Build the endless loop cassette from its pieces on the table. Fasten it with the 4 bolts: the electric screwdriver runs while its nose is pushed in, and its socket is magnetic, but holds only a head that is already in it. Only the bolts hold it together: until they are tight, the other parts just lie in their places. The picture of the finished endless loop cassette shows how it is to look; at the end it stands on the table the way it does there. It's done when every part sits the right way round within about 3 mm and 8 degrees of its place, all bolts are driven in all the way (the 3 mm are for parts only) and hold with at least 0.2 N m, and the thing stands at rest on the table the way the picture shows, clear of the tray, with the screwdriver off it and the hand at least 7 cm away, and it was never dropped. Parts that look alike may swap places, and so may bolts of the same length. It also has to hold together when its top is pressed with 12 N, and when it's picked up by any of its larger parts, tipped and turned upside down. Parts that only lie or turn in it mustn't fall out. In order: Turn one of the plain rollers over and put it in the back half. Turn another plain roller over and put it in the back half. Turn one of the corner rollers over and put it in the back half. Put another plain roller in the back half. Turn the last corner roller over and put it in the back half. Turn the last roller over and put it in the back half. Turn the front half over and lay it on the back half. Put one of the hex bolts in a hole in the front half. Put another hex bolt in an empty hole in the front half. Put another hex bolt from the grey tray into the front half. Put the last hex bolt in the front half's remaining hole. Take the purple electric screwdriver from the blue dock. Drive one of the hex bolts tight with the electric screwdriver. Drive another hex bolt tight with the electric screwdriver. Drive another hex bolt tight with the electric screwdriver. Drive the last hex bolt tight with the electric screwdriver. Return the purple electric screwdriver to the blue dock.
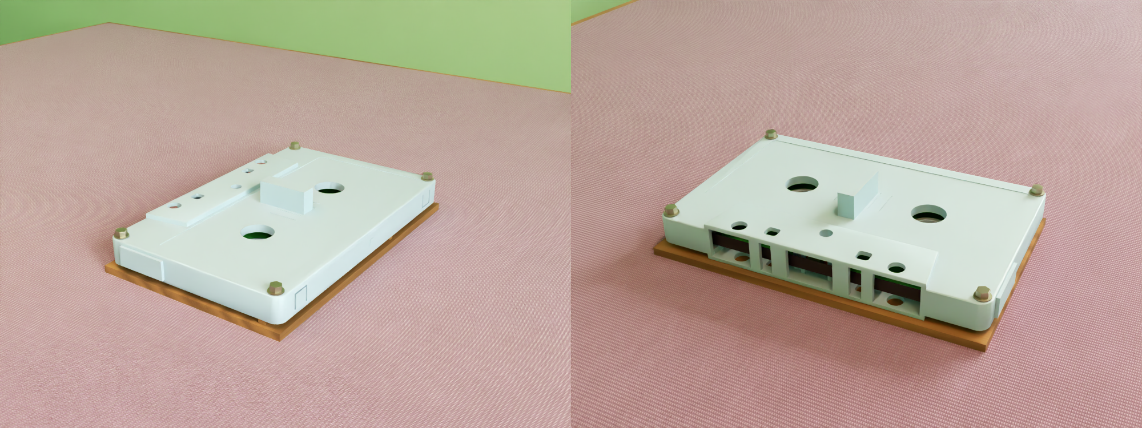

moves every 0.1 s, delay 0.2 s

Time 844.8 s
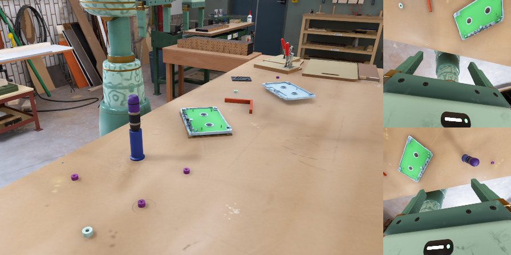C525 R475535493500600501450501413110e432502547 L504542586500600500450500413110e471509647

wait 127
R500500500499499501500
R500499499498497502500
R499499498498495503500
R499499497497494504500e497501495
R499499496496492505500
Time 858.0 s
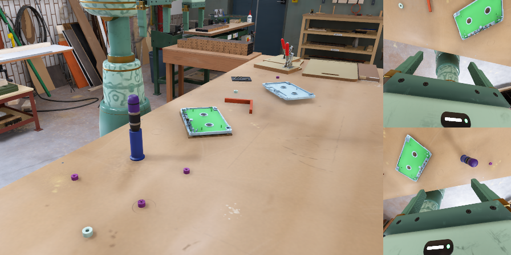C525 R475535492498600499454498411110e432502547 L504542586500600500450500413110e471509647

R498499496495490507500e495502493
R498499495493488508500
R497499494492486510500e494502492
R497498493492484512500e493501489
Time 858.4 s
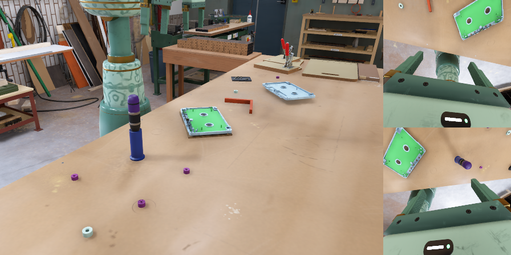C525 R474535490488599489468486406110e431502544 L504542586500600500450500413110e471509647

R496498492492483514500e493501489
R495499492491482516500e493501489
R494499491490481517500e491501488
R493498490489480520500e490501487
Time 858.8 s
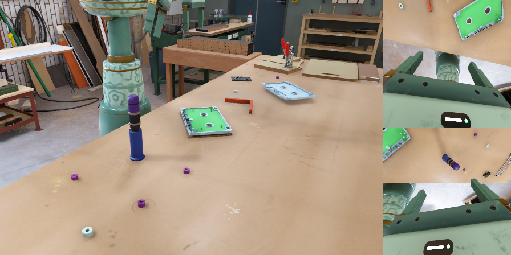C525 R472535487473592471499470405110e428503539 L504542586500600500450500413110e471509647

R491498490489479522500e489501486
R490498489489478524500e488501486
R489498488488478527500e487501486
R488497488487479530500e486501485
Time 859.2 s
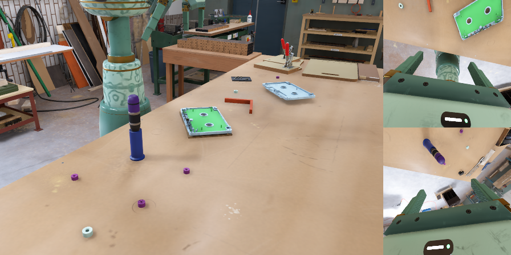C525 R469534482459573445541461418110e423503533 L504542586500600500450500413110e471509647

R487495487485479531500e485500484
R489491485481479531500e483499483
R494483483475479528500e482497481
R505469482467476521500
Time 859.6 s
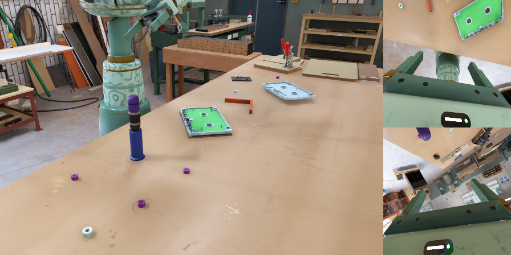C525 R463532476456534417580474447110e416503526 L504542586500600500450500413110e471509647

R524454487459469509500
R540448498460463497500e485490475
R548450511468459490500e487491479
R551456523476456488500e489490481
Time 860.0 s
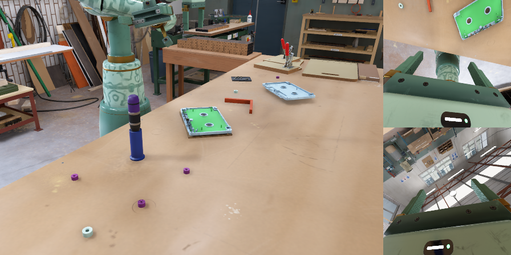C525 R473514470496474403596473504110e408500516 L504542586500600500450500413110e471509647

R550464532483454490500e490489482
R548473541488453494500e490488482
R544483547492453499500e491488482
R539493549495455505500e490487483
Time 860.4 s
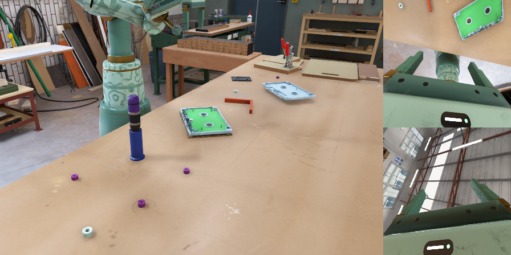C525 R495498484549446432565471570110e404495508 L504542586500600500450500413110e471509647

R533502548497460511500e491487484
R527509545496466517500e492487484
R523514539492473520500e493487485
R520515530488480521500e496487487
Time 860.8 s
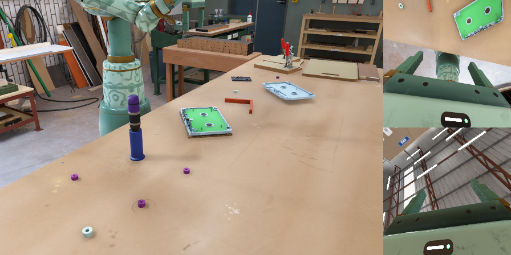C525 R510499505586454477517482597110e400490501 L504542586500600500450500413110e471509647

R518513521483486522500e497487488
R516511513477490521500e498488489
R514508507472491518500
R512505502469492516500e501489491
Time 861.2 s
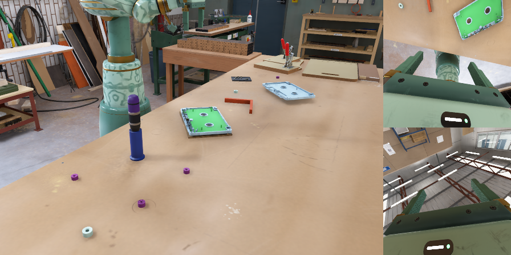C525 R518506515598483506495511599110e399485497 L504542586500600500450500413110e471509647

R510502498468492515500
R506502497468490514500
R501503497468488513500e502491493
R496507497468487513500e501493495
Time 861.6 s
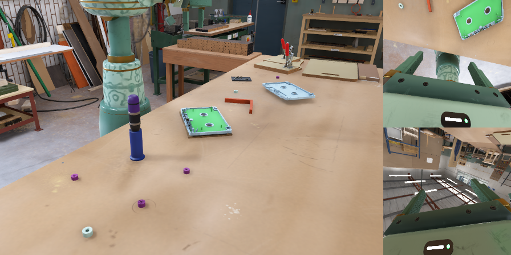C525 R522508515597513521475553581110e400481493 L504542586500600500450500413110e471509647

R491511498469484513500e502492494
R488514497470483513500e503492494
R483518497472482513500e503492495
R479521495474481514500e503492495
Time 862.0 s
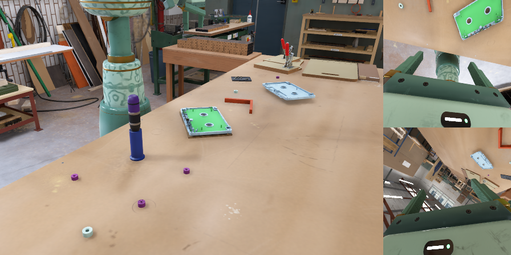C525 R518513514585543529448576540110e400477490 L504542586500600500450500413110e471509647

R476522494475480515500e504492496
R474523492476479515500
R472523490478479515500e504493496
R470521488480480515500
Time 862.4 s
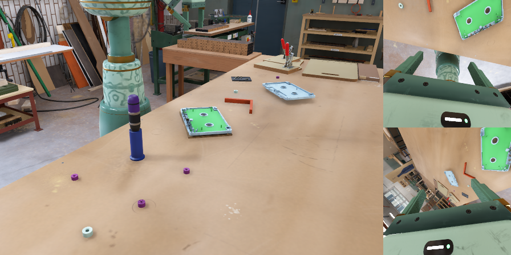C525 R508523511564571530428569490110e401473488 L504542586500600500450500413110e471509647

R470519487482481515500e503495497
R471516486484481515500
R472513485485482514500e504496498
R473510484487483513500
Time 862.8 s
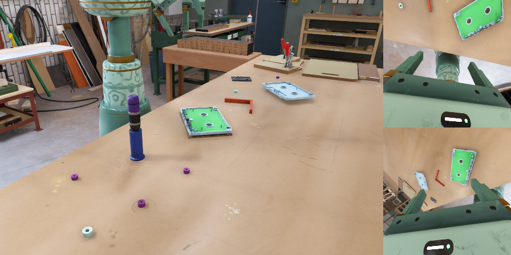C525 R495531505538590522425544451110e402471487 L504542586500600500450500413110e471509647

R475508484489485512500
R478505485490486511500e503497499
R480503487491487511500
R483502488493489509500
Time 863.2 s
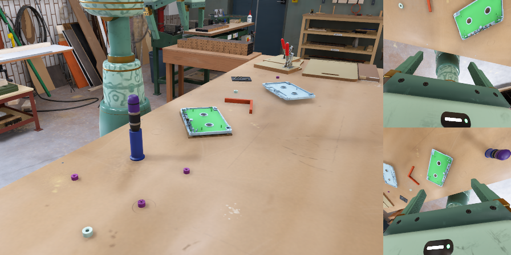C525 R484535498517598512435520427110e403469486 L504542586500600500450500413110e471509647

R486501489494491508500
R488500491495492507500
R491500493496494505500e501501501
R493500494497496504500
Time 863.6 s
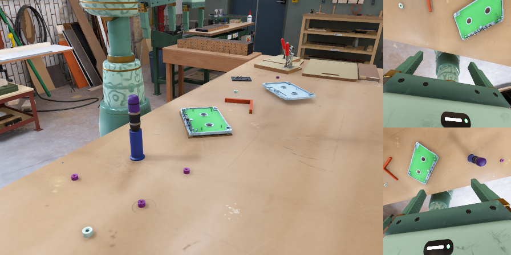C525 R477535493504600504446505416110e404468485 L504542586500600500450500413110e471509647

R496499497498497502500
R498499499
hold
hold
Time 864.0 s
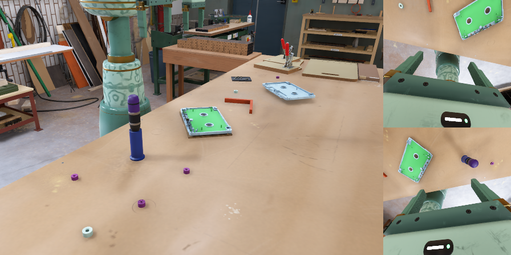C525 R475535491501600501450501414110e404468485 L504542586500600500450500413110e471509647

R500500501500500501500
hold
hold
hold
hold
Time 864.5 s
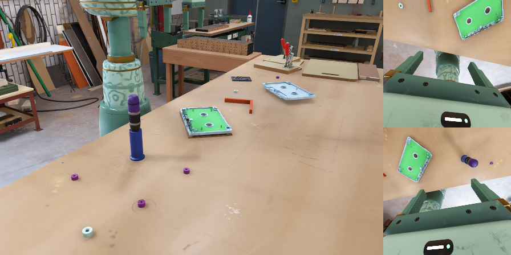C525 R475535491500600501450500414110e404468485 L504542586500600500450500413110e471509647

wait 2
R500500500
R500503500 L500503501e499504500
R500510500 L499510501e499511500
R500518500e499517499 L499518500e500519499
R500523500e499522498 L500524500e500525499
R500527500e499526498 L501527500e500529499
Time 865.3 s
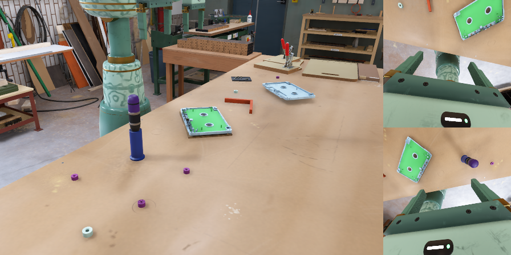C525 R475539491500600501450500414110e404472485 L504545586500600500450500413110e471514647

R500529500e500529498 L500529500e500533499
R499529501e500530496 L499529500e500535498
R499527501e499528495 L500527500e501536498
R500522500e500524493 L500522500e503535497
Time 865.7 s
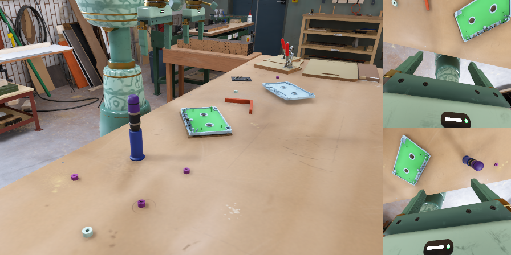C525 R475551491500600501450500414110e404484486 L504558586500600501450501413110e470524647

R500515500e500518493 L500515500e503530497
R500507500e500510493 L500507501e503521497
hold
hold
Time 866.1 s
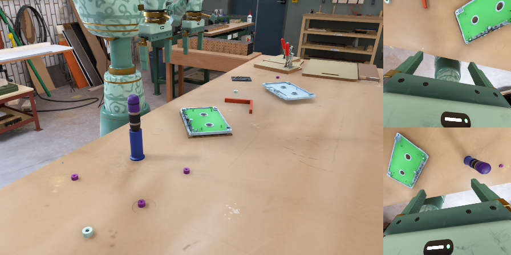C525 R475560491500600501450500414110e404492484 L504567586500600500450500413110e471534647

hold
hold
hold
R500500500
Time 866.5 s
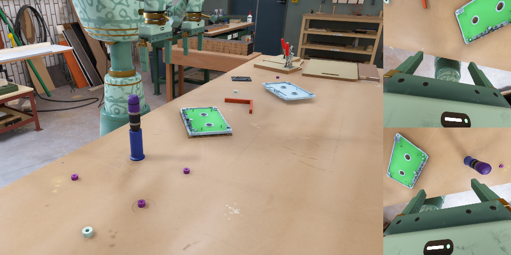C525 R475560491500600501450500414110e405491484 L504567586500600500450500413110e471535647

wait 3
L500499500
Le497503497
R500499500 Le496506495
Le494508494
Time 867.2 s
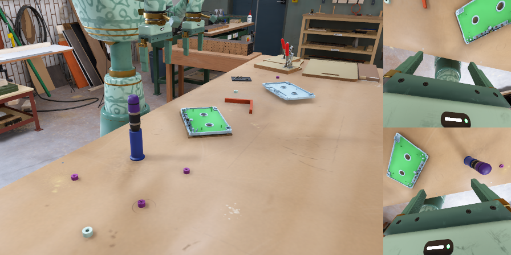C525 R475560491500600501450500414110e405492484 L504567586500600500450500413110e471535646

hold
Re499505498 Le508508500
L500498498e528508509
L501500499e543505516
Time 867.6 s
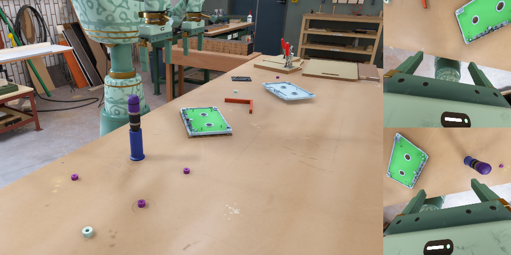C525 R475560491500600501450500414110e404493483 L504567586500600500450500413110e471538645

L501500501e544501516
L500500502e538501512
Re499508496 Le535501508
R499499500e499509496 Le533501505
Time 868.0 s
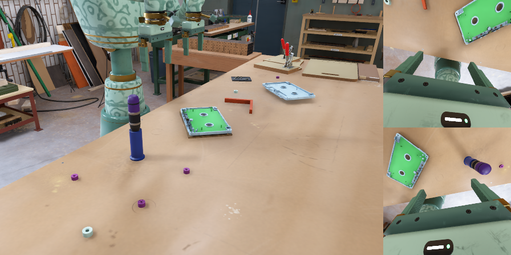C525 R475560491500600501450500414110e404497482 L504567586501600500450501413110e488540651

Re499509496 Le532501503
Re500509495 Le532500502
R500499501e500510495 Le531499500
Re501511495 Le529499499
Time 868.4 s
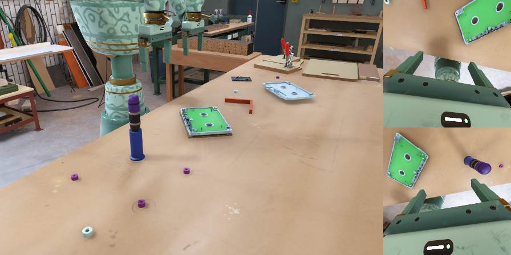C525 R475560491500600501450500414110e404501480 L504567586501600500450501413110e502540652

Re501511495 Le528499498
Re501512495 Le527499497
Re501512495 Le525499496
Re501512495 Le523499495
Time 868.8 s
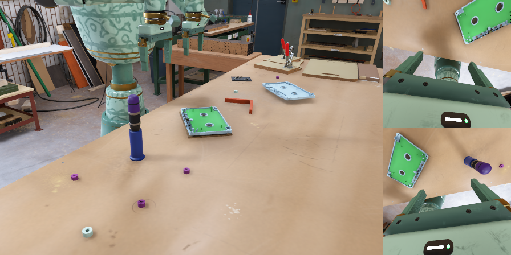C525 R475560491500600501450500414110e404506477 L504567586501600500450500413110e515540651

R500499500500500500500e502512495 Le522499494
Re502512495 Le521500494
Re502512495 Le520500493
Re503512495 Le519500493
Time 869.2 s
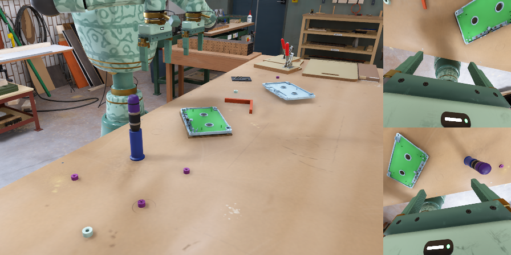C525 R475560491500600501450500414110e405511475 L504567586501600500450500413110e524540649

Re503511495 Le518499493
Re503511495 Le517500493
Re503511495 L499499501e516500492
Re503511495 Le515500492
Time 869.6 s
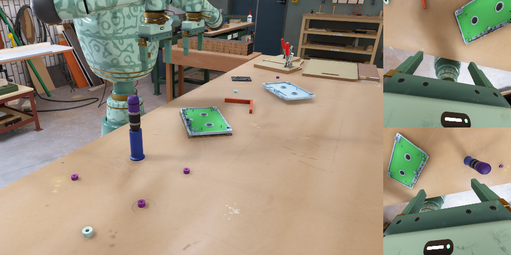C525 R475560491500600501450500414110e406516473 L504567586500600500450500413110e532539646

Re504511496 Le514500493
R500500500e504510496 L500500500e513500493
Re503509496 Le511500493
Re503509497 Le510500494
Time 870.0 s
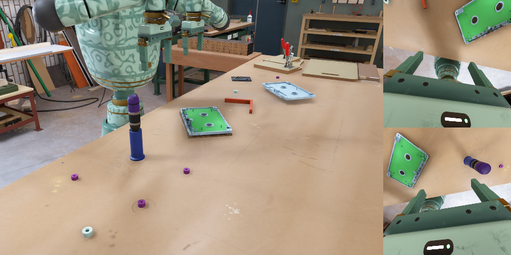C525 R475560491500600501450500413110e408521471 L504567586500600500450500413110e538539643

Le509500494
R499501501 Le508500494
L500501500e507500495
R500500500
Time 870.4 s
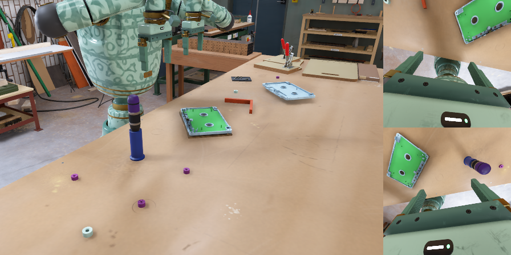C525 R475560491500600500450500413110e409525470 L504567586500600500450500413110e542539640

Re503506498 Le506500496
Le507500495
hold
Le504500496
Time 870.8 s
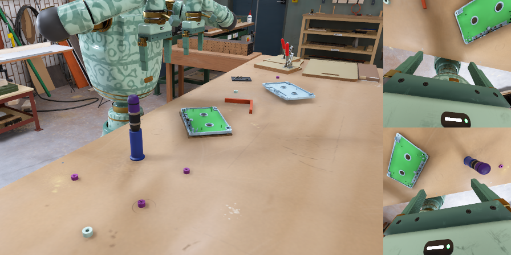C525 R475560491500600501450500413110e410528469 L504567586500600500450500413110e545539638

R499500501
L499501501
hold
Le503501498
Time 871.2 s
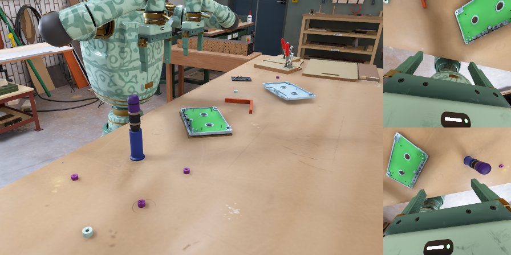C525 R475560491500600500450500413110e411529468 L504567586500600500450500413110e546539637

hold
hold
hold
hold
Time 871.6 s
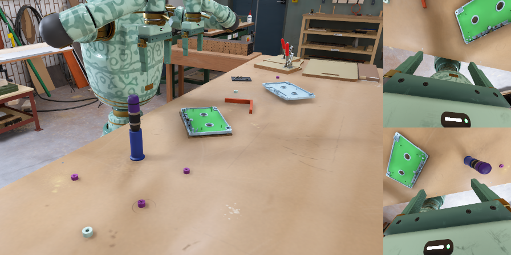C525 R475560491500600501450500413110e411530468 L504567586500600500450500413110e547539637

hold
hold
hold
hold
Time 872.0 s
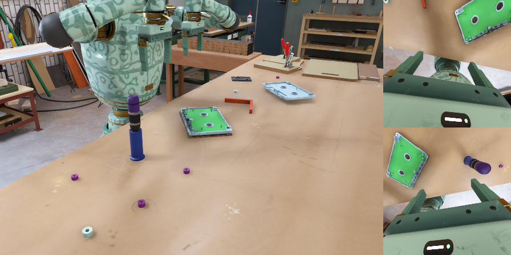C525 R475560491500600501450500413110e411530468 L504567586500600500450500413110e547539637

hold
hold
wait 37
B501494500
B502483500
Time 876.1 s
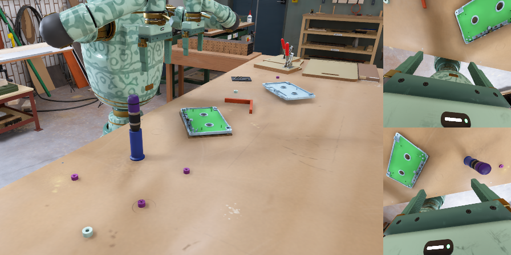C525 R475560491500600501450500413110e411530468 L504567586500600500450500413110e547539637

B502471500
B503461500
B504453500
B505450500
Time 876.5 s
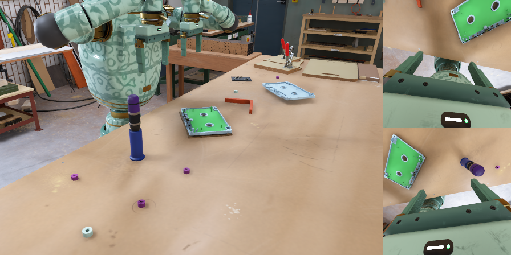C525 R471560483499600500450500413110e406530457 L500567577500600500450500413110e542539626

B505450500
B504453500
B504460500
B503470500
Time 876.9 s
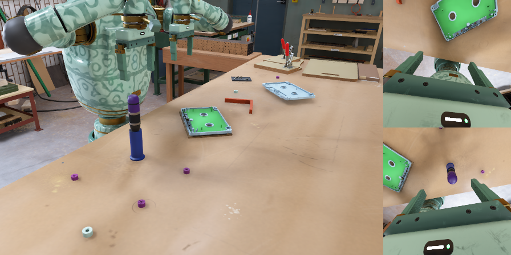C525 R462560462500600501450500413110e397530437 L491567557500600500450500413110e533539606

B501482500
hold
hold
hold
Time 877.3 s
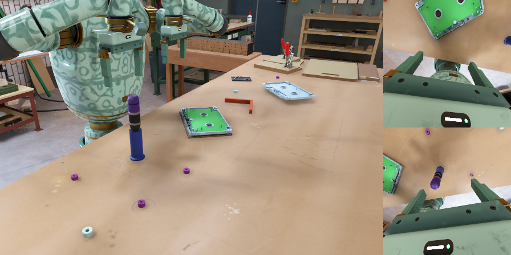C525 R457560452500600501450501413110e393530429 L486567547500600500450500413110e529539598

hold
hold
hold
hold
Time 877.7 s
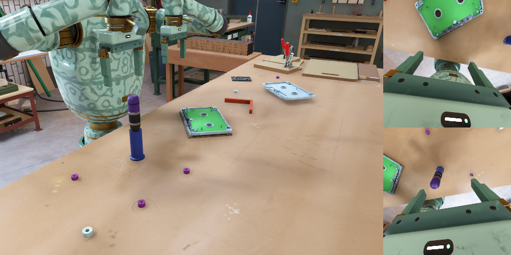C525 R457560452500600501450500413110e393530429 L486567547500600500450500413110e529539598

hold
hold
hold
hold
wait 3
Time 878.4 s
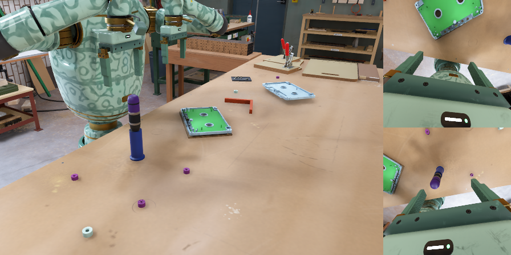C525 R457560452500600501450500413110e393530430 L486567547500600500450500413110e529539598

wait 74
R499501500500499500482
R494508498500497500500
R487517494500494500465e482507500
R480528490500490500500
R474536489500486500483
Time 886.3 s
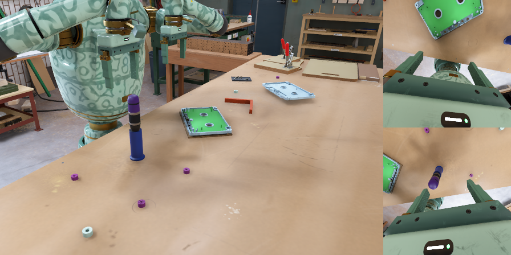C525 R455564451499600501454500411063e390532429 L486567547500600500450500413110e529539598

R472539488500485500500
R472539487500485500500
R471539487500485500500
R471539487500485500500
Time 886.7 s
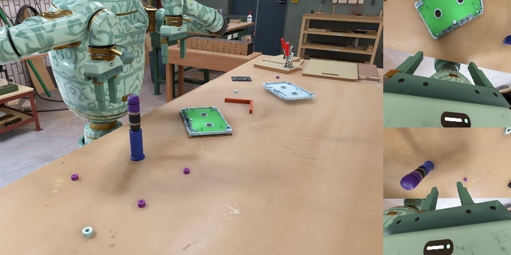C525 R443581446500600501475501403046e373538432 L486567547500600500450500413110e529539598

R471539486500485499500
R471540487500485499500
R472540487500484500500
R473539488499485500500
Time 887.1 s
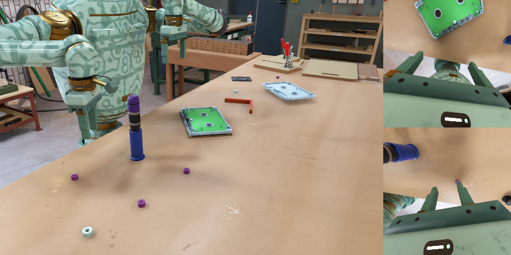C525 R430600439500600501497501400046e358536437 L486567547500600500450500413110e529539598

R478535490499488500500
R485529493500492500500
R492523497500496500500
R497518500
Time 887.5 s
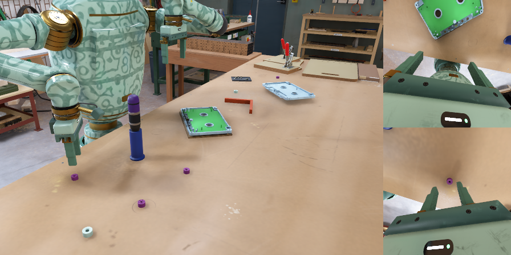C525 R421616435500600501516501401046e354534439 L486567547500600500450500413110e529539598

R500510501
hold
hold
R500499500
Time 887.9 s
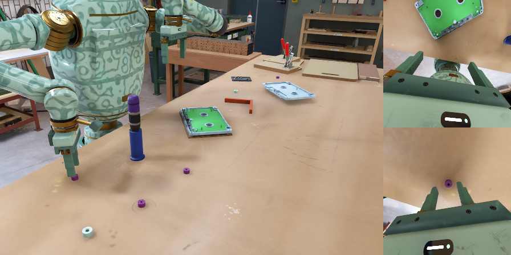C525 R420621435500600501517501401046e355535439 L486567547500600500450500413110e529539598

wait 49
R499500500500500500492
R500503499
R500508497500500500496
R500511498
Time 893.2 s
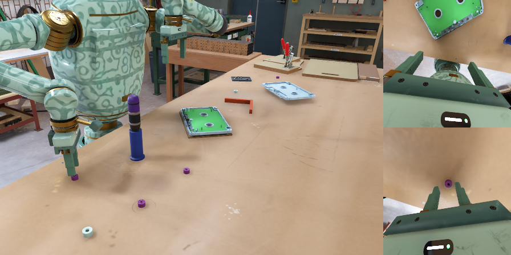C525 R420622434500600501517501401038e355536438 L486567547500600500450500413110e529539598

R500510499
R500505500
hold
R500500501
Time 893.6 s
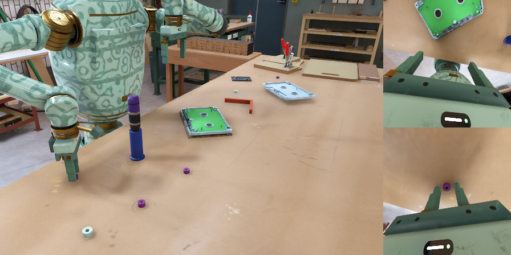C525 R421626434500600501517501401034e356537438 L486567547500600500450500413110e529539598

R500500500500500500466
hold
hold
hold
hold
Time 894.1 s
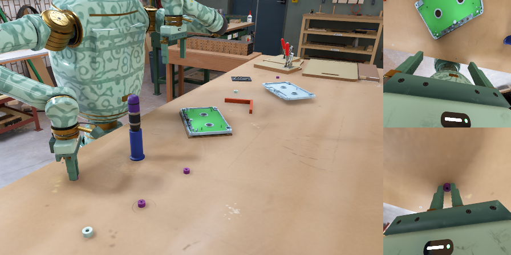C525 R421626434500600501517501401018e356537438 L486567547500600500450500413110e529539598

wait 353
R500495501 L500499499499499501490
R501485501500500499500 L502497497498498504500
R508478501501498497500 L505494495496496507479e502506510
R521475501503495493500 L508492493494494510500e502507515
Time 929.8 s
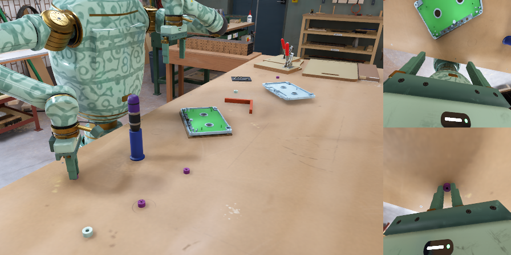C525 R421623434501600501517500401018e355536438 L486566546497600498451497413100e529540599

R532475503504493489500 L510490491493493513480e502509517
R539475504505491487500 L510489490492492514500e501510517
R542474504505490486500 L510489490492492513483e500510517
R542474504505491486500 L511489489492492513500e499509516
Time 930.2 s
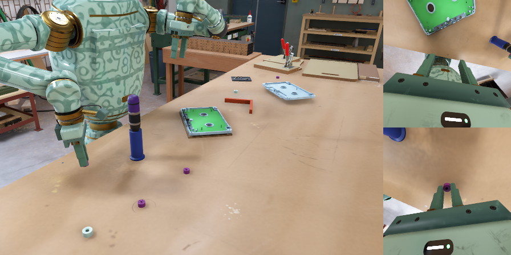C525 R434612435515599507527503404018e356536438 L490562543480597487463480409059e530544606

R541474505505491486500 L511488489492492514494
R542474505505491485500 L511488489492492514500
R542474507505491485500 L511489489491492513500
R540473509505490486500 L511488489491492513500
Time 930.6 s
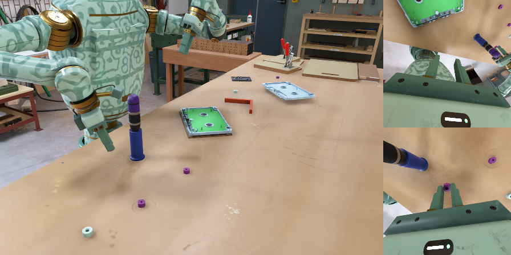C525 R453600437534592518542503409018e363539435 L495557538463588472480463409036e529549612

R538472511505491486500e518504494 L511487489492492514500
R537472514505491485500 L511487489492492514500
R536471517505491485500 L512487489492492514500
R534471519505491486500 L512486489492492513500
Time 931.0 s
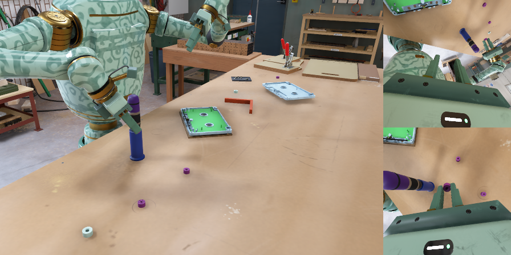C525 R470588442549581531555499416018e371542432 L501552533450574456500450414036e528555614

R532471522505491486500 L512487489492491513500
R532471523505491486500 L512487489492491514500
R531471524505490486500 L513486489492492514500
R530470524506490486500 L513486489492492513500
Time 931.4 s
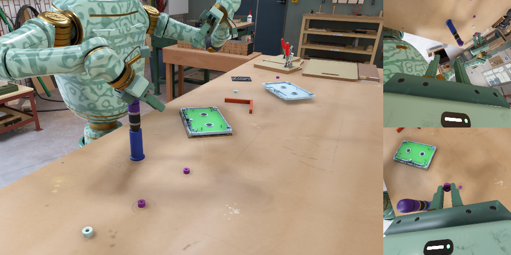C525 R485575451560567545565492425018e380545431 L506546528442557441523442422036e526561614

R528470525506491485500 L513486489492492514500
R525471528505491485500e522506500 L513486490491492514500e493517495
R523472530505491486500 L514486490491492513500
R521472532505491486500 L514486490492492513500
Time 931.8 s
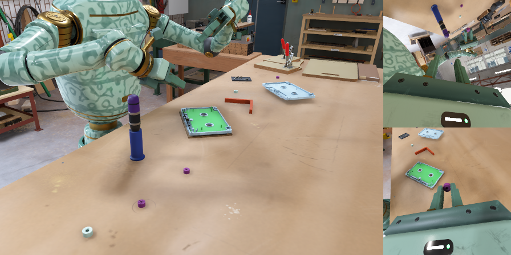C525 R498562463564549559573482434018e391548430 L513540523440536428544440433036e524567613

R519472534505491486500 L514487490492492514500
R516472536506491486500 L514486490492492514500
R515472537506491486500 L513487489492492513500
R514472537505491486500 L509488487493493512500e491515488
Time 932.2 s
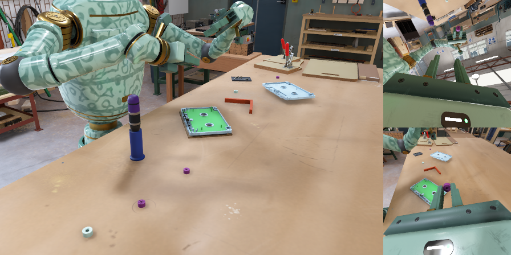C525 R507549478564530571577471443018e402553432 L519534518444514418564444447036e521573610

R514472537505490486500e529510510 L504491485495494509500
R514472537506490485500 L496495484
R512474535505492486500 L493498488499499501500
R510479529504494489500 L495499494
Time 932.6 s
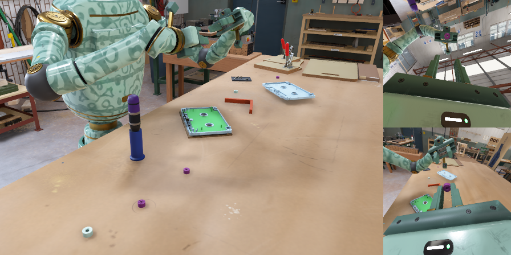C525 R513537494556510582577458452018e416558437 L521530511450501413575450456036e518577605

R507484522503495492500
R504490513502497495500
R501495506501498498500
hold
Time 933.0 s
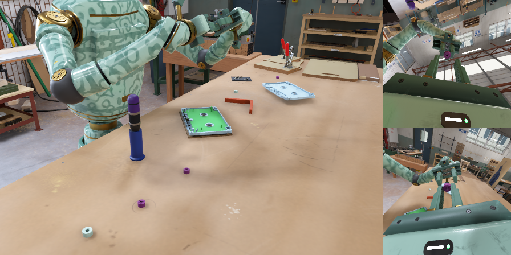C525 R517530504550500586575451456018e425561442 L520530510450500413575450457036e518577603

hold
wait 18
L499499500500500500503
L498499498
L497499496500500500495
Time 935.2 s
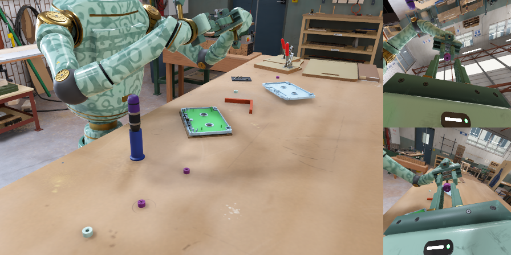C525 R517529504550499587575451456018e426561442 L520530510450500413575450457036e518577603

L496498496500500500493
L496498496
L497499496
L497499495
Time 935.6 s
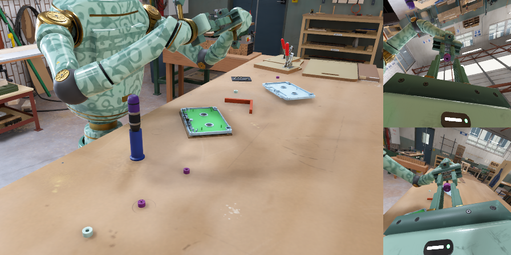C525 R517529504550499587575451456018e426561442 L519530508450501413575450457032e518577602

L496499496
L496499497
L497500497
L497500496
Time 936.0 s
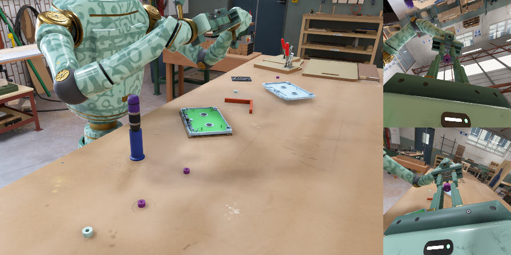C525 R517529504550499587575451456018e426561442 L517530506450500413575450457032e517577601

L497499496
L498499497
L498499498
hold
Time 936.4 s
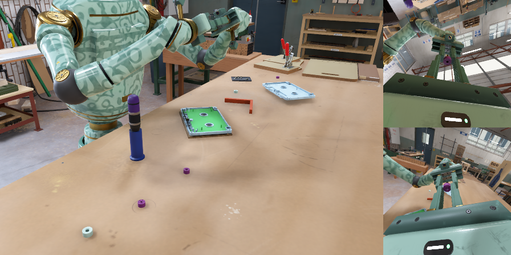C525 R517529504550499587575451456018e426561442 L517530504450501413575450457032e517577599

L500500501
R500500501
hold
R499499500 L499499500
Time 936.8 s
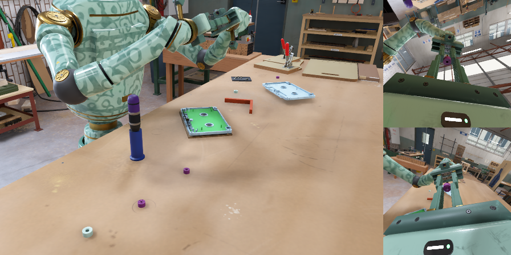C525 R517529504550499587575451456018e426561442 L517530504450501413575450457032e517577600

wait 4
L499500500500500500468
hold
hold
L499499501
hold
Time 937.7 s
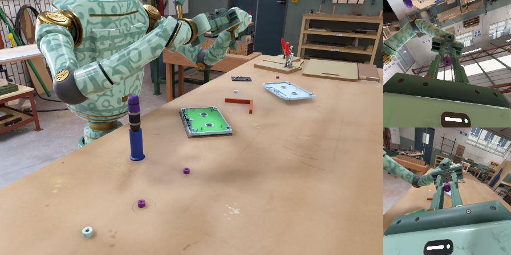C525 R517529504550499587575451456018e426561442 L517530504450500413575450457028e517577599

hold
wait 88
R500500500500500500516
hold
hold
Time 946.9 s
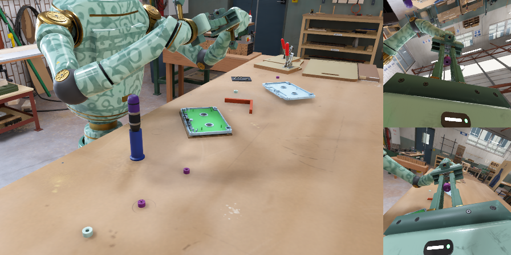C525 R517529504550499587575451457028e426561442 L516530504450500413575450457018e517577600

hold
hold
R496499495 L503500506
R491499486 L507502516500500499500
R488502479499501501504 L505510521503502495500
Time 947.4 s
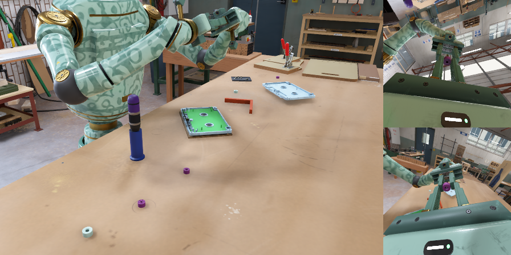C525 R516529503550499587575451456034e425561442 L517530505450500413575450457018e517577600

R487507475497502503505e484503494 L499520520508504491500
R489516476494503507500 L495528518511505489500
R493526480491504511503 L493532517512505488500
R496531482490505512500 L492532518512506487500
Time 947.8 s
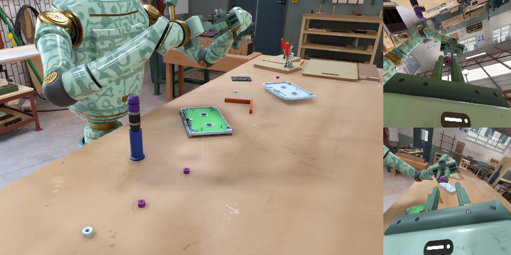C525 R511533493552506585577453456039e418562439 L518538514447515416567447448018e519575609

R497533482489506513503 L491532518512506487500e504494514
R496533482488506513500 L492532517513506487500
R496532482488506513500 L493533518513506487500
R496531482489506514500 L493532519512506486500
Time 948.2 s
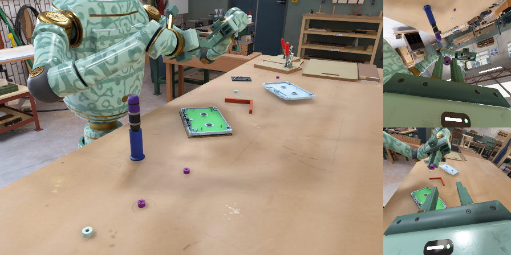C525 R510548485555530578581461457045e412557435 L514553522446540426551446433018e521573616

R496532483489506514500 L493531519512505487500e501495512
R496532482488506513500 L493531519512505487500
R496532481488506513504 L494532519512506487500
R496532481489506513500 L494531519512506487500
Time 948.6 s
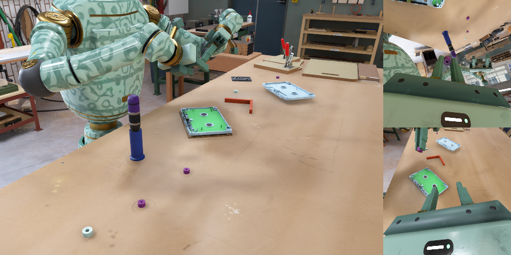C525 R508563477553554565584471455045e410553434 L511567530451563440535450420018e521570623

R495531481489506513500 L494531519512505487500e500497507
R494532481488506514497 L494531520513505487500
R494531481488506514500 L494530520513506487500
R495531481489505513500 L495530520512506487500
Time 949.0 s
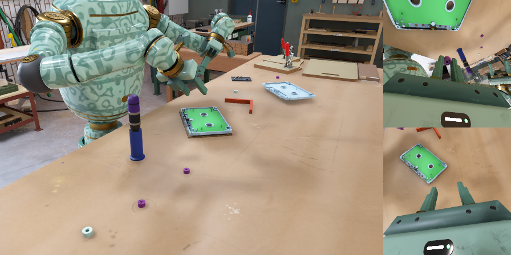C525 R506577468545574550585481451045e411550433 L509582538462582457519461410018e521569626

R495531481489505513500 L495529519512505487500e499501503
R495530482488506513500 L495529519512505487500
R494529481488506513500 L495529520512506487500
R494529481488506513500 L495528520512506487500
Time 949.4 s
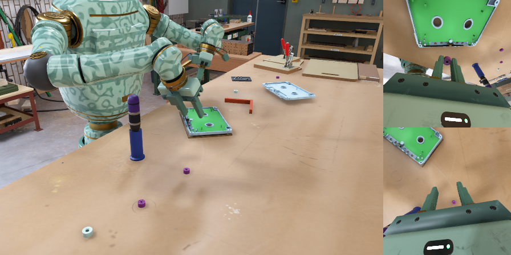C525 R504592460532589532584489447046e415549434 L507595547477594476504476403018e521568628

R494529481489506513500 L495528519512505487500
R493528481489506513500 L496527517511504489500e498507496
R493528482488506513500e518498507 L497526513509504491500
R494527484489505512500 L498525509506503494500
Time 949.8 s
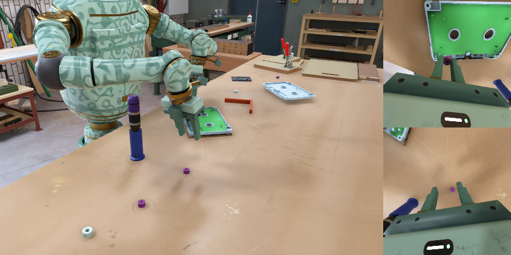C525 R502605451515598514580497441046e421549437 L505608555494600495494494400018e521570627

R495526487492504510500 L498521504502501497500
R497525492495503506500 L498514501
R499521496
R499513499499500500500
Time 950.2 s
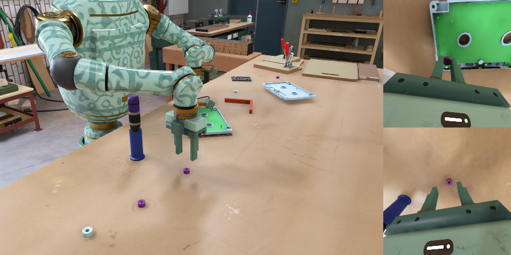C525 R500617445500600502577501436046e428551440 L504617558500600500491500400018e518575627

R499505501
hold
hold
hold
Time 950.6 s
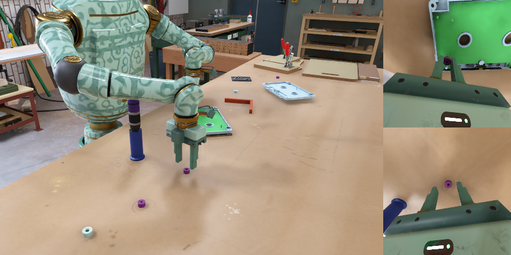C525 R500621445500600501577500436046e428553441 L504617558500600500491500400018e518575628

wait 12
L500500500
L500502500
L501504499
L501505499
L500504500
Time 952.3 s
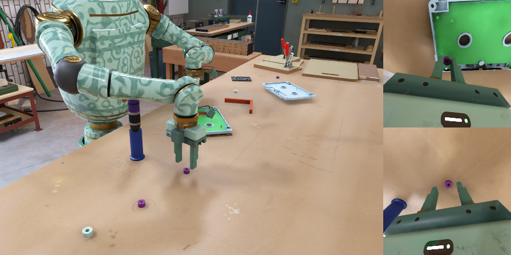C525 R500621445500600501577500436046e428553441 L504618557500600500491500400018e518575627

L499504500
L499504500
L500504500
L500504501
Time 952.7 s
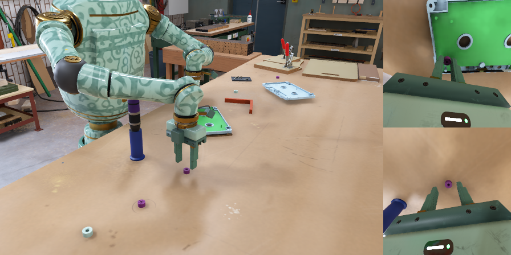C525 R500621445500600501577500436046e428553441 L504620557500600500491500400018e517577628

L500504501
L500504500
L499503500
L500500500
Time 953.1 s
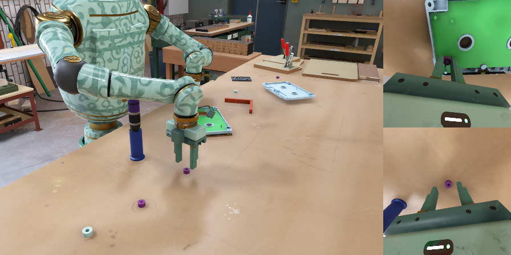C525 R500621445500600501577500436046e428553441 L505622557500600500491500400018e516578628

hold
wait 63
R500500500500500500492 L499499501
R500505499
R501510498500500500492 L499500500
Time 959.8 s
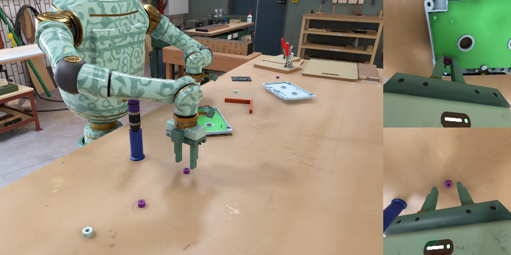C525 R500621445500600501577500436046e428553441 L505622557500600500491500400018e516578628

R501510498
R500508500
R499505501
hold
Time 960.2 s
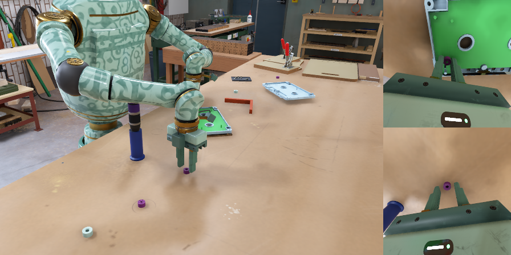C525 R500625444500600501577501436034e429555442 L505622557500600500491500400018e516578628

hold
R500499500500500500466
hold
hold
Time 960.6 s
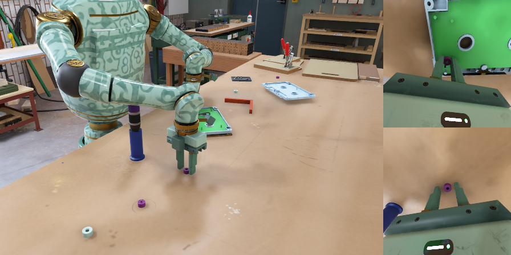C525 R500626444500600501577500436033e429556442 L505622557500600500491500400018e516578628

hold
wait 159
L500499500500500500514
L500499500500500500507
hold
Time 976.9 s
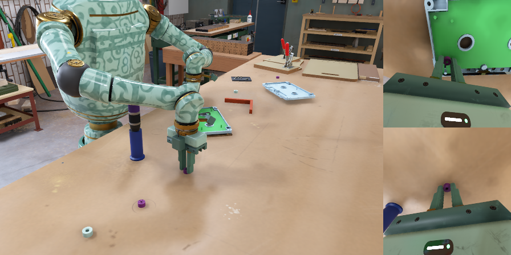C525 R500626444500600501577501436018e429556442 L505622557500600500491500400025e516578628

hold
R500495500 L499495500
R500484501500500499500 L499485500
R501475505502499497500 L501475497498499503503
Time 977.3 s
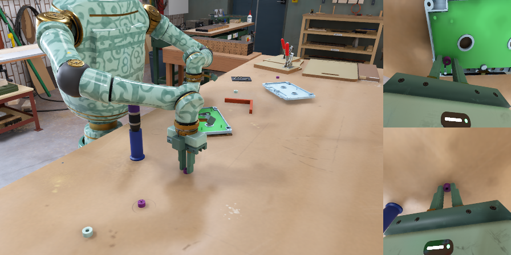C525 R500625444500600501577500436018e429555442 L505621557500600500491500400025e516577628

R503471512506497493500 L503470491494497507500
R506469518509495490500 L504469486490496510505
R507469522511494488500 L505469484488495512500e501496504
R507469523512494487500 L505469484488495513503
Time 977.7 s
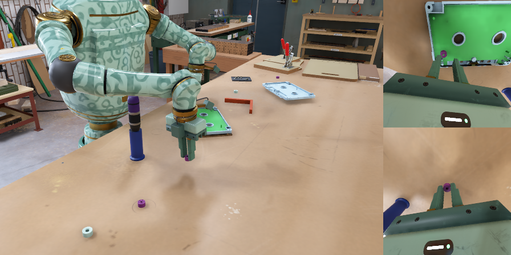C525 R502613449510599509579497439018e424551438 L506609553491599491495490401031e520571628

R507468523512494487500 L505469483488495514500
R508468523512494487500 L506468483488494513500
R508468524511494487500 L505468483488494513500e500499499
R508467524511494487500 L505467484488495513500
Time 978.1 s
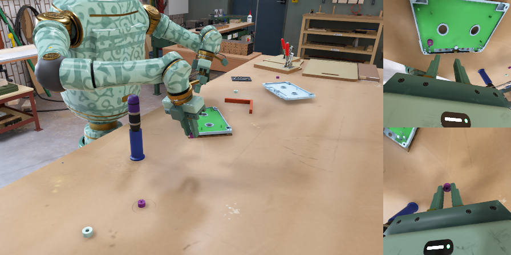C525 R505599459528592527583491446018e418551436 L508595546473592472507473404034e521569629

R508466524512495487500 L506467485488495513500
R507467524512495487500 L507468484488495513505
R507466523511494486500 L506468484488495513500e500504494
R507465523511494486500 L506467484488494513496
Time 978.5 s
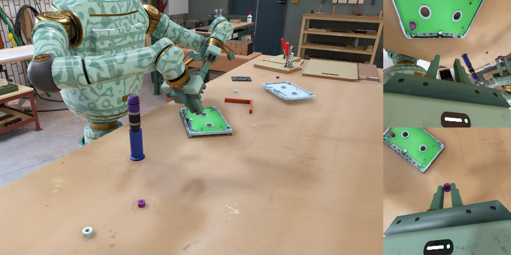C525 R509584470542579545585483450018e415551435 L511581539459578453522459412040e521569628

R506465524512494487500 L506466484488494513500
R506465524512494487500 L507466485488495513500
R506466523511494487500e502505502 L507466484488495513500e499506489
R506465523511494486500 L507466483488494513500
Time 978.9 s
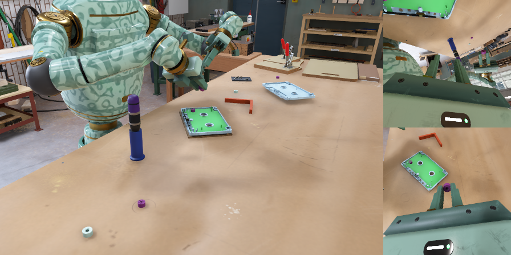C525 R512568480551560561585474454018e414554435 L514566532449559437538449422036e521569625

R505465523512494486500 L507467484488494513500
R505466523512494487500 L508467485488495513500
R505465523511494487500 L508466485488495513500
R505465523511494487500 L508465485488494513500e497508484
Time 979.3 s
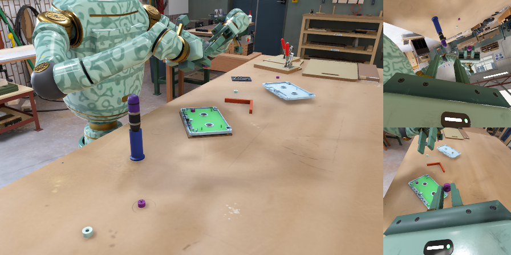C525 R514553490555537574583464457018e417557437 L518551524445535424554446436036e521572620

R504466522512494487500 L507465485488494513500
R504468521511495487500 L506468485488495512500
R503469519510495488500e514510511 L504472484490495510500
R502474516509496490500 L500479483493496507500
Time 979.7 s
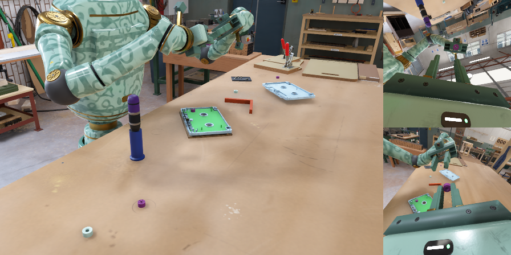C525 R516537500554513583578455457018e423562441 L521536517447510416569448450036e520574613

R501483510506497493500 L495489483496498504500
R501491505503498496500 L493497486
hold
L498500499
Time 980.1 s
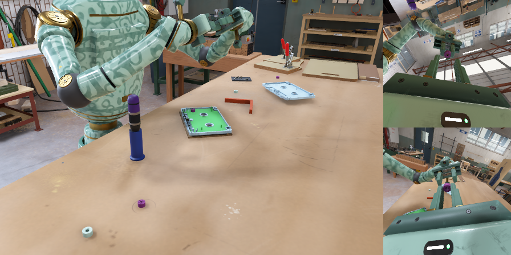C525 R517529504550499587575451456018e428565445 L520530510450501414575450456036e519575606

hold
hold
hold
hold
hold
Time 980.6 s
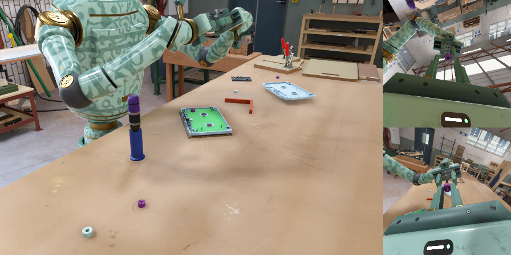C525 R517529504550499587575451456018e428565445 L520530510450501413575450456036e519575606

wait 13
L499499500500500500503
L499499499
L498499497500500500496
L497498495500500500493
L497498495
L497498495
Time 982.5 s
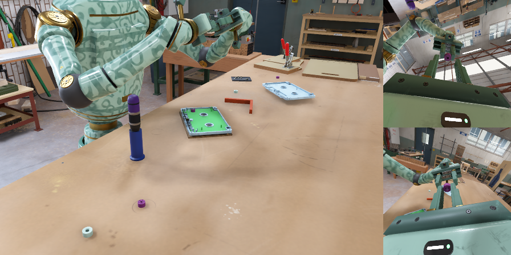C525 R517529504550499587575451456018e428565445 L520530509450501413575450456031e519575605

L497499496
L497499496
L497499496
L497499496
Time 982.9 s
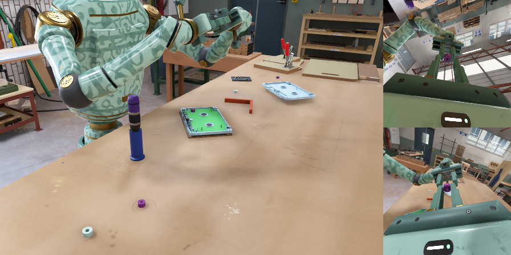C525 R517529504550499587575451456018e428565445 L518530507450501413575450456032e519575603

L497499497
L497499497
L497500496
hold
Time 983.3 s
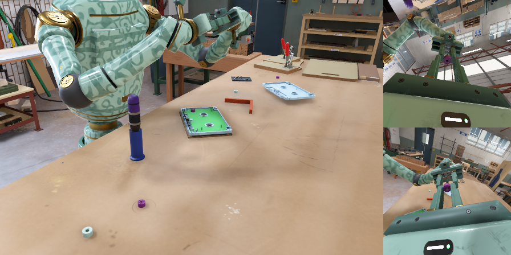C525 R517529504550499587575451456018e428565445 L517530505450501413575450456032e519575602

L499499501
hold
L500500501
L500500500
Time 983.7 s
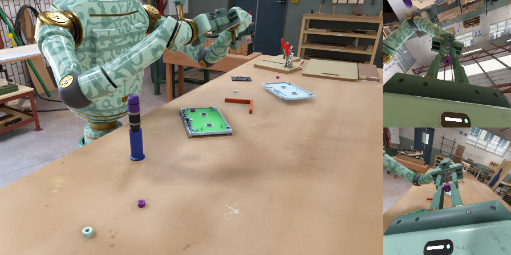C525 R517529504550499587575451456018e428565445 L517530504450501413575450456031e519575602

hold
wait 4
L499500500500500500469
hold
hold
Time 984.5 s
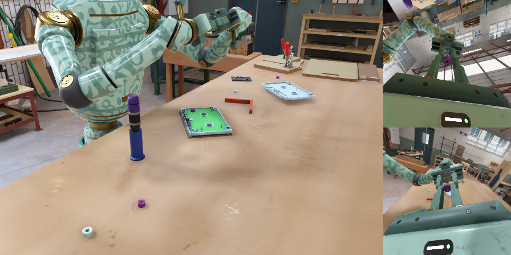C525 R517529504550499587575451456018e428565445 L517530504450501413575450456031e519575602

L499499500
hold
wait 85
R500499501500500500516
hold
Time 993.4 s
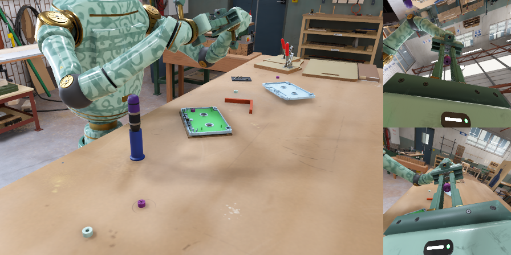C525 R517529504550499587575451456018e428565445 L517530504450501413575450456018e519575602

hold
hold
R498500498 L500500502
R493500490 L504502510500500499500
R489500482 L507506517502501497500
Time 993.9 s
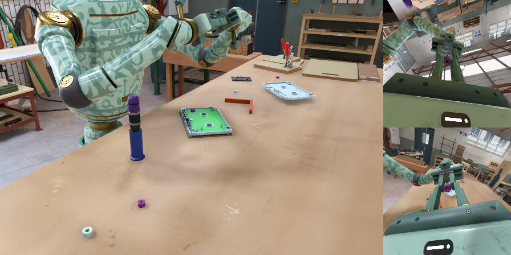C525 R517529504550499587575451456034e427565445 L517530504450501413575450456018e519575602

R486501477499500501500 L503515513506503493500
R484507474497501503500 L499525505510505489500
R482516469494503507500 L496531501511505488500
R480524465491504510504 L495532500512505487500
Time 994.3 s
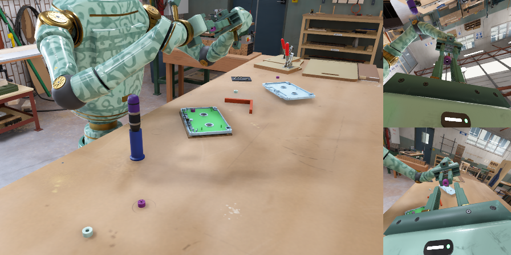C525 R512530496550501586576451456034e420565441 L519535509448510415570447451018e521572607

R479528463490505512500e467485484 L495531500512505487500
R479530462490505513500 L495531500512505487500
R478531461489505512500 L495532500512505487500e503492495
R478531461489505512500 L496531501512505487500
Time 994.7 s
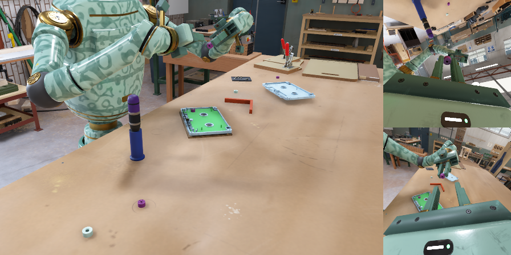C525 R504541480555520581580458457038e406559434 L517549509446534423555445437018e523569607

R477531460489506513500 L495531501512506487500
R477531460489506513500 L496531501513506486500
R477530459489505513500 L496531501512505487500
R478530459489505513505 L497531501512505487500e500497490
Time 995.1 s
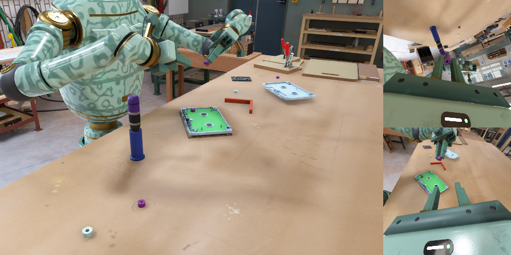C525 R494556462556543571583466456038e394554432 L515564509449558437538449423018e524565605

R478530460489505512500 L497531501512505487500
R477530460490505512500 L497530501512505487500
R476530460490505513500 L497529501512505487500
R476530460489506513500 L498530502512505487500
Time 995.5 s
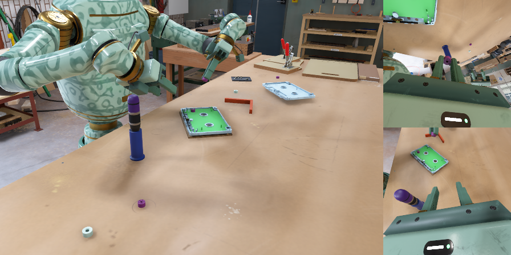C525 R484569443551564558585475454043e388551431 L514578510458578453522459412018e524563600

R476530460489506513500 L499530502511505487500
R475529460489505513500 L498530501511506487500
R475528460489505512500 L498529501512506486500e495501482
R476528460489506512505 L498528501512505486500
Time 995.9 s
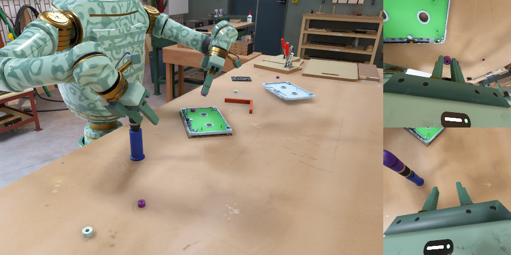C525 R473583425541581543585484450043e385550431 L514592510472592471507472404018e523562594

R476529460489506513500 L497527502512505487500
R476528461489505513503e504499500 L498527502511505488500
R476528461488505512500 L499527501509504490500
R476528460488506512500 L499526501507503492500
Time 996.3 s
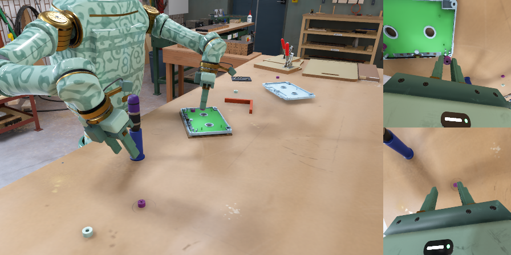C525 R462597407527593526583492445048e386550431 L513605511490599491495491401018e521562586

R476529460489506513500 L498522500504502495500
R477527462489505513500 L499517500
R482525469490504510500 L500509500
R488523479492503507500
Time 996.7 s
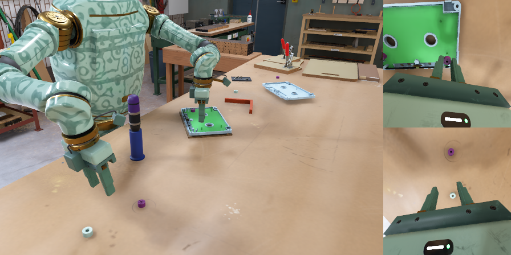C525 R451610389510599510579498439046e391552431 L512615510500600500491500400018e518566582

R494521489
R499517497
R502509500499500500500
R501502501
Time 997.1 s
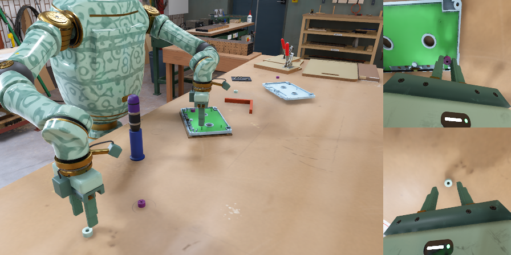C525 R446620381501600501577500436046e395556432 L512617510500600500491500400018e518566582

L500500501
hold
hold
hold
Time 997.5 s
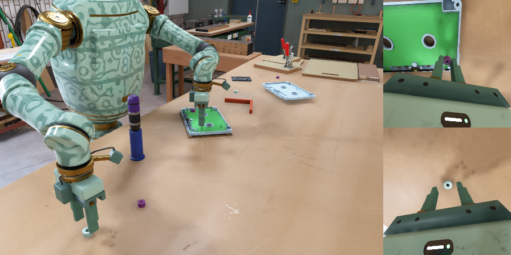C525 R447621381501600500577499436046e395556432 L513617511500600500491500400018e518566583

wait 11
L500501501
L500504501
L500505501
L500504500
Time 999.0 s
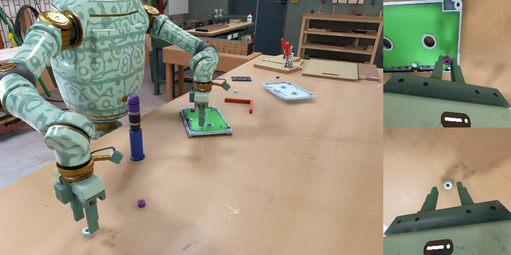C525 R447621381501600500577499436046e395556432 L513618511500600500491500400018e517567583

L500504500
L499504500
L499504500
L499504500
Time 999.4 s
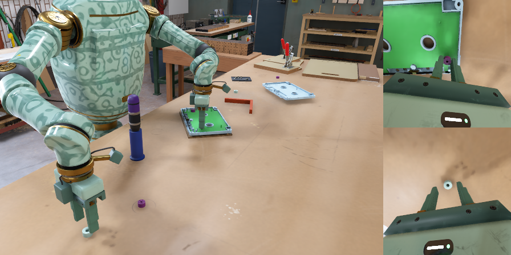C525 R447621381501600500577499436046e395556432 L513620511500600500491500400018e517568583

L499504500
L500504500
L500503500
hold
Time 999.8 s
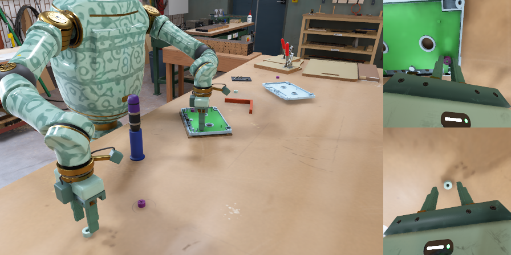C525 R447621381501600500577499436046e395556432 L513622511500600500491500400018e516569583

hold
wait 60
R500500500500500500492
R500503499
R501509498500500500489
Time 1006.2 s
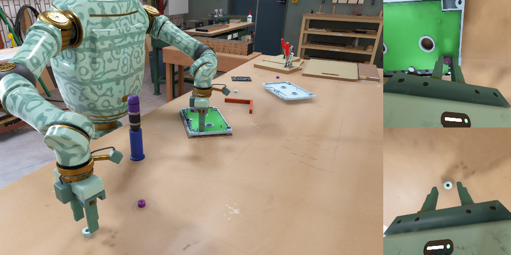C525 R447621381501600500577499436044e395556432 L513622511500600500491500400018e516569583

R501512498
R500510500
R499506500
hold
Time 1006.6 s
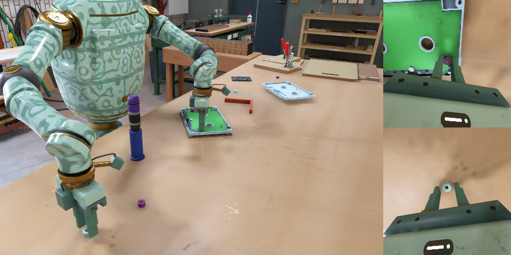C525 R447626381501600500577500436033e398558433 L513622511500600500491500400018e516569583

hold
R500500500500500500466
R500500500
hold
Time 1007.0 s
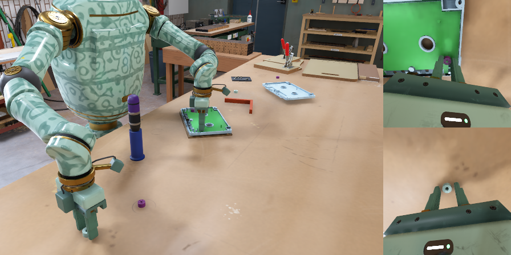C525 R447626380501600500577500436030e398558433 L513622511500600500491500400018e516569583

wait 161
L499501501
L499500501500500500514
L499500501500500500507
hold
hold
hold
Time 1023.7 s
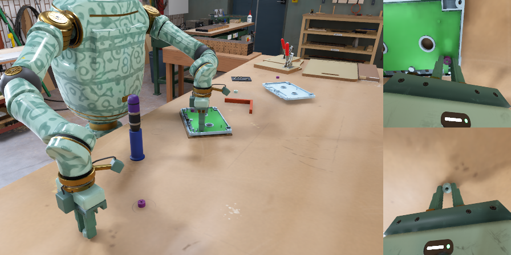C525 R447626380501600500577500436020e398558433 L513622511500600500491500400018e516569583

hold
hold
R500491501 L500492500e500499500
R501480502 L501482501499501500500
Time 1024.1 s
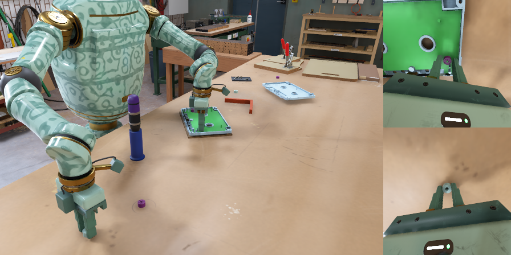C525 R447626380501600500577500436020e398558433 L513622511500600500491500400025e516569583

R506473511504501499500 L502476502495503499500
R513471524509502497500 L505475503491506498505
R518470534511502496500 L507476504488509497500
R521471540513502496500 L507475505486510497500
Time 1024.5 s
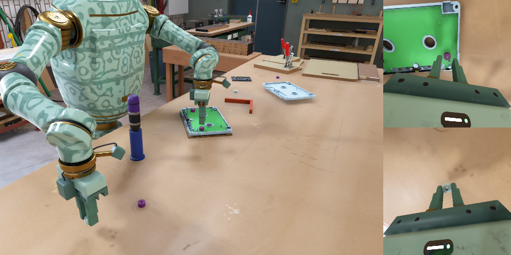C525 R450616385503600506576502435020e395554432 L514613511502600492486493401030e519567587

R523472543514502495500 L507475505486510497500
R524473545514502495500e499491498 L508475505486510497504
R524475545514502495500 L507475506486509497500
R525474545514502495500 L507475506486509497500
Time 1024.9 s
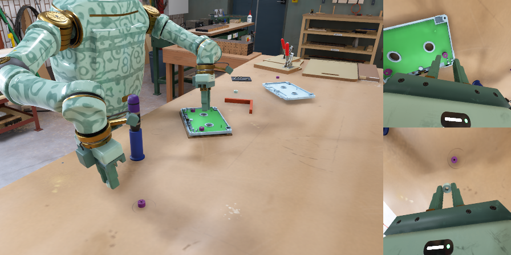C525 R460603404511596524574509433020e394551431 L517602513504595471470473409034e522568599

R525474545514502495500 L507475505485510497500e498509524
R525474545514502496500 L506475505485510497500
R525474545514502495500 L506474506486510497500
R525474545513503495500 L506473506486510497505
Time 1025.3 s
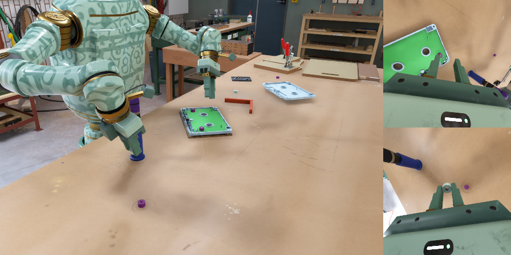C525 R471592423518589542573517433020e395549431 L520590516502586449455456422034e522571610

R525475544513503495500 L506473506485510497500
R526474544514502495500 L507474506485510497497
R525474544514502495500 L506474506486510497500
R524474544513502495500 L506473506486510497500
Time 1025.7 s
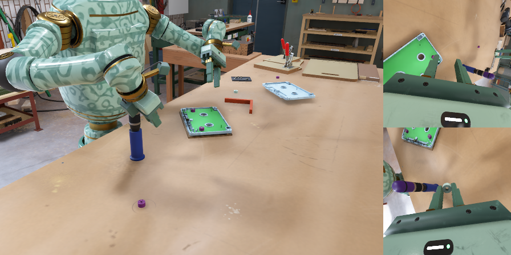C525 R482581443525577558572525435020e399549431 L523579518497573432442443442039e521573620

R524474544513502495500 L505473506485510497500e494508511
R524473543513503495500 L506474507486510497500
R525473543514503495500 L506474507486510497500
R524474543514502495500 L505473507485510497500
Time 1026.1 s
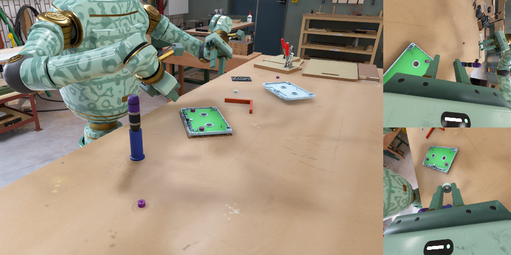C525 R492569462533563570571533438020e404551432 L526567521488557419432436465036e519575625

R524474543513502495500e517505505 L505473508485510497500
R524473542513503495500 L505473508485510497500
R524473542513503495500 L505473508485509497500
R524473542513503495500 L505472508486509497500
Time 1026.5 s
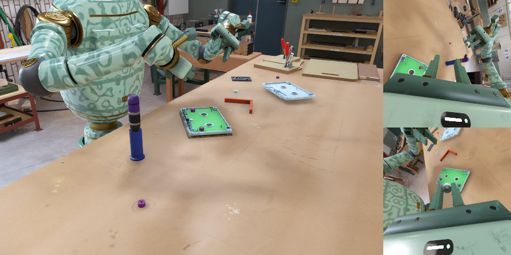C525 R503557481539546580572540443020e412554434 L529555525477538411425435491036e517577627

R524472542513503495500 L505472508486510497500e499503490
R524473541513503495500 L505473508485510497500
R525473541513503494500 L504473508485510497500
R525473541513503494500 L504473509486510497500
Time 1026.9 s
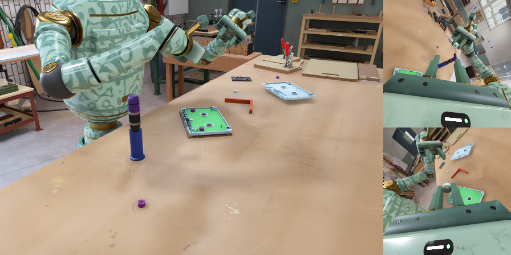C525 R514545499544527586572546448020e423557439 L531543528465519408422439517036e517578624

R524473540513503495500 L502475506487509497500
R522474537513503496500e525505518 L500477502488508498500
R517478529510502496500 L496485495492506498500
R511485519507502497500 L492494488
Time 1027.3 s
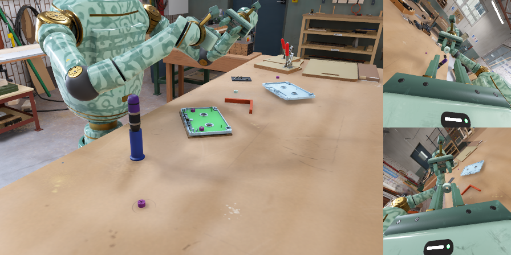C525 R524534516548507587574550455020e435560448 L532531531452503412424448540036e518577618

R505491510504502498500 L493498489
L496499495
R500499501
hold
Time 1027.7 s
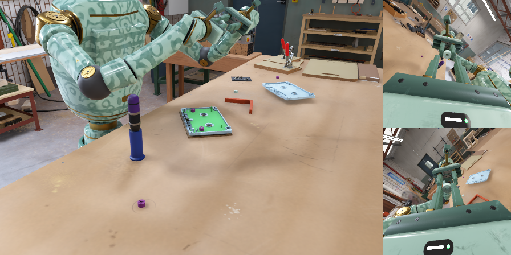C525 R527529522550500587575551457020e439561451 L530530527450501413424450543036e519577614

hold
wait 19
L499500499499500500503
L498499497
L497499496500500500495
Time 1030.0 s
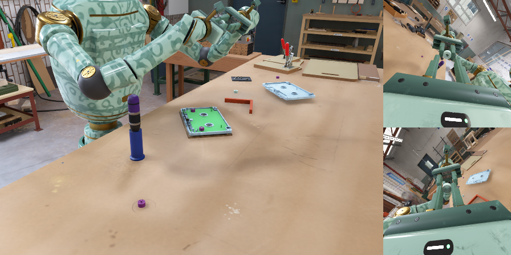C525 R527530522550500587575551457020e439561451 L530530527450501413424450543037e518577614

L497498495500500500493
L497498495
L497499496
L497499496
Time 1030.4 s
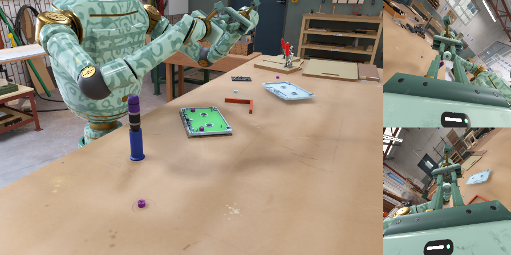C525 R527530522550500586575551457020e439561451 L529530525450500413425450543032e518577612

L497499496
L496499496
L496499496
L497500496
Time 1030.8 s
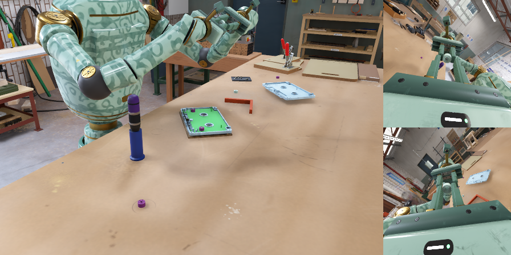C525 R527530522550500586575551457020e439561451 L528529523450500413424450543032e518577611

L497500496
L498500497
L500499501
hold
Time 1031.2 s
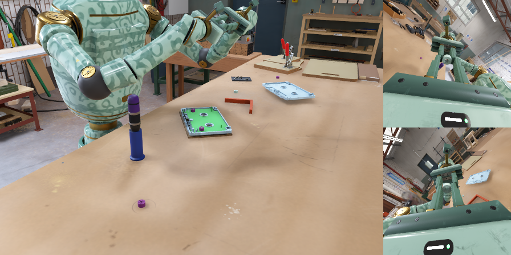C525 R527530521550500587575551457020e439561451 L527529521450500413425450543032e518577610

hold
L499500500
hold
hold
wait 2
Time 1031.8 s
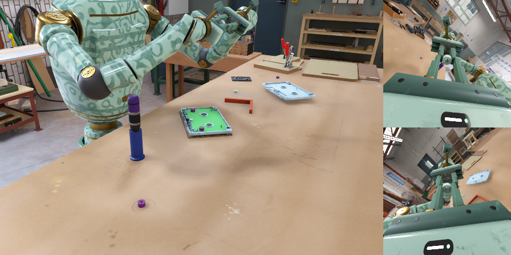C525 R527530522550500587575551457020e439561451 L527529522450500413425450543032e518577610

hold
L499500500500500500468
hold
hold
L499499500
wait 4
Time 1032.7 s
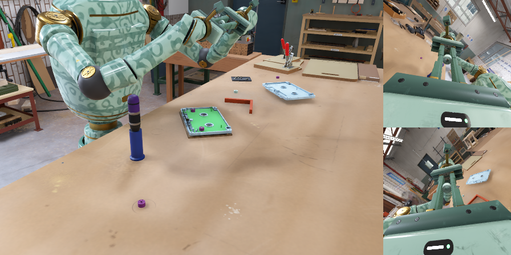C525 R527529522550500587575551457020e439561451 L527530522451500413425450543021e518577610

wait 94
R500500500500500500514
hold
R499499501
hold
R497499497 L501500504
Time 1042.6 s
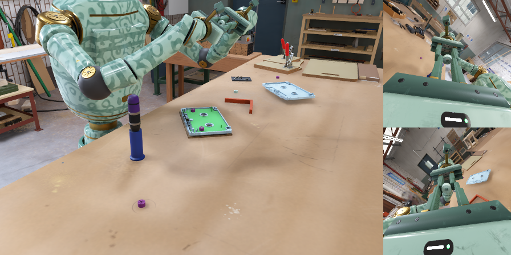C525 R527530522550500587575551457034e439561451 L527529522450500413425450543021e518577610

R492499488 L505501512501501499500
R488501480 L505506518502502497500
R486504476498500501500 L497516516505504492500
R484509473496501503500 L489524512508506488500
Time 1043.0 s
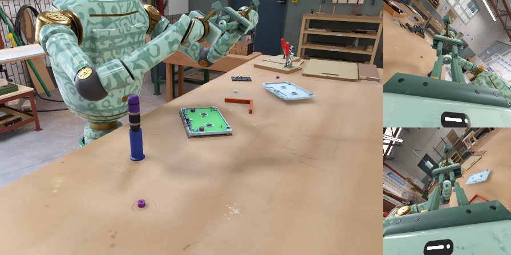C525 R524530517550500586575551457034e435562448 L529531526449502414424451543021e519577614

R483519468492502507500 L486527511509507487500
R482527464488502510500 L486529511510508487500
R482531463487502511500 L486529510510508486500
R482533461487503511505 L486529510510507486500
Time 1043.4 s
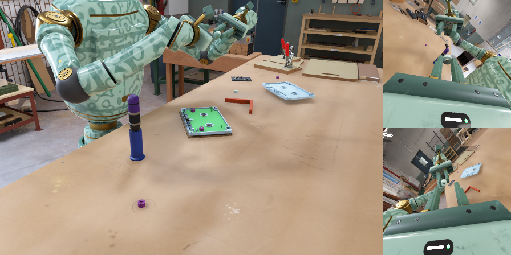C525 R517538502552515584568552449034e424559441 L524543531443523421420460545021e519575620

R482534461486503512500e475484486 L486529511510507486500
R482534461486502512500 L487529511509508486500
R482534460486502511500 L488529511509508486500
R482534459486503511500 L488529510510507486500e500499504
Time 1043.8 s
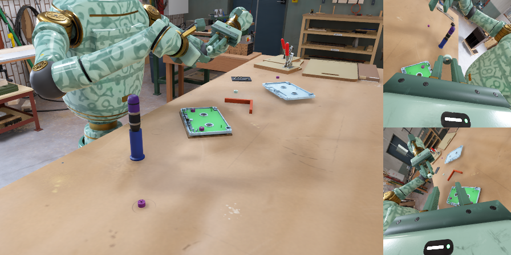C525 R509553485551540576557551436039e413554435 L518556536443546432418471549021e520573624

R481533459486503512500 L488529511510507486500
R480532460486503512500 L487529511510508487500
R480532460486503511500 L487529512509507487500
R480532459487503511505 L487529512509507486500
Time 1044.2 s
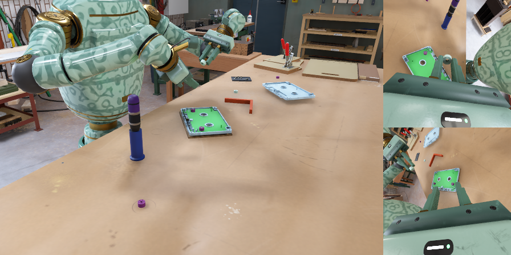C525 R501568467545563563545545423039e406550432 L512570540448567447419481555021e520572626

R480532459487503512500 L487528512510508486500
R479532459486503512504 L488527511510508486500e500501500
R480532459486503511500 L489527511509507486500
R480531459486503511500 L489527512509507487500
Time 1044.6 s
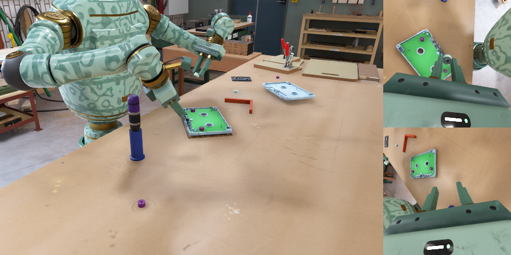C525 R492583448535581547535535413043e402548431 L507583545459584463422489562021e519573628

R480531459486503512500 L490527512510507487500
R480531459486503512500 L490527512510507486500
R480530459486503511500 L489526511509507486500e498504495
R480530459486503511505 L489525511509507487500
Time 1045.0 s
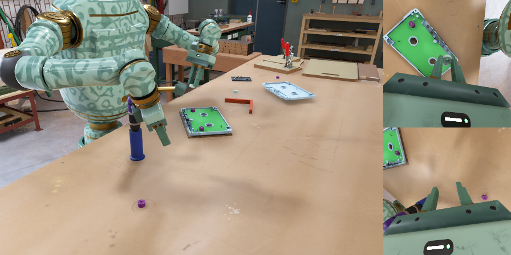C525 R484597430521594528525522406043e401549431 L502595550475595480428496569021e519573628

R480530458486503511500 L490525512509507487500
R482529462486503511500 L491526511509507487500
R486526471489502509497 L492525508507506489500
R491524481492501506500 L494523506505504492500
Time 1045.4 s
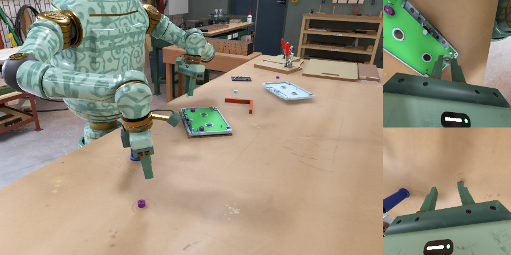C525 R475611411506600507519506402048e403551432 L498607555494600495435500576021e518575625

R497522491 L496520503e491516499
R500516498e503504501 L499515501501501499500
R500508501 L500508501
hold
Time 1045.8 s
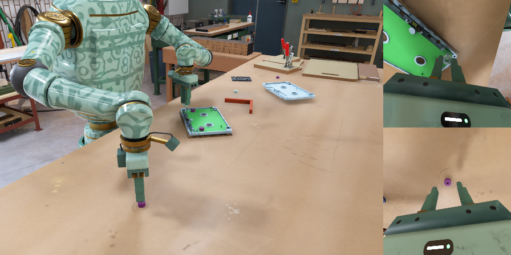C525 R472620406500600501518501402045e406554433 L496616557501600500438500579021e515581624

hold
L500499500
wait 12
L500500500
L499503500
L499505500
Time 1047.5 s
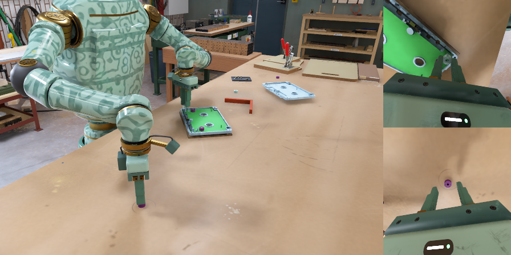C525 R472621406500600500518500402045e405554433 L496617557501600500438500579021e515581624

L499504500
L499504500
L499504500
L500503500
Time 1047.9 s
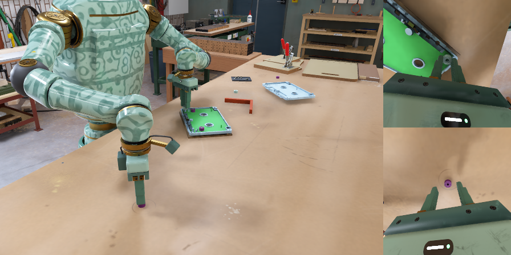C525 R472621406500600500518500402045e405554433 L496619557501600500438500579021e513583624

L500503500
L499504500
L499504500
L500504501
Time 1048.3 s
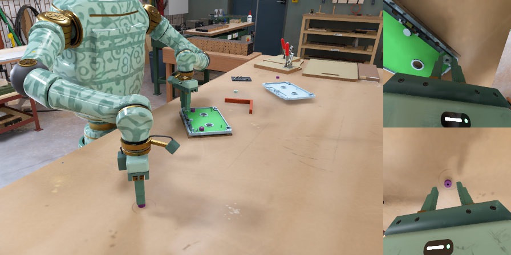C525 R472621406500600500518500402045e405554433 L496620557501600500438500579021e512584625

L500503501
L500500500
hold
hold
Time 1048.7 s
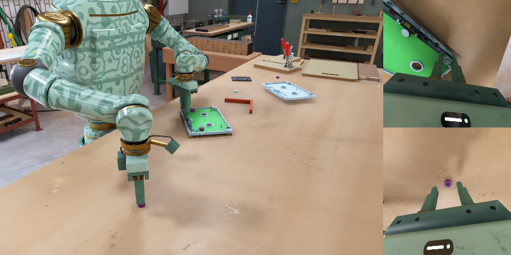C525 R472621406501600500518500402045e405554433 L496621557501600500438501579021e512585625

hold
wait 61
R500502500500500500492
R500507498
R500511498500500500497
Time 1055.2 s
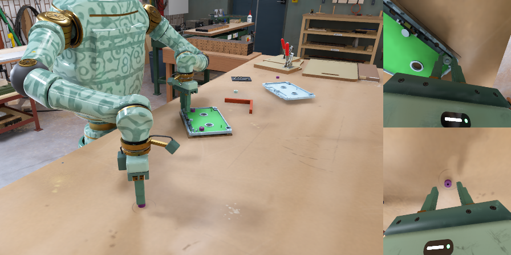C525 R472621406500600500518500402045e406554433 L496621556501600500438500579021e512584625

R500511499
R500507500
R500503500
hold
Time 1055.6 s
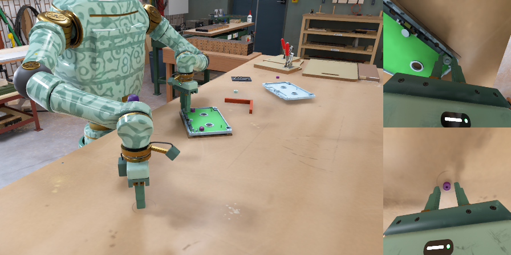C525 R472625405500600501518500402034e407556434 L496621556501600501438500579021e512584625

hold
R499499501500500500466
hold
R500500500
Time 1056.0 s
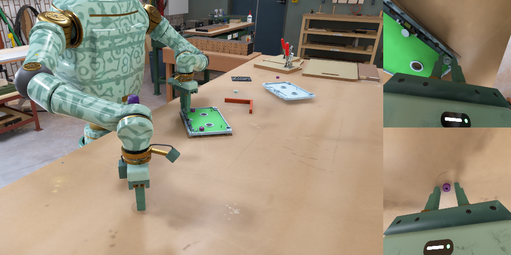C525 R473626405500600500518500402034e407556434 L496621556501600500438500579021e512584625

hold
hold
hold
hold
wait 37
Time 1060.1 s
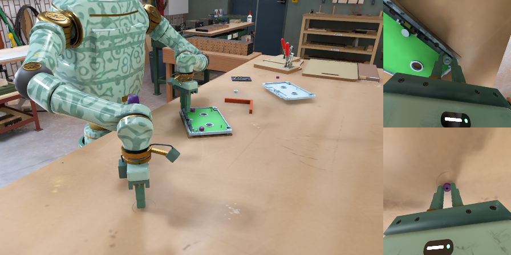C525 R472626405500600500518500402018e407556434 L496621556501600500438500579021e512584625

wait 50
L499500501500500500515
L499500501500500500507
hold
L500499500
R500498500 L500497500
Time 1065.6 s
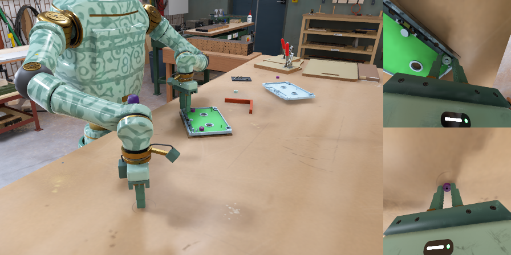C525 R472626405500600500518500402018e407556434 L496622557501600500438500579028e512585625

R500489501 L501489501500499500500
R501479503 L503481503500498500500
R506473513500498500500 L510479512500494500500
R513472524500497500500 L518481523500489500504
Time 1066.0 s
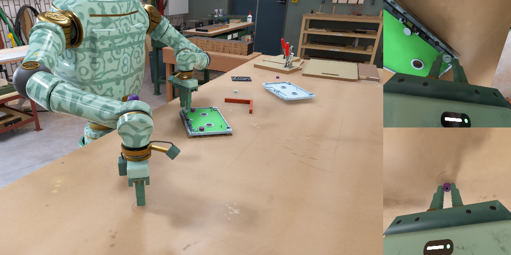C525 R473621406501600500518500402018e406554433 L496617557501600500437500578028e515580625

R518476533500497500500 L525485532500485500500e500482538
R521483540500496500500 L529490537500483501500
R523490543501496500500 L531495539500482500500
R523495544501496500500 L531499539500483500503
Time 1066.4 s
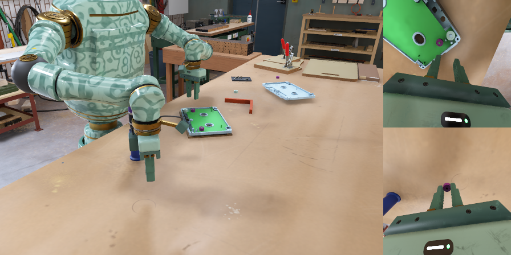C525 R480611420501600500523499403018e408550433 L507610570500600500422500563032e515572640

R524498545500496500500 L531500539500483500500e484484540
R524500545500496500500 L531499539500483499503
R524499544501496500500 L531499539500483500500
R523498544501496500500 L531498539500483500500
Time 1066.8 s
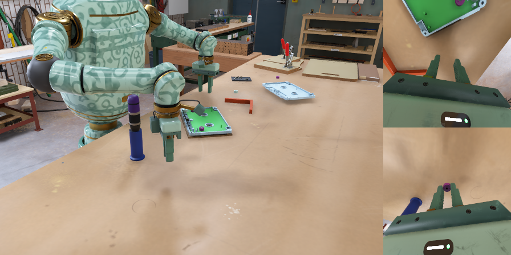C525 R491610440500600500529500404018e418551436 L521610587501600500408501540038e508564659

R523499545500496500500 L531499539501483500500
R523500545500496500500 L531500539501483500505
R523500545500496500500 L532500538500483499500
R523499545500496499500 L531499538500483499503
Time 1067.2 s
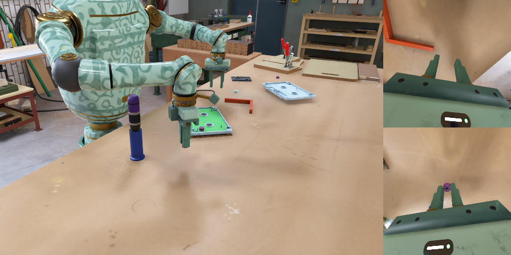C525 R501610460500600500535500406018e431552442 L535610605500600500401500514043e503552670

R523499545500496499500 L531500538500483499500
R523499545501496500500 L531502538500483500500
R523499544501497500500 L530505537500483500500
R524499544500497499500 L528508535500483499500
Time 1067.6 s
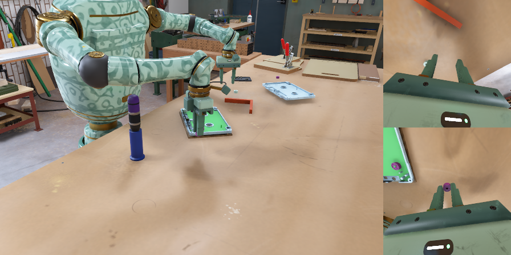C525 R511610480499600501540501408018e445552452 L549610622500600500401500488046e500544674

R523499544500496499500 L522513528500486499500
R523499544500496499500 L515517519500490499500
R523500543500496499500 L507518509
R522502542500496499500 L502517503501499500500
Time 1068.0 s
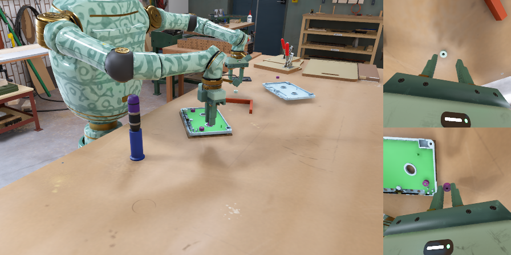C525 R522610500499600501545501411018e457552468 L560616635500600500406500467046e500546674

R518506535500497499500 L499510500
R514510526500498499500 L499503500
R507514514500498499500
R502516504
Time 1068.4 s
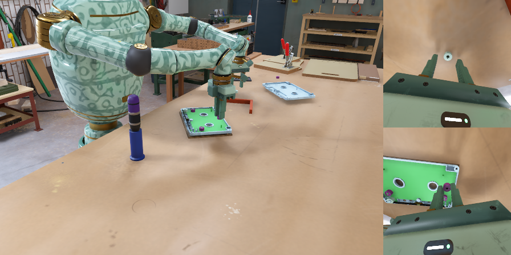C525 R530612515500600501549501413018e465553485 L560621636500600501406500466046e500549673

R500511499
hold
hold
hold
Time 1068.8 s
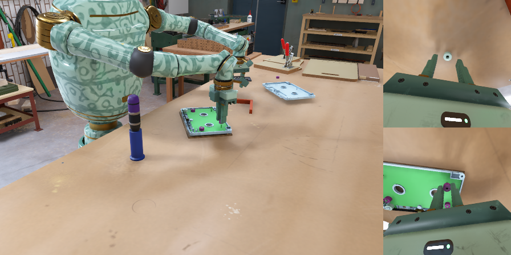C525 R531617516500600501550500413018e465555487 L560621636500600501406501466046e500549673

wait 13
R500501500
R500503500
R501505500
R501505500
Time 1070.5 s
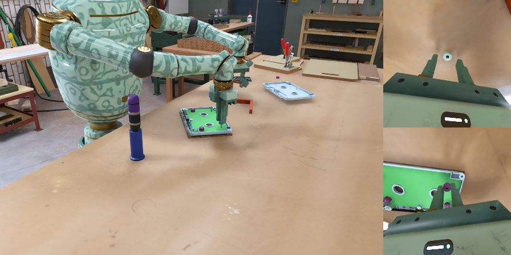C525 R531618516500600501550501413018e465555488 L560621636500600501406500466046e500549673

R500504500
R499503500
R500504500
R500504500
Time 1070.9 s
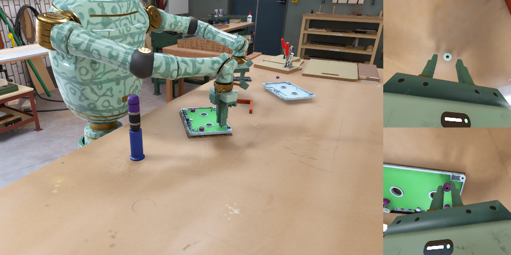C525 R531620516500600501550500413018e465557489 L560621636500600501406501466046e500549673

R500504500
R500505499
R500504499
R500500500
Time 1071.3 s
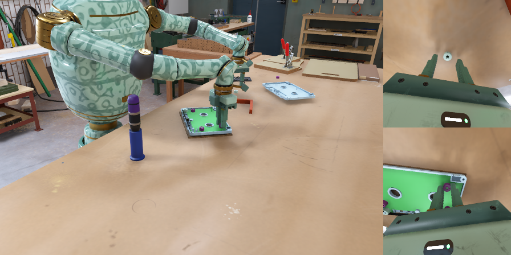C525 R531622516500600501550500414018e464558489 L560621636500600501406501466046e500549673

hold
hold
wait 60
L500501500500500500492
L500506499
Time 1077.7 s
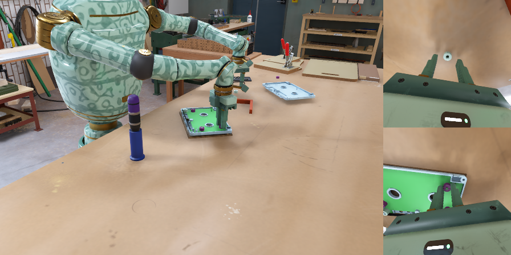C525 R531622516500600501550500413018e465558489 L560621636500600501406501466046e500549673

L500510498500500500488
L500511498
L500508500
L499504500
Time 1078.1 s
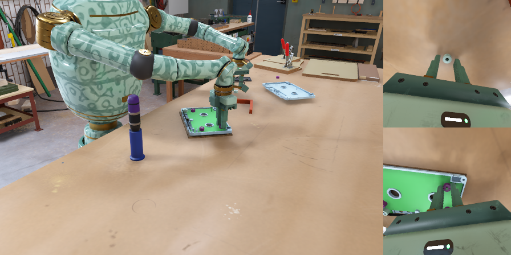C525 R531622516500600501550500413018e465558489 L560625635500600501406500466034e500551672

hold
hold
L500499501500500500466
hold
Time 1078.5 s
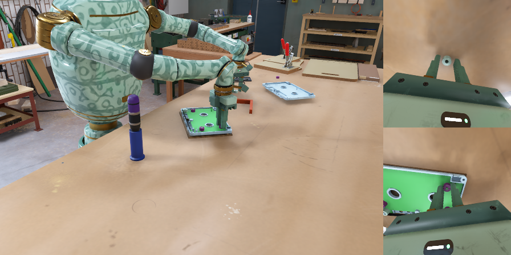C525 R531622516500600501550500413018e465558489 L560626635500600501406500466034e500552672

hold
hold
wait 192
R499500500500500500515
R499500500500500500507
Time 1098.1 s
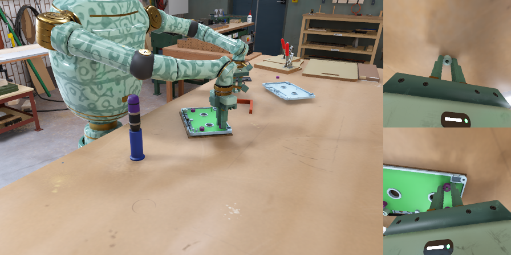C525 R531622516500600501550500413018e465558489 L560626635500600501406500466021e500552672

hold
hold
R500499500
R500491500 L499492499
R499481500500500500503 L499482498499500500500
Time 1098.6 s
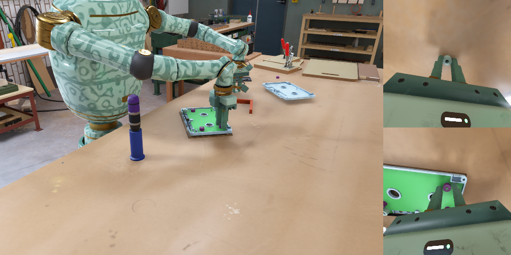C525 R531622516500600501550500413025e464558489 L560626635500600501406500466021e500552672

R495472498504500498500 L495476490495501502500
R490464497509500495504 L490474480491501504500
R486459495512500494500 L486474471487501505500
R484455495514500493504 L484473466484502506500
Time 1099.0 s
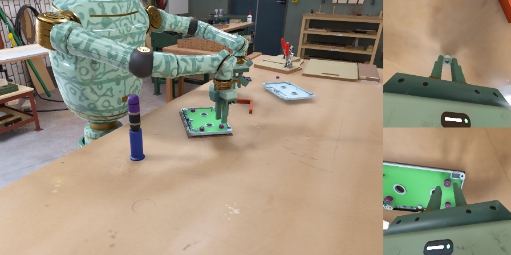C525 R530613516503600505550503414032e462554479 L559618632498600495406497467021e500547673

R482453495515500492500 L482474463483502506500
R481454495515500492500 L482474462483502506500
R481454495516500492500 L481474461483502506500
R481453495516500492500 L481474460483502506500
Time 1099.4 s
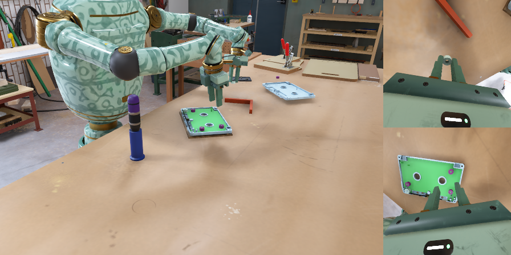C525 R523593514515596525551514415036e452551460 L552606617490596473406482471021e499543674

R481452495515500492500 L482474460483502507500
R482451495515499492500 L482474460483502507500
R482451495516499492500 L481474461483502506500
R481451494516500492500 L482473462483502506500
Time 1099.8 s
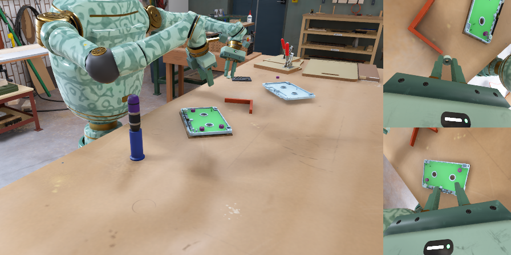C525 R515572511527585545553526420036e441549448 L544595599480585451408467481021e500544674

R481450493516500492500 L482473461483502506500
R481450493516499492500 L481473462483502506500
R481451494515499492500 L482473463483502506500
R481451494515500492500 L482473463483502506500
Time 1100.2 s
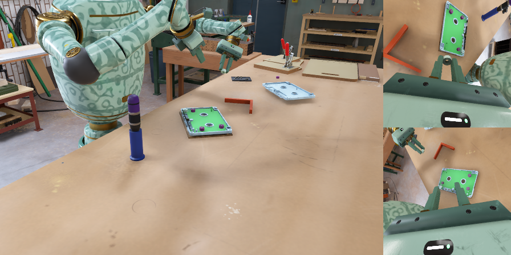C525 R507550508537568564558537427036e430548441 L536583582472568432411456493021e501548672

R483455496515500492500 L482472463483502506500
R487462500513500492500 L483472464483502506500
R495477506509499495500 L483473464483502506500
R503495511 L482473465483501506500
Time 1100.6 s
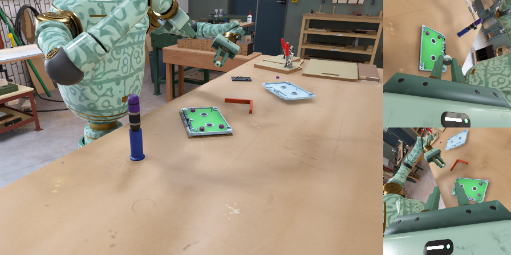C525 R499530506544548576563544436036e423548437 L528571565464546419415448508021e504557667

R505502510 L482472465484501506500
L482472465484502506500
R500500501 L482472465483502506500
L482472465483501506500e505526470
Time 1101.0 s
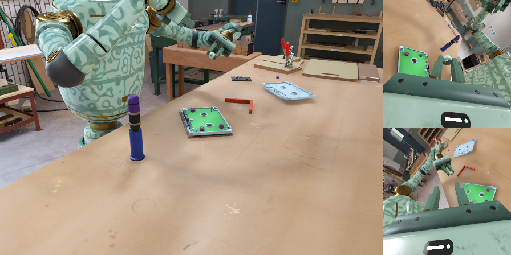C525 R500527509544543579564546439036e425549438 L520559549458521411420444524021e508569657

L483472466483501506500
L483472467483502506500
L483472467484502506500
L484473467484501506500
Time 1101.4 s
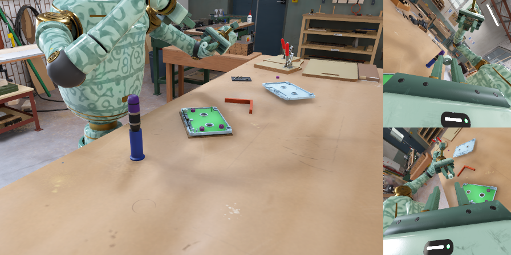C525 R500527509544542579564546439036e426549438 L512547534455494411427446541021e510580641

L485474469484501506500
L486476471485501506500
L489481477489501505500
L493488485493500503500
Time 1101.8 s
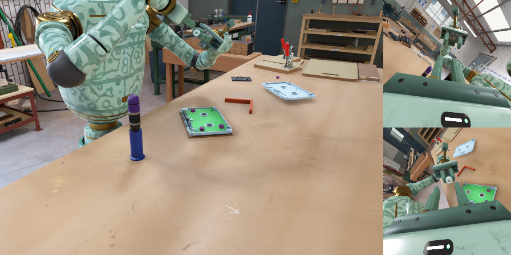C525 R500527509544542579564546439036e426549438 L505535520454468417433452556021e508590621

L496494493496500501500
hold
R499500500
hold
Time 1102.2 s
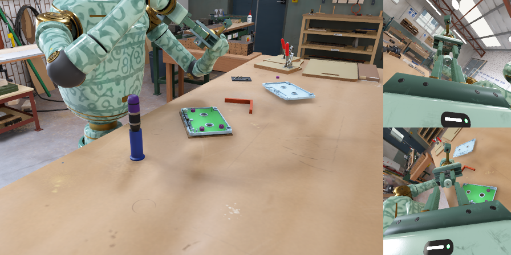C525 R500527509544542579564546439036e426549438 L503530514455458421435455561021e506593614

hold
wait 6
B500505500
B500514500
L501499503 B500523500
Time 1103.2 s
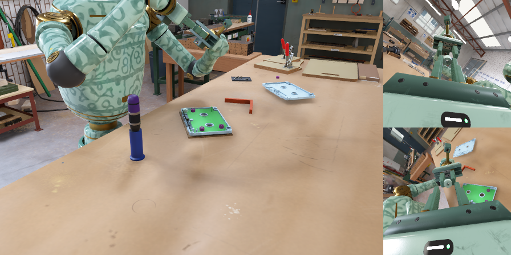C525 R500527509544542579564546439036e426549439 L503530514454459421435455561021e506593615

B500531500
B500539500
B500546500
B500552500
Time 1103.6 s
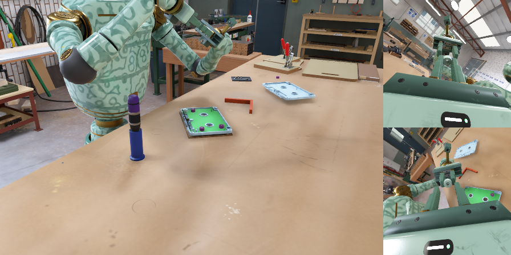C525 R506527521544542579564546439036e433549451 L510530526455459421435455561021e513592627

B500557500
B500559500
B500561500
B499561500
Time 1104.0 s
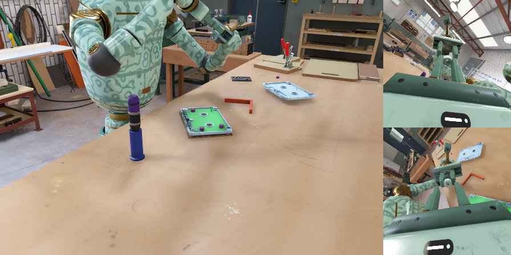C525 R519527543544542579564546439036e445549472 L522530548455459421435455561021e526592648

B499559500
B500555500
B500550500
B500545500
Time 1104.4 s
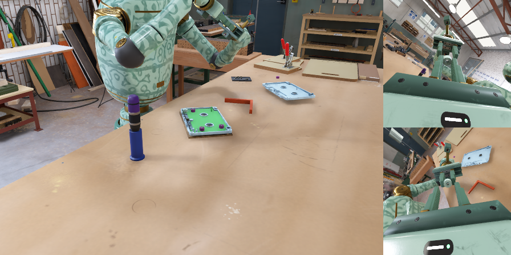C525 R532527566544543579564546439036e458549495 L535530571455458421435455561021e539592671

B500538500
B500529500
B500520500
B500511500
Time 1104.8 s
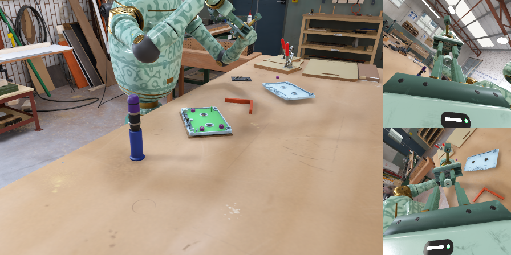C525 R541527581544543579564546439036e466549509 L544530586455458421435455561021e547592685

hold
hold
hold
hold
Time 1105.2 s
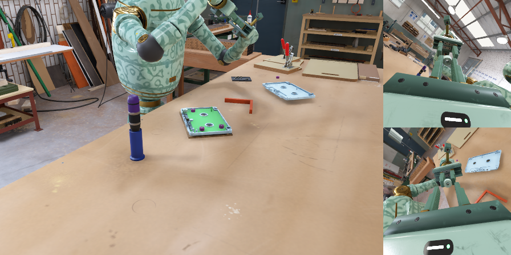C525 R542527583544542579564546439036e468549512 L545530588455459421435455561021e548592688

hold
hold
hold
hold
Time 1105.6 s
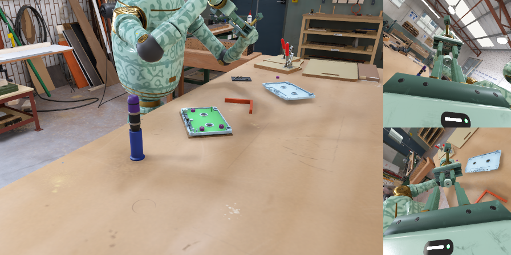C525 R542527583544542579564546439036e468549512 L545530588455459421435455561021e548592688

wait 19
R499499500500500500503
R500500501
R502501503
R503502505500500500495
R502503505500500500493
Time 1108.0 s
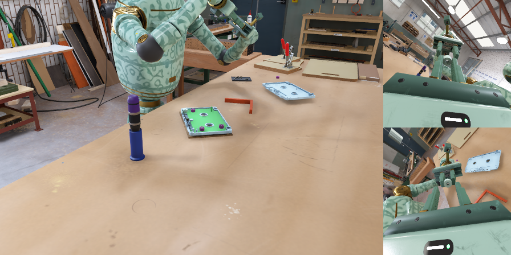C525 R542527583544542579564546439039e468549512 L545530588455459421435455561021e548592688

R502503504
R502502504
R503502504
R502502504
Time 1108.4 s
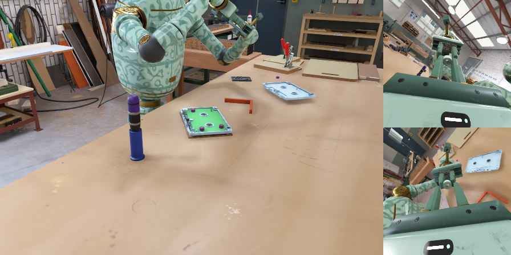C525 R543529585544542579564546439032e470550513 L545530588455459421435455561021e548592688

R502501504
R502501504
R502502504
R502502504
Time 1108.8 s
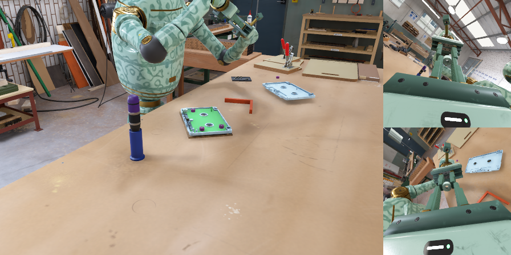C525 R545530587544542579564546439032e471550514 L545530588455459421435455561021e548592688

R501501504
R499499500
R499499500
hold
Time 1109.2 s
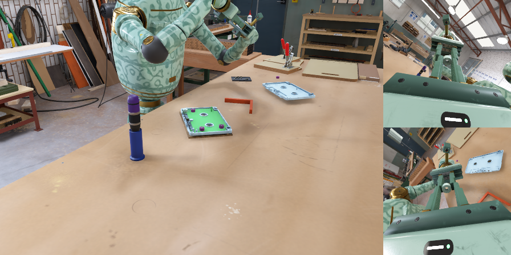C525 R545530588544542579564546439032e471550514 L545530588455458421435455561021e548593688

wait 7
R499499500
R498499500500500500468
hold
hold
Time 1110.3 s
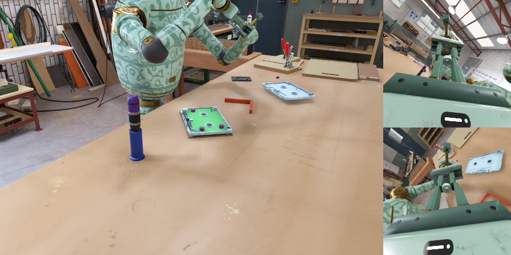C525 R545530587544542579564546439032e471550514 L545530588455459421435455561021e548592688

R500500500
hold
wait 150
L500499501500500500515
L500499501500500500513
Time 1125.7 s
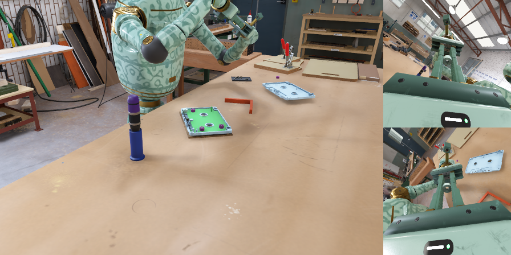C525 R545530587544542579564546439020e471550514 L545530587455459421435455561020e548592688

R499499500
L499500500
R497497496 L502502505
R492494489 L506507513
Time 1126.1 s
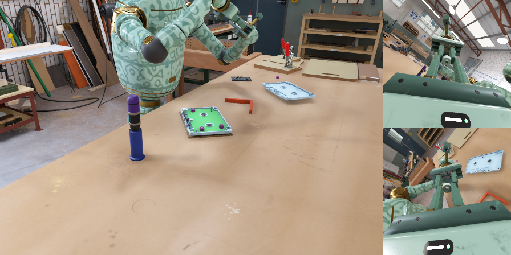C525 R545530587544543579564546439020e471550514 L545530588455459421435454561033e549592688

R488500481498502502500 L510511519
R487513475495505506500 L512512521502500500500
R486525472493507509500 L515515523506498500500
R485533470492508511500 L519518526511496500500e498495532
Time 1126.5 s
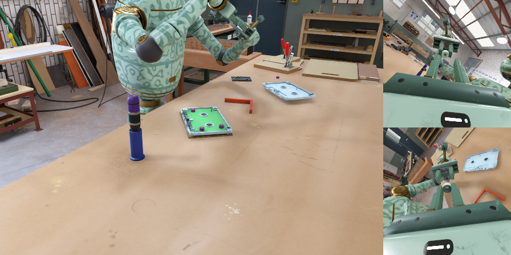C525 R541532579546547576560547435020e464549510 L549534595455460420435454560033e546594695

R485536470491509512500 L522520528515496500500
R485537469491509512500 L523522528516495500500
R485537468491509512500 L524523528517495500505
R485537467491509512500 L524522529517495500500
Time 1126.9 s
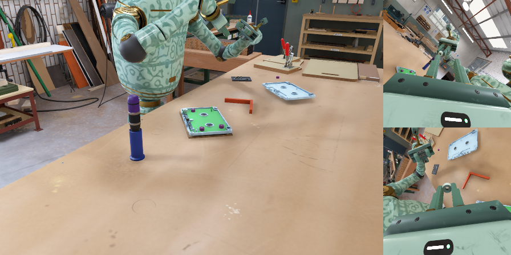C525 R534548565546563563542547422020e451548506 L559544607461477411431442544033e546589712

R484537467491509511500 L524523529517495499500
R484537467491510511500 L523524529517495499500
R484536467491510512500 L523523530517495500500
R484536467491509512500 L524524530517494500500
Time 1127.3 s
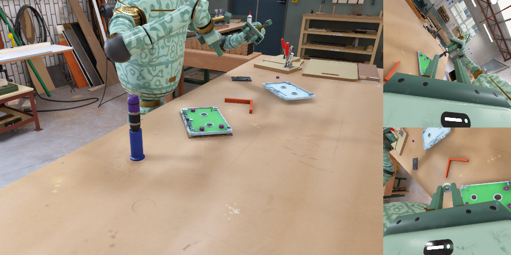C525 R528565551541578547522541412020e441547504 L570554620469502405428434522038e546577728

R483536467491509512500 L524524530517494500500
R483535467491509512500 L524523531517495500500
R483534467491510512500 L523522531517495500500
R483535467491510511500 L523523532517495500500
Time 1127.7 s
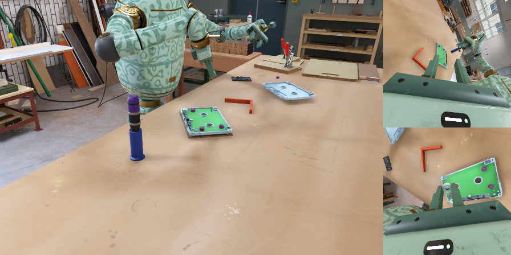C525 R521581536531590530502531405020e434548504 L581565634477527406428431498038e545565738

R482535467491509511500 L523524533518495499505
R482534468491509512500 L523523532518495499500
R483534469491509512500 L524523532517495500500
R483534470491509511500 L524524533517494500500
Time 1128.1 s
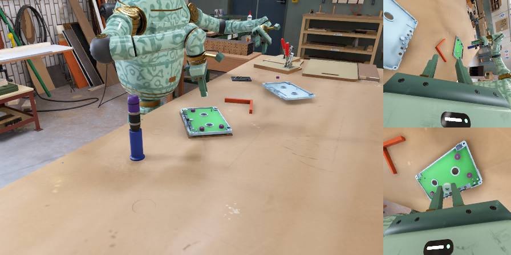C525 R513597521518597514484517403020e432549504 L591575648484551415429435474043e545556742

R485532474492508510500 L524524533517494500500
R489528481494506507500 L523523533517495500500
R494524489496504504500 L524523533518495500500
R498519496 L524523533518494499500
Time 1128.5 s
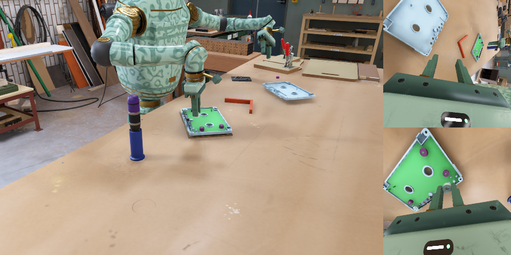C525 R507611509504600502471503404020e432552505 L602586664490571430432444453043e547553741

R499513500499500500500 L524522533517494499500
L523522533517495500500
L523522533518495500505
L523523534518495499500
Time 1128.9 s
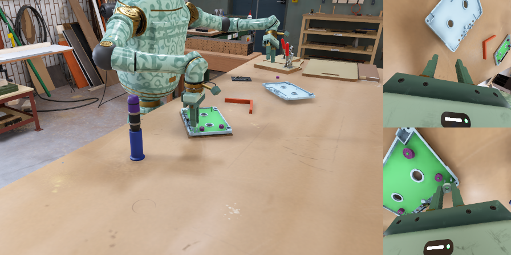C525 R506617508502600500469501405020e433554505 L613596679495586450437459434043e550554738

L522522534517495499497
L522521533517494499500
R500500500 L522520532518494499500
L522519532518495499500
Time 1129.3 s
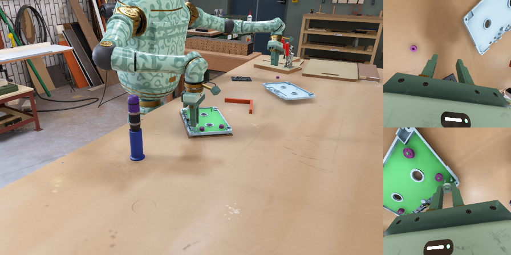C525 R506617508502600500469501405020e433554505 L623606694499597474443478421046e555556731

L519519528516496499500
L515520522513496500500
L511520514509497499500
L505519505
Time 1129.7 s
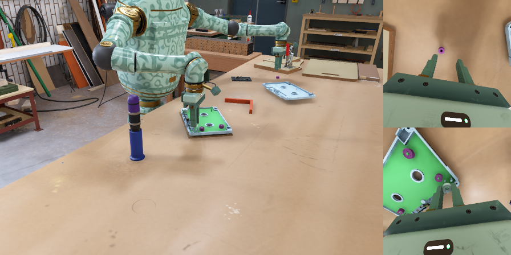C525 R506617508502600500469501405020e433554505 L631615708499600497450497414046e560558722

L501514500
L500506499
hold
hold
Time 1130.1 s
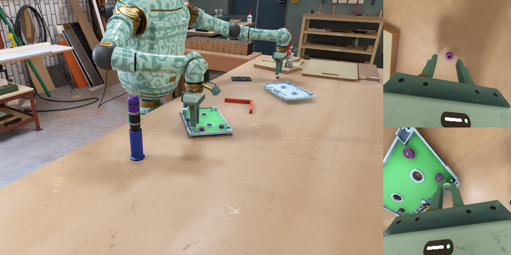C525 R506617508502600500469501405020e433554505 L633621709500600500450500413046e561560719

hold
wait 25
R498501500
R496502499
R495503498
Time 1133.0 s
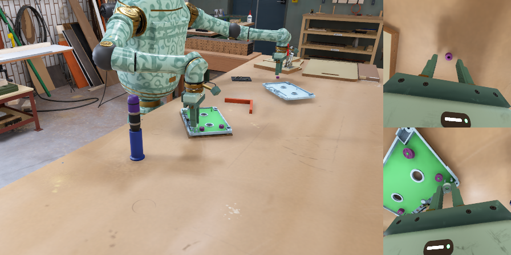C525 R506618508502600500469501405020e432554505 L633621709500600500450501413046e561560720

R497503498
R499503499
R499504500
R499504500
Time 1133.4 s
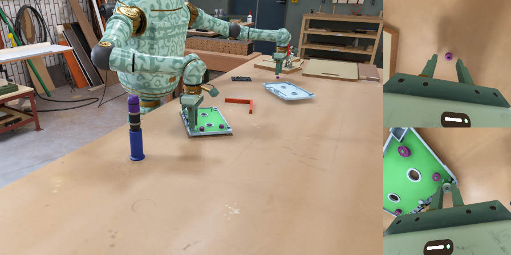C525 R505619508502600500469501405020e431555505 L633621709500600500450501413046e561560720

R499505500
R499505500
R499504500
R499503500
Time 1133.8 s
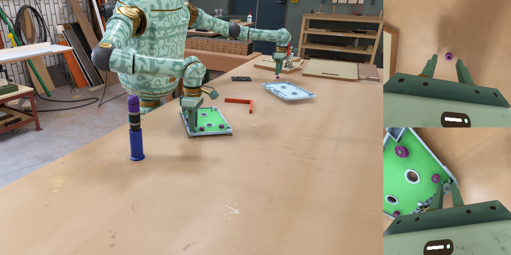C525 R505621507503600500469501405020e431556505 L633621709500600500450501413046e561560720

R499502500
hold
hold
hold
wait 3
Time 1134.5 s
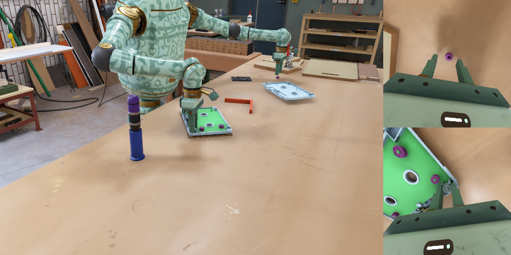C525 R505622507503600500469501405020e431556506 L633621709500600500450501413046e561560720

hold
hold
hold
hold
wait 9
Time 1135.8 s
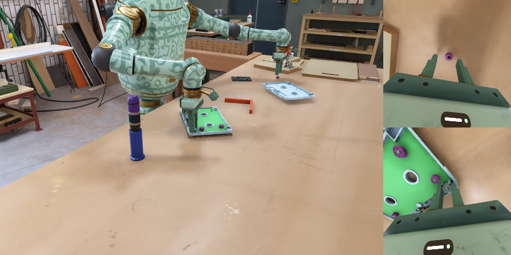C525 R505622507503600500469501405020e431556506 L633621709500600500450501413046e561560720

hold
hold
hold
hold
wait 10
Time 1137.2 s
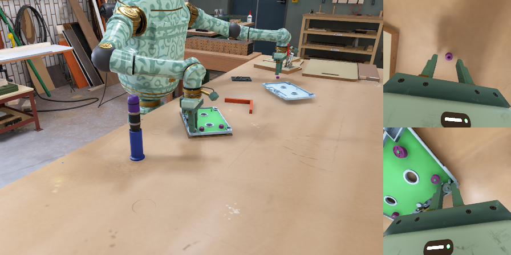C525 R505622507503600500469501405020e431556506 L633621709500600500450501413046e561560720

hold
hold
hold
hold
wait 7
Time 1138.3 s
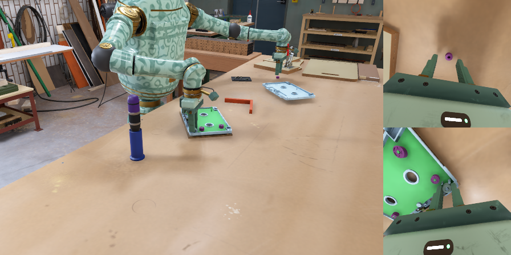C525 R505622507503600500469501405020e431556506 L633621709500600500450501413046e561560720

hold
hold
hold
hold
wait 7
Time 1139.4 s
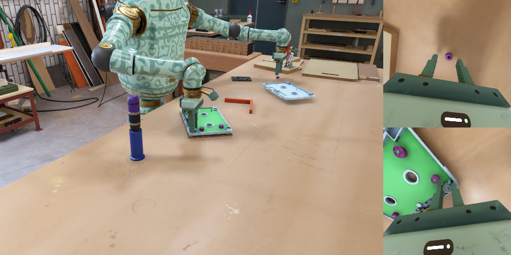C525 R505622507503600500469501405020e431556506 L633621709500600500450501413046e561560720

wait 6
L500500499500500500492
L500503497
L499506496500500500491
L499508498
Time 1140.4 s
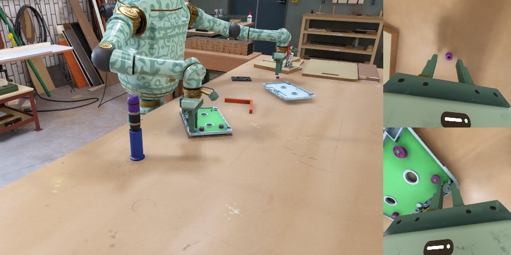C525 R505622507503600500469501405020e431556506 L633621709500600500450500413038e561561719

L500507499
L500506500
L499505500
L499503500
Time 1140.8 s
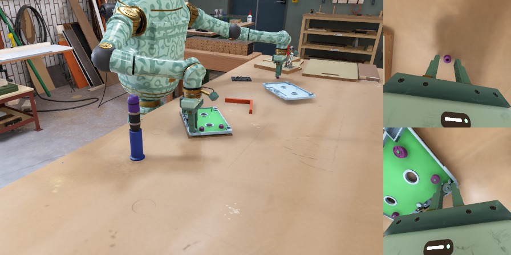C525 R505622507503600500469501405020e431556506 L633625708500600500450500413036e561562718

L500500500500500500503
L500499500500500500503
L499499500500500500461
hold
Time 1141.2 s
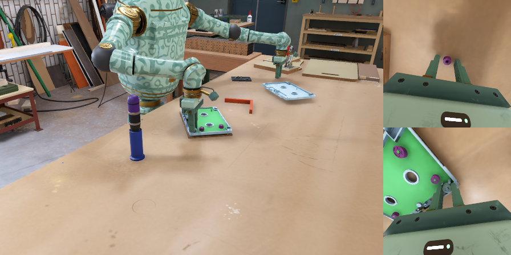C525 R505622507503600500469501405020e431556506 L633626708500600500450500413039e561562717

hold
hold
hold
hold
hold
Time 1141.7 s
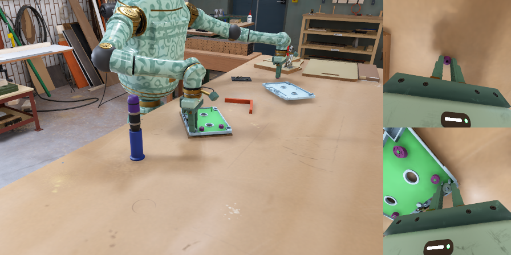C525 R505622507503600500469501405020e431556506 L633626708500600500450500413018e561562718

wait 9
L500500500
hold
hold
hold
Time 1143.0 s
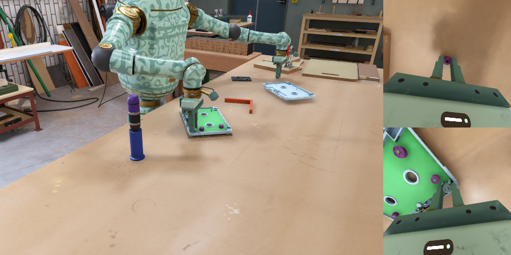C525 R505622507503600500469501405020e431556506 L633626708500600500450500413018e561562718

hold
hold
hold
hold
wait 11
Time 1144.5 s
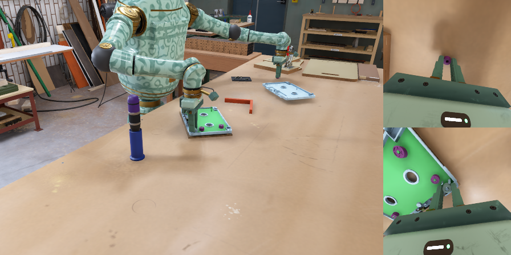C525 R505622507503600500469501405020e431556506 L633626708500600500450500413018e561562718

hold
hold
hold
hold
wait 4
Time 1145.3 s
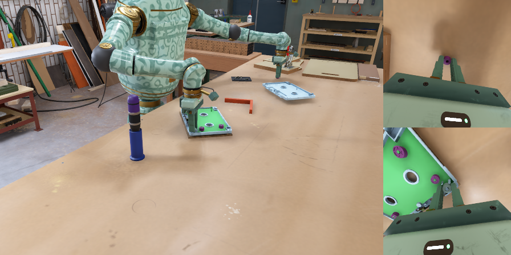C525 R505622507503600500469501405020e431556506 L633626708500600500450500413018e561562718

hold
hold
hold
hold
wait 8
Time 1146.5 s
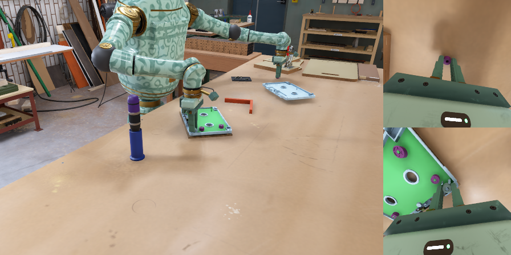C525 R505622507503600500469501405020e431556506 L633626708500600500450500413018e561562718

hold
hold
hold
hold
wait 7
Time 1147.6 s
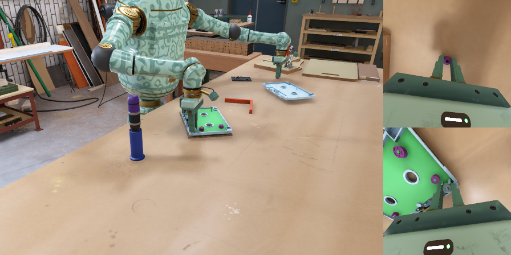C525 R505622507503600500469501405020e431556506 L633626708500600500450500413018e561562718

hold
hold
hold
hold
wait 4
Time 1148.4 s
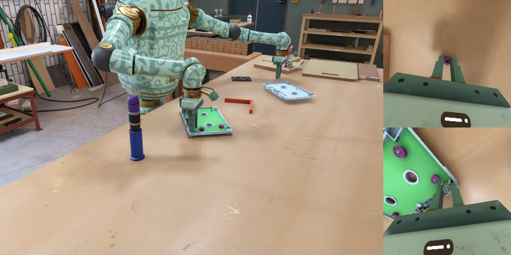C525 R505622507503600500469501405020e431556506 L633626708500600500450500413018e561562718

hold
hold
hold
hold
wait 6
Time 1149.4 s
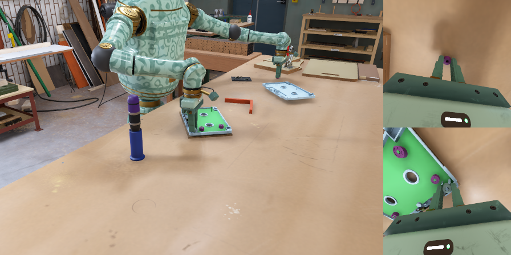C525 R505622507503600500469501405020e431556506 L633626708500600500450500413018e561562718

hold
hold
hold
hold
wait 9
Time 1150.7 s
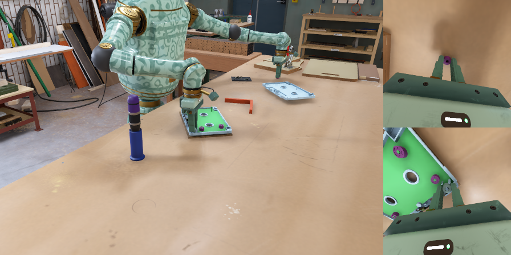C525 R505622507503600500469501405020e431556506 L633626708500600500450500413018e561562718

hold
hold
hold
hold
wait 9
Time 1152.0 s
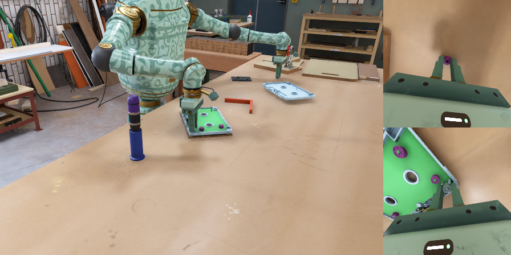C525 R505622507503600500469501405020e431556506 L633626708500600500450500413018e561562718

hold
hold
hold
hold
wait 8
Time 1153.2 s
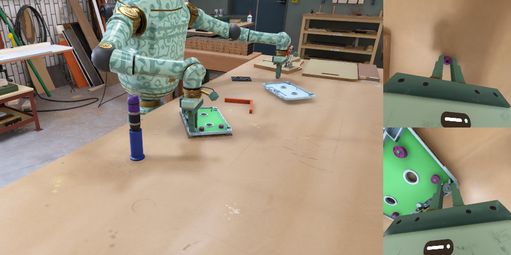C525 R505622507503600500469501405020e431556506 L633626708500600500450500413018e561562718

hold
hold
hold
hold
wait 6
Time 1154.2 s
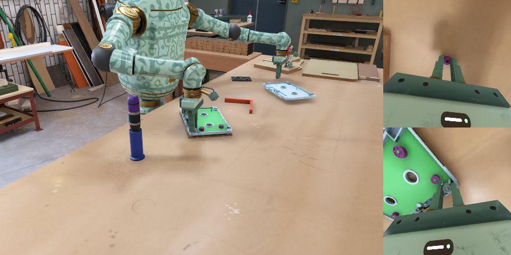C525 R505622507503600500469501405020e431556506 L633626708500600500450500413018e561562718

hold
hold
hold
hold
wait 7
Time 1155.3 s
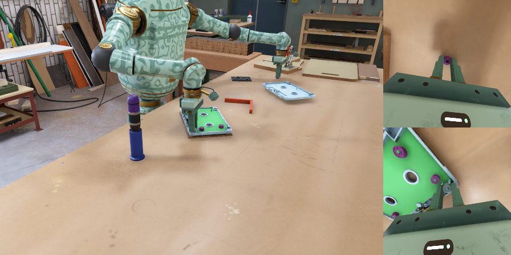C525 R505622507503600500469501405020e431556506 L633626708500600500450500413018e561562718

hold
hold
hold
hold
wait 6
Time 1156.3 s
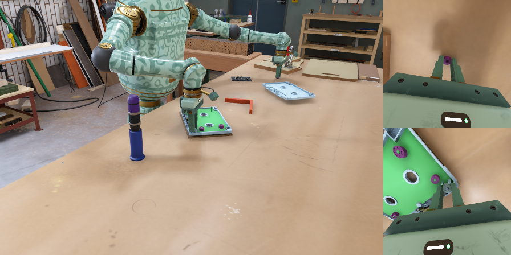C525 R505622507503600500469501405020e431556506 L633626708500600500450500413018e561562718

hold
hold
hold
hold
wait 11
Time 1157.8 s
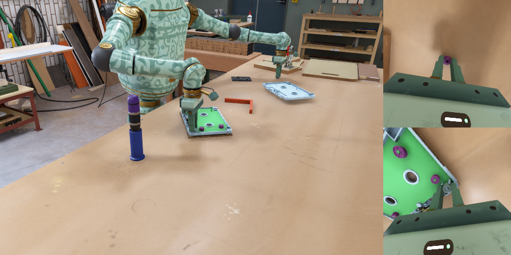C525 R505622507503600500469501405020e431556506 L633626708500600500450500413018e561562718

hold
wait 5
R500500500500500500515
R500500500500500500507
hold
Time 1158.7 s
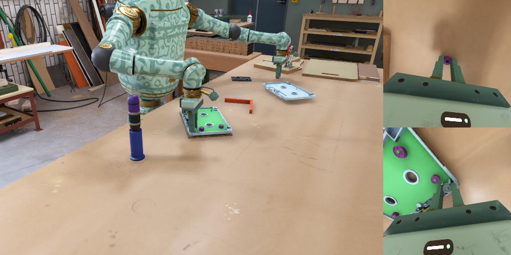C525 R505622507503600500469501405020e431556506 L633626708500600500450500413018e561562718

hold
R500497501 L500497500
R500489501 L499488499
R501479503501499498500 L497478496498501500500
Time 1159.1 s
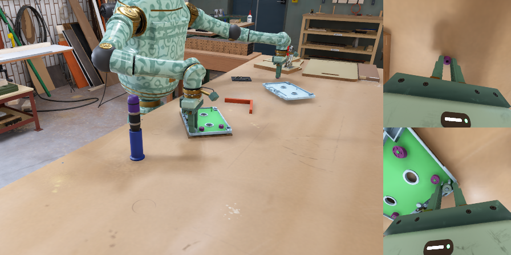C525 R505622507503600500469501405027e432556505 L633626708500600500450500413018e561562718

R507474509504497494500 L491472485494503500500
R513473515507495491500 L486471473489505500500
R517472519509494489500 L482471465486507501500
R518471522510493487500 L479470460485508501500
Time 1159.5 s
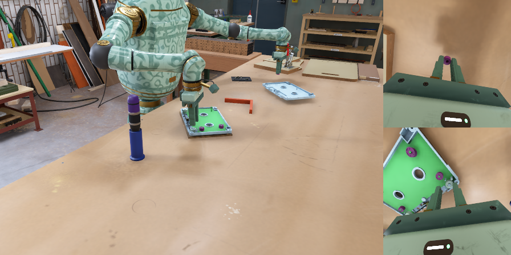C525 R507613510509600504473506404027e430553505 L630616703501600494448496415018e558559724

R519471523510493487500 L477471457484508501500
R519471523510493487505 L476472457484508501500
R520471522510493486500 L476472456484508501500
R519470522510493486500 L476472456484508501500
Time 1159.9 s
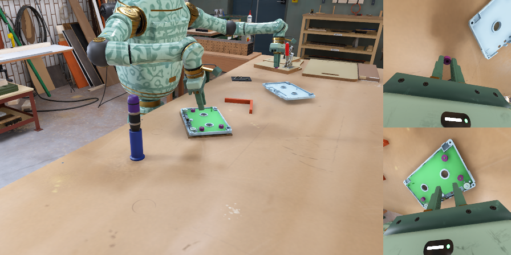C525 R515600520526594520486524404027e429551505 L621603685499596473438478425018e555557730

R519469522511493487500 L476472457484507501500
R519468522510493487500 L476472458484507501500
R518468523510493487500 L476473458484508500500
R518468523510493487500 L476472457484508500500
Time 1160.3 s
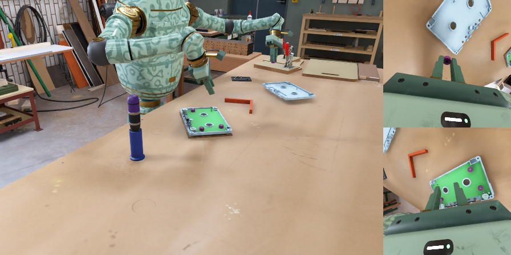C525 R524586530541583538503541409032e430551504 L611591666494587452431462439018e554557732

R518468523510493486500 L476472457484508501500
R518468522510494486504 L477471457484508500500
R517468522511494487500 L477471457484507500500
R517468522510493487500 L476471458484507500500
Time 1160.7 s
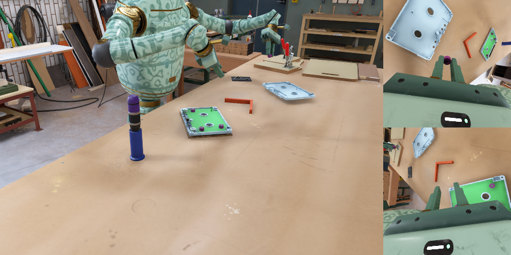C525 R532572540552566554522551417032e434553505 L600579647487574434424450458018e555559729

R517468522510493486500 L477471459484507500500
R517467522510493486500 L477471460485508500500
R516468522510493487500 L476470460485508500500
R516468522510494487500 L476470460484507500500
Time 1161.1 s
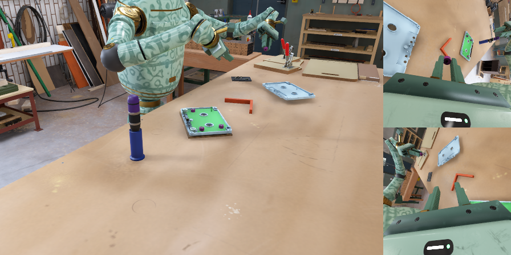C525 R540557550557546569541557429036e442558506 L590567628479557421421443479018e558564721

R516468522510494486500 L477470460484507500500
R516467522510493486500 L477471461485507501500
R515468522510493487500 L476471461485507500500
R514470521510494487500 L476470461485507500500
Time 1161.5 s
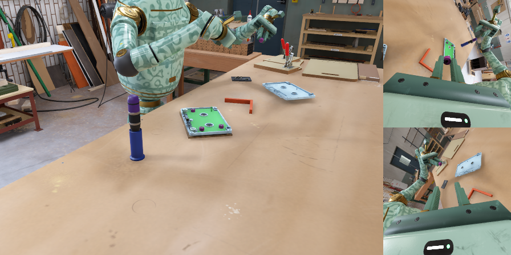C525 R547543560556523580559556443036e453563510 L579553610469538413419441502018e561570708

R513475520508495489500 L476470461485507500500
R512482519506496492500 L477471462485507500500
R511490518 L478473464485507500500
R508497516501500499500 L480475468486506500500
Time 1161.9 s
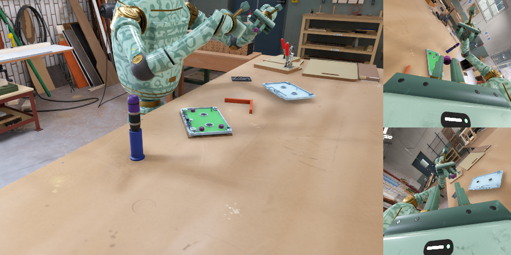C525 R554531569550503586574551456036e465567516 L569540593459518411421444525018e563573691

R503499509 L485481476490504500500
L490488486494503500500
L495494494
L499498499499500500500
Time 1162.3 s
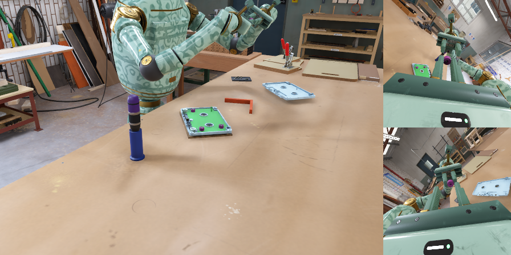C525 R557529574549500587575551457036e468567518 L561531580451502413424450541018e562575677

hold
hold
hold
hold
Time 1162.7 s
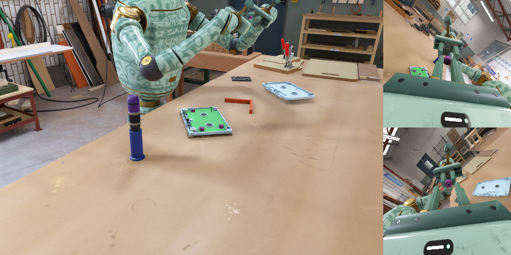C525 R557529574550500587575551457036e468567518 L561530579451501413424450542018e562575677

hold
hold
hold
hold
hold
hold
hold
L499499500
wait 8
R500500501500500499503
R501500502
R502501504500500500495
R503501505500500500493
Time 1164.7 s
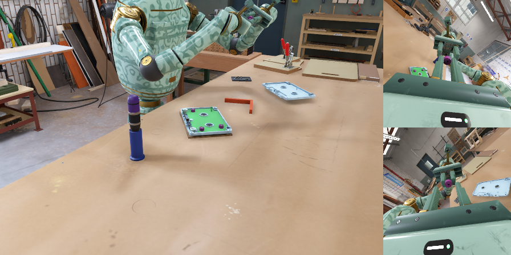C525 R557530574550499587575550457039e468567518 L561530579451501413424450542018e562575677

R503501504
R503501504
R503500505
R502500505
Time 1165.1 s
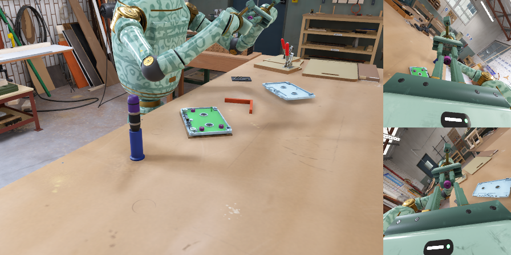C525 R559530576550499587575550457032e470568519 L561530579451501413424450542018e562575677

R502500504
R502500504
R502500505
R502499505
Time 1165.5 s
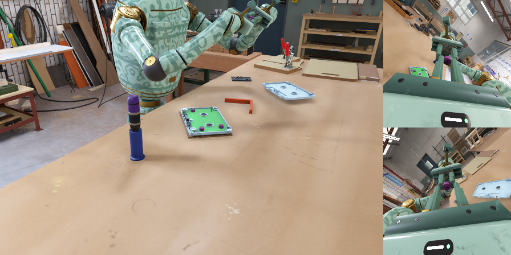C525 R560530578549499587575550458032e471568520 L561530579451501413424450542018e562575677

R501499504
R501500503
hold
R499499500
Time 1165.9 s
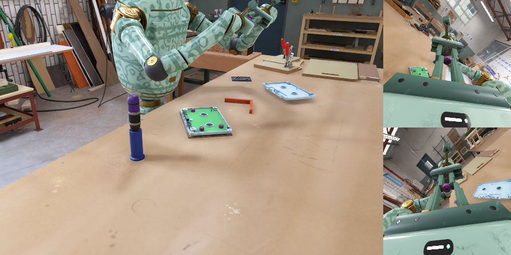C525 R561530579550499587575550457032e472568521 L561530579451501413424450542018e562575677

hold
hold
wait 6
R499500501500500500468
hold
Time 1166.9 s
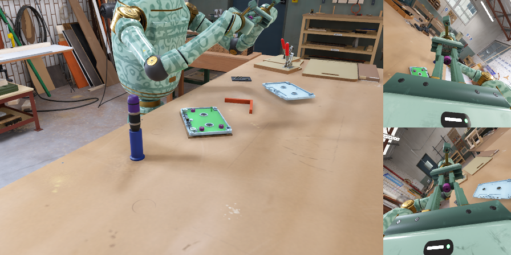C525 R561530579550499587575550457032e472568521 L561530579451501413424450542018e562575677

hold
hold
hold
hold
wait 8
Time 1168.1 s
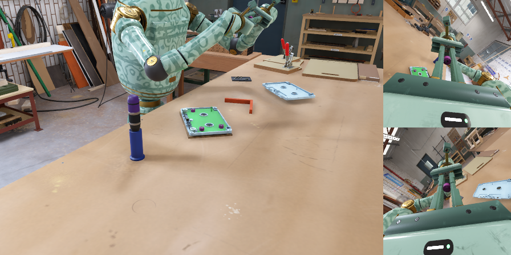C525 R561530579550499587575550458018e472568521 L561530579451501413424450542018e562575677

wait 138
L499499500500500500516
hold
R500499500 L500500501
R495500493 L504500508
R490502485499500501500 L509500517
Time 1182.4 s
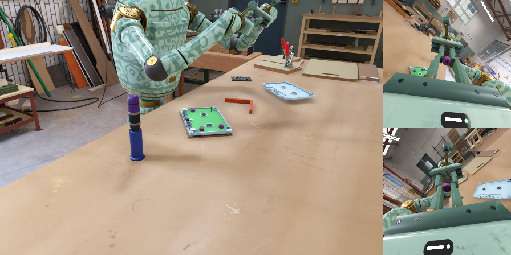C525 R561531579550499587575550458018e472568521 L561530579451501413424450542034e562575677

R487511485494499503500 L513502521502499501500
R486522490488497504500 L516506522504497502500
R486528494485497505500 L518512519507493503500
R487531495484497506500 L518518514511491504500
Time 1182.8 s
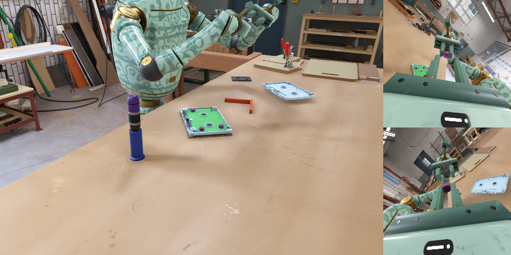C525 R556536573548509587574549454018e467566517 L567531588453503412424448539034e562575685

R487532495483497506500 L517520510513490505500
R486532495483497506500 L518521509513489505500
R486532495483497507500 L518522509513489505500
R487531495483496507500 L517522510513488505507
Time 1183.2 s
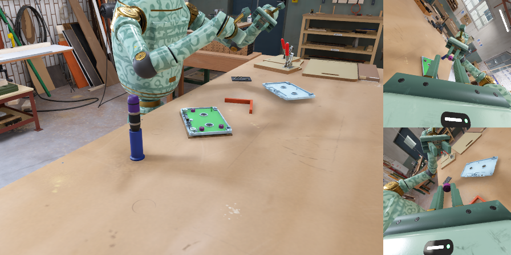C525 R550550571542535584572543446018e462563513 L575540593466517407424437516034e563573695

R487531494483496506500 L517522510513488505500
R486532494483497506500 L517521510513489506507
R486531494483497506500 L517521510513489506500
R487530494483497506500 L518522511513489505506
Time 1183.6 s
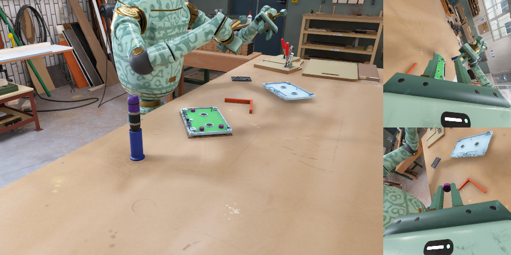C525 R544565569534559573571535439018e460559511 L583550597481533408429430490048e563569703

R487530494483497506500 L518523512513489505500
R486531493483497506500 L517522512513489505506
R485531493483497506500 L516522512514489505500
R486530493483497507500 L517522512514489505507
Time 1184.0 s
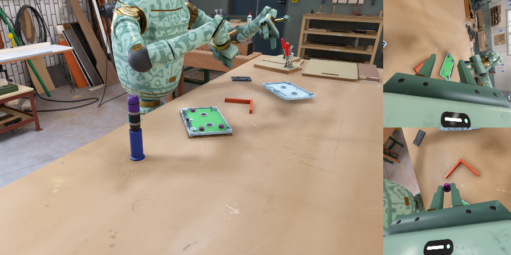C525 R538579566525578557572525435018e460557510 L591561602493550413439429464060e564564707

R486530493484497507500 L517522512513489505500
R486530493484497506500 L517522513513488505506
R486529492483497506500 L516522513513488505500
R486528492483497506500 L516522513513489505506
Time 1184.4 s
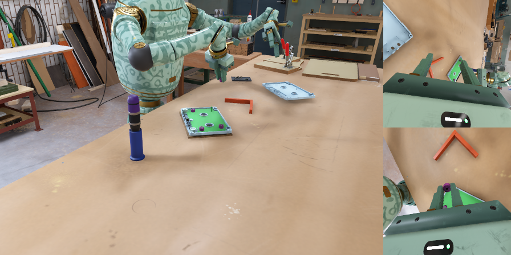C525 R532593563514592536573515433018e461556510 L599571608502566425454434441073e565560708

R486528493483497506500 L516522513513489505500
R486528492483497506500 L516521513514489505507
R488526493486497505500 L516521513514489505500
R491525495489498504500 L516521513513489505507
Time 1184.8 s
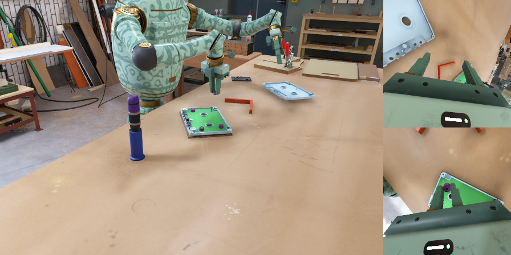C525 R526607559504599511575504434018e464556512 L606581613508580441471445422086e567557706

R495523497493499503500 L516521513513489505500
R498519499 L516521513513488505500
R499511500 L515521513513488505500
L514520513513489505500
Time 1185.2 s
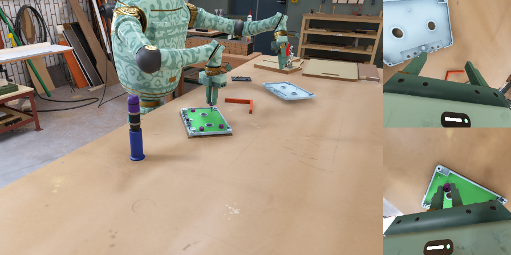C525 R524617557499600500576501435018e466560514 L614591619509591460490461409093e569555700

L513519513513489505500
L514519513513489505505
L514519512513489505500
L514520512513489505500
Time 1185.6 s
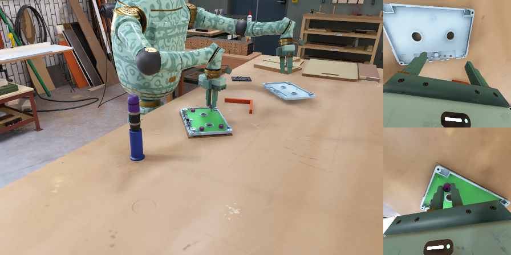C525 R524618557500600500576501435018e466560514 L620600625506598480509480403093e571553691

L512520511512490504497
L509521509510492503500
L505520506506495502500
L502518502
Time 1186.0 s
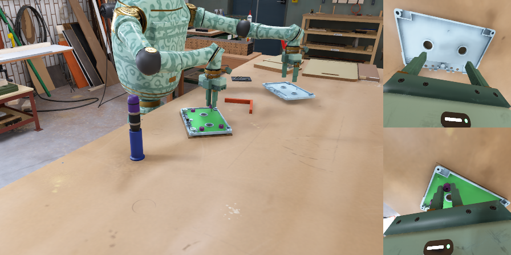C525 R524618557500600501576501435018e466560514 L626609630500600498525498403095e570553678

L500512501
hold
hold
hold
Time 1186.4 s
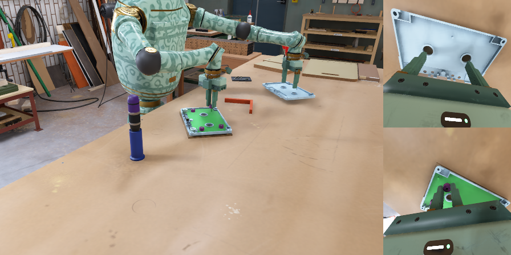C525 R524618557500600501576501435018e466560514 L626615631499600500526500404095e570555676

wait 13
R500501500
R500503501
R500504501
R500504500
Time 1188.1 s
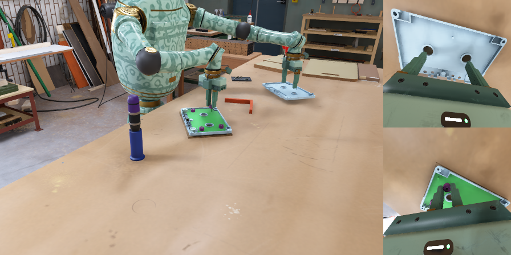C525 R524618557500600501576501435018e466561514 L626615630500600500526500403095e570555676

R500504500
R500504500
R500504500
R500503501
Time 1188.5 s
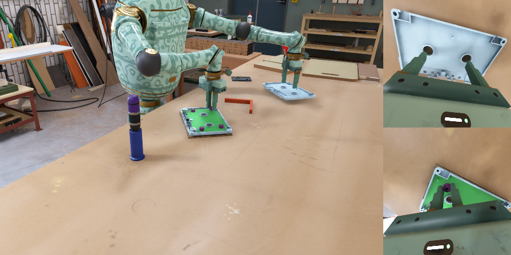C525 R524620557500600501576501435018e466562515 L626615630500600500526500403095e570555676

R499503501
R499504500
R500504500
R500499500
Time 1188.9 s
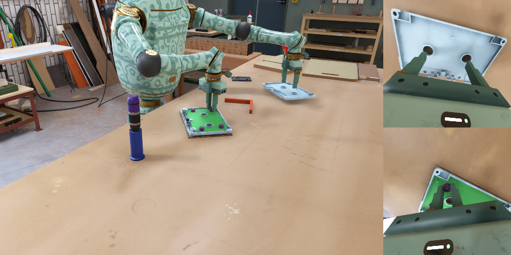C525 R524622558499600501576501435018e466563515 L626615630500600500526500403095e570555676

hold
hold
hold
hold
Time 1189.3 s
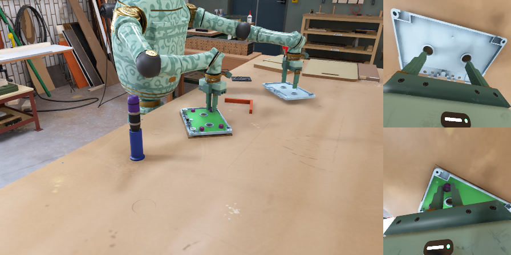C525 R524622557499600501576501435018e466563515 L626615630500600500526500403095e570555676

hold
hold
hold
hold
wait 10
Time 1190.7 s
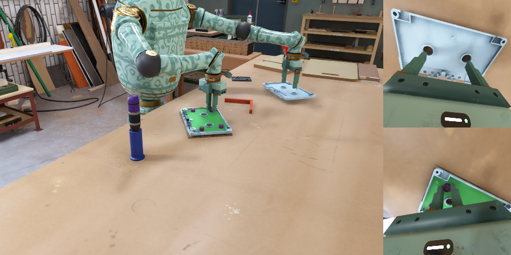C525 R524622558500600501576501435018e466563515 L626615630500600500526500403095e570555676

hold
hold
hold
hold
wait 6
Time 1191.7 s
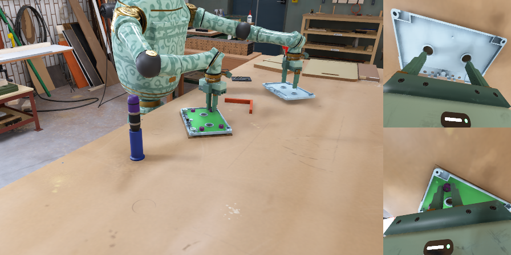C525 R524622558500600501576501435018e466563515 L626615630500600500526500403095e570555676

hold
hold
hold
hold
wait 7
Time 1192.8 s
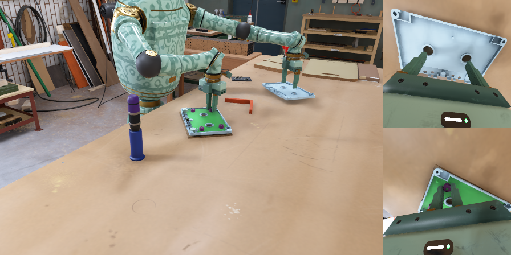C525 R524622558500600501576501435018e466563515 L626615630500600500526500403095e570555676

hold
hold
hold
hold
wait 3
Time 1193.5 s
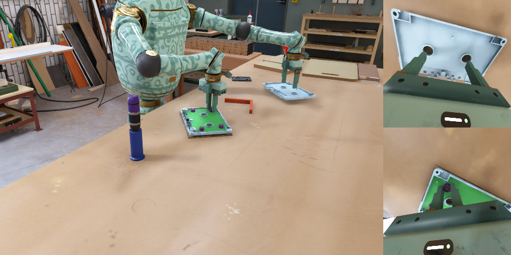C525 R524622558500600501576501435018e466563515 L626615630500600500526500403095e570555676

hold
hold
hold
hold
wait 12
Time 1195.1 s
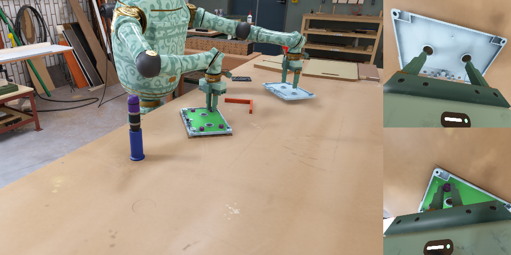C525 R524622558500600501576501435018e466563515 L626615630500600500526500403095e570555676

hold
hold
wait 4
L500501500
L500504500
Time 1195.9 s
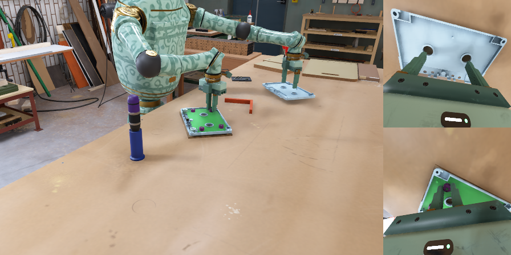C525 R524622558500600501576501435018e466563515 L626615630500600500526500403095e570555676

L501505500
L501505500
L501504500
L501504500
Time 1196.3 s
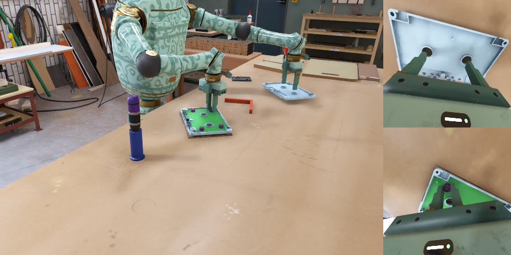C525 R524622558500600501576501435018e466563515 L627617630500600500526500403095e569555674

L500505500
L500505500
L500505501
L500505500
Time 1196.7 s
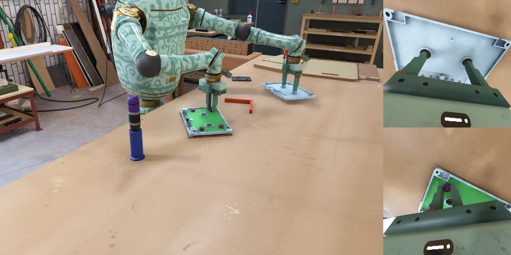C525 R524622558500600501576501435018e466563515 L627619630500600500526500403095e569556673

L500505500
L500504500
L500505500
L500499500
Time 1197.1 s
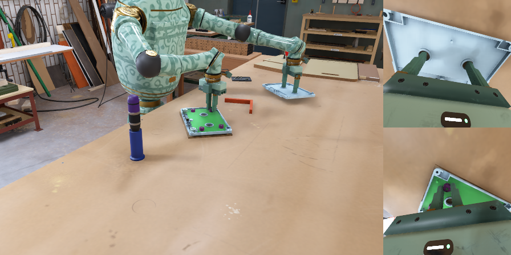C525 R524622558500600501576501435018e466563515 L627621630500600500526500403095e569557672

hold
hold
hold
L499500500
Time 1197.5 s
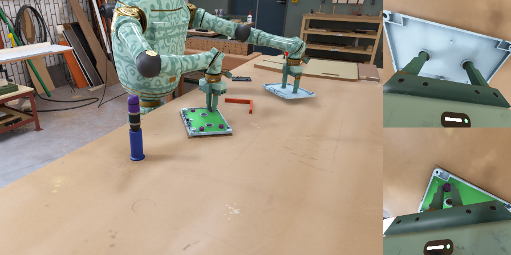C525 R524622558499600501576501435018e466563515 L627621630500600500526500403095e569557672

hold
hold
hold
hold
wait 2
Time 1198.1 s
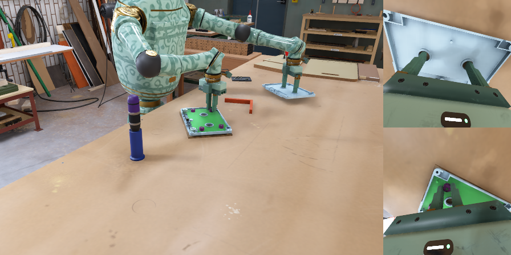C525 R524622558500600501576501435018e466563515 L627621630500600500526500403095e569557672

hold
hold
hold
hold
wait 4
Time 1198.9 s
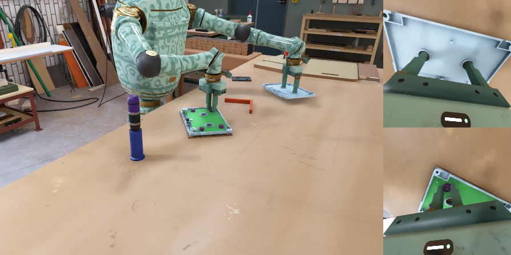C525 R524622558500600501576501435018e466563515 L627621630500600500526500403095e569557672

hold
hold
hold
hold
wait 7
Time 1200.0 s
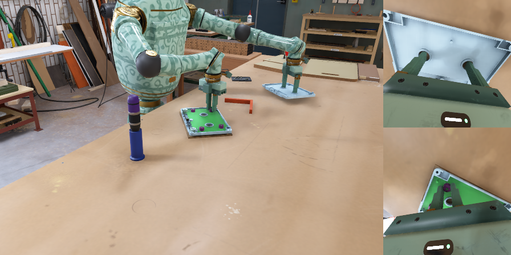C525 R524622558500600501576501435018e466563515 L627621630500600500526500403095e569557672

hold
hold
hold
hold
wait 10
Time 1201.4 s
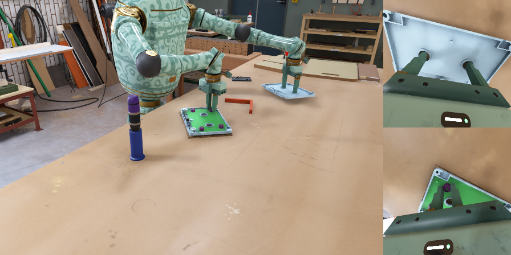C525 R524622558500600501576501435018e466563515 L627621630500600500526500403095e569557672

hold
hold
hold
hold
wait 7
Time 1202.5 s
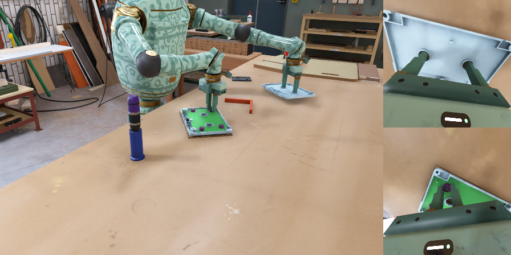C525 R524622558500600501576501435018e466563515 L627621630500600500526500403095e569557672

hold
hold
hold
hold
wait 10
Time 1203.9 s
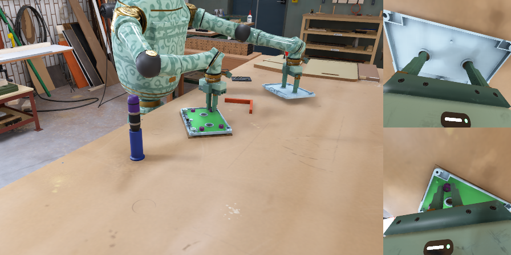C525 R524622558500600501576501435018e466563515 L627621630500600500526500403095e569557672

hold
hold
hold
hold
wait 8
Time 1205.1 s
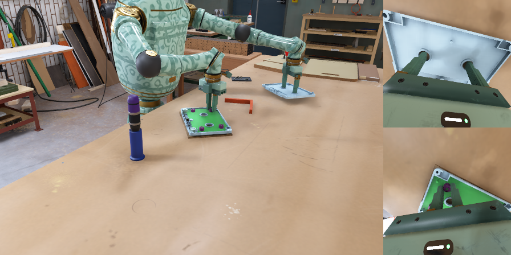C525 R524622558500600501576501435018e466563515 L627621630500600500526500403095e569557672

hold
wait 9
L499499500500499500500
L499499500500498500500
hold
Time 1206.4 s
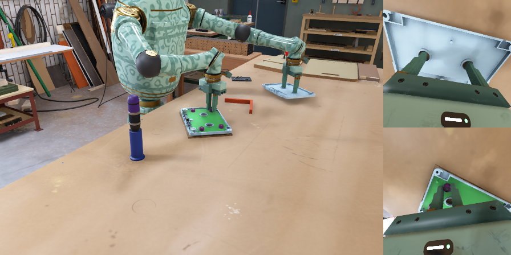C525 R524622558500600501576501435018e466563515 L627621630500600500526500404095e569557672

L499500500
hold
hold
hold
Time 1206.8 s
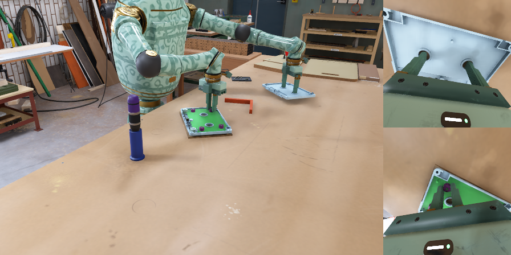C525 R524622558500600501576501435018e466563515 L627621630500600500528500404095e569557672

hold
hold
hold
hold
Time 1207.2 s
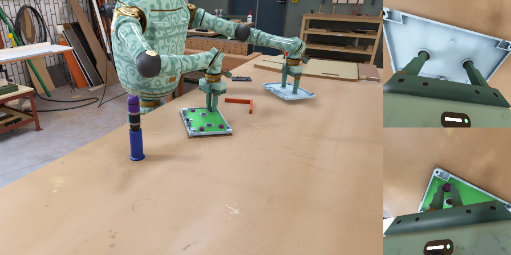C525 R524622558500600501576501435018e466563515 L627621630500600500528500404095e569557672

hold
hold
hold
hold
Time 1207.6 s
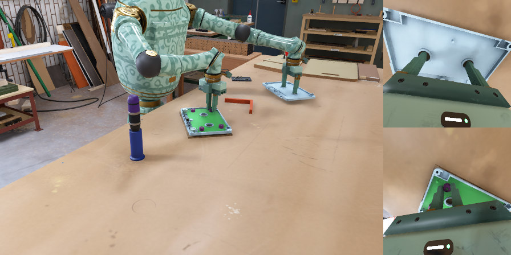C525 R524622558500600501576501435018e466563515 L627621630500600500528500404095e569557672

hold
hold
hold
hold
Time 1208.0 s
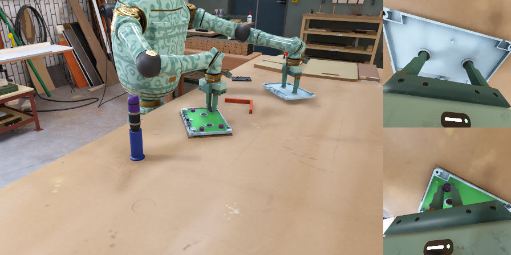C525 R524622558500600501576501435018e466563515 L627621630500600500528500404095e569557672

hold
hold
hold
hold
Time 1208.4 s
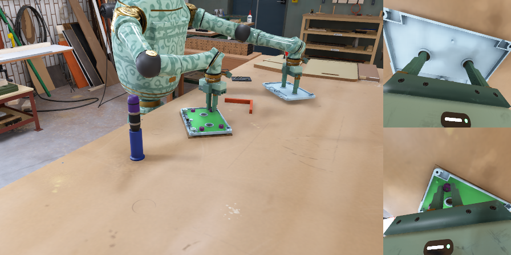C525 R524622558500600501576501435018e466563515 L627621630500600500528500404095e569557672

hold
hold
hold
hold
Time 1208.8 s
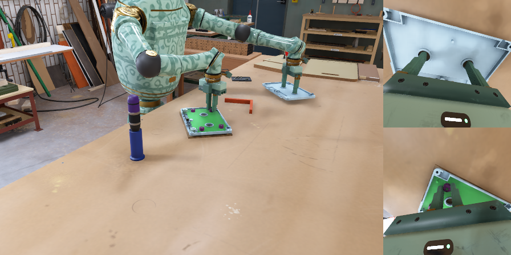C525 R524622558500600501576501435018e466563515 L627621630500600500528500404095e569557672

hold
hold
hold
hold
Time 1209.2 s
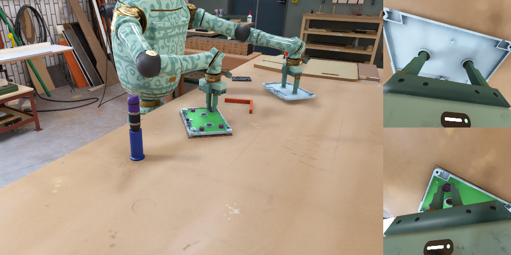C525 R524622558500600501576501435018e466563515 L627621630500600500528500404095e569557672

hold
hold
hold
hold
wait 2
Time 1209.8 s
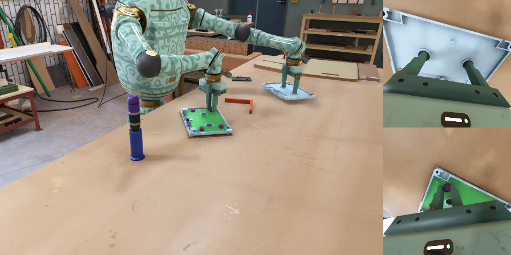C525 R524622558500600501576501435018e466563515 L627621630500600500528500404095e569557672

hold
hold
hold
hold
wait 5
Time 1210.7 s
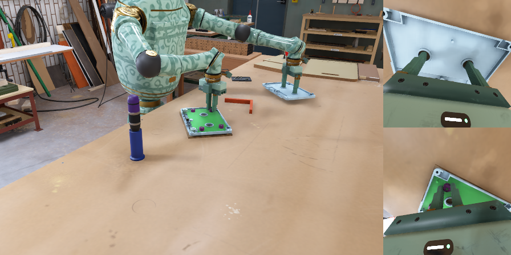C525 R524622558500600501576501435018e466563515 L627621630500600500528500404095e569557672

hold
hold
hold
hold
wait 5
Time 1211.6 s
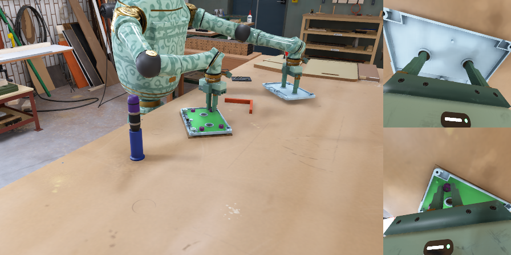C525 R524622558500600501576501435018e466563515 L627621630500600500528500404095e569557672

hold
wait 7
L499500500
L499502500
L500503501
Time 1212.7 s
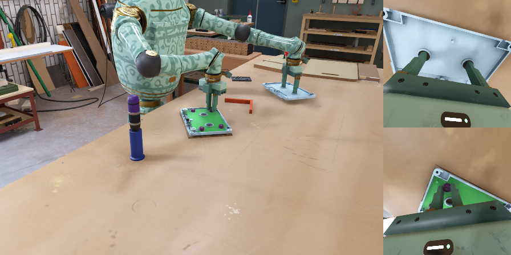C525 R524622558500600501576501435018e466563515 L627621630500600500528500404095e569557672

L500503500
L500499500
hold
hold
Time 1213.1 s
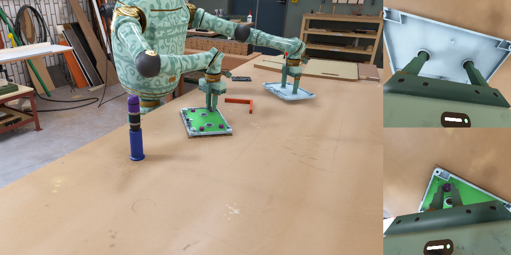C525 R524622558500600501576501435018e466563515 L627622630500600500528500404095e568557672

hold
hold
hold
hold
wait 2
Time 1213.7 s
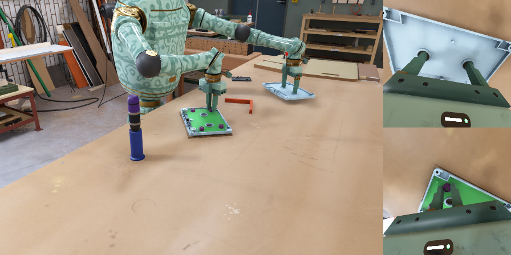C525 R524622558500600501576501435018e466563515 L627622630500600500528500404095e568557672

hold
hold
hold
hold
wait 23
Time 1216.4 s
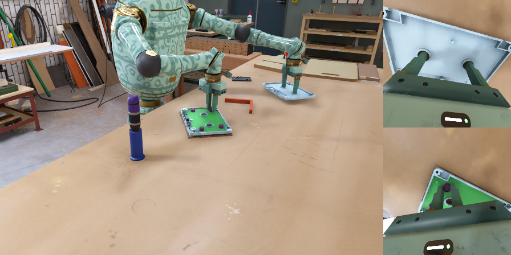C525 R524622558500600501576501435018e466563515 L627622630500600500528500404095e568557672

hold
hold
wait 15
L499500501500500500460
L499500501500500500460
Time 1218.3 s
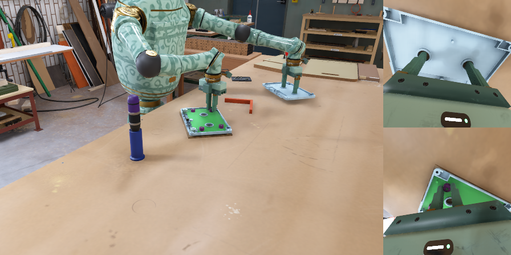C525 R524622558500600501576501435018e466563515 L627622630500600500528500404095e568557672

L500500500500500500460
L500500500500500500490
L500500500500500500490
L500500500500500500490
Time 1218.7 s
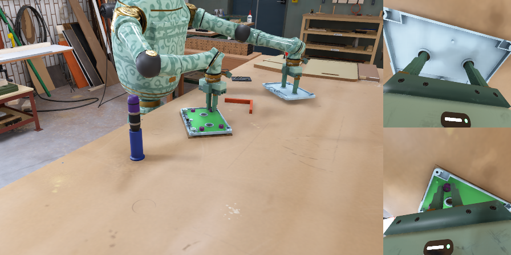C525 R524622558500600501576501435018e466563515 L627622630500600500528501404092e568557672

hold
hold
hold
hold
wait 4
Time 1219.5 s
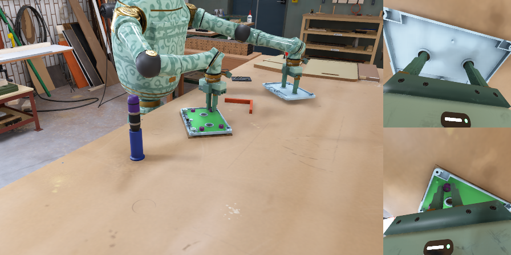C525 R524622558500600501576501435018e466563515 L627622630499600501528501404092e568557671

hold
hold
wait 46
L499496501
L499492501
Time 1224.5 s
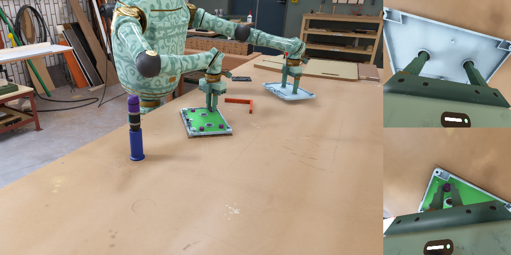C525 R524622558500600501576501435018e466563515 L627622630499600500528501404092e568557671

L500489500
L500488500
L500489500
L500490500
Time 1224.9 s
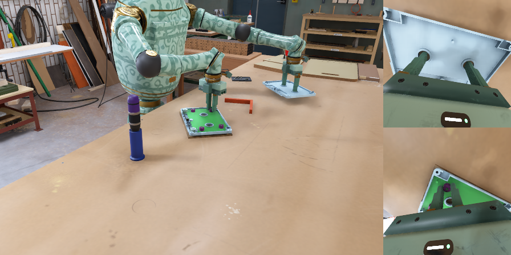C525 R524622557500600501576501435018e466563515 L627618630500600500528501404092e569556673

L499493500
hold
hold
hold
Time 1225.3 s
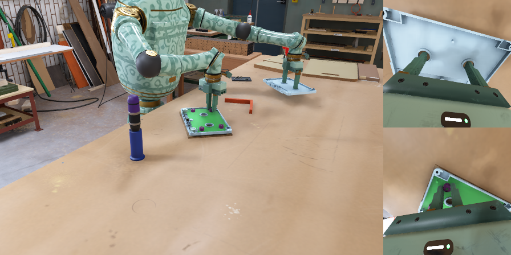C525 R524622557500600501576501435018e466563515 L627616630500600500528501404092e569555674

hold
hold
hold
hold
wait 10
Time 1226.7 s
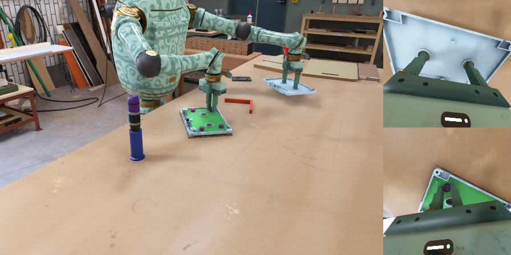C525 R524622557500600501576501435018e466563515 L627616630499600500528501404092e569555674

hold
hold
hold
hold
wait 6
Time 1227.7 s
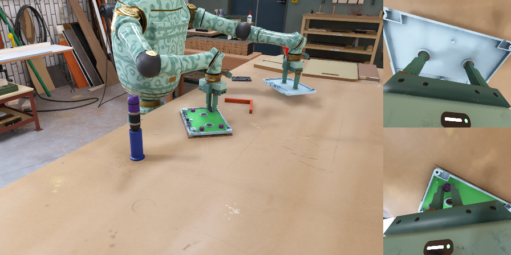C525 R524622557500600501576501435018e466563515 L627616630499600500528501404092e569555674

hold
hold
hold
hold
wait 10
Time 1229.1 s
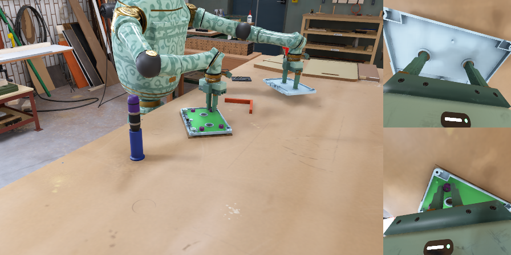C525 R524622557500600501576501435018e466563515 L627616630499600500528501404092e569555674

hold
hold
hold
hold
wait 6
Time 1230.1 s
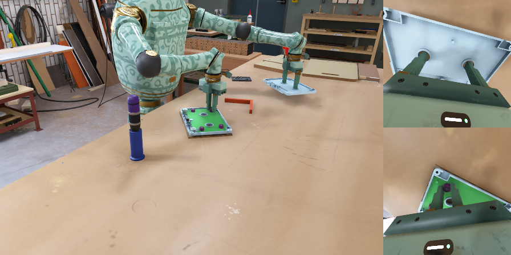C525 R524622557500600501576501435018e466563515 L627616630499600500528501404092e569555674

hold
hold
hold
hold
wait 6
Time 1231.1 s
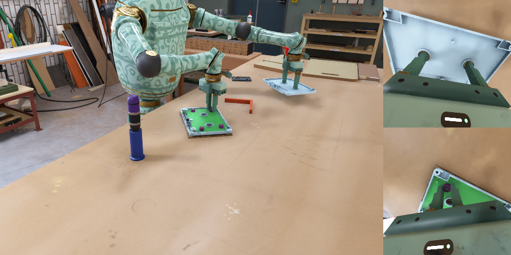C525 R524622557500600501576501435018e466563515 L627616630499600500528501404092e569555674

hold
hold
hold
hold
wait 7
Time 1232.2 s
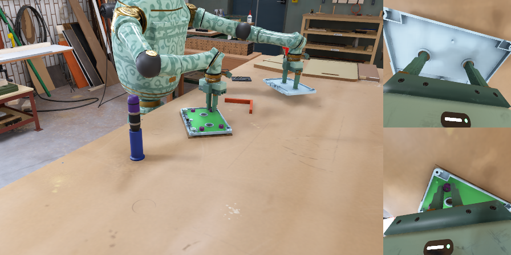C525 R524622557500600501576501435018e466563515 L627616630499600500528501404092e569555674

hold
hold
hold
hold
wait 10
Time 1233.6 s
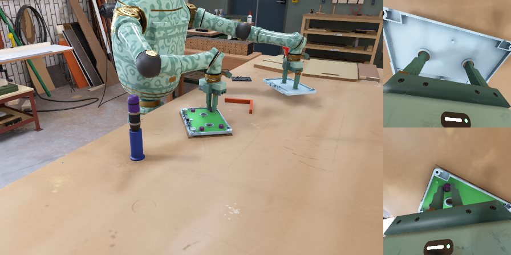C525 R524622557500600501576501435018e466563515 L627616630499600500528501404092e569555674

hold
hold
hold
hold
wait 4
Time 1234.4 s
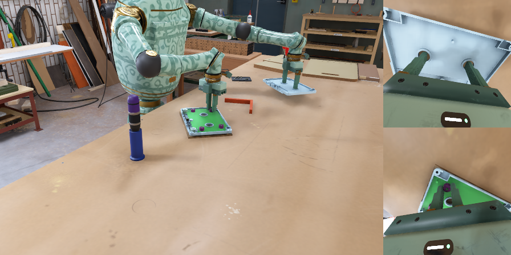C525 R524622557500600501576501435018e466563515 L627616630499600500528501404092e569555674

hold
hold
hold
hold
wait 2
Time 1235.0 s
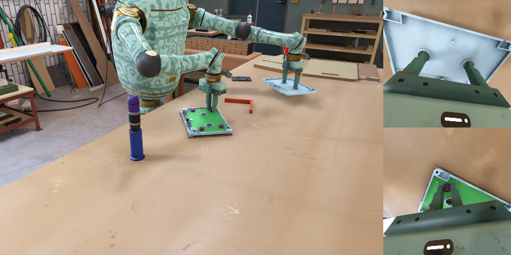C525 R524622557500600501576501435018e466563515 L627616630499600500528501404092e569555674

hold
hold
hold
hold
hold
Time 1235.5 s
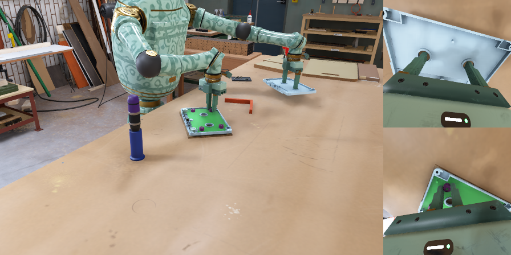C525 R524622557500600501576501435018e466563515 L627616630499600500528501404092e569555674

hold
hold
hold
hold
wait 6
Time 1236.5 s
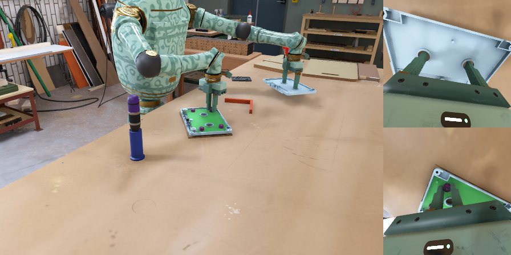C525 R524622557500600501576501435018e466563515 L627616630499600500528501404092e569555674

hold
hold
hold
hold
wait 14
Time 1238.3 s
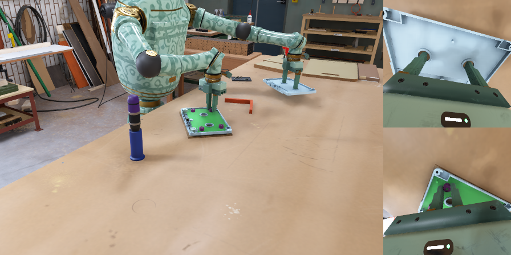C525 R524622557500600501576501435018e466563515 L627616630499600500528501404092e569555674

hold
hold
hold
hold
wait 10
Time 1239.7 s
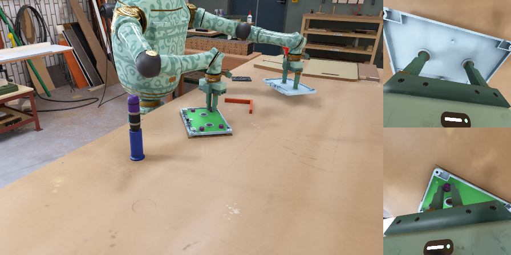C525 R524622557500600501576501435018e466563515 L627616630499600500528501404092e569555674

hold
hold
hold
hold
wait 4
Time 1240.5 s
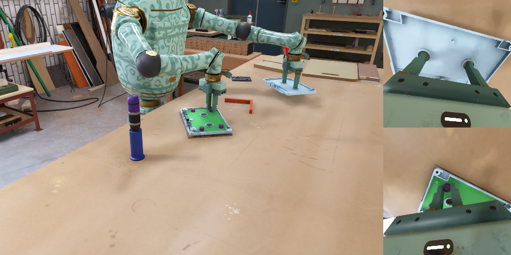C525 R524622557500600501576501435018e466563515 L627616630499600500528501404092e569555674

hold
hold
hold
hold
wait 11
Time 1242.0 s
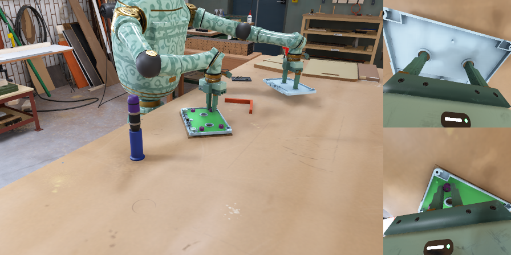C525 R524622557500600501576501435018e466563515 L627616630499600500528501404092e569555674

hold
hold
hold
hold
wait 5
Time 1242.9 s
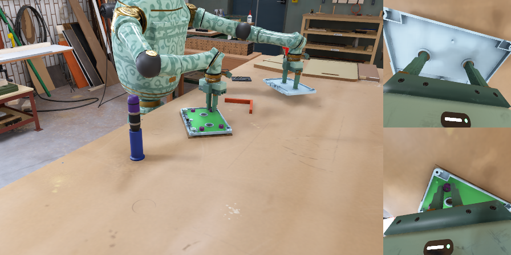C525 R524622557500600501576501435018e466563515 L627616630499600500528501404092e569555674

hold
hold
hold
hold
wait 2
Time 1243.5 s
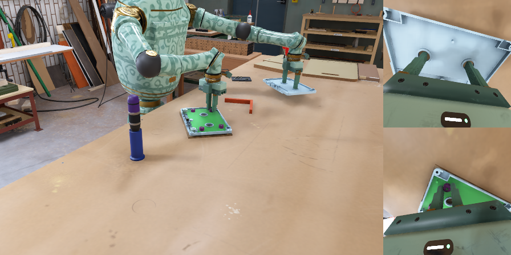C525 R524622557500600501576501435018e466563515 L627616630499600500528501404092e569555674

hold
hold
hold
hold
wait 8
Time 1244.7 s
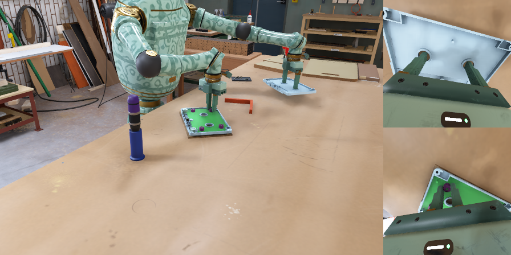C525 R524622557500600501576501435018e466563515 L627616630499600500528501404092e569555674

hold
hold
hold
hold
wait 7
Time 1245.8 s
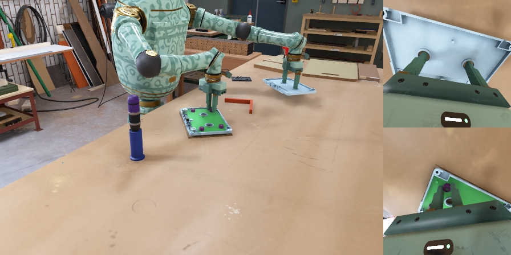C525 R524622557500600501576501435018e466563515 L627616630499600500528501404092e569555674

hold
hold
hold
hold
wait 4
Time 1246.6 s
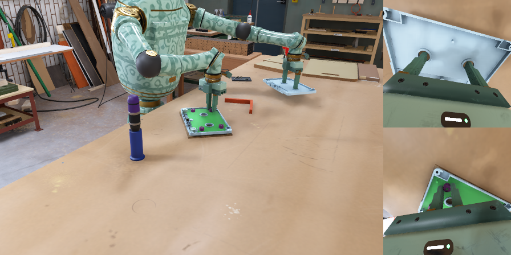C525 R524622558500600501576501435018e466563515 L627616630499600500528501404092e569555674

hold
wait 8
R499499500500500500515
R499499500500500500507
hold
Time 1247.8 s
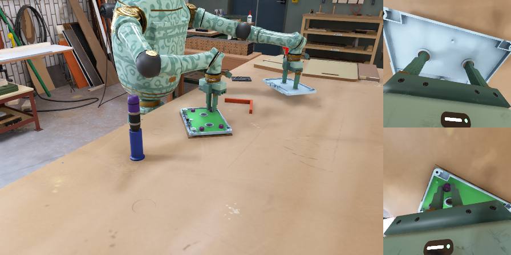C525 R524622557499600501576501435019e466563515 L627616630499600500528501404092e569555674

hold
R500498501 L500497500
R500489501 L500488500
R501480500501499498511 L499478499499500499500
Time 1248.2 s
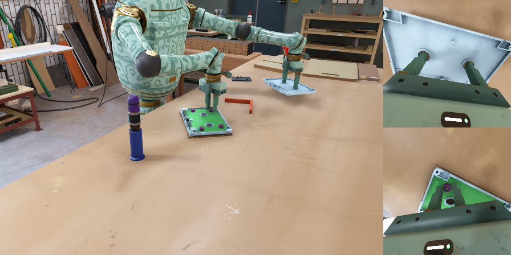C525 R524622558499600501576501435025e466563515 L627616630499600500528501404092e569555674

R506477500504498495500 L495473495495502499500
R511477500508496491516 L491474490491505499500
R513478500510495489500 L488478484488508499500
R514480500510495488512 L485481480485509498500
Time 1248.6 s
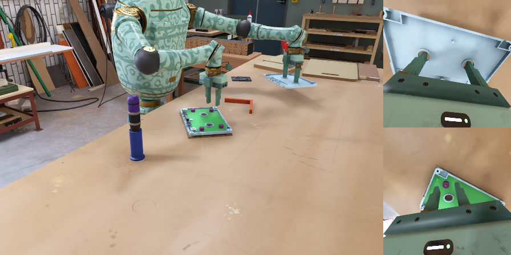C525 R527613557507599507578499438048e463559513 L625605628501600493524493403092e571553680

R515479499510494487500 L484482480484510498500
R515479499511494487511 L484482480484510499500
R515479499511494487500 L484482479485509499500
R515479498510495488500 L484482479485509498500
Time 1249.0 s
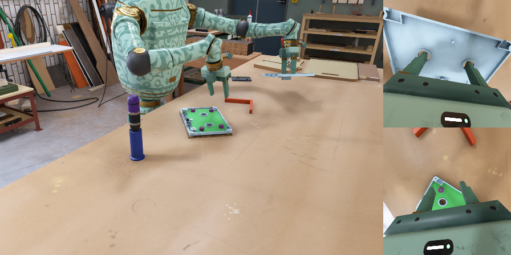C525 R534603557524594524583493444071e457561510 L619597618501595470509470405092e570555689

R515478499510495488500 L483482479484510498500
R515477500511495487500 L483482479484510498500
R514478499511494487500 L482482478484509498500
R513478498510494487504 L482482479484509498500
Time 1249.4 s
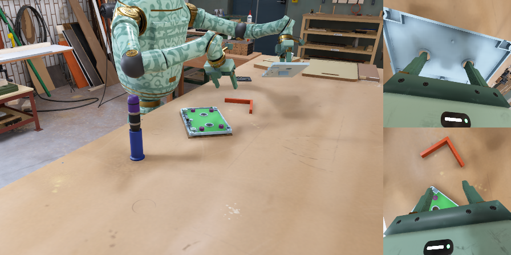C525 R541593557539583541585486449071e453563510 L612590609499586448494448415092e569559693

R513478499510495487500 L482481480485510498500
R514477500511495487500 L482481479485510498500
R514477500511495487500 L481482479484509498500
R514477499511495487504 L481482479484509498500
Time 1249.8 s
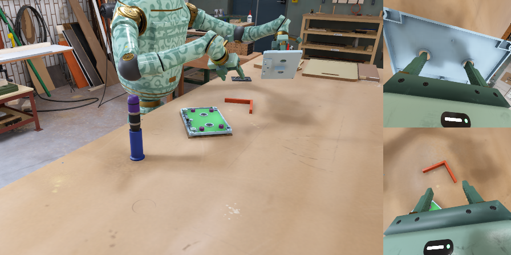C525 R547583556549566557586476454071e451566511 L604582599492571431480431431092e567563694

R513476499511494487504 L482481480484509498500
R513477499510494487497 L482480480485510498500
R513477499510495488500 L481481480485510498500
R512477498511495488500 L481481480484509498500
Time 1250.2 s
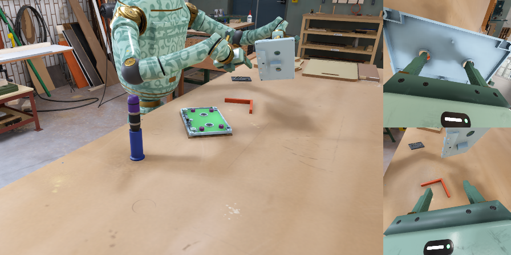C525 R553573555554545571584467457074e454570514 L596574590483553417469417453092e565569691

R512476498511495487500 L481481481484509498500
R512476499510495487500 L481481482485510498500
R511476499510495487500 L481482482485510498500
R511477499510494488500 L481481482484509498500
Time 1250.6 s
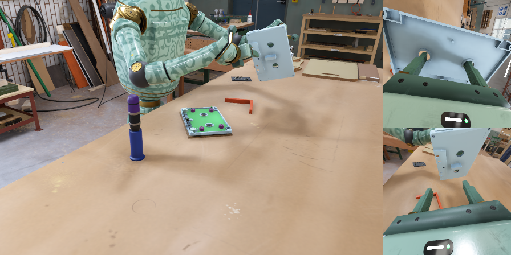C525 R559562554555522581580458457072e461574518 L587566581471533410461410479092e563574685

R512479503510495489500 L481481483484509499500
R513482507508496491500 L481482483485509498500
R511490511504498495500 L483483485486509498500
R508496513 L485484487487508499500
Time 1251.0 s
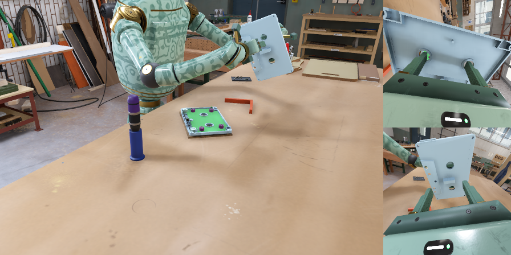C525 R564553555550501587576451457072e470575524 L579558573459513410457410507092e560578675

R504499509 L488488490490505499500
L493492494494503499500
L497496498
hold
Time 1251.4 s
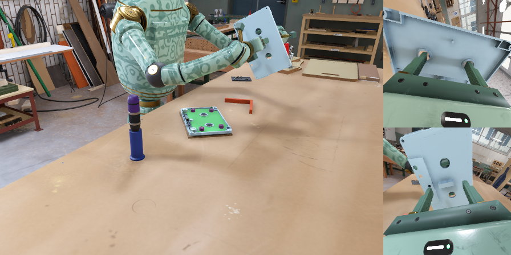C525 R567553559550500587575450457072e472575525 L574553568451500413456413524092e557579668

hold
hold
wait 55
R501499503500500500495
R503500509
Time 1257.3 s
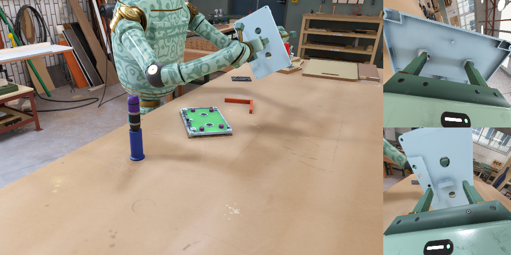C525 R567553558550500587575451457072e472575525 L574553568451500413457413524092e557579668

R505502512500500500496
R506502512
R505501511499500500497
R504500510
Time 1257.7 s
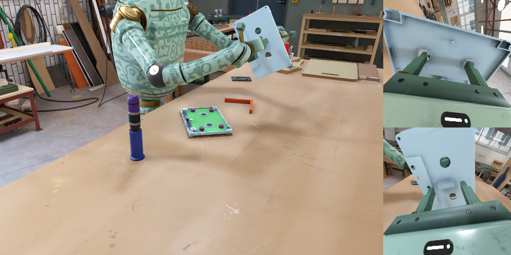C525 R569553562550500587575451457063e474576527 L574553568451500413457413524092e557579668

R504499509500500500497
R504499509
R503500507
hold
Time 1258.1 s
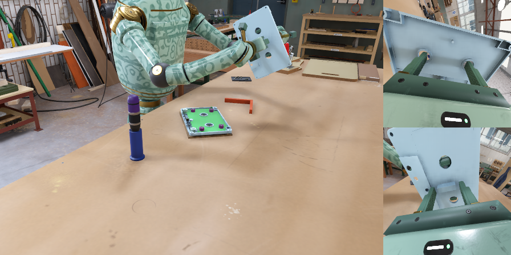C525 R571554566550500587576451457057e476576529 L574553568451500413457413524092e557579668

hold
hold
R499499500
hold
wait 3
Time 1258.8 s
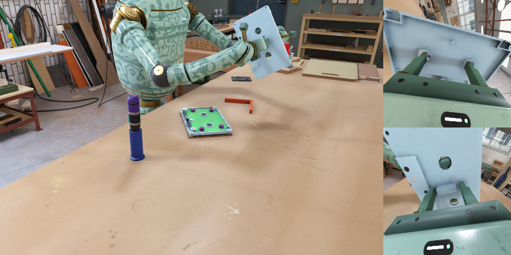C525 R572554567550500587575451457057e476577529 L574553568451500413457413524092e557579668

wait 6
R499499501500500500460
R499499501500500500460
R499499500500500500460
R500499500500500500490
R500499500500500500490
R500499500500500500490
hold
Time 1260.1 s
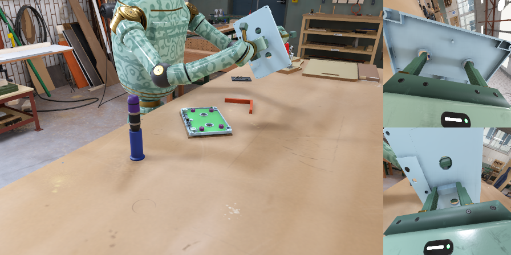C525 R572554568549500587576451457042e476576529 L574553568451500413457413524092e557579668

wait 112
L498499501500501500514
L498499501500501500504
L499499501
L500499503
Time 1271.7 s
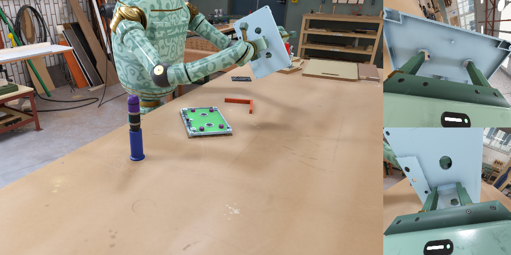C525 R572554568549501587576451457043e476576529 L574553568451500413457413524102e557579668

R498498499 L502501506
R494499491 L505500511
R489499484499501500500 L507500515500500499500
R484503483494500502500 L507502519500501497500
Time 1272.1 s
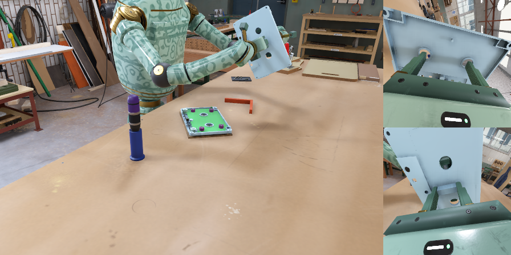C525 R571554566550500587576451457042e475576529 L576553571450500413457413525096e558579669

R480506485489499504500 L504505520501503494506
R478508488486499505500 L496510514503506490500
R478510490485499506500 L487513506504508487504
R478511490484499506500 L483515501504508485500
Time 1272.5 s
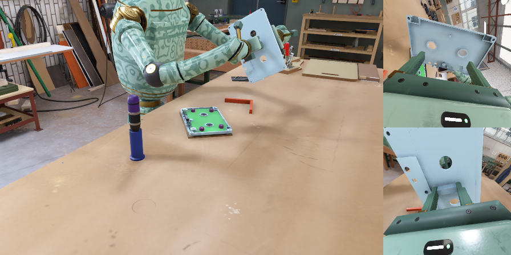C525 R563556559549516586578449465042e468573522 L577556578447507416450417525102e560578674

R478511491484499506500e483483483 L481516499504508484504
R478510491484499506500 L481516499504508484500
R478509491484499506500 L482516499504508485500
R478510491484499507500 L483516499504509485500
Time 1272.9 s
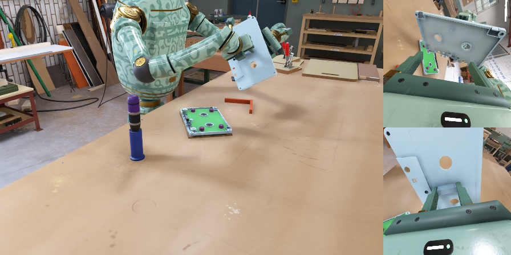C525 R553562555546541579583449478042e461566514 L569563578441525423435429527110e560576673

R477510490484499507500 L483515500505509485500
R477510489483499506500 L482516500505508484500
R477509490483499506500 L482516499504508484500
R477508490484500506500 L483516499504508485500
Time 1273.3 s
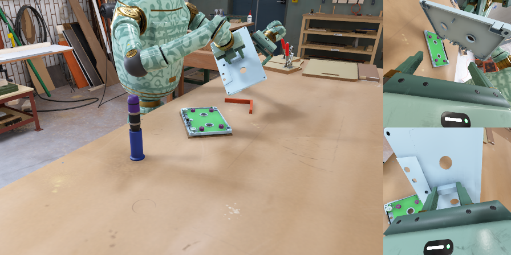C525 R543567550540564566588454492042e455560510 L561570577440544434424444532110e561574672

R477508489484500506500 L483515500504508485500
R477509488484499507500 L483515500504508485500
R476508489484499507500 L483515499504508485500
R477508489484499506500 L484516499504508485500
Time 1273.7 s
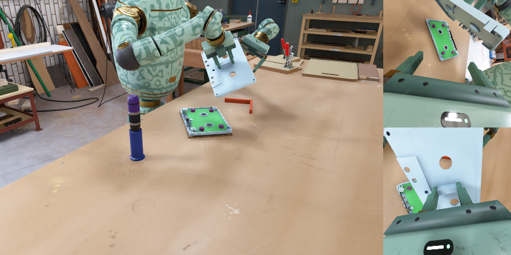C525 R533571545532582547593462503042e450553506 L554577577444562444417461539110e561574669

R477508488484499506500 L484515499504508485500
R477507488484499507500 L484515499504508484500
R478507489484499507500 L485515499504508484500
R480506490485500506500 L485514500504508485500
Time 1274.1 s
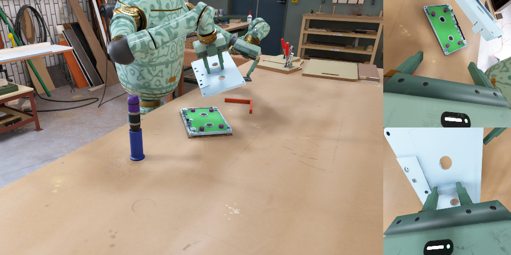C525 R523576540523594525596473512042e446548505 L547585576455577455415478548110e561573666

R482505491487500505500 L486514500504508485500
R487503494491499504500 L487513499504508486500
R492502496494499503500 L488511499503506488500
R496500498 L492507500502504492500
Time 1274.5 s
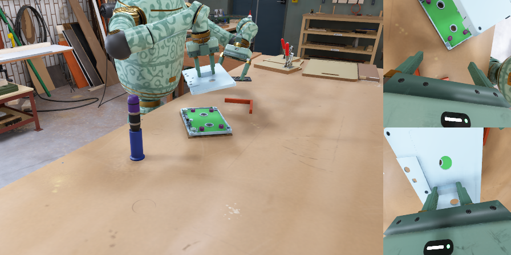C525 R515578536516599506597484517042e444544504 L541591575469588465419494558110e560571662

L495503500501503495500
R499499501
hold
hold
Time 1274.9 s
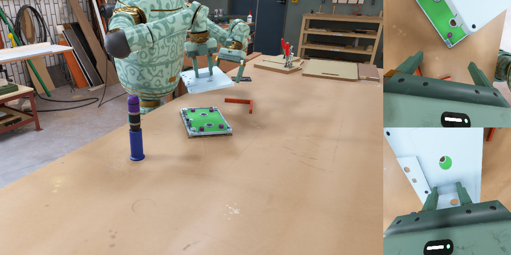C525 R514579535514599503597485518042e443544504 L538593575475591468421500561110e559571660

hold
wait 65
R499507501
R499518501
R499530500
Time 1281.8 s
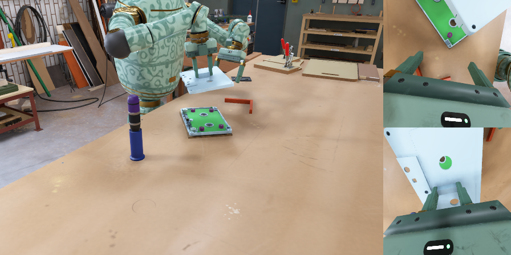C525 R514579535514599504597485517042e443545504 L538593575475591468421500561110e559571660

R498540500
R498543500
R498540501500501500500
R498533502
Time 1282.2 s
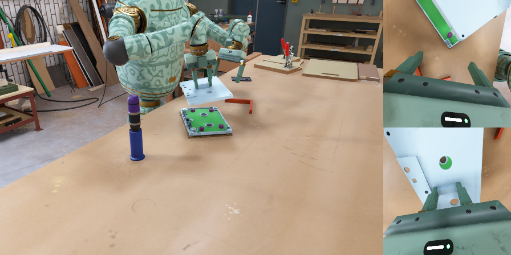C525 R514595535514599504597485517042e440554505 L538594575475591468421500561110e559571660

R499527501
R499521500
R499516501
R500509501
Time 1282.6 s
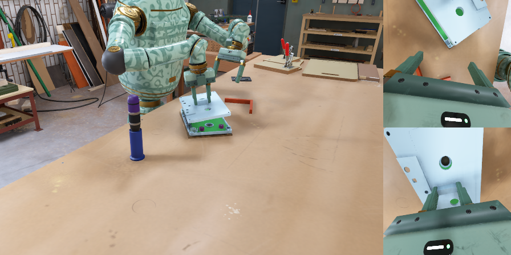C525 R514609535514599504598486516042e439560507 L538593575475591468421500561110e559571660

hold
hold
hold
R499499500
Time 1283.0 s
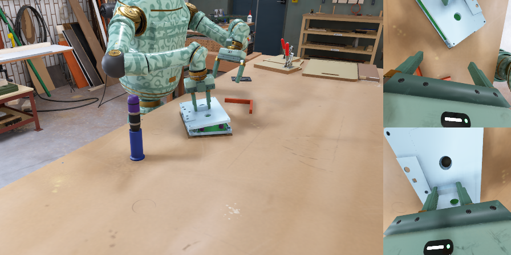C525 R514613535514599504598486516042e439562507 L538594575475591468421500561110e559571660

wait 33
R501501500
R501503500
R501504500
R501504500
R500503500
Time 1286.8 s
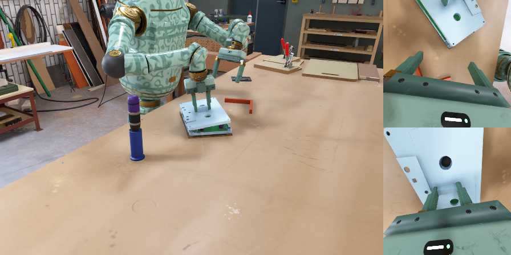C525 R514614535514599504598486516042e439562508 L538594575475591468421500561110e559571660

R501502500
R502501501
R503501501
R504501500
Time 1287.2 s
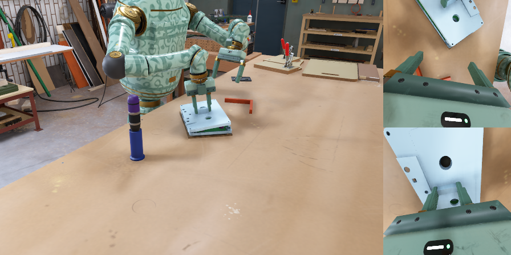C525 R514615535513599503598486516042e440563508 L538593575475591468421500561110e559571660

R503501498500500500500
R503502497500500501500
R502502498499500502500
R502502498498500502500
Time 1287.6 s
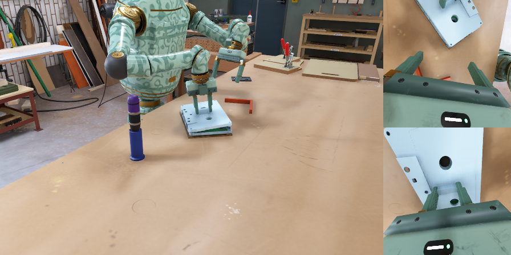C525 R515616535512599504598488516042e442563508 L538593575475591468421500561110e559571660

R501503498499500503500
R501504498499500503500
R500504499498500503500
R500504500498500503500
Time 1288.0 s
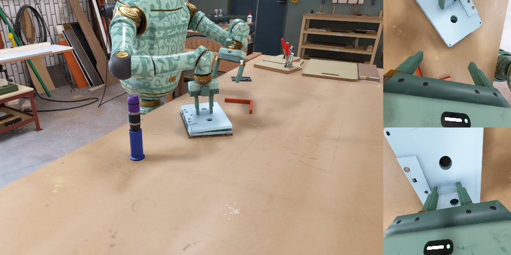C525 R516617535505600503599495516042e446563509 L538593575475591468421500561110e559571660

R499503501499500502500
R498502502
R498501504500499499500
R498500505
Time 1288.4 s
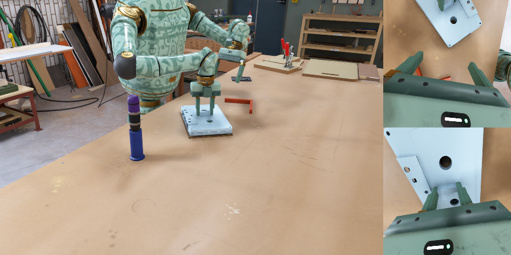C525 R516618535501600501599499517042e448563509 L538594575475591468421500561110e559571660

R498501503
R499501500
R500501498501501500500
R500501496
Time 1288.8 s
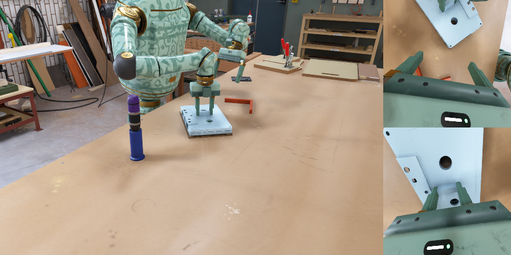C525 R516618535501600500598499517043e448564509 L538594575475591468421500561110e559571660

hold
R500500497
R500500500
R499501501
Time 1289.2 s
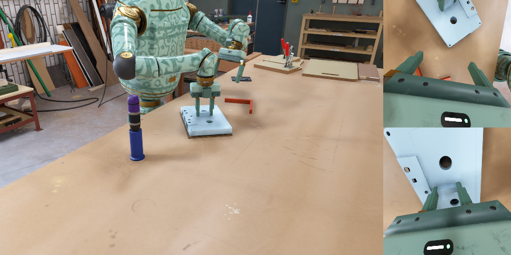C525 R516619535501600501599499517043e447564509 L538593575475591468421500561110e559571660

R499501502
hold
hold
hold
hold
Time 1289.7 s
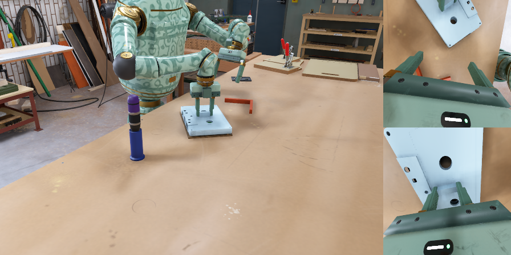C525 R516619535501600501599499517042e447564509 L538594575475591468421500561110e559571660

hold
hold
hold
hold
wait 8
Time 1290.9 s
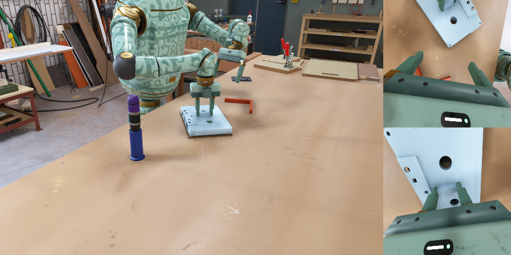C525 R516619535501600501599499517042e447564509 L538593575475591468421500561110e559571660

hold
hold
hold
hold
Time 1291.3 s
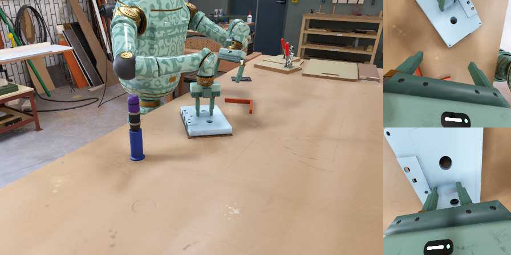C525 R516619535501600501599499517042e447564509 L538593575475591468421500561110e559571660

hold
hold
hold
hold
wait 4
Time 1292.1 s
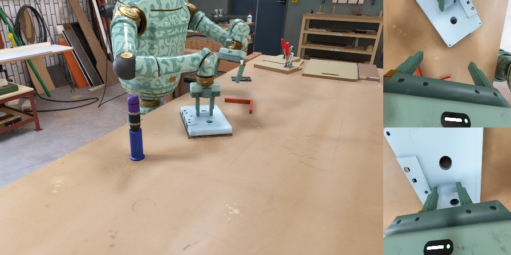C525 R516619535501600501599499517042e447564509 L538593575475591468421500561110e559571660

hold
hold
hold
hold
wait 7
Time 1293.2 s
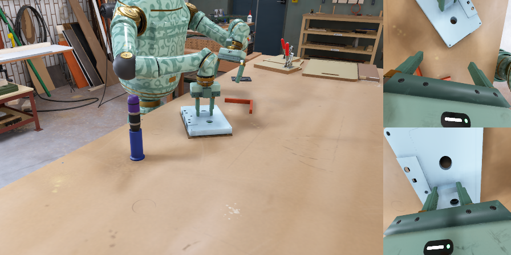C525 R516619535501600501599499517042e447564509 L538593575475591468421500561110e559571660

hold
hold
hold
hold
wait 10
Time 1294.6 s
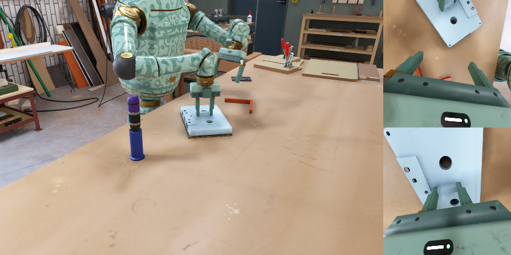C525 R516619535501600501599499517042e447564509 L538593575475591468421500561110e559571660

hold
hold
hold
hold
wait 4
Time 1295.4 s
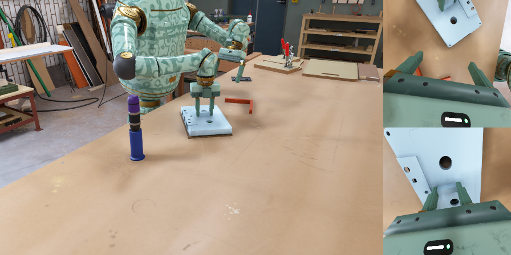C525 R516619535501600501599499517042e447564509 L538593575475591468421500561110e559571660

hold
hold
hold
hold
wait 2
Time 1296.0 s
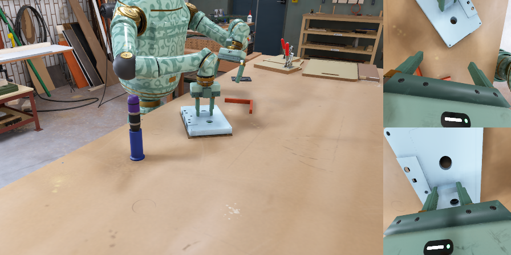C525 R516619535501600501599499517042e447564509 L538593575475591468421500561110e559571660

hold
hold
hold
hold
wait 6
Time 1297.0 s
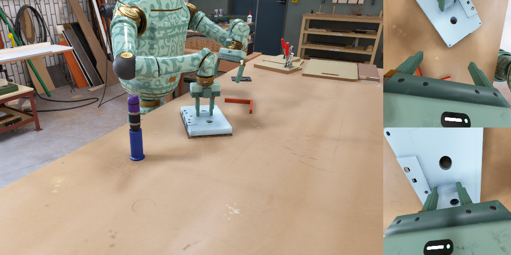C525 R516619535501600501599499517042e447564509 L538593575475591468421500561110e559571660

hold
hold
hold
hold
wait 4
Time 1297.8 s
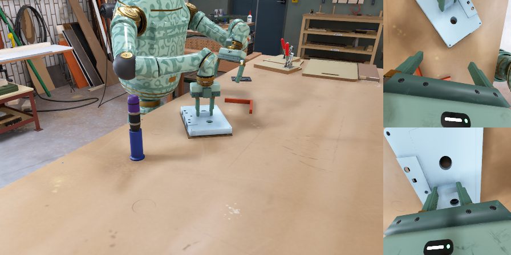C525 R516619535501600501599499517042e447564509 L538593575475591468421500561110e559571660

hold
hold
hold
hold
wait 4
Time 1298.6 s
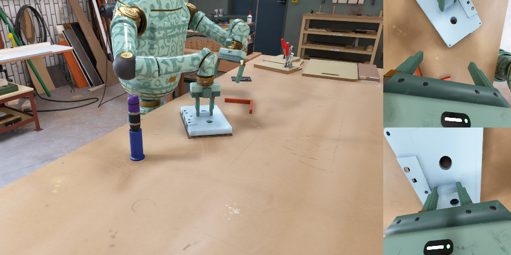C525 R516619535501600501599499517042e447564509 L538593575475591468421500561110e559571660

hold
hold
hold
hold
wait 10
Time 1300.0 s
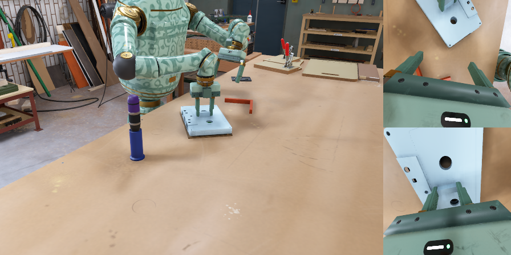C525 R516619535501600501599499517042e447564509 L538593575475591468421500561110e559571660

hold
hold
hold
hold
hold
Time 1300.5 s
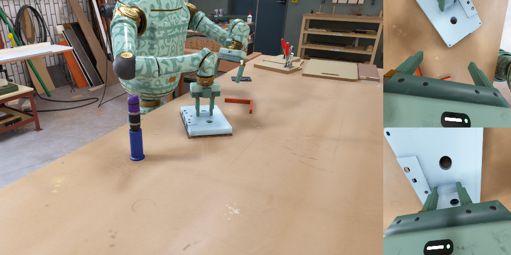C525 R516619535501600501599499517042e447564509 L538593575475591468421500561110e559571660

hold
hold
hold
hold
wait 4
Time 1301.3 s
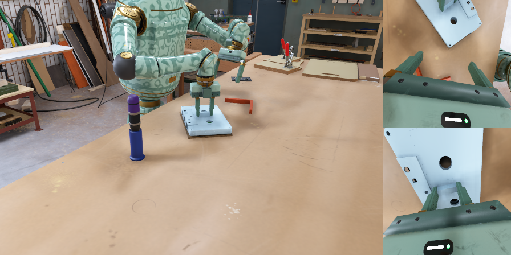C525 R516619535501600501599499517042e447564509 L538593575475591468421500561110e559571660

hold
hold
hold
hold
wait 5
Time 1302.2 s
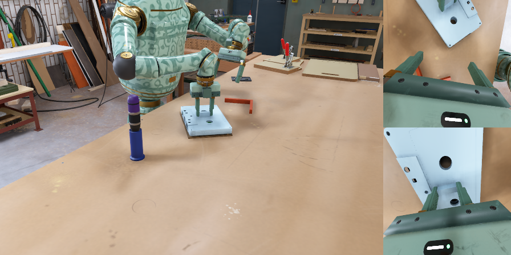C525 R516619535501600501599499517042e447564509 L538593575475591468421500561110e559571660

hold
hold
hold
hold
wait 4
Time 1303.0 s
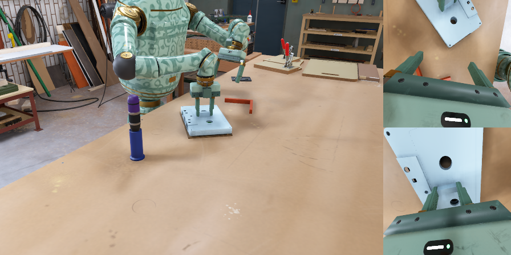C525 R516619535501600501599499517042e447564509 L538593575475591468421500561110e559571660

hold
hold
hold
hold
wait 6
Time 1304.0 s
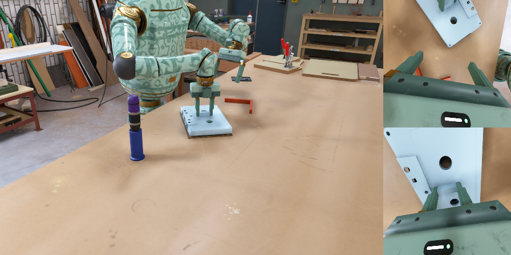C525 R516619535501600501599499517042e447564509 L538593575475591468421500561110e559571660

hold
hold
hold
hold
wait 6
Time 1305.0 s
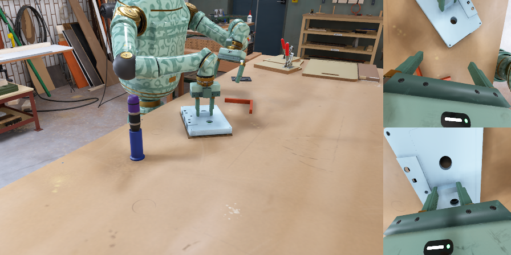C525 R516619535501600501599499517042e447564509 L538593575475591468421500561110e559571660

hold
hold
hold
hold
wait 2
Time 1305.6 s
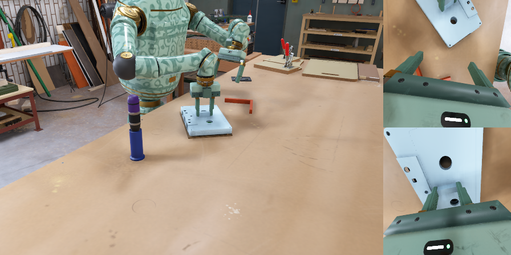C525 R516619535501600501599499517042e447564509 L538593575475591468421500561110e559571660

hold
hold
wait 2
R500501501500500500500
hold
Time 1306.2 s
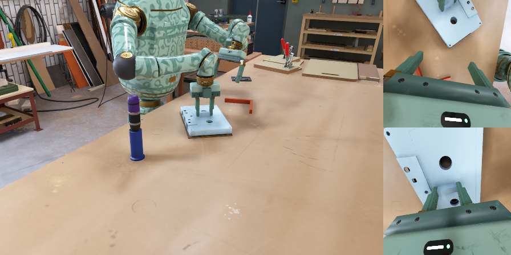C525 R516619535501600501599499517042e447564509 L538593575475591468421500561110e559571660

hold
hold
hold
hold
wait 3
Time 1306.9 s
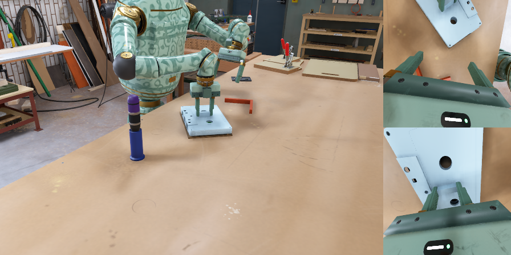C525 R516619535501600501599499517042e447564509 L538593575475591468421500561110e559571660

hold
hold
hold
hold
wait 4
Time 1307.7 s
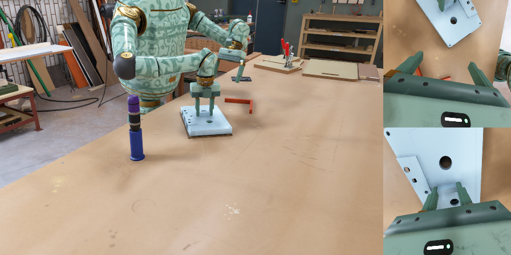C525 R516619535501600501599499517042e447564509 L538593575475591468421500561110e559571660

hold
hold
hold
hold
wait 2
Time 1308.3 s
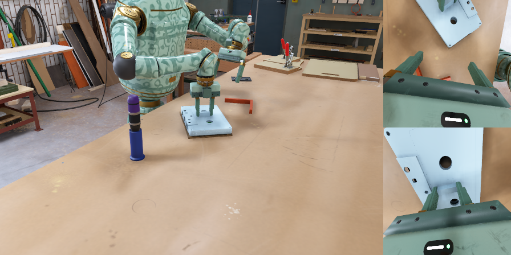C525 R516619535501600501599499517042e447564509 L538593575475591468421500561110e559571660

hold
hold
hold
hold
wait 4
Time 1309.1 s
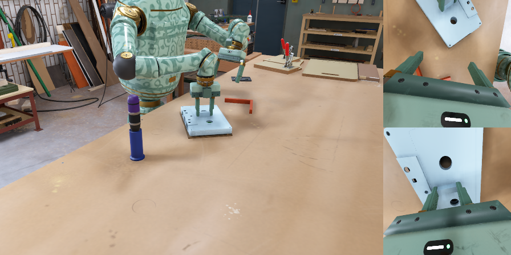C525 R516619535501600501599499517042e447564509 L538593575475591468421500561110e559571660

hold
hold
hold
hold
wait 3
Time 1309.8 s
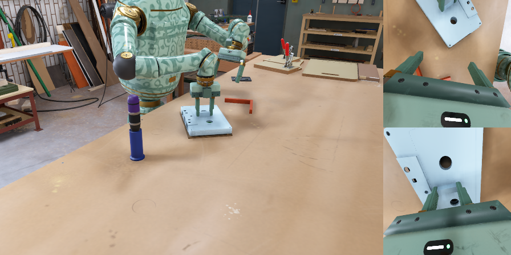C525 R516619535501600501599499517042e447564509 L538593575475591468421500561110e559571660

hold
hold
hold
hold
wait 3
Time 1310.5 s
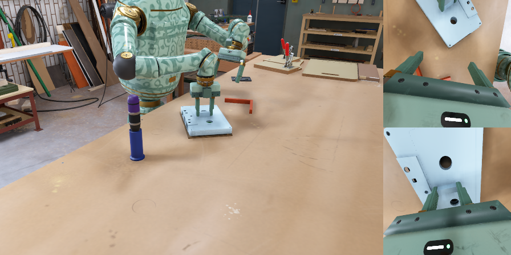C525 R516619535501600501599499517042e447564509 L538593575475591468421500561110e559571660

hold
hold
hold
hold
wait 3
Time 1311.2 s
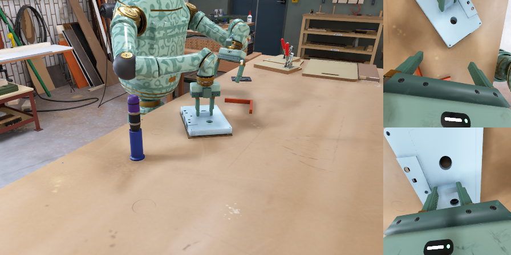C525 R516619535501600501599499517042e447564509 L538593575475591468421500561110e559571660

hold
hold
hold
hold
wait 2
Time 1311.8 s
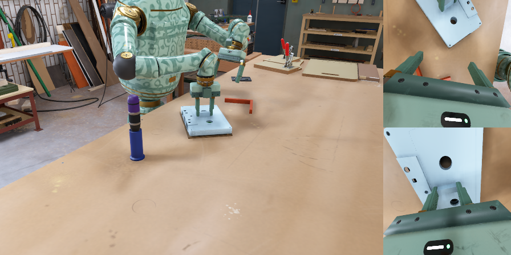C525 R516619535501600501599499517042e447564509 L538593575475591468421500561110e559571660

hold
hold
hold
hold
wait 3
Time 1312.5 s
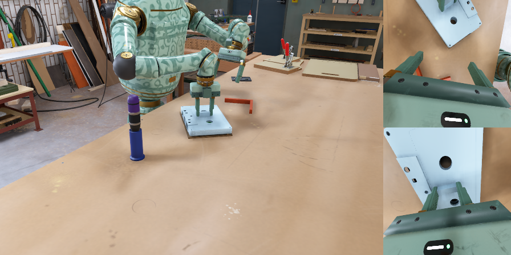C525 R516619535501600501599499517042e447564509 L538593575475591468421500561110e559571660

hold
hold
hold
hold
hold
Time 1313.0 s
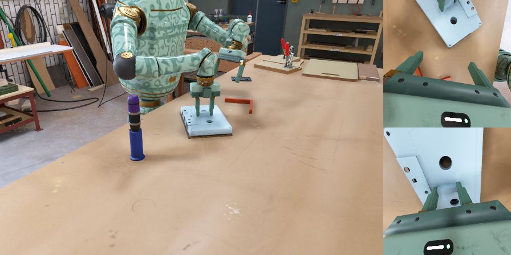C525 R516619535501600501599499517042e447564509 L538593575475591468421500561110e559571660

hold
hold
hold
hold
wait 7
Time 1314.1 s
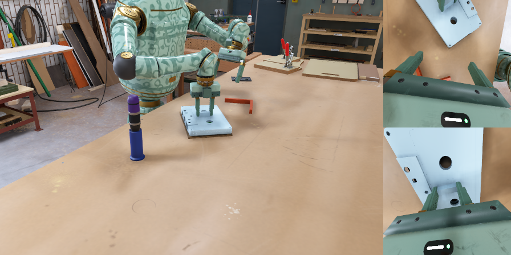C525 R516619535501600501599499517042e447564509 L538593575475591468421500561110e559571660

hold
hold
hold
hold
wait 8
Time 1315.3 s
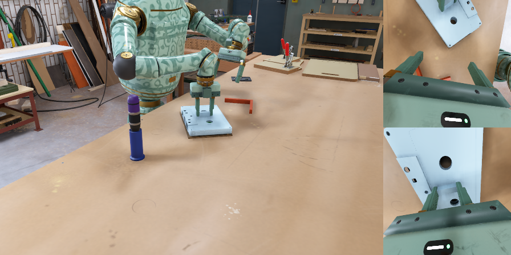C525 R516619535501600501599499517042e447564509 L538593575475591468421500561110e559571660

hold
hold
hold
hold
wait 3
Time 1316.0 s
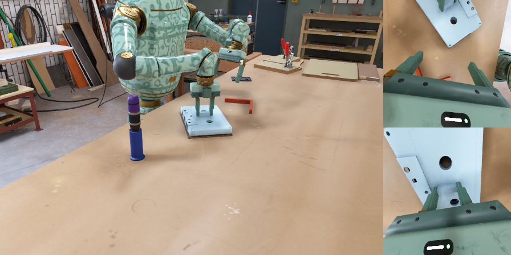C525 R516619535501600501599499517042e447564509 L538593575475591468421500561110e559571660

hold
hold
hold
hold
hold
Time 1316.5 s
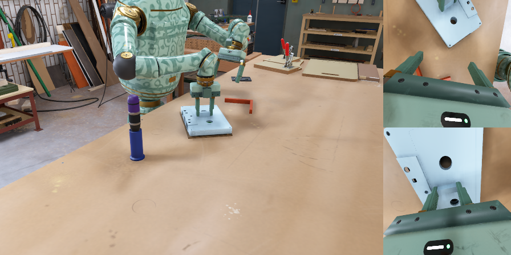C525 R516619535501600501599499517042e447564509 L538593575475591468421500561110e559571660

hold
hold
hold
hold
hold
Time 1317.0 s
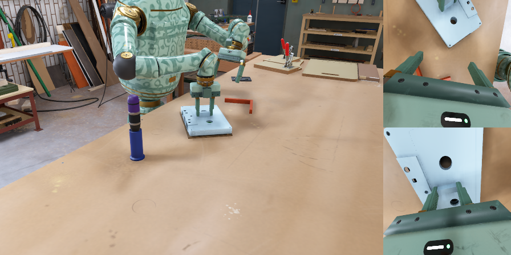C525 R516619535501600501599499517042e447564509 L538593575475591468421500561110e559571660

hold
hold
hold
hold
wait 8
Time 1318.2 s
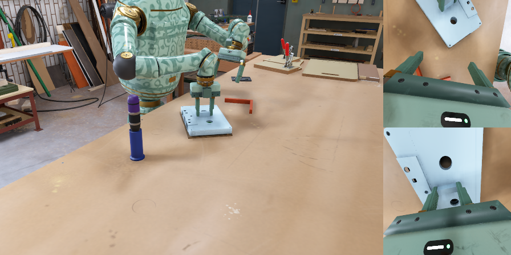C525 R516619535501600501599499517042e447564509 L538593575475591468421500561110e559571660

hold
hold
hold
hold
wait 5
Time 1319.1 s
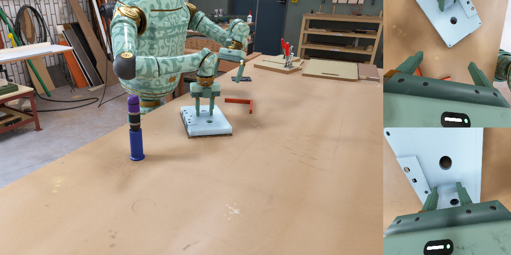C525 R516619535501600501599499517042e447564509 L538593575475591468421500561110e559571660

R500500501500500500514
R500500501500500500510
hold
hold
R499496500 L500500503501498500500
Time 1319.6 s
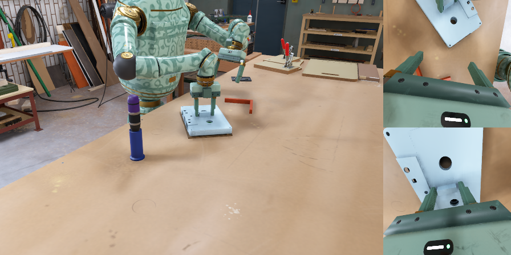C525 R516619535501600501599499517052e448564509 L538594575475591468421500561110e559571660

R499487500 L503502508503495502500e501502506
R498479497500502500500 L505503515504492503500
R495475489500505500500 L507503522505488504500
R491473480500508500500 L509503526506485505500
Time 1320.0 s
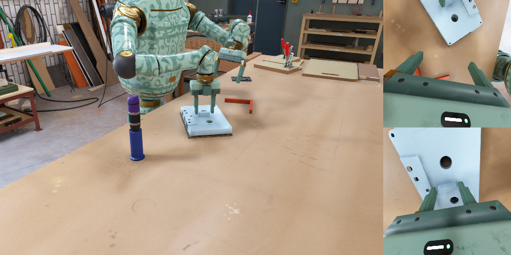C525 R515614534501600501599499516052e447561508 L540594579475592469417496555110e560571663

R487472472500511500500 L510503527507484506500
R484472467500514500504 L511503528507485506485
R484471465500514501500 L510503529507485506500
R484471465500514501507 L510503529507484506481e505497526
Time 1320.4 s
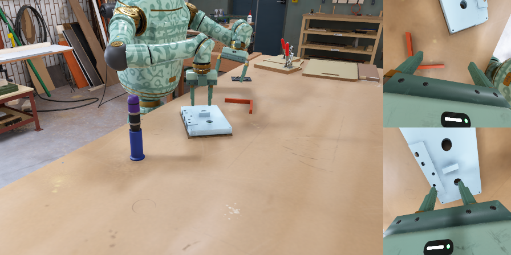C525 R510602522501600501600499499054e439552505 L544596591475593472407484533103e564569674

R484471465500515500500 L511503529507484505500
R484472465500514500503 L510502529508485506490
R484472465500514501500 L509501529508485506500
R484471465500514501504 L510502529507485505489
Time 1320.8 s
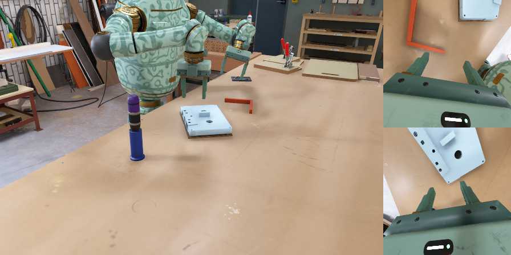C525 R503589507501600501597499477064e431544503 L549597604473593476404474507074e566567687

R484471465499514500500 L511503530507485506500
R484471465499514500500 L510503530507484506490
R484471465500514501500 L510502529507484505500
R484473466500514501500 L510502529507485506490e496495525
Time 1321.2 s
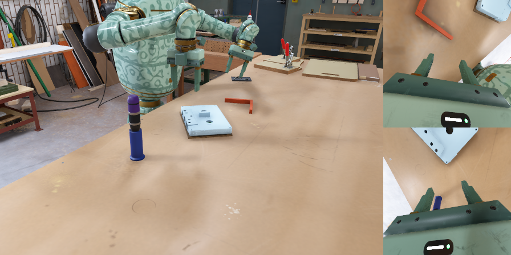C525 R496576491501600501590499456068e426538503 L554599617470593478408466480053e567563700

R486475468499513500500 L510503529507485506500
R488478473499511500505 L510503529507485506491
R491484481499508500500 L510502529507485506500
R495491489499505501497 L511503529507484505500
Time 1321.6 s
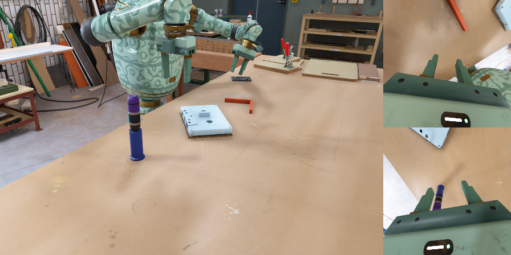C525 R490565477501600501580500440073e427534503 L558600630467592480419462456034e564560711

R498496495 L511503529508484505500
L510501528507485506500
L510501528507485506500
L510502529507484505500
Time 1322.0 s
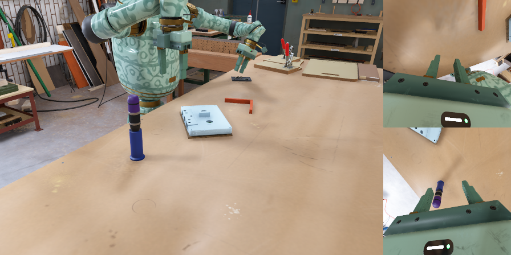C525 R489562473500600500577500436070e428533503 L563601643464591482436461434034e561556722

L510501529507484505500
L510501529507485506500
L510502529507485506500
L510502529507484505500
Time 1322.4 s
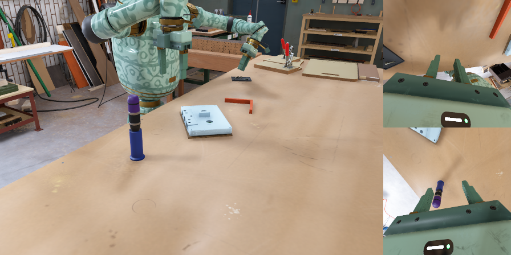C525 R489562473500600500577500436070e427533503 L568602656460590482458465416034e557551730

L510502530507484505500
L510502529507485506500
L510503528507485506500
L511503528507484505500
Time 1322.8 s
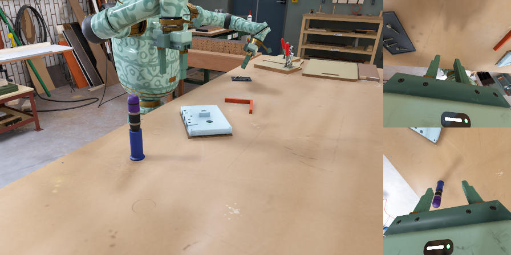C525 R489562473500600500577500436070e427533503 L572603669457588481483471406034e553548737

L510504528507484505500
L509506527507485506500
L509509524507485506500
L509513522508484505500
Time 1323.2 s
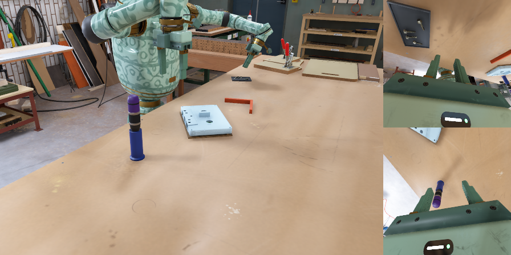C525 R489562473500600500577500436070e427533503 L577605681454586479509481402034e549546741

L508517521508484505500
L507518520507485505500
L506519517506486504500
L505519514505489504500
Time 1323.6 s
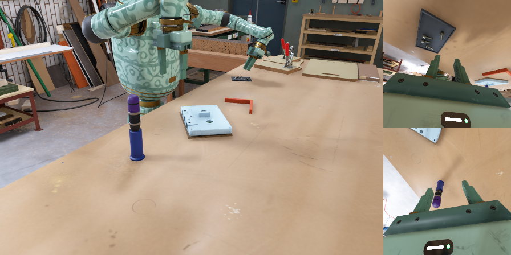C525 R489562473500600500577500436070e427533503 L581612691452585477534494406034e549546741

L503518508503494502500
L501515503
L500508501
hold
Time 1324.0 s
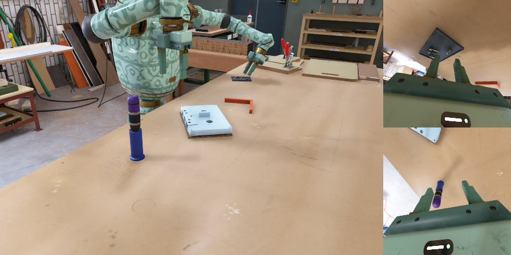C525 R489562473500600500577500436070e428533503 L582620694451584476544500410034e549549740

hold
hold
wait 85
L499500500500500500492
L500501499500503500500
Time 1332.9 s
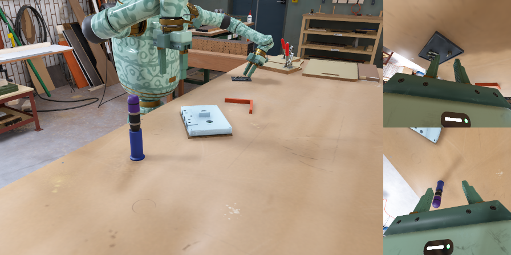C525 R489562473500600500577500436070e428533503 L582621695451584476544500410034e549549740

L500502499500506500491
L500503499500508500500
L500504499500509500500
L500505499500507500500
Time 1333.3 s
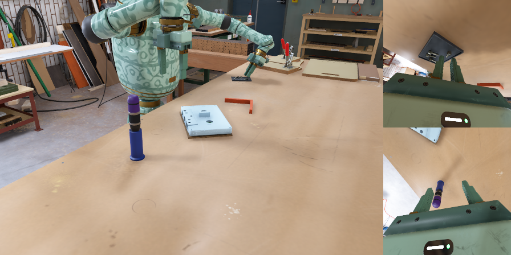C525 R489562473500600500577500436070e428533503 L582621694450584479538500408017e551550739

L500506499500503500500
L499507500
L499506501500501500503
L500503500
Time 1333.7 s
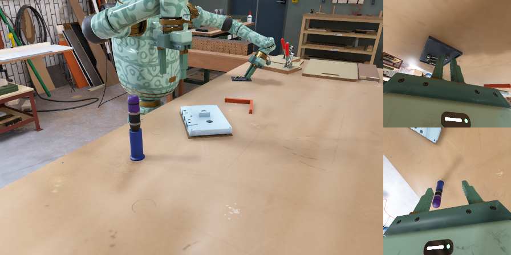C525 R489562473500600500577500436070e428533503 L582624694448584483530500405017e552552737

L500501500
L500500500500500500495
L500500500500500500481
hold
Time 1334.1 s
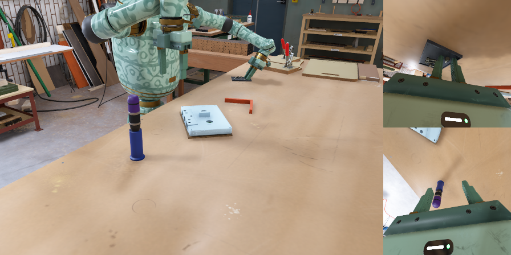C525 R489562473500600500577500436070e428533503 L582625694448584484530500404019e552553736

L499499500
L499493500
L500486501
L500485501
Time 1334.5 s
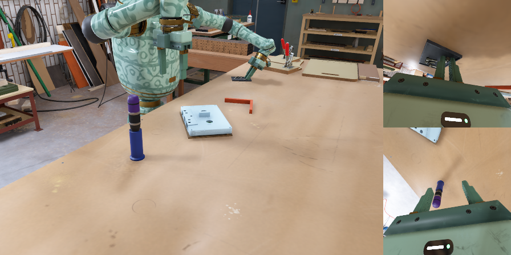C525 R489562473500600500577500436070e428533503 L582625694448584484530500404011e552552736

L500488500
L500493500500500500500
hold
L499499500
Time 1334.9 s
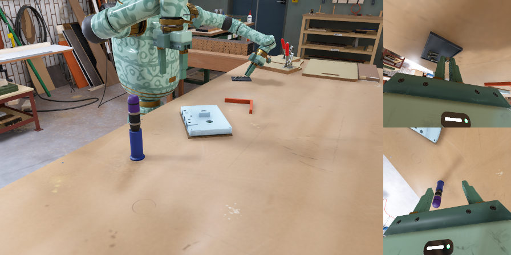C525 R489562473500600500577500436070e428533503 L582619694448584484530500404011e551550738

hold
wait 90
L500499500
L498491498500501499500
L496481495499503498500
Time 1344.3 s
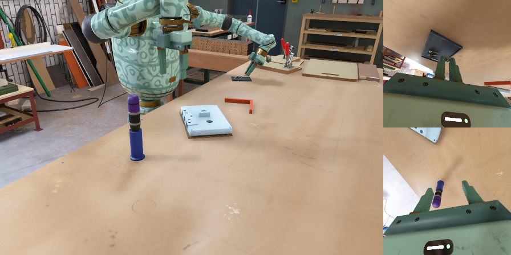C525 R489562473500600500577500436070e428533503 L582619694448584484530500405011e551550738

L491475487496508497500
L485474479494512495500
L482478474493514494500
L480484470493515494500
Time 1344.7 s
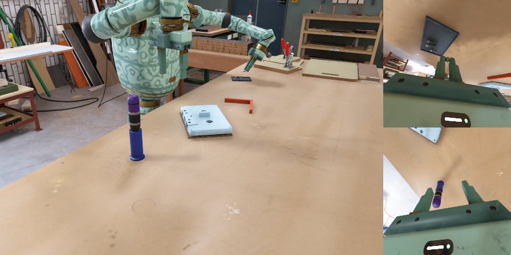C525 R489562473500600500577500436070e428533503 L579609688452586485519494402011e550546740

L478490468493515494500
L477494466493514493500
L476498465493514493500
L475500464492515494500
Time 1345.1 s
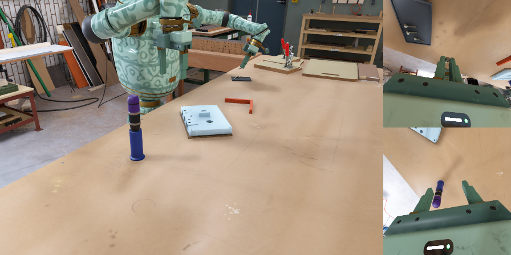C525 R489562473500600500577500436070e428533503 L569604674458590487495483402011e550546740

L475500464492515494500
L475500464493514493500
L475499464493514493500
L476499464493514493500
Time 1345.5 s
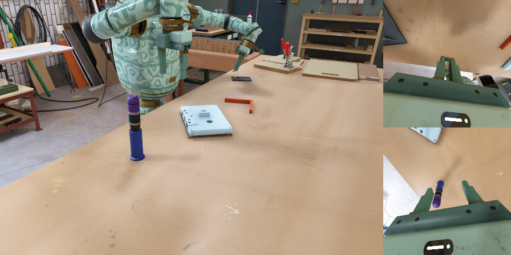C525 R489562473500600500577500436070e428533503 L558605657464592486470475408011e555551734

L476500464493514493500
L475500463493515493500
L475499464492515493500
L476499464492514493500
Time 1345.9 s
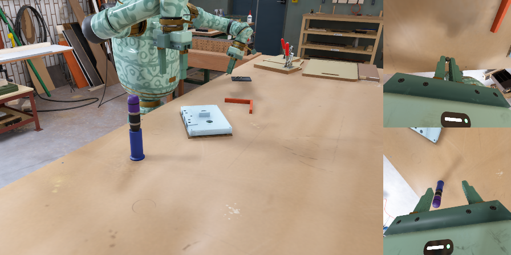C525 R489562473500600500577500436070e428533503 L547605641471594484447470420011e560557722

L475500464493514493500
L475500464493514493500
L475500463493515493500
L475500464493515493500
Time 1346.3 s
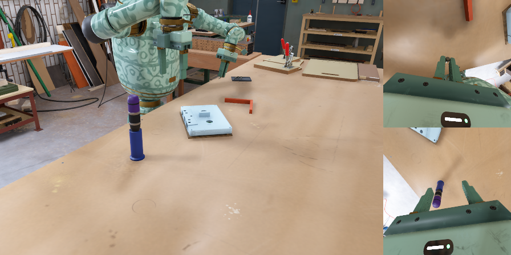C525 R489562473500600500577500436070e428533503 L537605624477595479428470438011e565564705

L475500464493514493500
L475499463492514493500
L475499463492515493500e493513457
L475500464493515493500
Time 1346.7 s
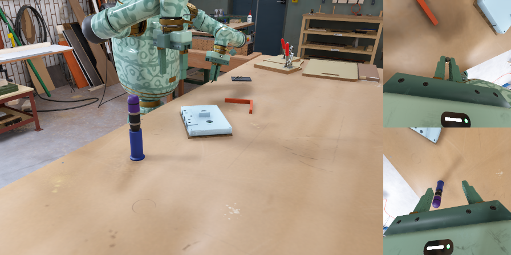C525 R489562473500600500577500436070e428533503 L525605608483595474413473459011e566569686

L475500463493514493500
L475499463493514493500e485510460
L475499463493515493500
L475499463492515493500
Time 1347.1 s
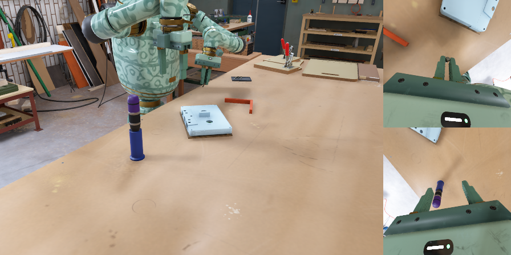C525 R489562473500600500577500436070e427533503 L514605591486594468404480483011e560573666

L475500464492514493500
L475501465493514493500
L476502465493514493500e477508471
L476503466493514493500
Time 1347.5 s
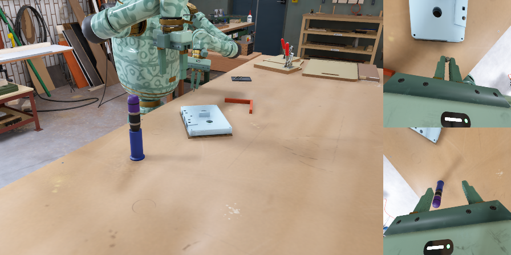C525 R489562473500600500577500436070e428533503 L503605574488591461401490507011e552575650

L480507472494512494500
L485512479495510496500
L492516489496506498500
L498517497
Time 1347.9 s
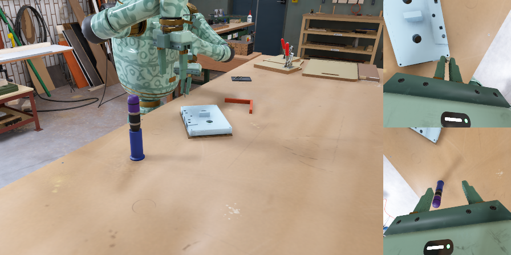C525 R489562473500600500577500436070e428533503 L493608561488589456403500526011e543579641

L501512501
hold
hold
L500500500
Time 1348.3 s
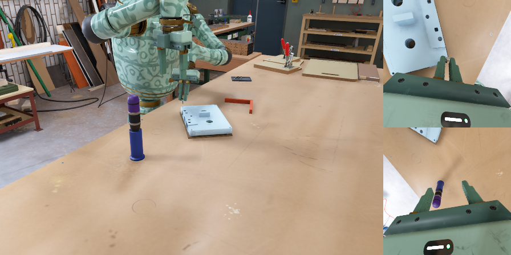C525 R489562473500600500577500436070e428533503 L493613561488588454404501527011e541582643

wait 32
L499502500501500500500
L499504499
L499505499
L499504500
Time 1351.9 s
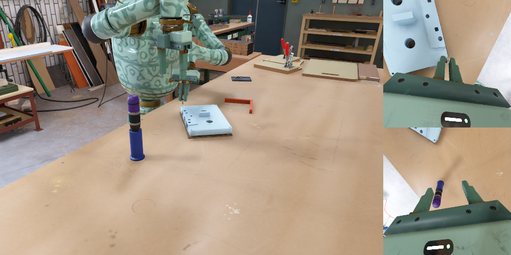C525 R489562473500600500577500436070e428533503 L493614560488589455404501527011e541582642

L499503499
L500503498
L499502498
L499503498498500500500
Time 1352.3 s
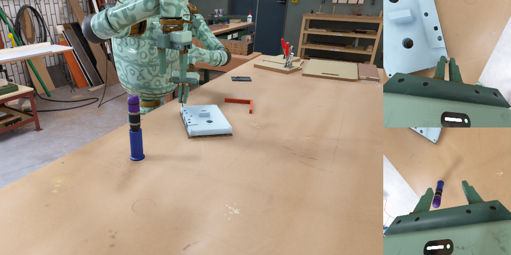C525 R489562473500600500577500436070e428533503 L493615560488589455404501527011e540582642

L499503499495500501500
L500501501493500502500
L500500502492500503500
L500500502491500503500
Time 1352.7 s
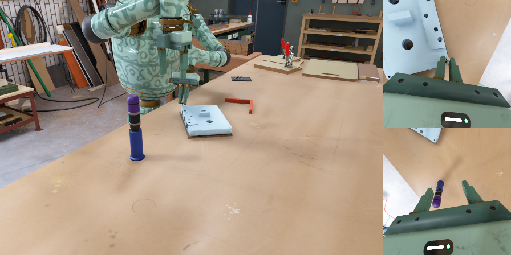C525 R489562473500600500577500436070e428533503 L493616559488586451404502527011e540585645

L500500502491500502500
L500500503491500502500
L501501503492500502500
L500501503493500502500
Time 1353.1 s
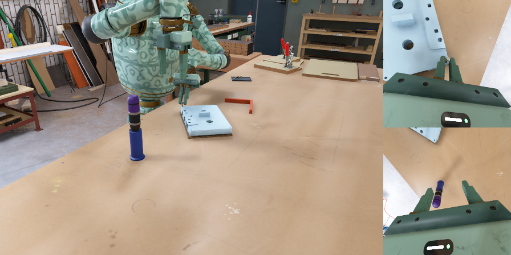C525 R489562473500600500577500436070e427533503 L493616560485578440404502527011e541590653

L500501502493500502500
L500502502494500502500
L500501503495500501500
hold
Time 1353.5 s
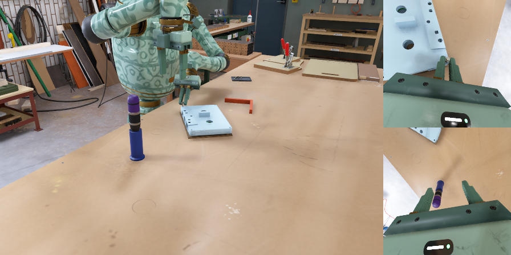C525 R489562473500600500577500436070e427533503 L493617560482570431404502527011e540593659

hold
hold
hold
hold
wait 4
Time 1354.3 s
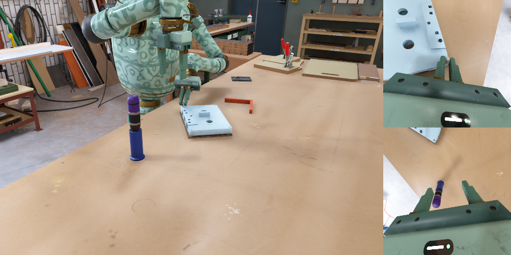C525 R489562473500600500577500436070e428533503 L493617561482567428404503527011e540594661

hold
hold
hold
hold
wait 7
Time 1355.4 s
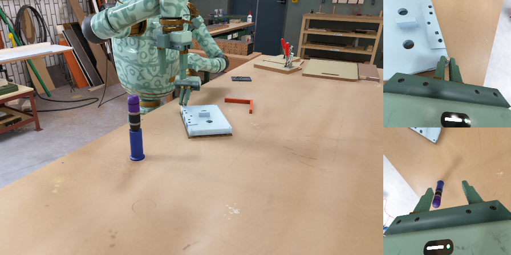C525 R489562473500600500577500436070e428533503 L493617561482567428404503527011e540594661

hold
hold
hold
hold
hold
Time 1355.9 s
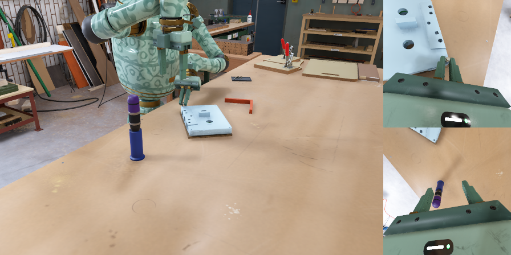C525 R489562473500600500577500436070e428533503 L493617561482567428404503527011e540594661

hold
hold
hold
hold
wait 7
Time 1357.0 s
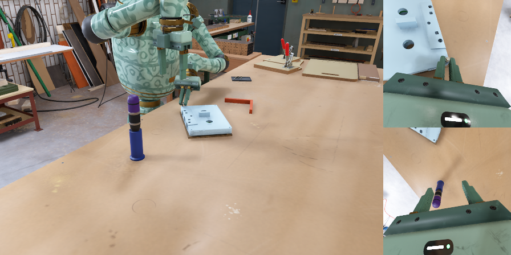C525 R489562473500600500577500436070e428533503 L493617561482567428404503527011e540594661

hold
hold
hold
hold
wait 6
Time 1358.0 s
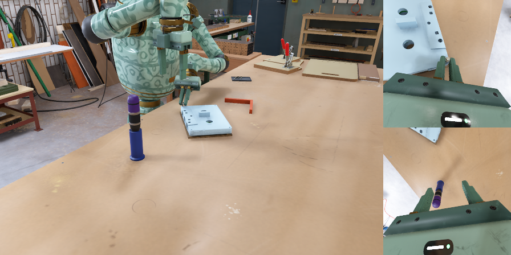C525 R489562473500600500577500436070e428533503 L493617561482567428404503527011e540594661

hold
hold
hold
hold
hold
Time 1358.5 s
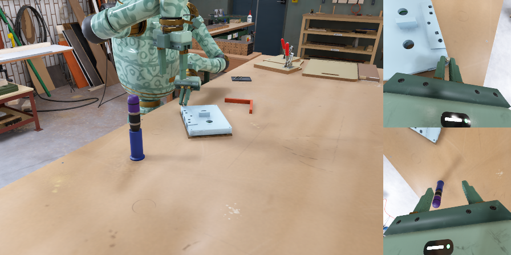C525 R489562473500600500577500436070e428533503 L493617561482567428404503527011e540594661

hold
hold
hold
hold
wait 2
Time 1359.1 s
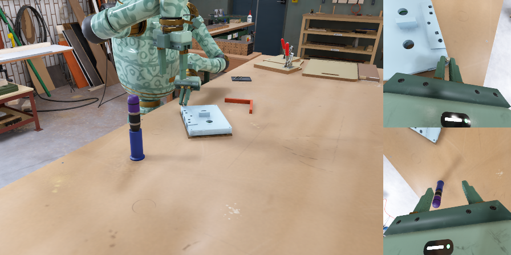C525 R489562473500600500577500436070e428533503 L493617561482567428404503527011e540594661

hold
hold
hold
hold
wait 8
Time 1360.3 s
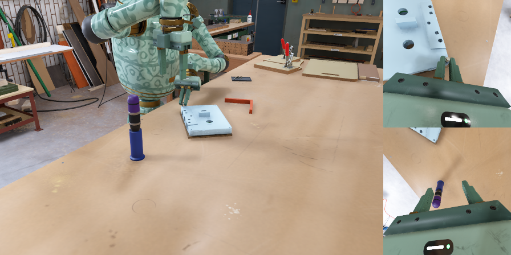C525 R489562473500600500577500436070e428533503 L493617561482567428404503527011e540594661

hold
hold
hold
hold
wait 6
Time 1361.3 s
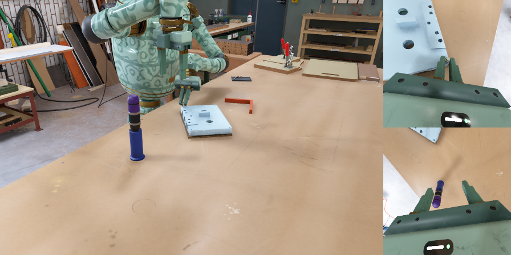C525 R489562473500600500577500436070e428533503 L493617561482567428404503527011e540594661

hold
hold
hold
hold
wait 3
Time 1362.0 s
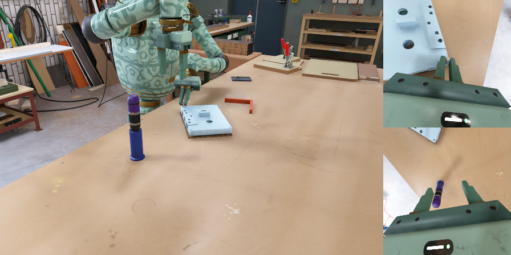C525 R489562473500600500577500436070e428533503 L493617561482567428404503527011e540594661

hold
hold
hold
hold
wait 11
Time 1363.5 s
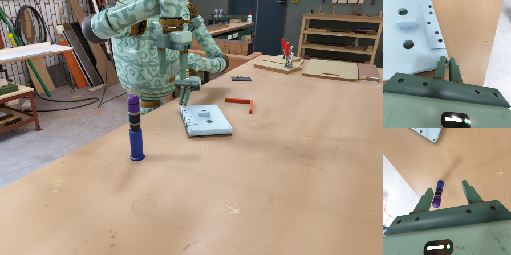C525 R489562473500600500577500436070e428533503 L493617561482567428404503527011e540594661

hold
hold
hold
hold
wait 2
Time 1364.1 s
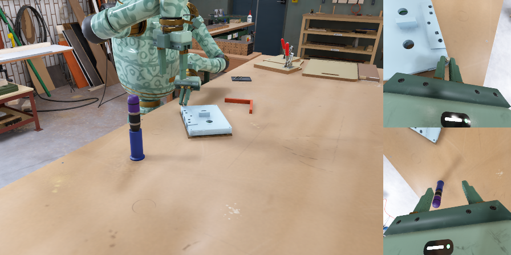C525 R489562473500600500577500436070e428533503 L493617561482567428404503527011e540594661

hold
hold
hold
hold
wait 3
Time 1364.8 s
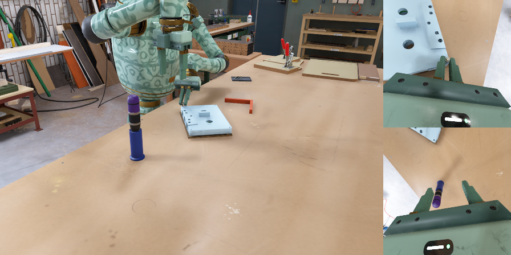C525 R489562473500600500577500436070e428533503 L493617561482567428404503527011e540594661

hold
hold
hold
hold
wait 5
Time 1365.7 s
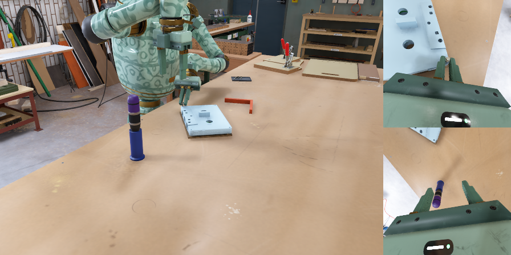C525 R489562473500600500577500436070e428533503 L493617561482567428404503527011e540594661

hold
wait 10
L500500501501500501514
L500500501501500501511
L500499501500500500500
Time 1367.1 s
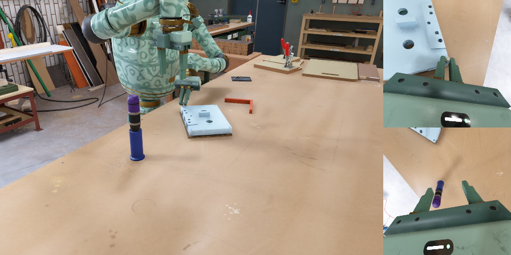C525 R489562473500600500577500436070e428533503 L493617561482568429404502527011e540594661

hold
hold
L501491504
L504482509
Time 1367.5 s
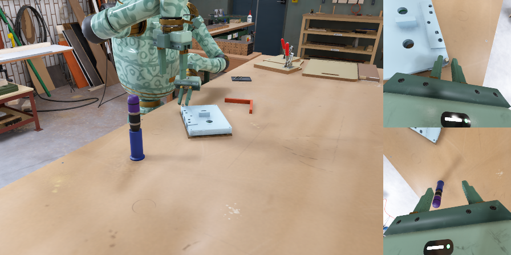C525 R489562473500600500577500436070e427533503 L493617561482568429404502527022e540594661

L513482514501496504500
L522485516501491507500
L530489516501488509500
L534492516501487511500
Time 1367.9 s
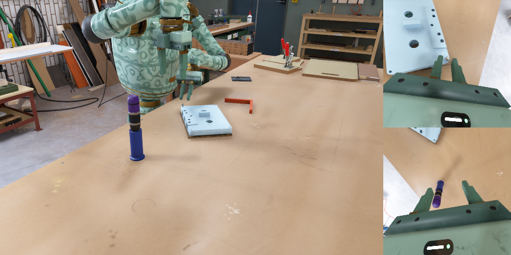C525 R489562473500600500577500436070e427533503 L497610566482567428402498522022e545593666

L535492516502487512500
L535492517502486512504
L535493517501486512500
L535494517501486511500
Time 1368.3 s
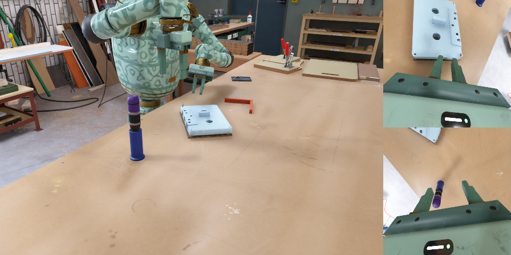C525 R489562473500600500577500436070e427533503 L512606573485566427402481502022e549591678

L536493517502486511500
L536493517502486512504
L535493516501487512500
L534493517501487511503
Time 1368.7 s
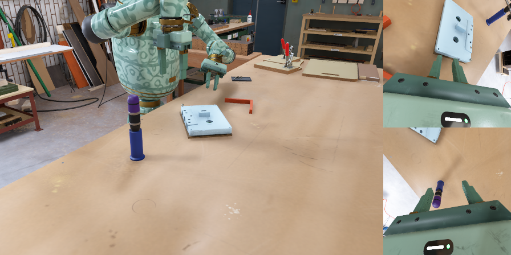C525 R489562473500600500577500436070e427533503 L529603581490566425409463480030e553588690

L534494518502486511500
L533495519502486511500
L533496521501486511500
L532498522501486512500
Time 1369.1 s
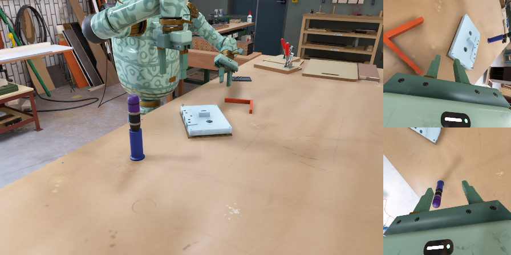C525 R489562473500600500577500436070e427533503 L544601589494566425423449462033e555583701

L531499523502486512500
L530499525502486511504
L530499526502487511500
L529500527501487512500
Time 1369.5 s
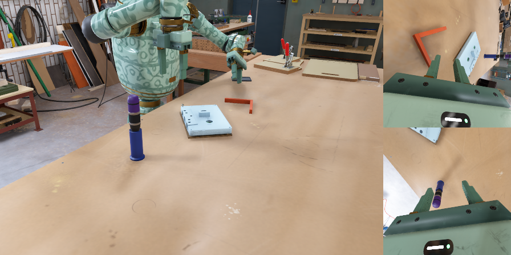C525 R489562473500600500577500436070e427533503 L558600599498567426444438446033e555578712

L529500527501486512497
L529499528502486511500
L528499528502486511500
L528501529502486511500
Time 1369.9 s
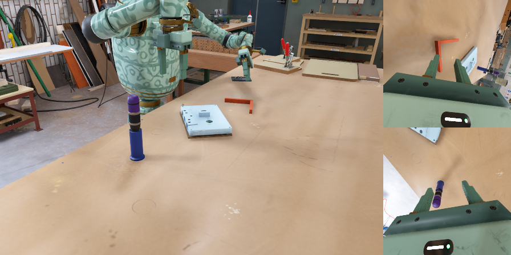C525 R489562473500600500577500436070e427533503 L571600611501568427469431435034e554571722

L529501528502487511500
L528501527501487512500
L528500528501486512500
L528499528502486511500
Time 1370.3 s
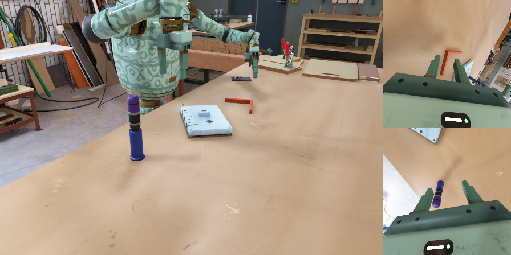C525 R489562473500600500577500436070e427533503 L584600624504571429496429429034e553565729

L528499527502486511500
L528501527502486512500
L527501528502487511500
L524500528502487511500
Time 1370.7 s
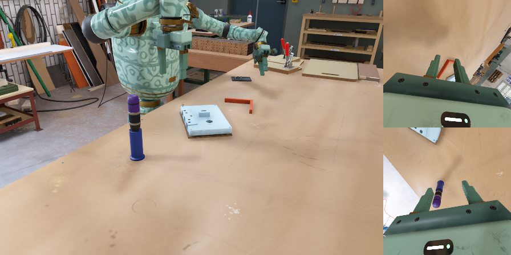C525 R489562473500600500577500436070e427533503 L597601636506573432524433430034e552561733

L518501529502486511500
L512503529502486511500
L505505529501486512500
L499506530501486512500
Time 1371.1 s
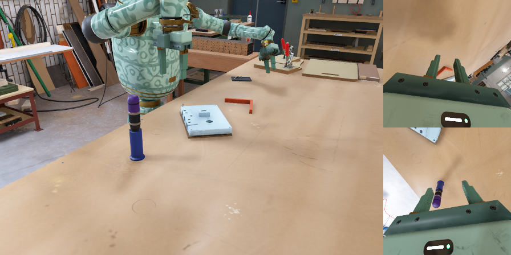C525 R489562473500600500577500436070e427533503 L606601649506576435550441436034e551557736

L491506530502486511500
L483507530502486511500
L479509530502487512500
L477509530502487512500
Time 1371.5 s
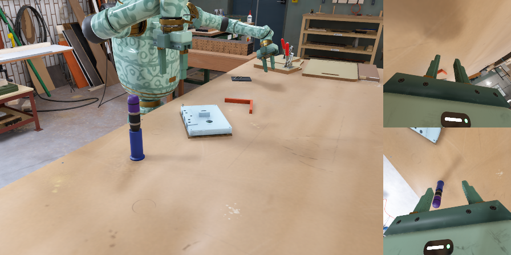C525 R489562473500600500577500436070e428533503 L604604662507578438572453449034e545549744

L476509530501487512500
L475510530501487512500
L475510530502486512500
L475510530502486512500
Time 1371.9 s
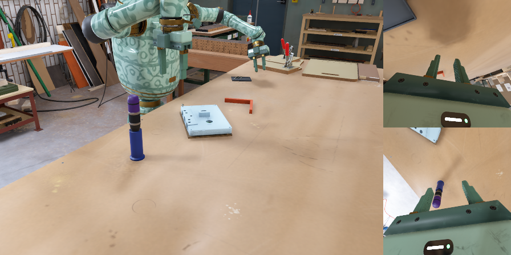C525 R489562473500600500577500436070e427533503 L594608676505581441588469465034e538536751

L476509530501487512500
L476510531501487511500
L477510529502488511500
L480511526502489510500
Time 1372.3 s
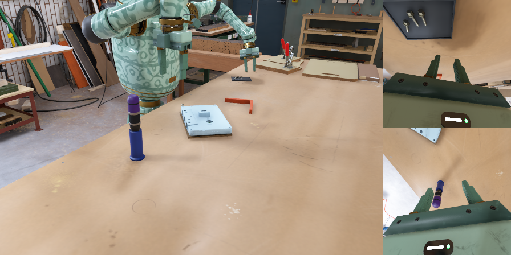C525 R489562473500600500577500436070e427533503 L583613689502583444598487485034e533524753

L487514517501493507500
L494515508500497503500
L498511502
hold
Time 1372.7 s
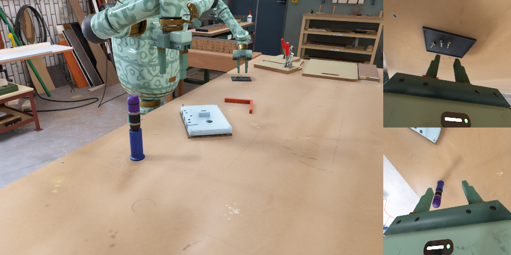C525 R489562473500600500577500436070e427533503 L576619698500584445600499499034e531522754

hold
hold
hold
hold
hold
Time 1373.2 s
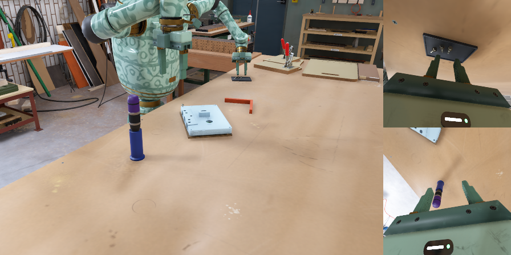C525 R489562473500600500577500436070e428533503 L576620698500584445600500499034e532523753

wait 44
L500500501500500500482
L500501501
L501503501500499500500
L501505501501499500493
L501505501501499500500
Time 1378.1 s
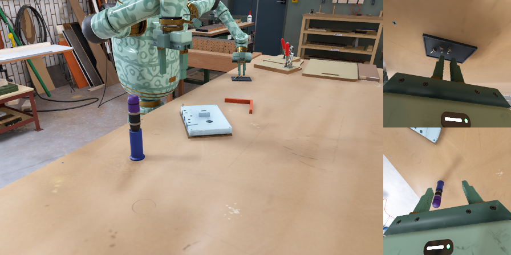C525 R489562473500600500577500436070e427533503 L576621699500584445600500500016e532523753

L501505501500499500500
L500505501
L500504500
L499504500
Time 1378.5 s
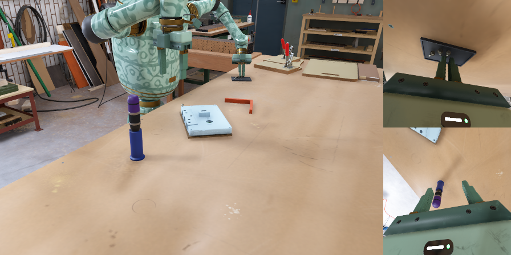C525 R489562473500600500577500436070e428533503 L576624699500584446600500501007e533525753

L499503500
L500501500
L500500500
hold
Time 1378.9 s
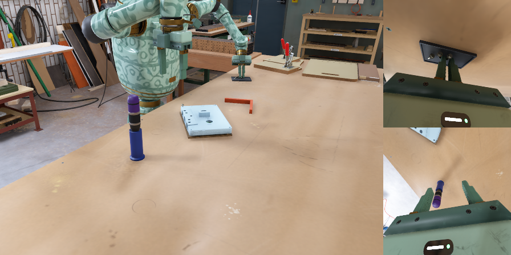C525 R489562473500600500577500436070e428533503 L576625699500584446600500501007e533526753

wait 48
L500500500500500500514
hold
hold
hold
L500499500
hold
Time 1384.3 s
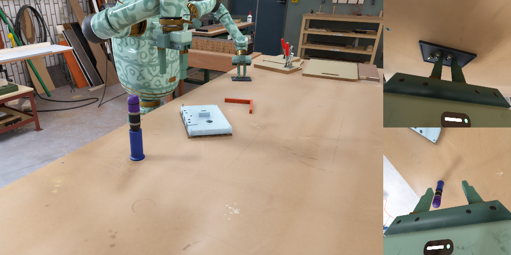C525 R489562473500600500577500436070e428533503 L576625699500584446600500501021e533526753

hold
hold
hold
hold
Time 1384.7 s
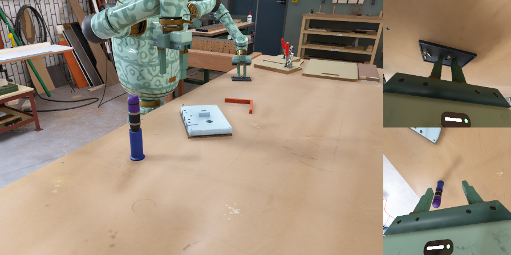C525 R489562473500600500577500436070e428533503 L576625699500584446600500501021e533526753

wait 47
L500500501500501500497
L500500502500504500500
L500500504500506500500
L500500504500507500500
L500500504500507500500
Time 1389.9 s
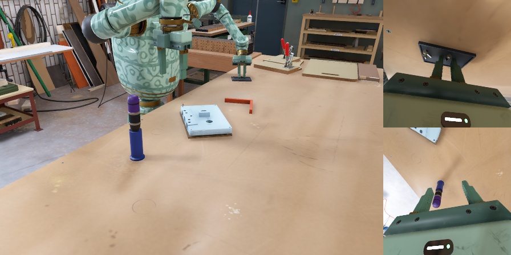C525 R489562473500600500577500436070e427533503 L576625700498584446600500495018e533527753

L500500506500504500500
L500500506500502500503
L500500504
L500500501500500500495
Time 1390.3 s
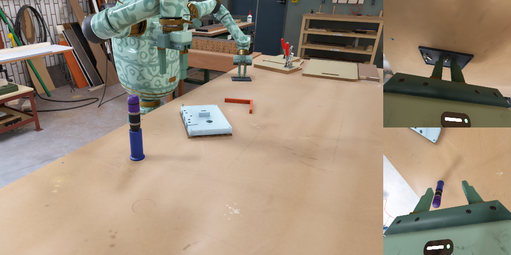C525 R489562473500600500577500436070e427533503 L577625702494584446599500488022e534528753

L499500501500500500479
hold
L500500500
L500496500
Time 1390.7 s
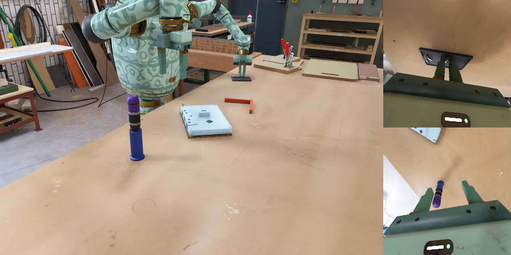C525 R489562473500600500577500436070e428533503 L577625702494584446599500488011e534528753

L500489500
L500485500
L499487500
L499491500
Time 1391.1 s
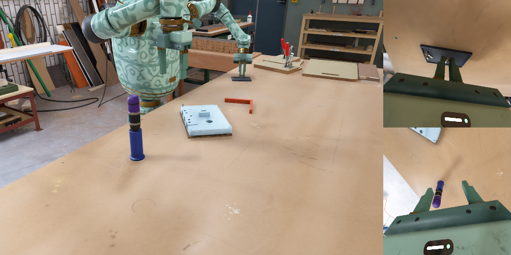C525 R489562473500600500577500436070e428533503 L577621702494584446599500488011e532525753

hold
L500499500
hold
hold
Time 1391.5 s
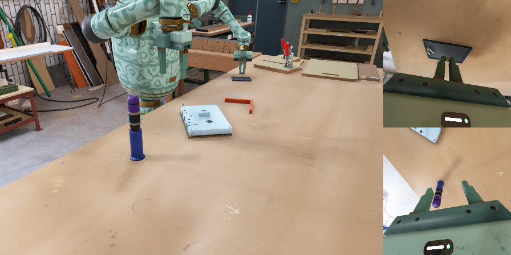C525 R489562473500600500577500436070e428533503 L577619702494584446599500488011e532523753

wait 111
L500494497500501499500
L500486493501503498500
L501483483502506496500
L502486471502511494500
L502489463502514492500
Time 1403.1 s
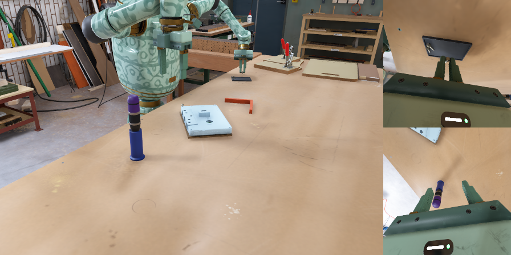C525 R489562473500600500577500436070e427533503 L577615700494585447599498485011e531521753

L502490460503514491500
L503489460503514490500
L503489460503515491500
L503489460503515491500
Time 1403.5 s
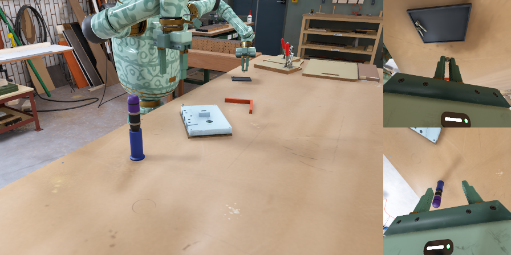C525 R489562473500600500577500436070e428533503 L578611683494588453593487464011e536527752

L504490461502514491500
L503490461502514490500e517546483
L501491461503514490500
L499492461503514491500
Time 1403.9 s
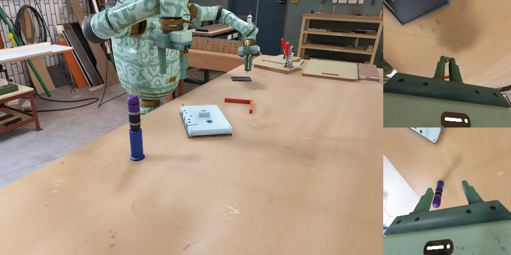C525 R489562473500600500577500436070e428533503 L580606666496590457579477444011e542547747

L496493461503514491500
L494494461503514490500
L492496462503515490500
L490497462503515491500
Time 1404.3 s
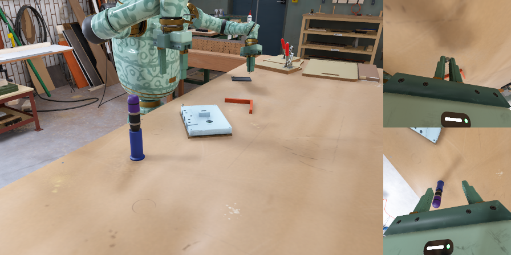C525 R489562473500600500577500436070e428533503 L579603648501593462561470427011e552562733

L487498461503514491500
L486500461503514491500
L486500461503514491500
L485499463503514491500
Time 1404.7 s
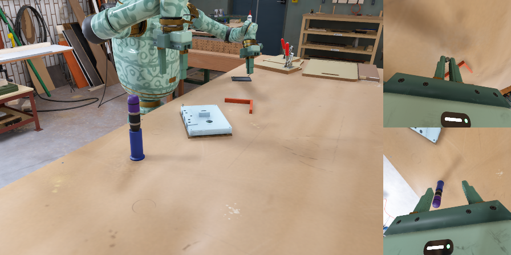C525 R489562473500600500577500436070e428533503 L575602631506594466538466414011e559569716

L484499464503515490500
L482500464503515490500e503508459
L481500464503514491500
L479501466503514491500
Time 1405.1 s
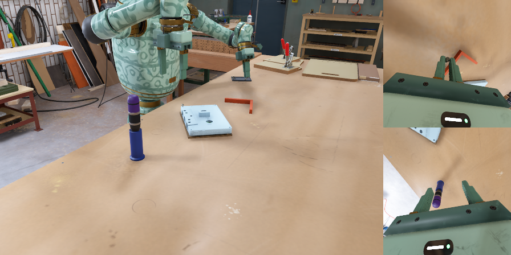C525 R489562473500600500577500436070e428533503 L568602614513594469513468406011e563572697

L477502468503515491500
L476502469502515491500
L473502470502514491500e493506463
L472502471503514491500
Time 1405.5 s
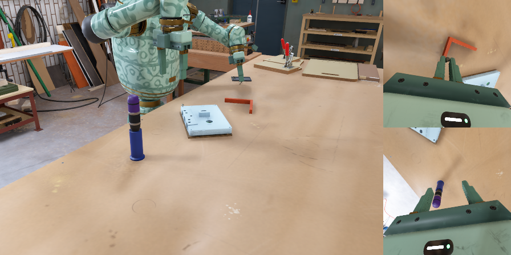C525 R489562473500600500577500436070e428533503 L559603598519594470487473405011e563574680

L472503471503514491500
L472503471503515491500
L471503472503515491500
L470503472503514491500
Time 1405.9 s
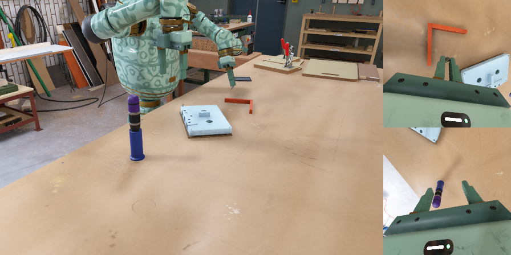C525 R489562473500600500577500436070e427533503 L547604585526592470463481409011e558575663

L470503471502514491500e481502466
L473505474502513492500
L478508479502511493500
L486512486501508496500
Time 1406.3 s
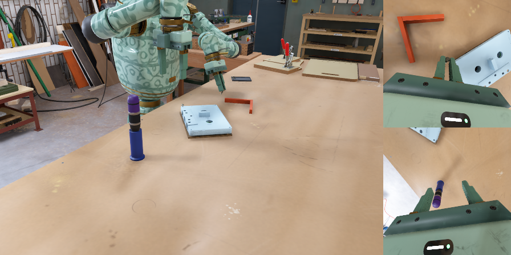C525 R489562473500600500577500436070e427533503 L534606572532589468442492419011e551575648

L494516495
L499513500
hold
hold
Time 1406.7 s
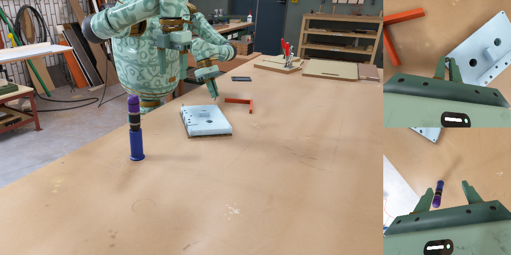C525 R489562473500600500577500436070e427533503 L529612567534588467434497425011e547578646

hold
hold
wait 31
L500501501
L500503500501501500500
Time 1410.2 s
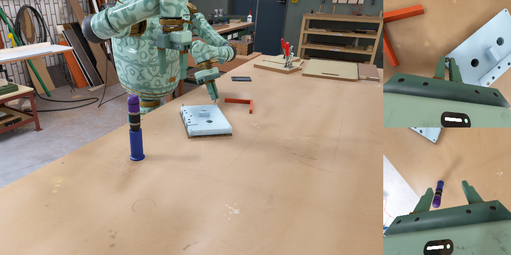C525 R489562473500600500577500436070e427533503 L529612567533588467434496425011e547578646

L500505500
L500505500
L501504500
L501503499
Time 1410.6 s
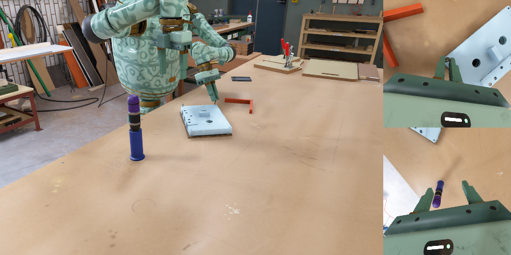C525 R489562473500600500577500436070e427533503 L529615566533589467434497425011e547578646

L501503499501500500500
L502503499500500500500
L501502499498500499500
L500501500497500497500
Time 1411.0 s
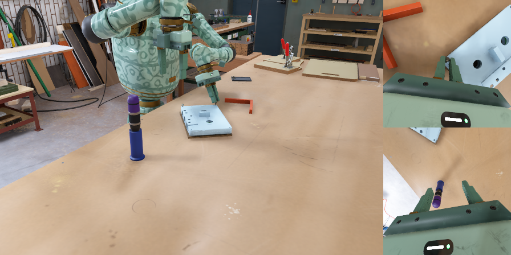C525 R489562473500600500577500436070e427533503 L530616566533589467434497425011e547579646

L500501500495500495500
L499502501494500494500
L499501501494500493500
L499501502494500493500
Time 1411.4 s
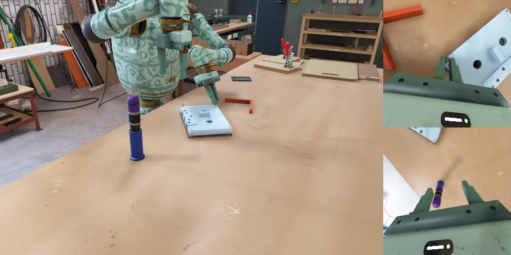C525 R489562473500600500577500436070e427533503 L529616566539583461434496425011e546580648

L499501502493500494500
L498500502494500494500
L498501502495500494500
L498501501495500495500
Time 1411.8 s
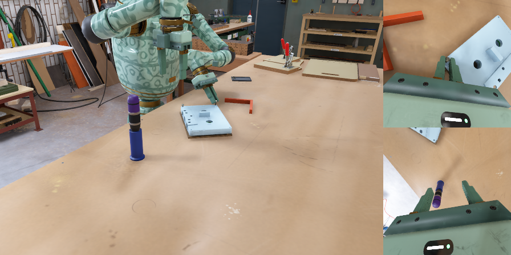C525 R489562473500600500577500436070e427533503 L529616567547575454433496426011e546583650

L499501501495500495500
L499501501496500496500
L499500501
hold
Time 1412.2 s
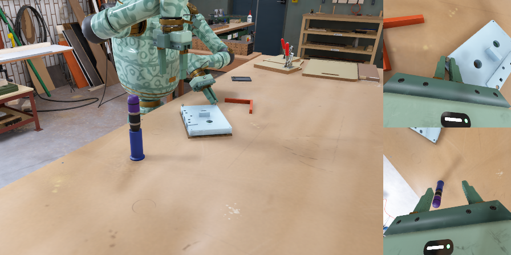C525 R489562473500600500577500436070e428533503 L528617567552568449433496426011e545584651

hold
hold
hold
hold
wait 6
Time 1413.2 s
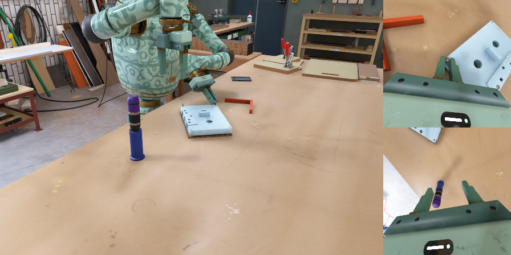C525 R489562473500600500577500436070e427533503 L528617567553568448433496426011e545584651

hold
hold
hold
hold
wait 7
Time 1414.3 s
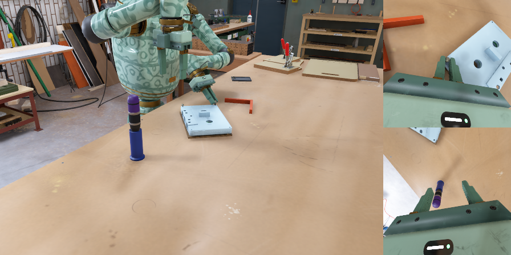C525 R489562473500600500577500436070e427533503 L528617567553568448433496426011e545584651

hold
hold
hold
hold
hold
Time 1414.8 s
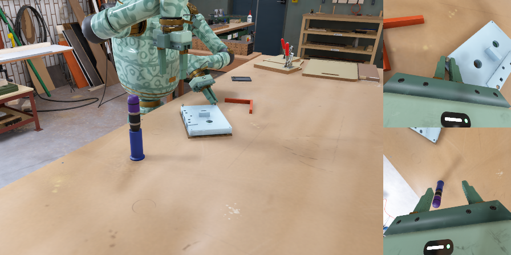C525 R489562473500600500577500436070e427533503 L528617567553568448433496426011e545584651

hold
hold
hold
hold
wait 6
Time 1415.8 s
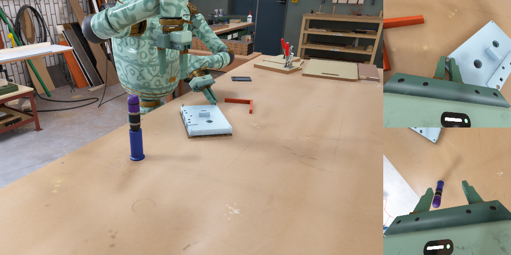C525 R489562473500600500577500436070e427533503 L528617567553568448433496426011e545584651

hold
hold
hold
hold
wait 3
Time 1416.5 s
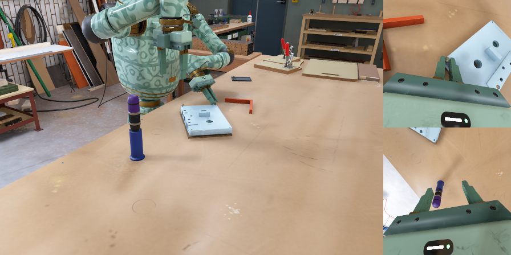C525 R489562473500600500577500436070e427533503 L528617567553568448433496426011e545584651

hold
hold
hold
hold
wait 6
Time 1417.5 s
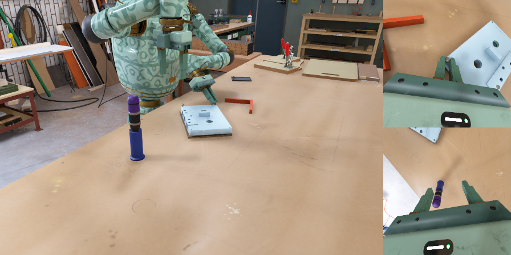C525 R489562473500600500577500436070e427533503 L528617567553568448433496426011e545584651

hold
hold
hold
hold
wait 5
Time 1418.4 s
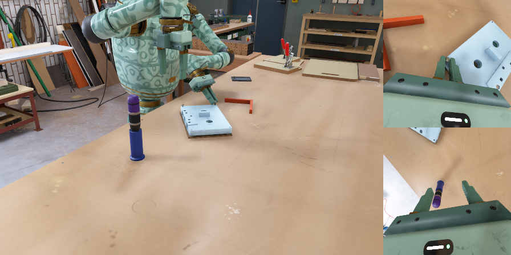C525 R489562473500600500577500436070e427533503 L528617567553568448433496426011e545584651

hold
hold
hold
hold
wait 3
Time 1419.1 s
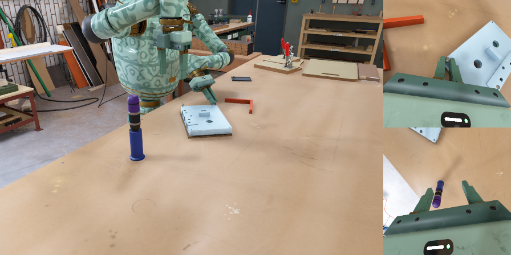C525 R489562473500600500577500436070e427533503 L528617567553568448433496426011e545584651

hold
hold
hold
hold
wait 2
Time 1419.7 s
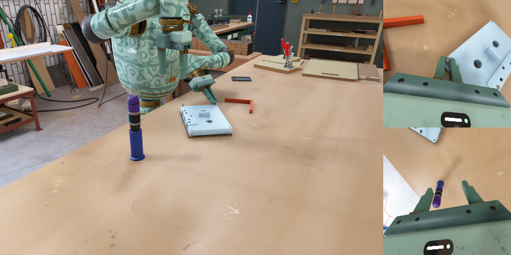C525 R489562473500600500577500436070e427533503 L528617567553568448433496426011e545584651

hold
hold
hold
hold
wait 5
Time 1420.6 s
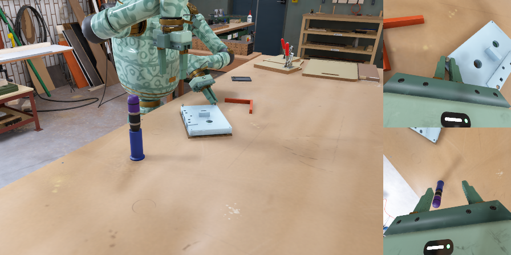C525 R489562473500600500577500436070e427533503 L528617567553568448433496426011e545584651

hold
hold
hold
hold
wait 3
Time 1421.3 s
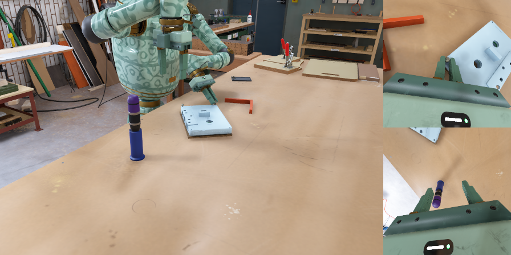C525 R489562473500600500577500436070e427533503 L528617567553568448433496426011e545584651

hold
hold
hold
hold
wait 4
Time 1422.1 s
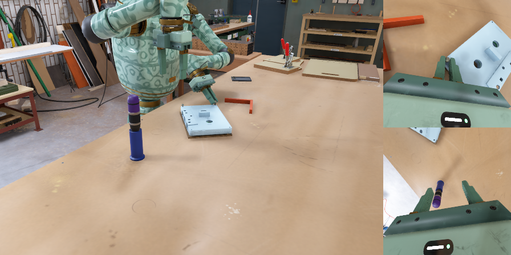C525 R489562473500600500577500436070e427533503 L528617567553568448433496426011e545584651

hold
hold
hold
hold
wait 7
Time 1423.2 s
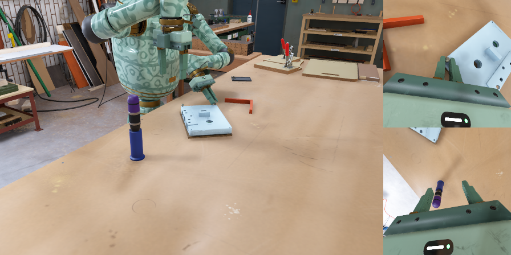C525 R489562473500600500577500436070e427533503 L528617567553568448433496426011e545584651

hold
hold
hold
hold
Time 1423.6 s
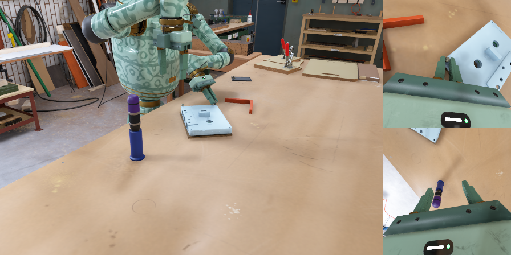C525 R489562473500600500577500436070e427533503 L528617567553568448433496426011e545584651

hold
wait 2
L500500501500500500514
L500500501500500500511
hold
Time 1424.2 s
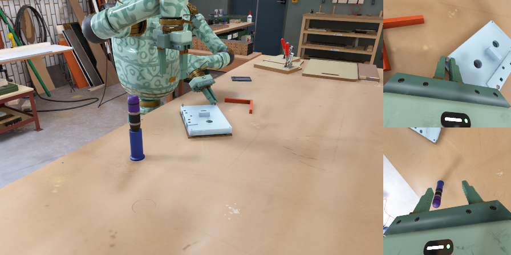C525 R489562473500600500577500436070e427533503 L528617567553568448433496426011e545584651

hold
L499499500
L497491503
L495482507e500500501
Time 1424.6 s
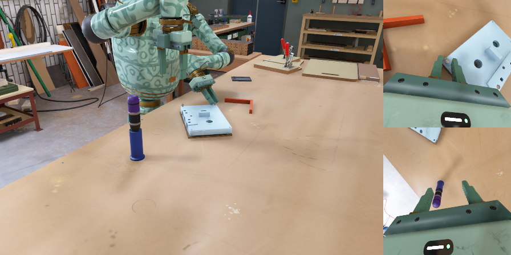C525 R489562473500600500577500436070e427533503 L528617567553568449433496426022e545584651

L501481514498496503500
L511484521497492507500
L520489526496489509500e509506524
L525492527496487510500
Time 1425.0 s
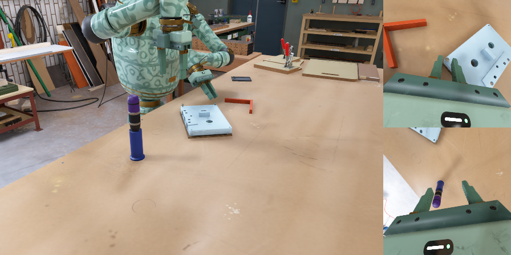C525 R489562473500600500577500436070e427533503 L528610572552569449436492423022e546586655

L526493528496486511500
L526493529496486512503e509502531
L526493529495487511500
L526493528495487511504
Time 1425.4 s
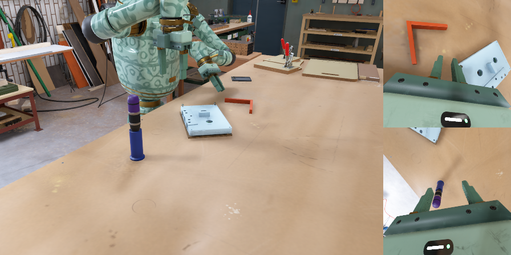C525 R489562473500600500577500436070e427533503 L539607584549574454454478414022e550588668

L526493528496486511500
L526493528496486511504e509494530
L524494529496487511500
L522494530496487511500
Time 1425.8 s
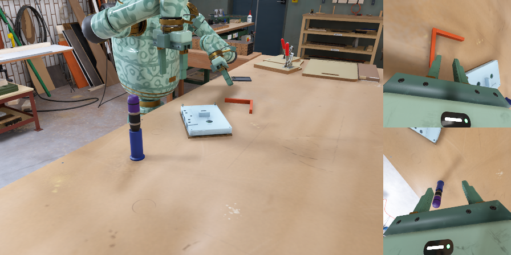C525 R489562473500600500577500436070e427533503 L551604597545579458478465409033e554586683

L520496530496487511500
L518497532496487511500
L515498534496487512500
L513499535496487512504
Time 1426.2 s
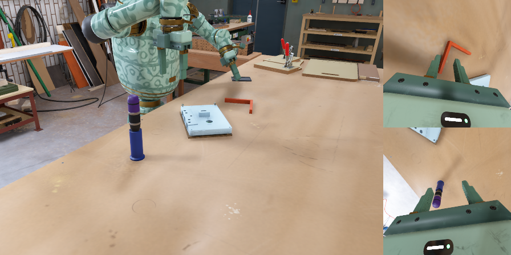C525 R489562473500600500577500436070e427533503 L560602610538584461503457410033e556583698

L512500536496487511500
L511500536495486511497
L510500537496487511500
L510501537496487511500
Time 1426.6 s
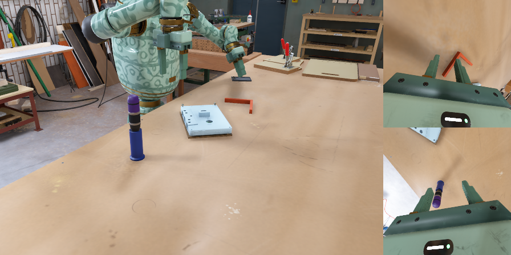C525 R489562473500600500577500436070e427533503 L566601626531587462529453416036e553577717

L510501537496487511500
L509501537496487512500
L507502537495487512500
L505504537495487511500
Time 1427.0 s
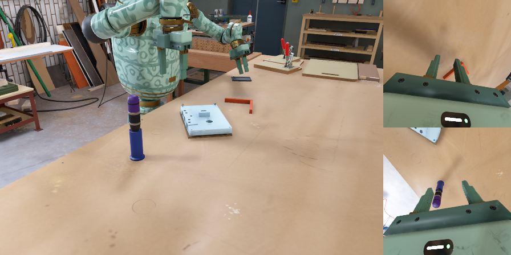C525 R489562473500600500577500436070e427533503 L570602642523589462553455428034e547565736

L502505536496487511500
L498506535496487511500
L495508535496488512500
L494509535495488512500
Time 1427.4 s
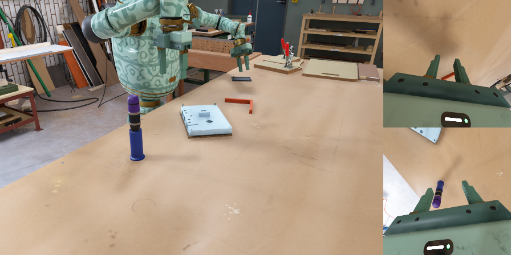C525 R489562473500600500577500436070e427533503 L572604659515590459574462444034e540540750

L494509536495487511500
L494509537496486511500
L494509536495486511500
L494510536495487511500
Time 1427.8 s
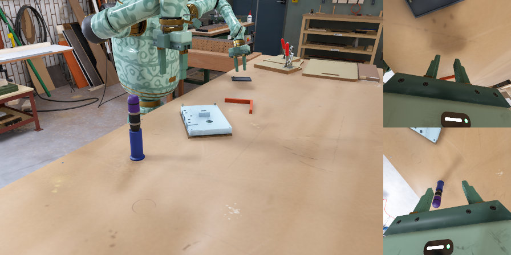C525 R489562473500600500577500436070e427533503 L569608675508589455589473462034e535515750

L494510536496488512500
L493510535496488512500
L494510533496488511500
L495511530496489510500
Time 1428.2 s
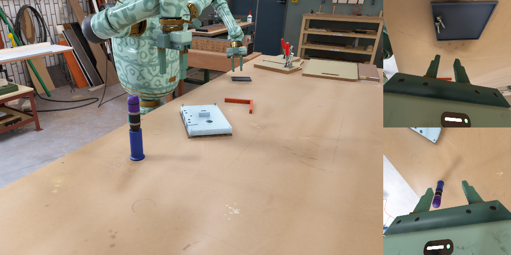C525 R489562473500600500577500436070e427533503 L566613691502587450598488483034e527514753

L496513520497492507500
L498516509
L499512503
hold
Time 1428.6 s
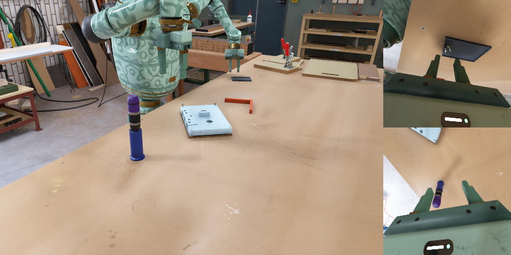C525 R489562473500600500577500436070e427533503 L564618702499584445600500497034e525517755

hold
hold
hold
hold
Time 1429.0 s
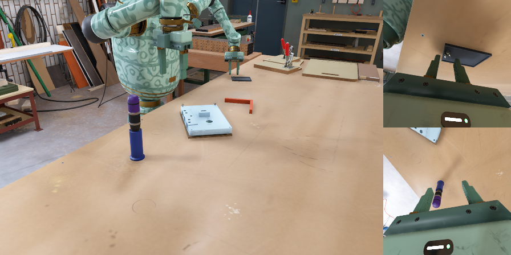C525 R489562473500600500577500436070e427533503 L564620702499584446600500497034e526518755

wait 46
L500501500500500500483
L500503500
L499505500
L499506500
L500505500
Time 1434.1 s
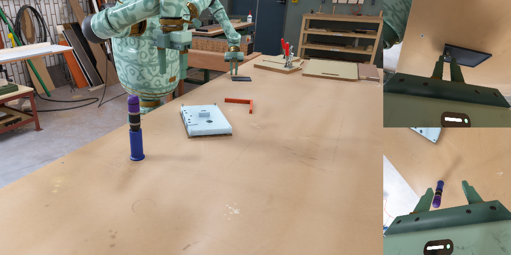C525 R489562473500600500577500436070e427533503 L564621702499584446600500497017e526519755

L501504500
L501503501
L502501501
L504500501
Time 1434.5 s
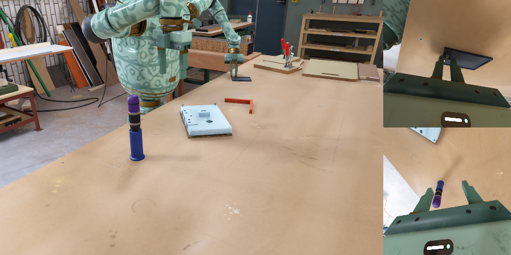C525 R489562473500600500577500436070e427533503 L565624702499584446600500497017e527521755

L504500501
L504500501
L504500501
L504500501
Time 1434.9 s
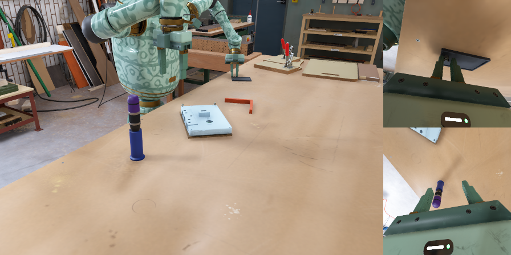C525 R489562473500600500577500436070e427533503 L566624702499584446600500497017e528521755

L504500501
L504499501
L504499501
L504500500
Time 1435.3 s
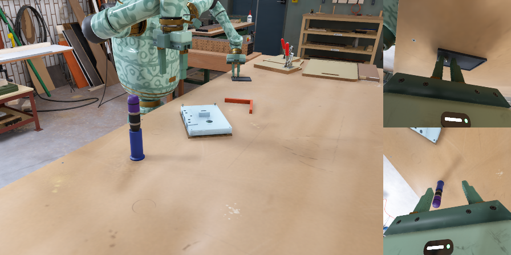C525 R489562473500600500577500436070e427533503 L568624703498584446600500497017e529522755

L503500500
hold
hold
hold
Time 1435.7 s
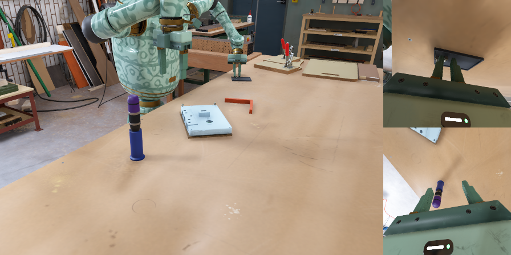C525 R489562473500600500577500436070e427533503 L570624703499584446600500497017e529523755

hold
hold
hold
hold
hold
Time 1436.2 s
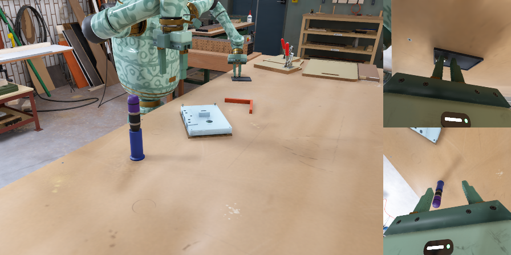C525 R489562473500600500577500436070e427533503 L570624703499584446600500497017e529523755

hold
hold
hold
hold
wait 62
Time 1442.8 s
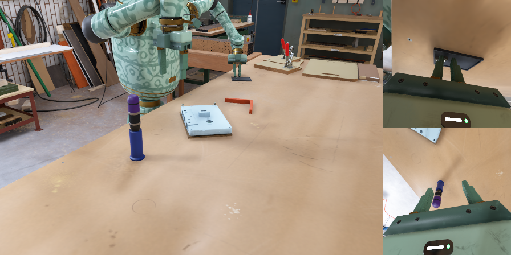C525 R489562473500600500577500436070e427533503 L570624703499584446600500497017e529523755

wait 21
L500499499500502500500
L501500498500505500500
L501501498500507500500
L500501498500508500500
L499502498500505500500
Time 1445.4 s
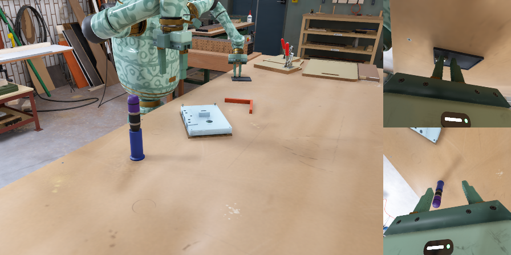C525 R489562473500600500577500436070e427533503 L570624702496584446600500492017e530524755

L499503499500502500500
hold
L500501500
L500500500500500500483
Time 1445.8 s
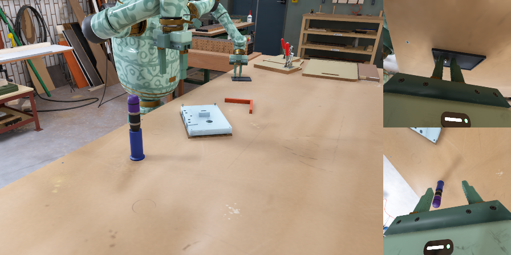C525 R489562473500600500577500436070e427533503 L570625702492584446599500486017e531526754

hold
hold
hold
hold
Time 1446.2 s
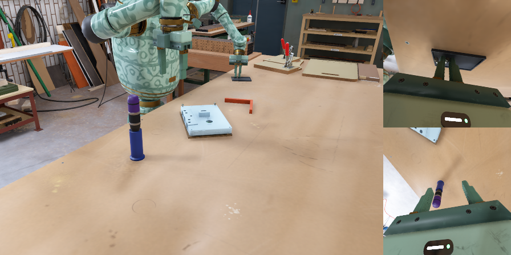C525 R489562473500600500577500436070e427533503 L570625702492584446599500485011e531526754

L500492500
L500482500
L499472500
L499466500
L500465500
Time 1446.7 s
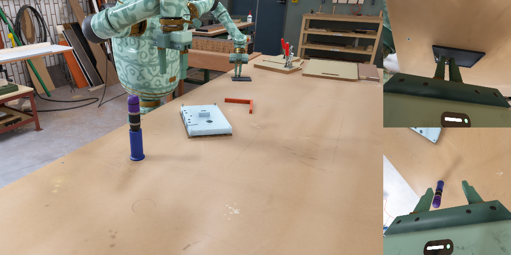C525 R489562473500600500577500436070e427533503 L570620702492584446599500486011e528521755

L500466500
L500473500
L500482500
L499491500
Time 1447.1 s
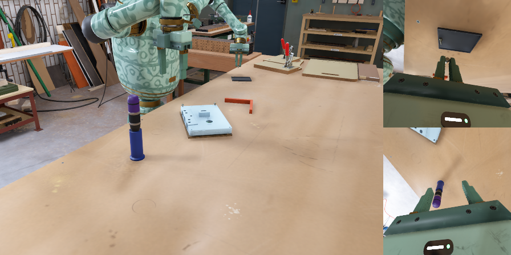C525 R489562473500600500577500436070e427533503 L570605702493584446599500486011e523512755

hold
hold
hold
hold
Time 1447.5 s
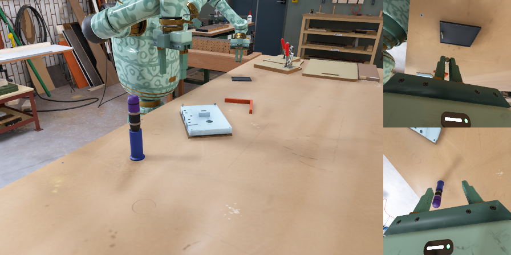C525 R489562473500600500577500436070e427533503 L570602702492584446599500486011e522511755

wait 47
B500498500
B500489500
B500477500
B500466500
L499498498 B500457500
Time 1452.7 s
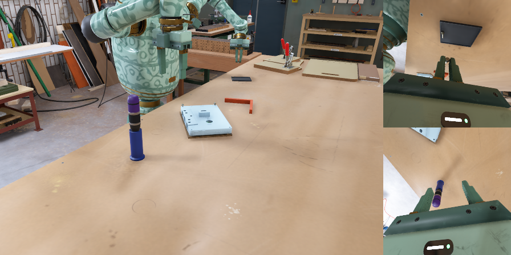C525 R488562471500600500577500436070e425533499 L568602699492584446599500486011e520511750

B500453500
B501455500
B501460500
B500468500
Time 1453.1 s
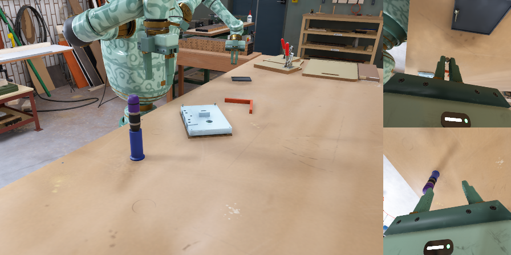C525 R477562454500600500577500436070e415533482 L559602682492584446599500486011e510511733

B500480500
hold
hold
hold
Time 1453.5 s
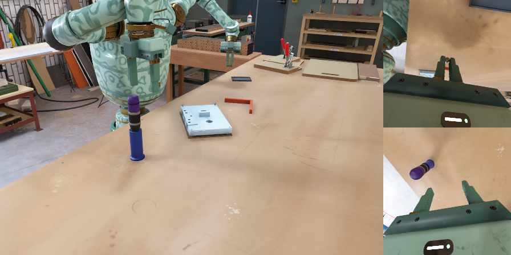C525 R471563443501600500577500436070e411533474 L553601671493584446599500486011e505511725

R499500500
hold
hold
hold
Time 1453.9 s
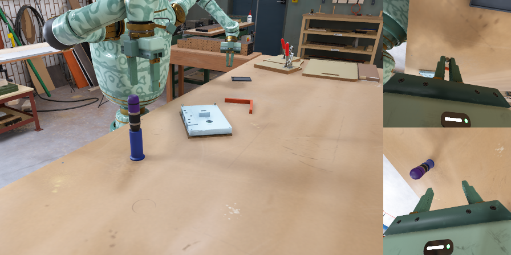C525 R472563444500600500577500436070e410533474 L553602672492584446599500486011e505511725

hold
hold
hold
hold
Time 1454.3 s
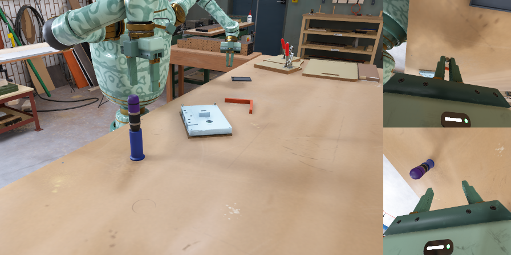C525 R472562444500600500577500436070e411533474 L553602672492584446599500486011e505511725

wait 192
L498500495500502499500
L496500487500506497500e499506503
L493500478500510494500
L490500471500513492500
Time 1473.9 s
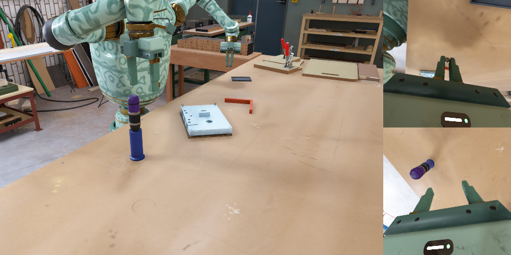C525 R472562444500600500577500436070e411533474 L552602669492584447598498481011e506512725

L489500466501514491500
L489500464501515491500
L488500463500515491500e512514498
L488500463500515491500
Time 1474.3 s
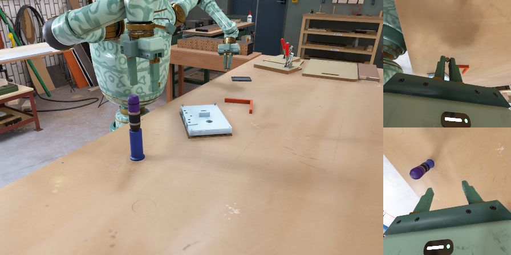C525 R472562444500600500577500436070e411533474 L548602655492586450591486460011e510515725

L489499462500515491500
L488500462500515491500
L487501463500515491500
L487500463500515491500
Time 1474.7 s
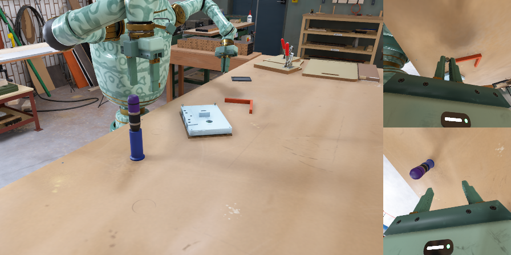C525 R472562444500600500577500436070e411533474 L543602638492587452576474440011e517525723

L488500462500515491500
L489501462500515490500
L489500463500515490500e521552471
L488499462501515491500
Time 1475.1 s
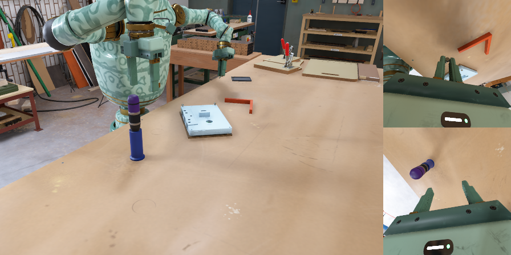C525 R472562444500600500577500436070e411533474 L538603621494589454556465425011e526548717

L487500462501515491500
L487500462500515491500
L488500462500515490500
L488500462500515490500
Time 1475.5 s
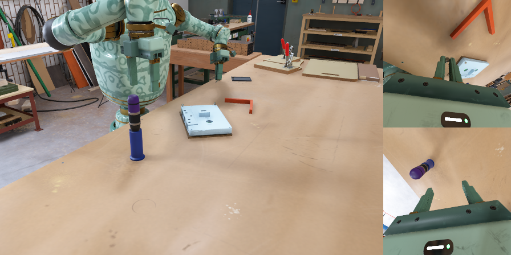C525 R472562444500600500577500436070e411533474 L533603604496590456531459414011e536567699

L488500462500515491500
L488500463501515491500
L488500463501515491500
L489500463500515491500
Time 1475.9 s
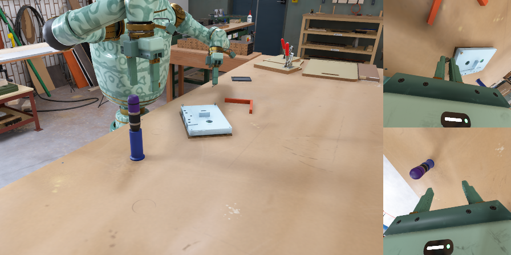C525 R472562444500600500577500436070e411533474 L528603586499591458504458409011e542575677

L489500463500515491500
L488500462500515491500e498507455
L488500462500515491500
L488500462500515491500
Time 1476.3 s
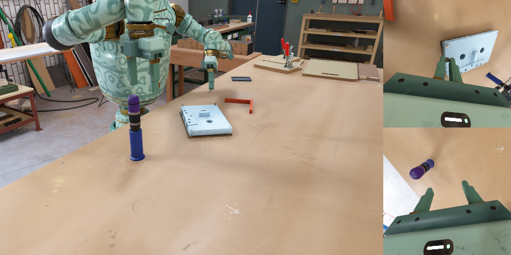C525 R472562444500600500577500436070e411533474 L523604569502591459477460411011e544578656

L488500462500515491500
L489499462499515491500
L488500463500515491500
L488500463500515491500e487499464
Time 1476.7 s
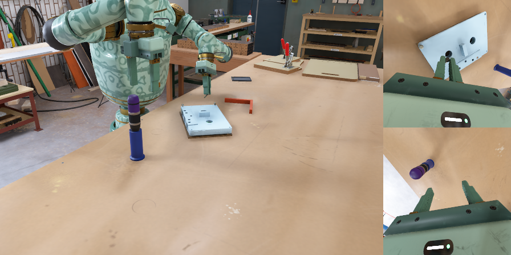C525 R472563444500600500577500436070e411533474 L518604552505591459451466419011e541578638

L488499463500515491500
L489499463500515491500
L489499463499515491500
L489499463499515491500
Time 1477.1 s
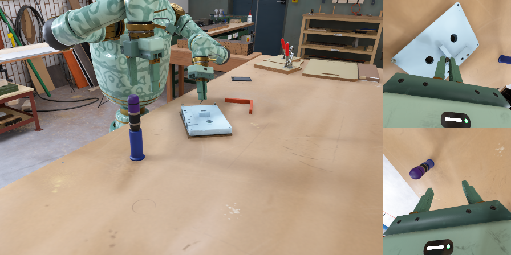C525 R472562444500600500577500436070e411533474 L513604535508591459430476433011e535576621

L489500463500515491500
L489500462500515492500
L489501463499515492500
L489503464499515491500
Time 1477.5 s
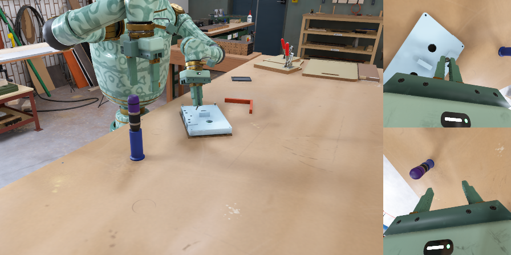C525 R472562444500600500577500436070e411533474 L508604518511590457413487452011e527571607

L491506468500514492500
L493509475500511493500
L495513484499507496500
L498516494499503499500
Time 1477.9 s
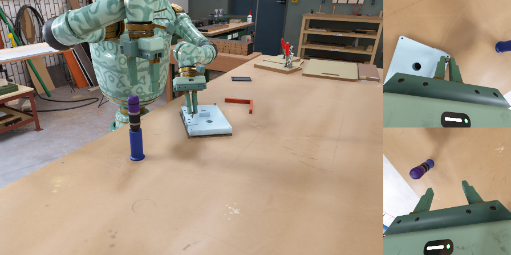C525 R472563444500600500577500436070e411533474 L503607503513589456404500471011e517567597

L501513500
L501506501
hold
hold
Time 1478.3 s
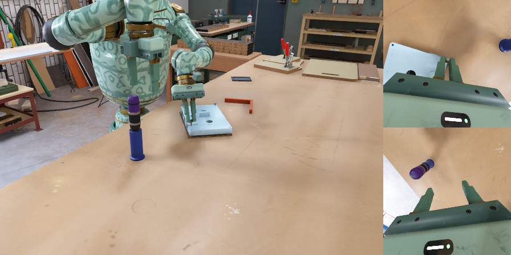C525 R472562444500600500577500436070e411533474 L503612502513588455404500473011e516569596

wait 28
L500502501500501500500
L501505501
L501505500500501499500
L501505500
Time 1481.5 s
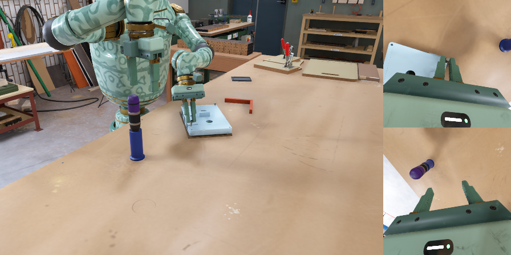C525 R472562444500600500577500436070e411533474 L503612502512588455403500474011e516569597

L500504500
L500503499
L500502498
L501502498
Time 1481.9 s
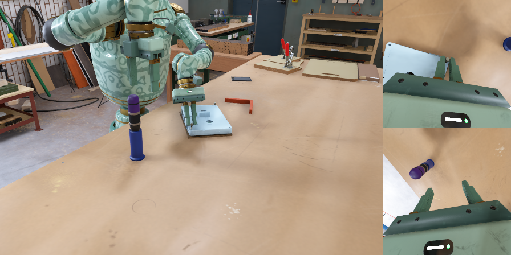C525 R472562444500600500577500436070e411533474 L504615501513588455403501475011e515570597

L501502498499500500500
L500501499496500499500
L500501500493500498500
L500501501492500498500
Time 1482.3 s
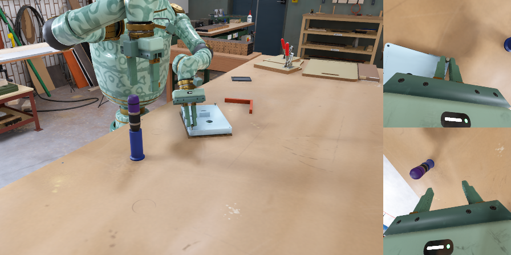C525 R472562444500600500577500436070e411533474 L504615501513588454403501475011e515571597

L500501502492500498500
L500501502492500498500
L499501502492500498500
L499500502492500498500
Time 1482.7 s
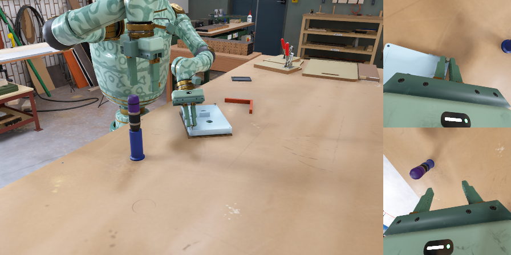C525 R472562444500600500577500436070e411533474 L504616501516581443403501475011e518575602

L499500502492500498500
L500501502493500498500
L499501502493500498500
L499501502494500498500
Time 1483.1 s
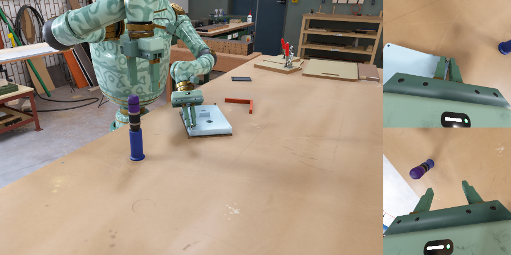C525 R472562444500600500577500436070e411533474 L503616502518573434403501475011e520579606

L499501502496500499500
L499501502498500500500
hold
hold
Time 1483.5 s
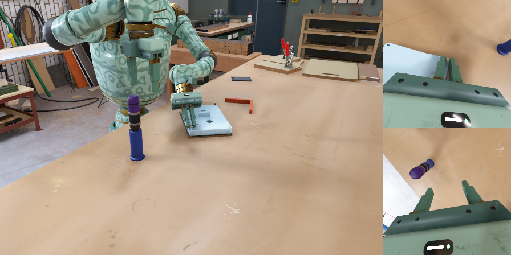C525 R472562444500600500577500436070e411533474 L503617502520567429403501474011e520581609

hold
hold
hold
hold
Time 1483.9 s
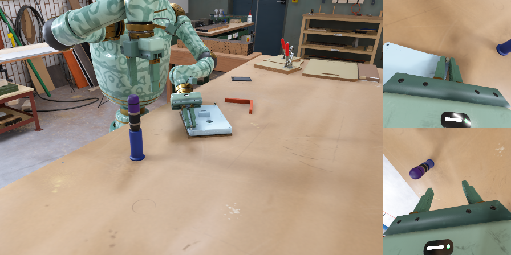C525 R472563444500600500577500436070e411533474 L503617503520567428403501474011e520581609

hold
hold
hold
L500499501
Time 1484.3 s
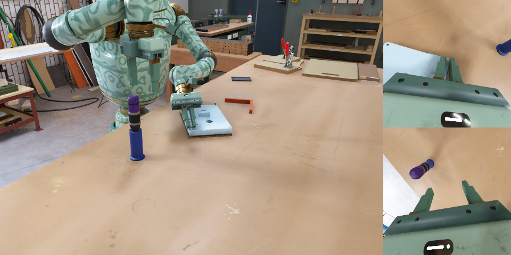C525 R472563444500600500577500436070e411533474 L503617503520567428403501474011e520581609

hold
hold
hold
hold
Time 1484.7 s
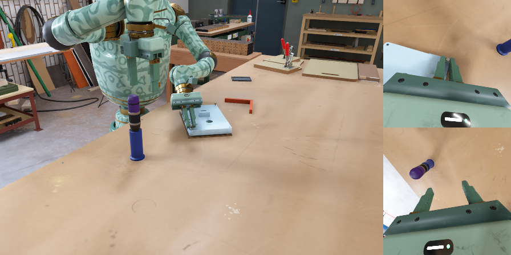C525 R472563444500600500577500436070e411533474 L503617503519567428403501474011e520581609

hold
hold
hold
hold
hold
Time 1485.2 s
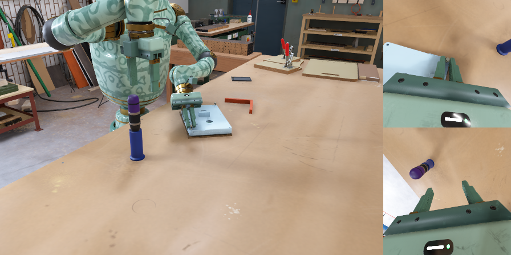C525 R472563444500600500577500436070e411533474 L503617503519567429403501474011e520581609

hold
hold
hold
hold
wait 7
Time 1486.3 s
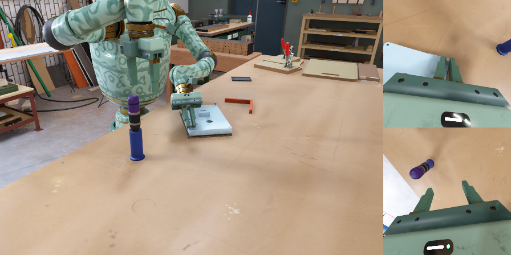C525 R472563444500600500577500436070e411533474 L503617503519567429403501474011e520581609

hold
hold
hold
hold
hold
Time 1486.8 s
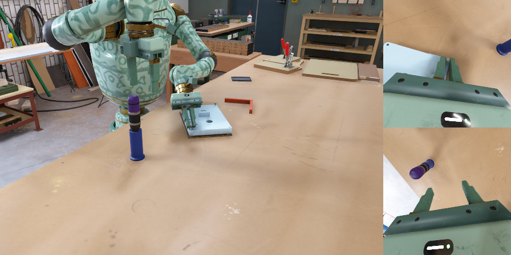C525 R472563444500600500577500436070e411533474 L503617503520567429403501474011e520581609

hold
hold
hold
hold
hold
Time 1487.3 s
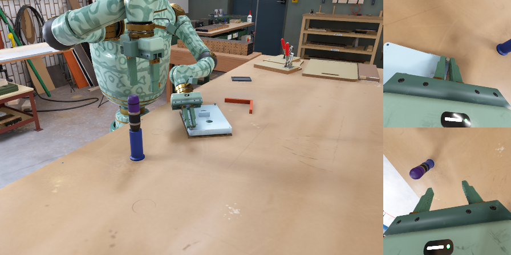C525 R472563444500600500577500436070e411533474 L503617503520567429403501474011e520581609

hold
hold
hold
hold
hold
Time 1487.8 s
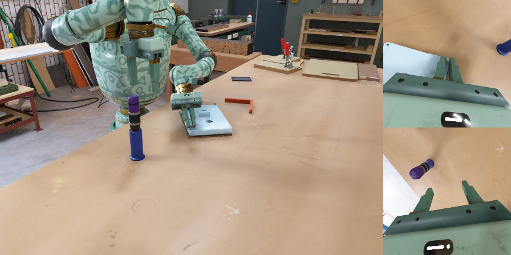C525 R472563444500600500577500436070e411533474 L503617503520567429403501474011e520581609

hold
hold
hold
hold
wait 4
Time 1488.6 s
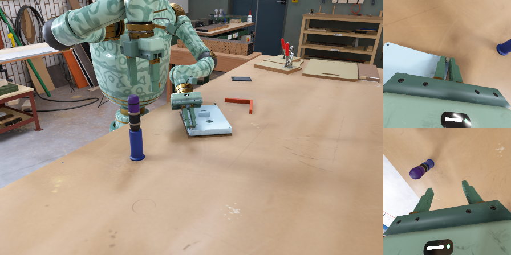C525 R472563444500600500577500436070e411533474 L503617503520567429403501474011e520581609

hold
hold
hold
hold
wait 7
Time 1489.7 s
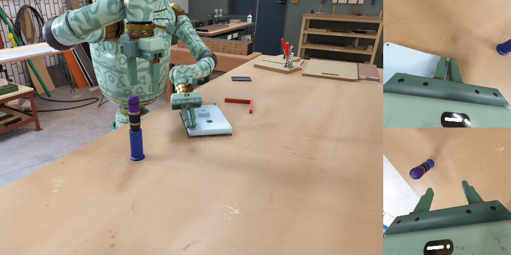C525 R472563444500600500577500436070e411533474 L503617503520567429403501474011e520581609

hold
hold
hold
hold
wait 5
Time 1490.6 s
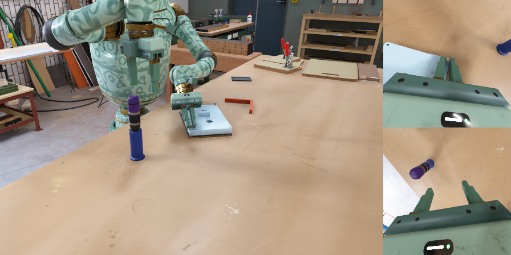C525 R472563444500600500577500436070e411533474 L503617503520567429403501474011e520581609

hold
hold
hold
hold
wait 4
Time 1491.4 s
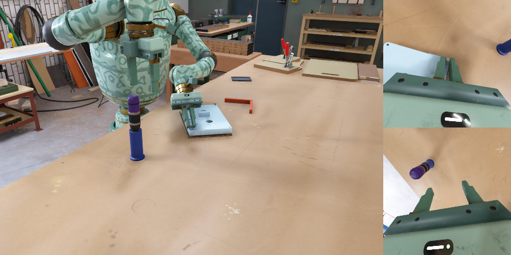C525 R472563444500600500577500436070e411533474 L503617503520567429403501474011e520581609

hold
hold
hold
hold
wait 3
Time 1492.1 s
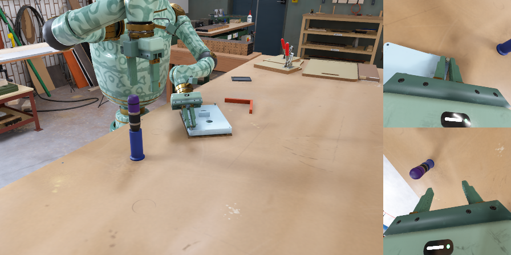C525 R472563444500600500577500436070e411533474 L503617503520567429403501474011e520581609

hold
hold
hold
hold
hold
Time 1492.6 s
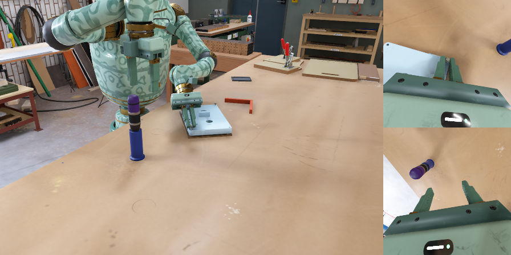C525 R472563444500600500577500436070e411533474 L503617503520567429403501474011e520581609

hold
hold
hold
hold
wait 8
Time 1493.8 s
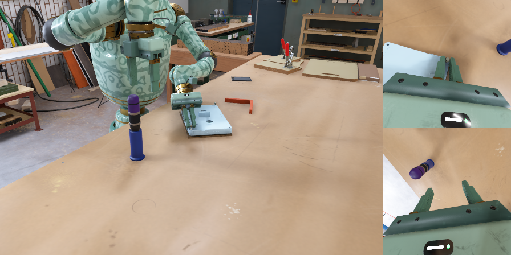C525 R472563444500600500577500436070e411533474 L503617503520567429403501474011e520581609

hold
hold
hold
hold
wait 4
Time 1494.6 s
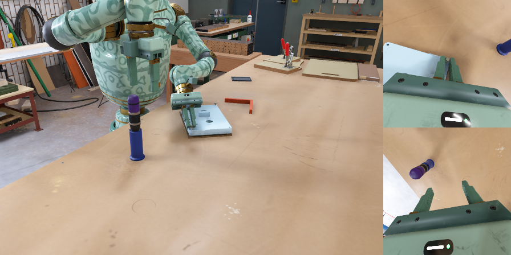C525 R472562444500600500577500436070e411533474 L503617503520567429403501474011e520581609

hold
hold
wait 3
L499499501500500500515
L499499501500500500511
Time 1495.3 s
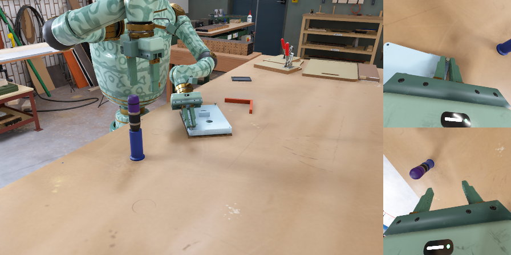C525 R472562444500600500577500436070e411533474 L503617503520567429403501474011e520581609

hold
hold
L500498501
L500490505
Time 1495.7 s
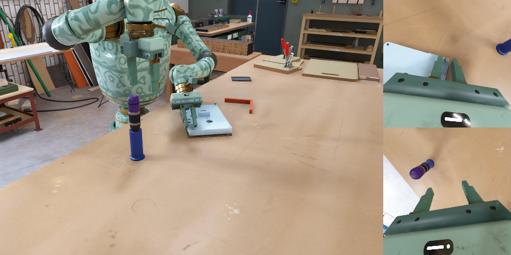C525 R472562444500600500577500436070e411533474 L503617503520567429403501474022e520581609

L500481510500499500500
L505476518499496503500e513498510
L513476525499492507500
L520476531499489509500
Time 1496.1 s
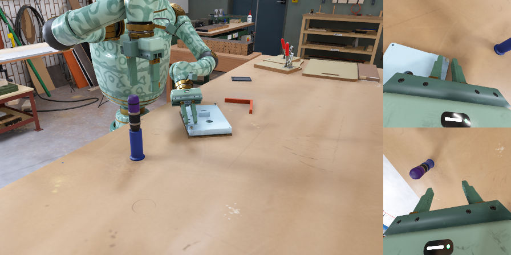C525 R472563444500600500577500436070e411533474 L503611506520567429404500473022e524581612

L525477535499487511500
L527477536499486512500e516502527
L527478536500486512500
L528477536500486512500
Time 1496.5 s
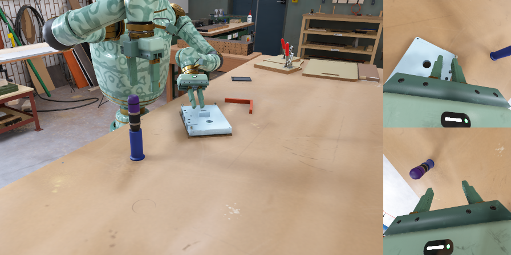C525 R472562444500600500577500436070e411533474 L513600520522569431411485457022e531583623

L528477536499486512504
L528477536499486512500
L528477536500486512507e517490525
L528477536500486512500
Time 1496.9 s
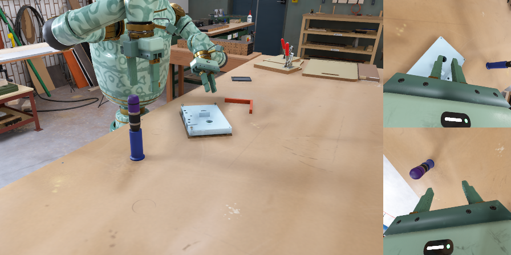C525 R472563444500600500577500436070e411533474 L525590536523572434426469441026e537582634

L527477537499486512504
L526478538499486512500
L525480539500485512500
L523484540500486512500
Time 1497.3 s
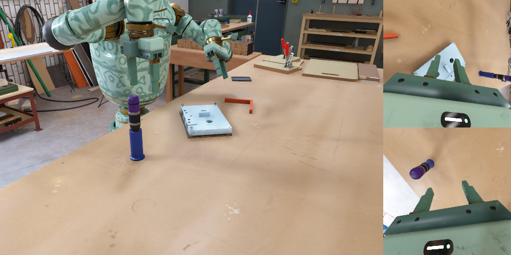C525 R472563444500600500577500436070e411533474 L537580553523575438447456428033e544576647

L522488542499486512500
L519492545499486512500e503489544
L517495548500486512504
L516498548500486512500
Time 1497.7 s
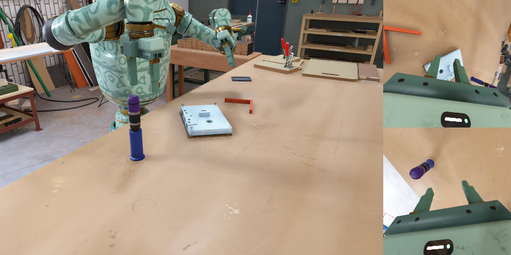C525 R472563444500600500577500436070e411533474 L547574571522578441472447420033e548570665

L515500548499486512497e490490551
L515501549499486513500
L515501549499486513500
L515500549499486512500e478482549
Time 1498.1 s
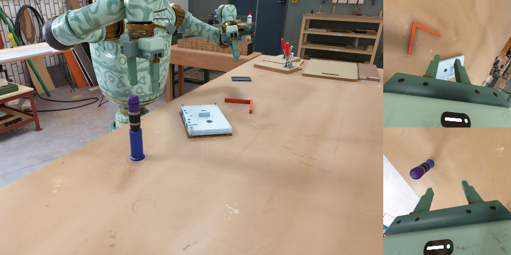C525 R472563444500600500577500436070e411533474 L553573592519581444499444417034e543565688

L515500549500486512500
L514502548500486512500
L513504547499486512500
L509507542499488511500
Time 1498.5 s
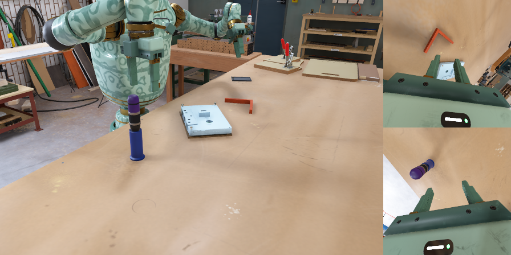C525 R472562444500600500577500436070e411533474 L560574614516583447527445421034e532554710

L505508535500490509500e470420526
L504510534500490509500
L504514540499488510500
L503519545499486511500
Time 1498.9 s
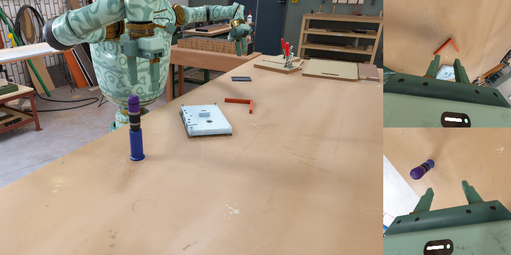C525 R472562444500600500577500436070e411533474 L563577631511585449549450428034e519523722

L501523546499486512500
L499525544499486512500
L499526543499486512500
L499525543499487512500
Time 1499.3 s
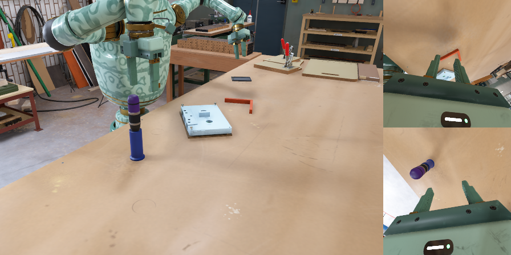C525 R472562444500600500577500436070e411533474 L564587650507586449571460442034e509513724

L498525543500487512500
L498525542500487512500
L498525543500487512500
L498526543500486511500e499514506
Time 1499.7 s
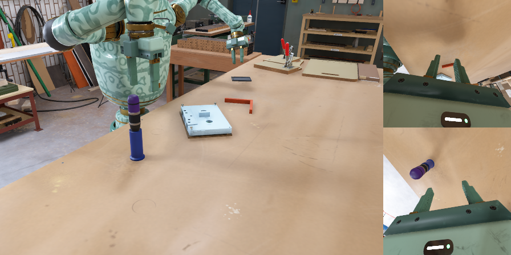C525 R472562444500600500577500436070e411533474 L564598670502585448588474460034e507513725

L498526544499486511500e498520508
L498525542499487511500e500522505
L498525537500488511500e503522503
L499523527500491509500e503521502
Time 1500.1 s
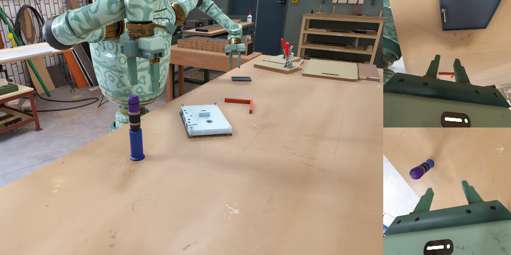C525 R472562444500600500577500436070e411533474 L563609689498584446597489480034e507521728

L499520515500495504500
L499516505501498501500
L500507500
L500501500
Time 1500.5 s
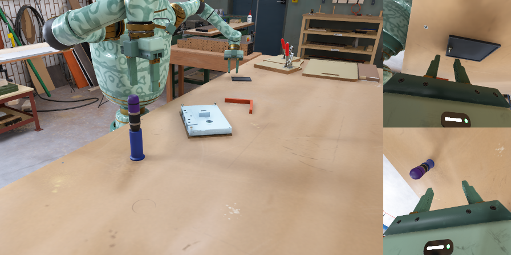C525 R472562444500600500577500436070e411533474 L562619699495583445600500491034e509528728

hold
hold
hold
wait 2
L500500500
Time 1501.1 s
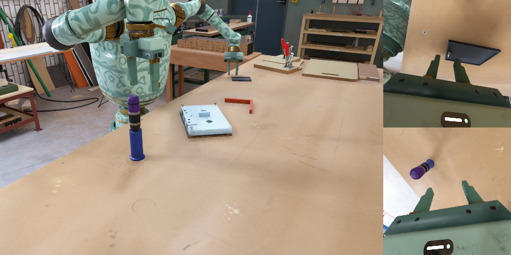C525 R472562444500600500577500436070e411533474 L563620699495584446600500491034e509528728

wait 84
L500500500500500500483
L500502501
L501504501
L502504501500501500500
L501505500
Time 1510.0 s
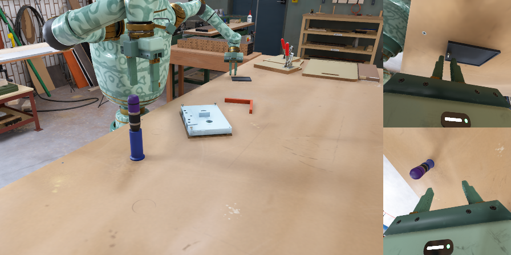C525 R472562444500600500577500436070e411533474 L563621699496584446600500491017e510529727

L500505500
L500504501
L501503501
L502501500
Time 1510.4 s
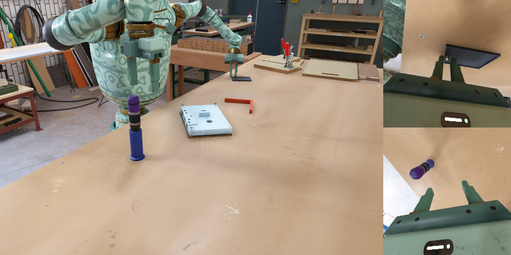C525 R472562444500600500577500436070e411533474 L563624699495584446600500491017e511531727

L503500499
L504500499500503500500
L503500500500506500500
L503500500500507500500
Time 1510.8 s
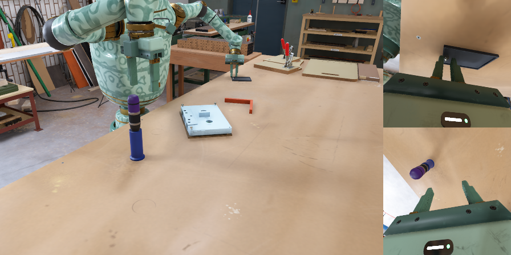C525 R472562444500600500577500436070e411533474 L565624699494584446599500489017e512532727

L503499500500507500500
L503499499500508500500
L503500499500509500500
L503500499500510500500
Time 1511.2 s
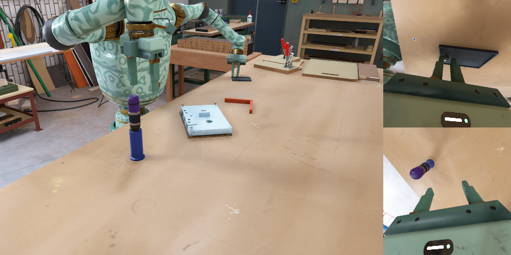C525 R472562444500600500577500436070e411533474 L566624699488584447597500477017e515534725

L503500499500510500500
L502500499500508500500
L501500499500506500500
L500499499500504500500
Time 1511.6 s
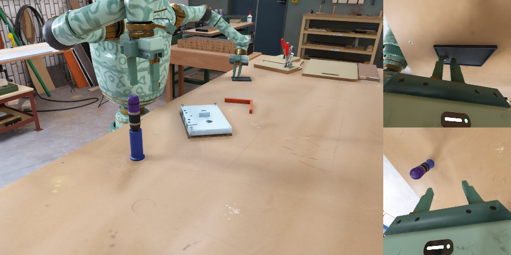C525 R472562444500600500577500436070e411533474 L567624699480584449593500464017e518537723

hold
hold
L500500501
hold
hold
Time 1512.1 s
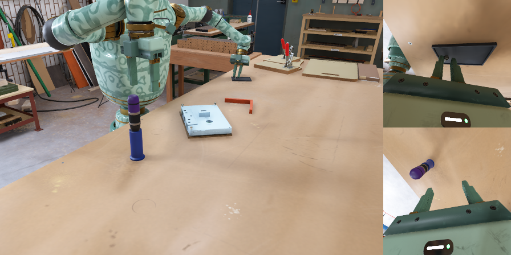C525 R472562444500600500577500436070e411533474 L568624698478584450592500460017e519538723

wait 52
L499500499
L498501499500502500500
L498502499
L499503499500501500500
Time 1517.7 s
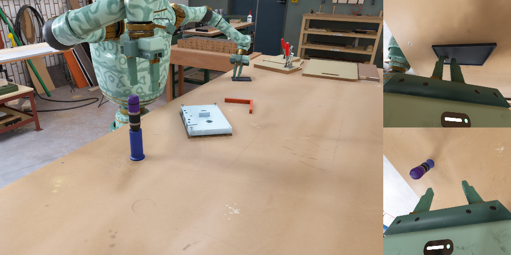C525 R472562444500600500577500436070e411533474 L567624698478584450592500460017e519538723

L499503499500501500500
L500501500
hold
hold
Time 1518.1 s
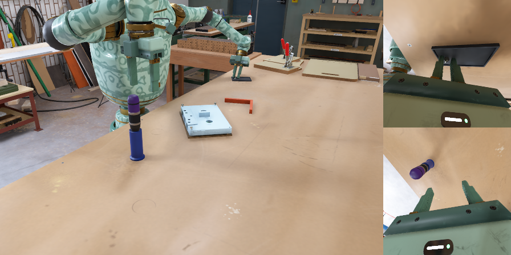C525 R472562444500600500577500436070e411533474 L567625698477584451591500458017e520539722

L500500500500500500483
hold
hold
hold
L499497500
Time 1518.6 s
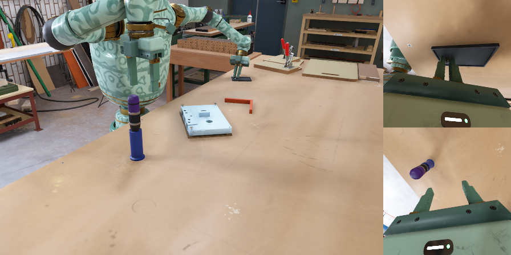C525 R472562444500600500577500436070e411533474 L567625698477584451591500458011e520539722

L499490500
L500485500
L500485500
L499490500
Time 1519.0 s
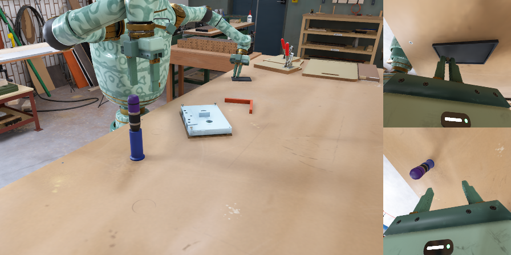C525 R472562444500600500577500436070e411533474 L567622698477584451591500458011e518537723

hold
L500499501
hold
hold
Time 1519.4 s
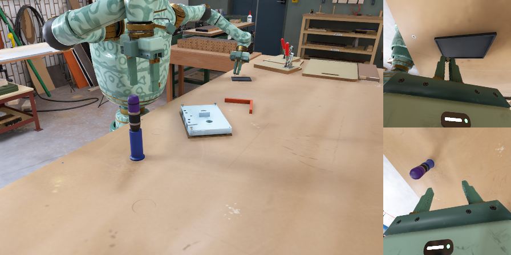C525 R472562444500600500577500436070e411533474 L567619698477584451591500458011e517536724

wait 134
R498500502 L499497499500500499500
R494501509 L499488497500502498500
R489502519 L498479492499505497500e491496505
R483502528e474501504 L496475483498509495500
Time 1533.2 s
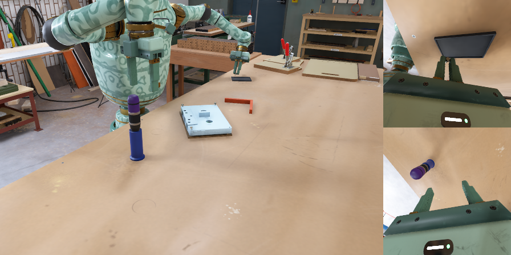C525 R471563446500600500577500436070e409533474 L567617698478584451590499457011e516535724

R480503534 L495475474497514493500e491495505
R479505535 L494478470496516492500
R482510531501500500500 L494484466496515492500
R488509521 L495490462496515492500
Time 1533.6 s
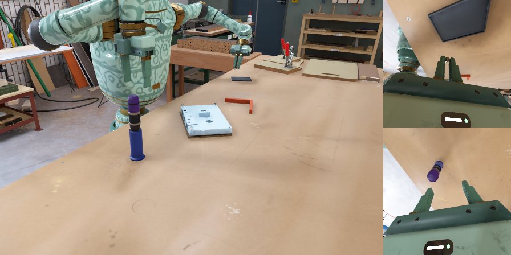C525 R463565460500600499577499436070e396534476 L565607687477585452580488441011e512532727

R492508513 L494495460496516492500
R496504507 L494498459497516491500
L493499459497515491500
L493499459496515492500
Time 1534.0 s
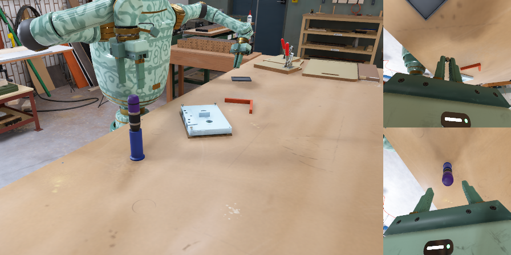C525 R459568466501600500577499436070e390534478 L563604670477586454561476425011e514533726

L493499459496516492500
L493499459497516491500
L493500458497515491500
L493500458496515491500
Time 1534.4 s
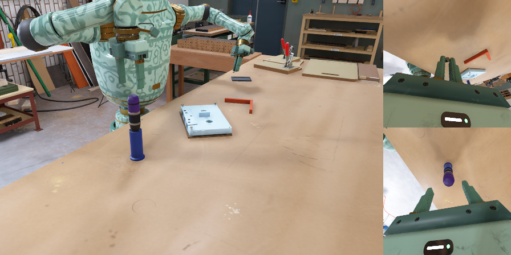C525 R459568466500600500577500436070e391534478 L560604651477586455537465414011e520537722

L493499458496515491500
L493499459496515491500
L493499459496515491500e522508480
L493499459497515491500
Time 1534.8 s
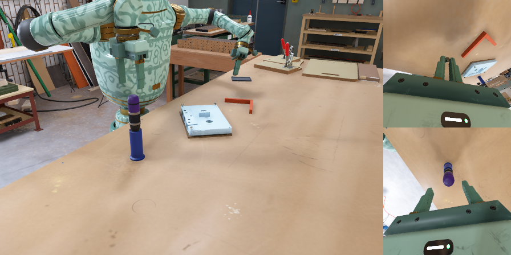C525 R459568466500600500577500436070e391534478 L557604632478587456511457410011e529542715

R500500500 L493499458497516491500
L493500459497516492500
L494500459496515491500
L494500458496515491500
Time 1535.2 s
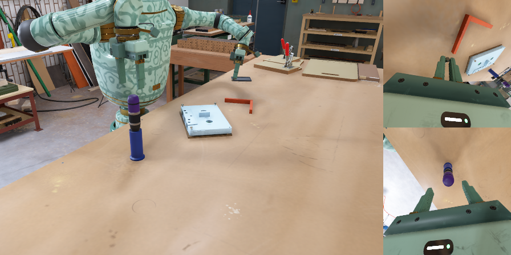C525 R459568466501600500577500436070e391535478 L554604613479588457483454413011e539546704

L492500458497515491500
L493499458497515491500
L494499458496515491500
L494499458496515491500
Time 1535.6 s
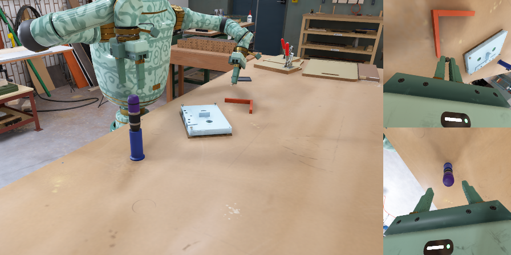C525 R459568466500600500577500436070e391535478 L551604594481589458456454423011e548550689

L493499458496515491500
L493499459496516491500
L493499460497516491500
L493499459497515491500
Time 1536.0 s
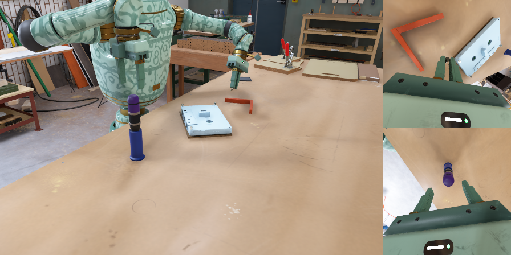C525 R459568466500600500577500436070e391535478 L548604575482589457433457439011e553553671

L493499459496515491500
L494500459496515491500
L494500459496515491500
L494500458496515491500
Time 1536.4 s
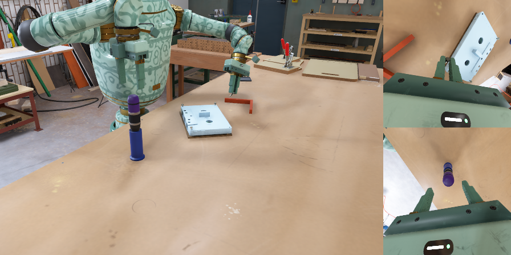C525 R459568466500600500577500436070e391535478 L545604556484589457416465459011e554555653

L494499458497515491500
L494499459497515491500
L494500459496515491500
L494500459496515490500
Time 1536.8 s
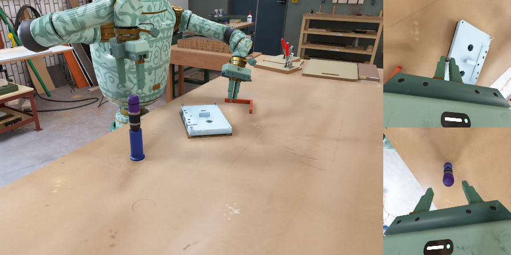C525 R459568466500600500577500436070e391535478 L542604537485589457405476482011e550557634

L494500459496515490500
L494502460496515491500
L495505462496515491500
L496509468497513492500
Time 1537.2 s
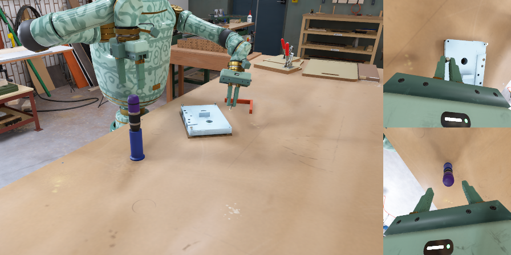C525 R459568466500600500577500436070e391535478 L539604519487589456401489507011e542557616

L497512476497509494500
L499515488498504497500
L501516497499501499500
L501510501
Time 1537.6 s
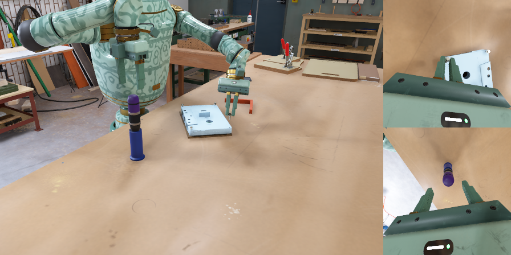C525 R459568466500600500577500436070e391535478 L538610508488588455402498522011e533558605

hold
hold
hold
hold
hold
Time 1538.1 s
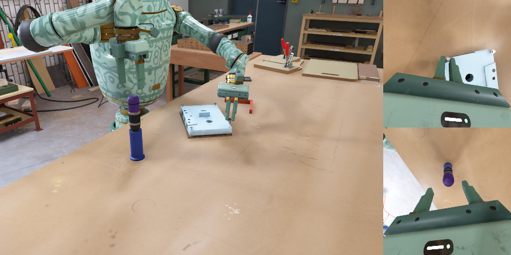C525 R459568466500600500577500436070e391535478 L538612508488588454403498522011e532560605

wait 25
L500501500
L500504500
L500505500501500499500
L500505500e494498496
L500504500
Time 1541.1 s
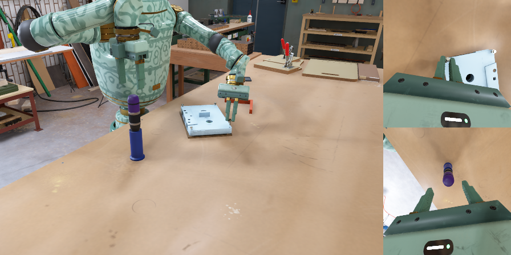C525 R459568466500600500577500436070e391535478 L538614508488588454402498522011e531560604

L499503499
L500503497
L500503497499500500500
L499502499497500501500
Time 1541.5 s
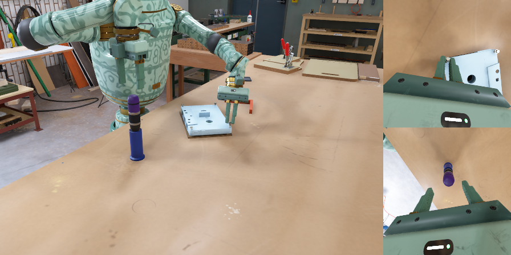C525 R459568466500600500577500436070e391534478 L538615507489589455403499522011e529560603

L499501500495500501500
L499501501493500502500
L499501501491500503500
L500501502491500503500
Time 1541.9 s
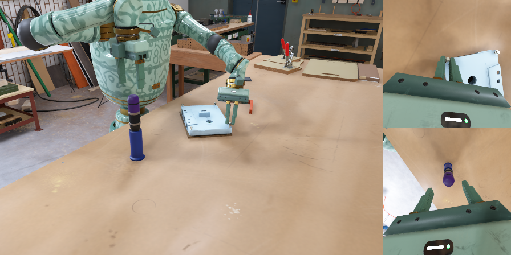C525 R459568466501600500577500436070e391534478 L538616507488586450403499522011e532563607

L500501502491500503500
L500501502491500502500
L500500502491500502500
L500500502492500502500
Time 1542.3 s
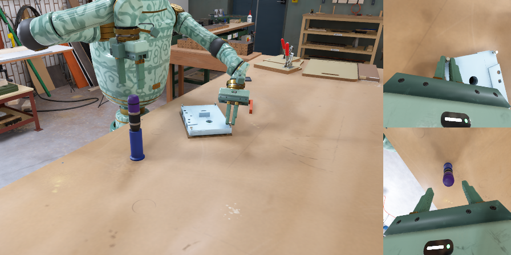C525 R459568466501600500577500436070e390534478 L538616508484578439403498522011e535568614

L500501502493500502500
L500501502494500502500
L500501502495500501500
hold
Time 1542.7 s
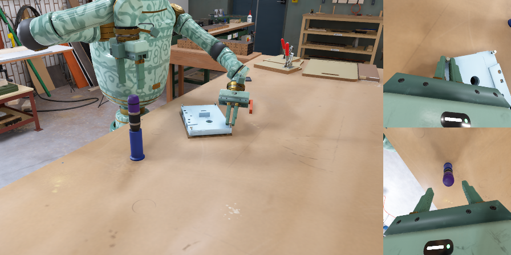C525 R459568466501600500577500436070e390534478 L538617509482570430403498523011e535573619

hold
hold
hold
hold
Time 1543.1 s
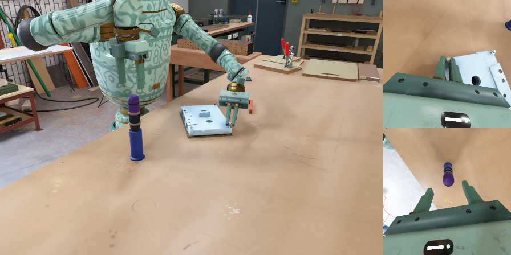C525 R459568466501600500577500436070e390534478 L538617509482567428403498523011e535574620

hold
hold
hold
hold
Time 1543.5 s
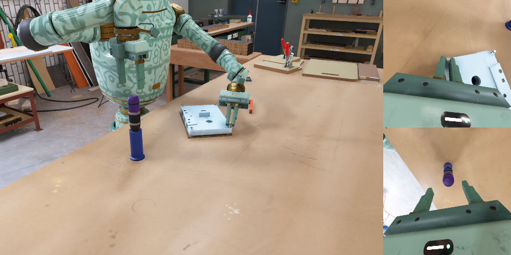C525 R459568466500600500577500436070e391534478 L538617509482567428403498523011e535574620

hold
hold
hold
hold
hold
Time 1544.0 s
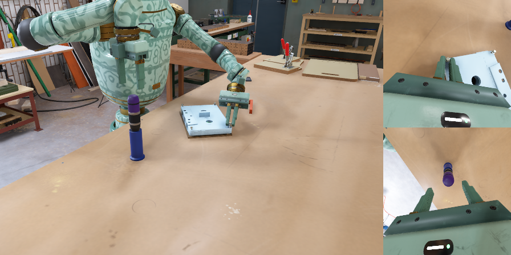C525 R459568466500600500577500436070e391534478 L538617509482567428403498523011e535574620

hold
hold
hold
hold
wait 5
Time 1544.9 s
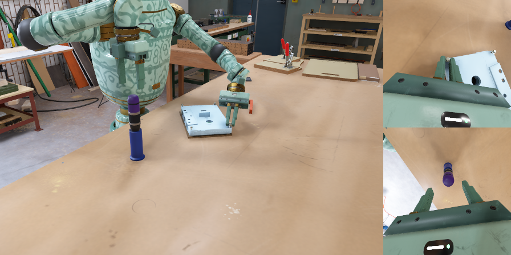C525 R459568466500600500577500436070e391534478 L538617509482567428403498523011e535574620

hold
hold
hold
hold
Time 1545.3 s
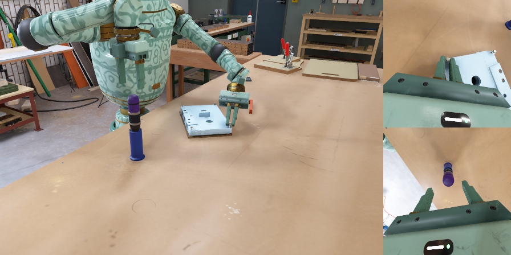C525 R459568466500600500577500436070e391534478 L538617509482567428403498523011e535574620

hold
hold
hold
hold
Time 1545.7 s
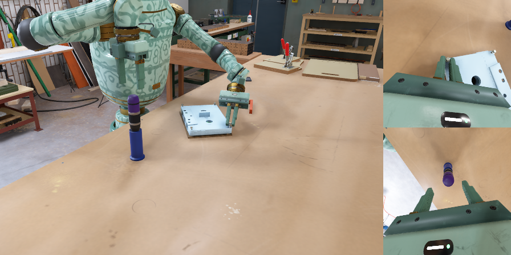C525 R459568466500600500577500436070e391534478 L538617509482567428403498523011e535574620

hold
hold
hold
hold
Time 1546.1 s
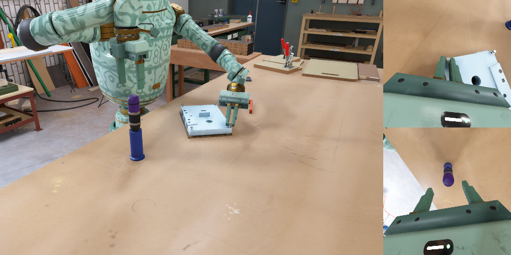C525 R459568466500600500577500436070e391534478 L538617509482567428403498523011e535574620

hold
hold
hold
hold
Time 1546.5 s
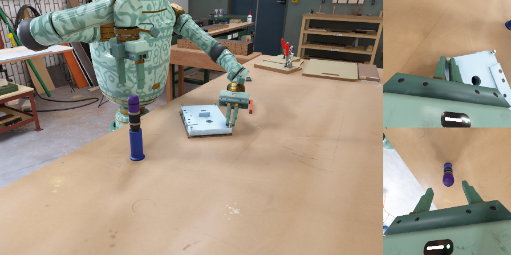C525 R459568466500600500577500436070e391534478 L538617509482567428403498523011e535574620

hold
hold
hold
hold
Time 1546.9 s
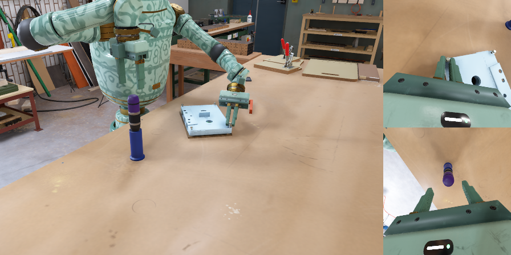C525 R459568466500600500577500436070e391534478 L538617509482567428403498523011e535574620

hold
hold
hold
hold
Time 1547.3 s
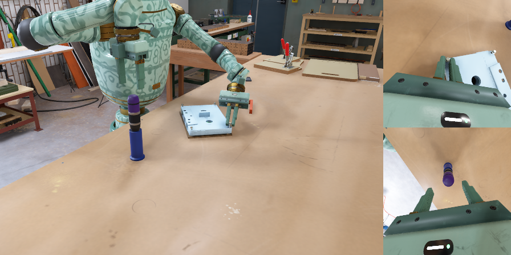C525 R459568466500600500577500436070e391534478 L538617509482567428403498523011e535574620

hold
hold
hold
hold
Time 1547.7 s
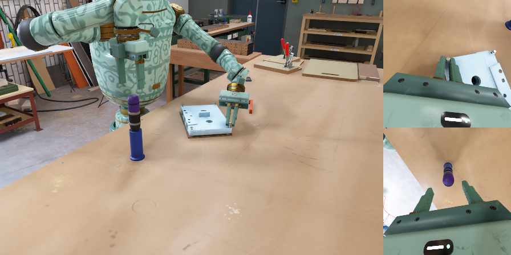C525 R459568466500600500577500436070e391534478 L538617509482567428403498523011e535574620

hold
hold
hold
hold
hold
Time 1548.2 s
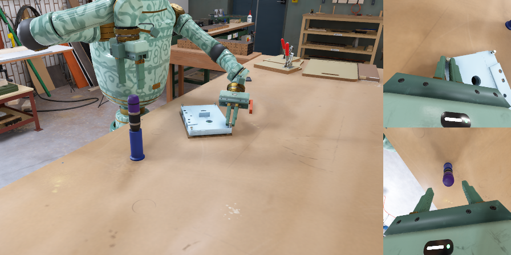C525 R459568466500600500577500436070e391534478 L538617509482567428403498523011e535574620

hold
hold
hold
hold
hold
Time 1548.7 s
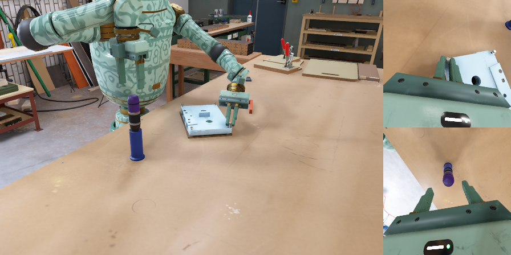C525 R459568466500600500577500436070e391534478 L538617509482567428403498523011e535574620

hold
hold
hold
hold
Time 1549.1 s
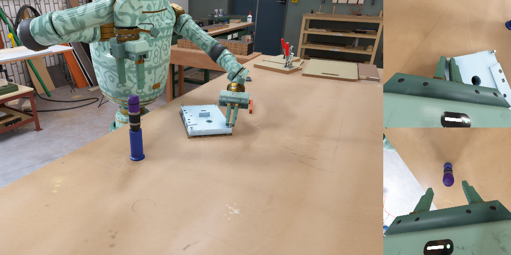C525 R459568466500600500577500436070e391534478 L538617509482567428403498523011e535574620

hold
hold
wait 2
R500501500500500500493
R500508499
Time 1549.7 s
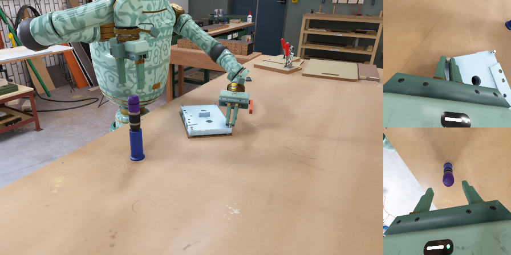C525 R459568466500600500577500436070e391534478 L538617509482567428403498523011e535574620

R501516498500500500497
R501522498
R501526499500500500497
R500528500
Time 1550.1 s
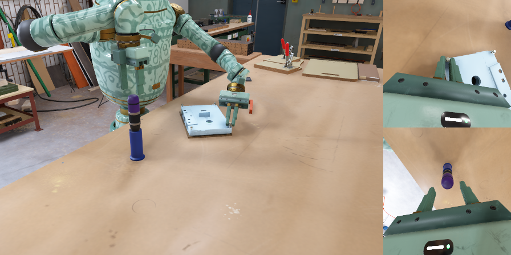C525 R460575465500600501577500436059e390535478 L538617509482567428403498523011e535574620

R499529500500500499497
R499526500
R500522501500500500495
R500518501
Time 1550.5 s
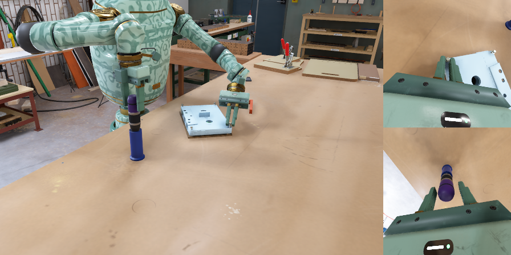C525 R460588465501600501577500436053e388536479 L538617509482567428403498523011e535574620

R499513500
R499506500
hold
R500500501
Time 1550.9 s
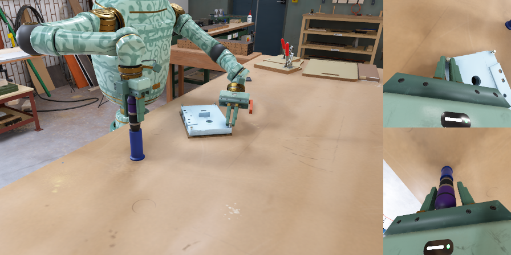C525 R460594465500600501577500436048e388537479 L538617509482567428403498523011e535574620

R500500501500500499460
R500499501500500500460
R499499500499500500460
R500499500499500500490
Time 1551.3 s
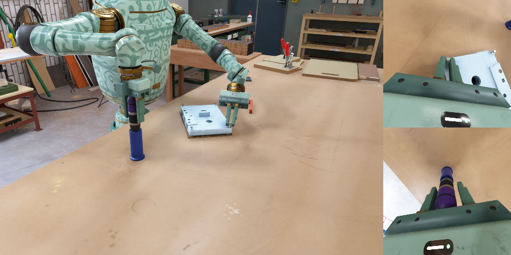C525 R460594465500600501577500436034e388537479 L538617509482567428403498523011e535574620

R500498500500500500490
R500491500500500500490
R500482500
R500472500
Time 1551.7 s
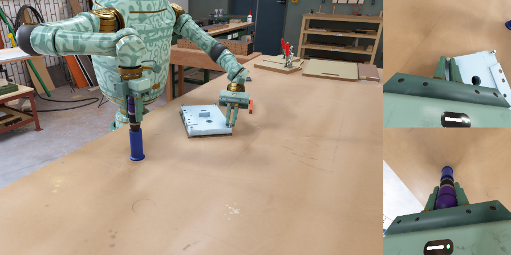C525 R460593465500600501577500436034e388537479 L538617509482567428403498523011e535574620

R500466500
R500464501
R499464501
R500467500
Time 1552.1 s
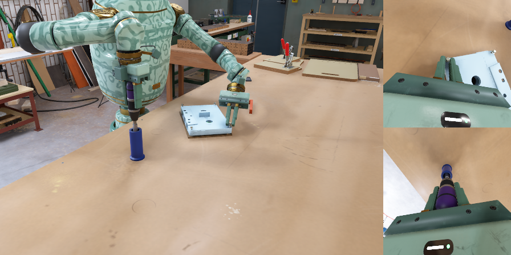C525 R460579465500600500577500436034e389536478 L538617509482567428403498523011e535574620

R500471500
R500479500
R500486501
R500493501
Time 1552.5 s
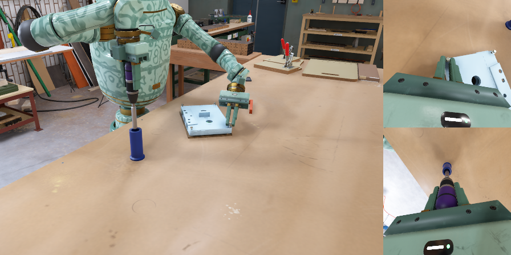C525 R460567465500600501577500436034e392534478 L538617509482567428403498523011e535574620

hold
hold
hold
hold
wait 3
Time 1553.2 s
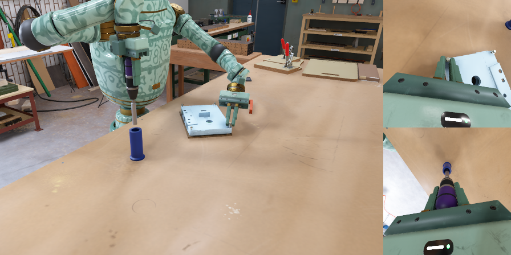C525 R460566465500600501577500436034e392534477 L538617509482567428403498523011e535574620

hold
hold
hold
hold
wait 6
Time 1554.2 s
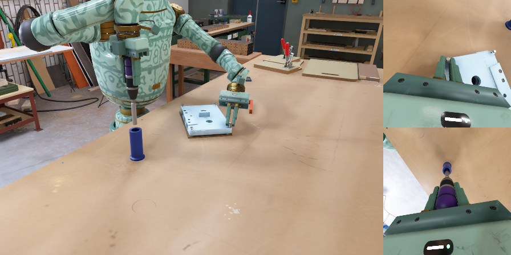C525 R460566465500600501577500436034e392534477 L538617509482567428403498523011e535574620

hold
hold
hold
hold
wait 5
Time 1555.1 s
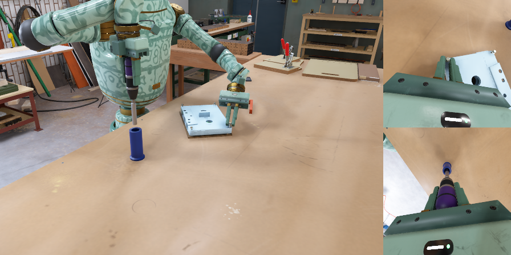C525 R460566465500600501577500436034e392534477 L538617509482567428403498523011e535574620

hold
hold
hold
hold
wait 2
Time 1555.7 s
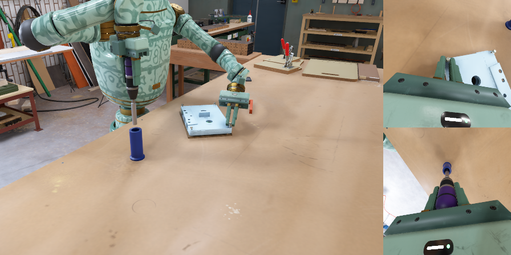C525 R460566465500600501577500436034e392534477 L538617509482567428403498523011e535574620

hold
hold
hold
hold
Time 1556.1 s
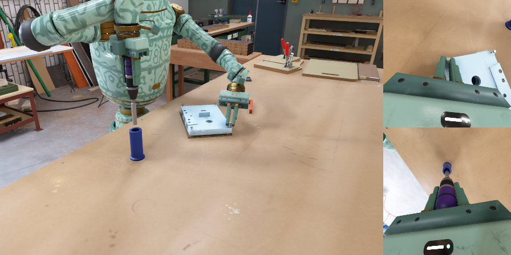C525 R460566465500600501577500436034e392534477 L538617509482567428403498523011e535574620

hold
hold
hold
hold
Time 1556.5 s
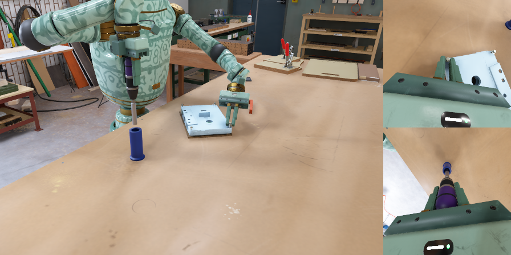C525 R460566465500600501577500436034e392534477 L538617509482567428403498523011e535574620

hold
hold
hold
hold
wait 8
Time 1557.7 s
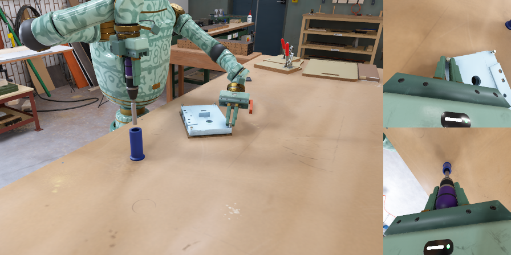C525 R460566465500600501577500436034e392534477 L538617509482567428403498523011e535574620

hold
hold
hold
hold
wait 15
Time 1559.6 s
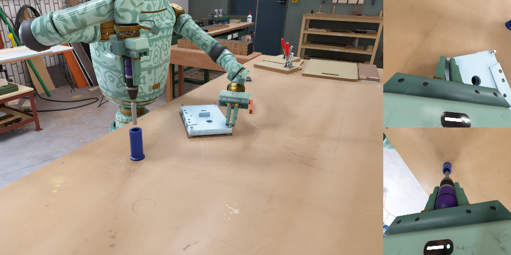C525 R460566465500600501577500436034e392534477 L538617509482567428403498523011e535574620

hold
hold
hold
hold
hold
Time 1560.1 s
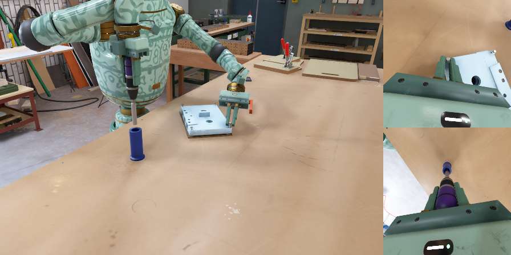C525 R460566465500600501577500436034e392534477 L538617509482567428403498523011e535574620

hold
hold
hold
hold
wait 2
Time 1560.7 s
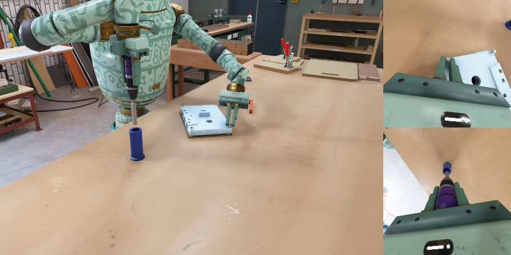C525 R460566465500600501577500436034e392534477 L538617509482567428403498523011e535574620

hold
hold
hold
hold
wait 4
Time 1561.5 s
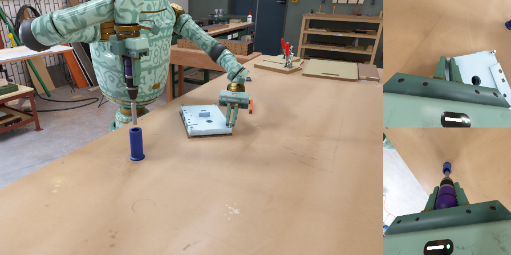C525 R460566465500600501577500436034e392534477 L538617509482567428403498523011e535574620

hold
hold
hold
hold
hold
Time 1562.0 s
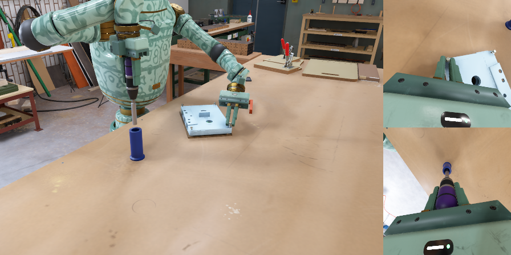C525 R460566465500600501577500436034e392534477 L538617509482567428403498523011e535574620

hold
hold
hold
hold
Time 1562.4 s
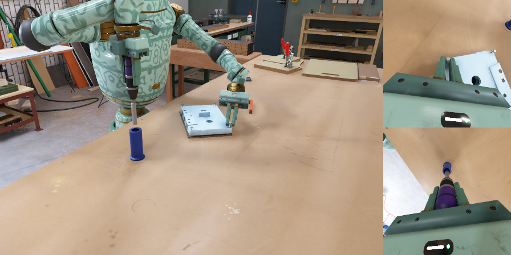C525 R460566465500600501577500436034e392534477 L538617509482567428403498523011e535574620

hold
hold
hold
hold
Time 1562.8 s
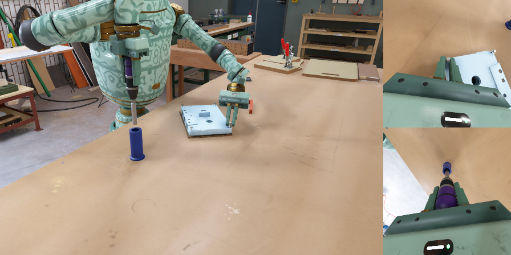C525 R460566465500600501577500436034e392534477 L538617509482567428403498523011e535574620

L500499500500500501514
L500499500500500501511
hold
hold
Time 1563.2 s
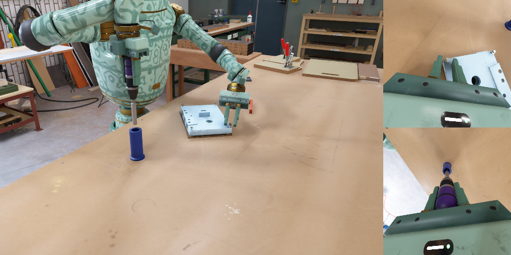C525 R460566465500600501577500436034e392534477 L539617509481567428403497523022e535574619

R500499504 L500496502
R504500513500502500500 L500489506
R508501523500503500500 L498482511500502499487
R512502535500503500500 L491480517500504499500
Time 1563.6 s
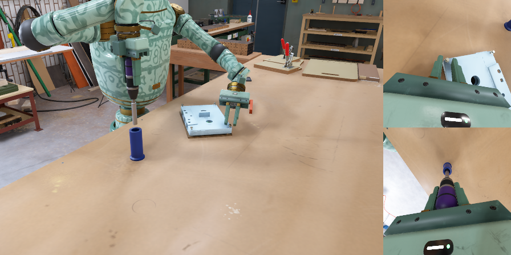C525 R461566467500600501576500435034e392534477 L539615510481567428403497523022e536573621

R515503543500504500500 L481481522501507499492
R517504546500505500500 L471484528502510499500
R517505547501505500500e521496495 L465487531502512499500e513495523
R516505547501504500500 L464488532502513499500
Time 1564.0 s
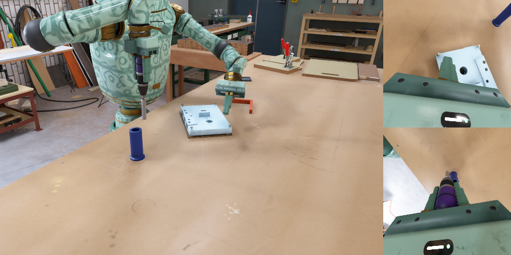C525 R467568485500600500572500431034e398534476 L531607519476569431405499532000e542572630

R516504546500504500500 L466492530502513499500
R517504546500505500500 L474500523501510499500
R517504547501505500500 L482509515501506500500
R517504547501504500500 L491514507501503500500
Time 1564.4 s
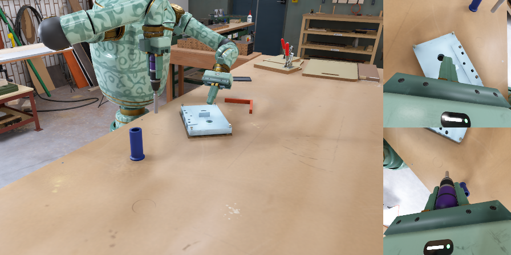C525 R474571505499600499567500426034e412532474 L517604531467571437412500547000e545571638

R517504546500504500500 L497514502
R518504546500505500500 L499508501
R517504546501505499500
R517504546501505499500
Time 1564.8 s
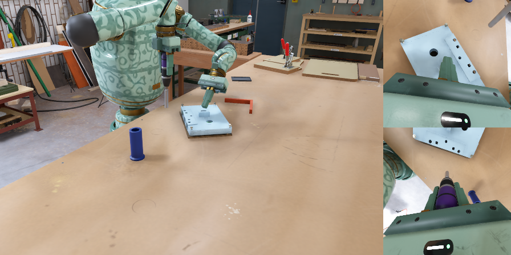C525 R482574525498600499561500421034e432529475 L515610533465571439413500549000e544573639

R517505546501505500500e551497519
R517505547500504500500
R517505546500504500500
R516503544501505499500
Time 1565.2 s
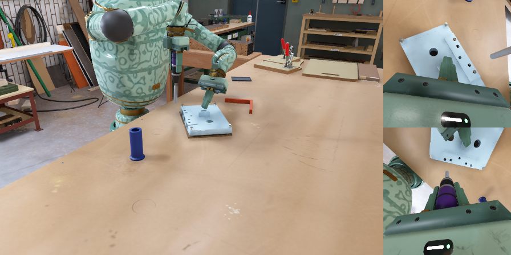C525 R489577546498600499555500417034e455527484 L515610533465571439413500550000e544574639

R514505538501504499500e534501527
R509509525
R504510512501501500500
R501506504
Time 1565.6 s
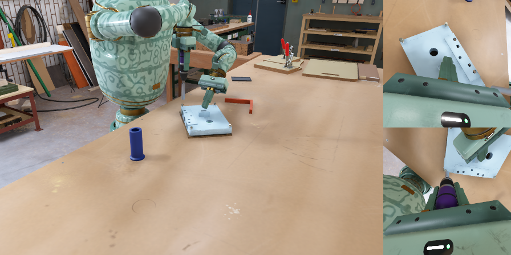C525 R495580562499600499551500414034e470527494 L515609533465571439413500549000e544573639

hold
hold
hold
hold
hold
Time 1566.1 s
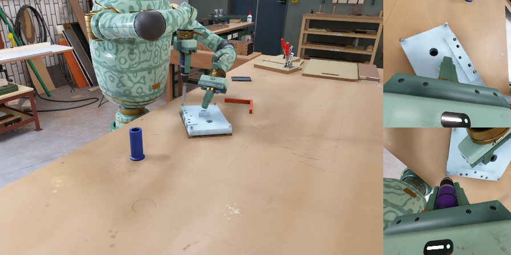C525 R495582562498600500550501414034e471528495 L515610533465571439413500549000e544573639

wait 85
R498500499 L499501500
R497501498 L499504501
R496502497 L499505501
R496502498 L499505501
R497503498 L499505500
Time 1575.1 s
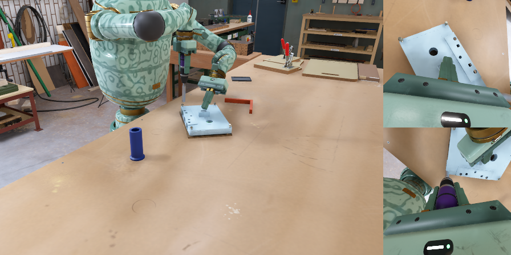C525 R494582562498600500550501414034e470529494 L515611533465571439413500549000e544574639

R498503499 L499504500
R498503500 L499503500
R499503500 L500503501
R500503500
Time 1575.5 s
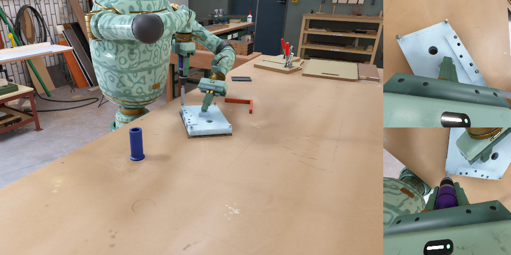C525 R493584561498600500550501414034e469531493 L515613533465571439413500549000e543575639

R500504500
R500506500
R499506500
R499505499
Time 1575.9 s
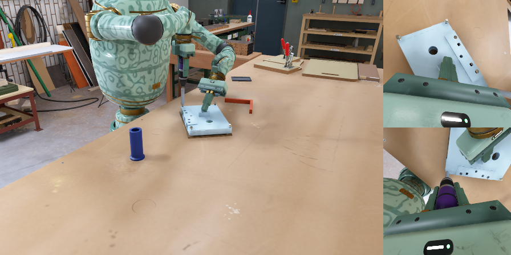C525 R493586561499600501551501414034e469532493 L515613533465571438413500549000e543575639

R498506499
hold
hold
hold
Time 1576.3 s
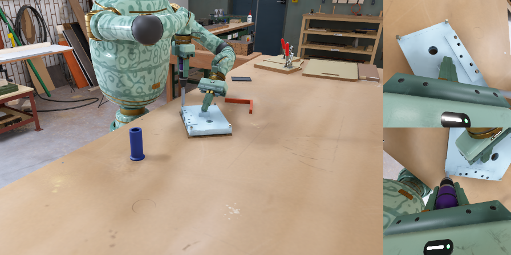C525 R493586561499600501551501414034e469532493 L515613533465571438413500549000e543575639

R497507499
R497506501
hold
R500507498
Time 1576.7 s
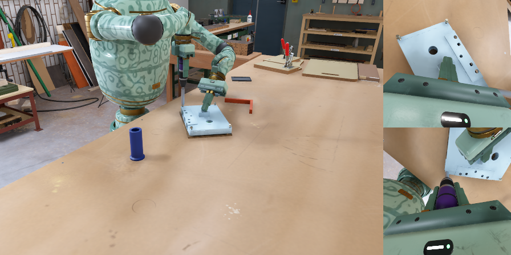C525 R493586561499600501551501414034e469532493 L515613533465571438413500549000e543575639

R498507498
R497507500499500503500
hold
R501499500500500500500 L500500500500500500500
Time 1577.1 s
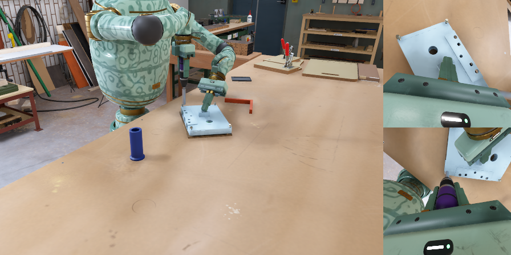C525 R494586561500600498550499414034e469531494 L515613533465571438413500549000e543575639

R501499498500500499500
R499501500500500500500
hold
hold
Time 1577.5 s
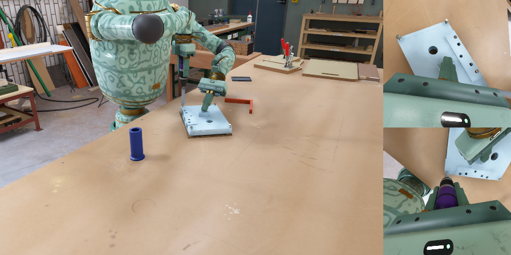C525 R493585561499600499550500414034e469530494 L515613533465571438413500549000e543575639

hold
hold
hold
hold
R500501500
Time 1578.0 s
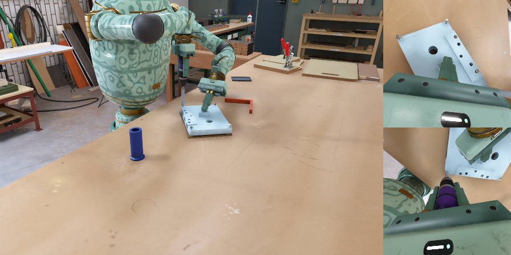C525 R493585561499600499550500414034e469530494 L515613533465571438413500549000e543575639

R500496501501500500500
R500491501
R503492503
R507495506
R506497504
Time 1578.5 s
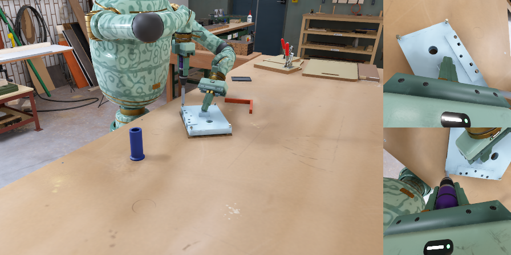C525 R494583561499600500550500414034e469529494 L515613533465571438413500549000e543575639

R502498501
hold
hold
hold
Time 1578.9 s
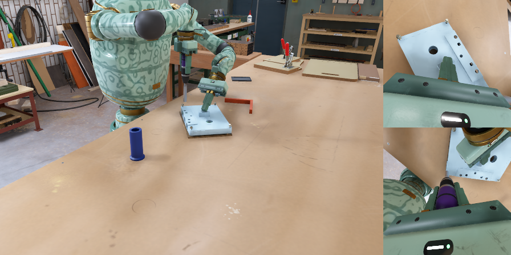C525 R496582562499600500550500414034e471528495 L515613533465571438413500549000e543575639

hold
hold
hold
hold
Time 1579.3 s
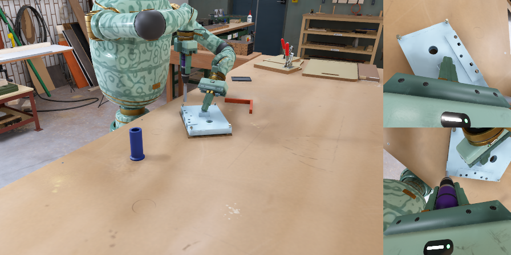C525 R496582562499600500550500414034e471528495 L515613533465571438413500549000e543575639

hold
hold
hold
hold
hold
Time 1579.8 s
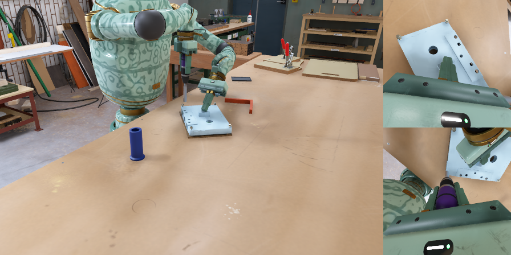C525 R496582562499600500550500414034e471528495 L515613533465571438413500549000e543575639

hold
hold
hold
hold
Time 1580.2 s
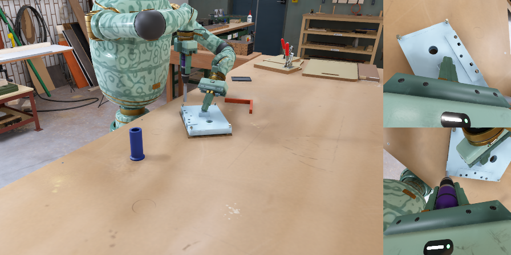C525 R496582562499600500550500414034e471528495 L515613533465571438413500549000e543575639

hold
hold
hold
hold
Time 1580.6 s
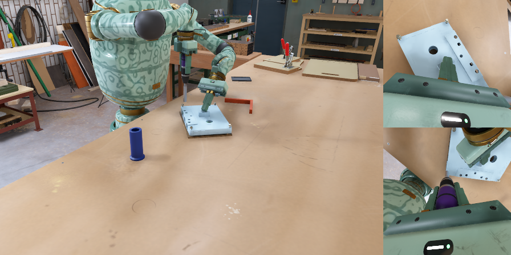C525 R496582562499600500550500414034e471528495 L515613533465571438413500549000e543575639

hold
hold
hold
hold
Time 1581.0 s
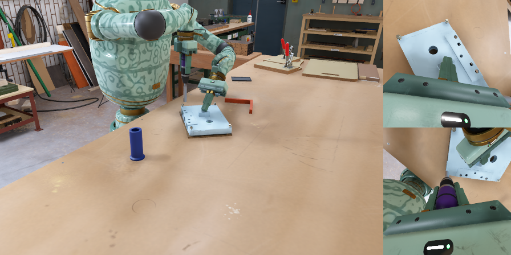C525 R496582562499600500550500414034e471528495 L515613533465571438413500549000e543575639

hold
hold
hold
hold
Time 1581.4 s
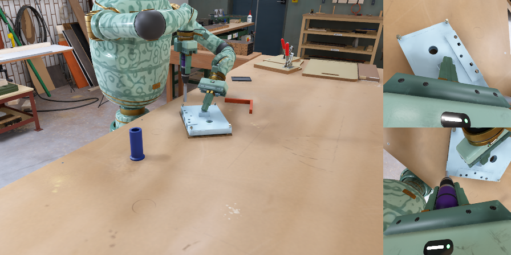C525 R496582562499600500550500414034e471528495 L515613533465571438413500549000e543575639

hold
hold
hold
hold
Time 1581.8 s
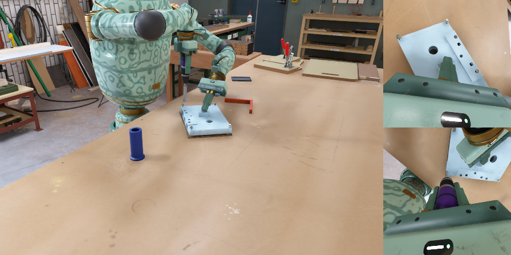C525 R496582562499600500550500414034e471528495 L515613533465571438413500549000e543575639

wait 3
R499499500
R497500499
R496501498
R495501498
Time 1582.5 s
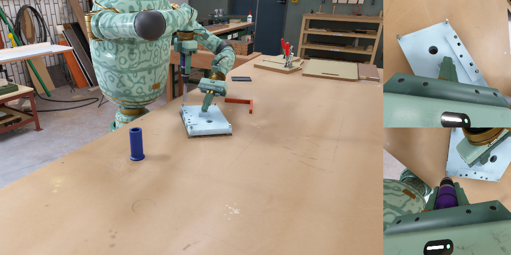C525 R495583562499600500550500414034e470528495 L515613533465571438413500549000e543575639

R495502498
R495502499
R496502499
R498503500
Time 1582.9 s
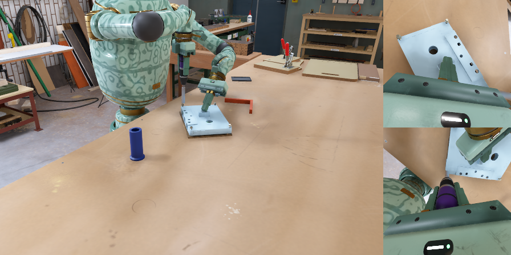C525 R493584561499600500550500414034e469529494 L515613533465571438413500549000e543575639

R499503500
R500503500
R500505500
R499506500
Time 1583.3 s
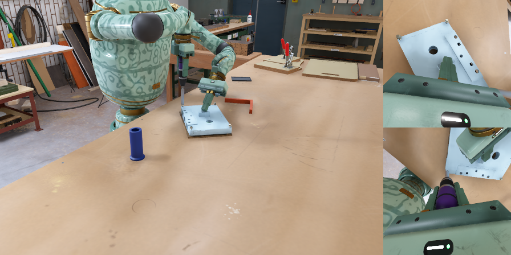C525 R493585561499600500550500414034e469530493 L515613533465571438413500549000e543575639

R499506500
R499506499
R498507499
hold
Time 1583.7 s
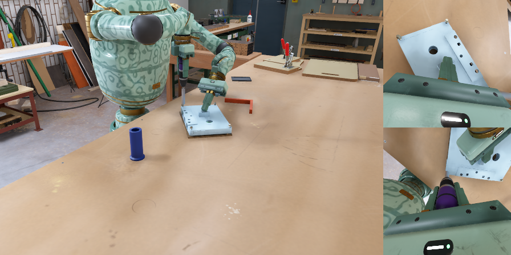C525 R494586561501600500550499414034e469531493 L515613534465571438413500549000e543575639

R497507501501500503500
hold
R500508498
hold
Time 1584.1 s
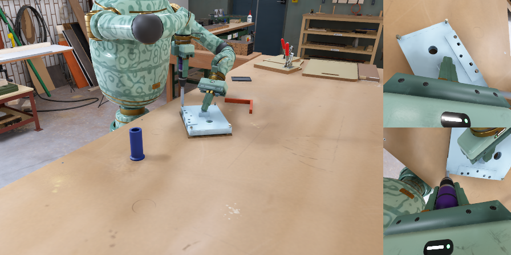C525 R493586562500600502550501414034e469532493 L515613534465571438413500549000e543575639

R500499500500500500500
hold
hold
hold
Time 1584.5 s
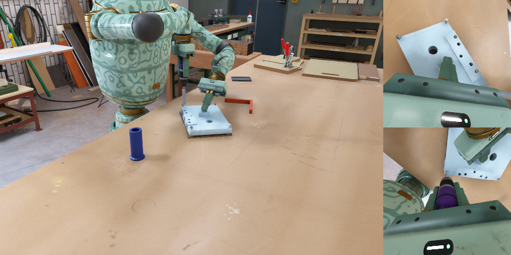C525 R494585561501600498550498413034e469530494 L515613533465571438413500550000e543575639

hold
hold
hold
hold
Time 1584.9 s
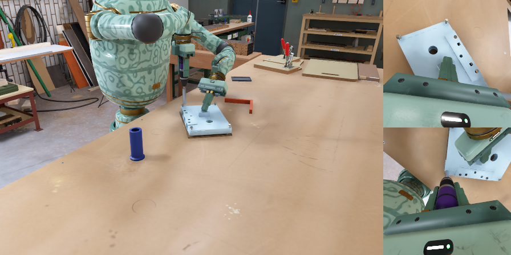C525 R494585561501600499550499413034e469530493 L515613533465571438413500549000e543575639

hold
R499500501
R498495501
R499490502
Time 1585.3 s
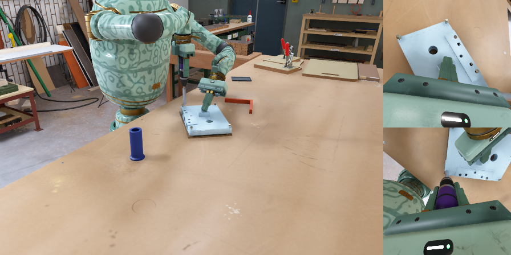C525 R494585561501600500550499413034e469530493 L515613533465571438413500549000e543575639

R504491504
R507495506
R505498504
hold
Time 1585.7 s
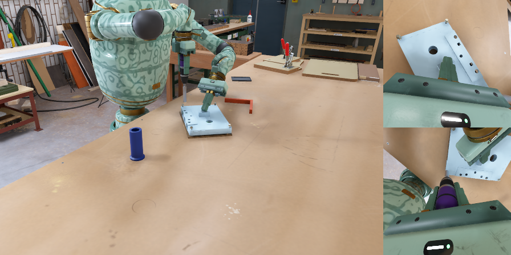C525 R495583563501600500550500413034e470528495 L515613533465571438413500549000e543575639

hold
hold
hold
hold
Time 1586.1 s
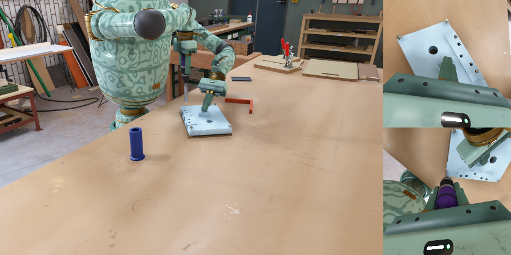C525 R496583563501600500550500413034e470528495 L515613533465571438413500549000e543575639

hold
hold
hold
hold
hold
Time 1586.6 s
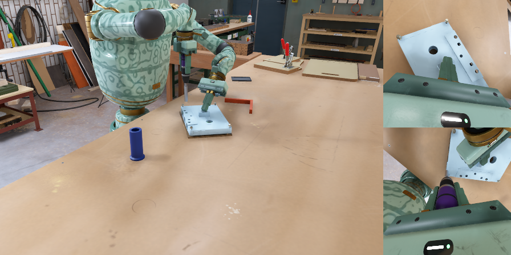C525 R496583563501600500550500413034e470528495 L515613533465571438413500549000e543575639

hold
hold
hold
hold
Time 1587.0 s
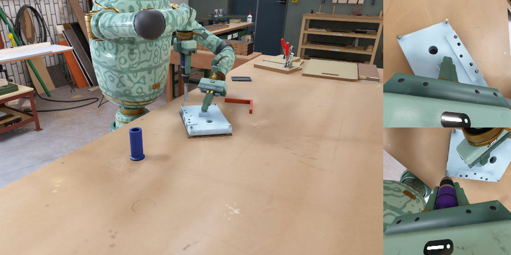C525 R496583563501600500550500413034e470528495 L515613533465571438413500549000e543575639

hold
hold
hold
hold
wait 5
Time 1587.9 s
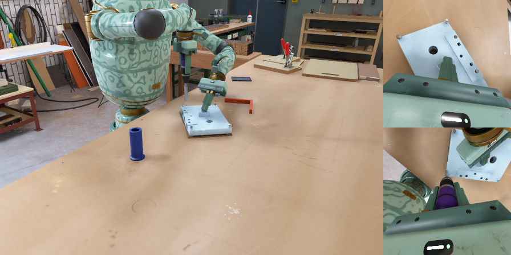C525 R496583563501600500550500413034e470528495 L515613533465571438413500549000e543575639

hold
hold
hold
hold
hold
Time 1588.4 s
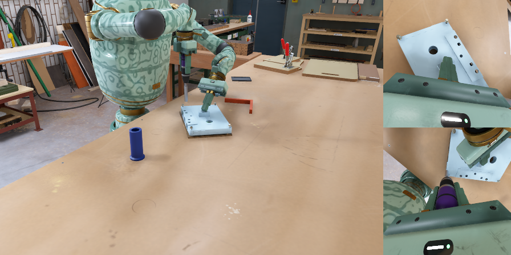C525 R496583563501600500550500413034e470528495 L515613533465571438413500549000e543575639

hold
hold
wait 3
R498499499
R496500498
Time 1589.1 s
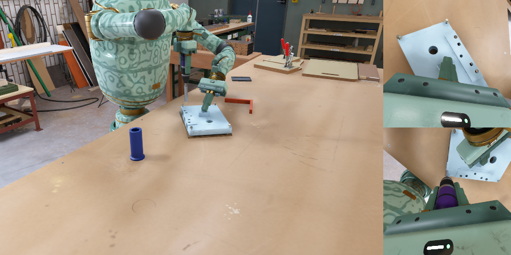C525 R496583563501600500550500413034e470528495 L515613533465571438413500549000e543575639

R495500498
R495500498
R495500498
R494501498
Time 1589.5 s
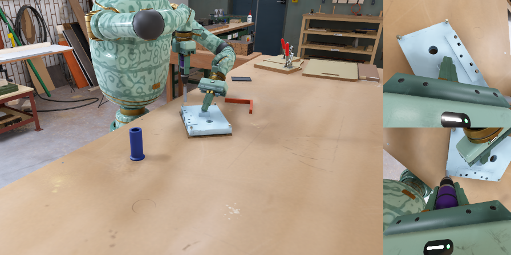C525 R494583562501600500550500413034e469528494 L515613533465571438413500549000e543575639

R495501498
R496501499
R497502499
R499503500
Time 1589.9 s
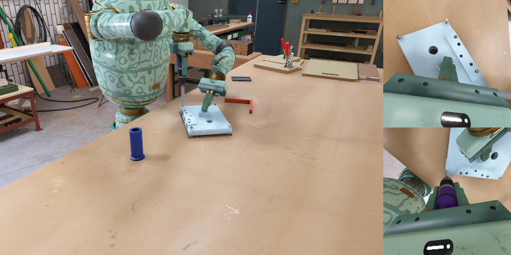C525 R492584561501600500550500413034e468529493 L515613533465571438413500549000e543575639

R500503500
R500503501
R499505501
R499506500
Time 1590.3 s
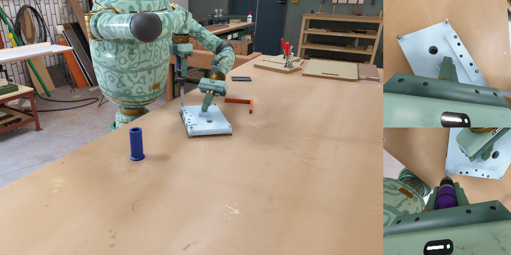C525 R492585561501600500550499413034e468529493 L515613533465571438413500549000e543575639

R499506500
hold
R499506502
hold
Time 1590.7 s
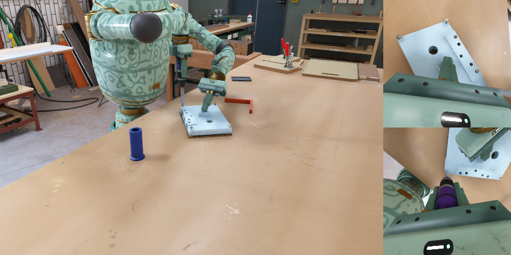C525 R492586560502600498550498413034e468529493 L515613533465571438413500549000e543575639

R500506500
hold
hold
R500507502
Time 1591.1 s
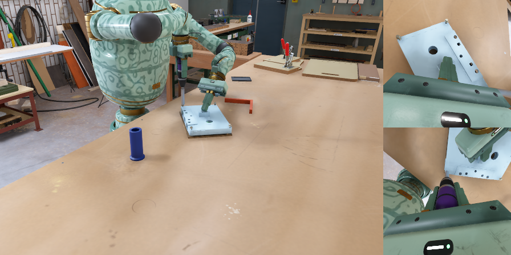C525 R492586560502600498550498413034e468529493 L515613533465571438413500549000e543575639

L500500500
hold
hold
hold
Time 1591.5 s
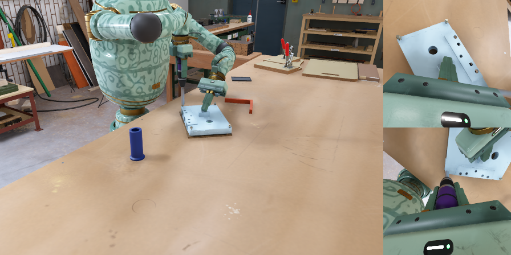C525 R492586560502600498550497413034e469529493 L515613533465571438413500549000e543575639

R501508499
hold
hold
R501500502502500500500
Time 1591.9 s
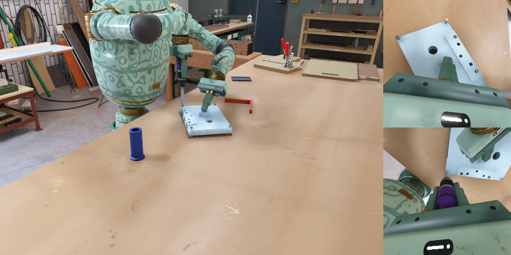C525 R492586560503600499550498413034e468529493 L515613534465571438413500549000e543575639

hold
hold
hold
hold
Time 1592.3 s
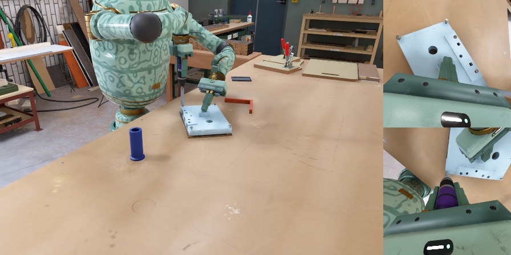C525 R492586561502600500550499413034e468530492 L515613533465571438413500549000e543575639

R499501500
R499498500
hold
hold
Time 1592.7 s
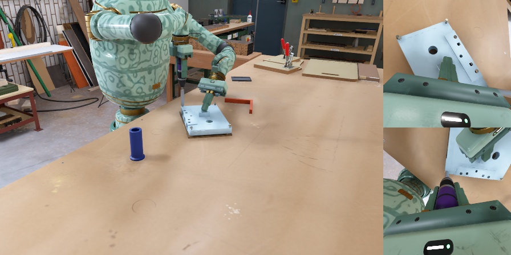C525 R492586561502600500550499413034e468530492 L515613533465571438413500549000e543575639

R499498500500500501500
hold
R498499501500500501500
hold
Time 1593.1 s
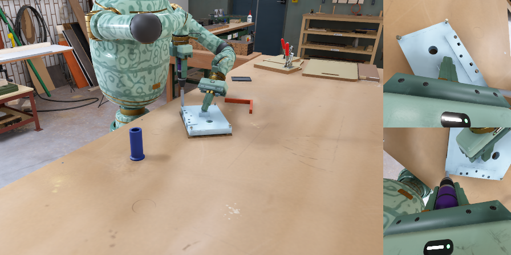C525 R492586561502600500550499413034e468530492 L515613533465571438413500549000e543575639

hold
R499499500
R499500500
hold
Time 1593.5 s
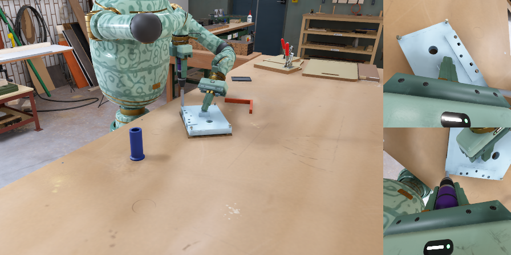C525 R492586561502600500550499413034e468530492 L515613533465571438413500549000e543575639

hold
hold
hold
R498501500
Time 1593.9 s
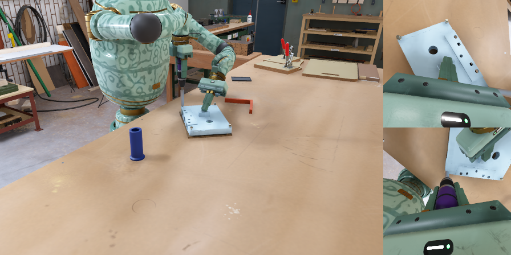C525 R492586561502600500550499413034e468530492 L515613533465571438413500549000e543575639

hold
hold
R499501500
hold
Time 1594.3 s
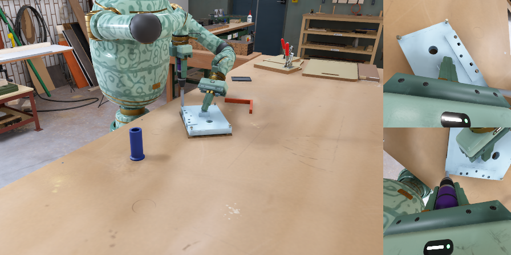C525 R492586561502600500550499413034e468530492 L515613533465571438413500549000e543575639

R499502500
hold
hold
R499502501
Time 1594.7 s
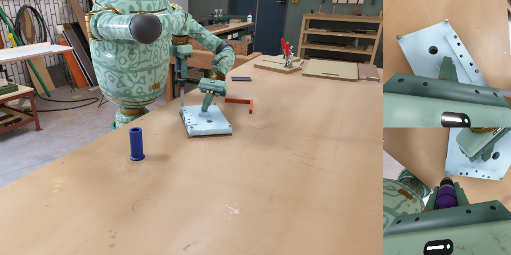C525 R492587561502600500550499413034e468530492 L515613533465571438413500549000e543575639

hold
hold
R498502500
hold
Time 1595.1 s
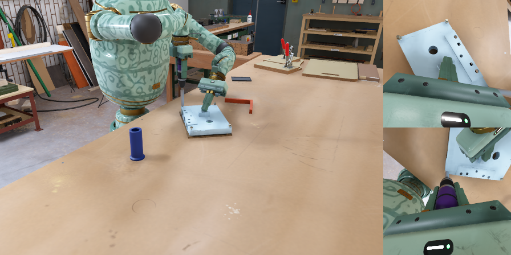C525 R492587561502600500550499413034e468530492 L515613533465571438413500549000e543575639

hold
hold
R499502500
hold
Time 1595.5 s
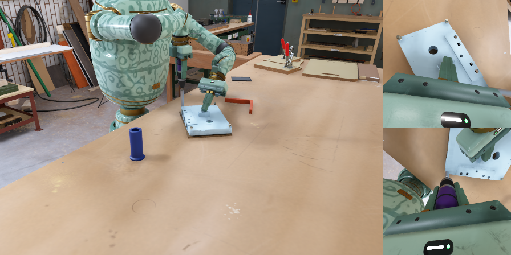C525 R492587561502600500550499413034e468530492 L515613533465571438413500549000e543575639

hold
hold
hold
hold
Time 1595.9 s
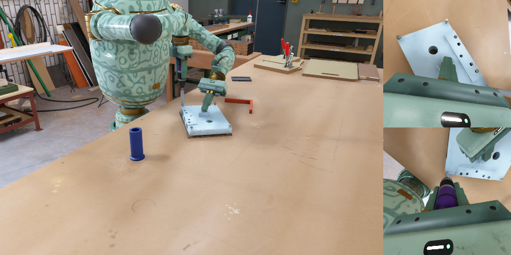C525 R492587561502600500550499413034e468531492 L515613533465571438413500549000e543575639

hold
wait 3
R498502500
hold
R499502500
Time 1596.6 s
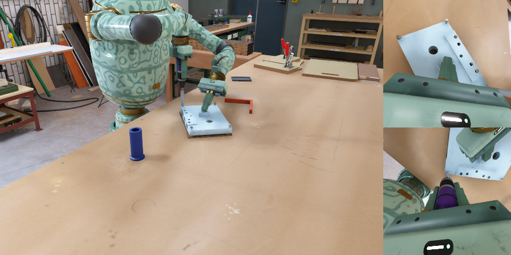C525 R492587561502600500550499413034e468531492 L515613533465571438413500549000e543575639

R499503501
hold
hold
hold
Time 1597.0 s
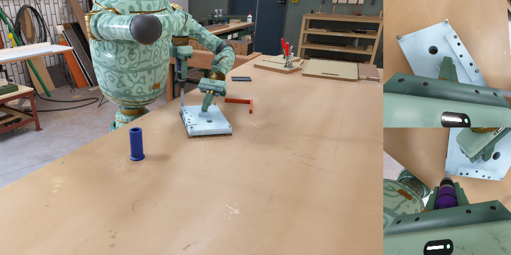C525 R492587561502600500550499413034e468531492 L515613533465571438413500549000e543575639

hold
hold
R498503500
hold
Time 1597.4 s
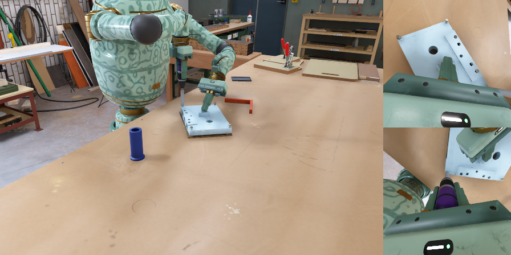C525 R492587561502600500550499413034e468531492 L515613533465571438413500549000e543575639

hold
hold
hold
hold
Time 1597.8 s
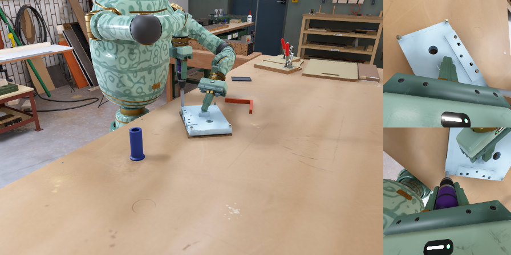C525 R492588561502600500550499414034e468531492 L515613533465571438413500549000e543575639

hold
hold
hold
hold
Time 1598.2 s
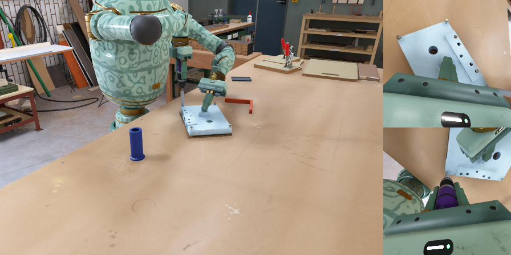C525 R492588561502600500550499413034e468531492 L515613533465571438413500549000e543575639

hold
hold
R499502500
hold
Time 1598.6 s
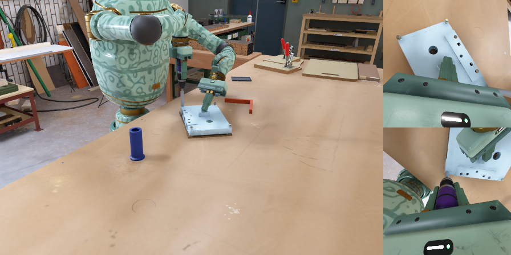C525 R492588561502600500550499413034e468531492 L515613533465571438413500549000e543575639

hold
hold
R498503501
hold
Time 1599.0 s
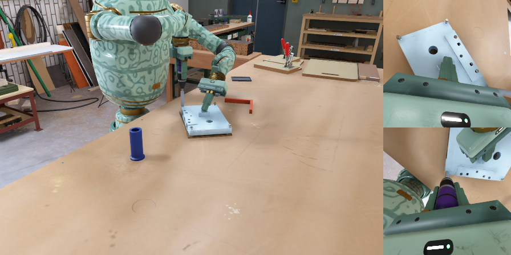C525 R492588561502600500550499413034e468531492 L515613533465571438413500549000e543575639

hold
R499502500
R499503500
hold
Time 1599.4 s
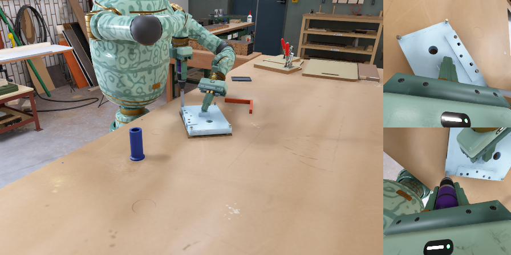C525 R492588561502600500550499414034e468531492 L515613533465571438413500549000e543575639

hold
hold
R498503500
hold
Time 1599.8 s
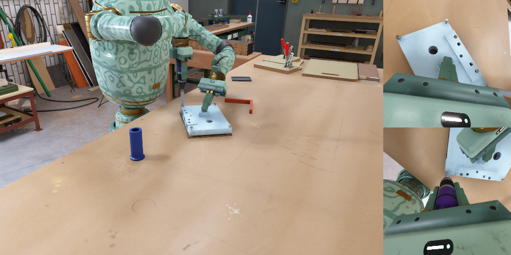C525 R492588561502600500550499414034e468532492 L515613534465571438413500549000e543575639

hold
hold
hold
hold
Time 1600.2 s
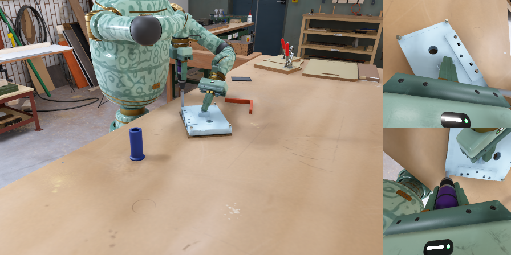C525 R492589561502600500550499414034e468532492 L515613534465571438413500549000e543575639

hold
hold
hold
L499501500
L499502500
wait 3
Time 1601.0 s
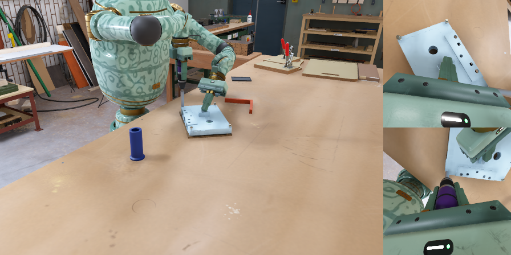C525 R492588561502600500550499413034e468532492 L515613534465570438413500549000e543575639

hold
hold
hold
hold
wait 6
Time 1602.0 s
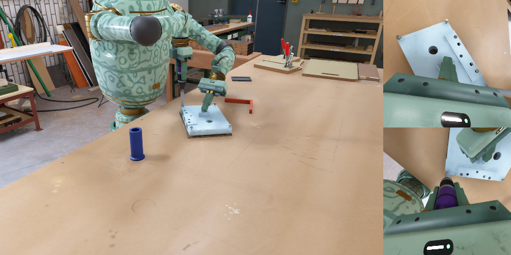C525 R492588561502600500550499413034e468532492 L515613534465570438413500549000e543575639

hold
hold
hold
hold
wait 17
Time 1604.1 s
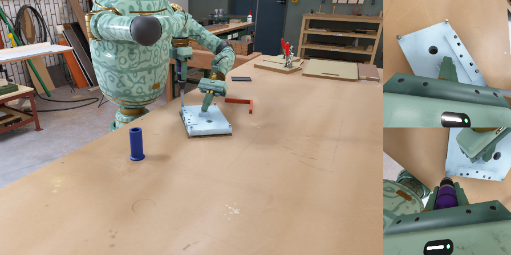C525 R492588561502600500550499413034e468532492 L515613534465570438413500549000e543575639

hold
hold
hold
hold
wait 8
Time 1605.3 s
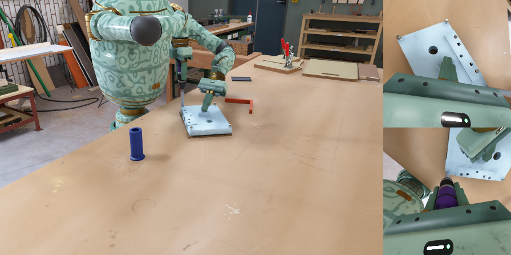C525 R492588561502600500550499413034e468532492 L515613534465570438413500549000e543575639

hold
hold
hold
hold
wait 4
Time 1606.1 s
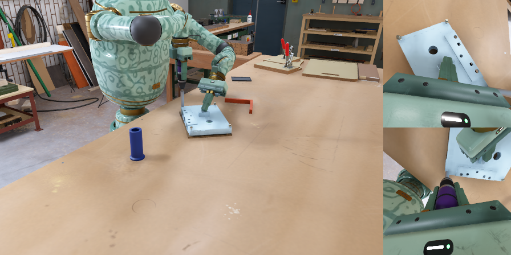C525 R492588561502600500550499413034e468532492 L515613534465570438413500549000e543575639

hold
hold
hold
hold
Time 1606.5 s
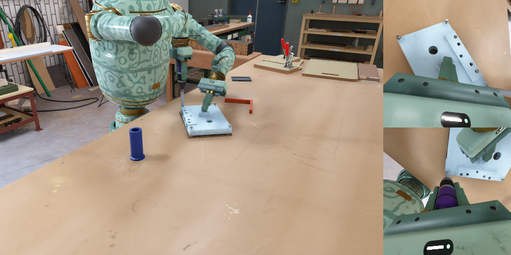C525 R492588561502600500550499413034e468532492 L515613534465570438413500549000e543575639

hold
hold
hold
hold
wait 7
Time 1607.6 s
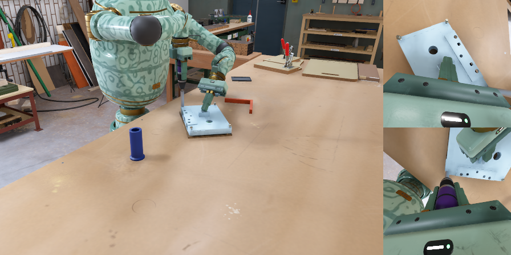C525 R492588561502600500550499413034e468532492 L515613534465570438413500549000e543575639

hold
hold
hold
hold
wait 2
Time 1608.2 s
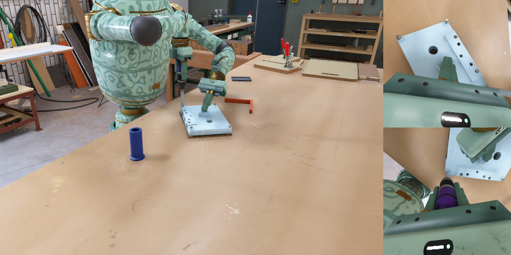C525 R492588561502600500550499413034e468532492 L515613534465570438413500549000e543575639

hold
hold
hold
hold
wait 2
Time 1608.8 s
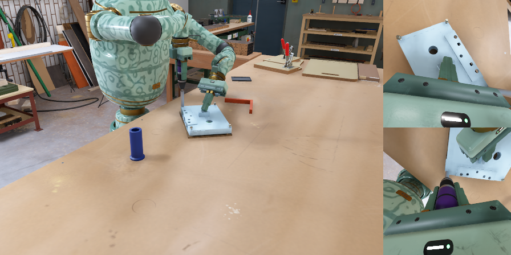C525 R492588561502600500550499413034e468532492 L515613534465570438413500549000e543575639

hold
hold
hold
hold
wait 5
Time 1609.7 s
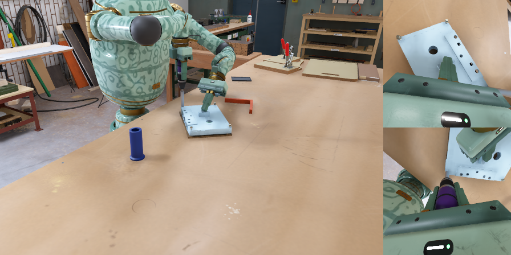C525 R492588561502600500550499413034e468532492 L515613534465570438413500549000e543575639

hold
hold
hold
hold
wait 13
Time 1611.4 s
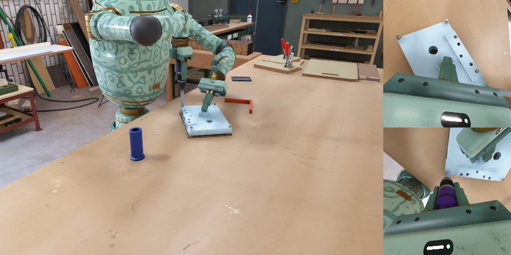C525 R492588561502600500550499413034e468532492 L515613534465570438413500549000e543575639

hold
hold
hold
hold
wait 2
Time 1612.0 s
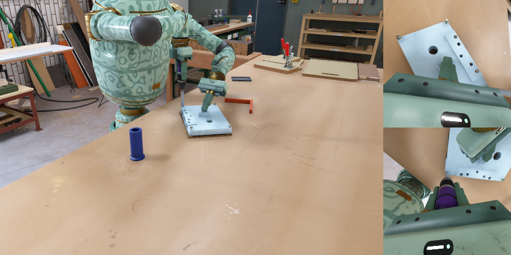C525 R492588561502600500550499413034e468532492 L515613534465570438413500549000e543575639

hold
hold
hold
hold
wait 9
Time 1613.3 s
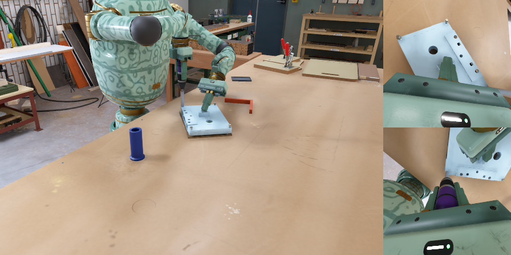C525 R492588561502600500550499413034e468532492 L515613534465570438413500549000e543575639

hold
hold
hold
hold
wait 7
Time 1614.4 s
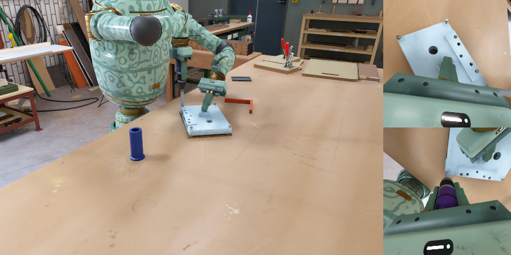C525 R492588561502600500550499413034e468532492 L515613534465570438413500549000e543575639

hold
hold
hold
hold
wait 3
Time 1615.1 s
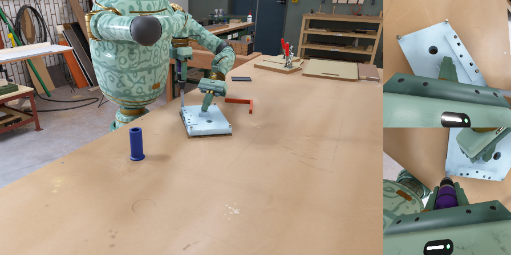C525 R492588561502600500550499413034e468532492 L515613534465570438413500549000e543575639

hold
hold
hold
hold
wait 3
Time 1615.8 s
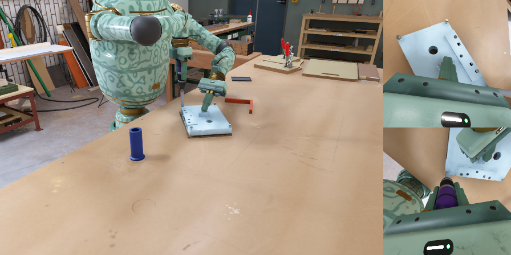C525 R492588561502600500550499413034e468532492 L515613534465570438413500549000e543575639

hold
hold
hold
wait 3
L500503500
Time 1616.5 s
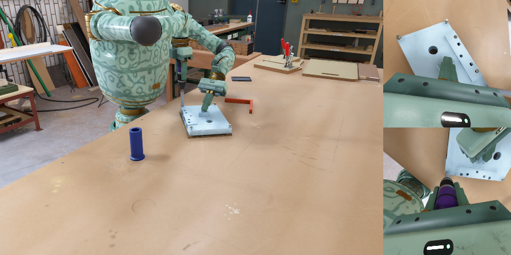C525 R492588561502600500550499413034e468532492 L515613534465570438413500549000e543575639

hold
L500504500
hold
hold
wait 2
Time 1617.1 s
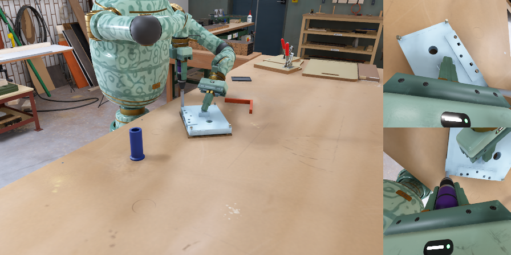C525 R492588561502600500550499413034e468532492 L515613534465570438413500550000e543575640

hold
hold
hold
hold
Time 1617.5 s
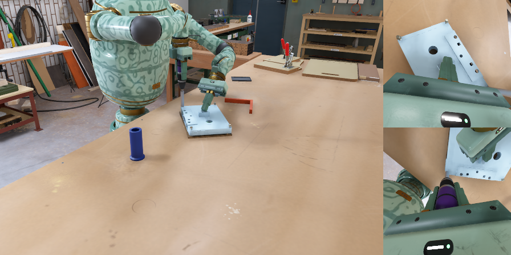C525 R492588561502600500550499413034e468532492 L515613534465570438413500550000e543575640

hold
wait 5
R499497500
R499487500
R501482492
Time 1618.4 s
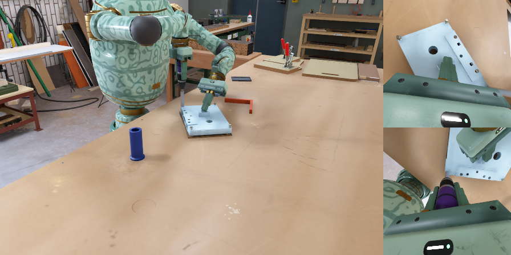C525 R492588561502600500550499413034e468531492 L515613534465570438413500550000e543575640

R504481481
R507485469
R509490460500500501500e472504481
R510494456
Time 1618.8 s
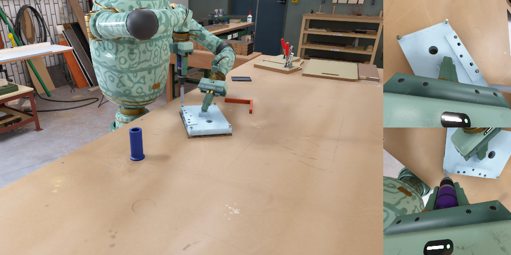C525 R493581555501600500550500414034e461527488 L515613533465570438413500550000e543575640

R510496456
R511498455499500500500
R511499454499500501500
R511499454
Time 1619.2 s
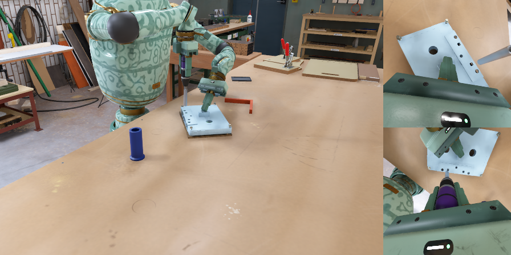C525 R497579536500600501550501414034e449530480 L515613533465570438413500550000e543575640

R512499455
R511500457
R510501459500500501500
R507504469
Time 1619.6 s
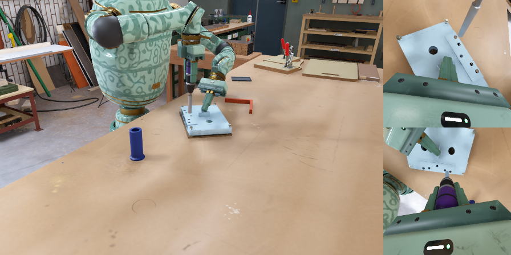C525 R503579516499600501550502414034e441532477 L515613533465570438413500550000e543575640

R504509483
R502508494
R501503499
hold
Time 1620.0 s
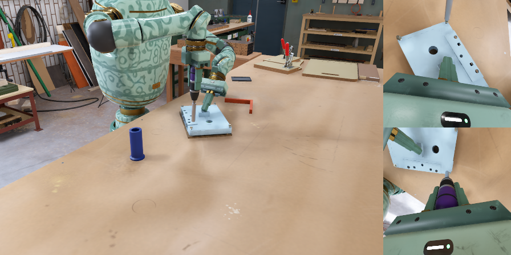C525 R505582504498600501550502414034e440535477 L515613533465570438413500550000e543575640

hold
hold
hold
hold
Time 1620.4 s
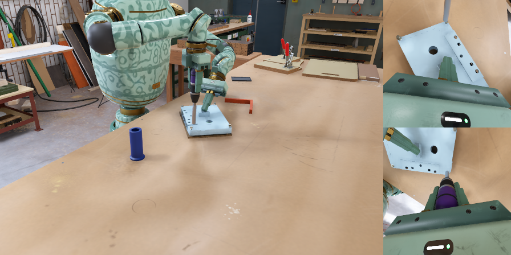C525 R505583504498600501550502414034e440535477 L515613533465570438413500550000e543575640

hold
hold
hold
hold
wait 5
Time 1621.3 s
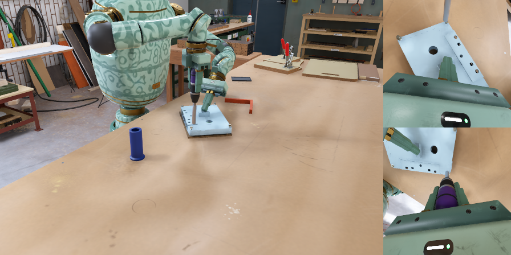C525 R505583504498600501550502414034e440535477 L515613533465570438413500550000e543575640

hold
hold
hold
hold
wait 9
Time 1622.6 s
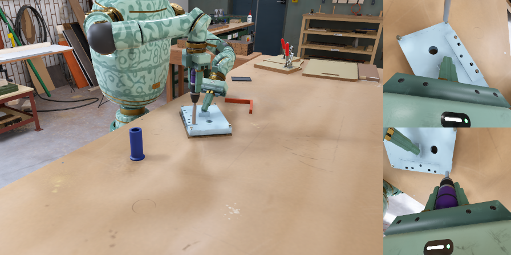C525 R505583504498600501550502414034e440535477 L515613533465570438413500550000e543575640

hold
hold
hold
hold
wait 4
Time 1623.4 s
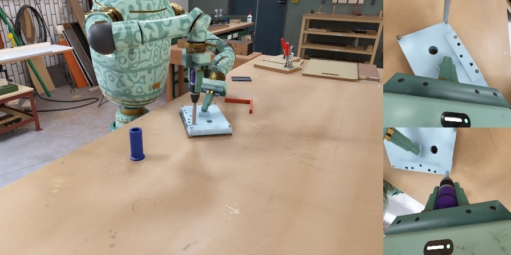C525 R505583504498600501550502414034e440535477 L515613533465570438413500550000e543575640

hold
hold
hold
hold
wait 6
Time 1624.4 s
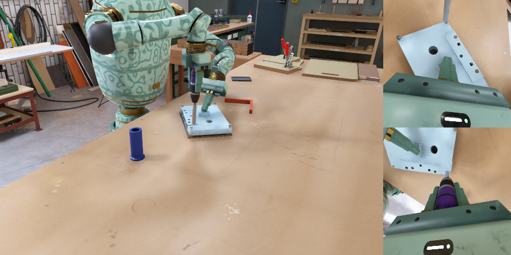C525 R505583504498600501550502414034e440535477 L515613533465570438413500550000e543575640

hold
hold
hold
hold
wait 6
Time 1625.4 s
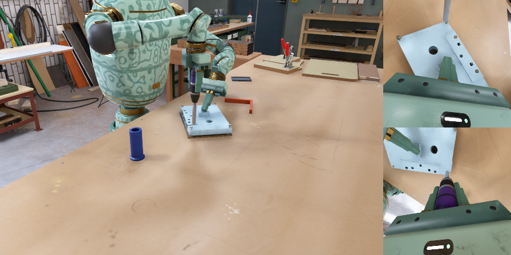C525 R505583504498600501550502414034e440535477 L515613533465570438413500550000e543575640

hold
hold
hold
hold
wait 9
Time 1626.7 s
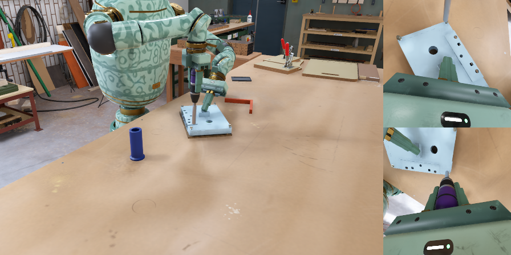C525 R505583504498600501550502414034e440535477 L515613533465570438413500550000e543575640

hold
hold
hold
hold
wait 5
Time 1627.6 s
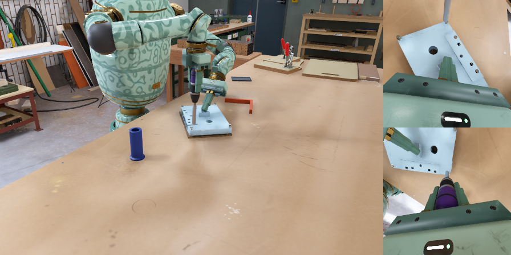C525 R505583504498600501550502414034e440535477 L515613533465570438413500550000e543575640

hold
hold
hold
hold
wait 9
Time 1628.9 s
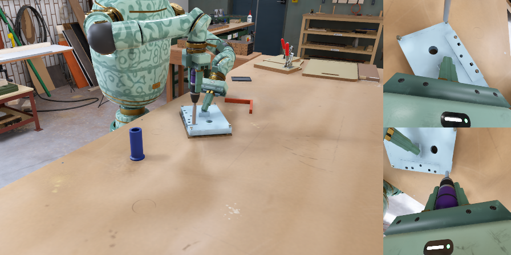C525 R505583504498600501550502414034e440535477 L515613533465570438413500550000e543575640

hold
hold
hold
hold
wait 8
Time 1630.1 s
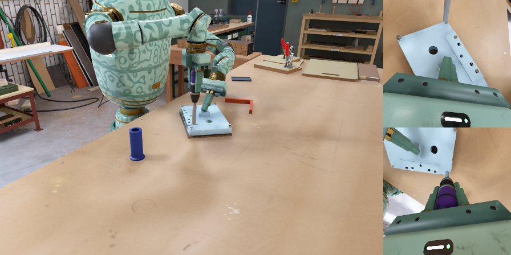C525 R505583504498600501550502414034e440535477 L515613533465570438413500550000e543575640

hold
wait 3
R499499499
R497500497
R496501496
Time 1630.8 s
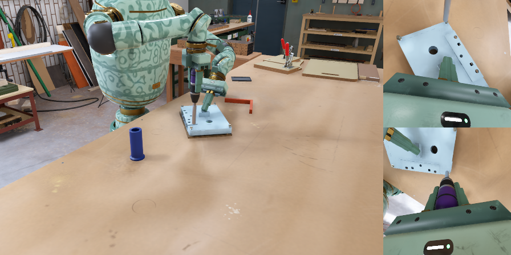C525 R505583504498600501550502414034e439535477 L515613533465570438413500550000e543575640

R496501497
R496500497
R497500497
R498501498
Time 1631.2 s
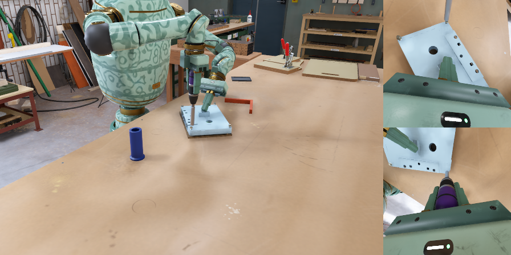C525 R504584503498600501550502414034e437536476 L515613533465570438413500550000e543575640

R499502500
R500502500
R500502500
R500502500
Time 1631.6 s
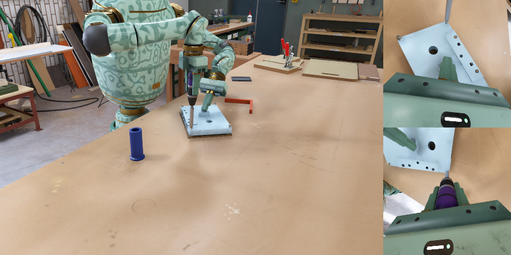C525 R503585502498600501550502414034e437537476 L515613533465570438413500550000e543575640

R499502500
R499504500
R500505500
R500504500
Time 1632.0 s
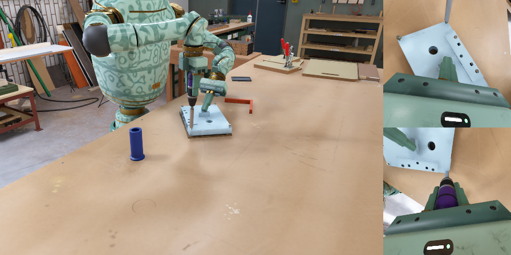C525 R503586502499600501550502414034e437537476 L515613533465570438413500550000e543575640

R500505500
hold
R499505500
R499504500
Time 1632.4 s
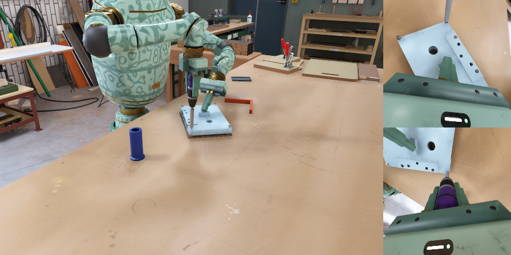C525 R503587502499600501551501414034e437538476 L515613533465570438413500550000e543575640

hold
R500503500
hold
hold
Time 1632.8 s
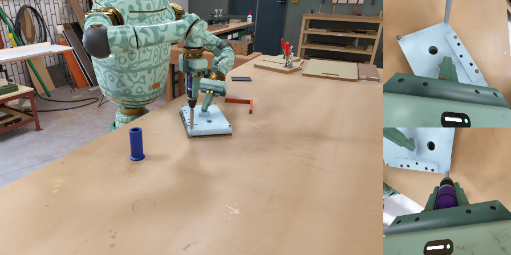C525 R503587502499600501551501414034e437538476 L515613533465570438413500550000e543575640

R499504500
hold
hold
hold
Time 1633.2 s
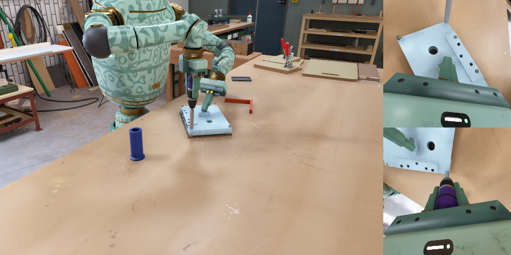C525 R503587502499600501551501414034e436538476 L515613533465570438413500550000e543575640

hold
hold
R500504500
hold
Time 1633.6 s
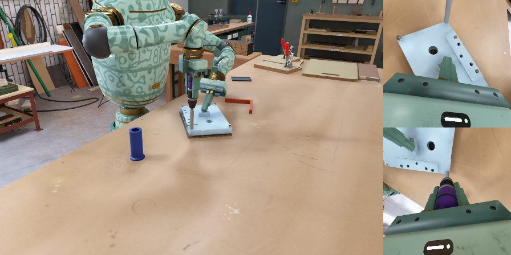C525 R503587502499600501551501414034e436538476 L515613533465570438413500550000e543575640

hold
hold
hold
hold
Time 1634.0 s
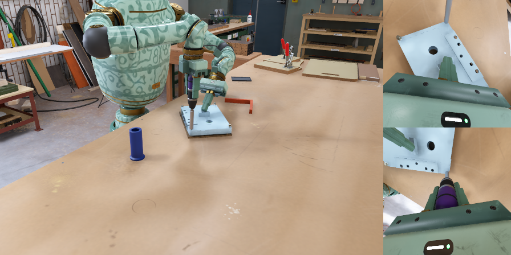C525 R503588502499600501551502414034e437538476 L515613533465570438413500550000e543575640

hold
hold
hold
R499504500
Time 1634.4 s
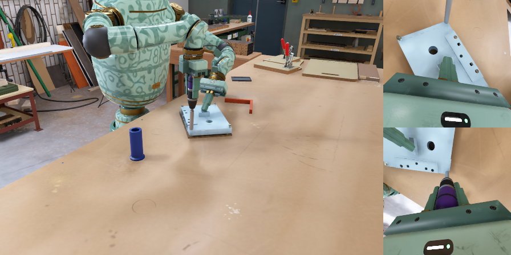C525 R503588502499600501551502414034e437538476 L515613533465570438413500550000e543575640

hold
hold
R500503500
R500504500
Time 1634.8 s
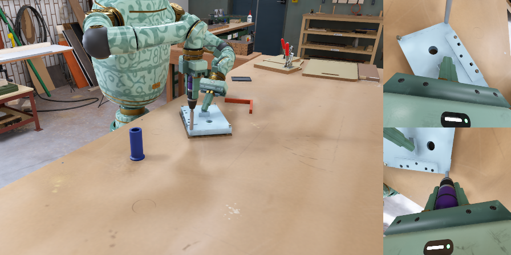C525 R503588502499600501551501414034e436539476 L515613533465570438413500550000e543575640

hold
hold
hold
hold
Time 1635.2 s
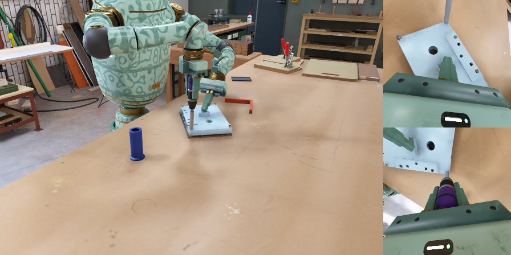C525 R503588502499600501551502414034e437539476 L515613533465570438413500550000e543575640

R499504500
hold
hold
hold
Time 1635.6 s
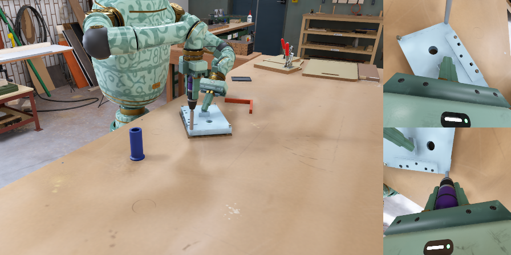C525 R503588502499600501551501414034e436539476 L515613533465570438413500550000e543575640

R500504500
hold
R500503500500501500500
hold
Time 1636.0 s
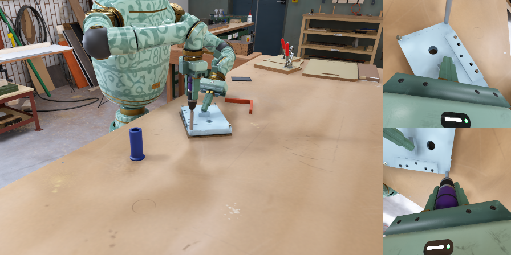C525 R503589502499600501551502414034e437539476 L515613533465570438413500550000e543575640

R500504500
hold
hold
R500504500
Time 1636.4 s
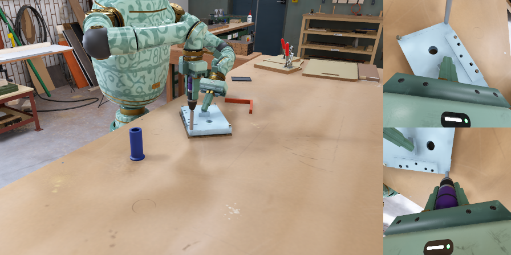C525 R503589502499600501550501414034e437539476 L515613533465570438413500550000e543575640

hold
hold
hold
hold
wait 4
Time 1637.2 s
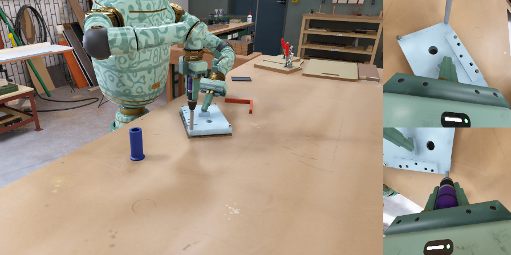C525 R503589502499600501550501414034e437539476 L515613533465570438413500550000e543575640

hold
hold
hold
hold
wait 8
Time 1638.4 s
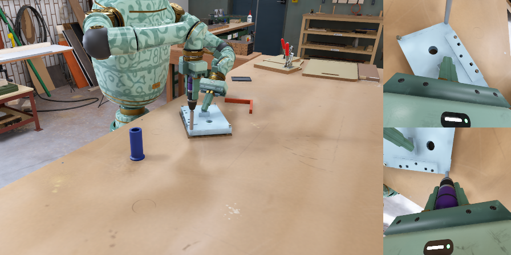C525 R503589502499600501550501414034e437539476 L515613533465570438413500550000e543575640

hold
hold
hold
hold
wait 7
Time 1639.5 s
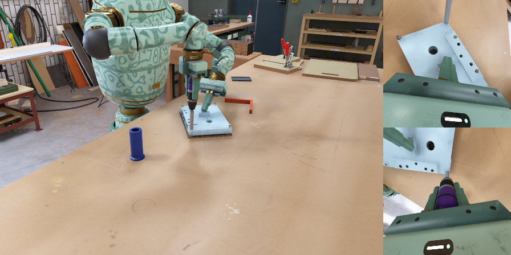C525 R503589502499600501550501414034e437539476 L515613533465570438413500549000e543575640

hold
hold
hold
hold
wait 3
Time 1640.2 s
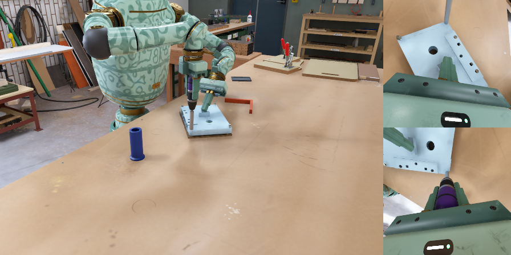C525 R503589502499600501550501414034e437539476 L515613533465570438413500550000e543575640

hold
hold
hold
hold
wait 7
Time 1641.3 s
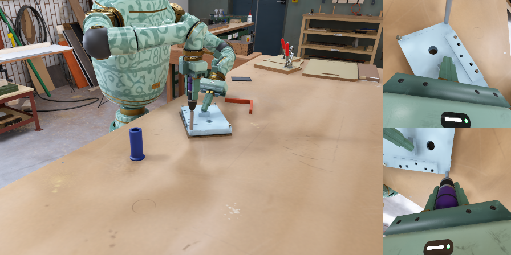C525 R503589502499600501550501414034e437539476 L515613533465570438413500550000e543575640

hold
hold
hold
hold
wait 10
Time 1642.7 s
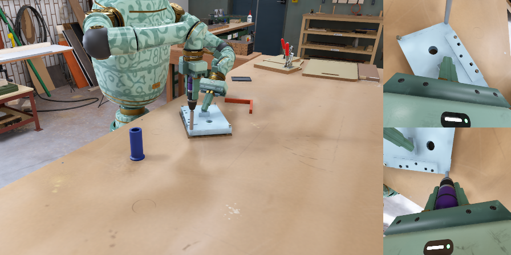C525 R503589502499600501550501414034e437539476 L515613533465570438413500550000e543575640

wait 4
R500502500
R500493500
R504484500e505495501
R515480502
R527480506 L500502501501499500500
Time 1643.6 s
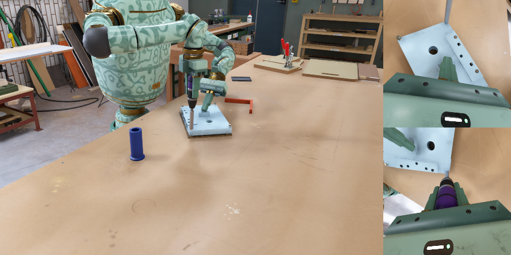C525 R504586502498600501550502414034e437538476 L515613533465570438413500549000e543575640

R538485508499500500500 L500496501501497500500
R544489509 L500491500501493500500
R546493510 L500492499500488500500
R546497510499500499500 L500497499500484499500
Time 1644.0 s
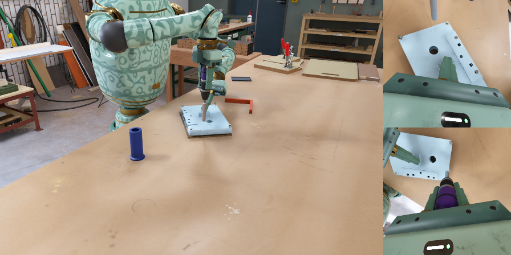C525 R519579505498600501550502414034e453534482 L515611533468571437410500544000e543575640

R544500510 L501499499500482500500
R538502508 L501499499500482500500
R523507505 L501499499500482500500
R510509503 L500499499500482500500
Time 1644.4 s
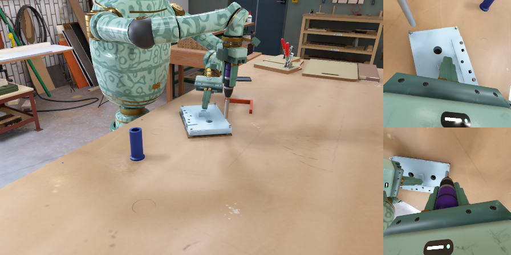C525 R539579509498600500550501414034e470534494 L516610533486571431402500520000e542577641

R503506501 L500500499500482500500
R500501500 L500500499500482500500
L501499500500482499500
L500499500500482499500
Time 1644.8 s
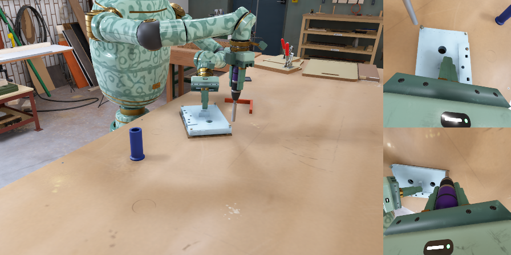C525 R542582510499600500550501414034e472536496 L516610532505571430400500492000e537583638

L500499500500482500500
L501499501500482500500
L501499501500482500500
L500499501500482500500
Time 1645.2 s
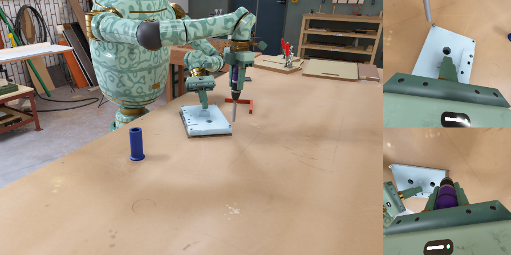C525 R541582510499600500550501414034e472536496 L517610532525571434406500465000e531588634

L500499501500482499500
L500500501500483499500e480510485
L500500502500484500500
L499500502500486500500
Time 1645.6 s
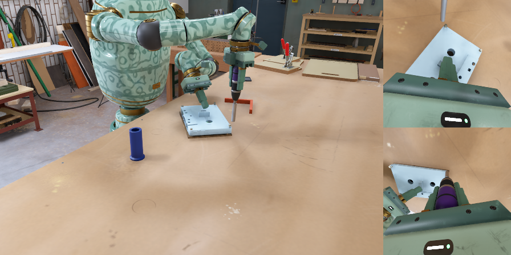C525 R541582510499600500550501414034e472536496 L517609533542570443419500441000e522593627

L499500501501490500500
L499500501500495500500
L500500501500498499500
hold
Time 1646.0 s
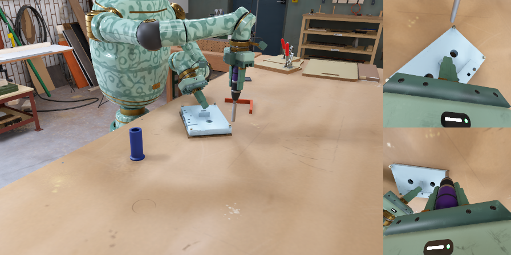C525 R541582510499600500550501414034e472536496 L517610533550571450429500429000e515596624

L499499500500500500500
hold
hold
hold
hold
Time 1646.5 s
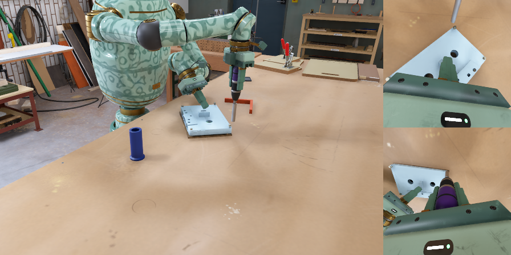C525 R541582510499600500550501414034e472536496 L517610533550571450430500429000e515596623

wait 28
R498499500 L499500501
R497500499 L499502501
R496501498 L498504501
R495501498 L498504501
R495501499 L499503501
R495501499 L499503501
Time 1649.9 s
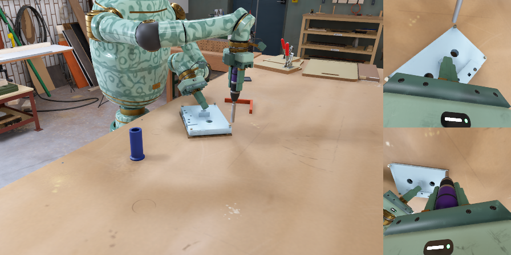C525 R540583509499600500550501414034e470536494 L517611533550571450430500429000e515597624

R496501498 L498504501e503499501
R498501499 L498503501
R499501500 L499502501
R500501501 L499503501
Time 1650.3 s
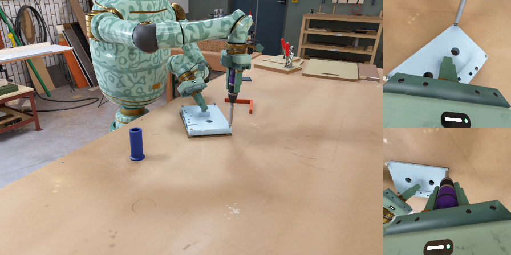C525 R539584508499600500550501414034e469537493 L517613534551570450430500429000e516596624

R500501501
R499502500
R499503500
R499504500
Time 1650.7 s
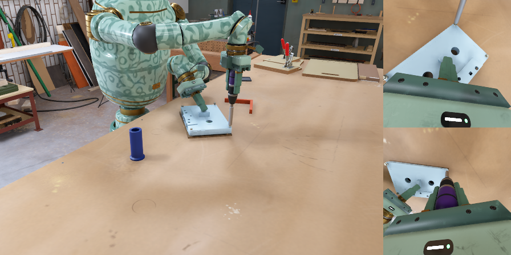C525 R539585508499600500550500414034e469538493 L516613534551570450430500429000e516596625

R500505500
R500505500
R500505500 L501503500
R499506500
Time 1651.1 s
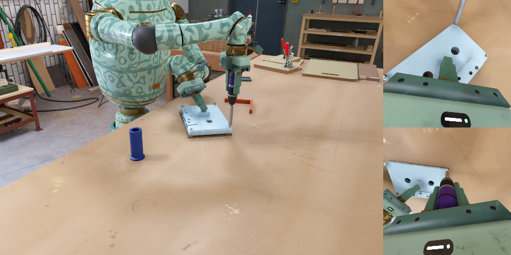C525 R539586508499600500550501414034e469538493 L516613534551570450430500429000e516597625

R499506499
R500505499
hold
hold
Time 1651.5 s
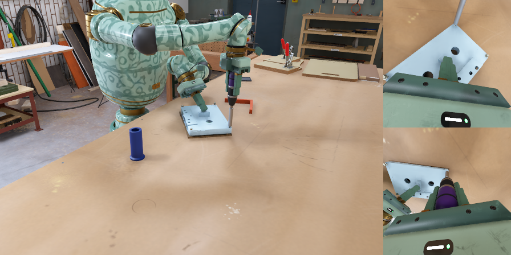C525 R538587508499600500550501414034e469539493 L517613534551570450430500429000e516597625

hold
R500504499
hold
hold
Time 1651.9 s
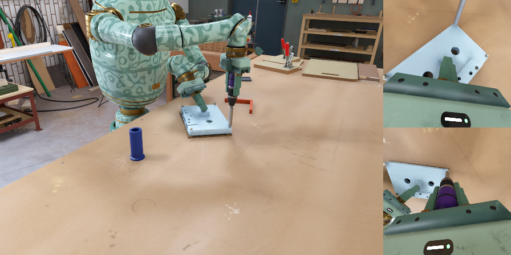C525 R538587508499600500551501414034e469539493 L517613534551570450430500429000e516597625

hold
hold
hold
hold
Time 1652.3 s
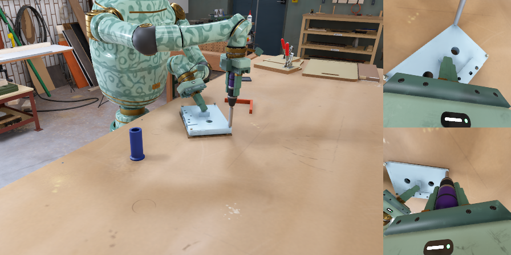C525 R539587508499600500551501414034e469539493 L516613534551570450430500429000e516597625

R499504500
hold
hold
hold
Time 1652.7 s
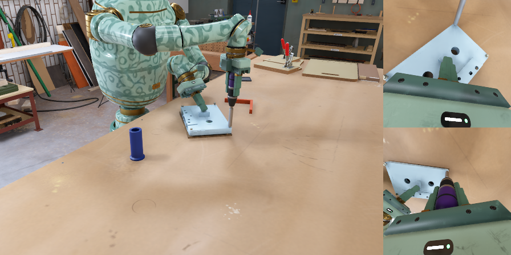C525 R538587509499600500551500414034e469539493 L517613534551570450430500429000e516597625

R500504499
hold
hold
hold
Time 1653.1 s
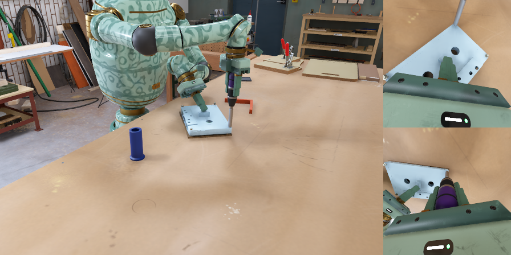C525 R538588509499600500551501414034e469539493 L517613534551570450430500429000e516597625

hold
R500504499
hold
hold
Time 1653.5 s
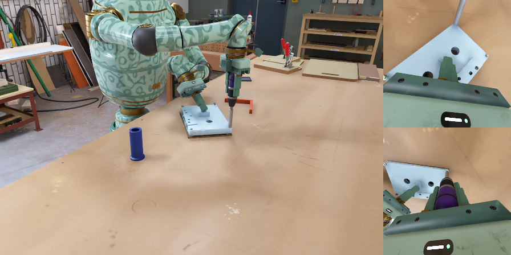C525 R538588509499600500551501414034e469539493 L517613534551570450430500429000e516597625

hold
R500504499
hold
hold
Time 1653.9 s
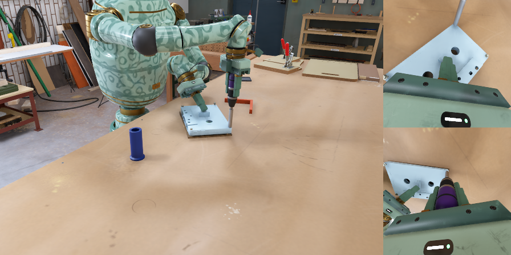C525 R538588508499600500550501414034e469540493 L517613534551570450430500429000e516597625

hold
R500504499
hold
R499504500
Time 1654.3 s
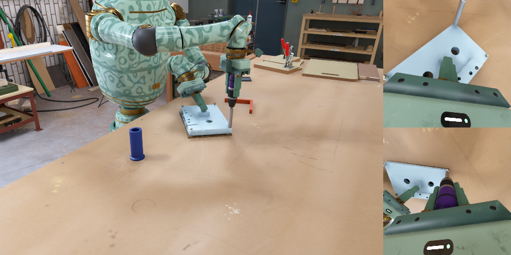C525 R539588508499600501550501414034e469540493 L517613534551570450430500429000e516597625

hold
hold
R500504499
hold
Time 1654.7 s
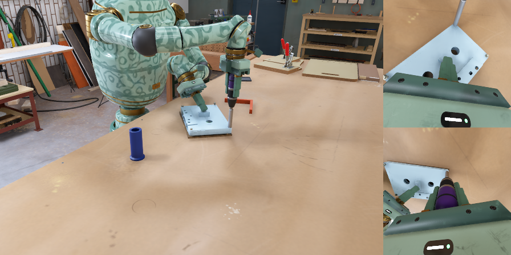C525 R538588509499600500551501414034e469540493 L517613534551570450430500429000e516597625

hold
hold
R500504499
hold
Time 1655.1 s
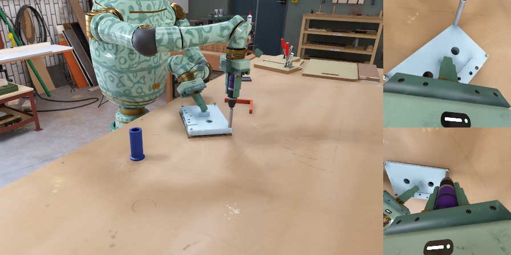C525 R538588509499600500551501414034e469540493 L517613534551570450430500429000e516597625

R500505499
hold
hold
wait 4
R500505500
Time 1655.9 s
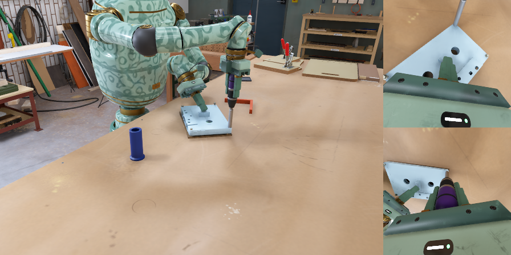C525 R538589508499600500550501414034e469540493 L516613534551570450430500429000e516597625

hold
hold
hold
hold
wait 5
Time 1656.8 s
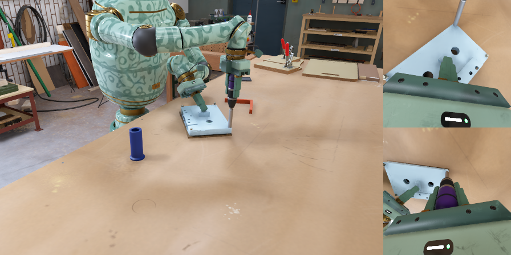C525 R538589509499600500550501414034e469540493 L516613534551570450430500429000e516597625

hold
hold
hold
hold
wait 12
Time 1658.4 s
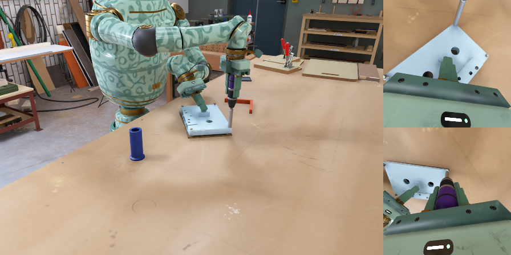C525 R538589509499600500550501414034e469540493 L516613534551570450430500429000e516597625

hold
hold
hold
hold
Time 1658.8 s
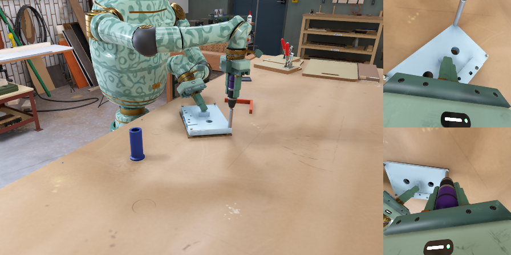C525 R538589509499600500550501414034e469540493 L516613534551570450430500429000e516597625

hold
hold
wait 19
R500504499
R500496499
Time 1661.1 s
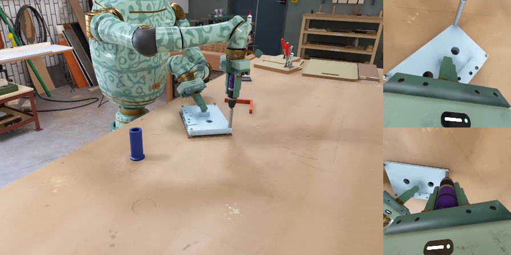C525 R538589509499600500550501414034e469540493 L516613534551570450430500429000e516597625

R499487501499501500500
R498482511499503500500
R497478523500506500500
R496483535500509500500
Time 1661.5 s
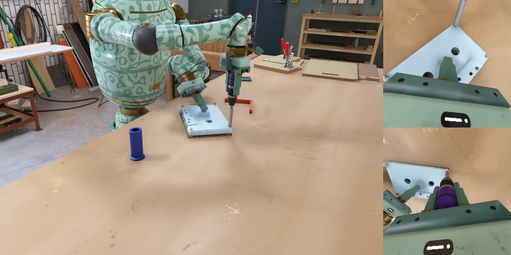C525 R538584510499600499549500413034e469537493 L517613534551570450430500429000e516597625

R496489542500511500500
R495493546500512501500
R494495547501512501500
R494497546500512500500
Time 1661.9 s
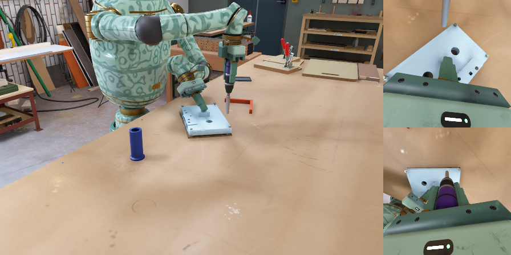C525 R536579528498600499534500406034e473530497 L517613534551570450430500429000e516597625

R494499547500512500500
R494499547501511500500
R494499547501511500500e514495520
R494499544500511500500
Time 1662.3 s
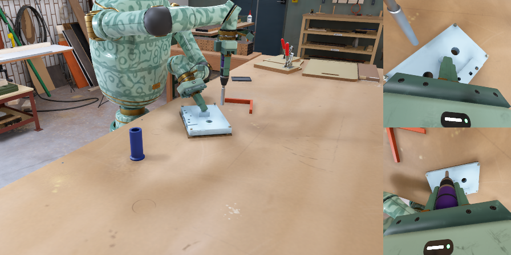C525 R533579549497600499516500401034e478525504 L517613534551570450430500429000e516597625

R495501540500510500500
R497506526500507500500
R499510512501504500500
R500507504
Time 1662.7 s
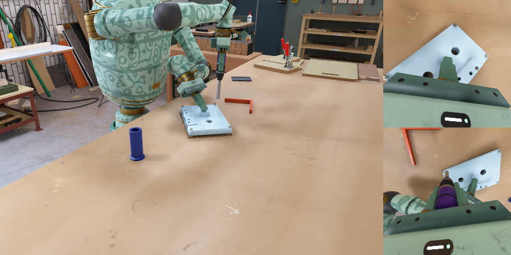C525 R531580565497600499501499400034e484523513 L517613534551570450430500429000e516596625

R499501501500500500500
hold
R500499500
hold
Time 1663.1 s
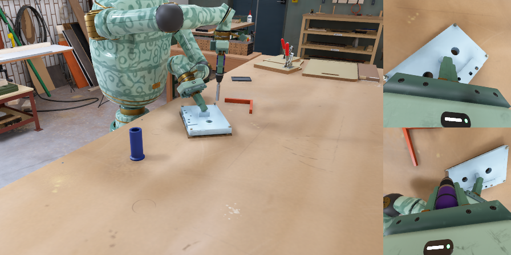C525 R531582566497600500500500400034e484525513 L517613534551570450430500429000e516596625

hold
hold
hold
hold
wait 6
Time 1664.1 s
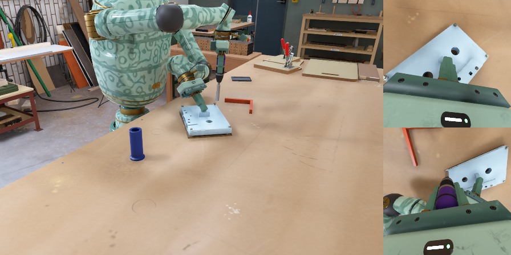C525 R531582566497600500500500400034e484525513 L517613534551570450430500429000e516596625

hold
hold
hold
hold
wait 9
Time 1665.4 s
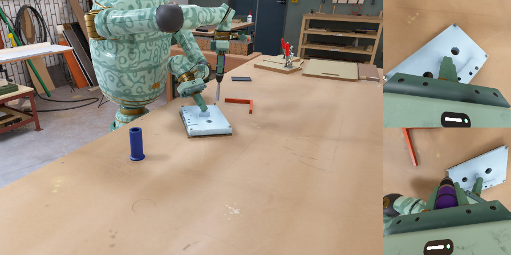C525 R531582566497600500500500400034e484525513 L517613534551570450430500429000e516596625

hold
hold
hold
R499499500
R497500501
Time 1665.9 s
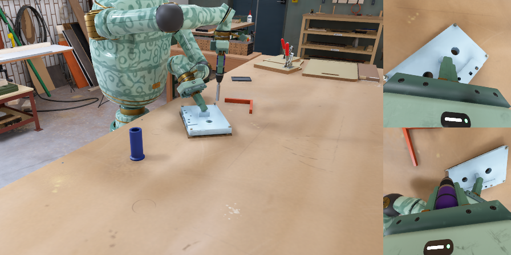C525 R531582566497600500500500400034e484525513 L517613534551570450430500429000e516596625

R496502502
R495502502
R495502501
R497502501
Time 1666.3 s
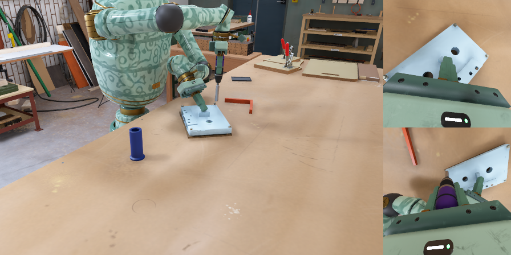C525 R530583567497600500500500400034e484525513 L517613534551570450430500429000e516596625

R498502501
R499502501
R500501500
R500501500
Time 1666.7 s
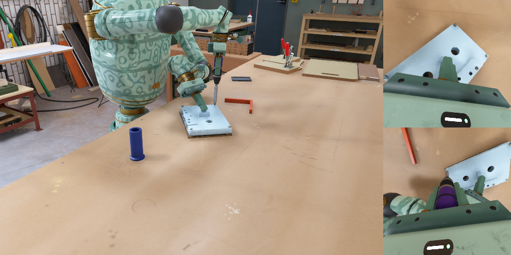C525 R529585567497600500500500400034e484526512 L517613534551570450430500429000e516596625

R500502500
R499502501
R499501501
R500502500
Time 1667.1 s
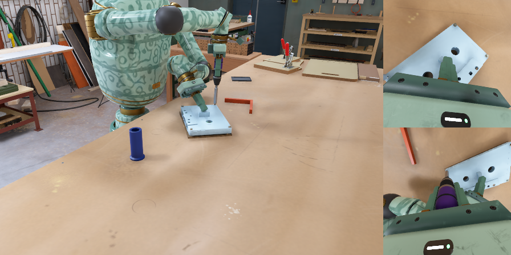C525 R529586567497600499500499400034e484527512 L517613534551570450430500429000e516596625

R500503500
R500504500
R499504500
R499504500
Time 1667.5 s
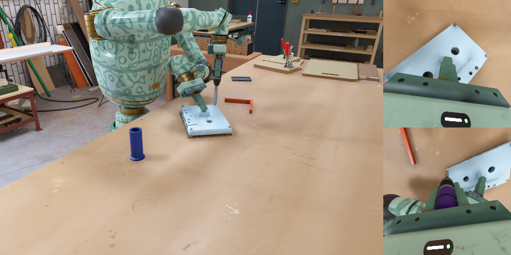C525 R529587567497600499500499400034e484527512 L516613534551570450430500429000e516596625

hold
hold
R500503500
R500504500
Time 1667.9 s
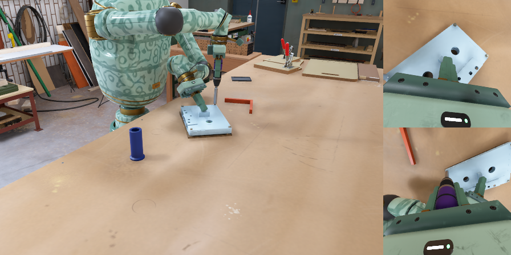C525 R529587567497600499500499400034e484527512 L516613534551570450430500429000e516596625

hold
hold
hold
hold
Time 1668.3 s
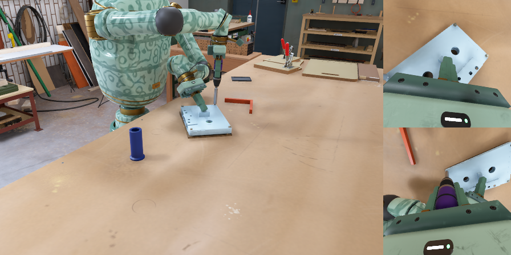C525 R529587567497600499500499400034e484527512 L516613534551570450430500429000e516596625

R500504500
hold
hold
hold
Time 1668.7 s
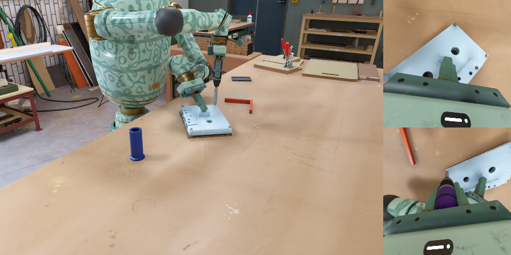C525 R529587567497600499500499400034e484527512 L516613534551570450430500429000e516596625

R500504501
hold
hold
R499503500
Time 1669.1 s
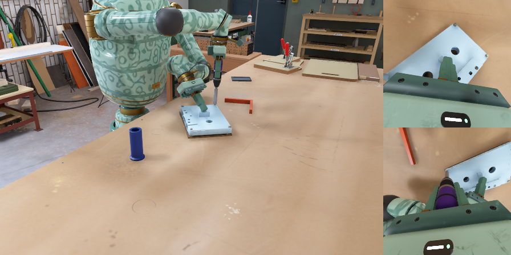C525 R529588567497600499500499400034e484528513 L516613534551570450430500429000e516596625

hold
hold
hold
R500504501
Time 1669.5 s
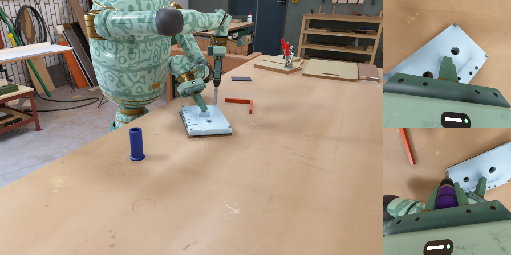C525 R529588567497600499500499400034e484528512 L516613534551570450430500429000e516596625

hold
hold
hold
hold
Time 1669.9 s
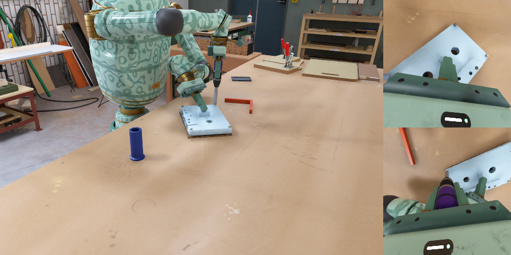C525 R529588567497600499500499400034e484528513 L516613534551570450430500429000e516596625

R499504500
hold
hold
hold
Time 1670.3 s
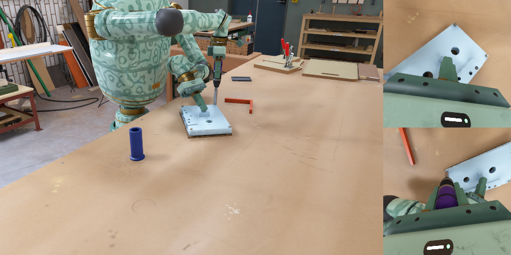C525 R529588567497600499500499400034e484528512 L516613534551570450430500429000e516596625

R500504500
hold
hold
hold
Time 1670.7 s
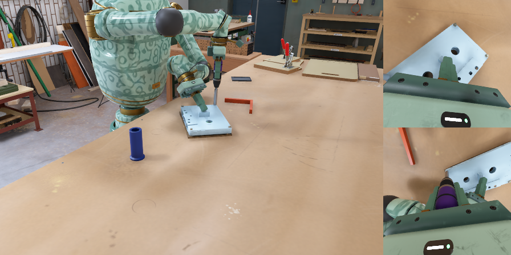C525 R529588567497600499500499400034e484528512 L516613534551570450430500429000e516596625

hold
R500504501
hold
hold
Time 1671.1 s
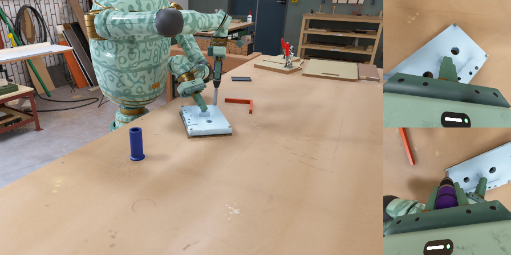C525 R529589567497600499501499400034e484528512 L516613534551570450430500429000e516596625

R500504500
hold
hold
hold
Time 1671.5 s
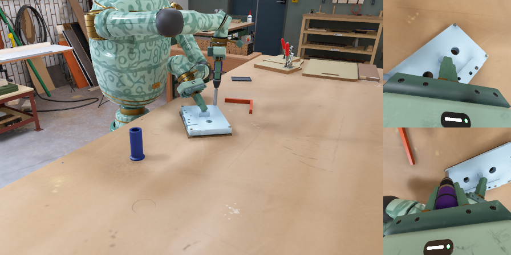C525 R529589567497600499500499400034e484528512 L516613534551570450430500429000e516596625

R500504501
hold
R500505500
hold
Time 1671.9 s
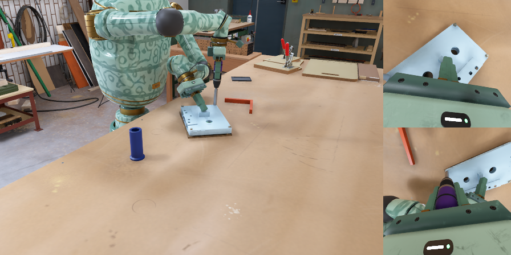C525 R529589567497600499500499400034e484528513 L516613534551570450430500429000e516596625

hold
hold
hold
hold
hold
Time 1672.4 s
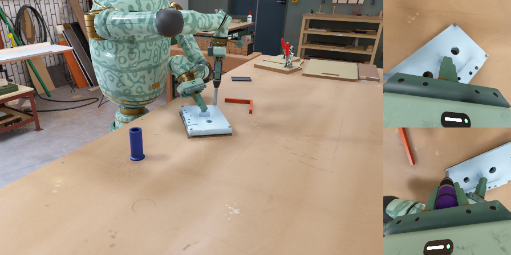C525 R529589567497600499500499400034e484528512 L516613534551570450430500429000e516596625

hold
hold
hold
hold
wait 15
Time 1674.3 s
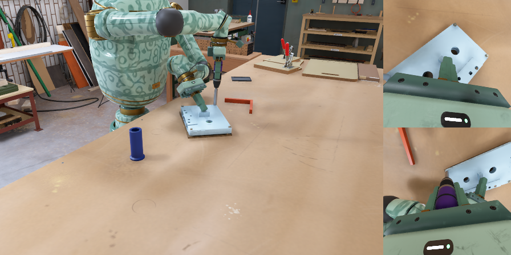C525 R529589567497600499500499400034e484528512 L516613534551570450430500429000e516596625

hold
hold
hold
hold
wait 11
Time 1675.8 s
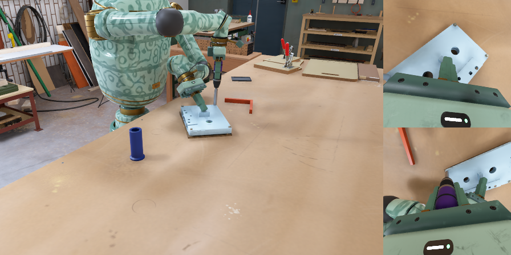C525 R529589567497600499500499400034e484528512 L516613534551570450430500429000e516596625

hold
hold
hold
hold
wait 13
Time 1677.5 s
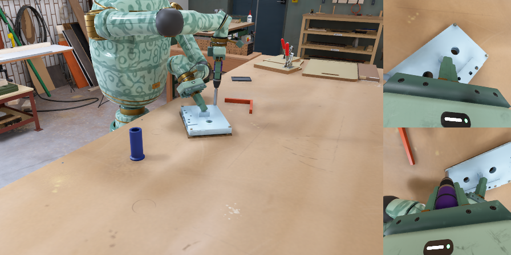C525 R529589567497600499500499400034e484528512 L516613534551570450430500429000e516596625

hold
hold
hold
hold
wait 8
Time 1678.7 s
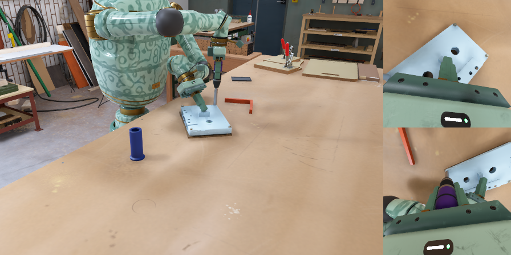C525 R529589567497600499500499400034e484528512 L516613534551570450430500429000e516596625

hold
hold
hold
hold
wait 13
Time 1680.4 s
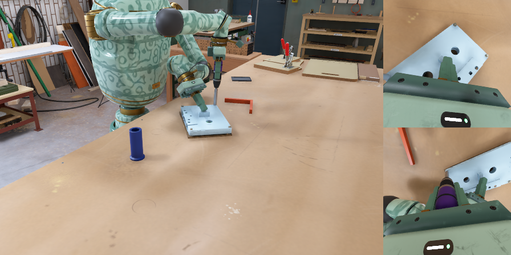C525 R529589567497600499500499400034e484528512 L516613534551570450430500429000e516596625

hold
hold
hold
hold
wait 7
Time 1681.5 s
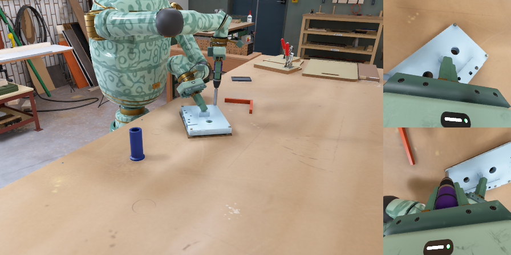C525 R529589567497600499500499400034e484528512 L516613534551570450430500429000e516596625

hold
hold
hold
hold
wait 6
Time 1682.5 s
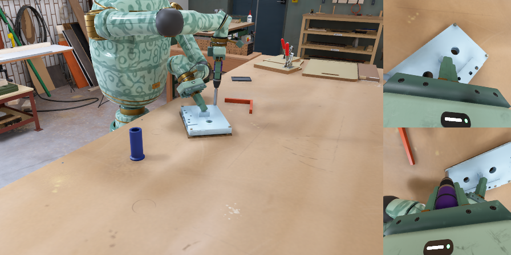C525 R529589567497600499500499400034e484528512 L516613534551570450430500429000e516596625

hold
hold
hold
hold
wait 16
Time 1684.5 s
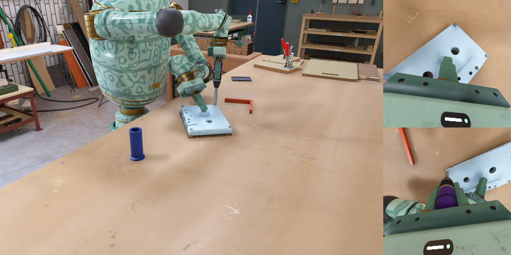C525 R529589567497600499500499400034e484528512 L516613534551570450430500429000e516596625

hold
hold
hold
hold
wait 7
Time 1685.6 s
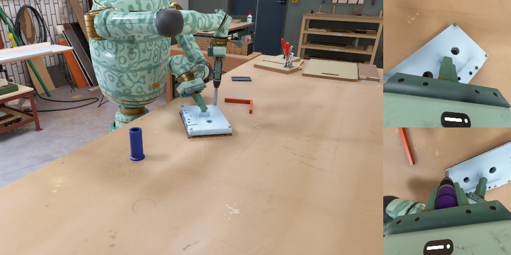C525 R529589567497600499500499400034e484528512 L516613534551570450430500429000e516596625

hold
hold
hold
hold
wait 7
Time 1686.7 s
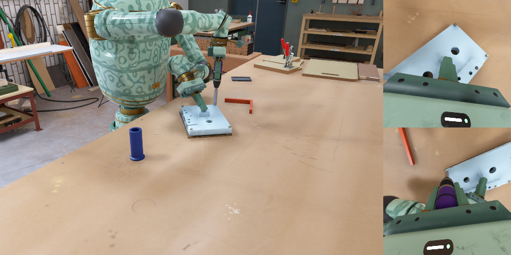C525 R529589567497600499500499400034e484528512 L516613534551570450430500429000e516596625

hold
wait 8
R499498501
R499488501
R500479501
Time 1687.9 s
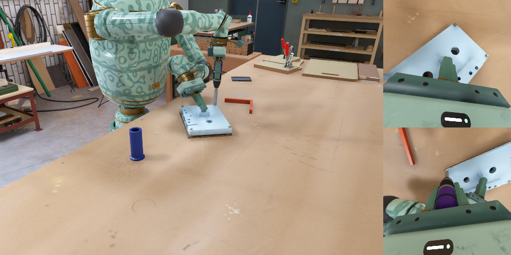C525 R529588567497600499500499400034e484528512 L517613534551570450430500429000e516596625

R500470500
R499469494500499500500
R499471485500497500500
R498476472500495500500
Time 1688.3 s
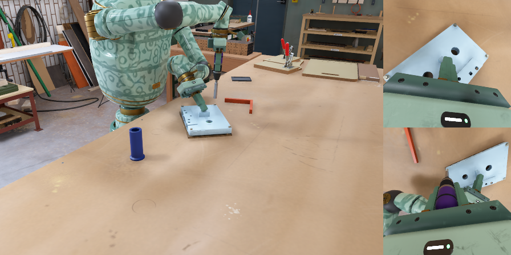C525 R528577566497600500501500400034e483520512 L517613534551570450430500429000e516596625

R497482460500493500500e482499475
R496486453500491500500
R495488450500490500500
R494488449500490500500
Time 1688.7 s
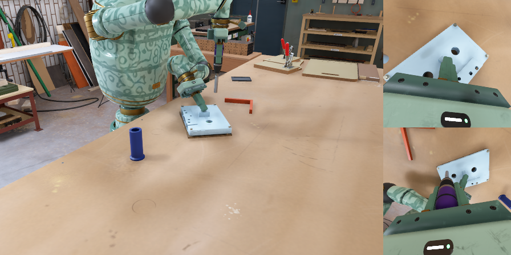C525 R527569550497600500511501401034e475518502 L517613534551570450430500429000e516596625

R493489449500491500500
R490491450499491500500
R486493451499490500500 L500503501501500500514
R482494453500490500500 L500497501501500500507
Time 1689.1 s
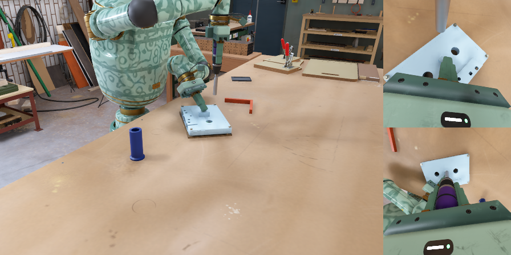C525 R524564528498600500526501403034e464519491 L517613534551570450430500429000e516596625

R478495454500490501500e470509480 L501487500501500501540
R475497455499490501500 L505479497500500500538
R472499456499490500500 L509478496500500500539
R468500458500491500500 L513475494
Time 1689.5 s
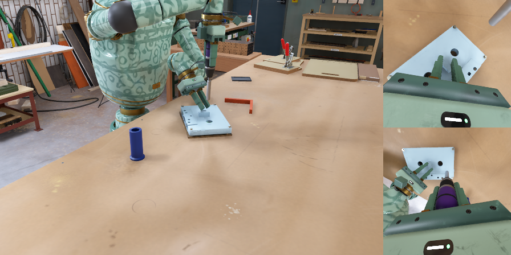C525 R515562507498600500541501409034e450523482 L518608533550571450430500429042e515595623

R465500460500491501500 L517470491
R463500462500490501500 L520467489e510484483
R460501465500490500500 L521465489
R458502469500490500500 L518469490
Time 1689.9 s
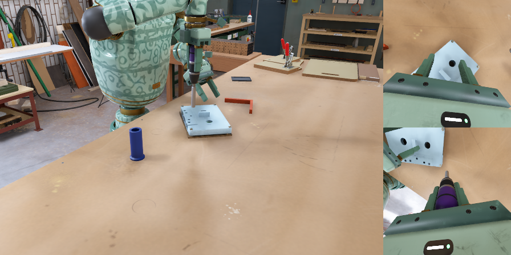C525 R500562489499600500554501416034e433527476 L525595529550571451430500429060e518590617

R456501473499490500500 L513477493
R454502476499490501500 L507487496
R453503477500491501500 L503495499
R454503477500491501500
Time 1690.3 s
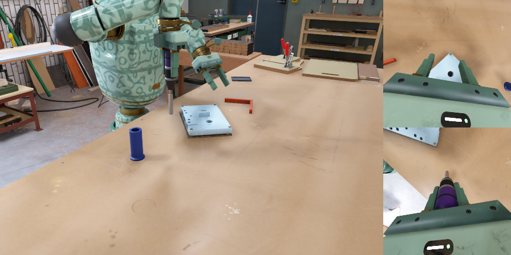C525 R481564476499600499566500425034e413530474 L531585526550571451430500429060e520585612

R454502477500491501500
R463504482500492500500
R476507489500495500500
R488506495500498501500
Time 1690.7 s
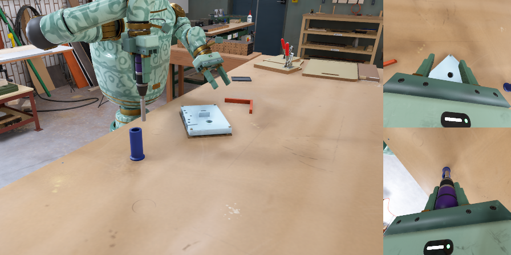C525 R463565467500600499576500435034e395533477 L531585526550571450430500429060e520585612

hold
hold
hold
hold
hold
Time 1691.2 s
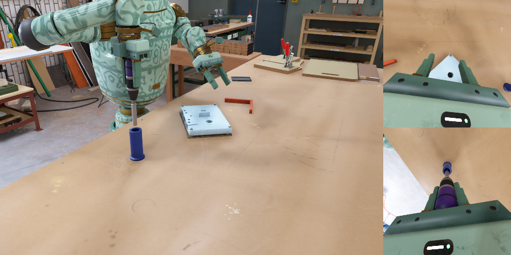C525 R460567465499600499577500436034e392533478 L531585526550571451430500429060e520585612

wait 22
R499499501
R500503500
R501508500
R501510500
R500511500
R499512501
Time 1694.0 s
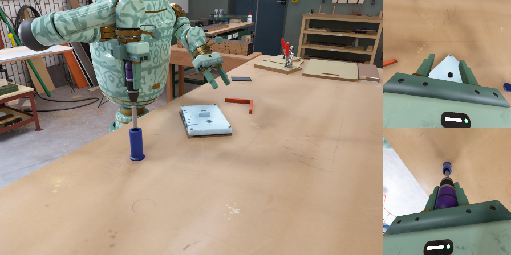C525 R460570465499600499577500436034e392534478 L532585526550571451430500429060e520585612

R499515501
R500520501
R500524501
R499526501
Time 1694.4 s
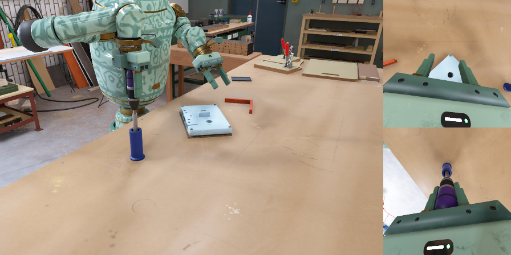C525 R460577465499600499577500436034e390535478 L531585526550571450430500429060e520585612

R499527501
R500521500
R500514500
R500510501
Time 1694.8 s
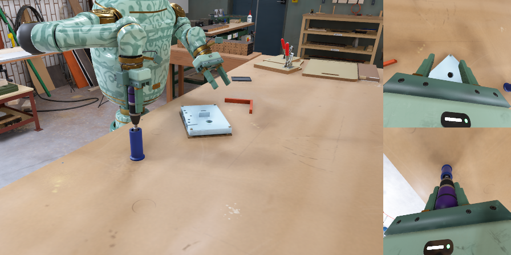C525 R460590465499600500577500436034e389537478 L531585526550571451430500429060e520585612

R499507501
R500504501
hold
hold
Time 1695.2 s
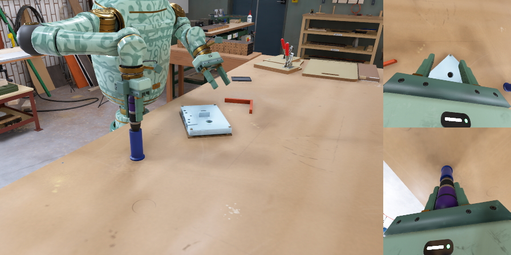C525 R460594465499600499577500436034e389537478 L531585526550571450430500429060e520585612

hold
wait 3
R502500500500500499522
hold
hold
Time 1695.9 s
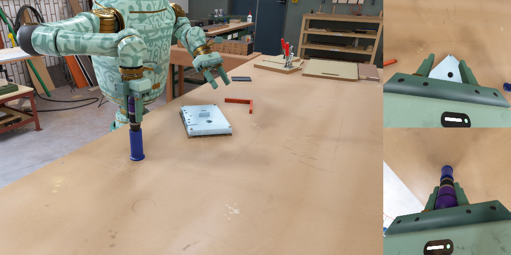C525 R460594465499600499577500436048e389537478 L531585526550571450430500429060e520585612

hold
R499496501500500500505
R500487501
R500477500500500500508
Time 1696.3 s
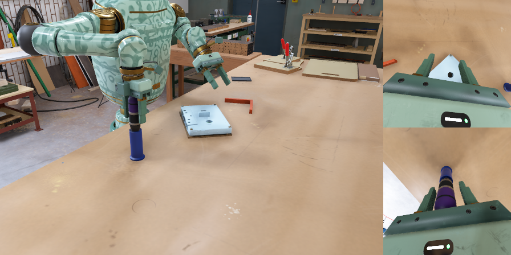C525 R460594465499600499577500436061e389537478 L532585526550571451430500429060e520585612

R500467501
R500460501500500500508
R500459500
R500464500500500500503
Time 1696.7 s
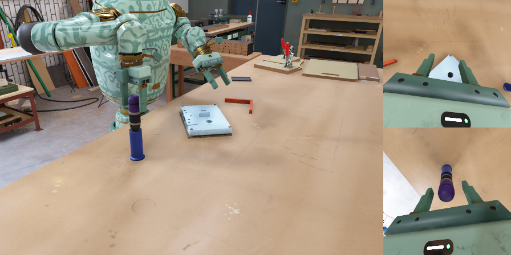C525 R460580465500600499577500436077e390536478 L531585526550571450430500429060e520585612

R500475500
R500485500
R500493500
hold
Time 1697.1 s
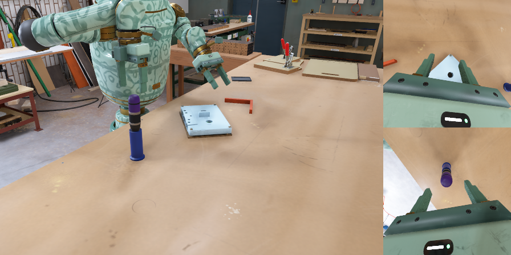C525 R460569465500600499577500436080e392534477 L531585526550571450430500429060e520585612

hold
hold
hold
hold
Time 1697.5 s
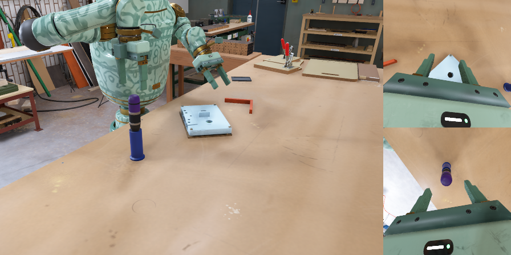C525 R460568465500600499577500436080e392534477 L531585526550571451430500429060e520585612

hold
hold
hold
hold
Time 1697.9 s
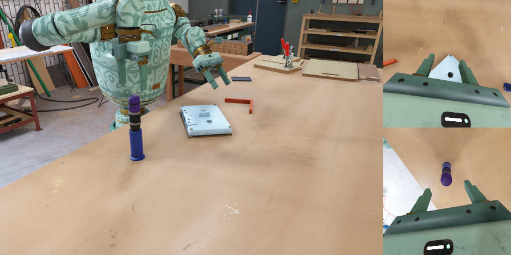C525 R460568465500600499577500436080e392534477 L531585526550571450430500429060e520585612

done
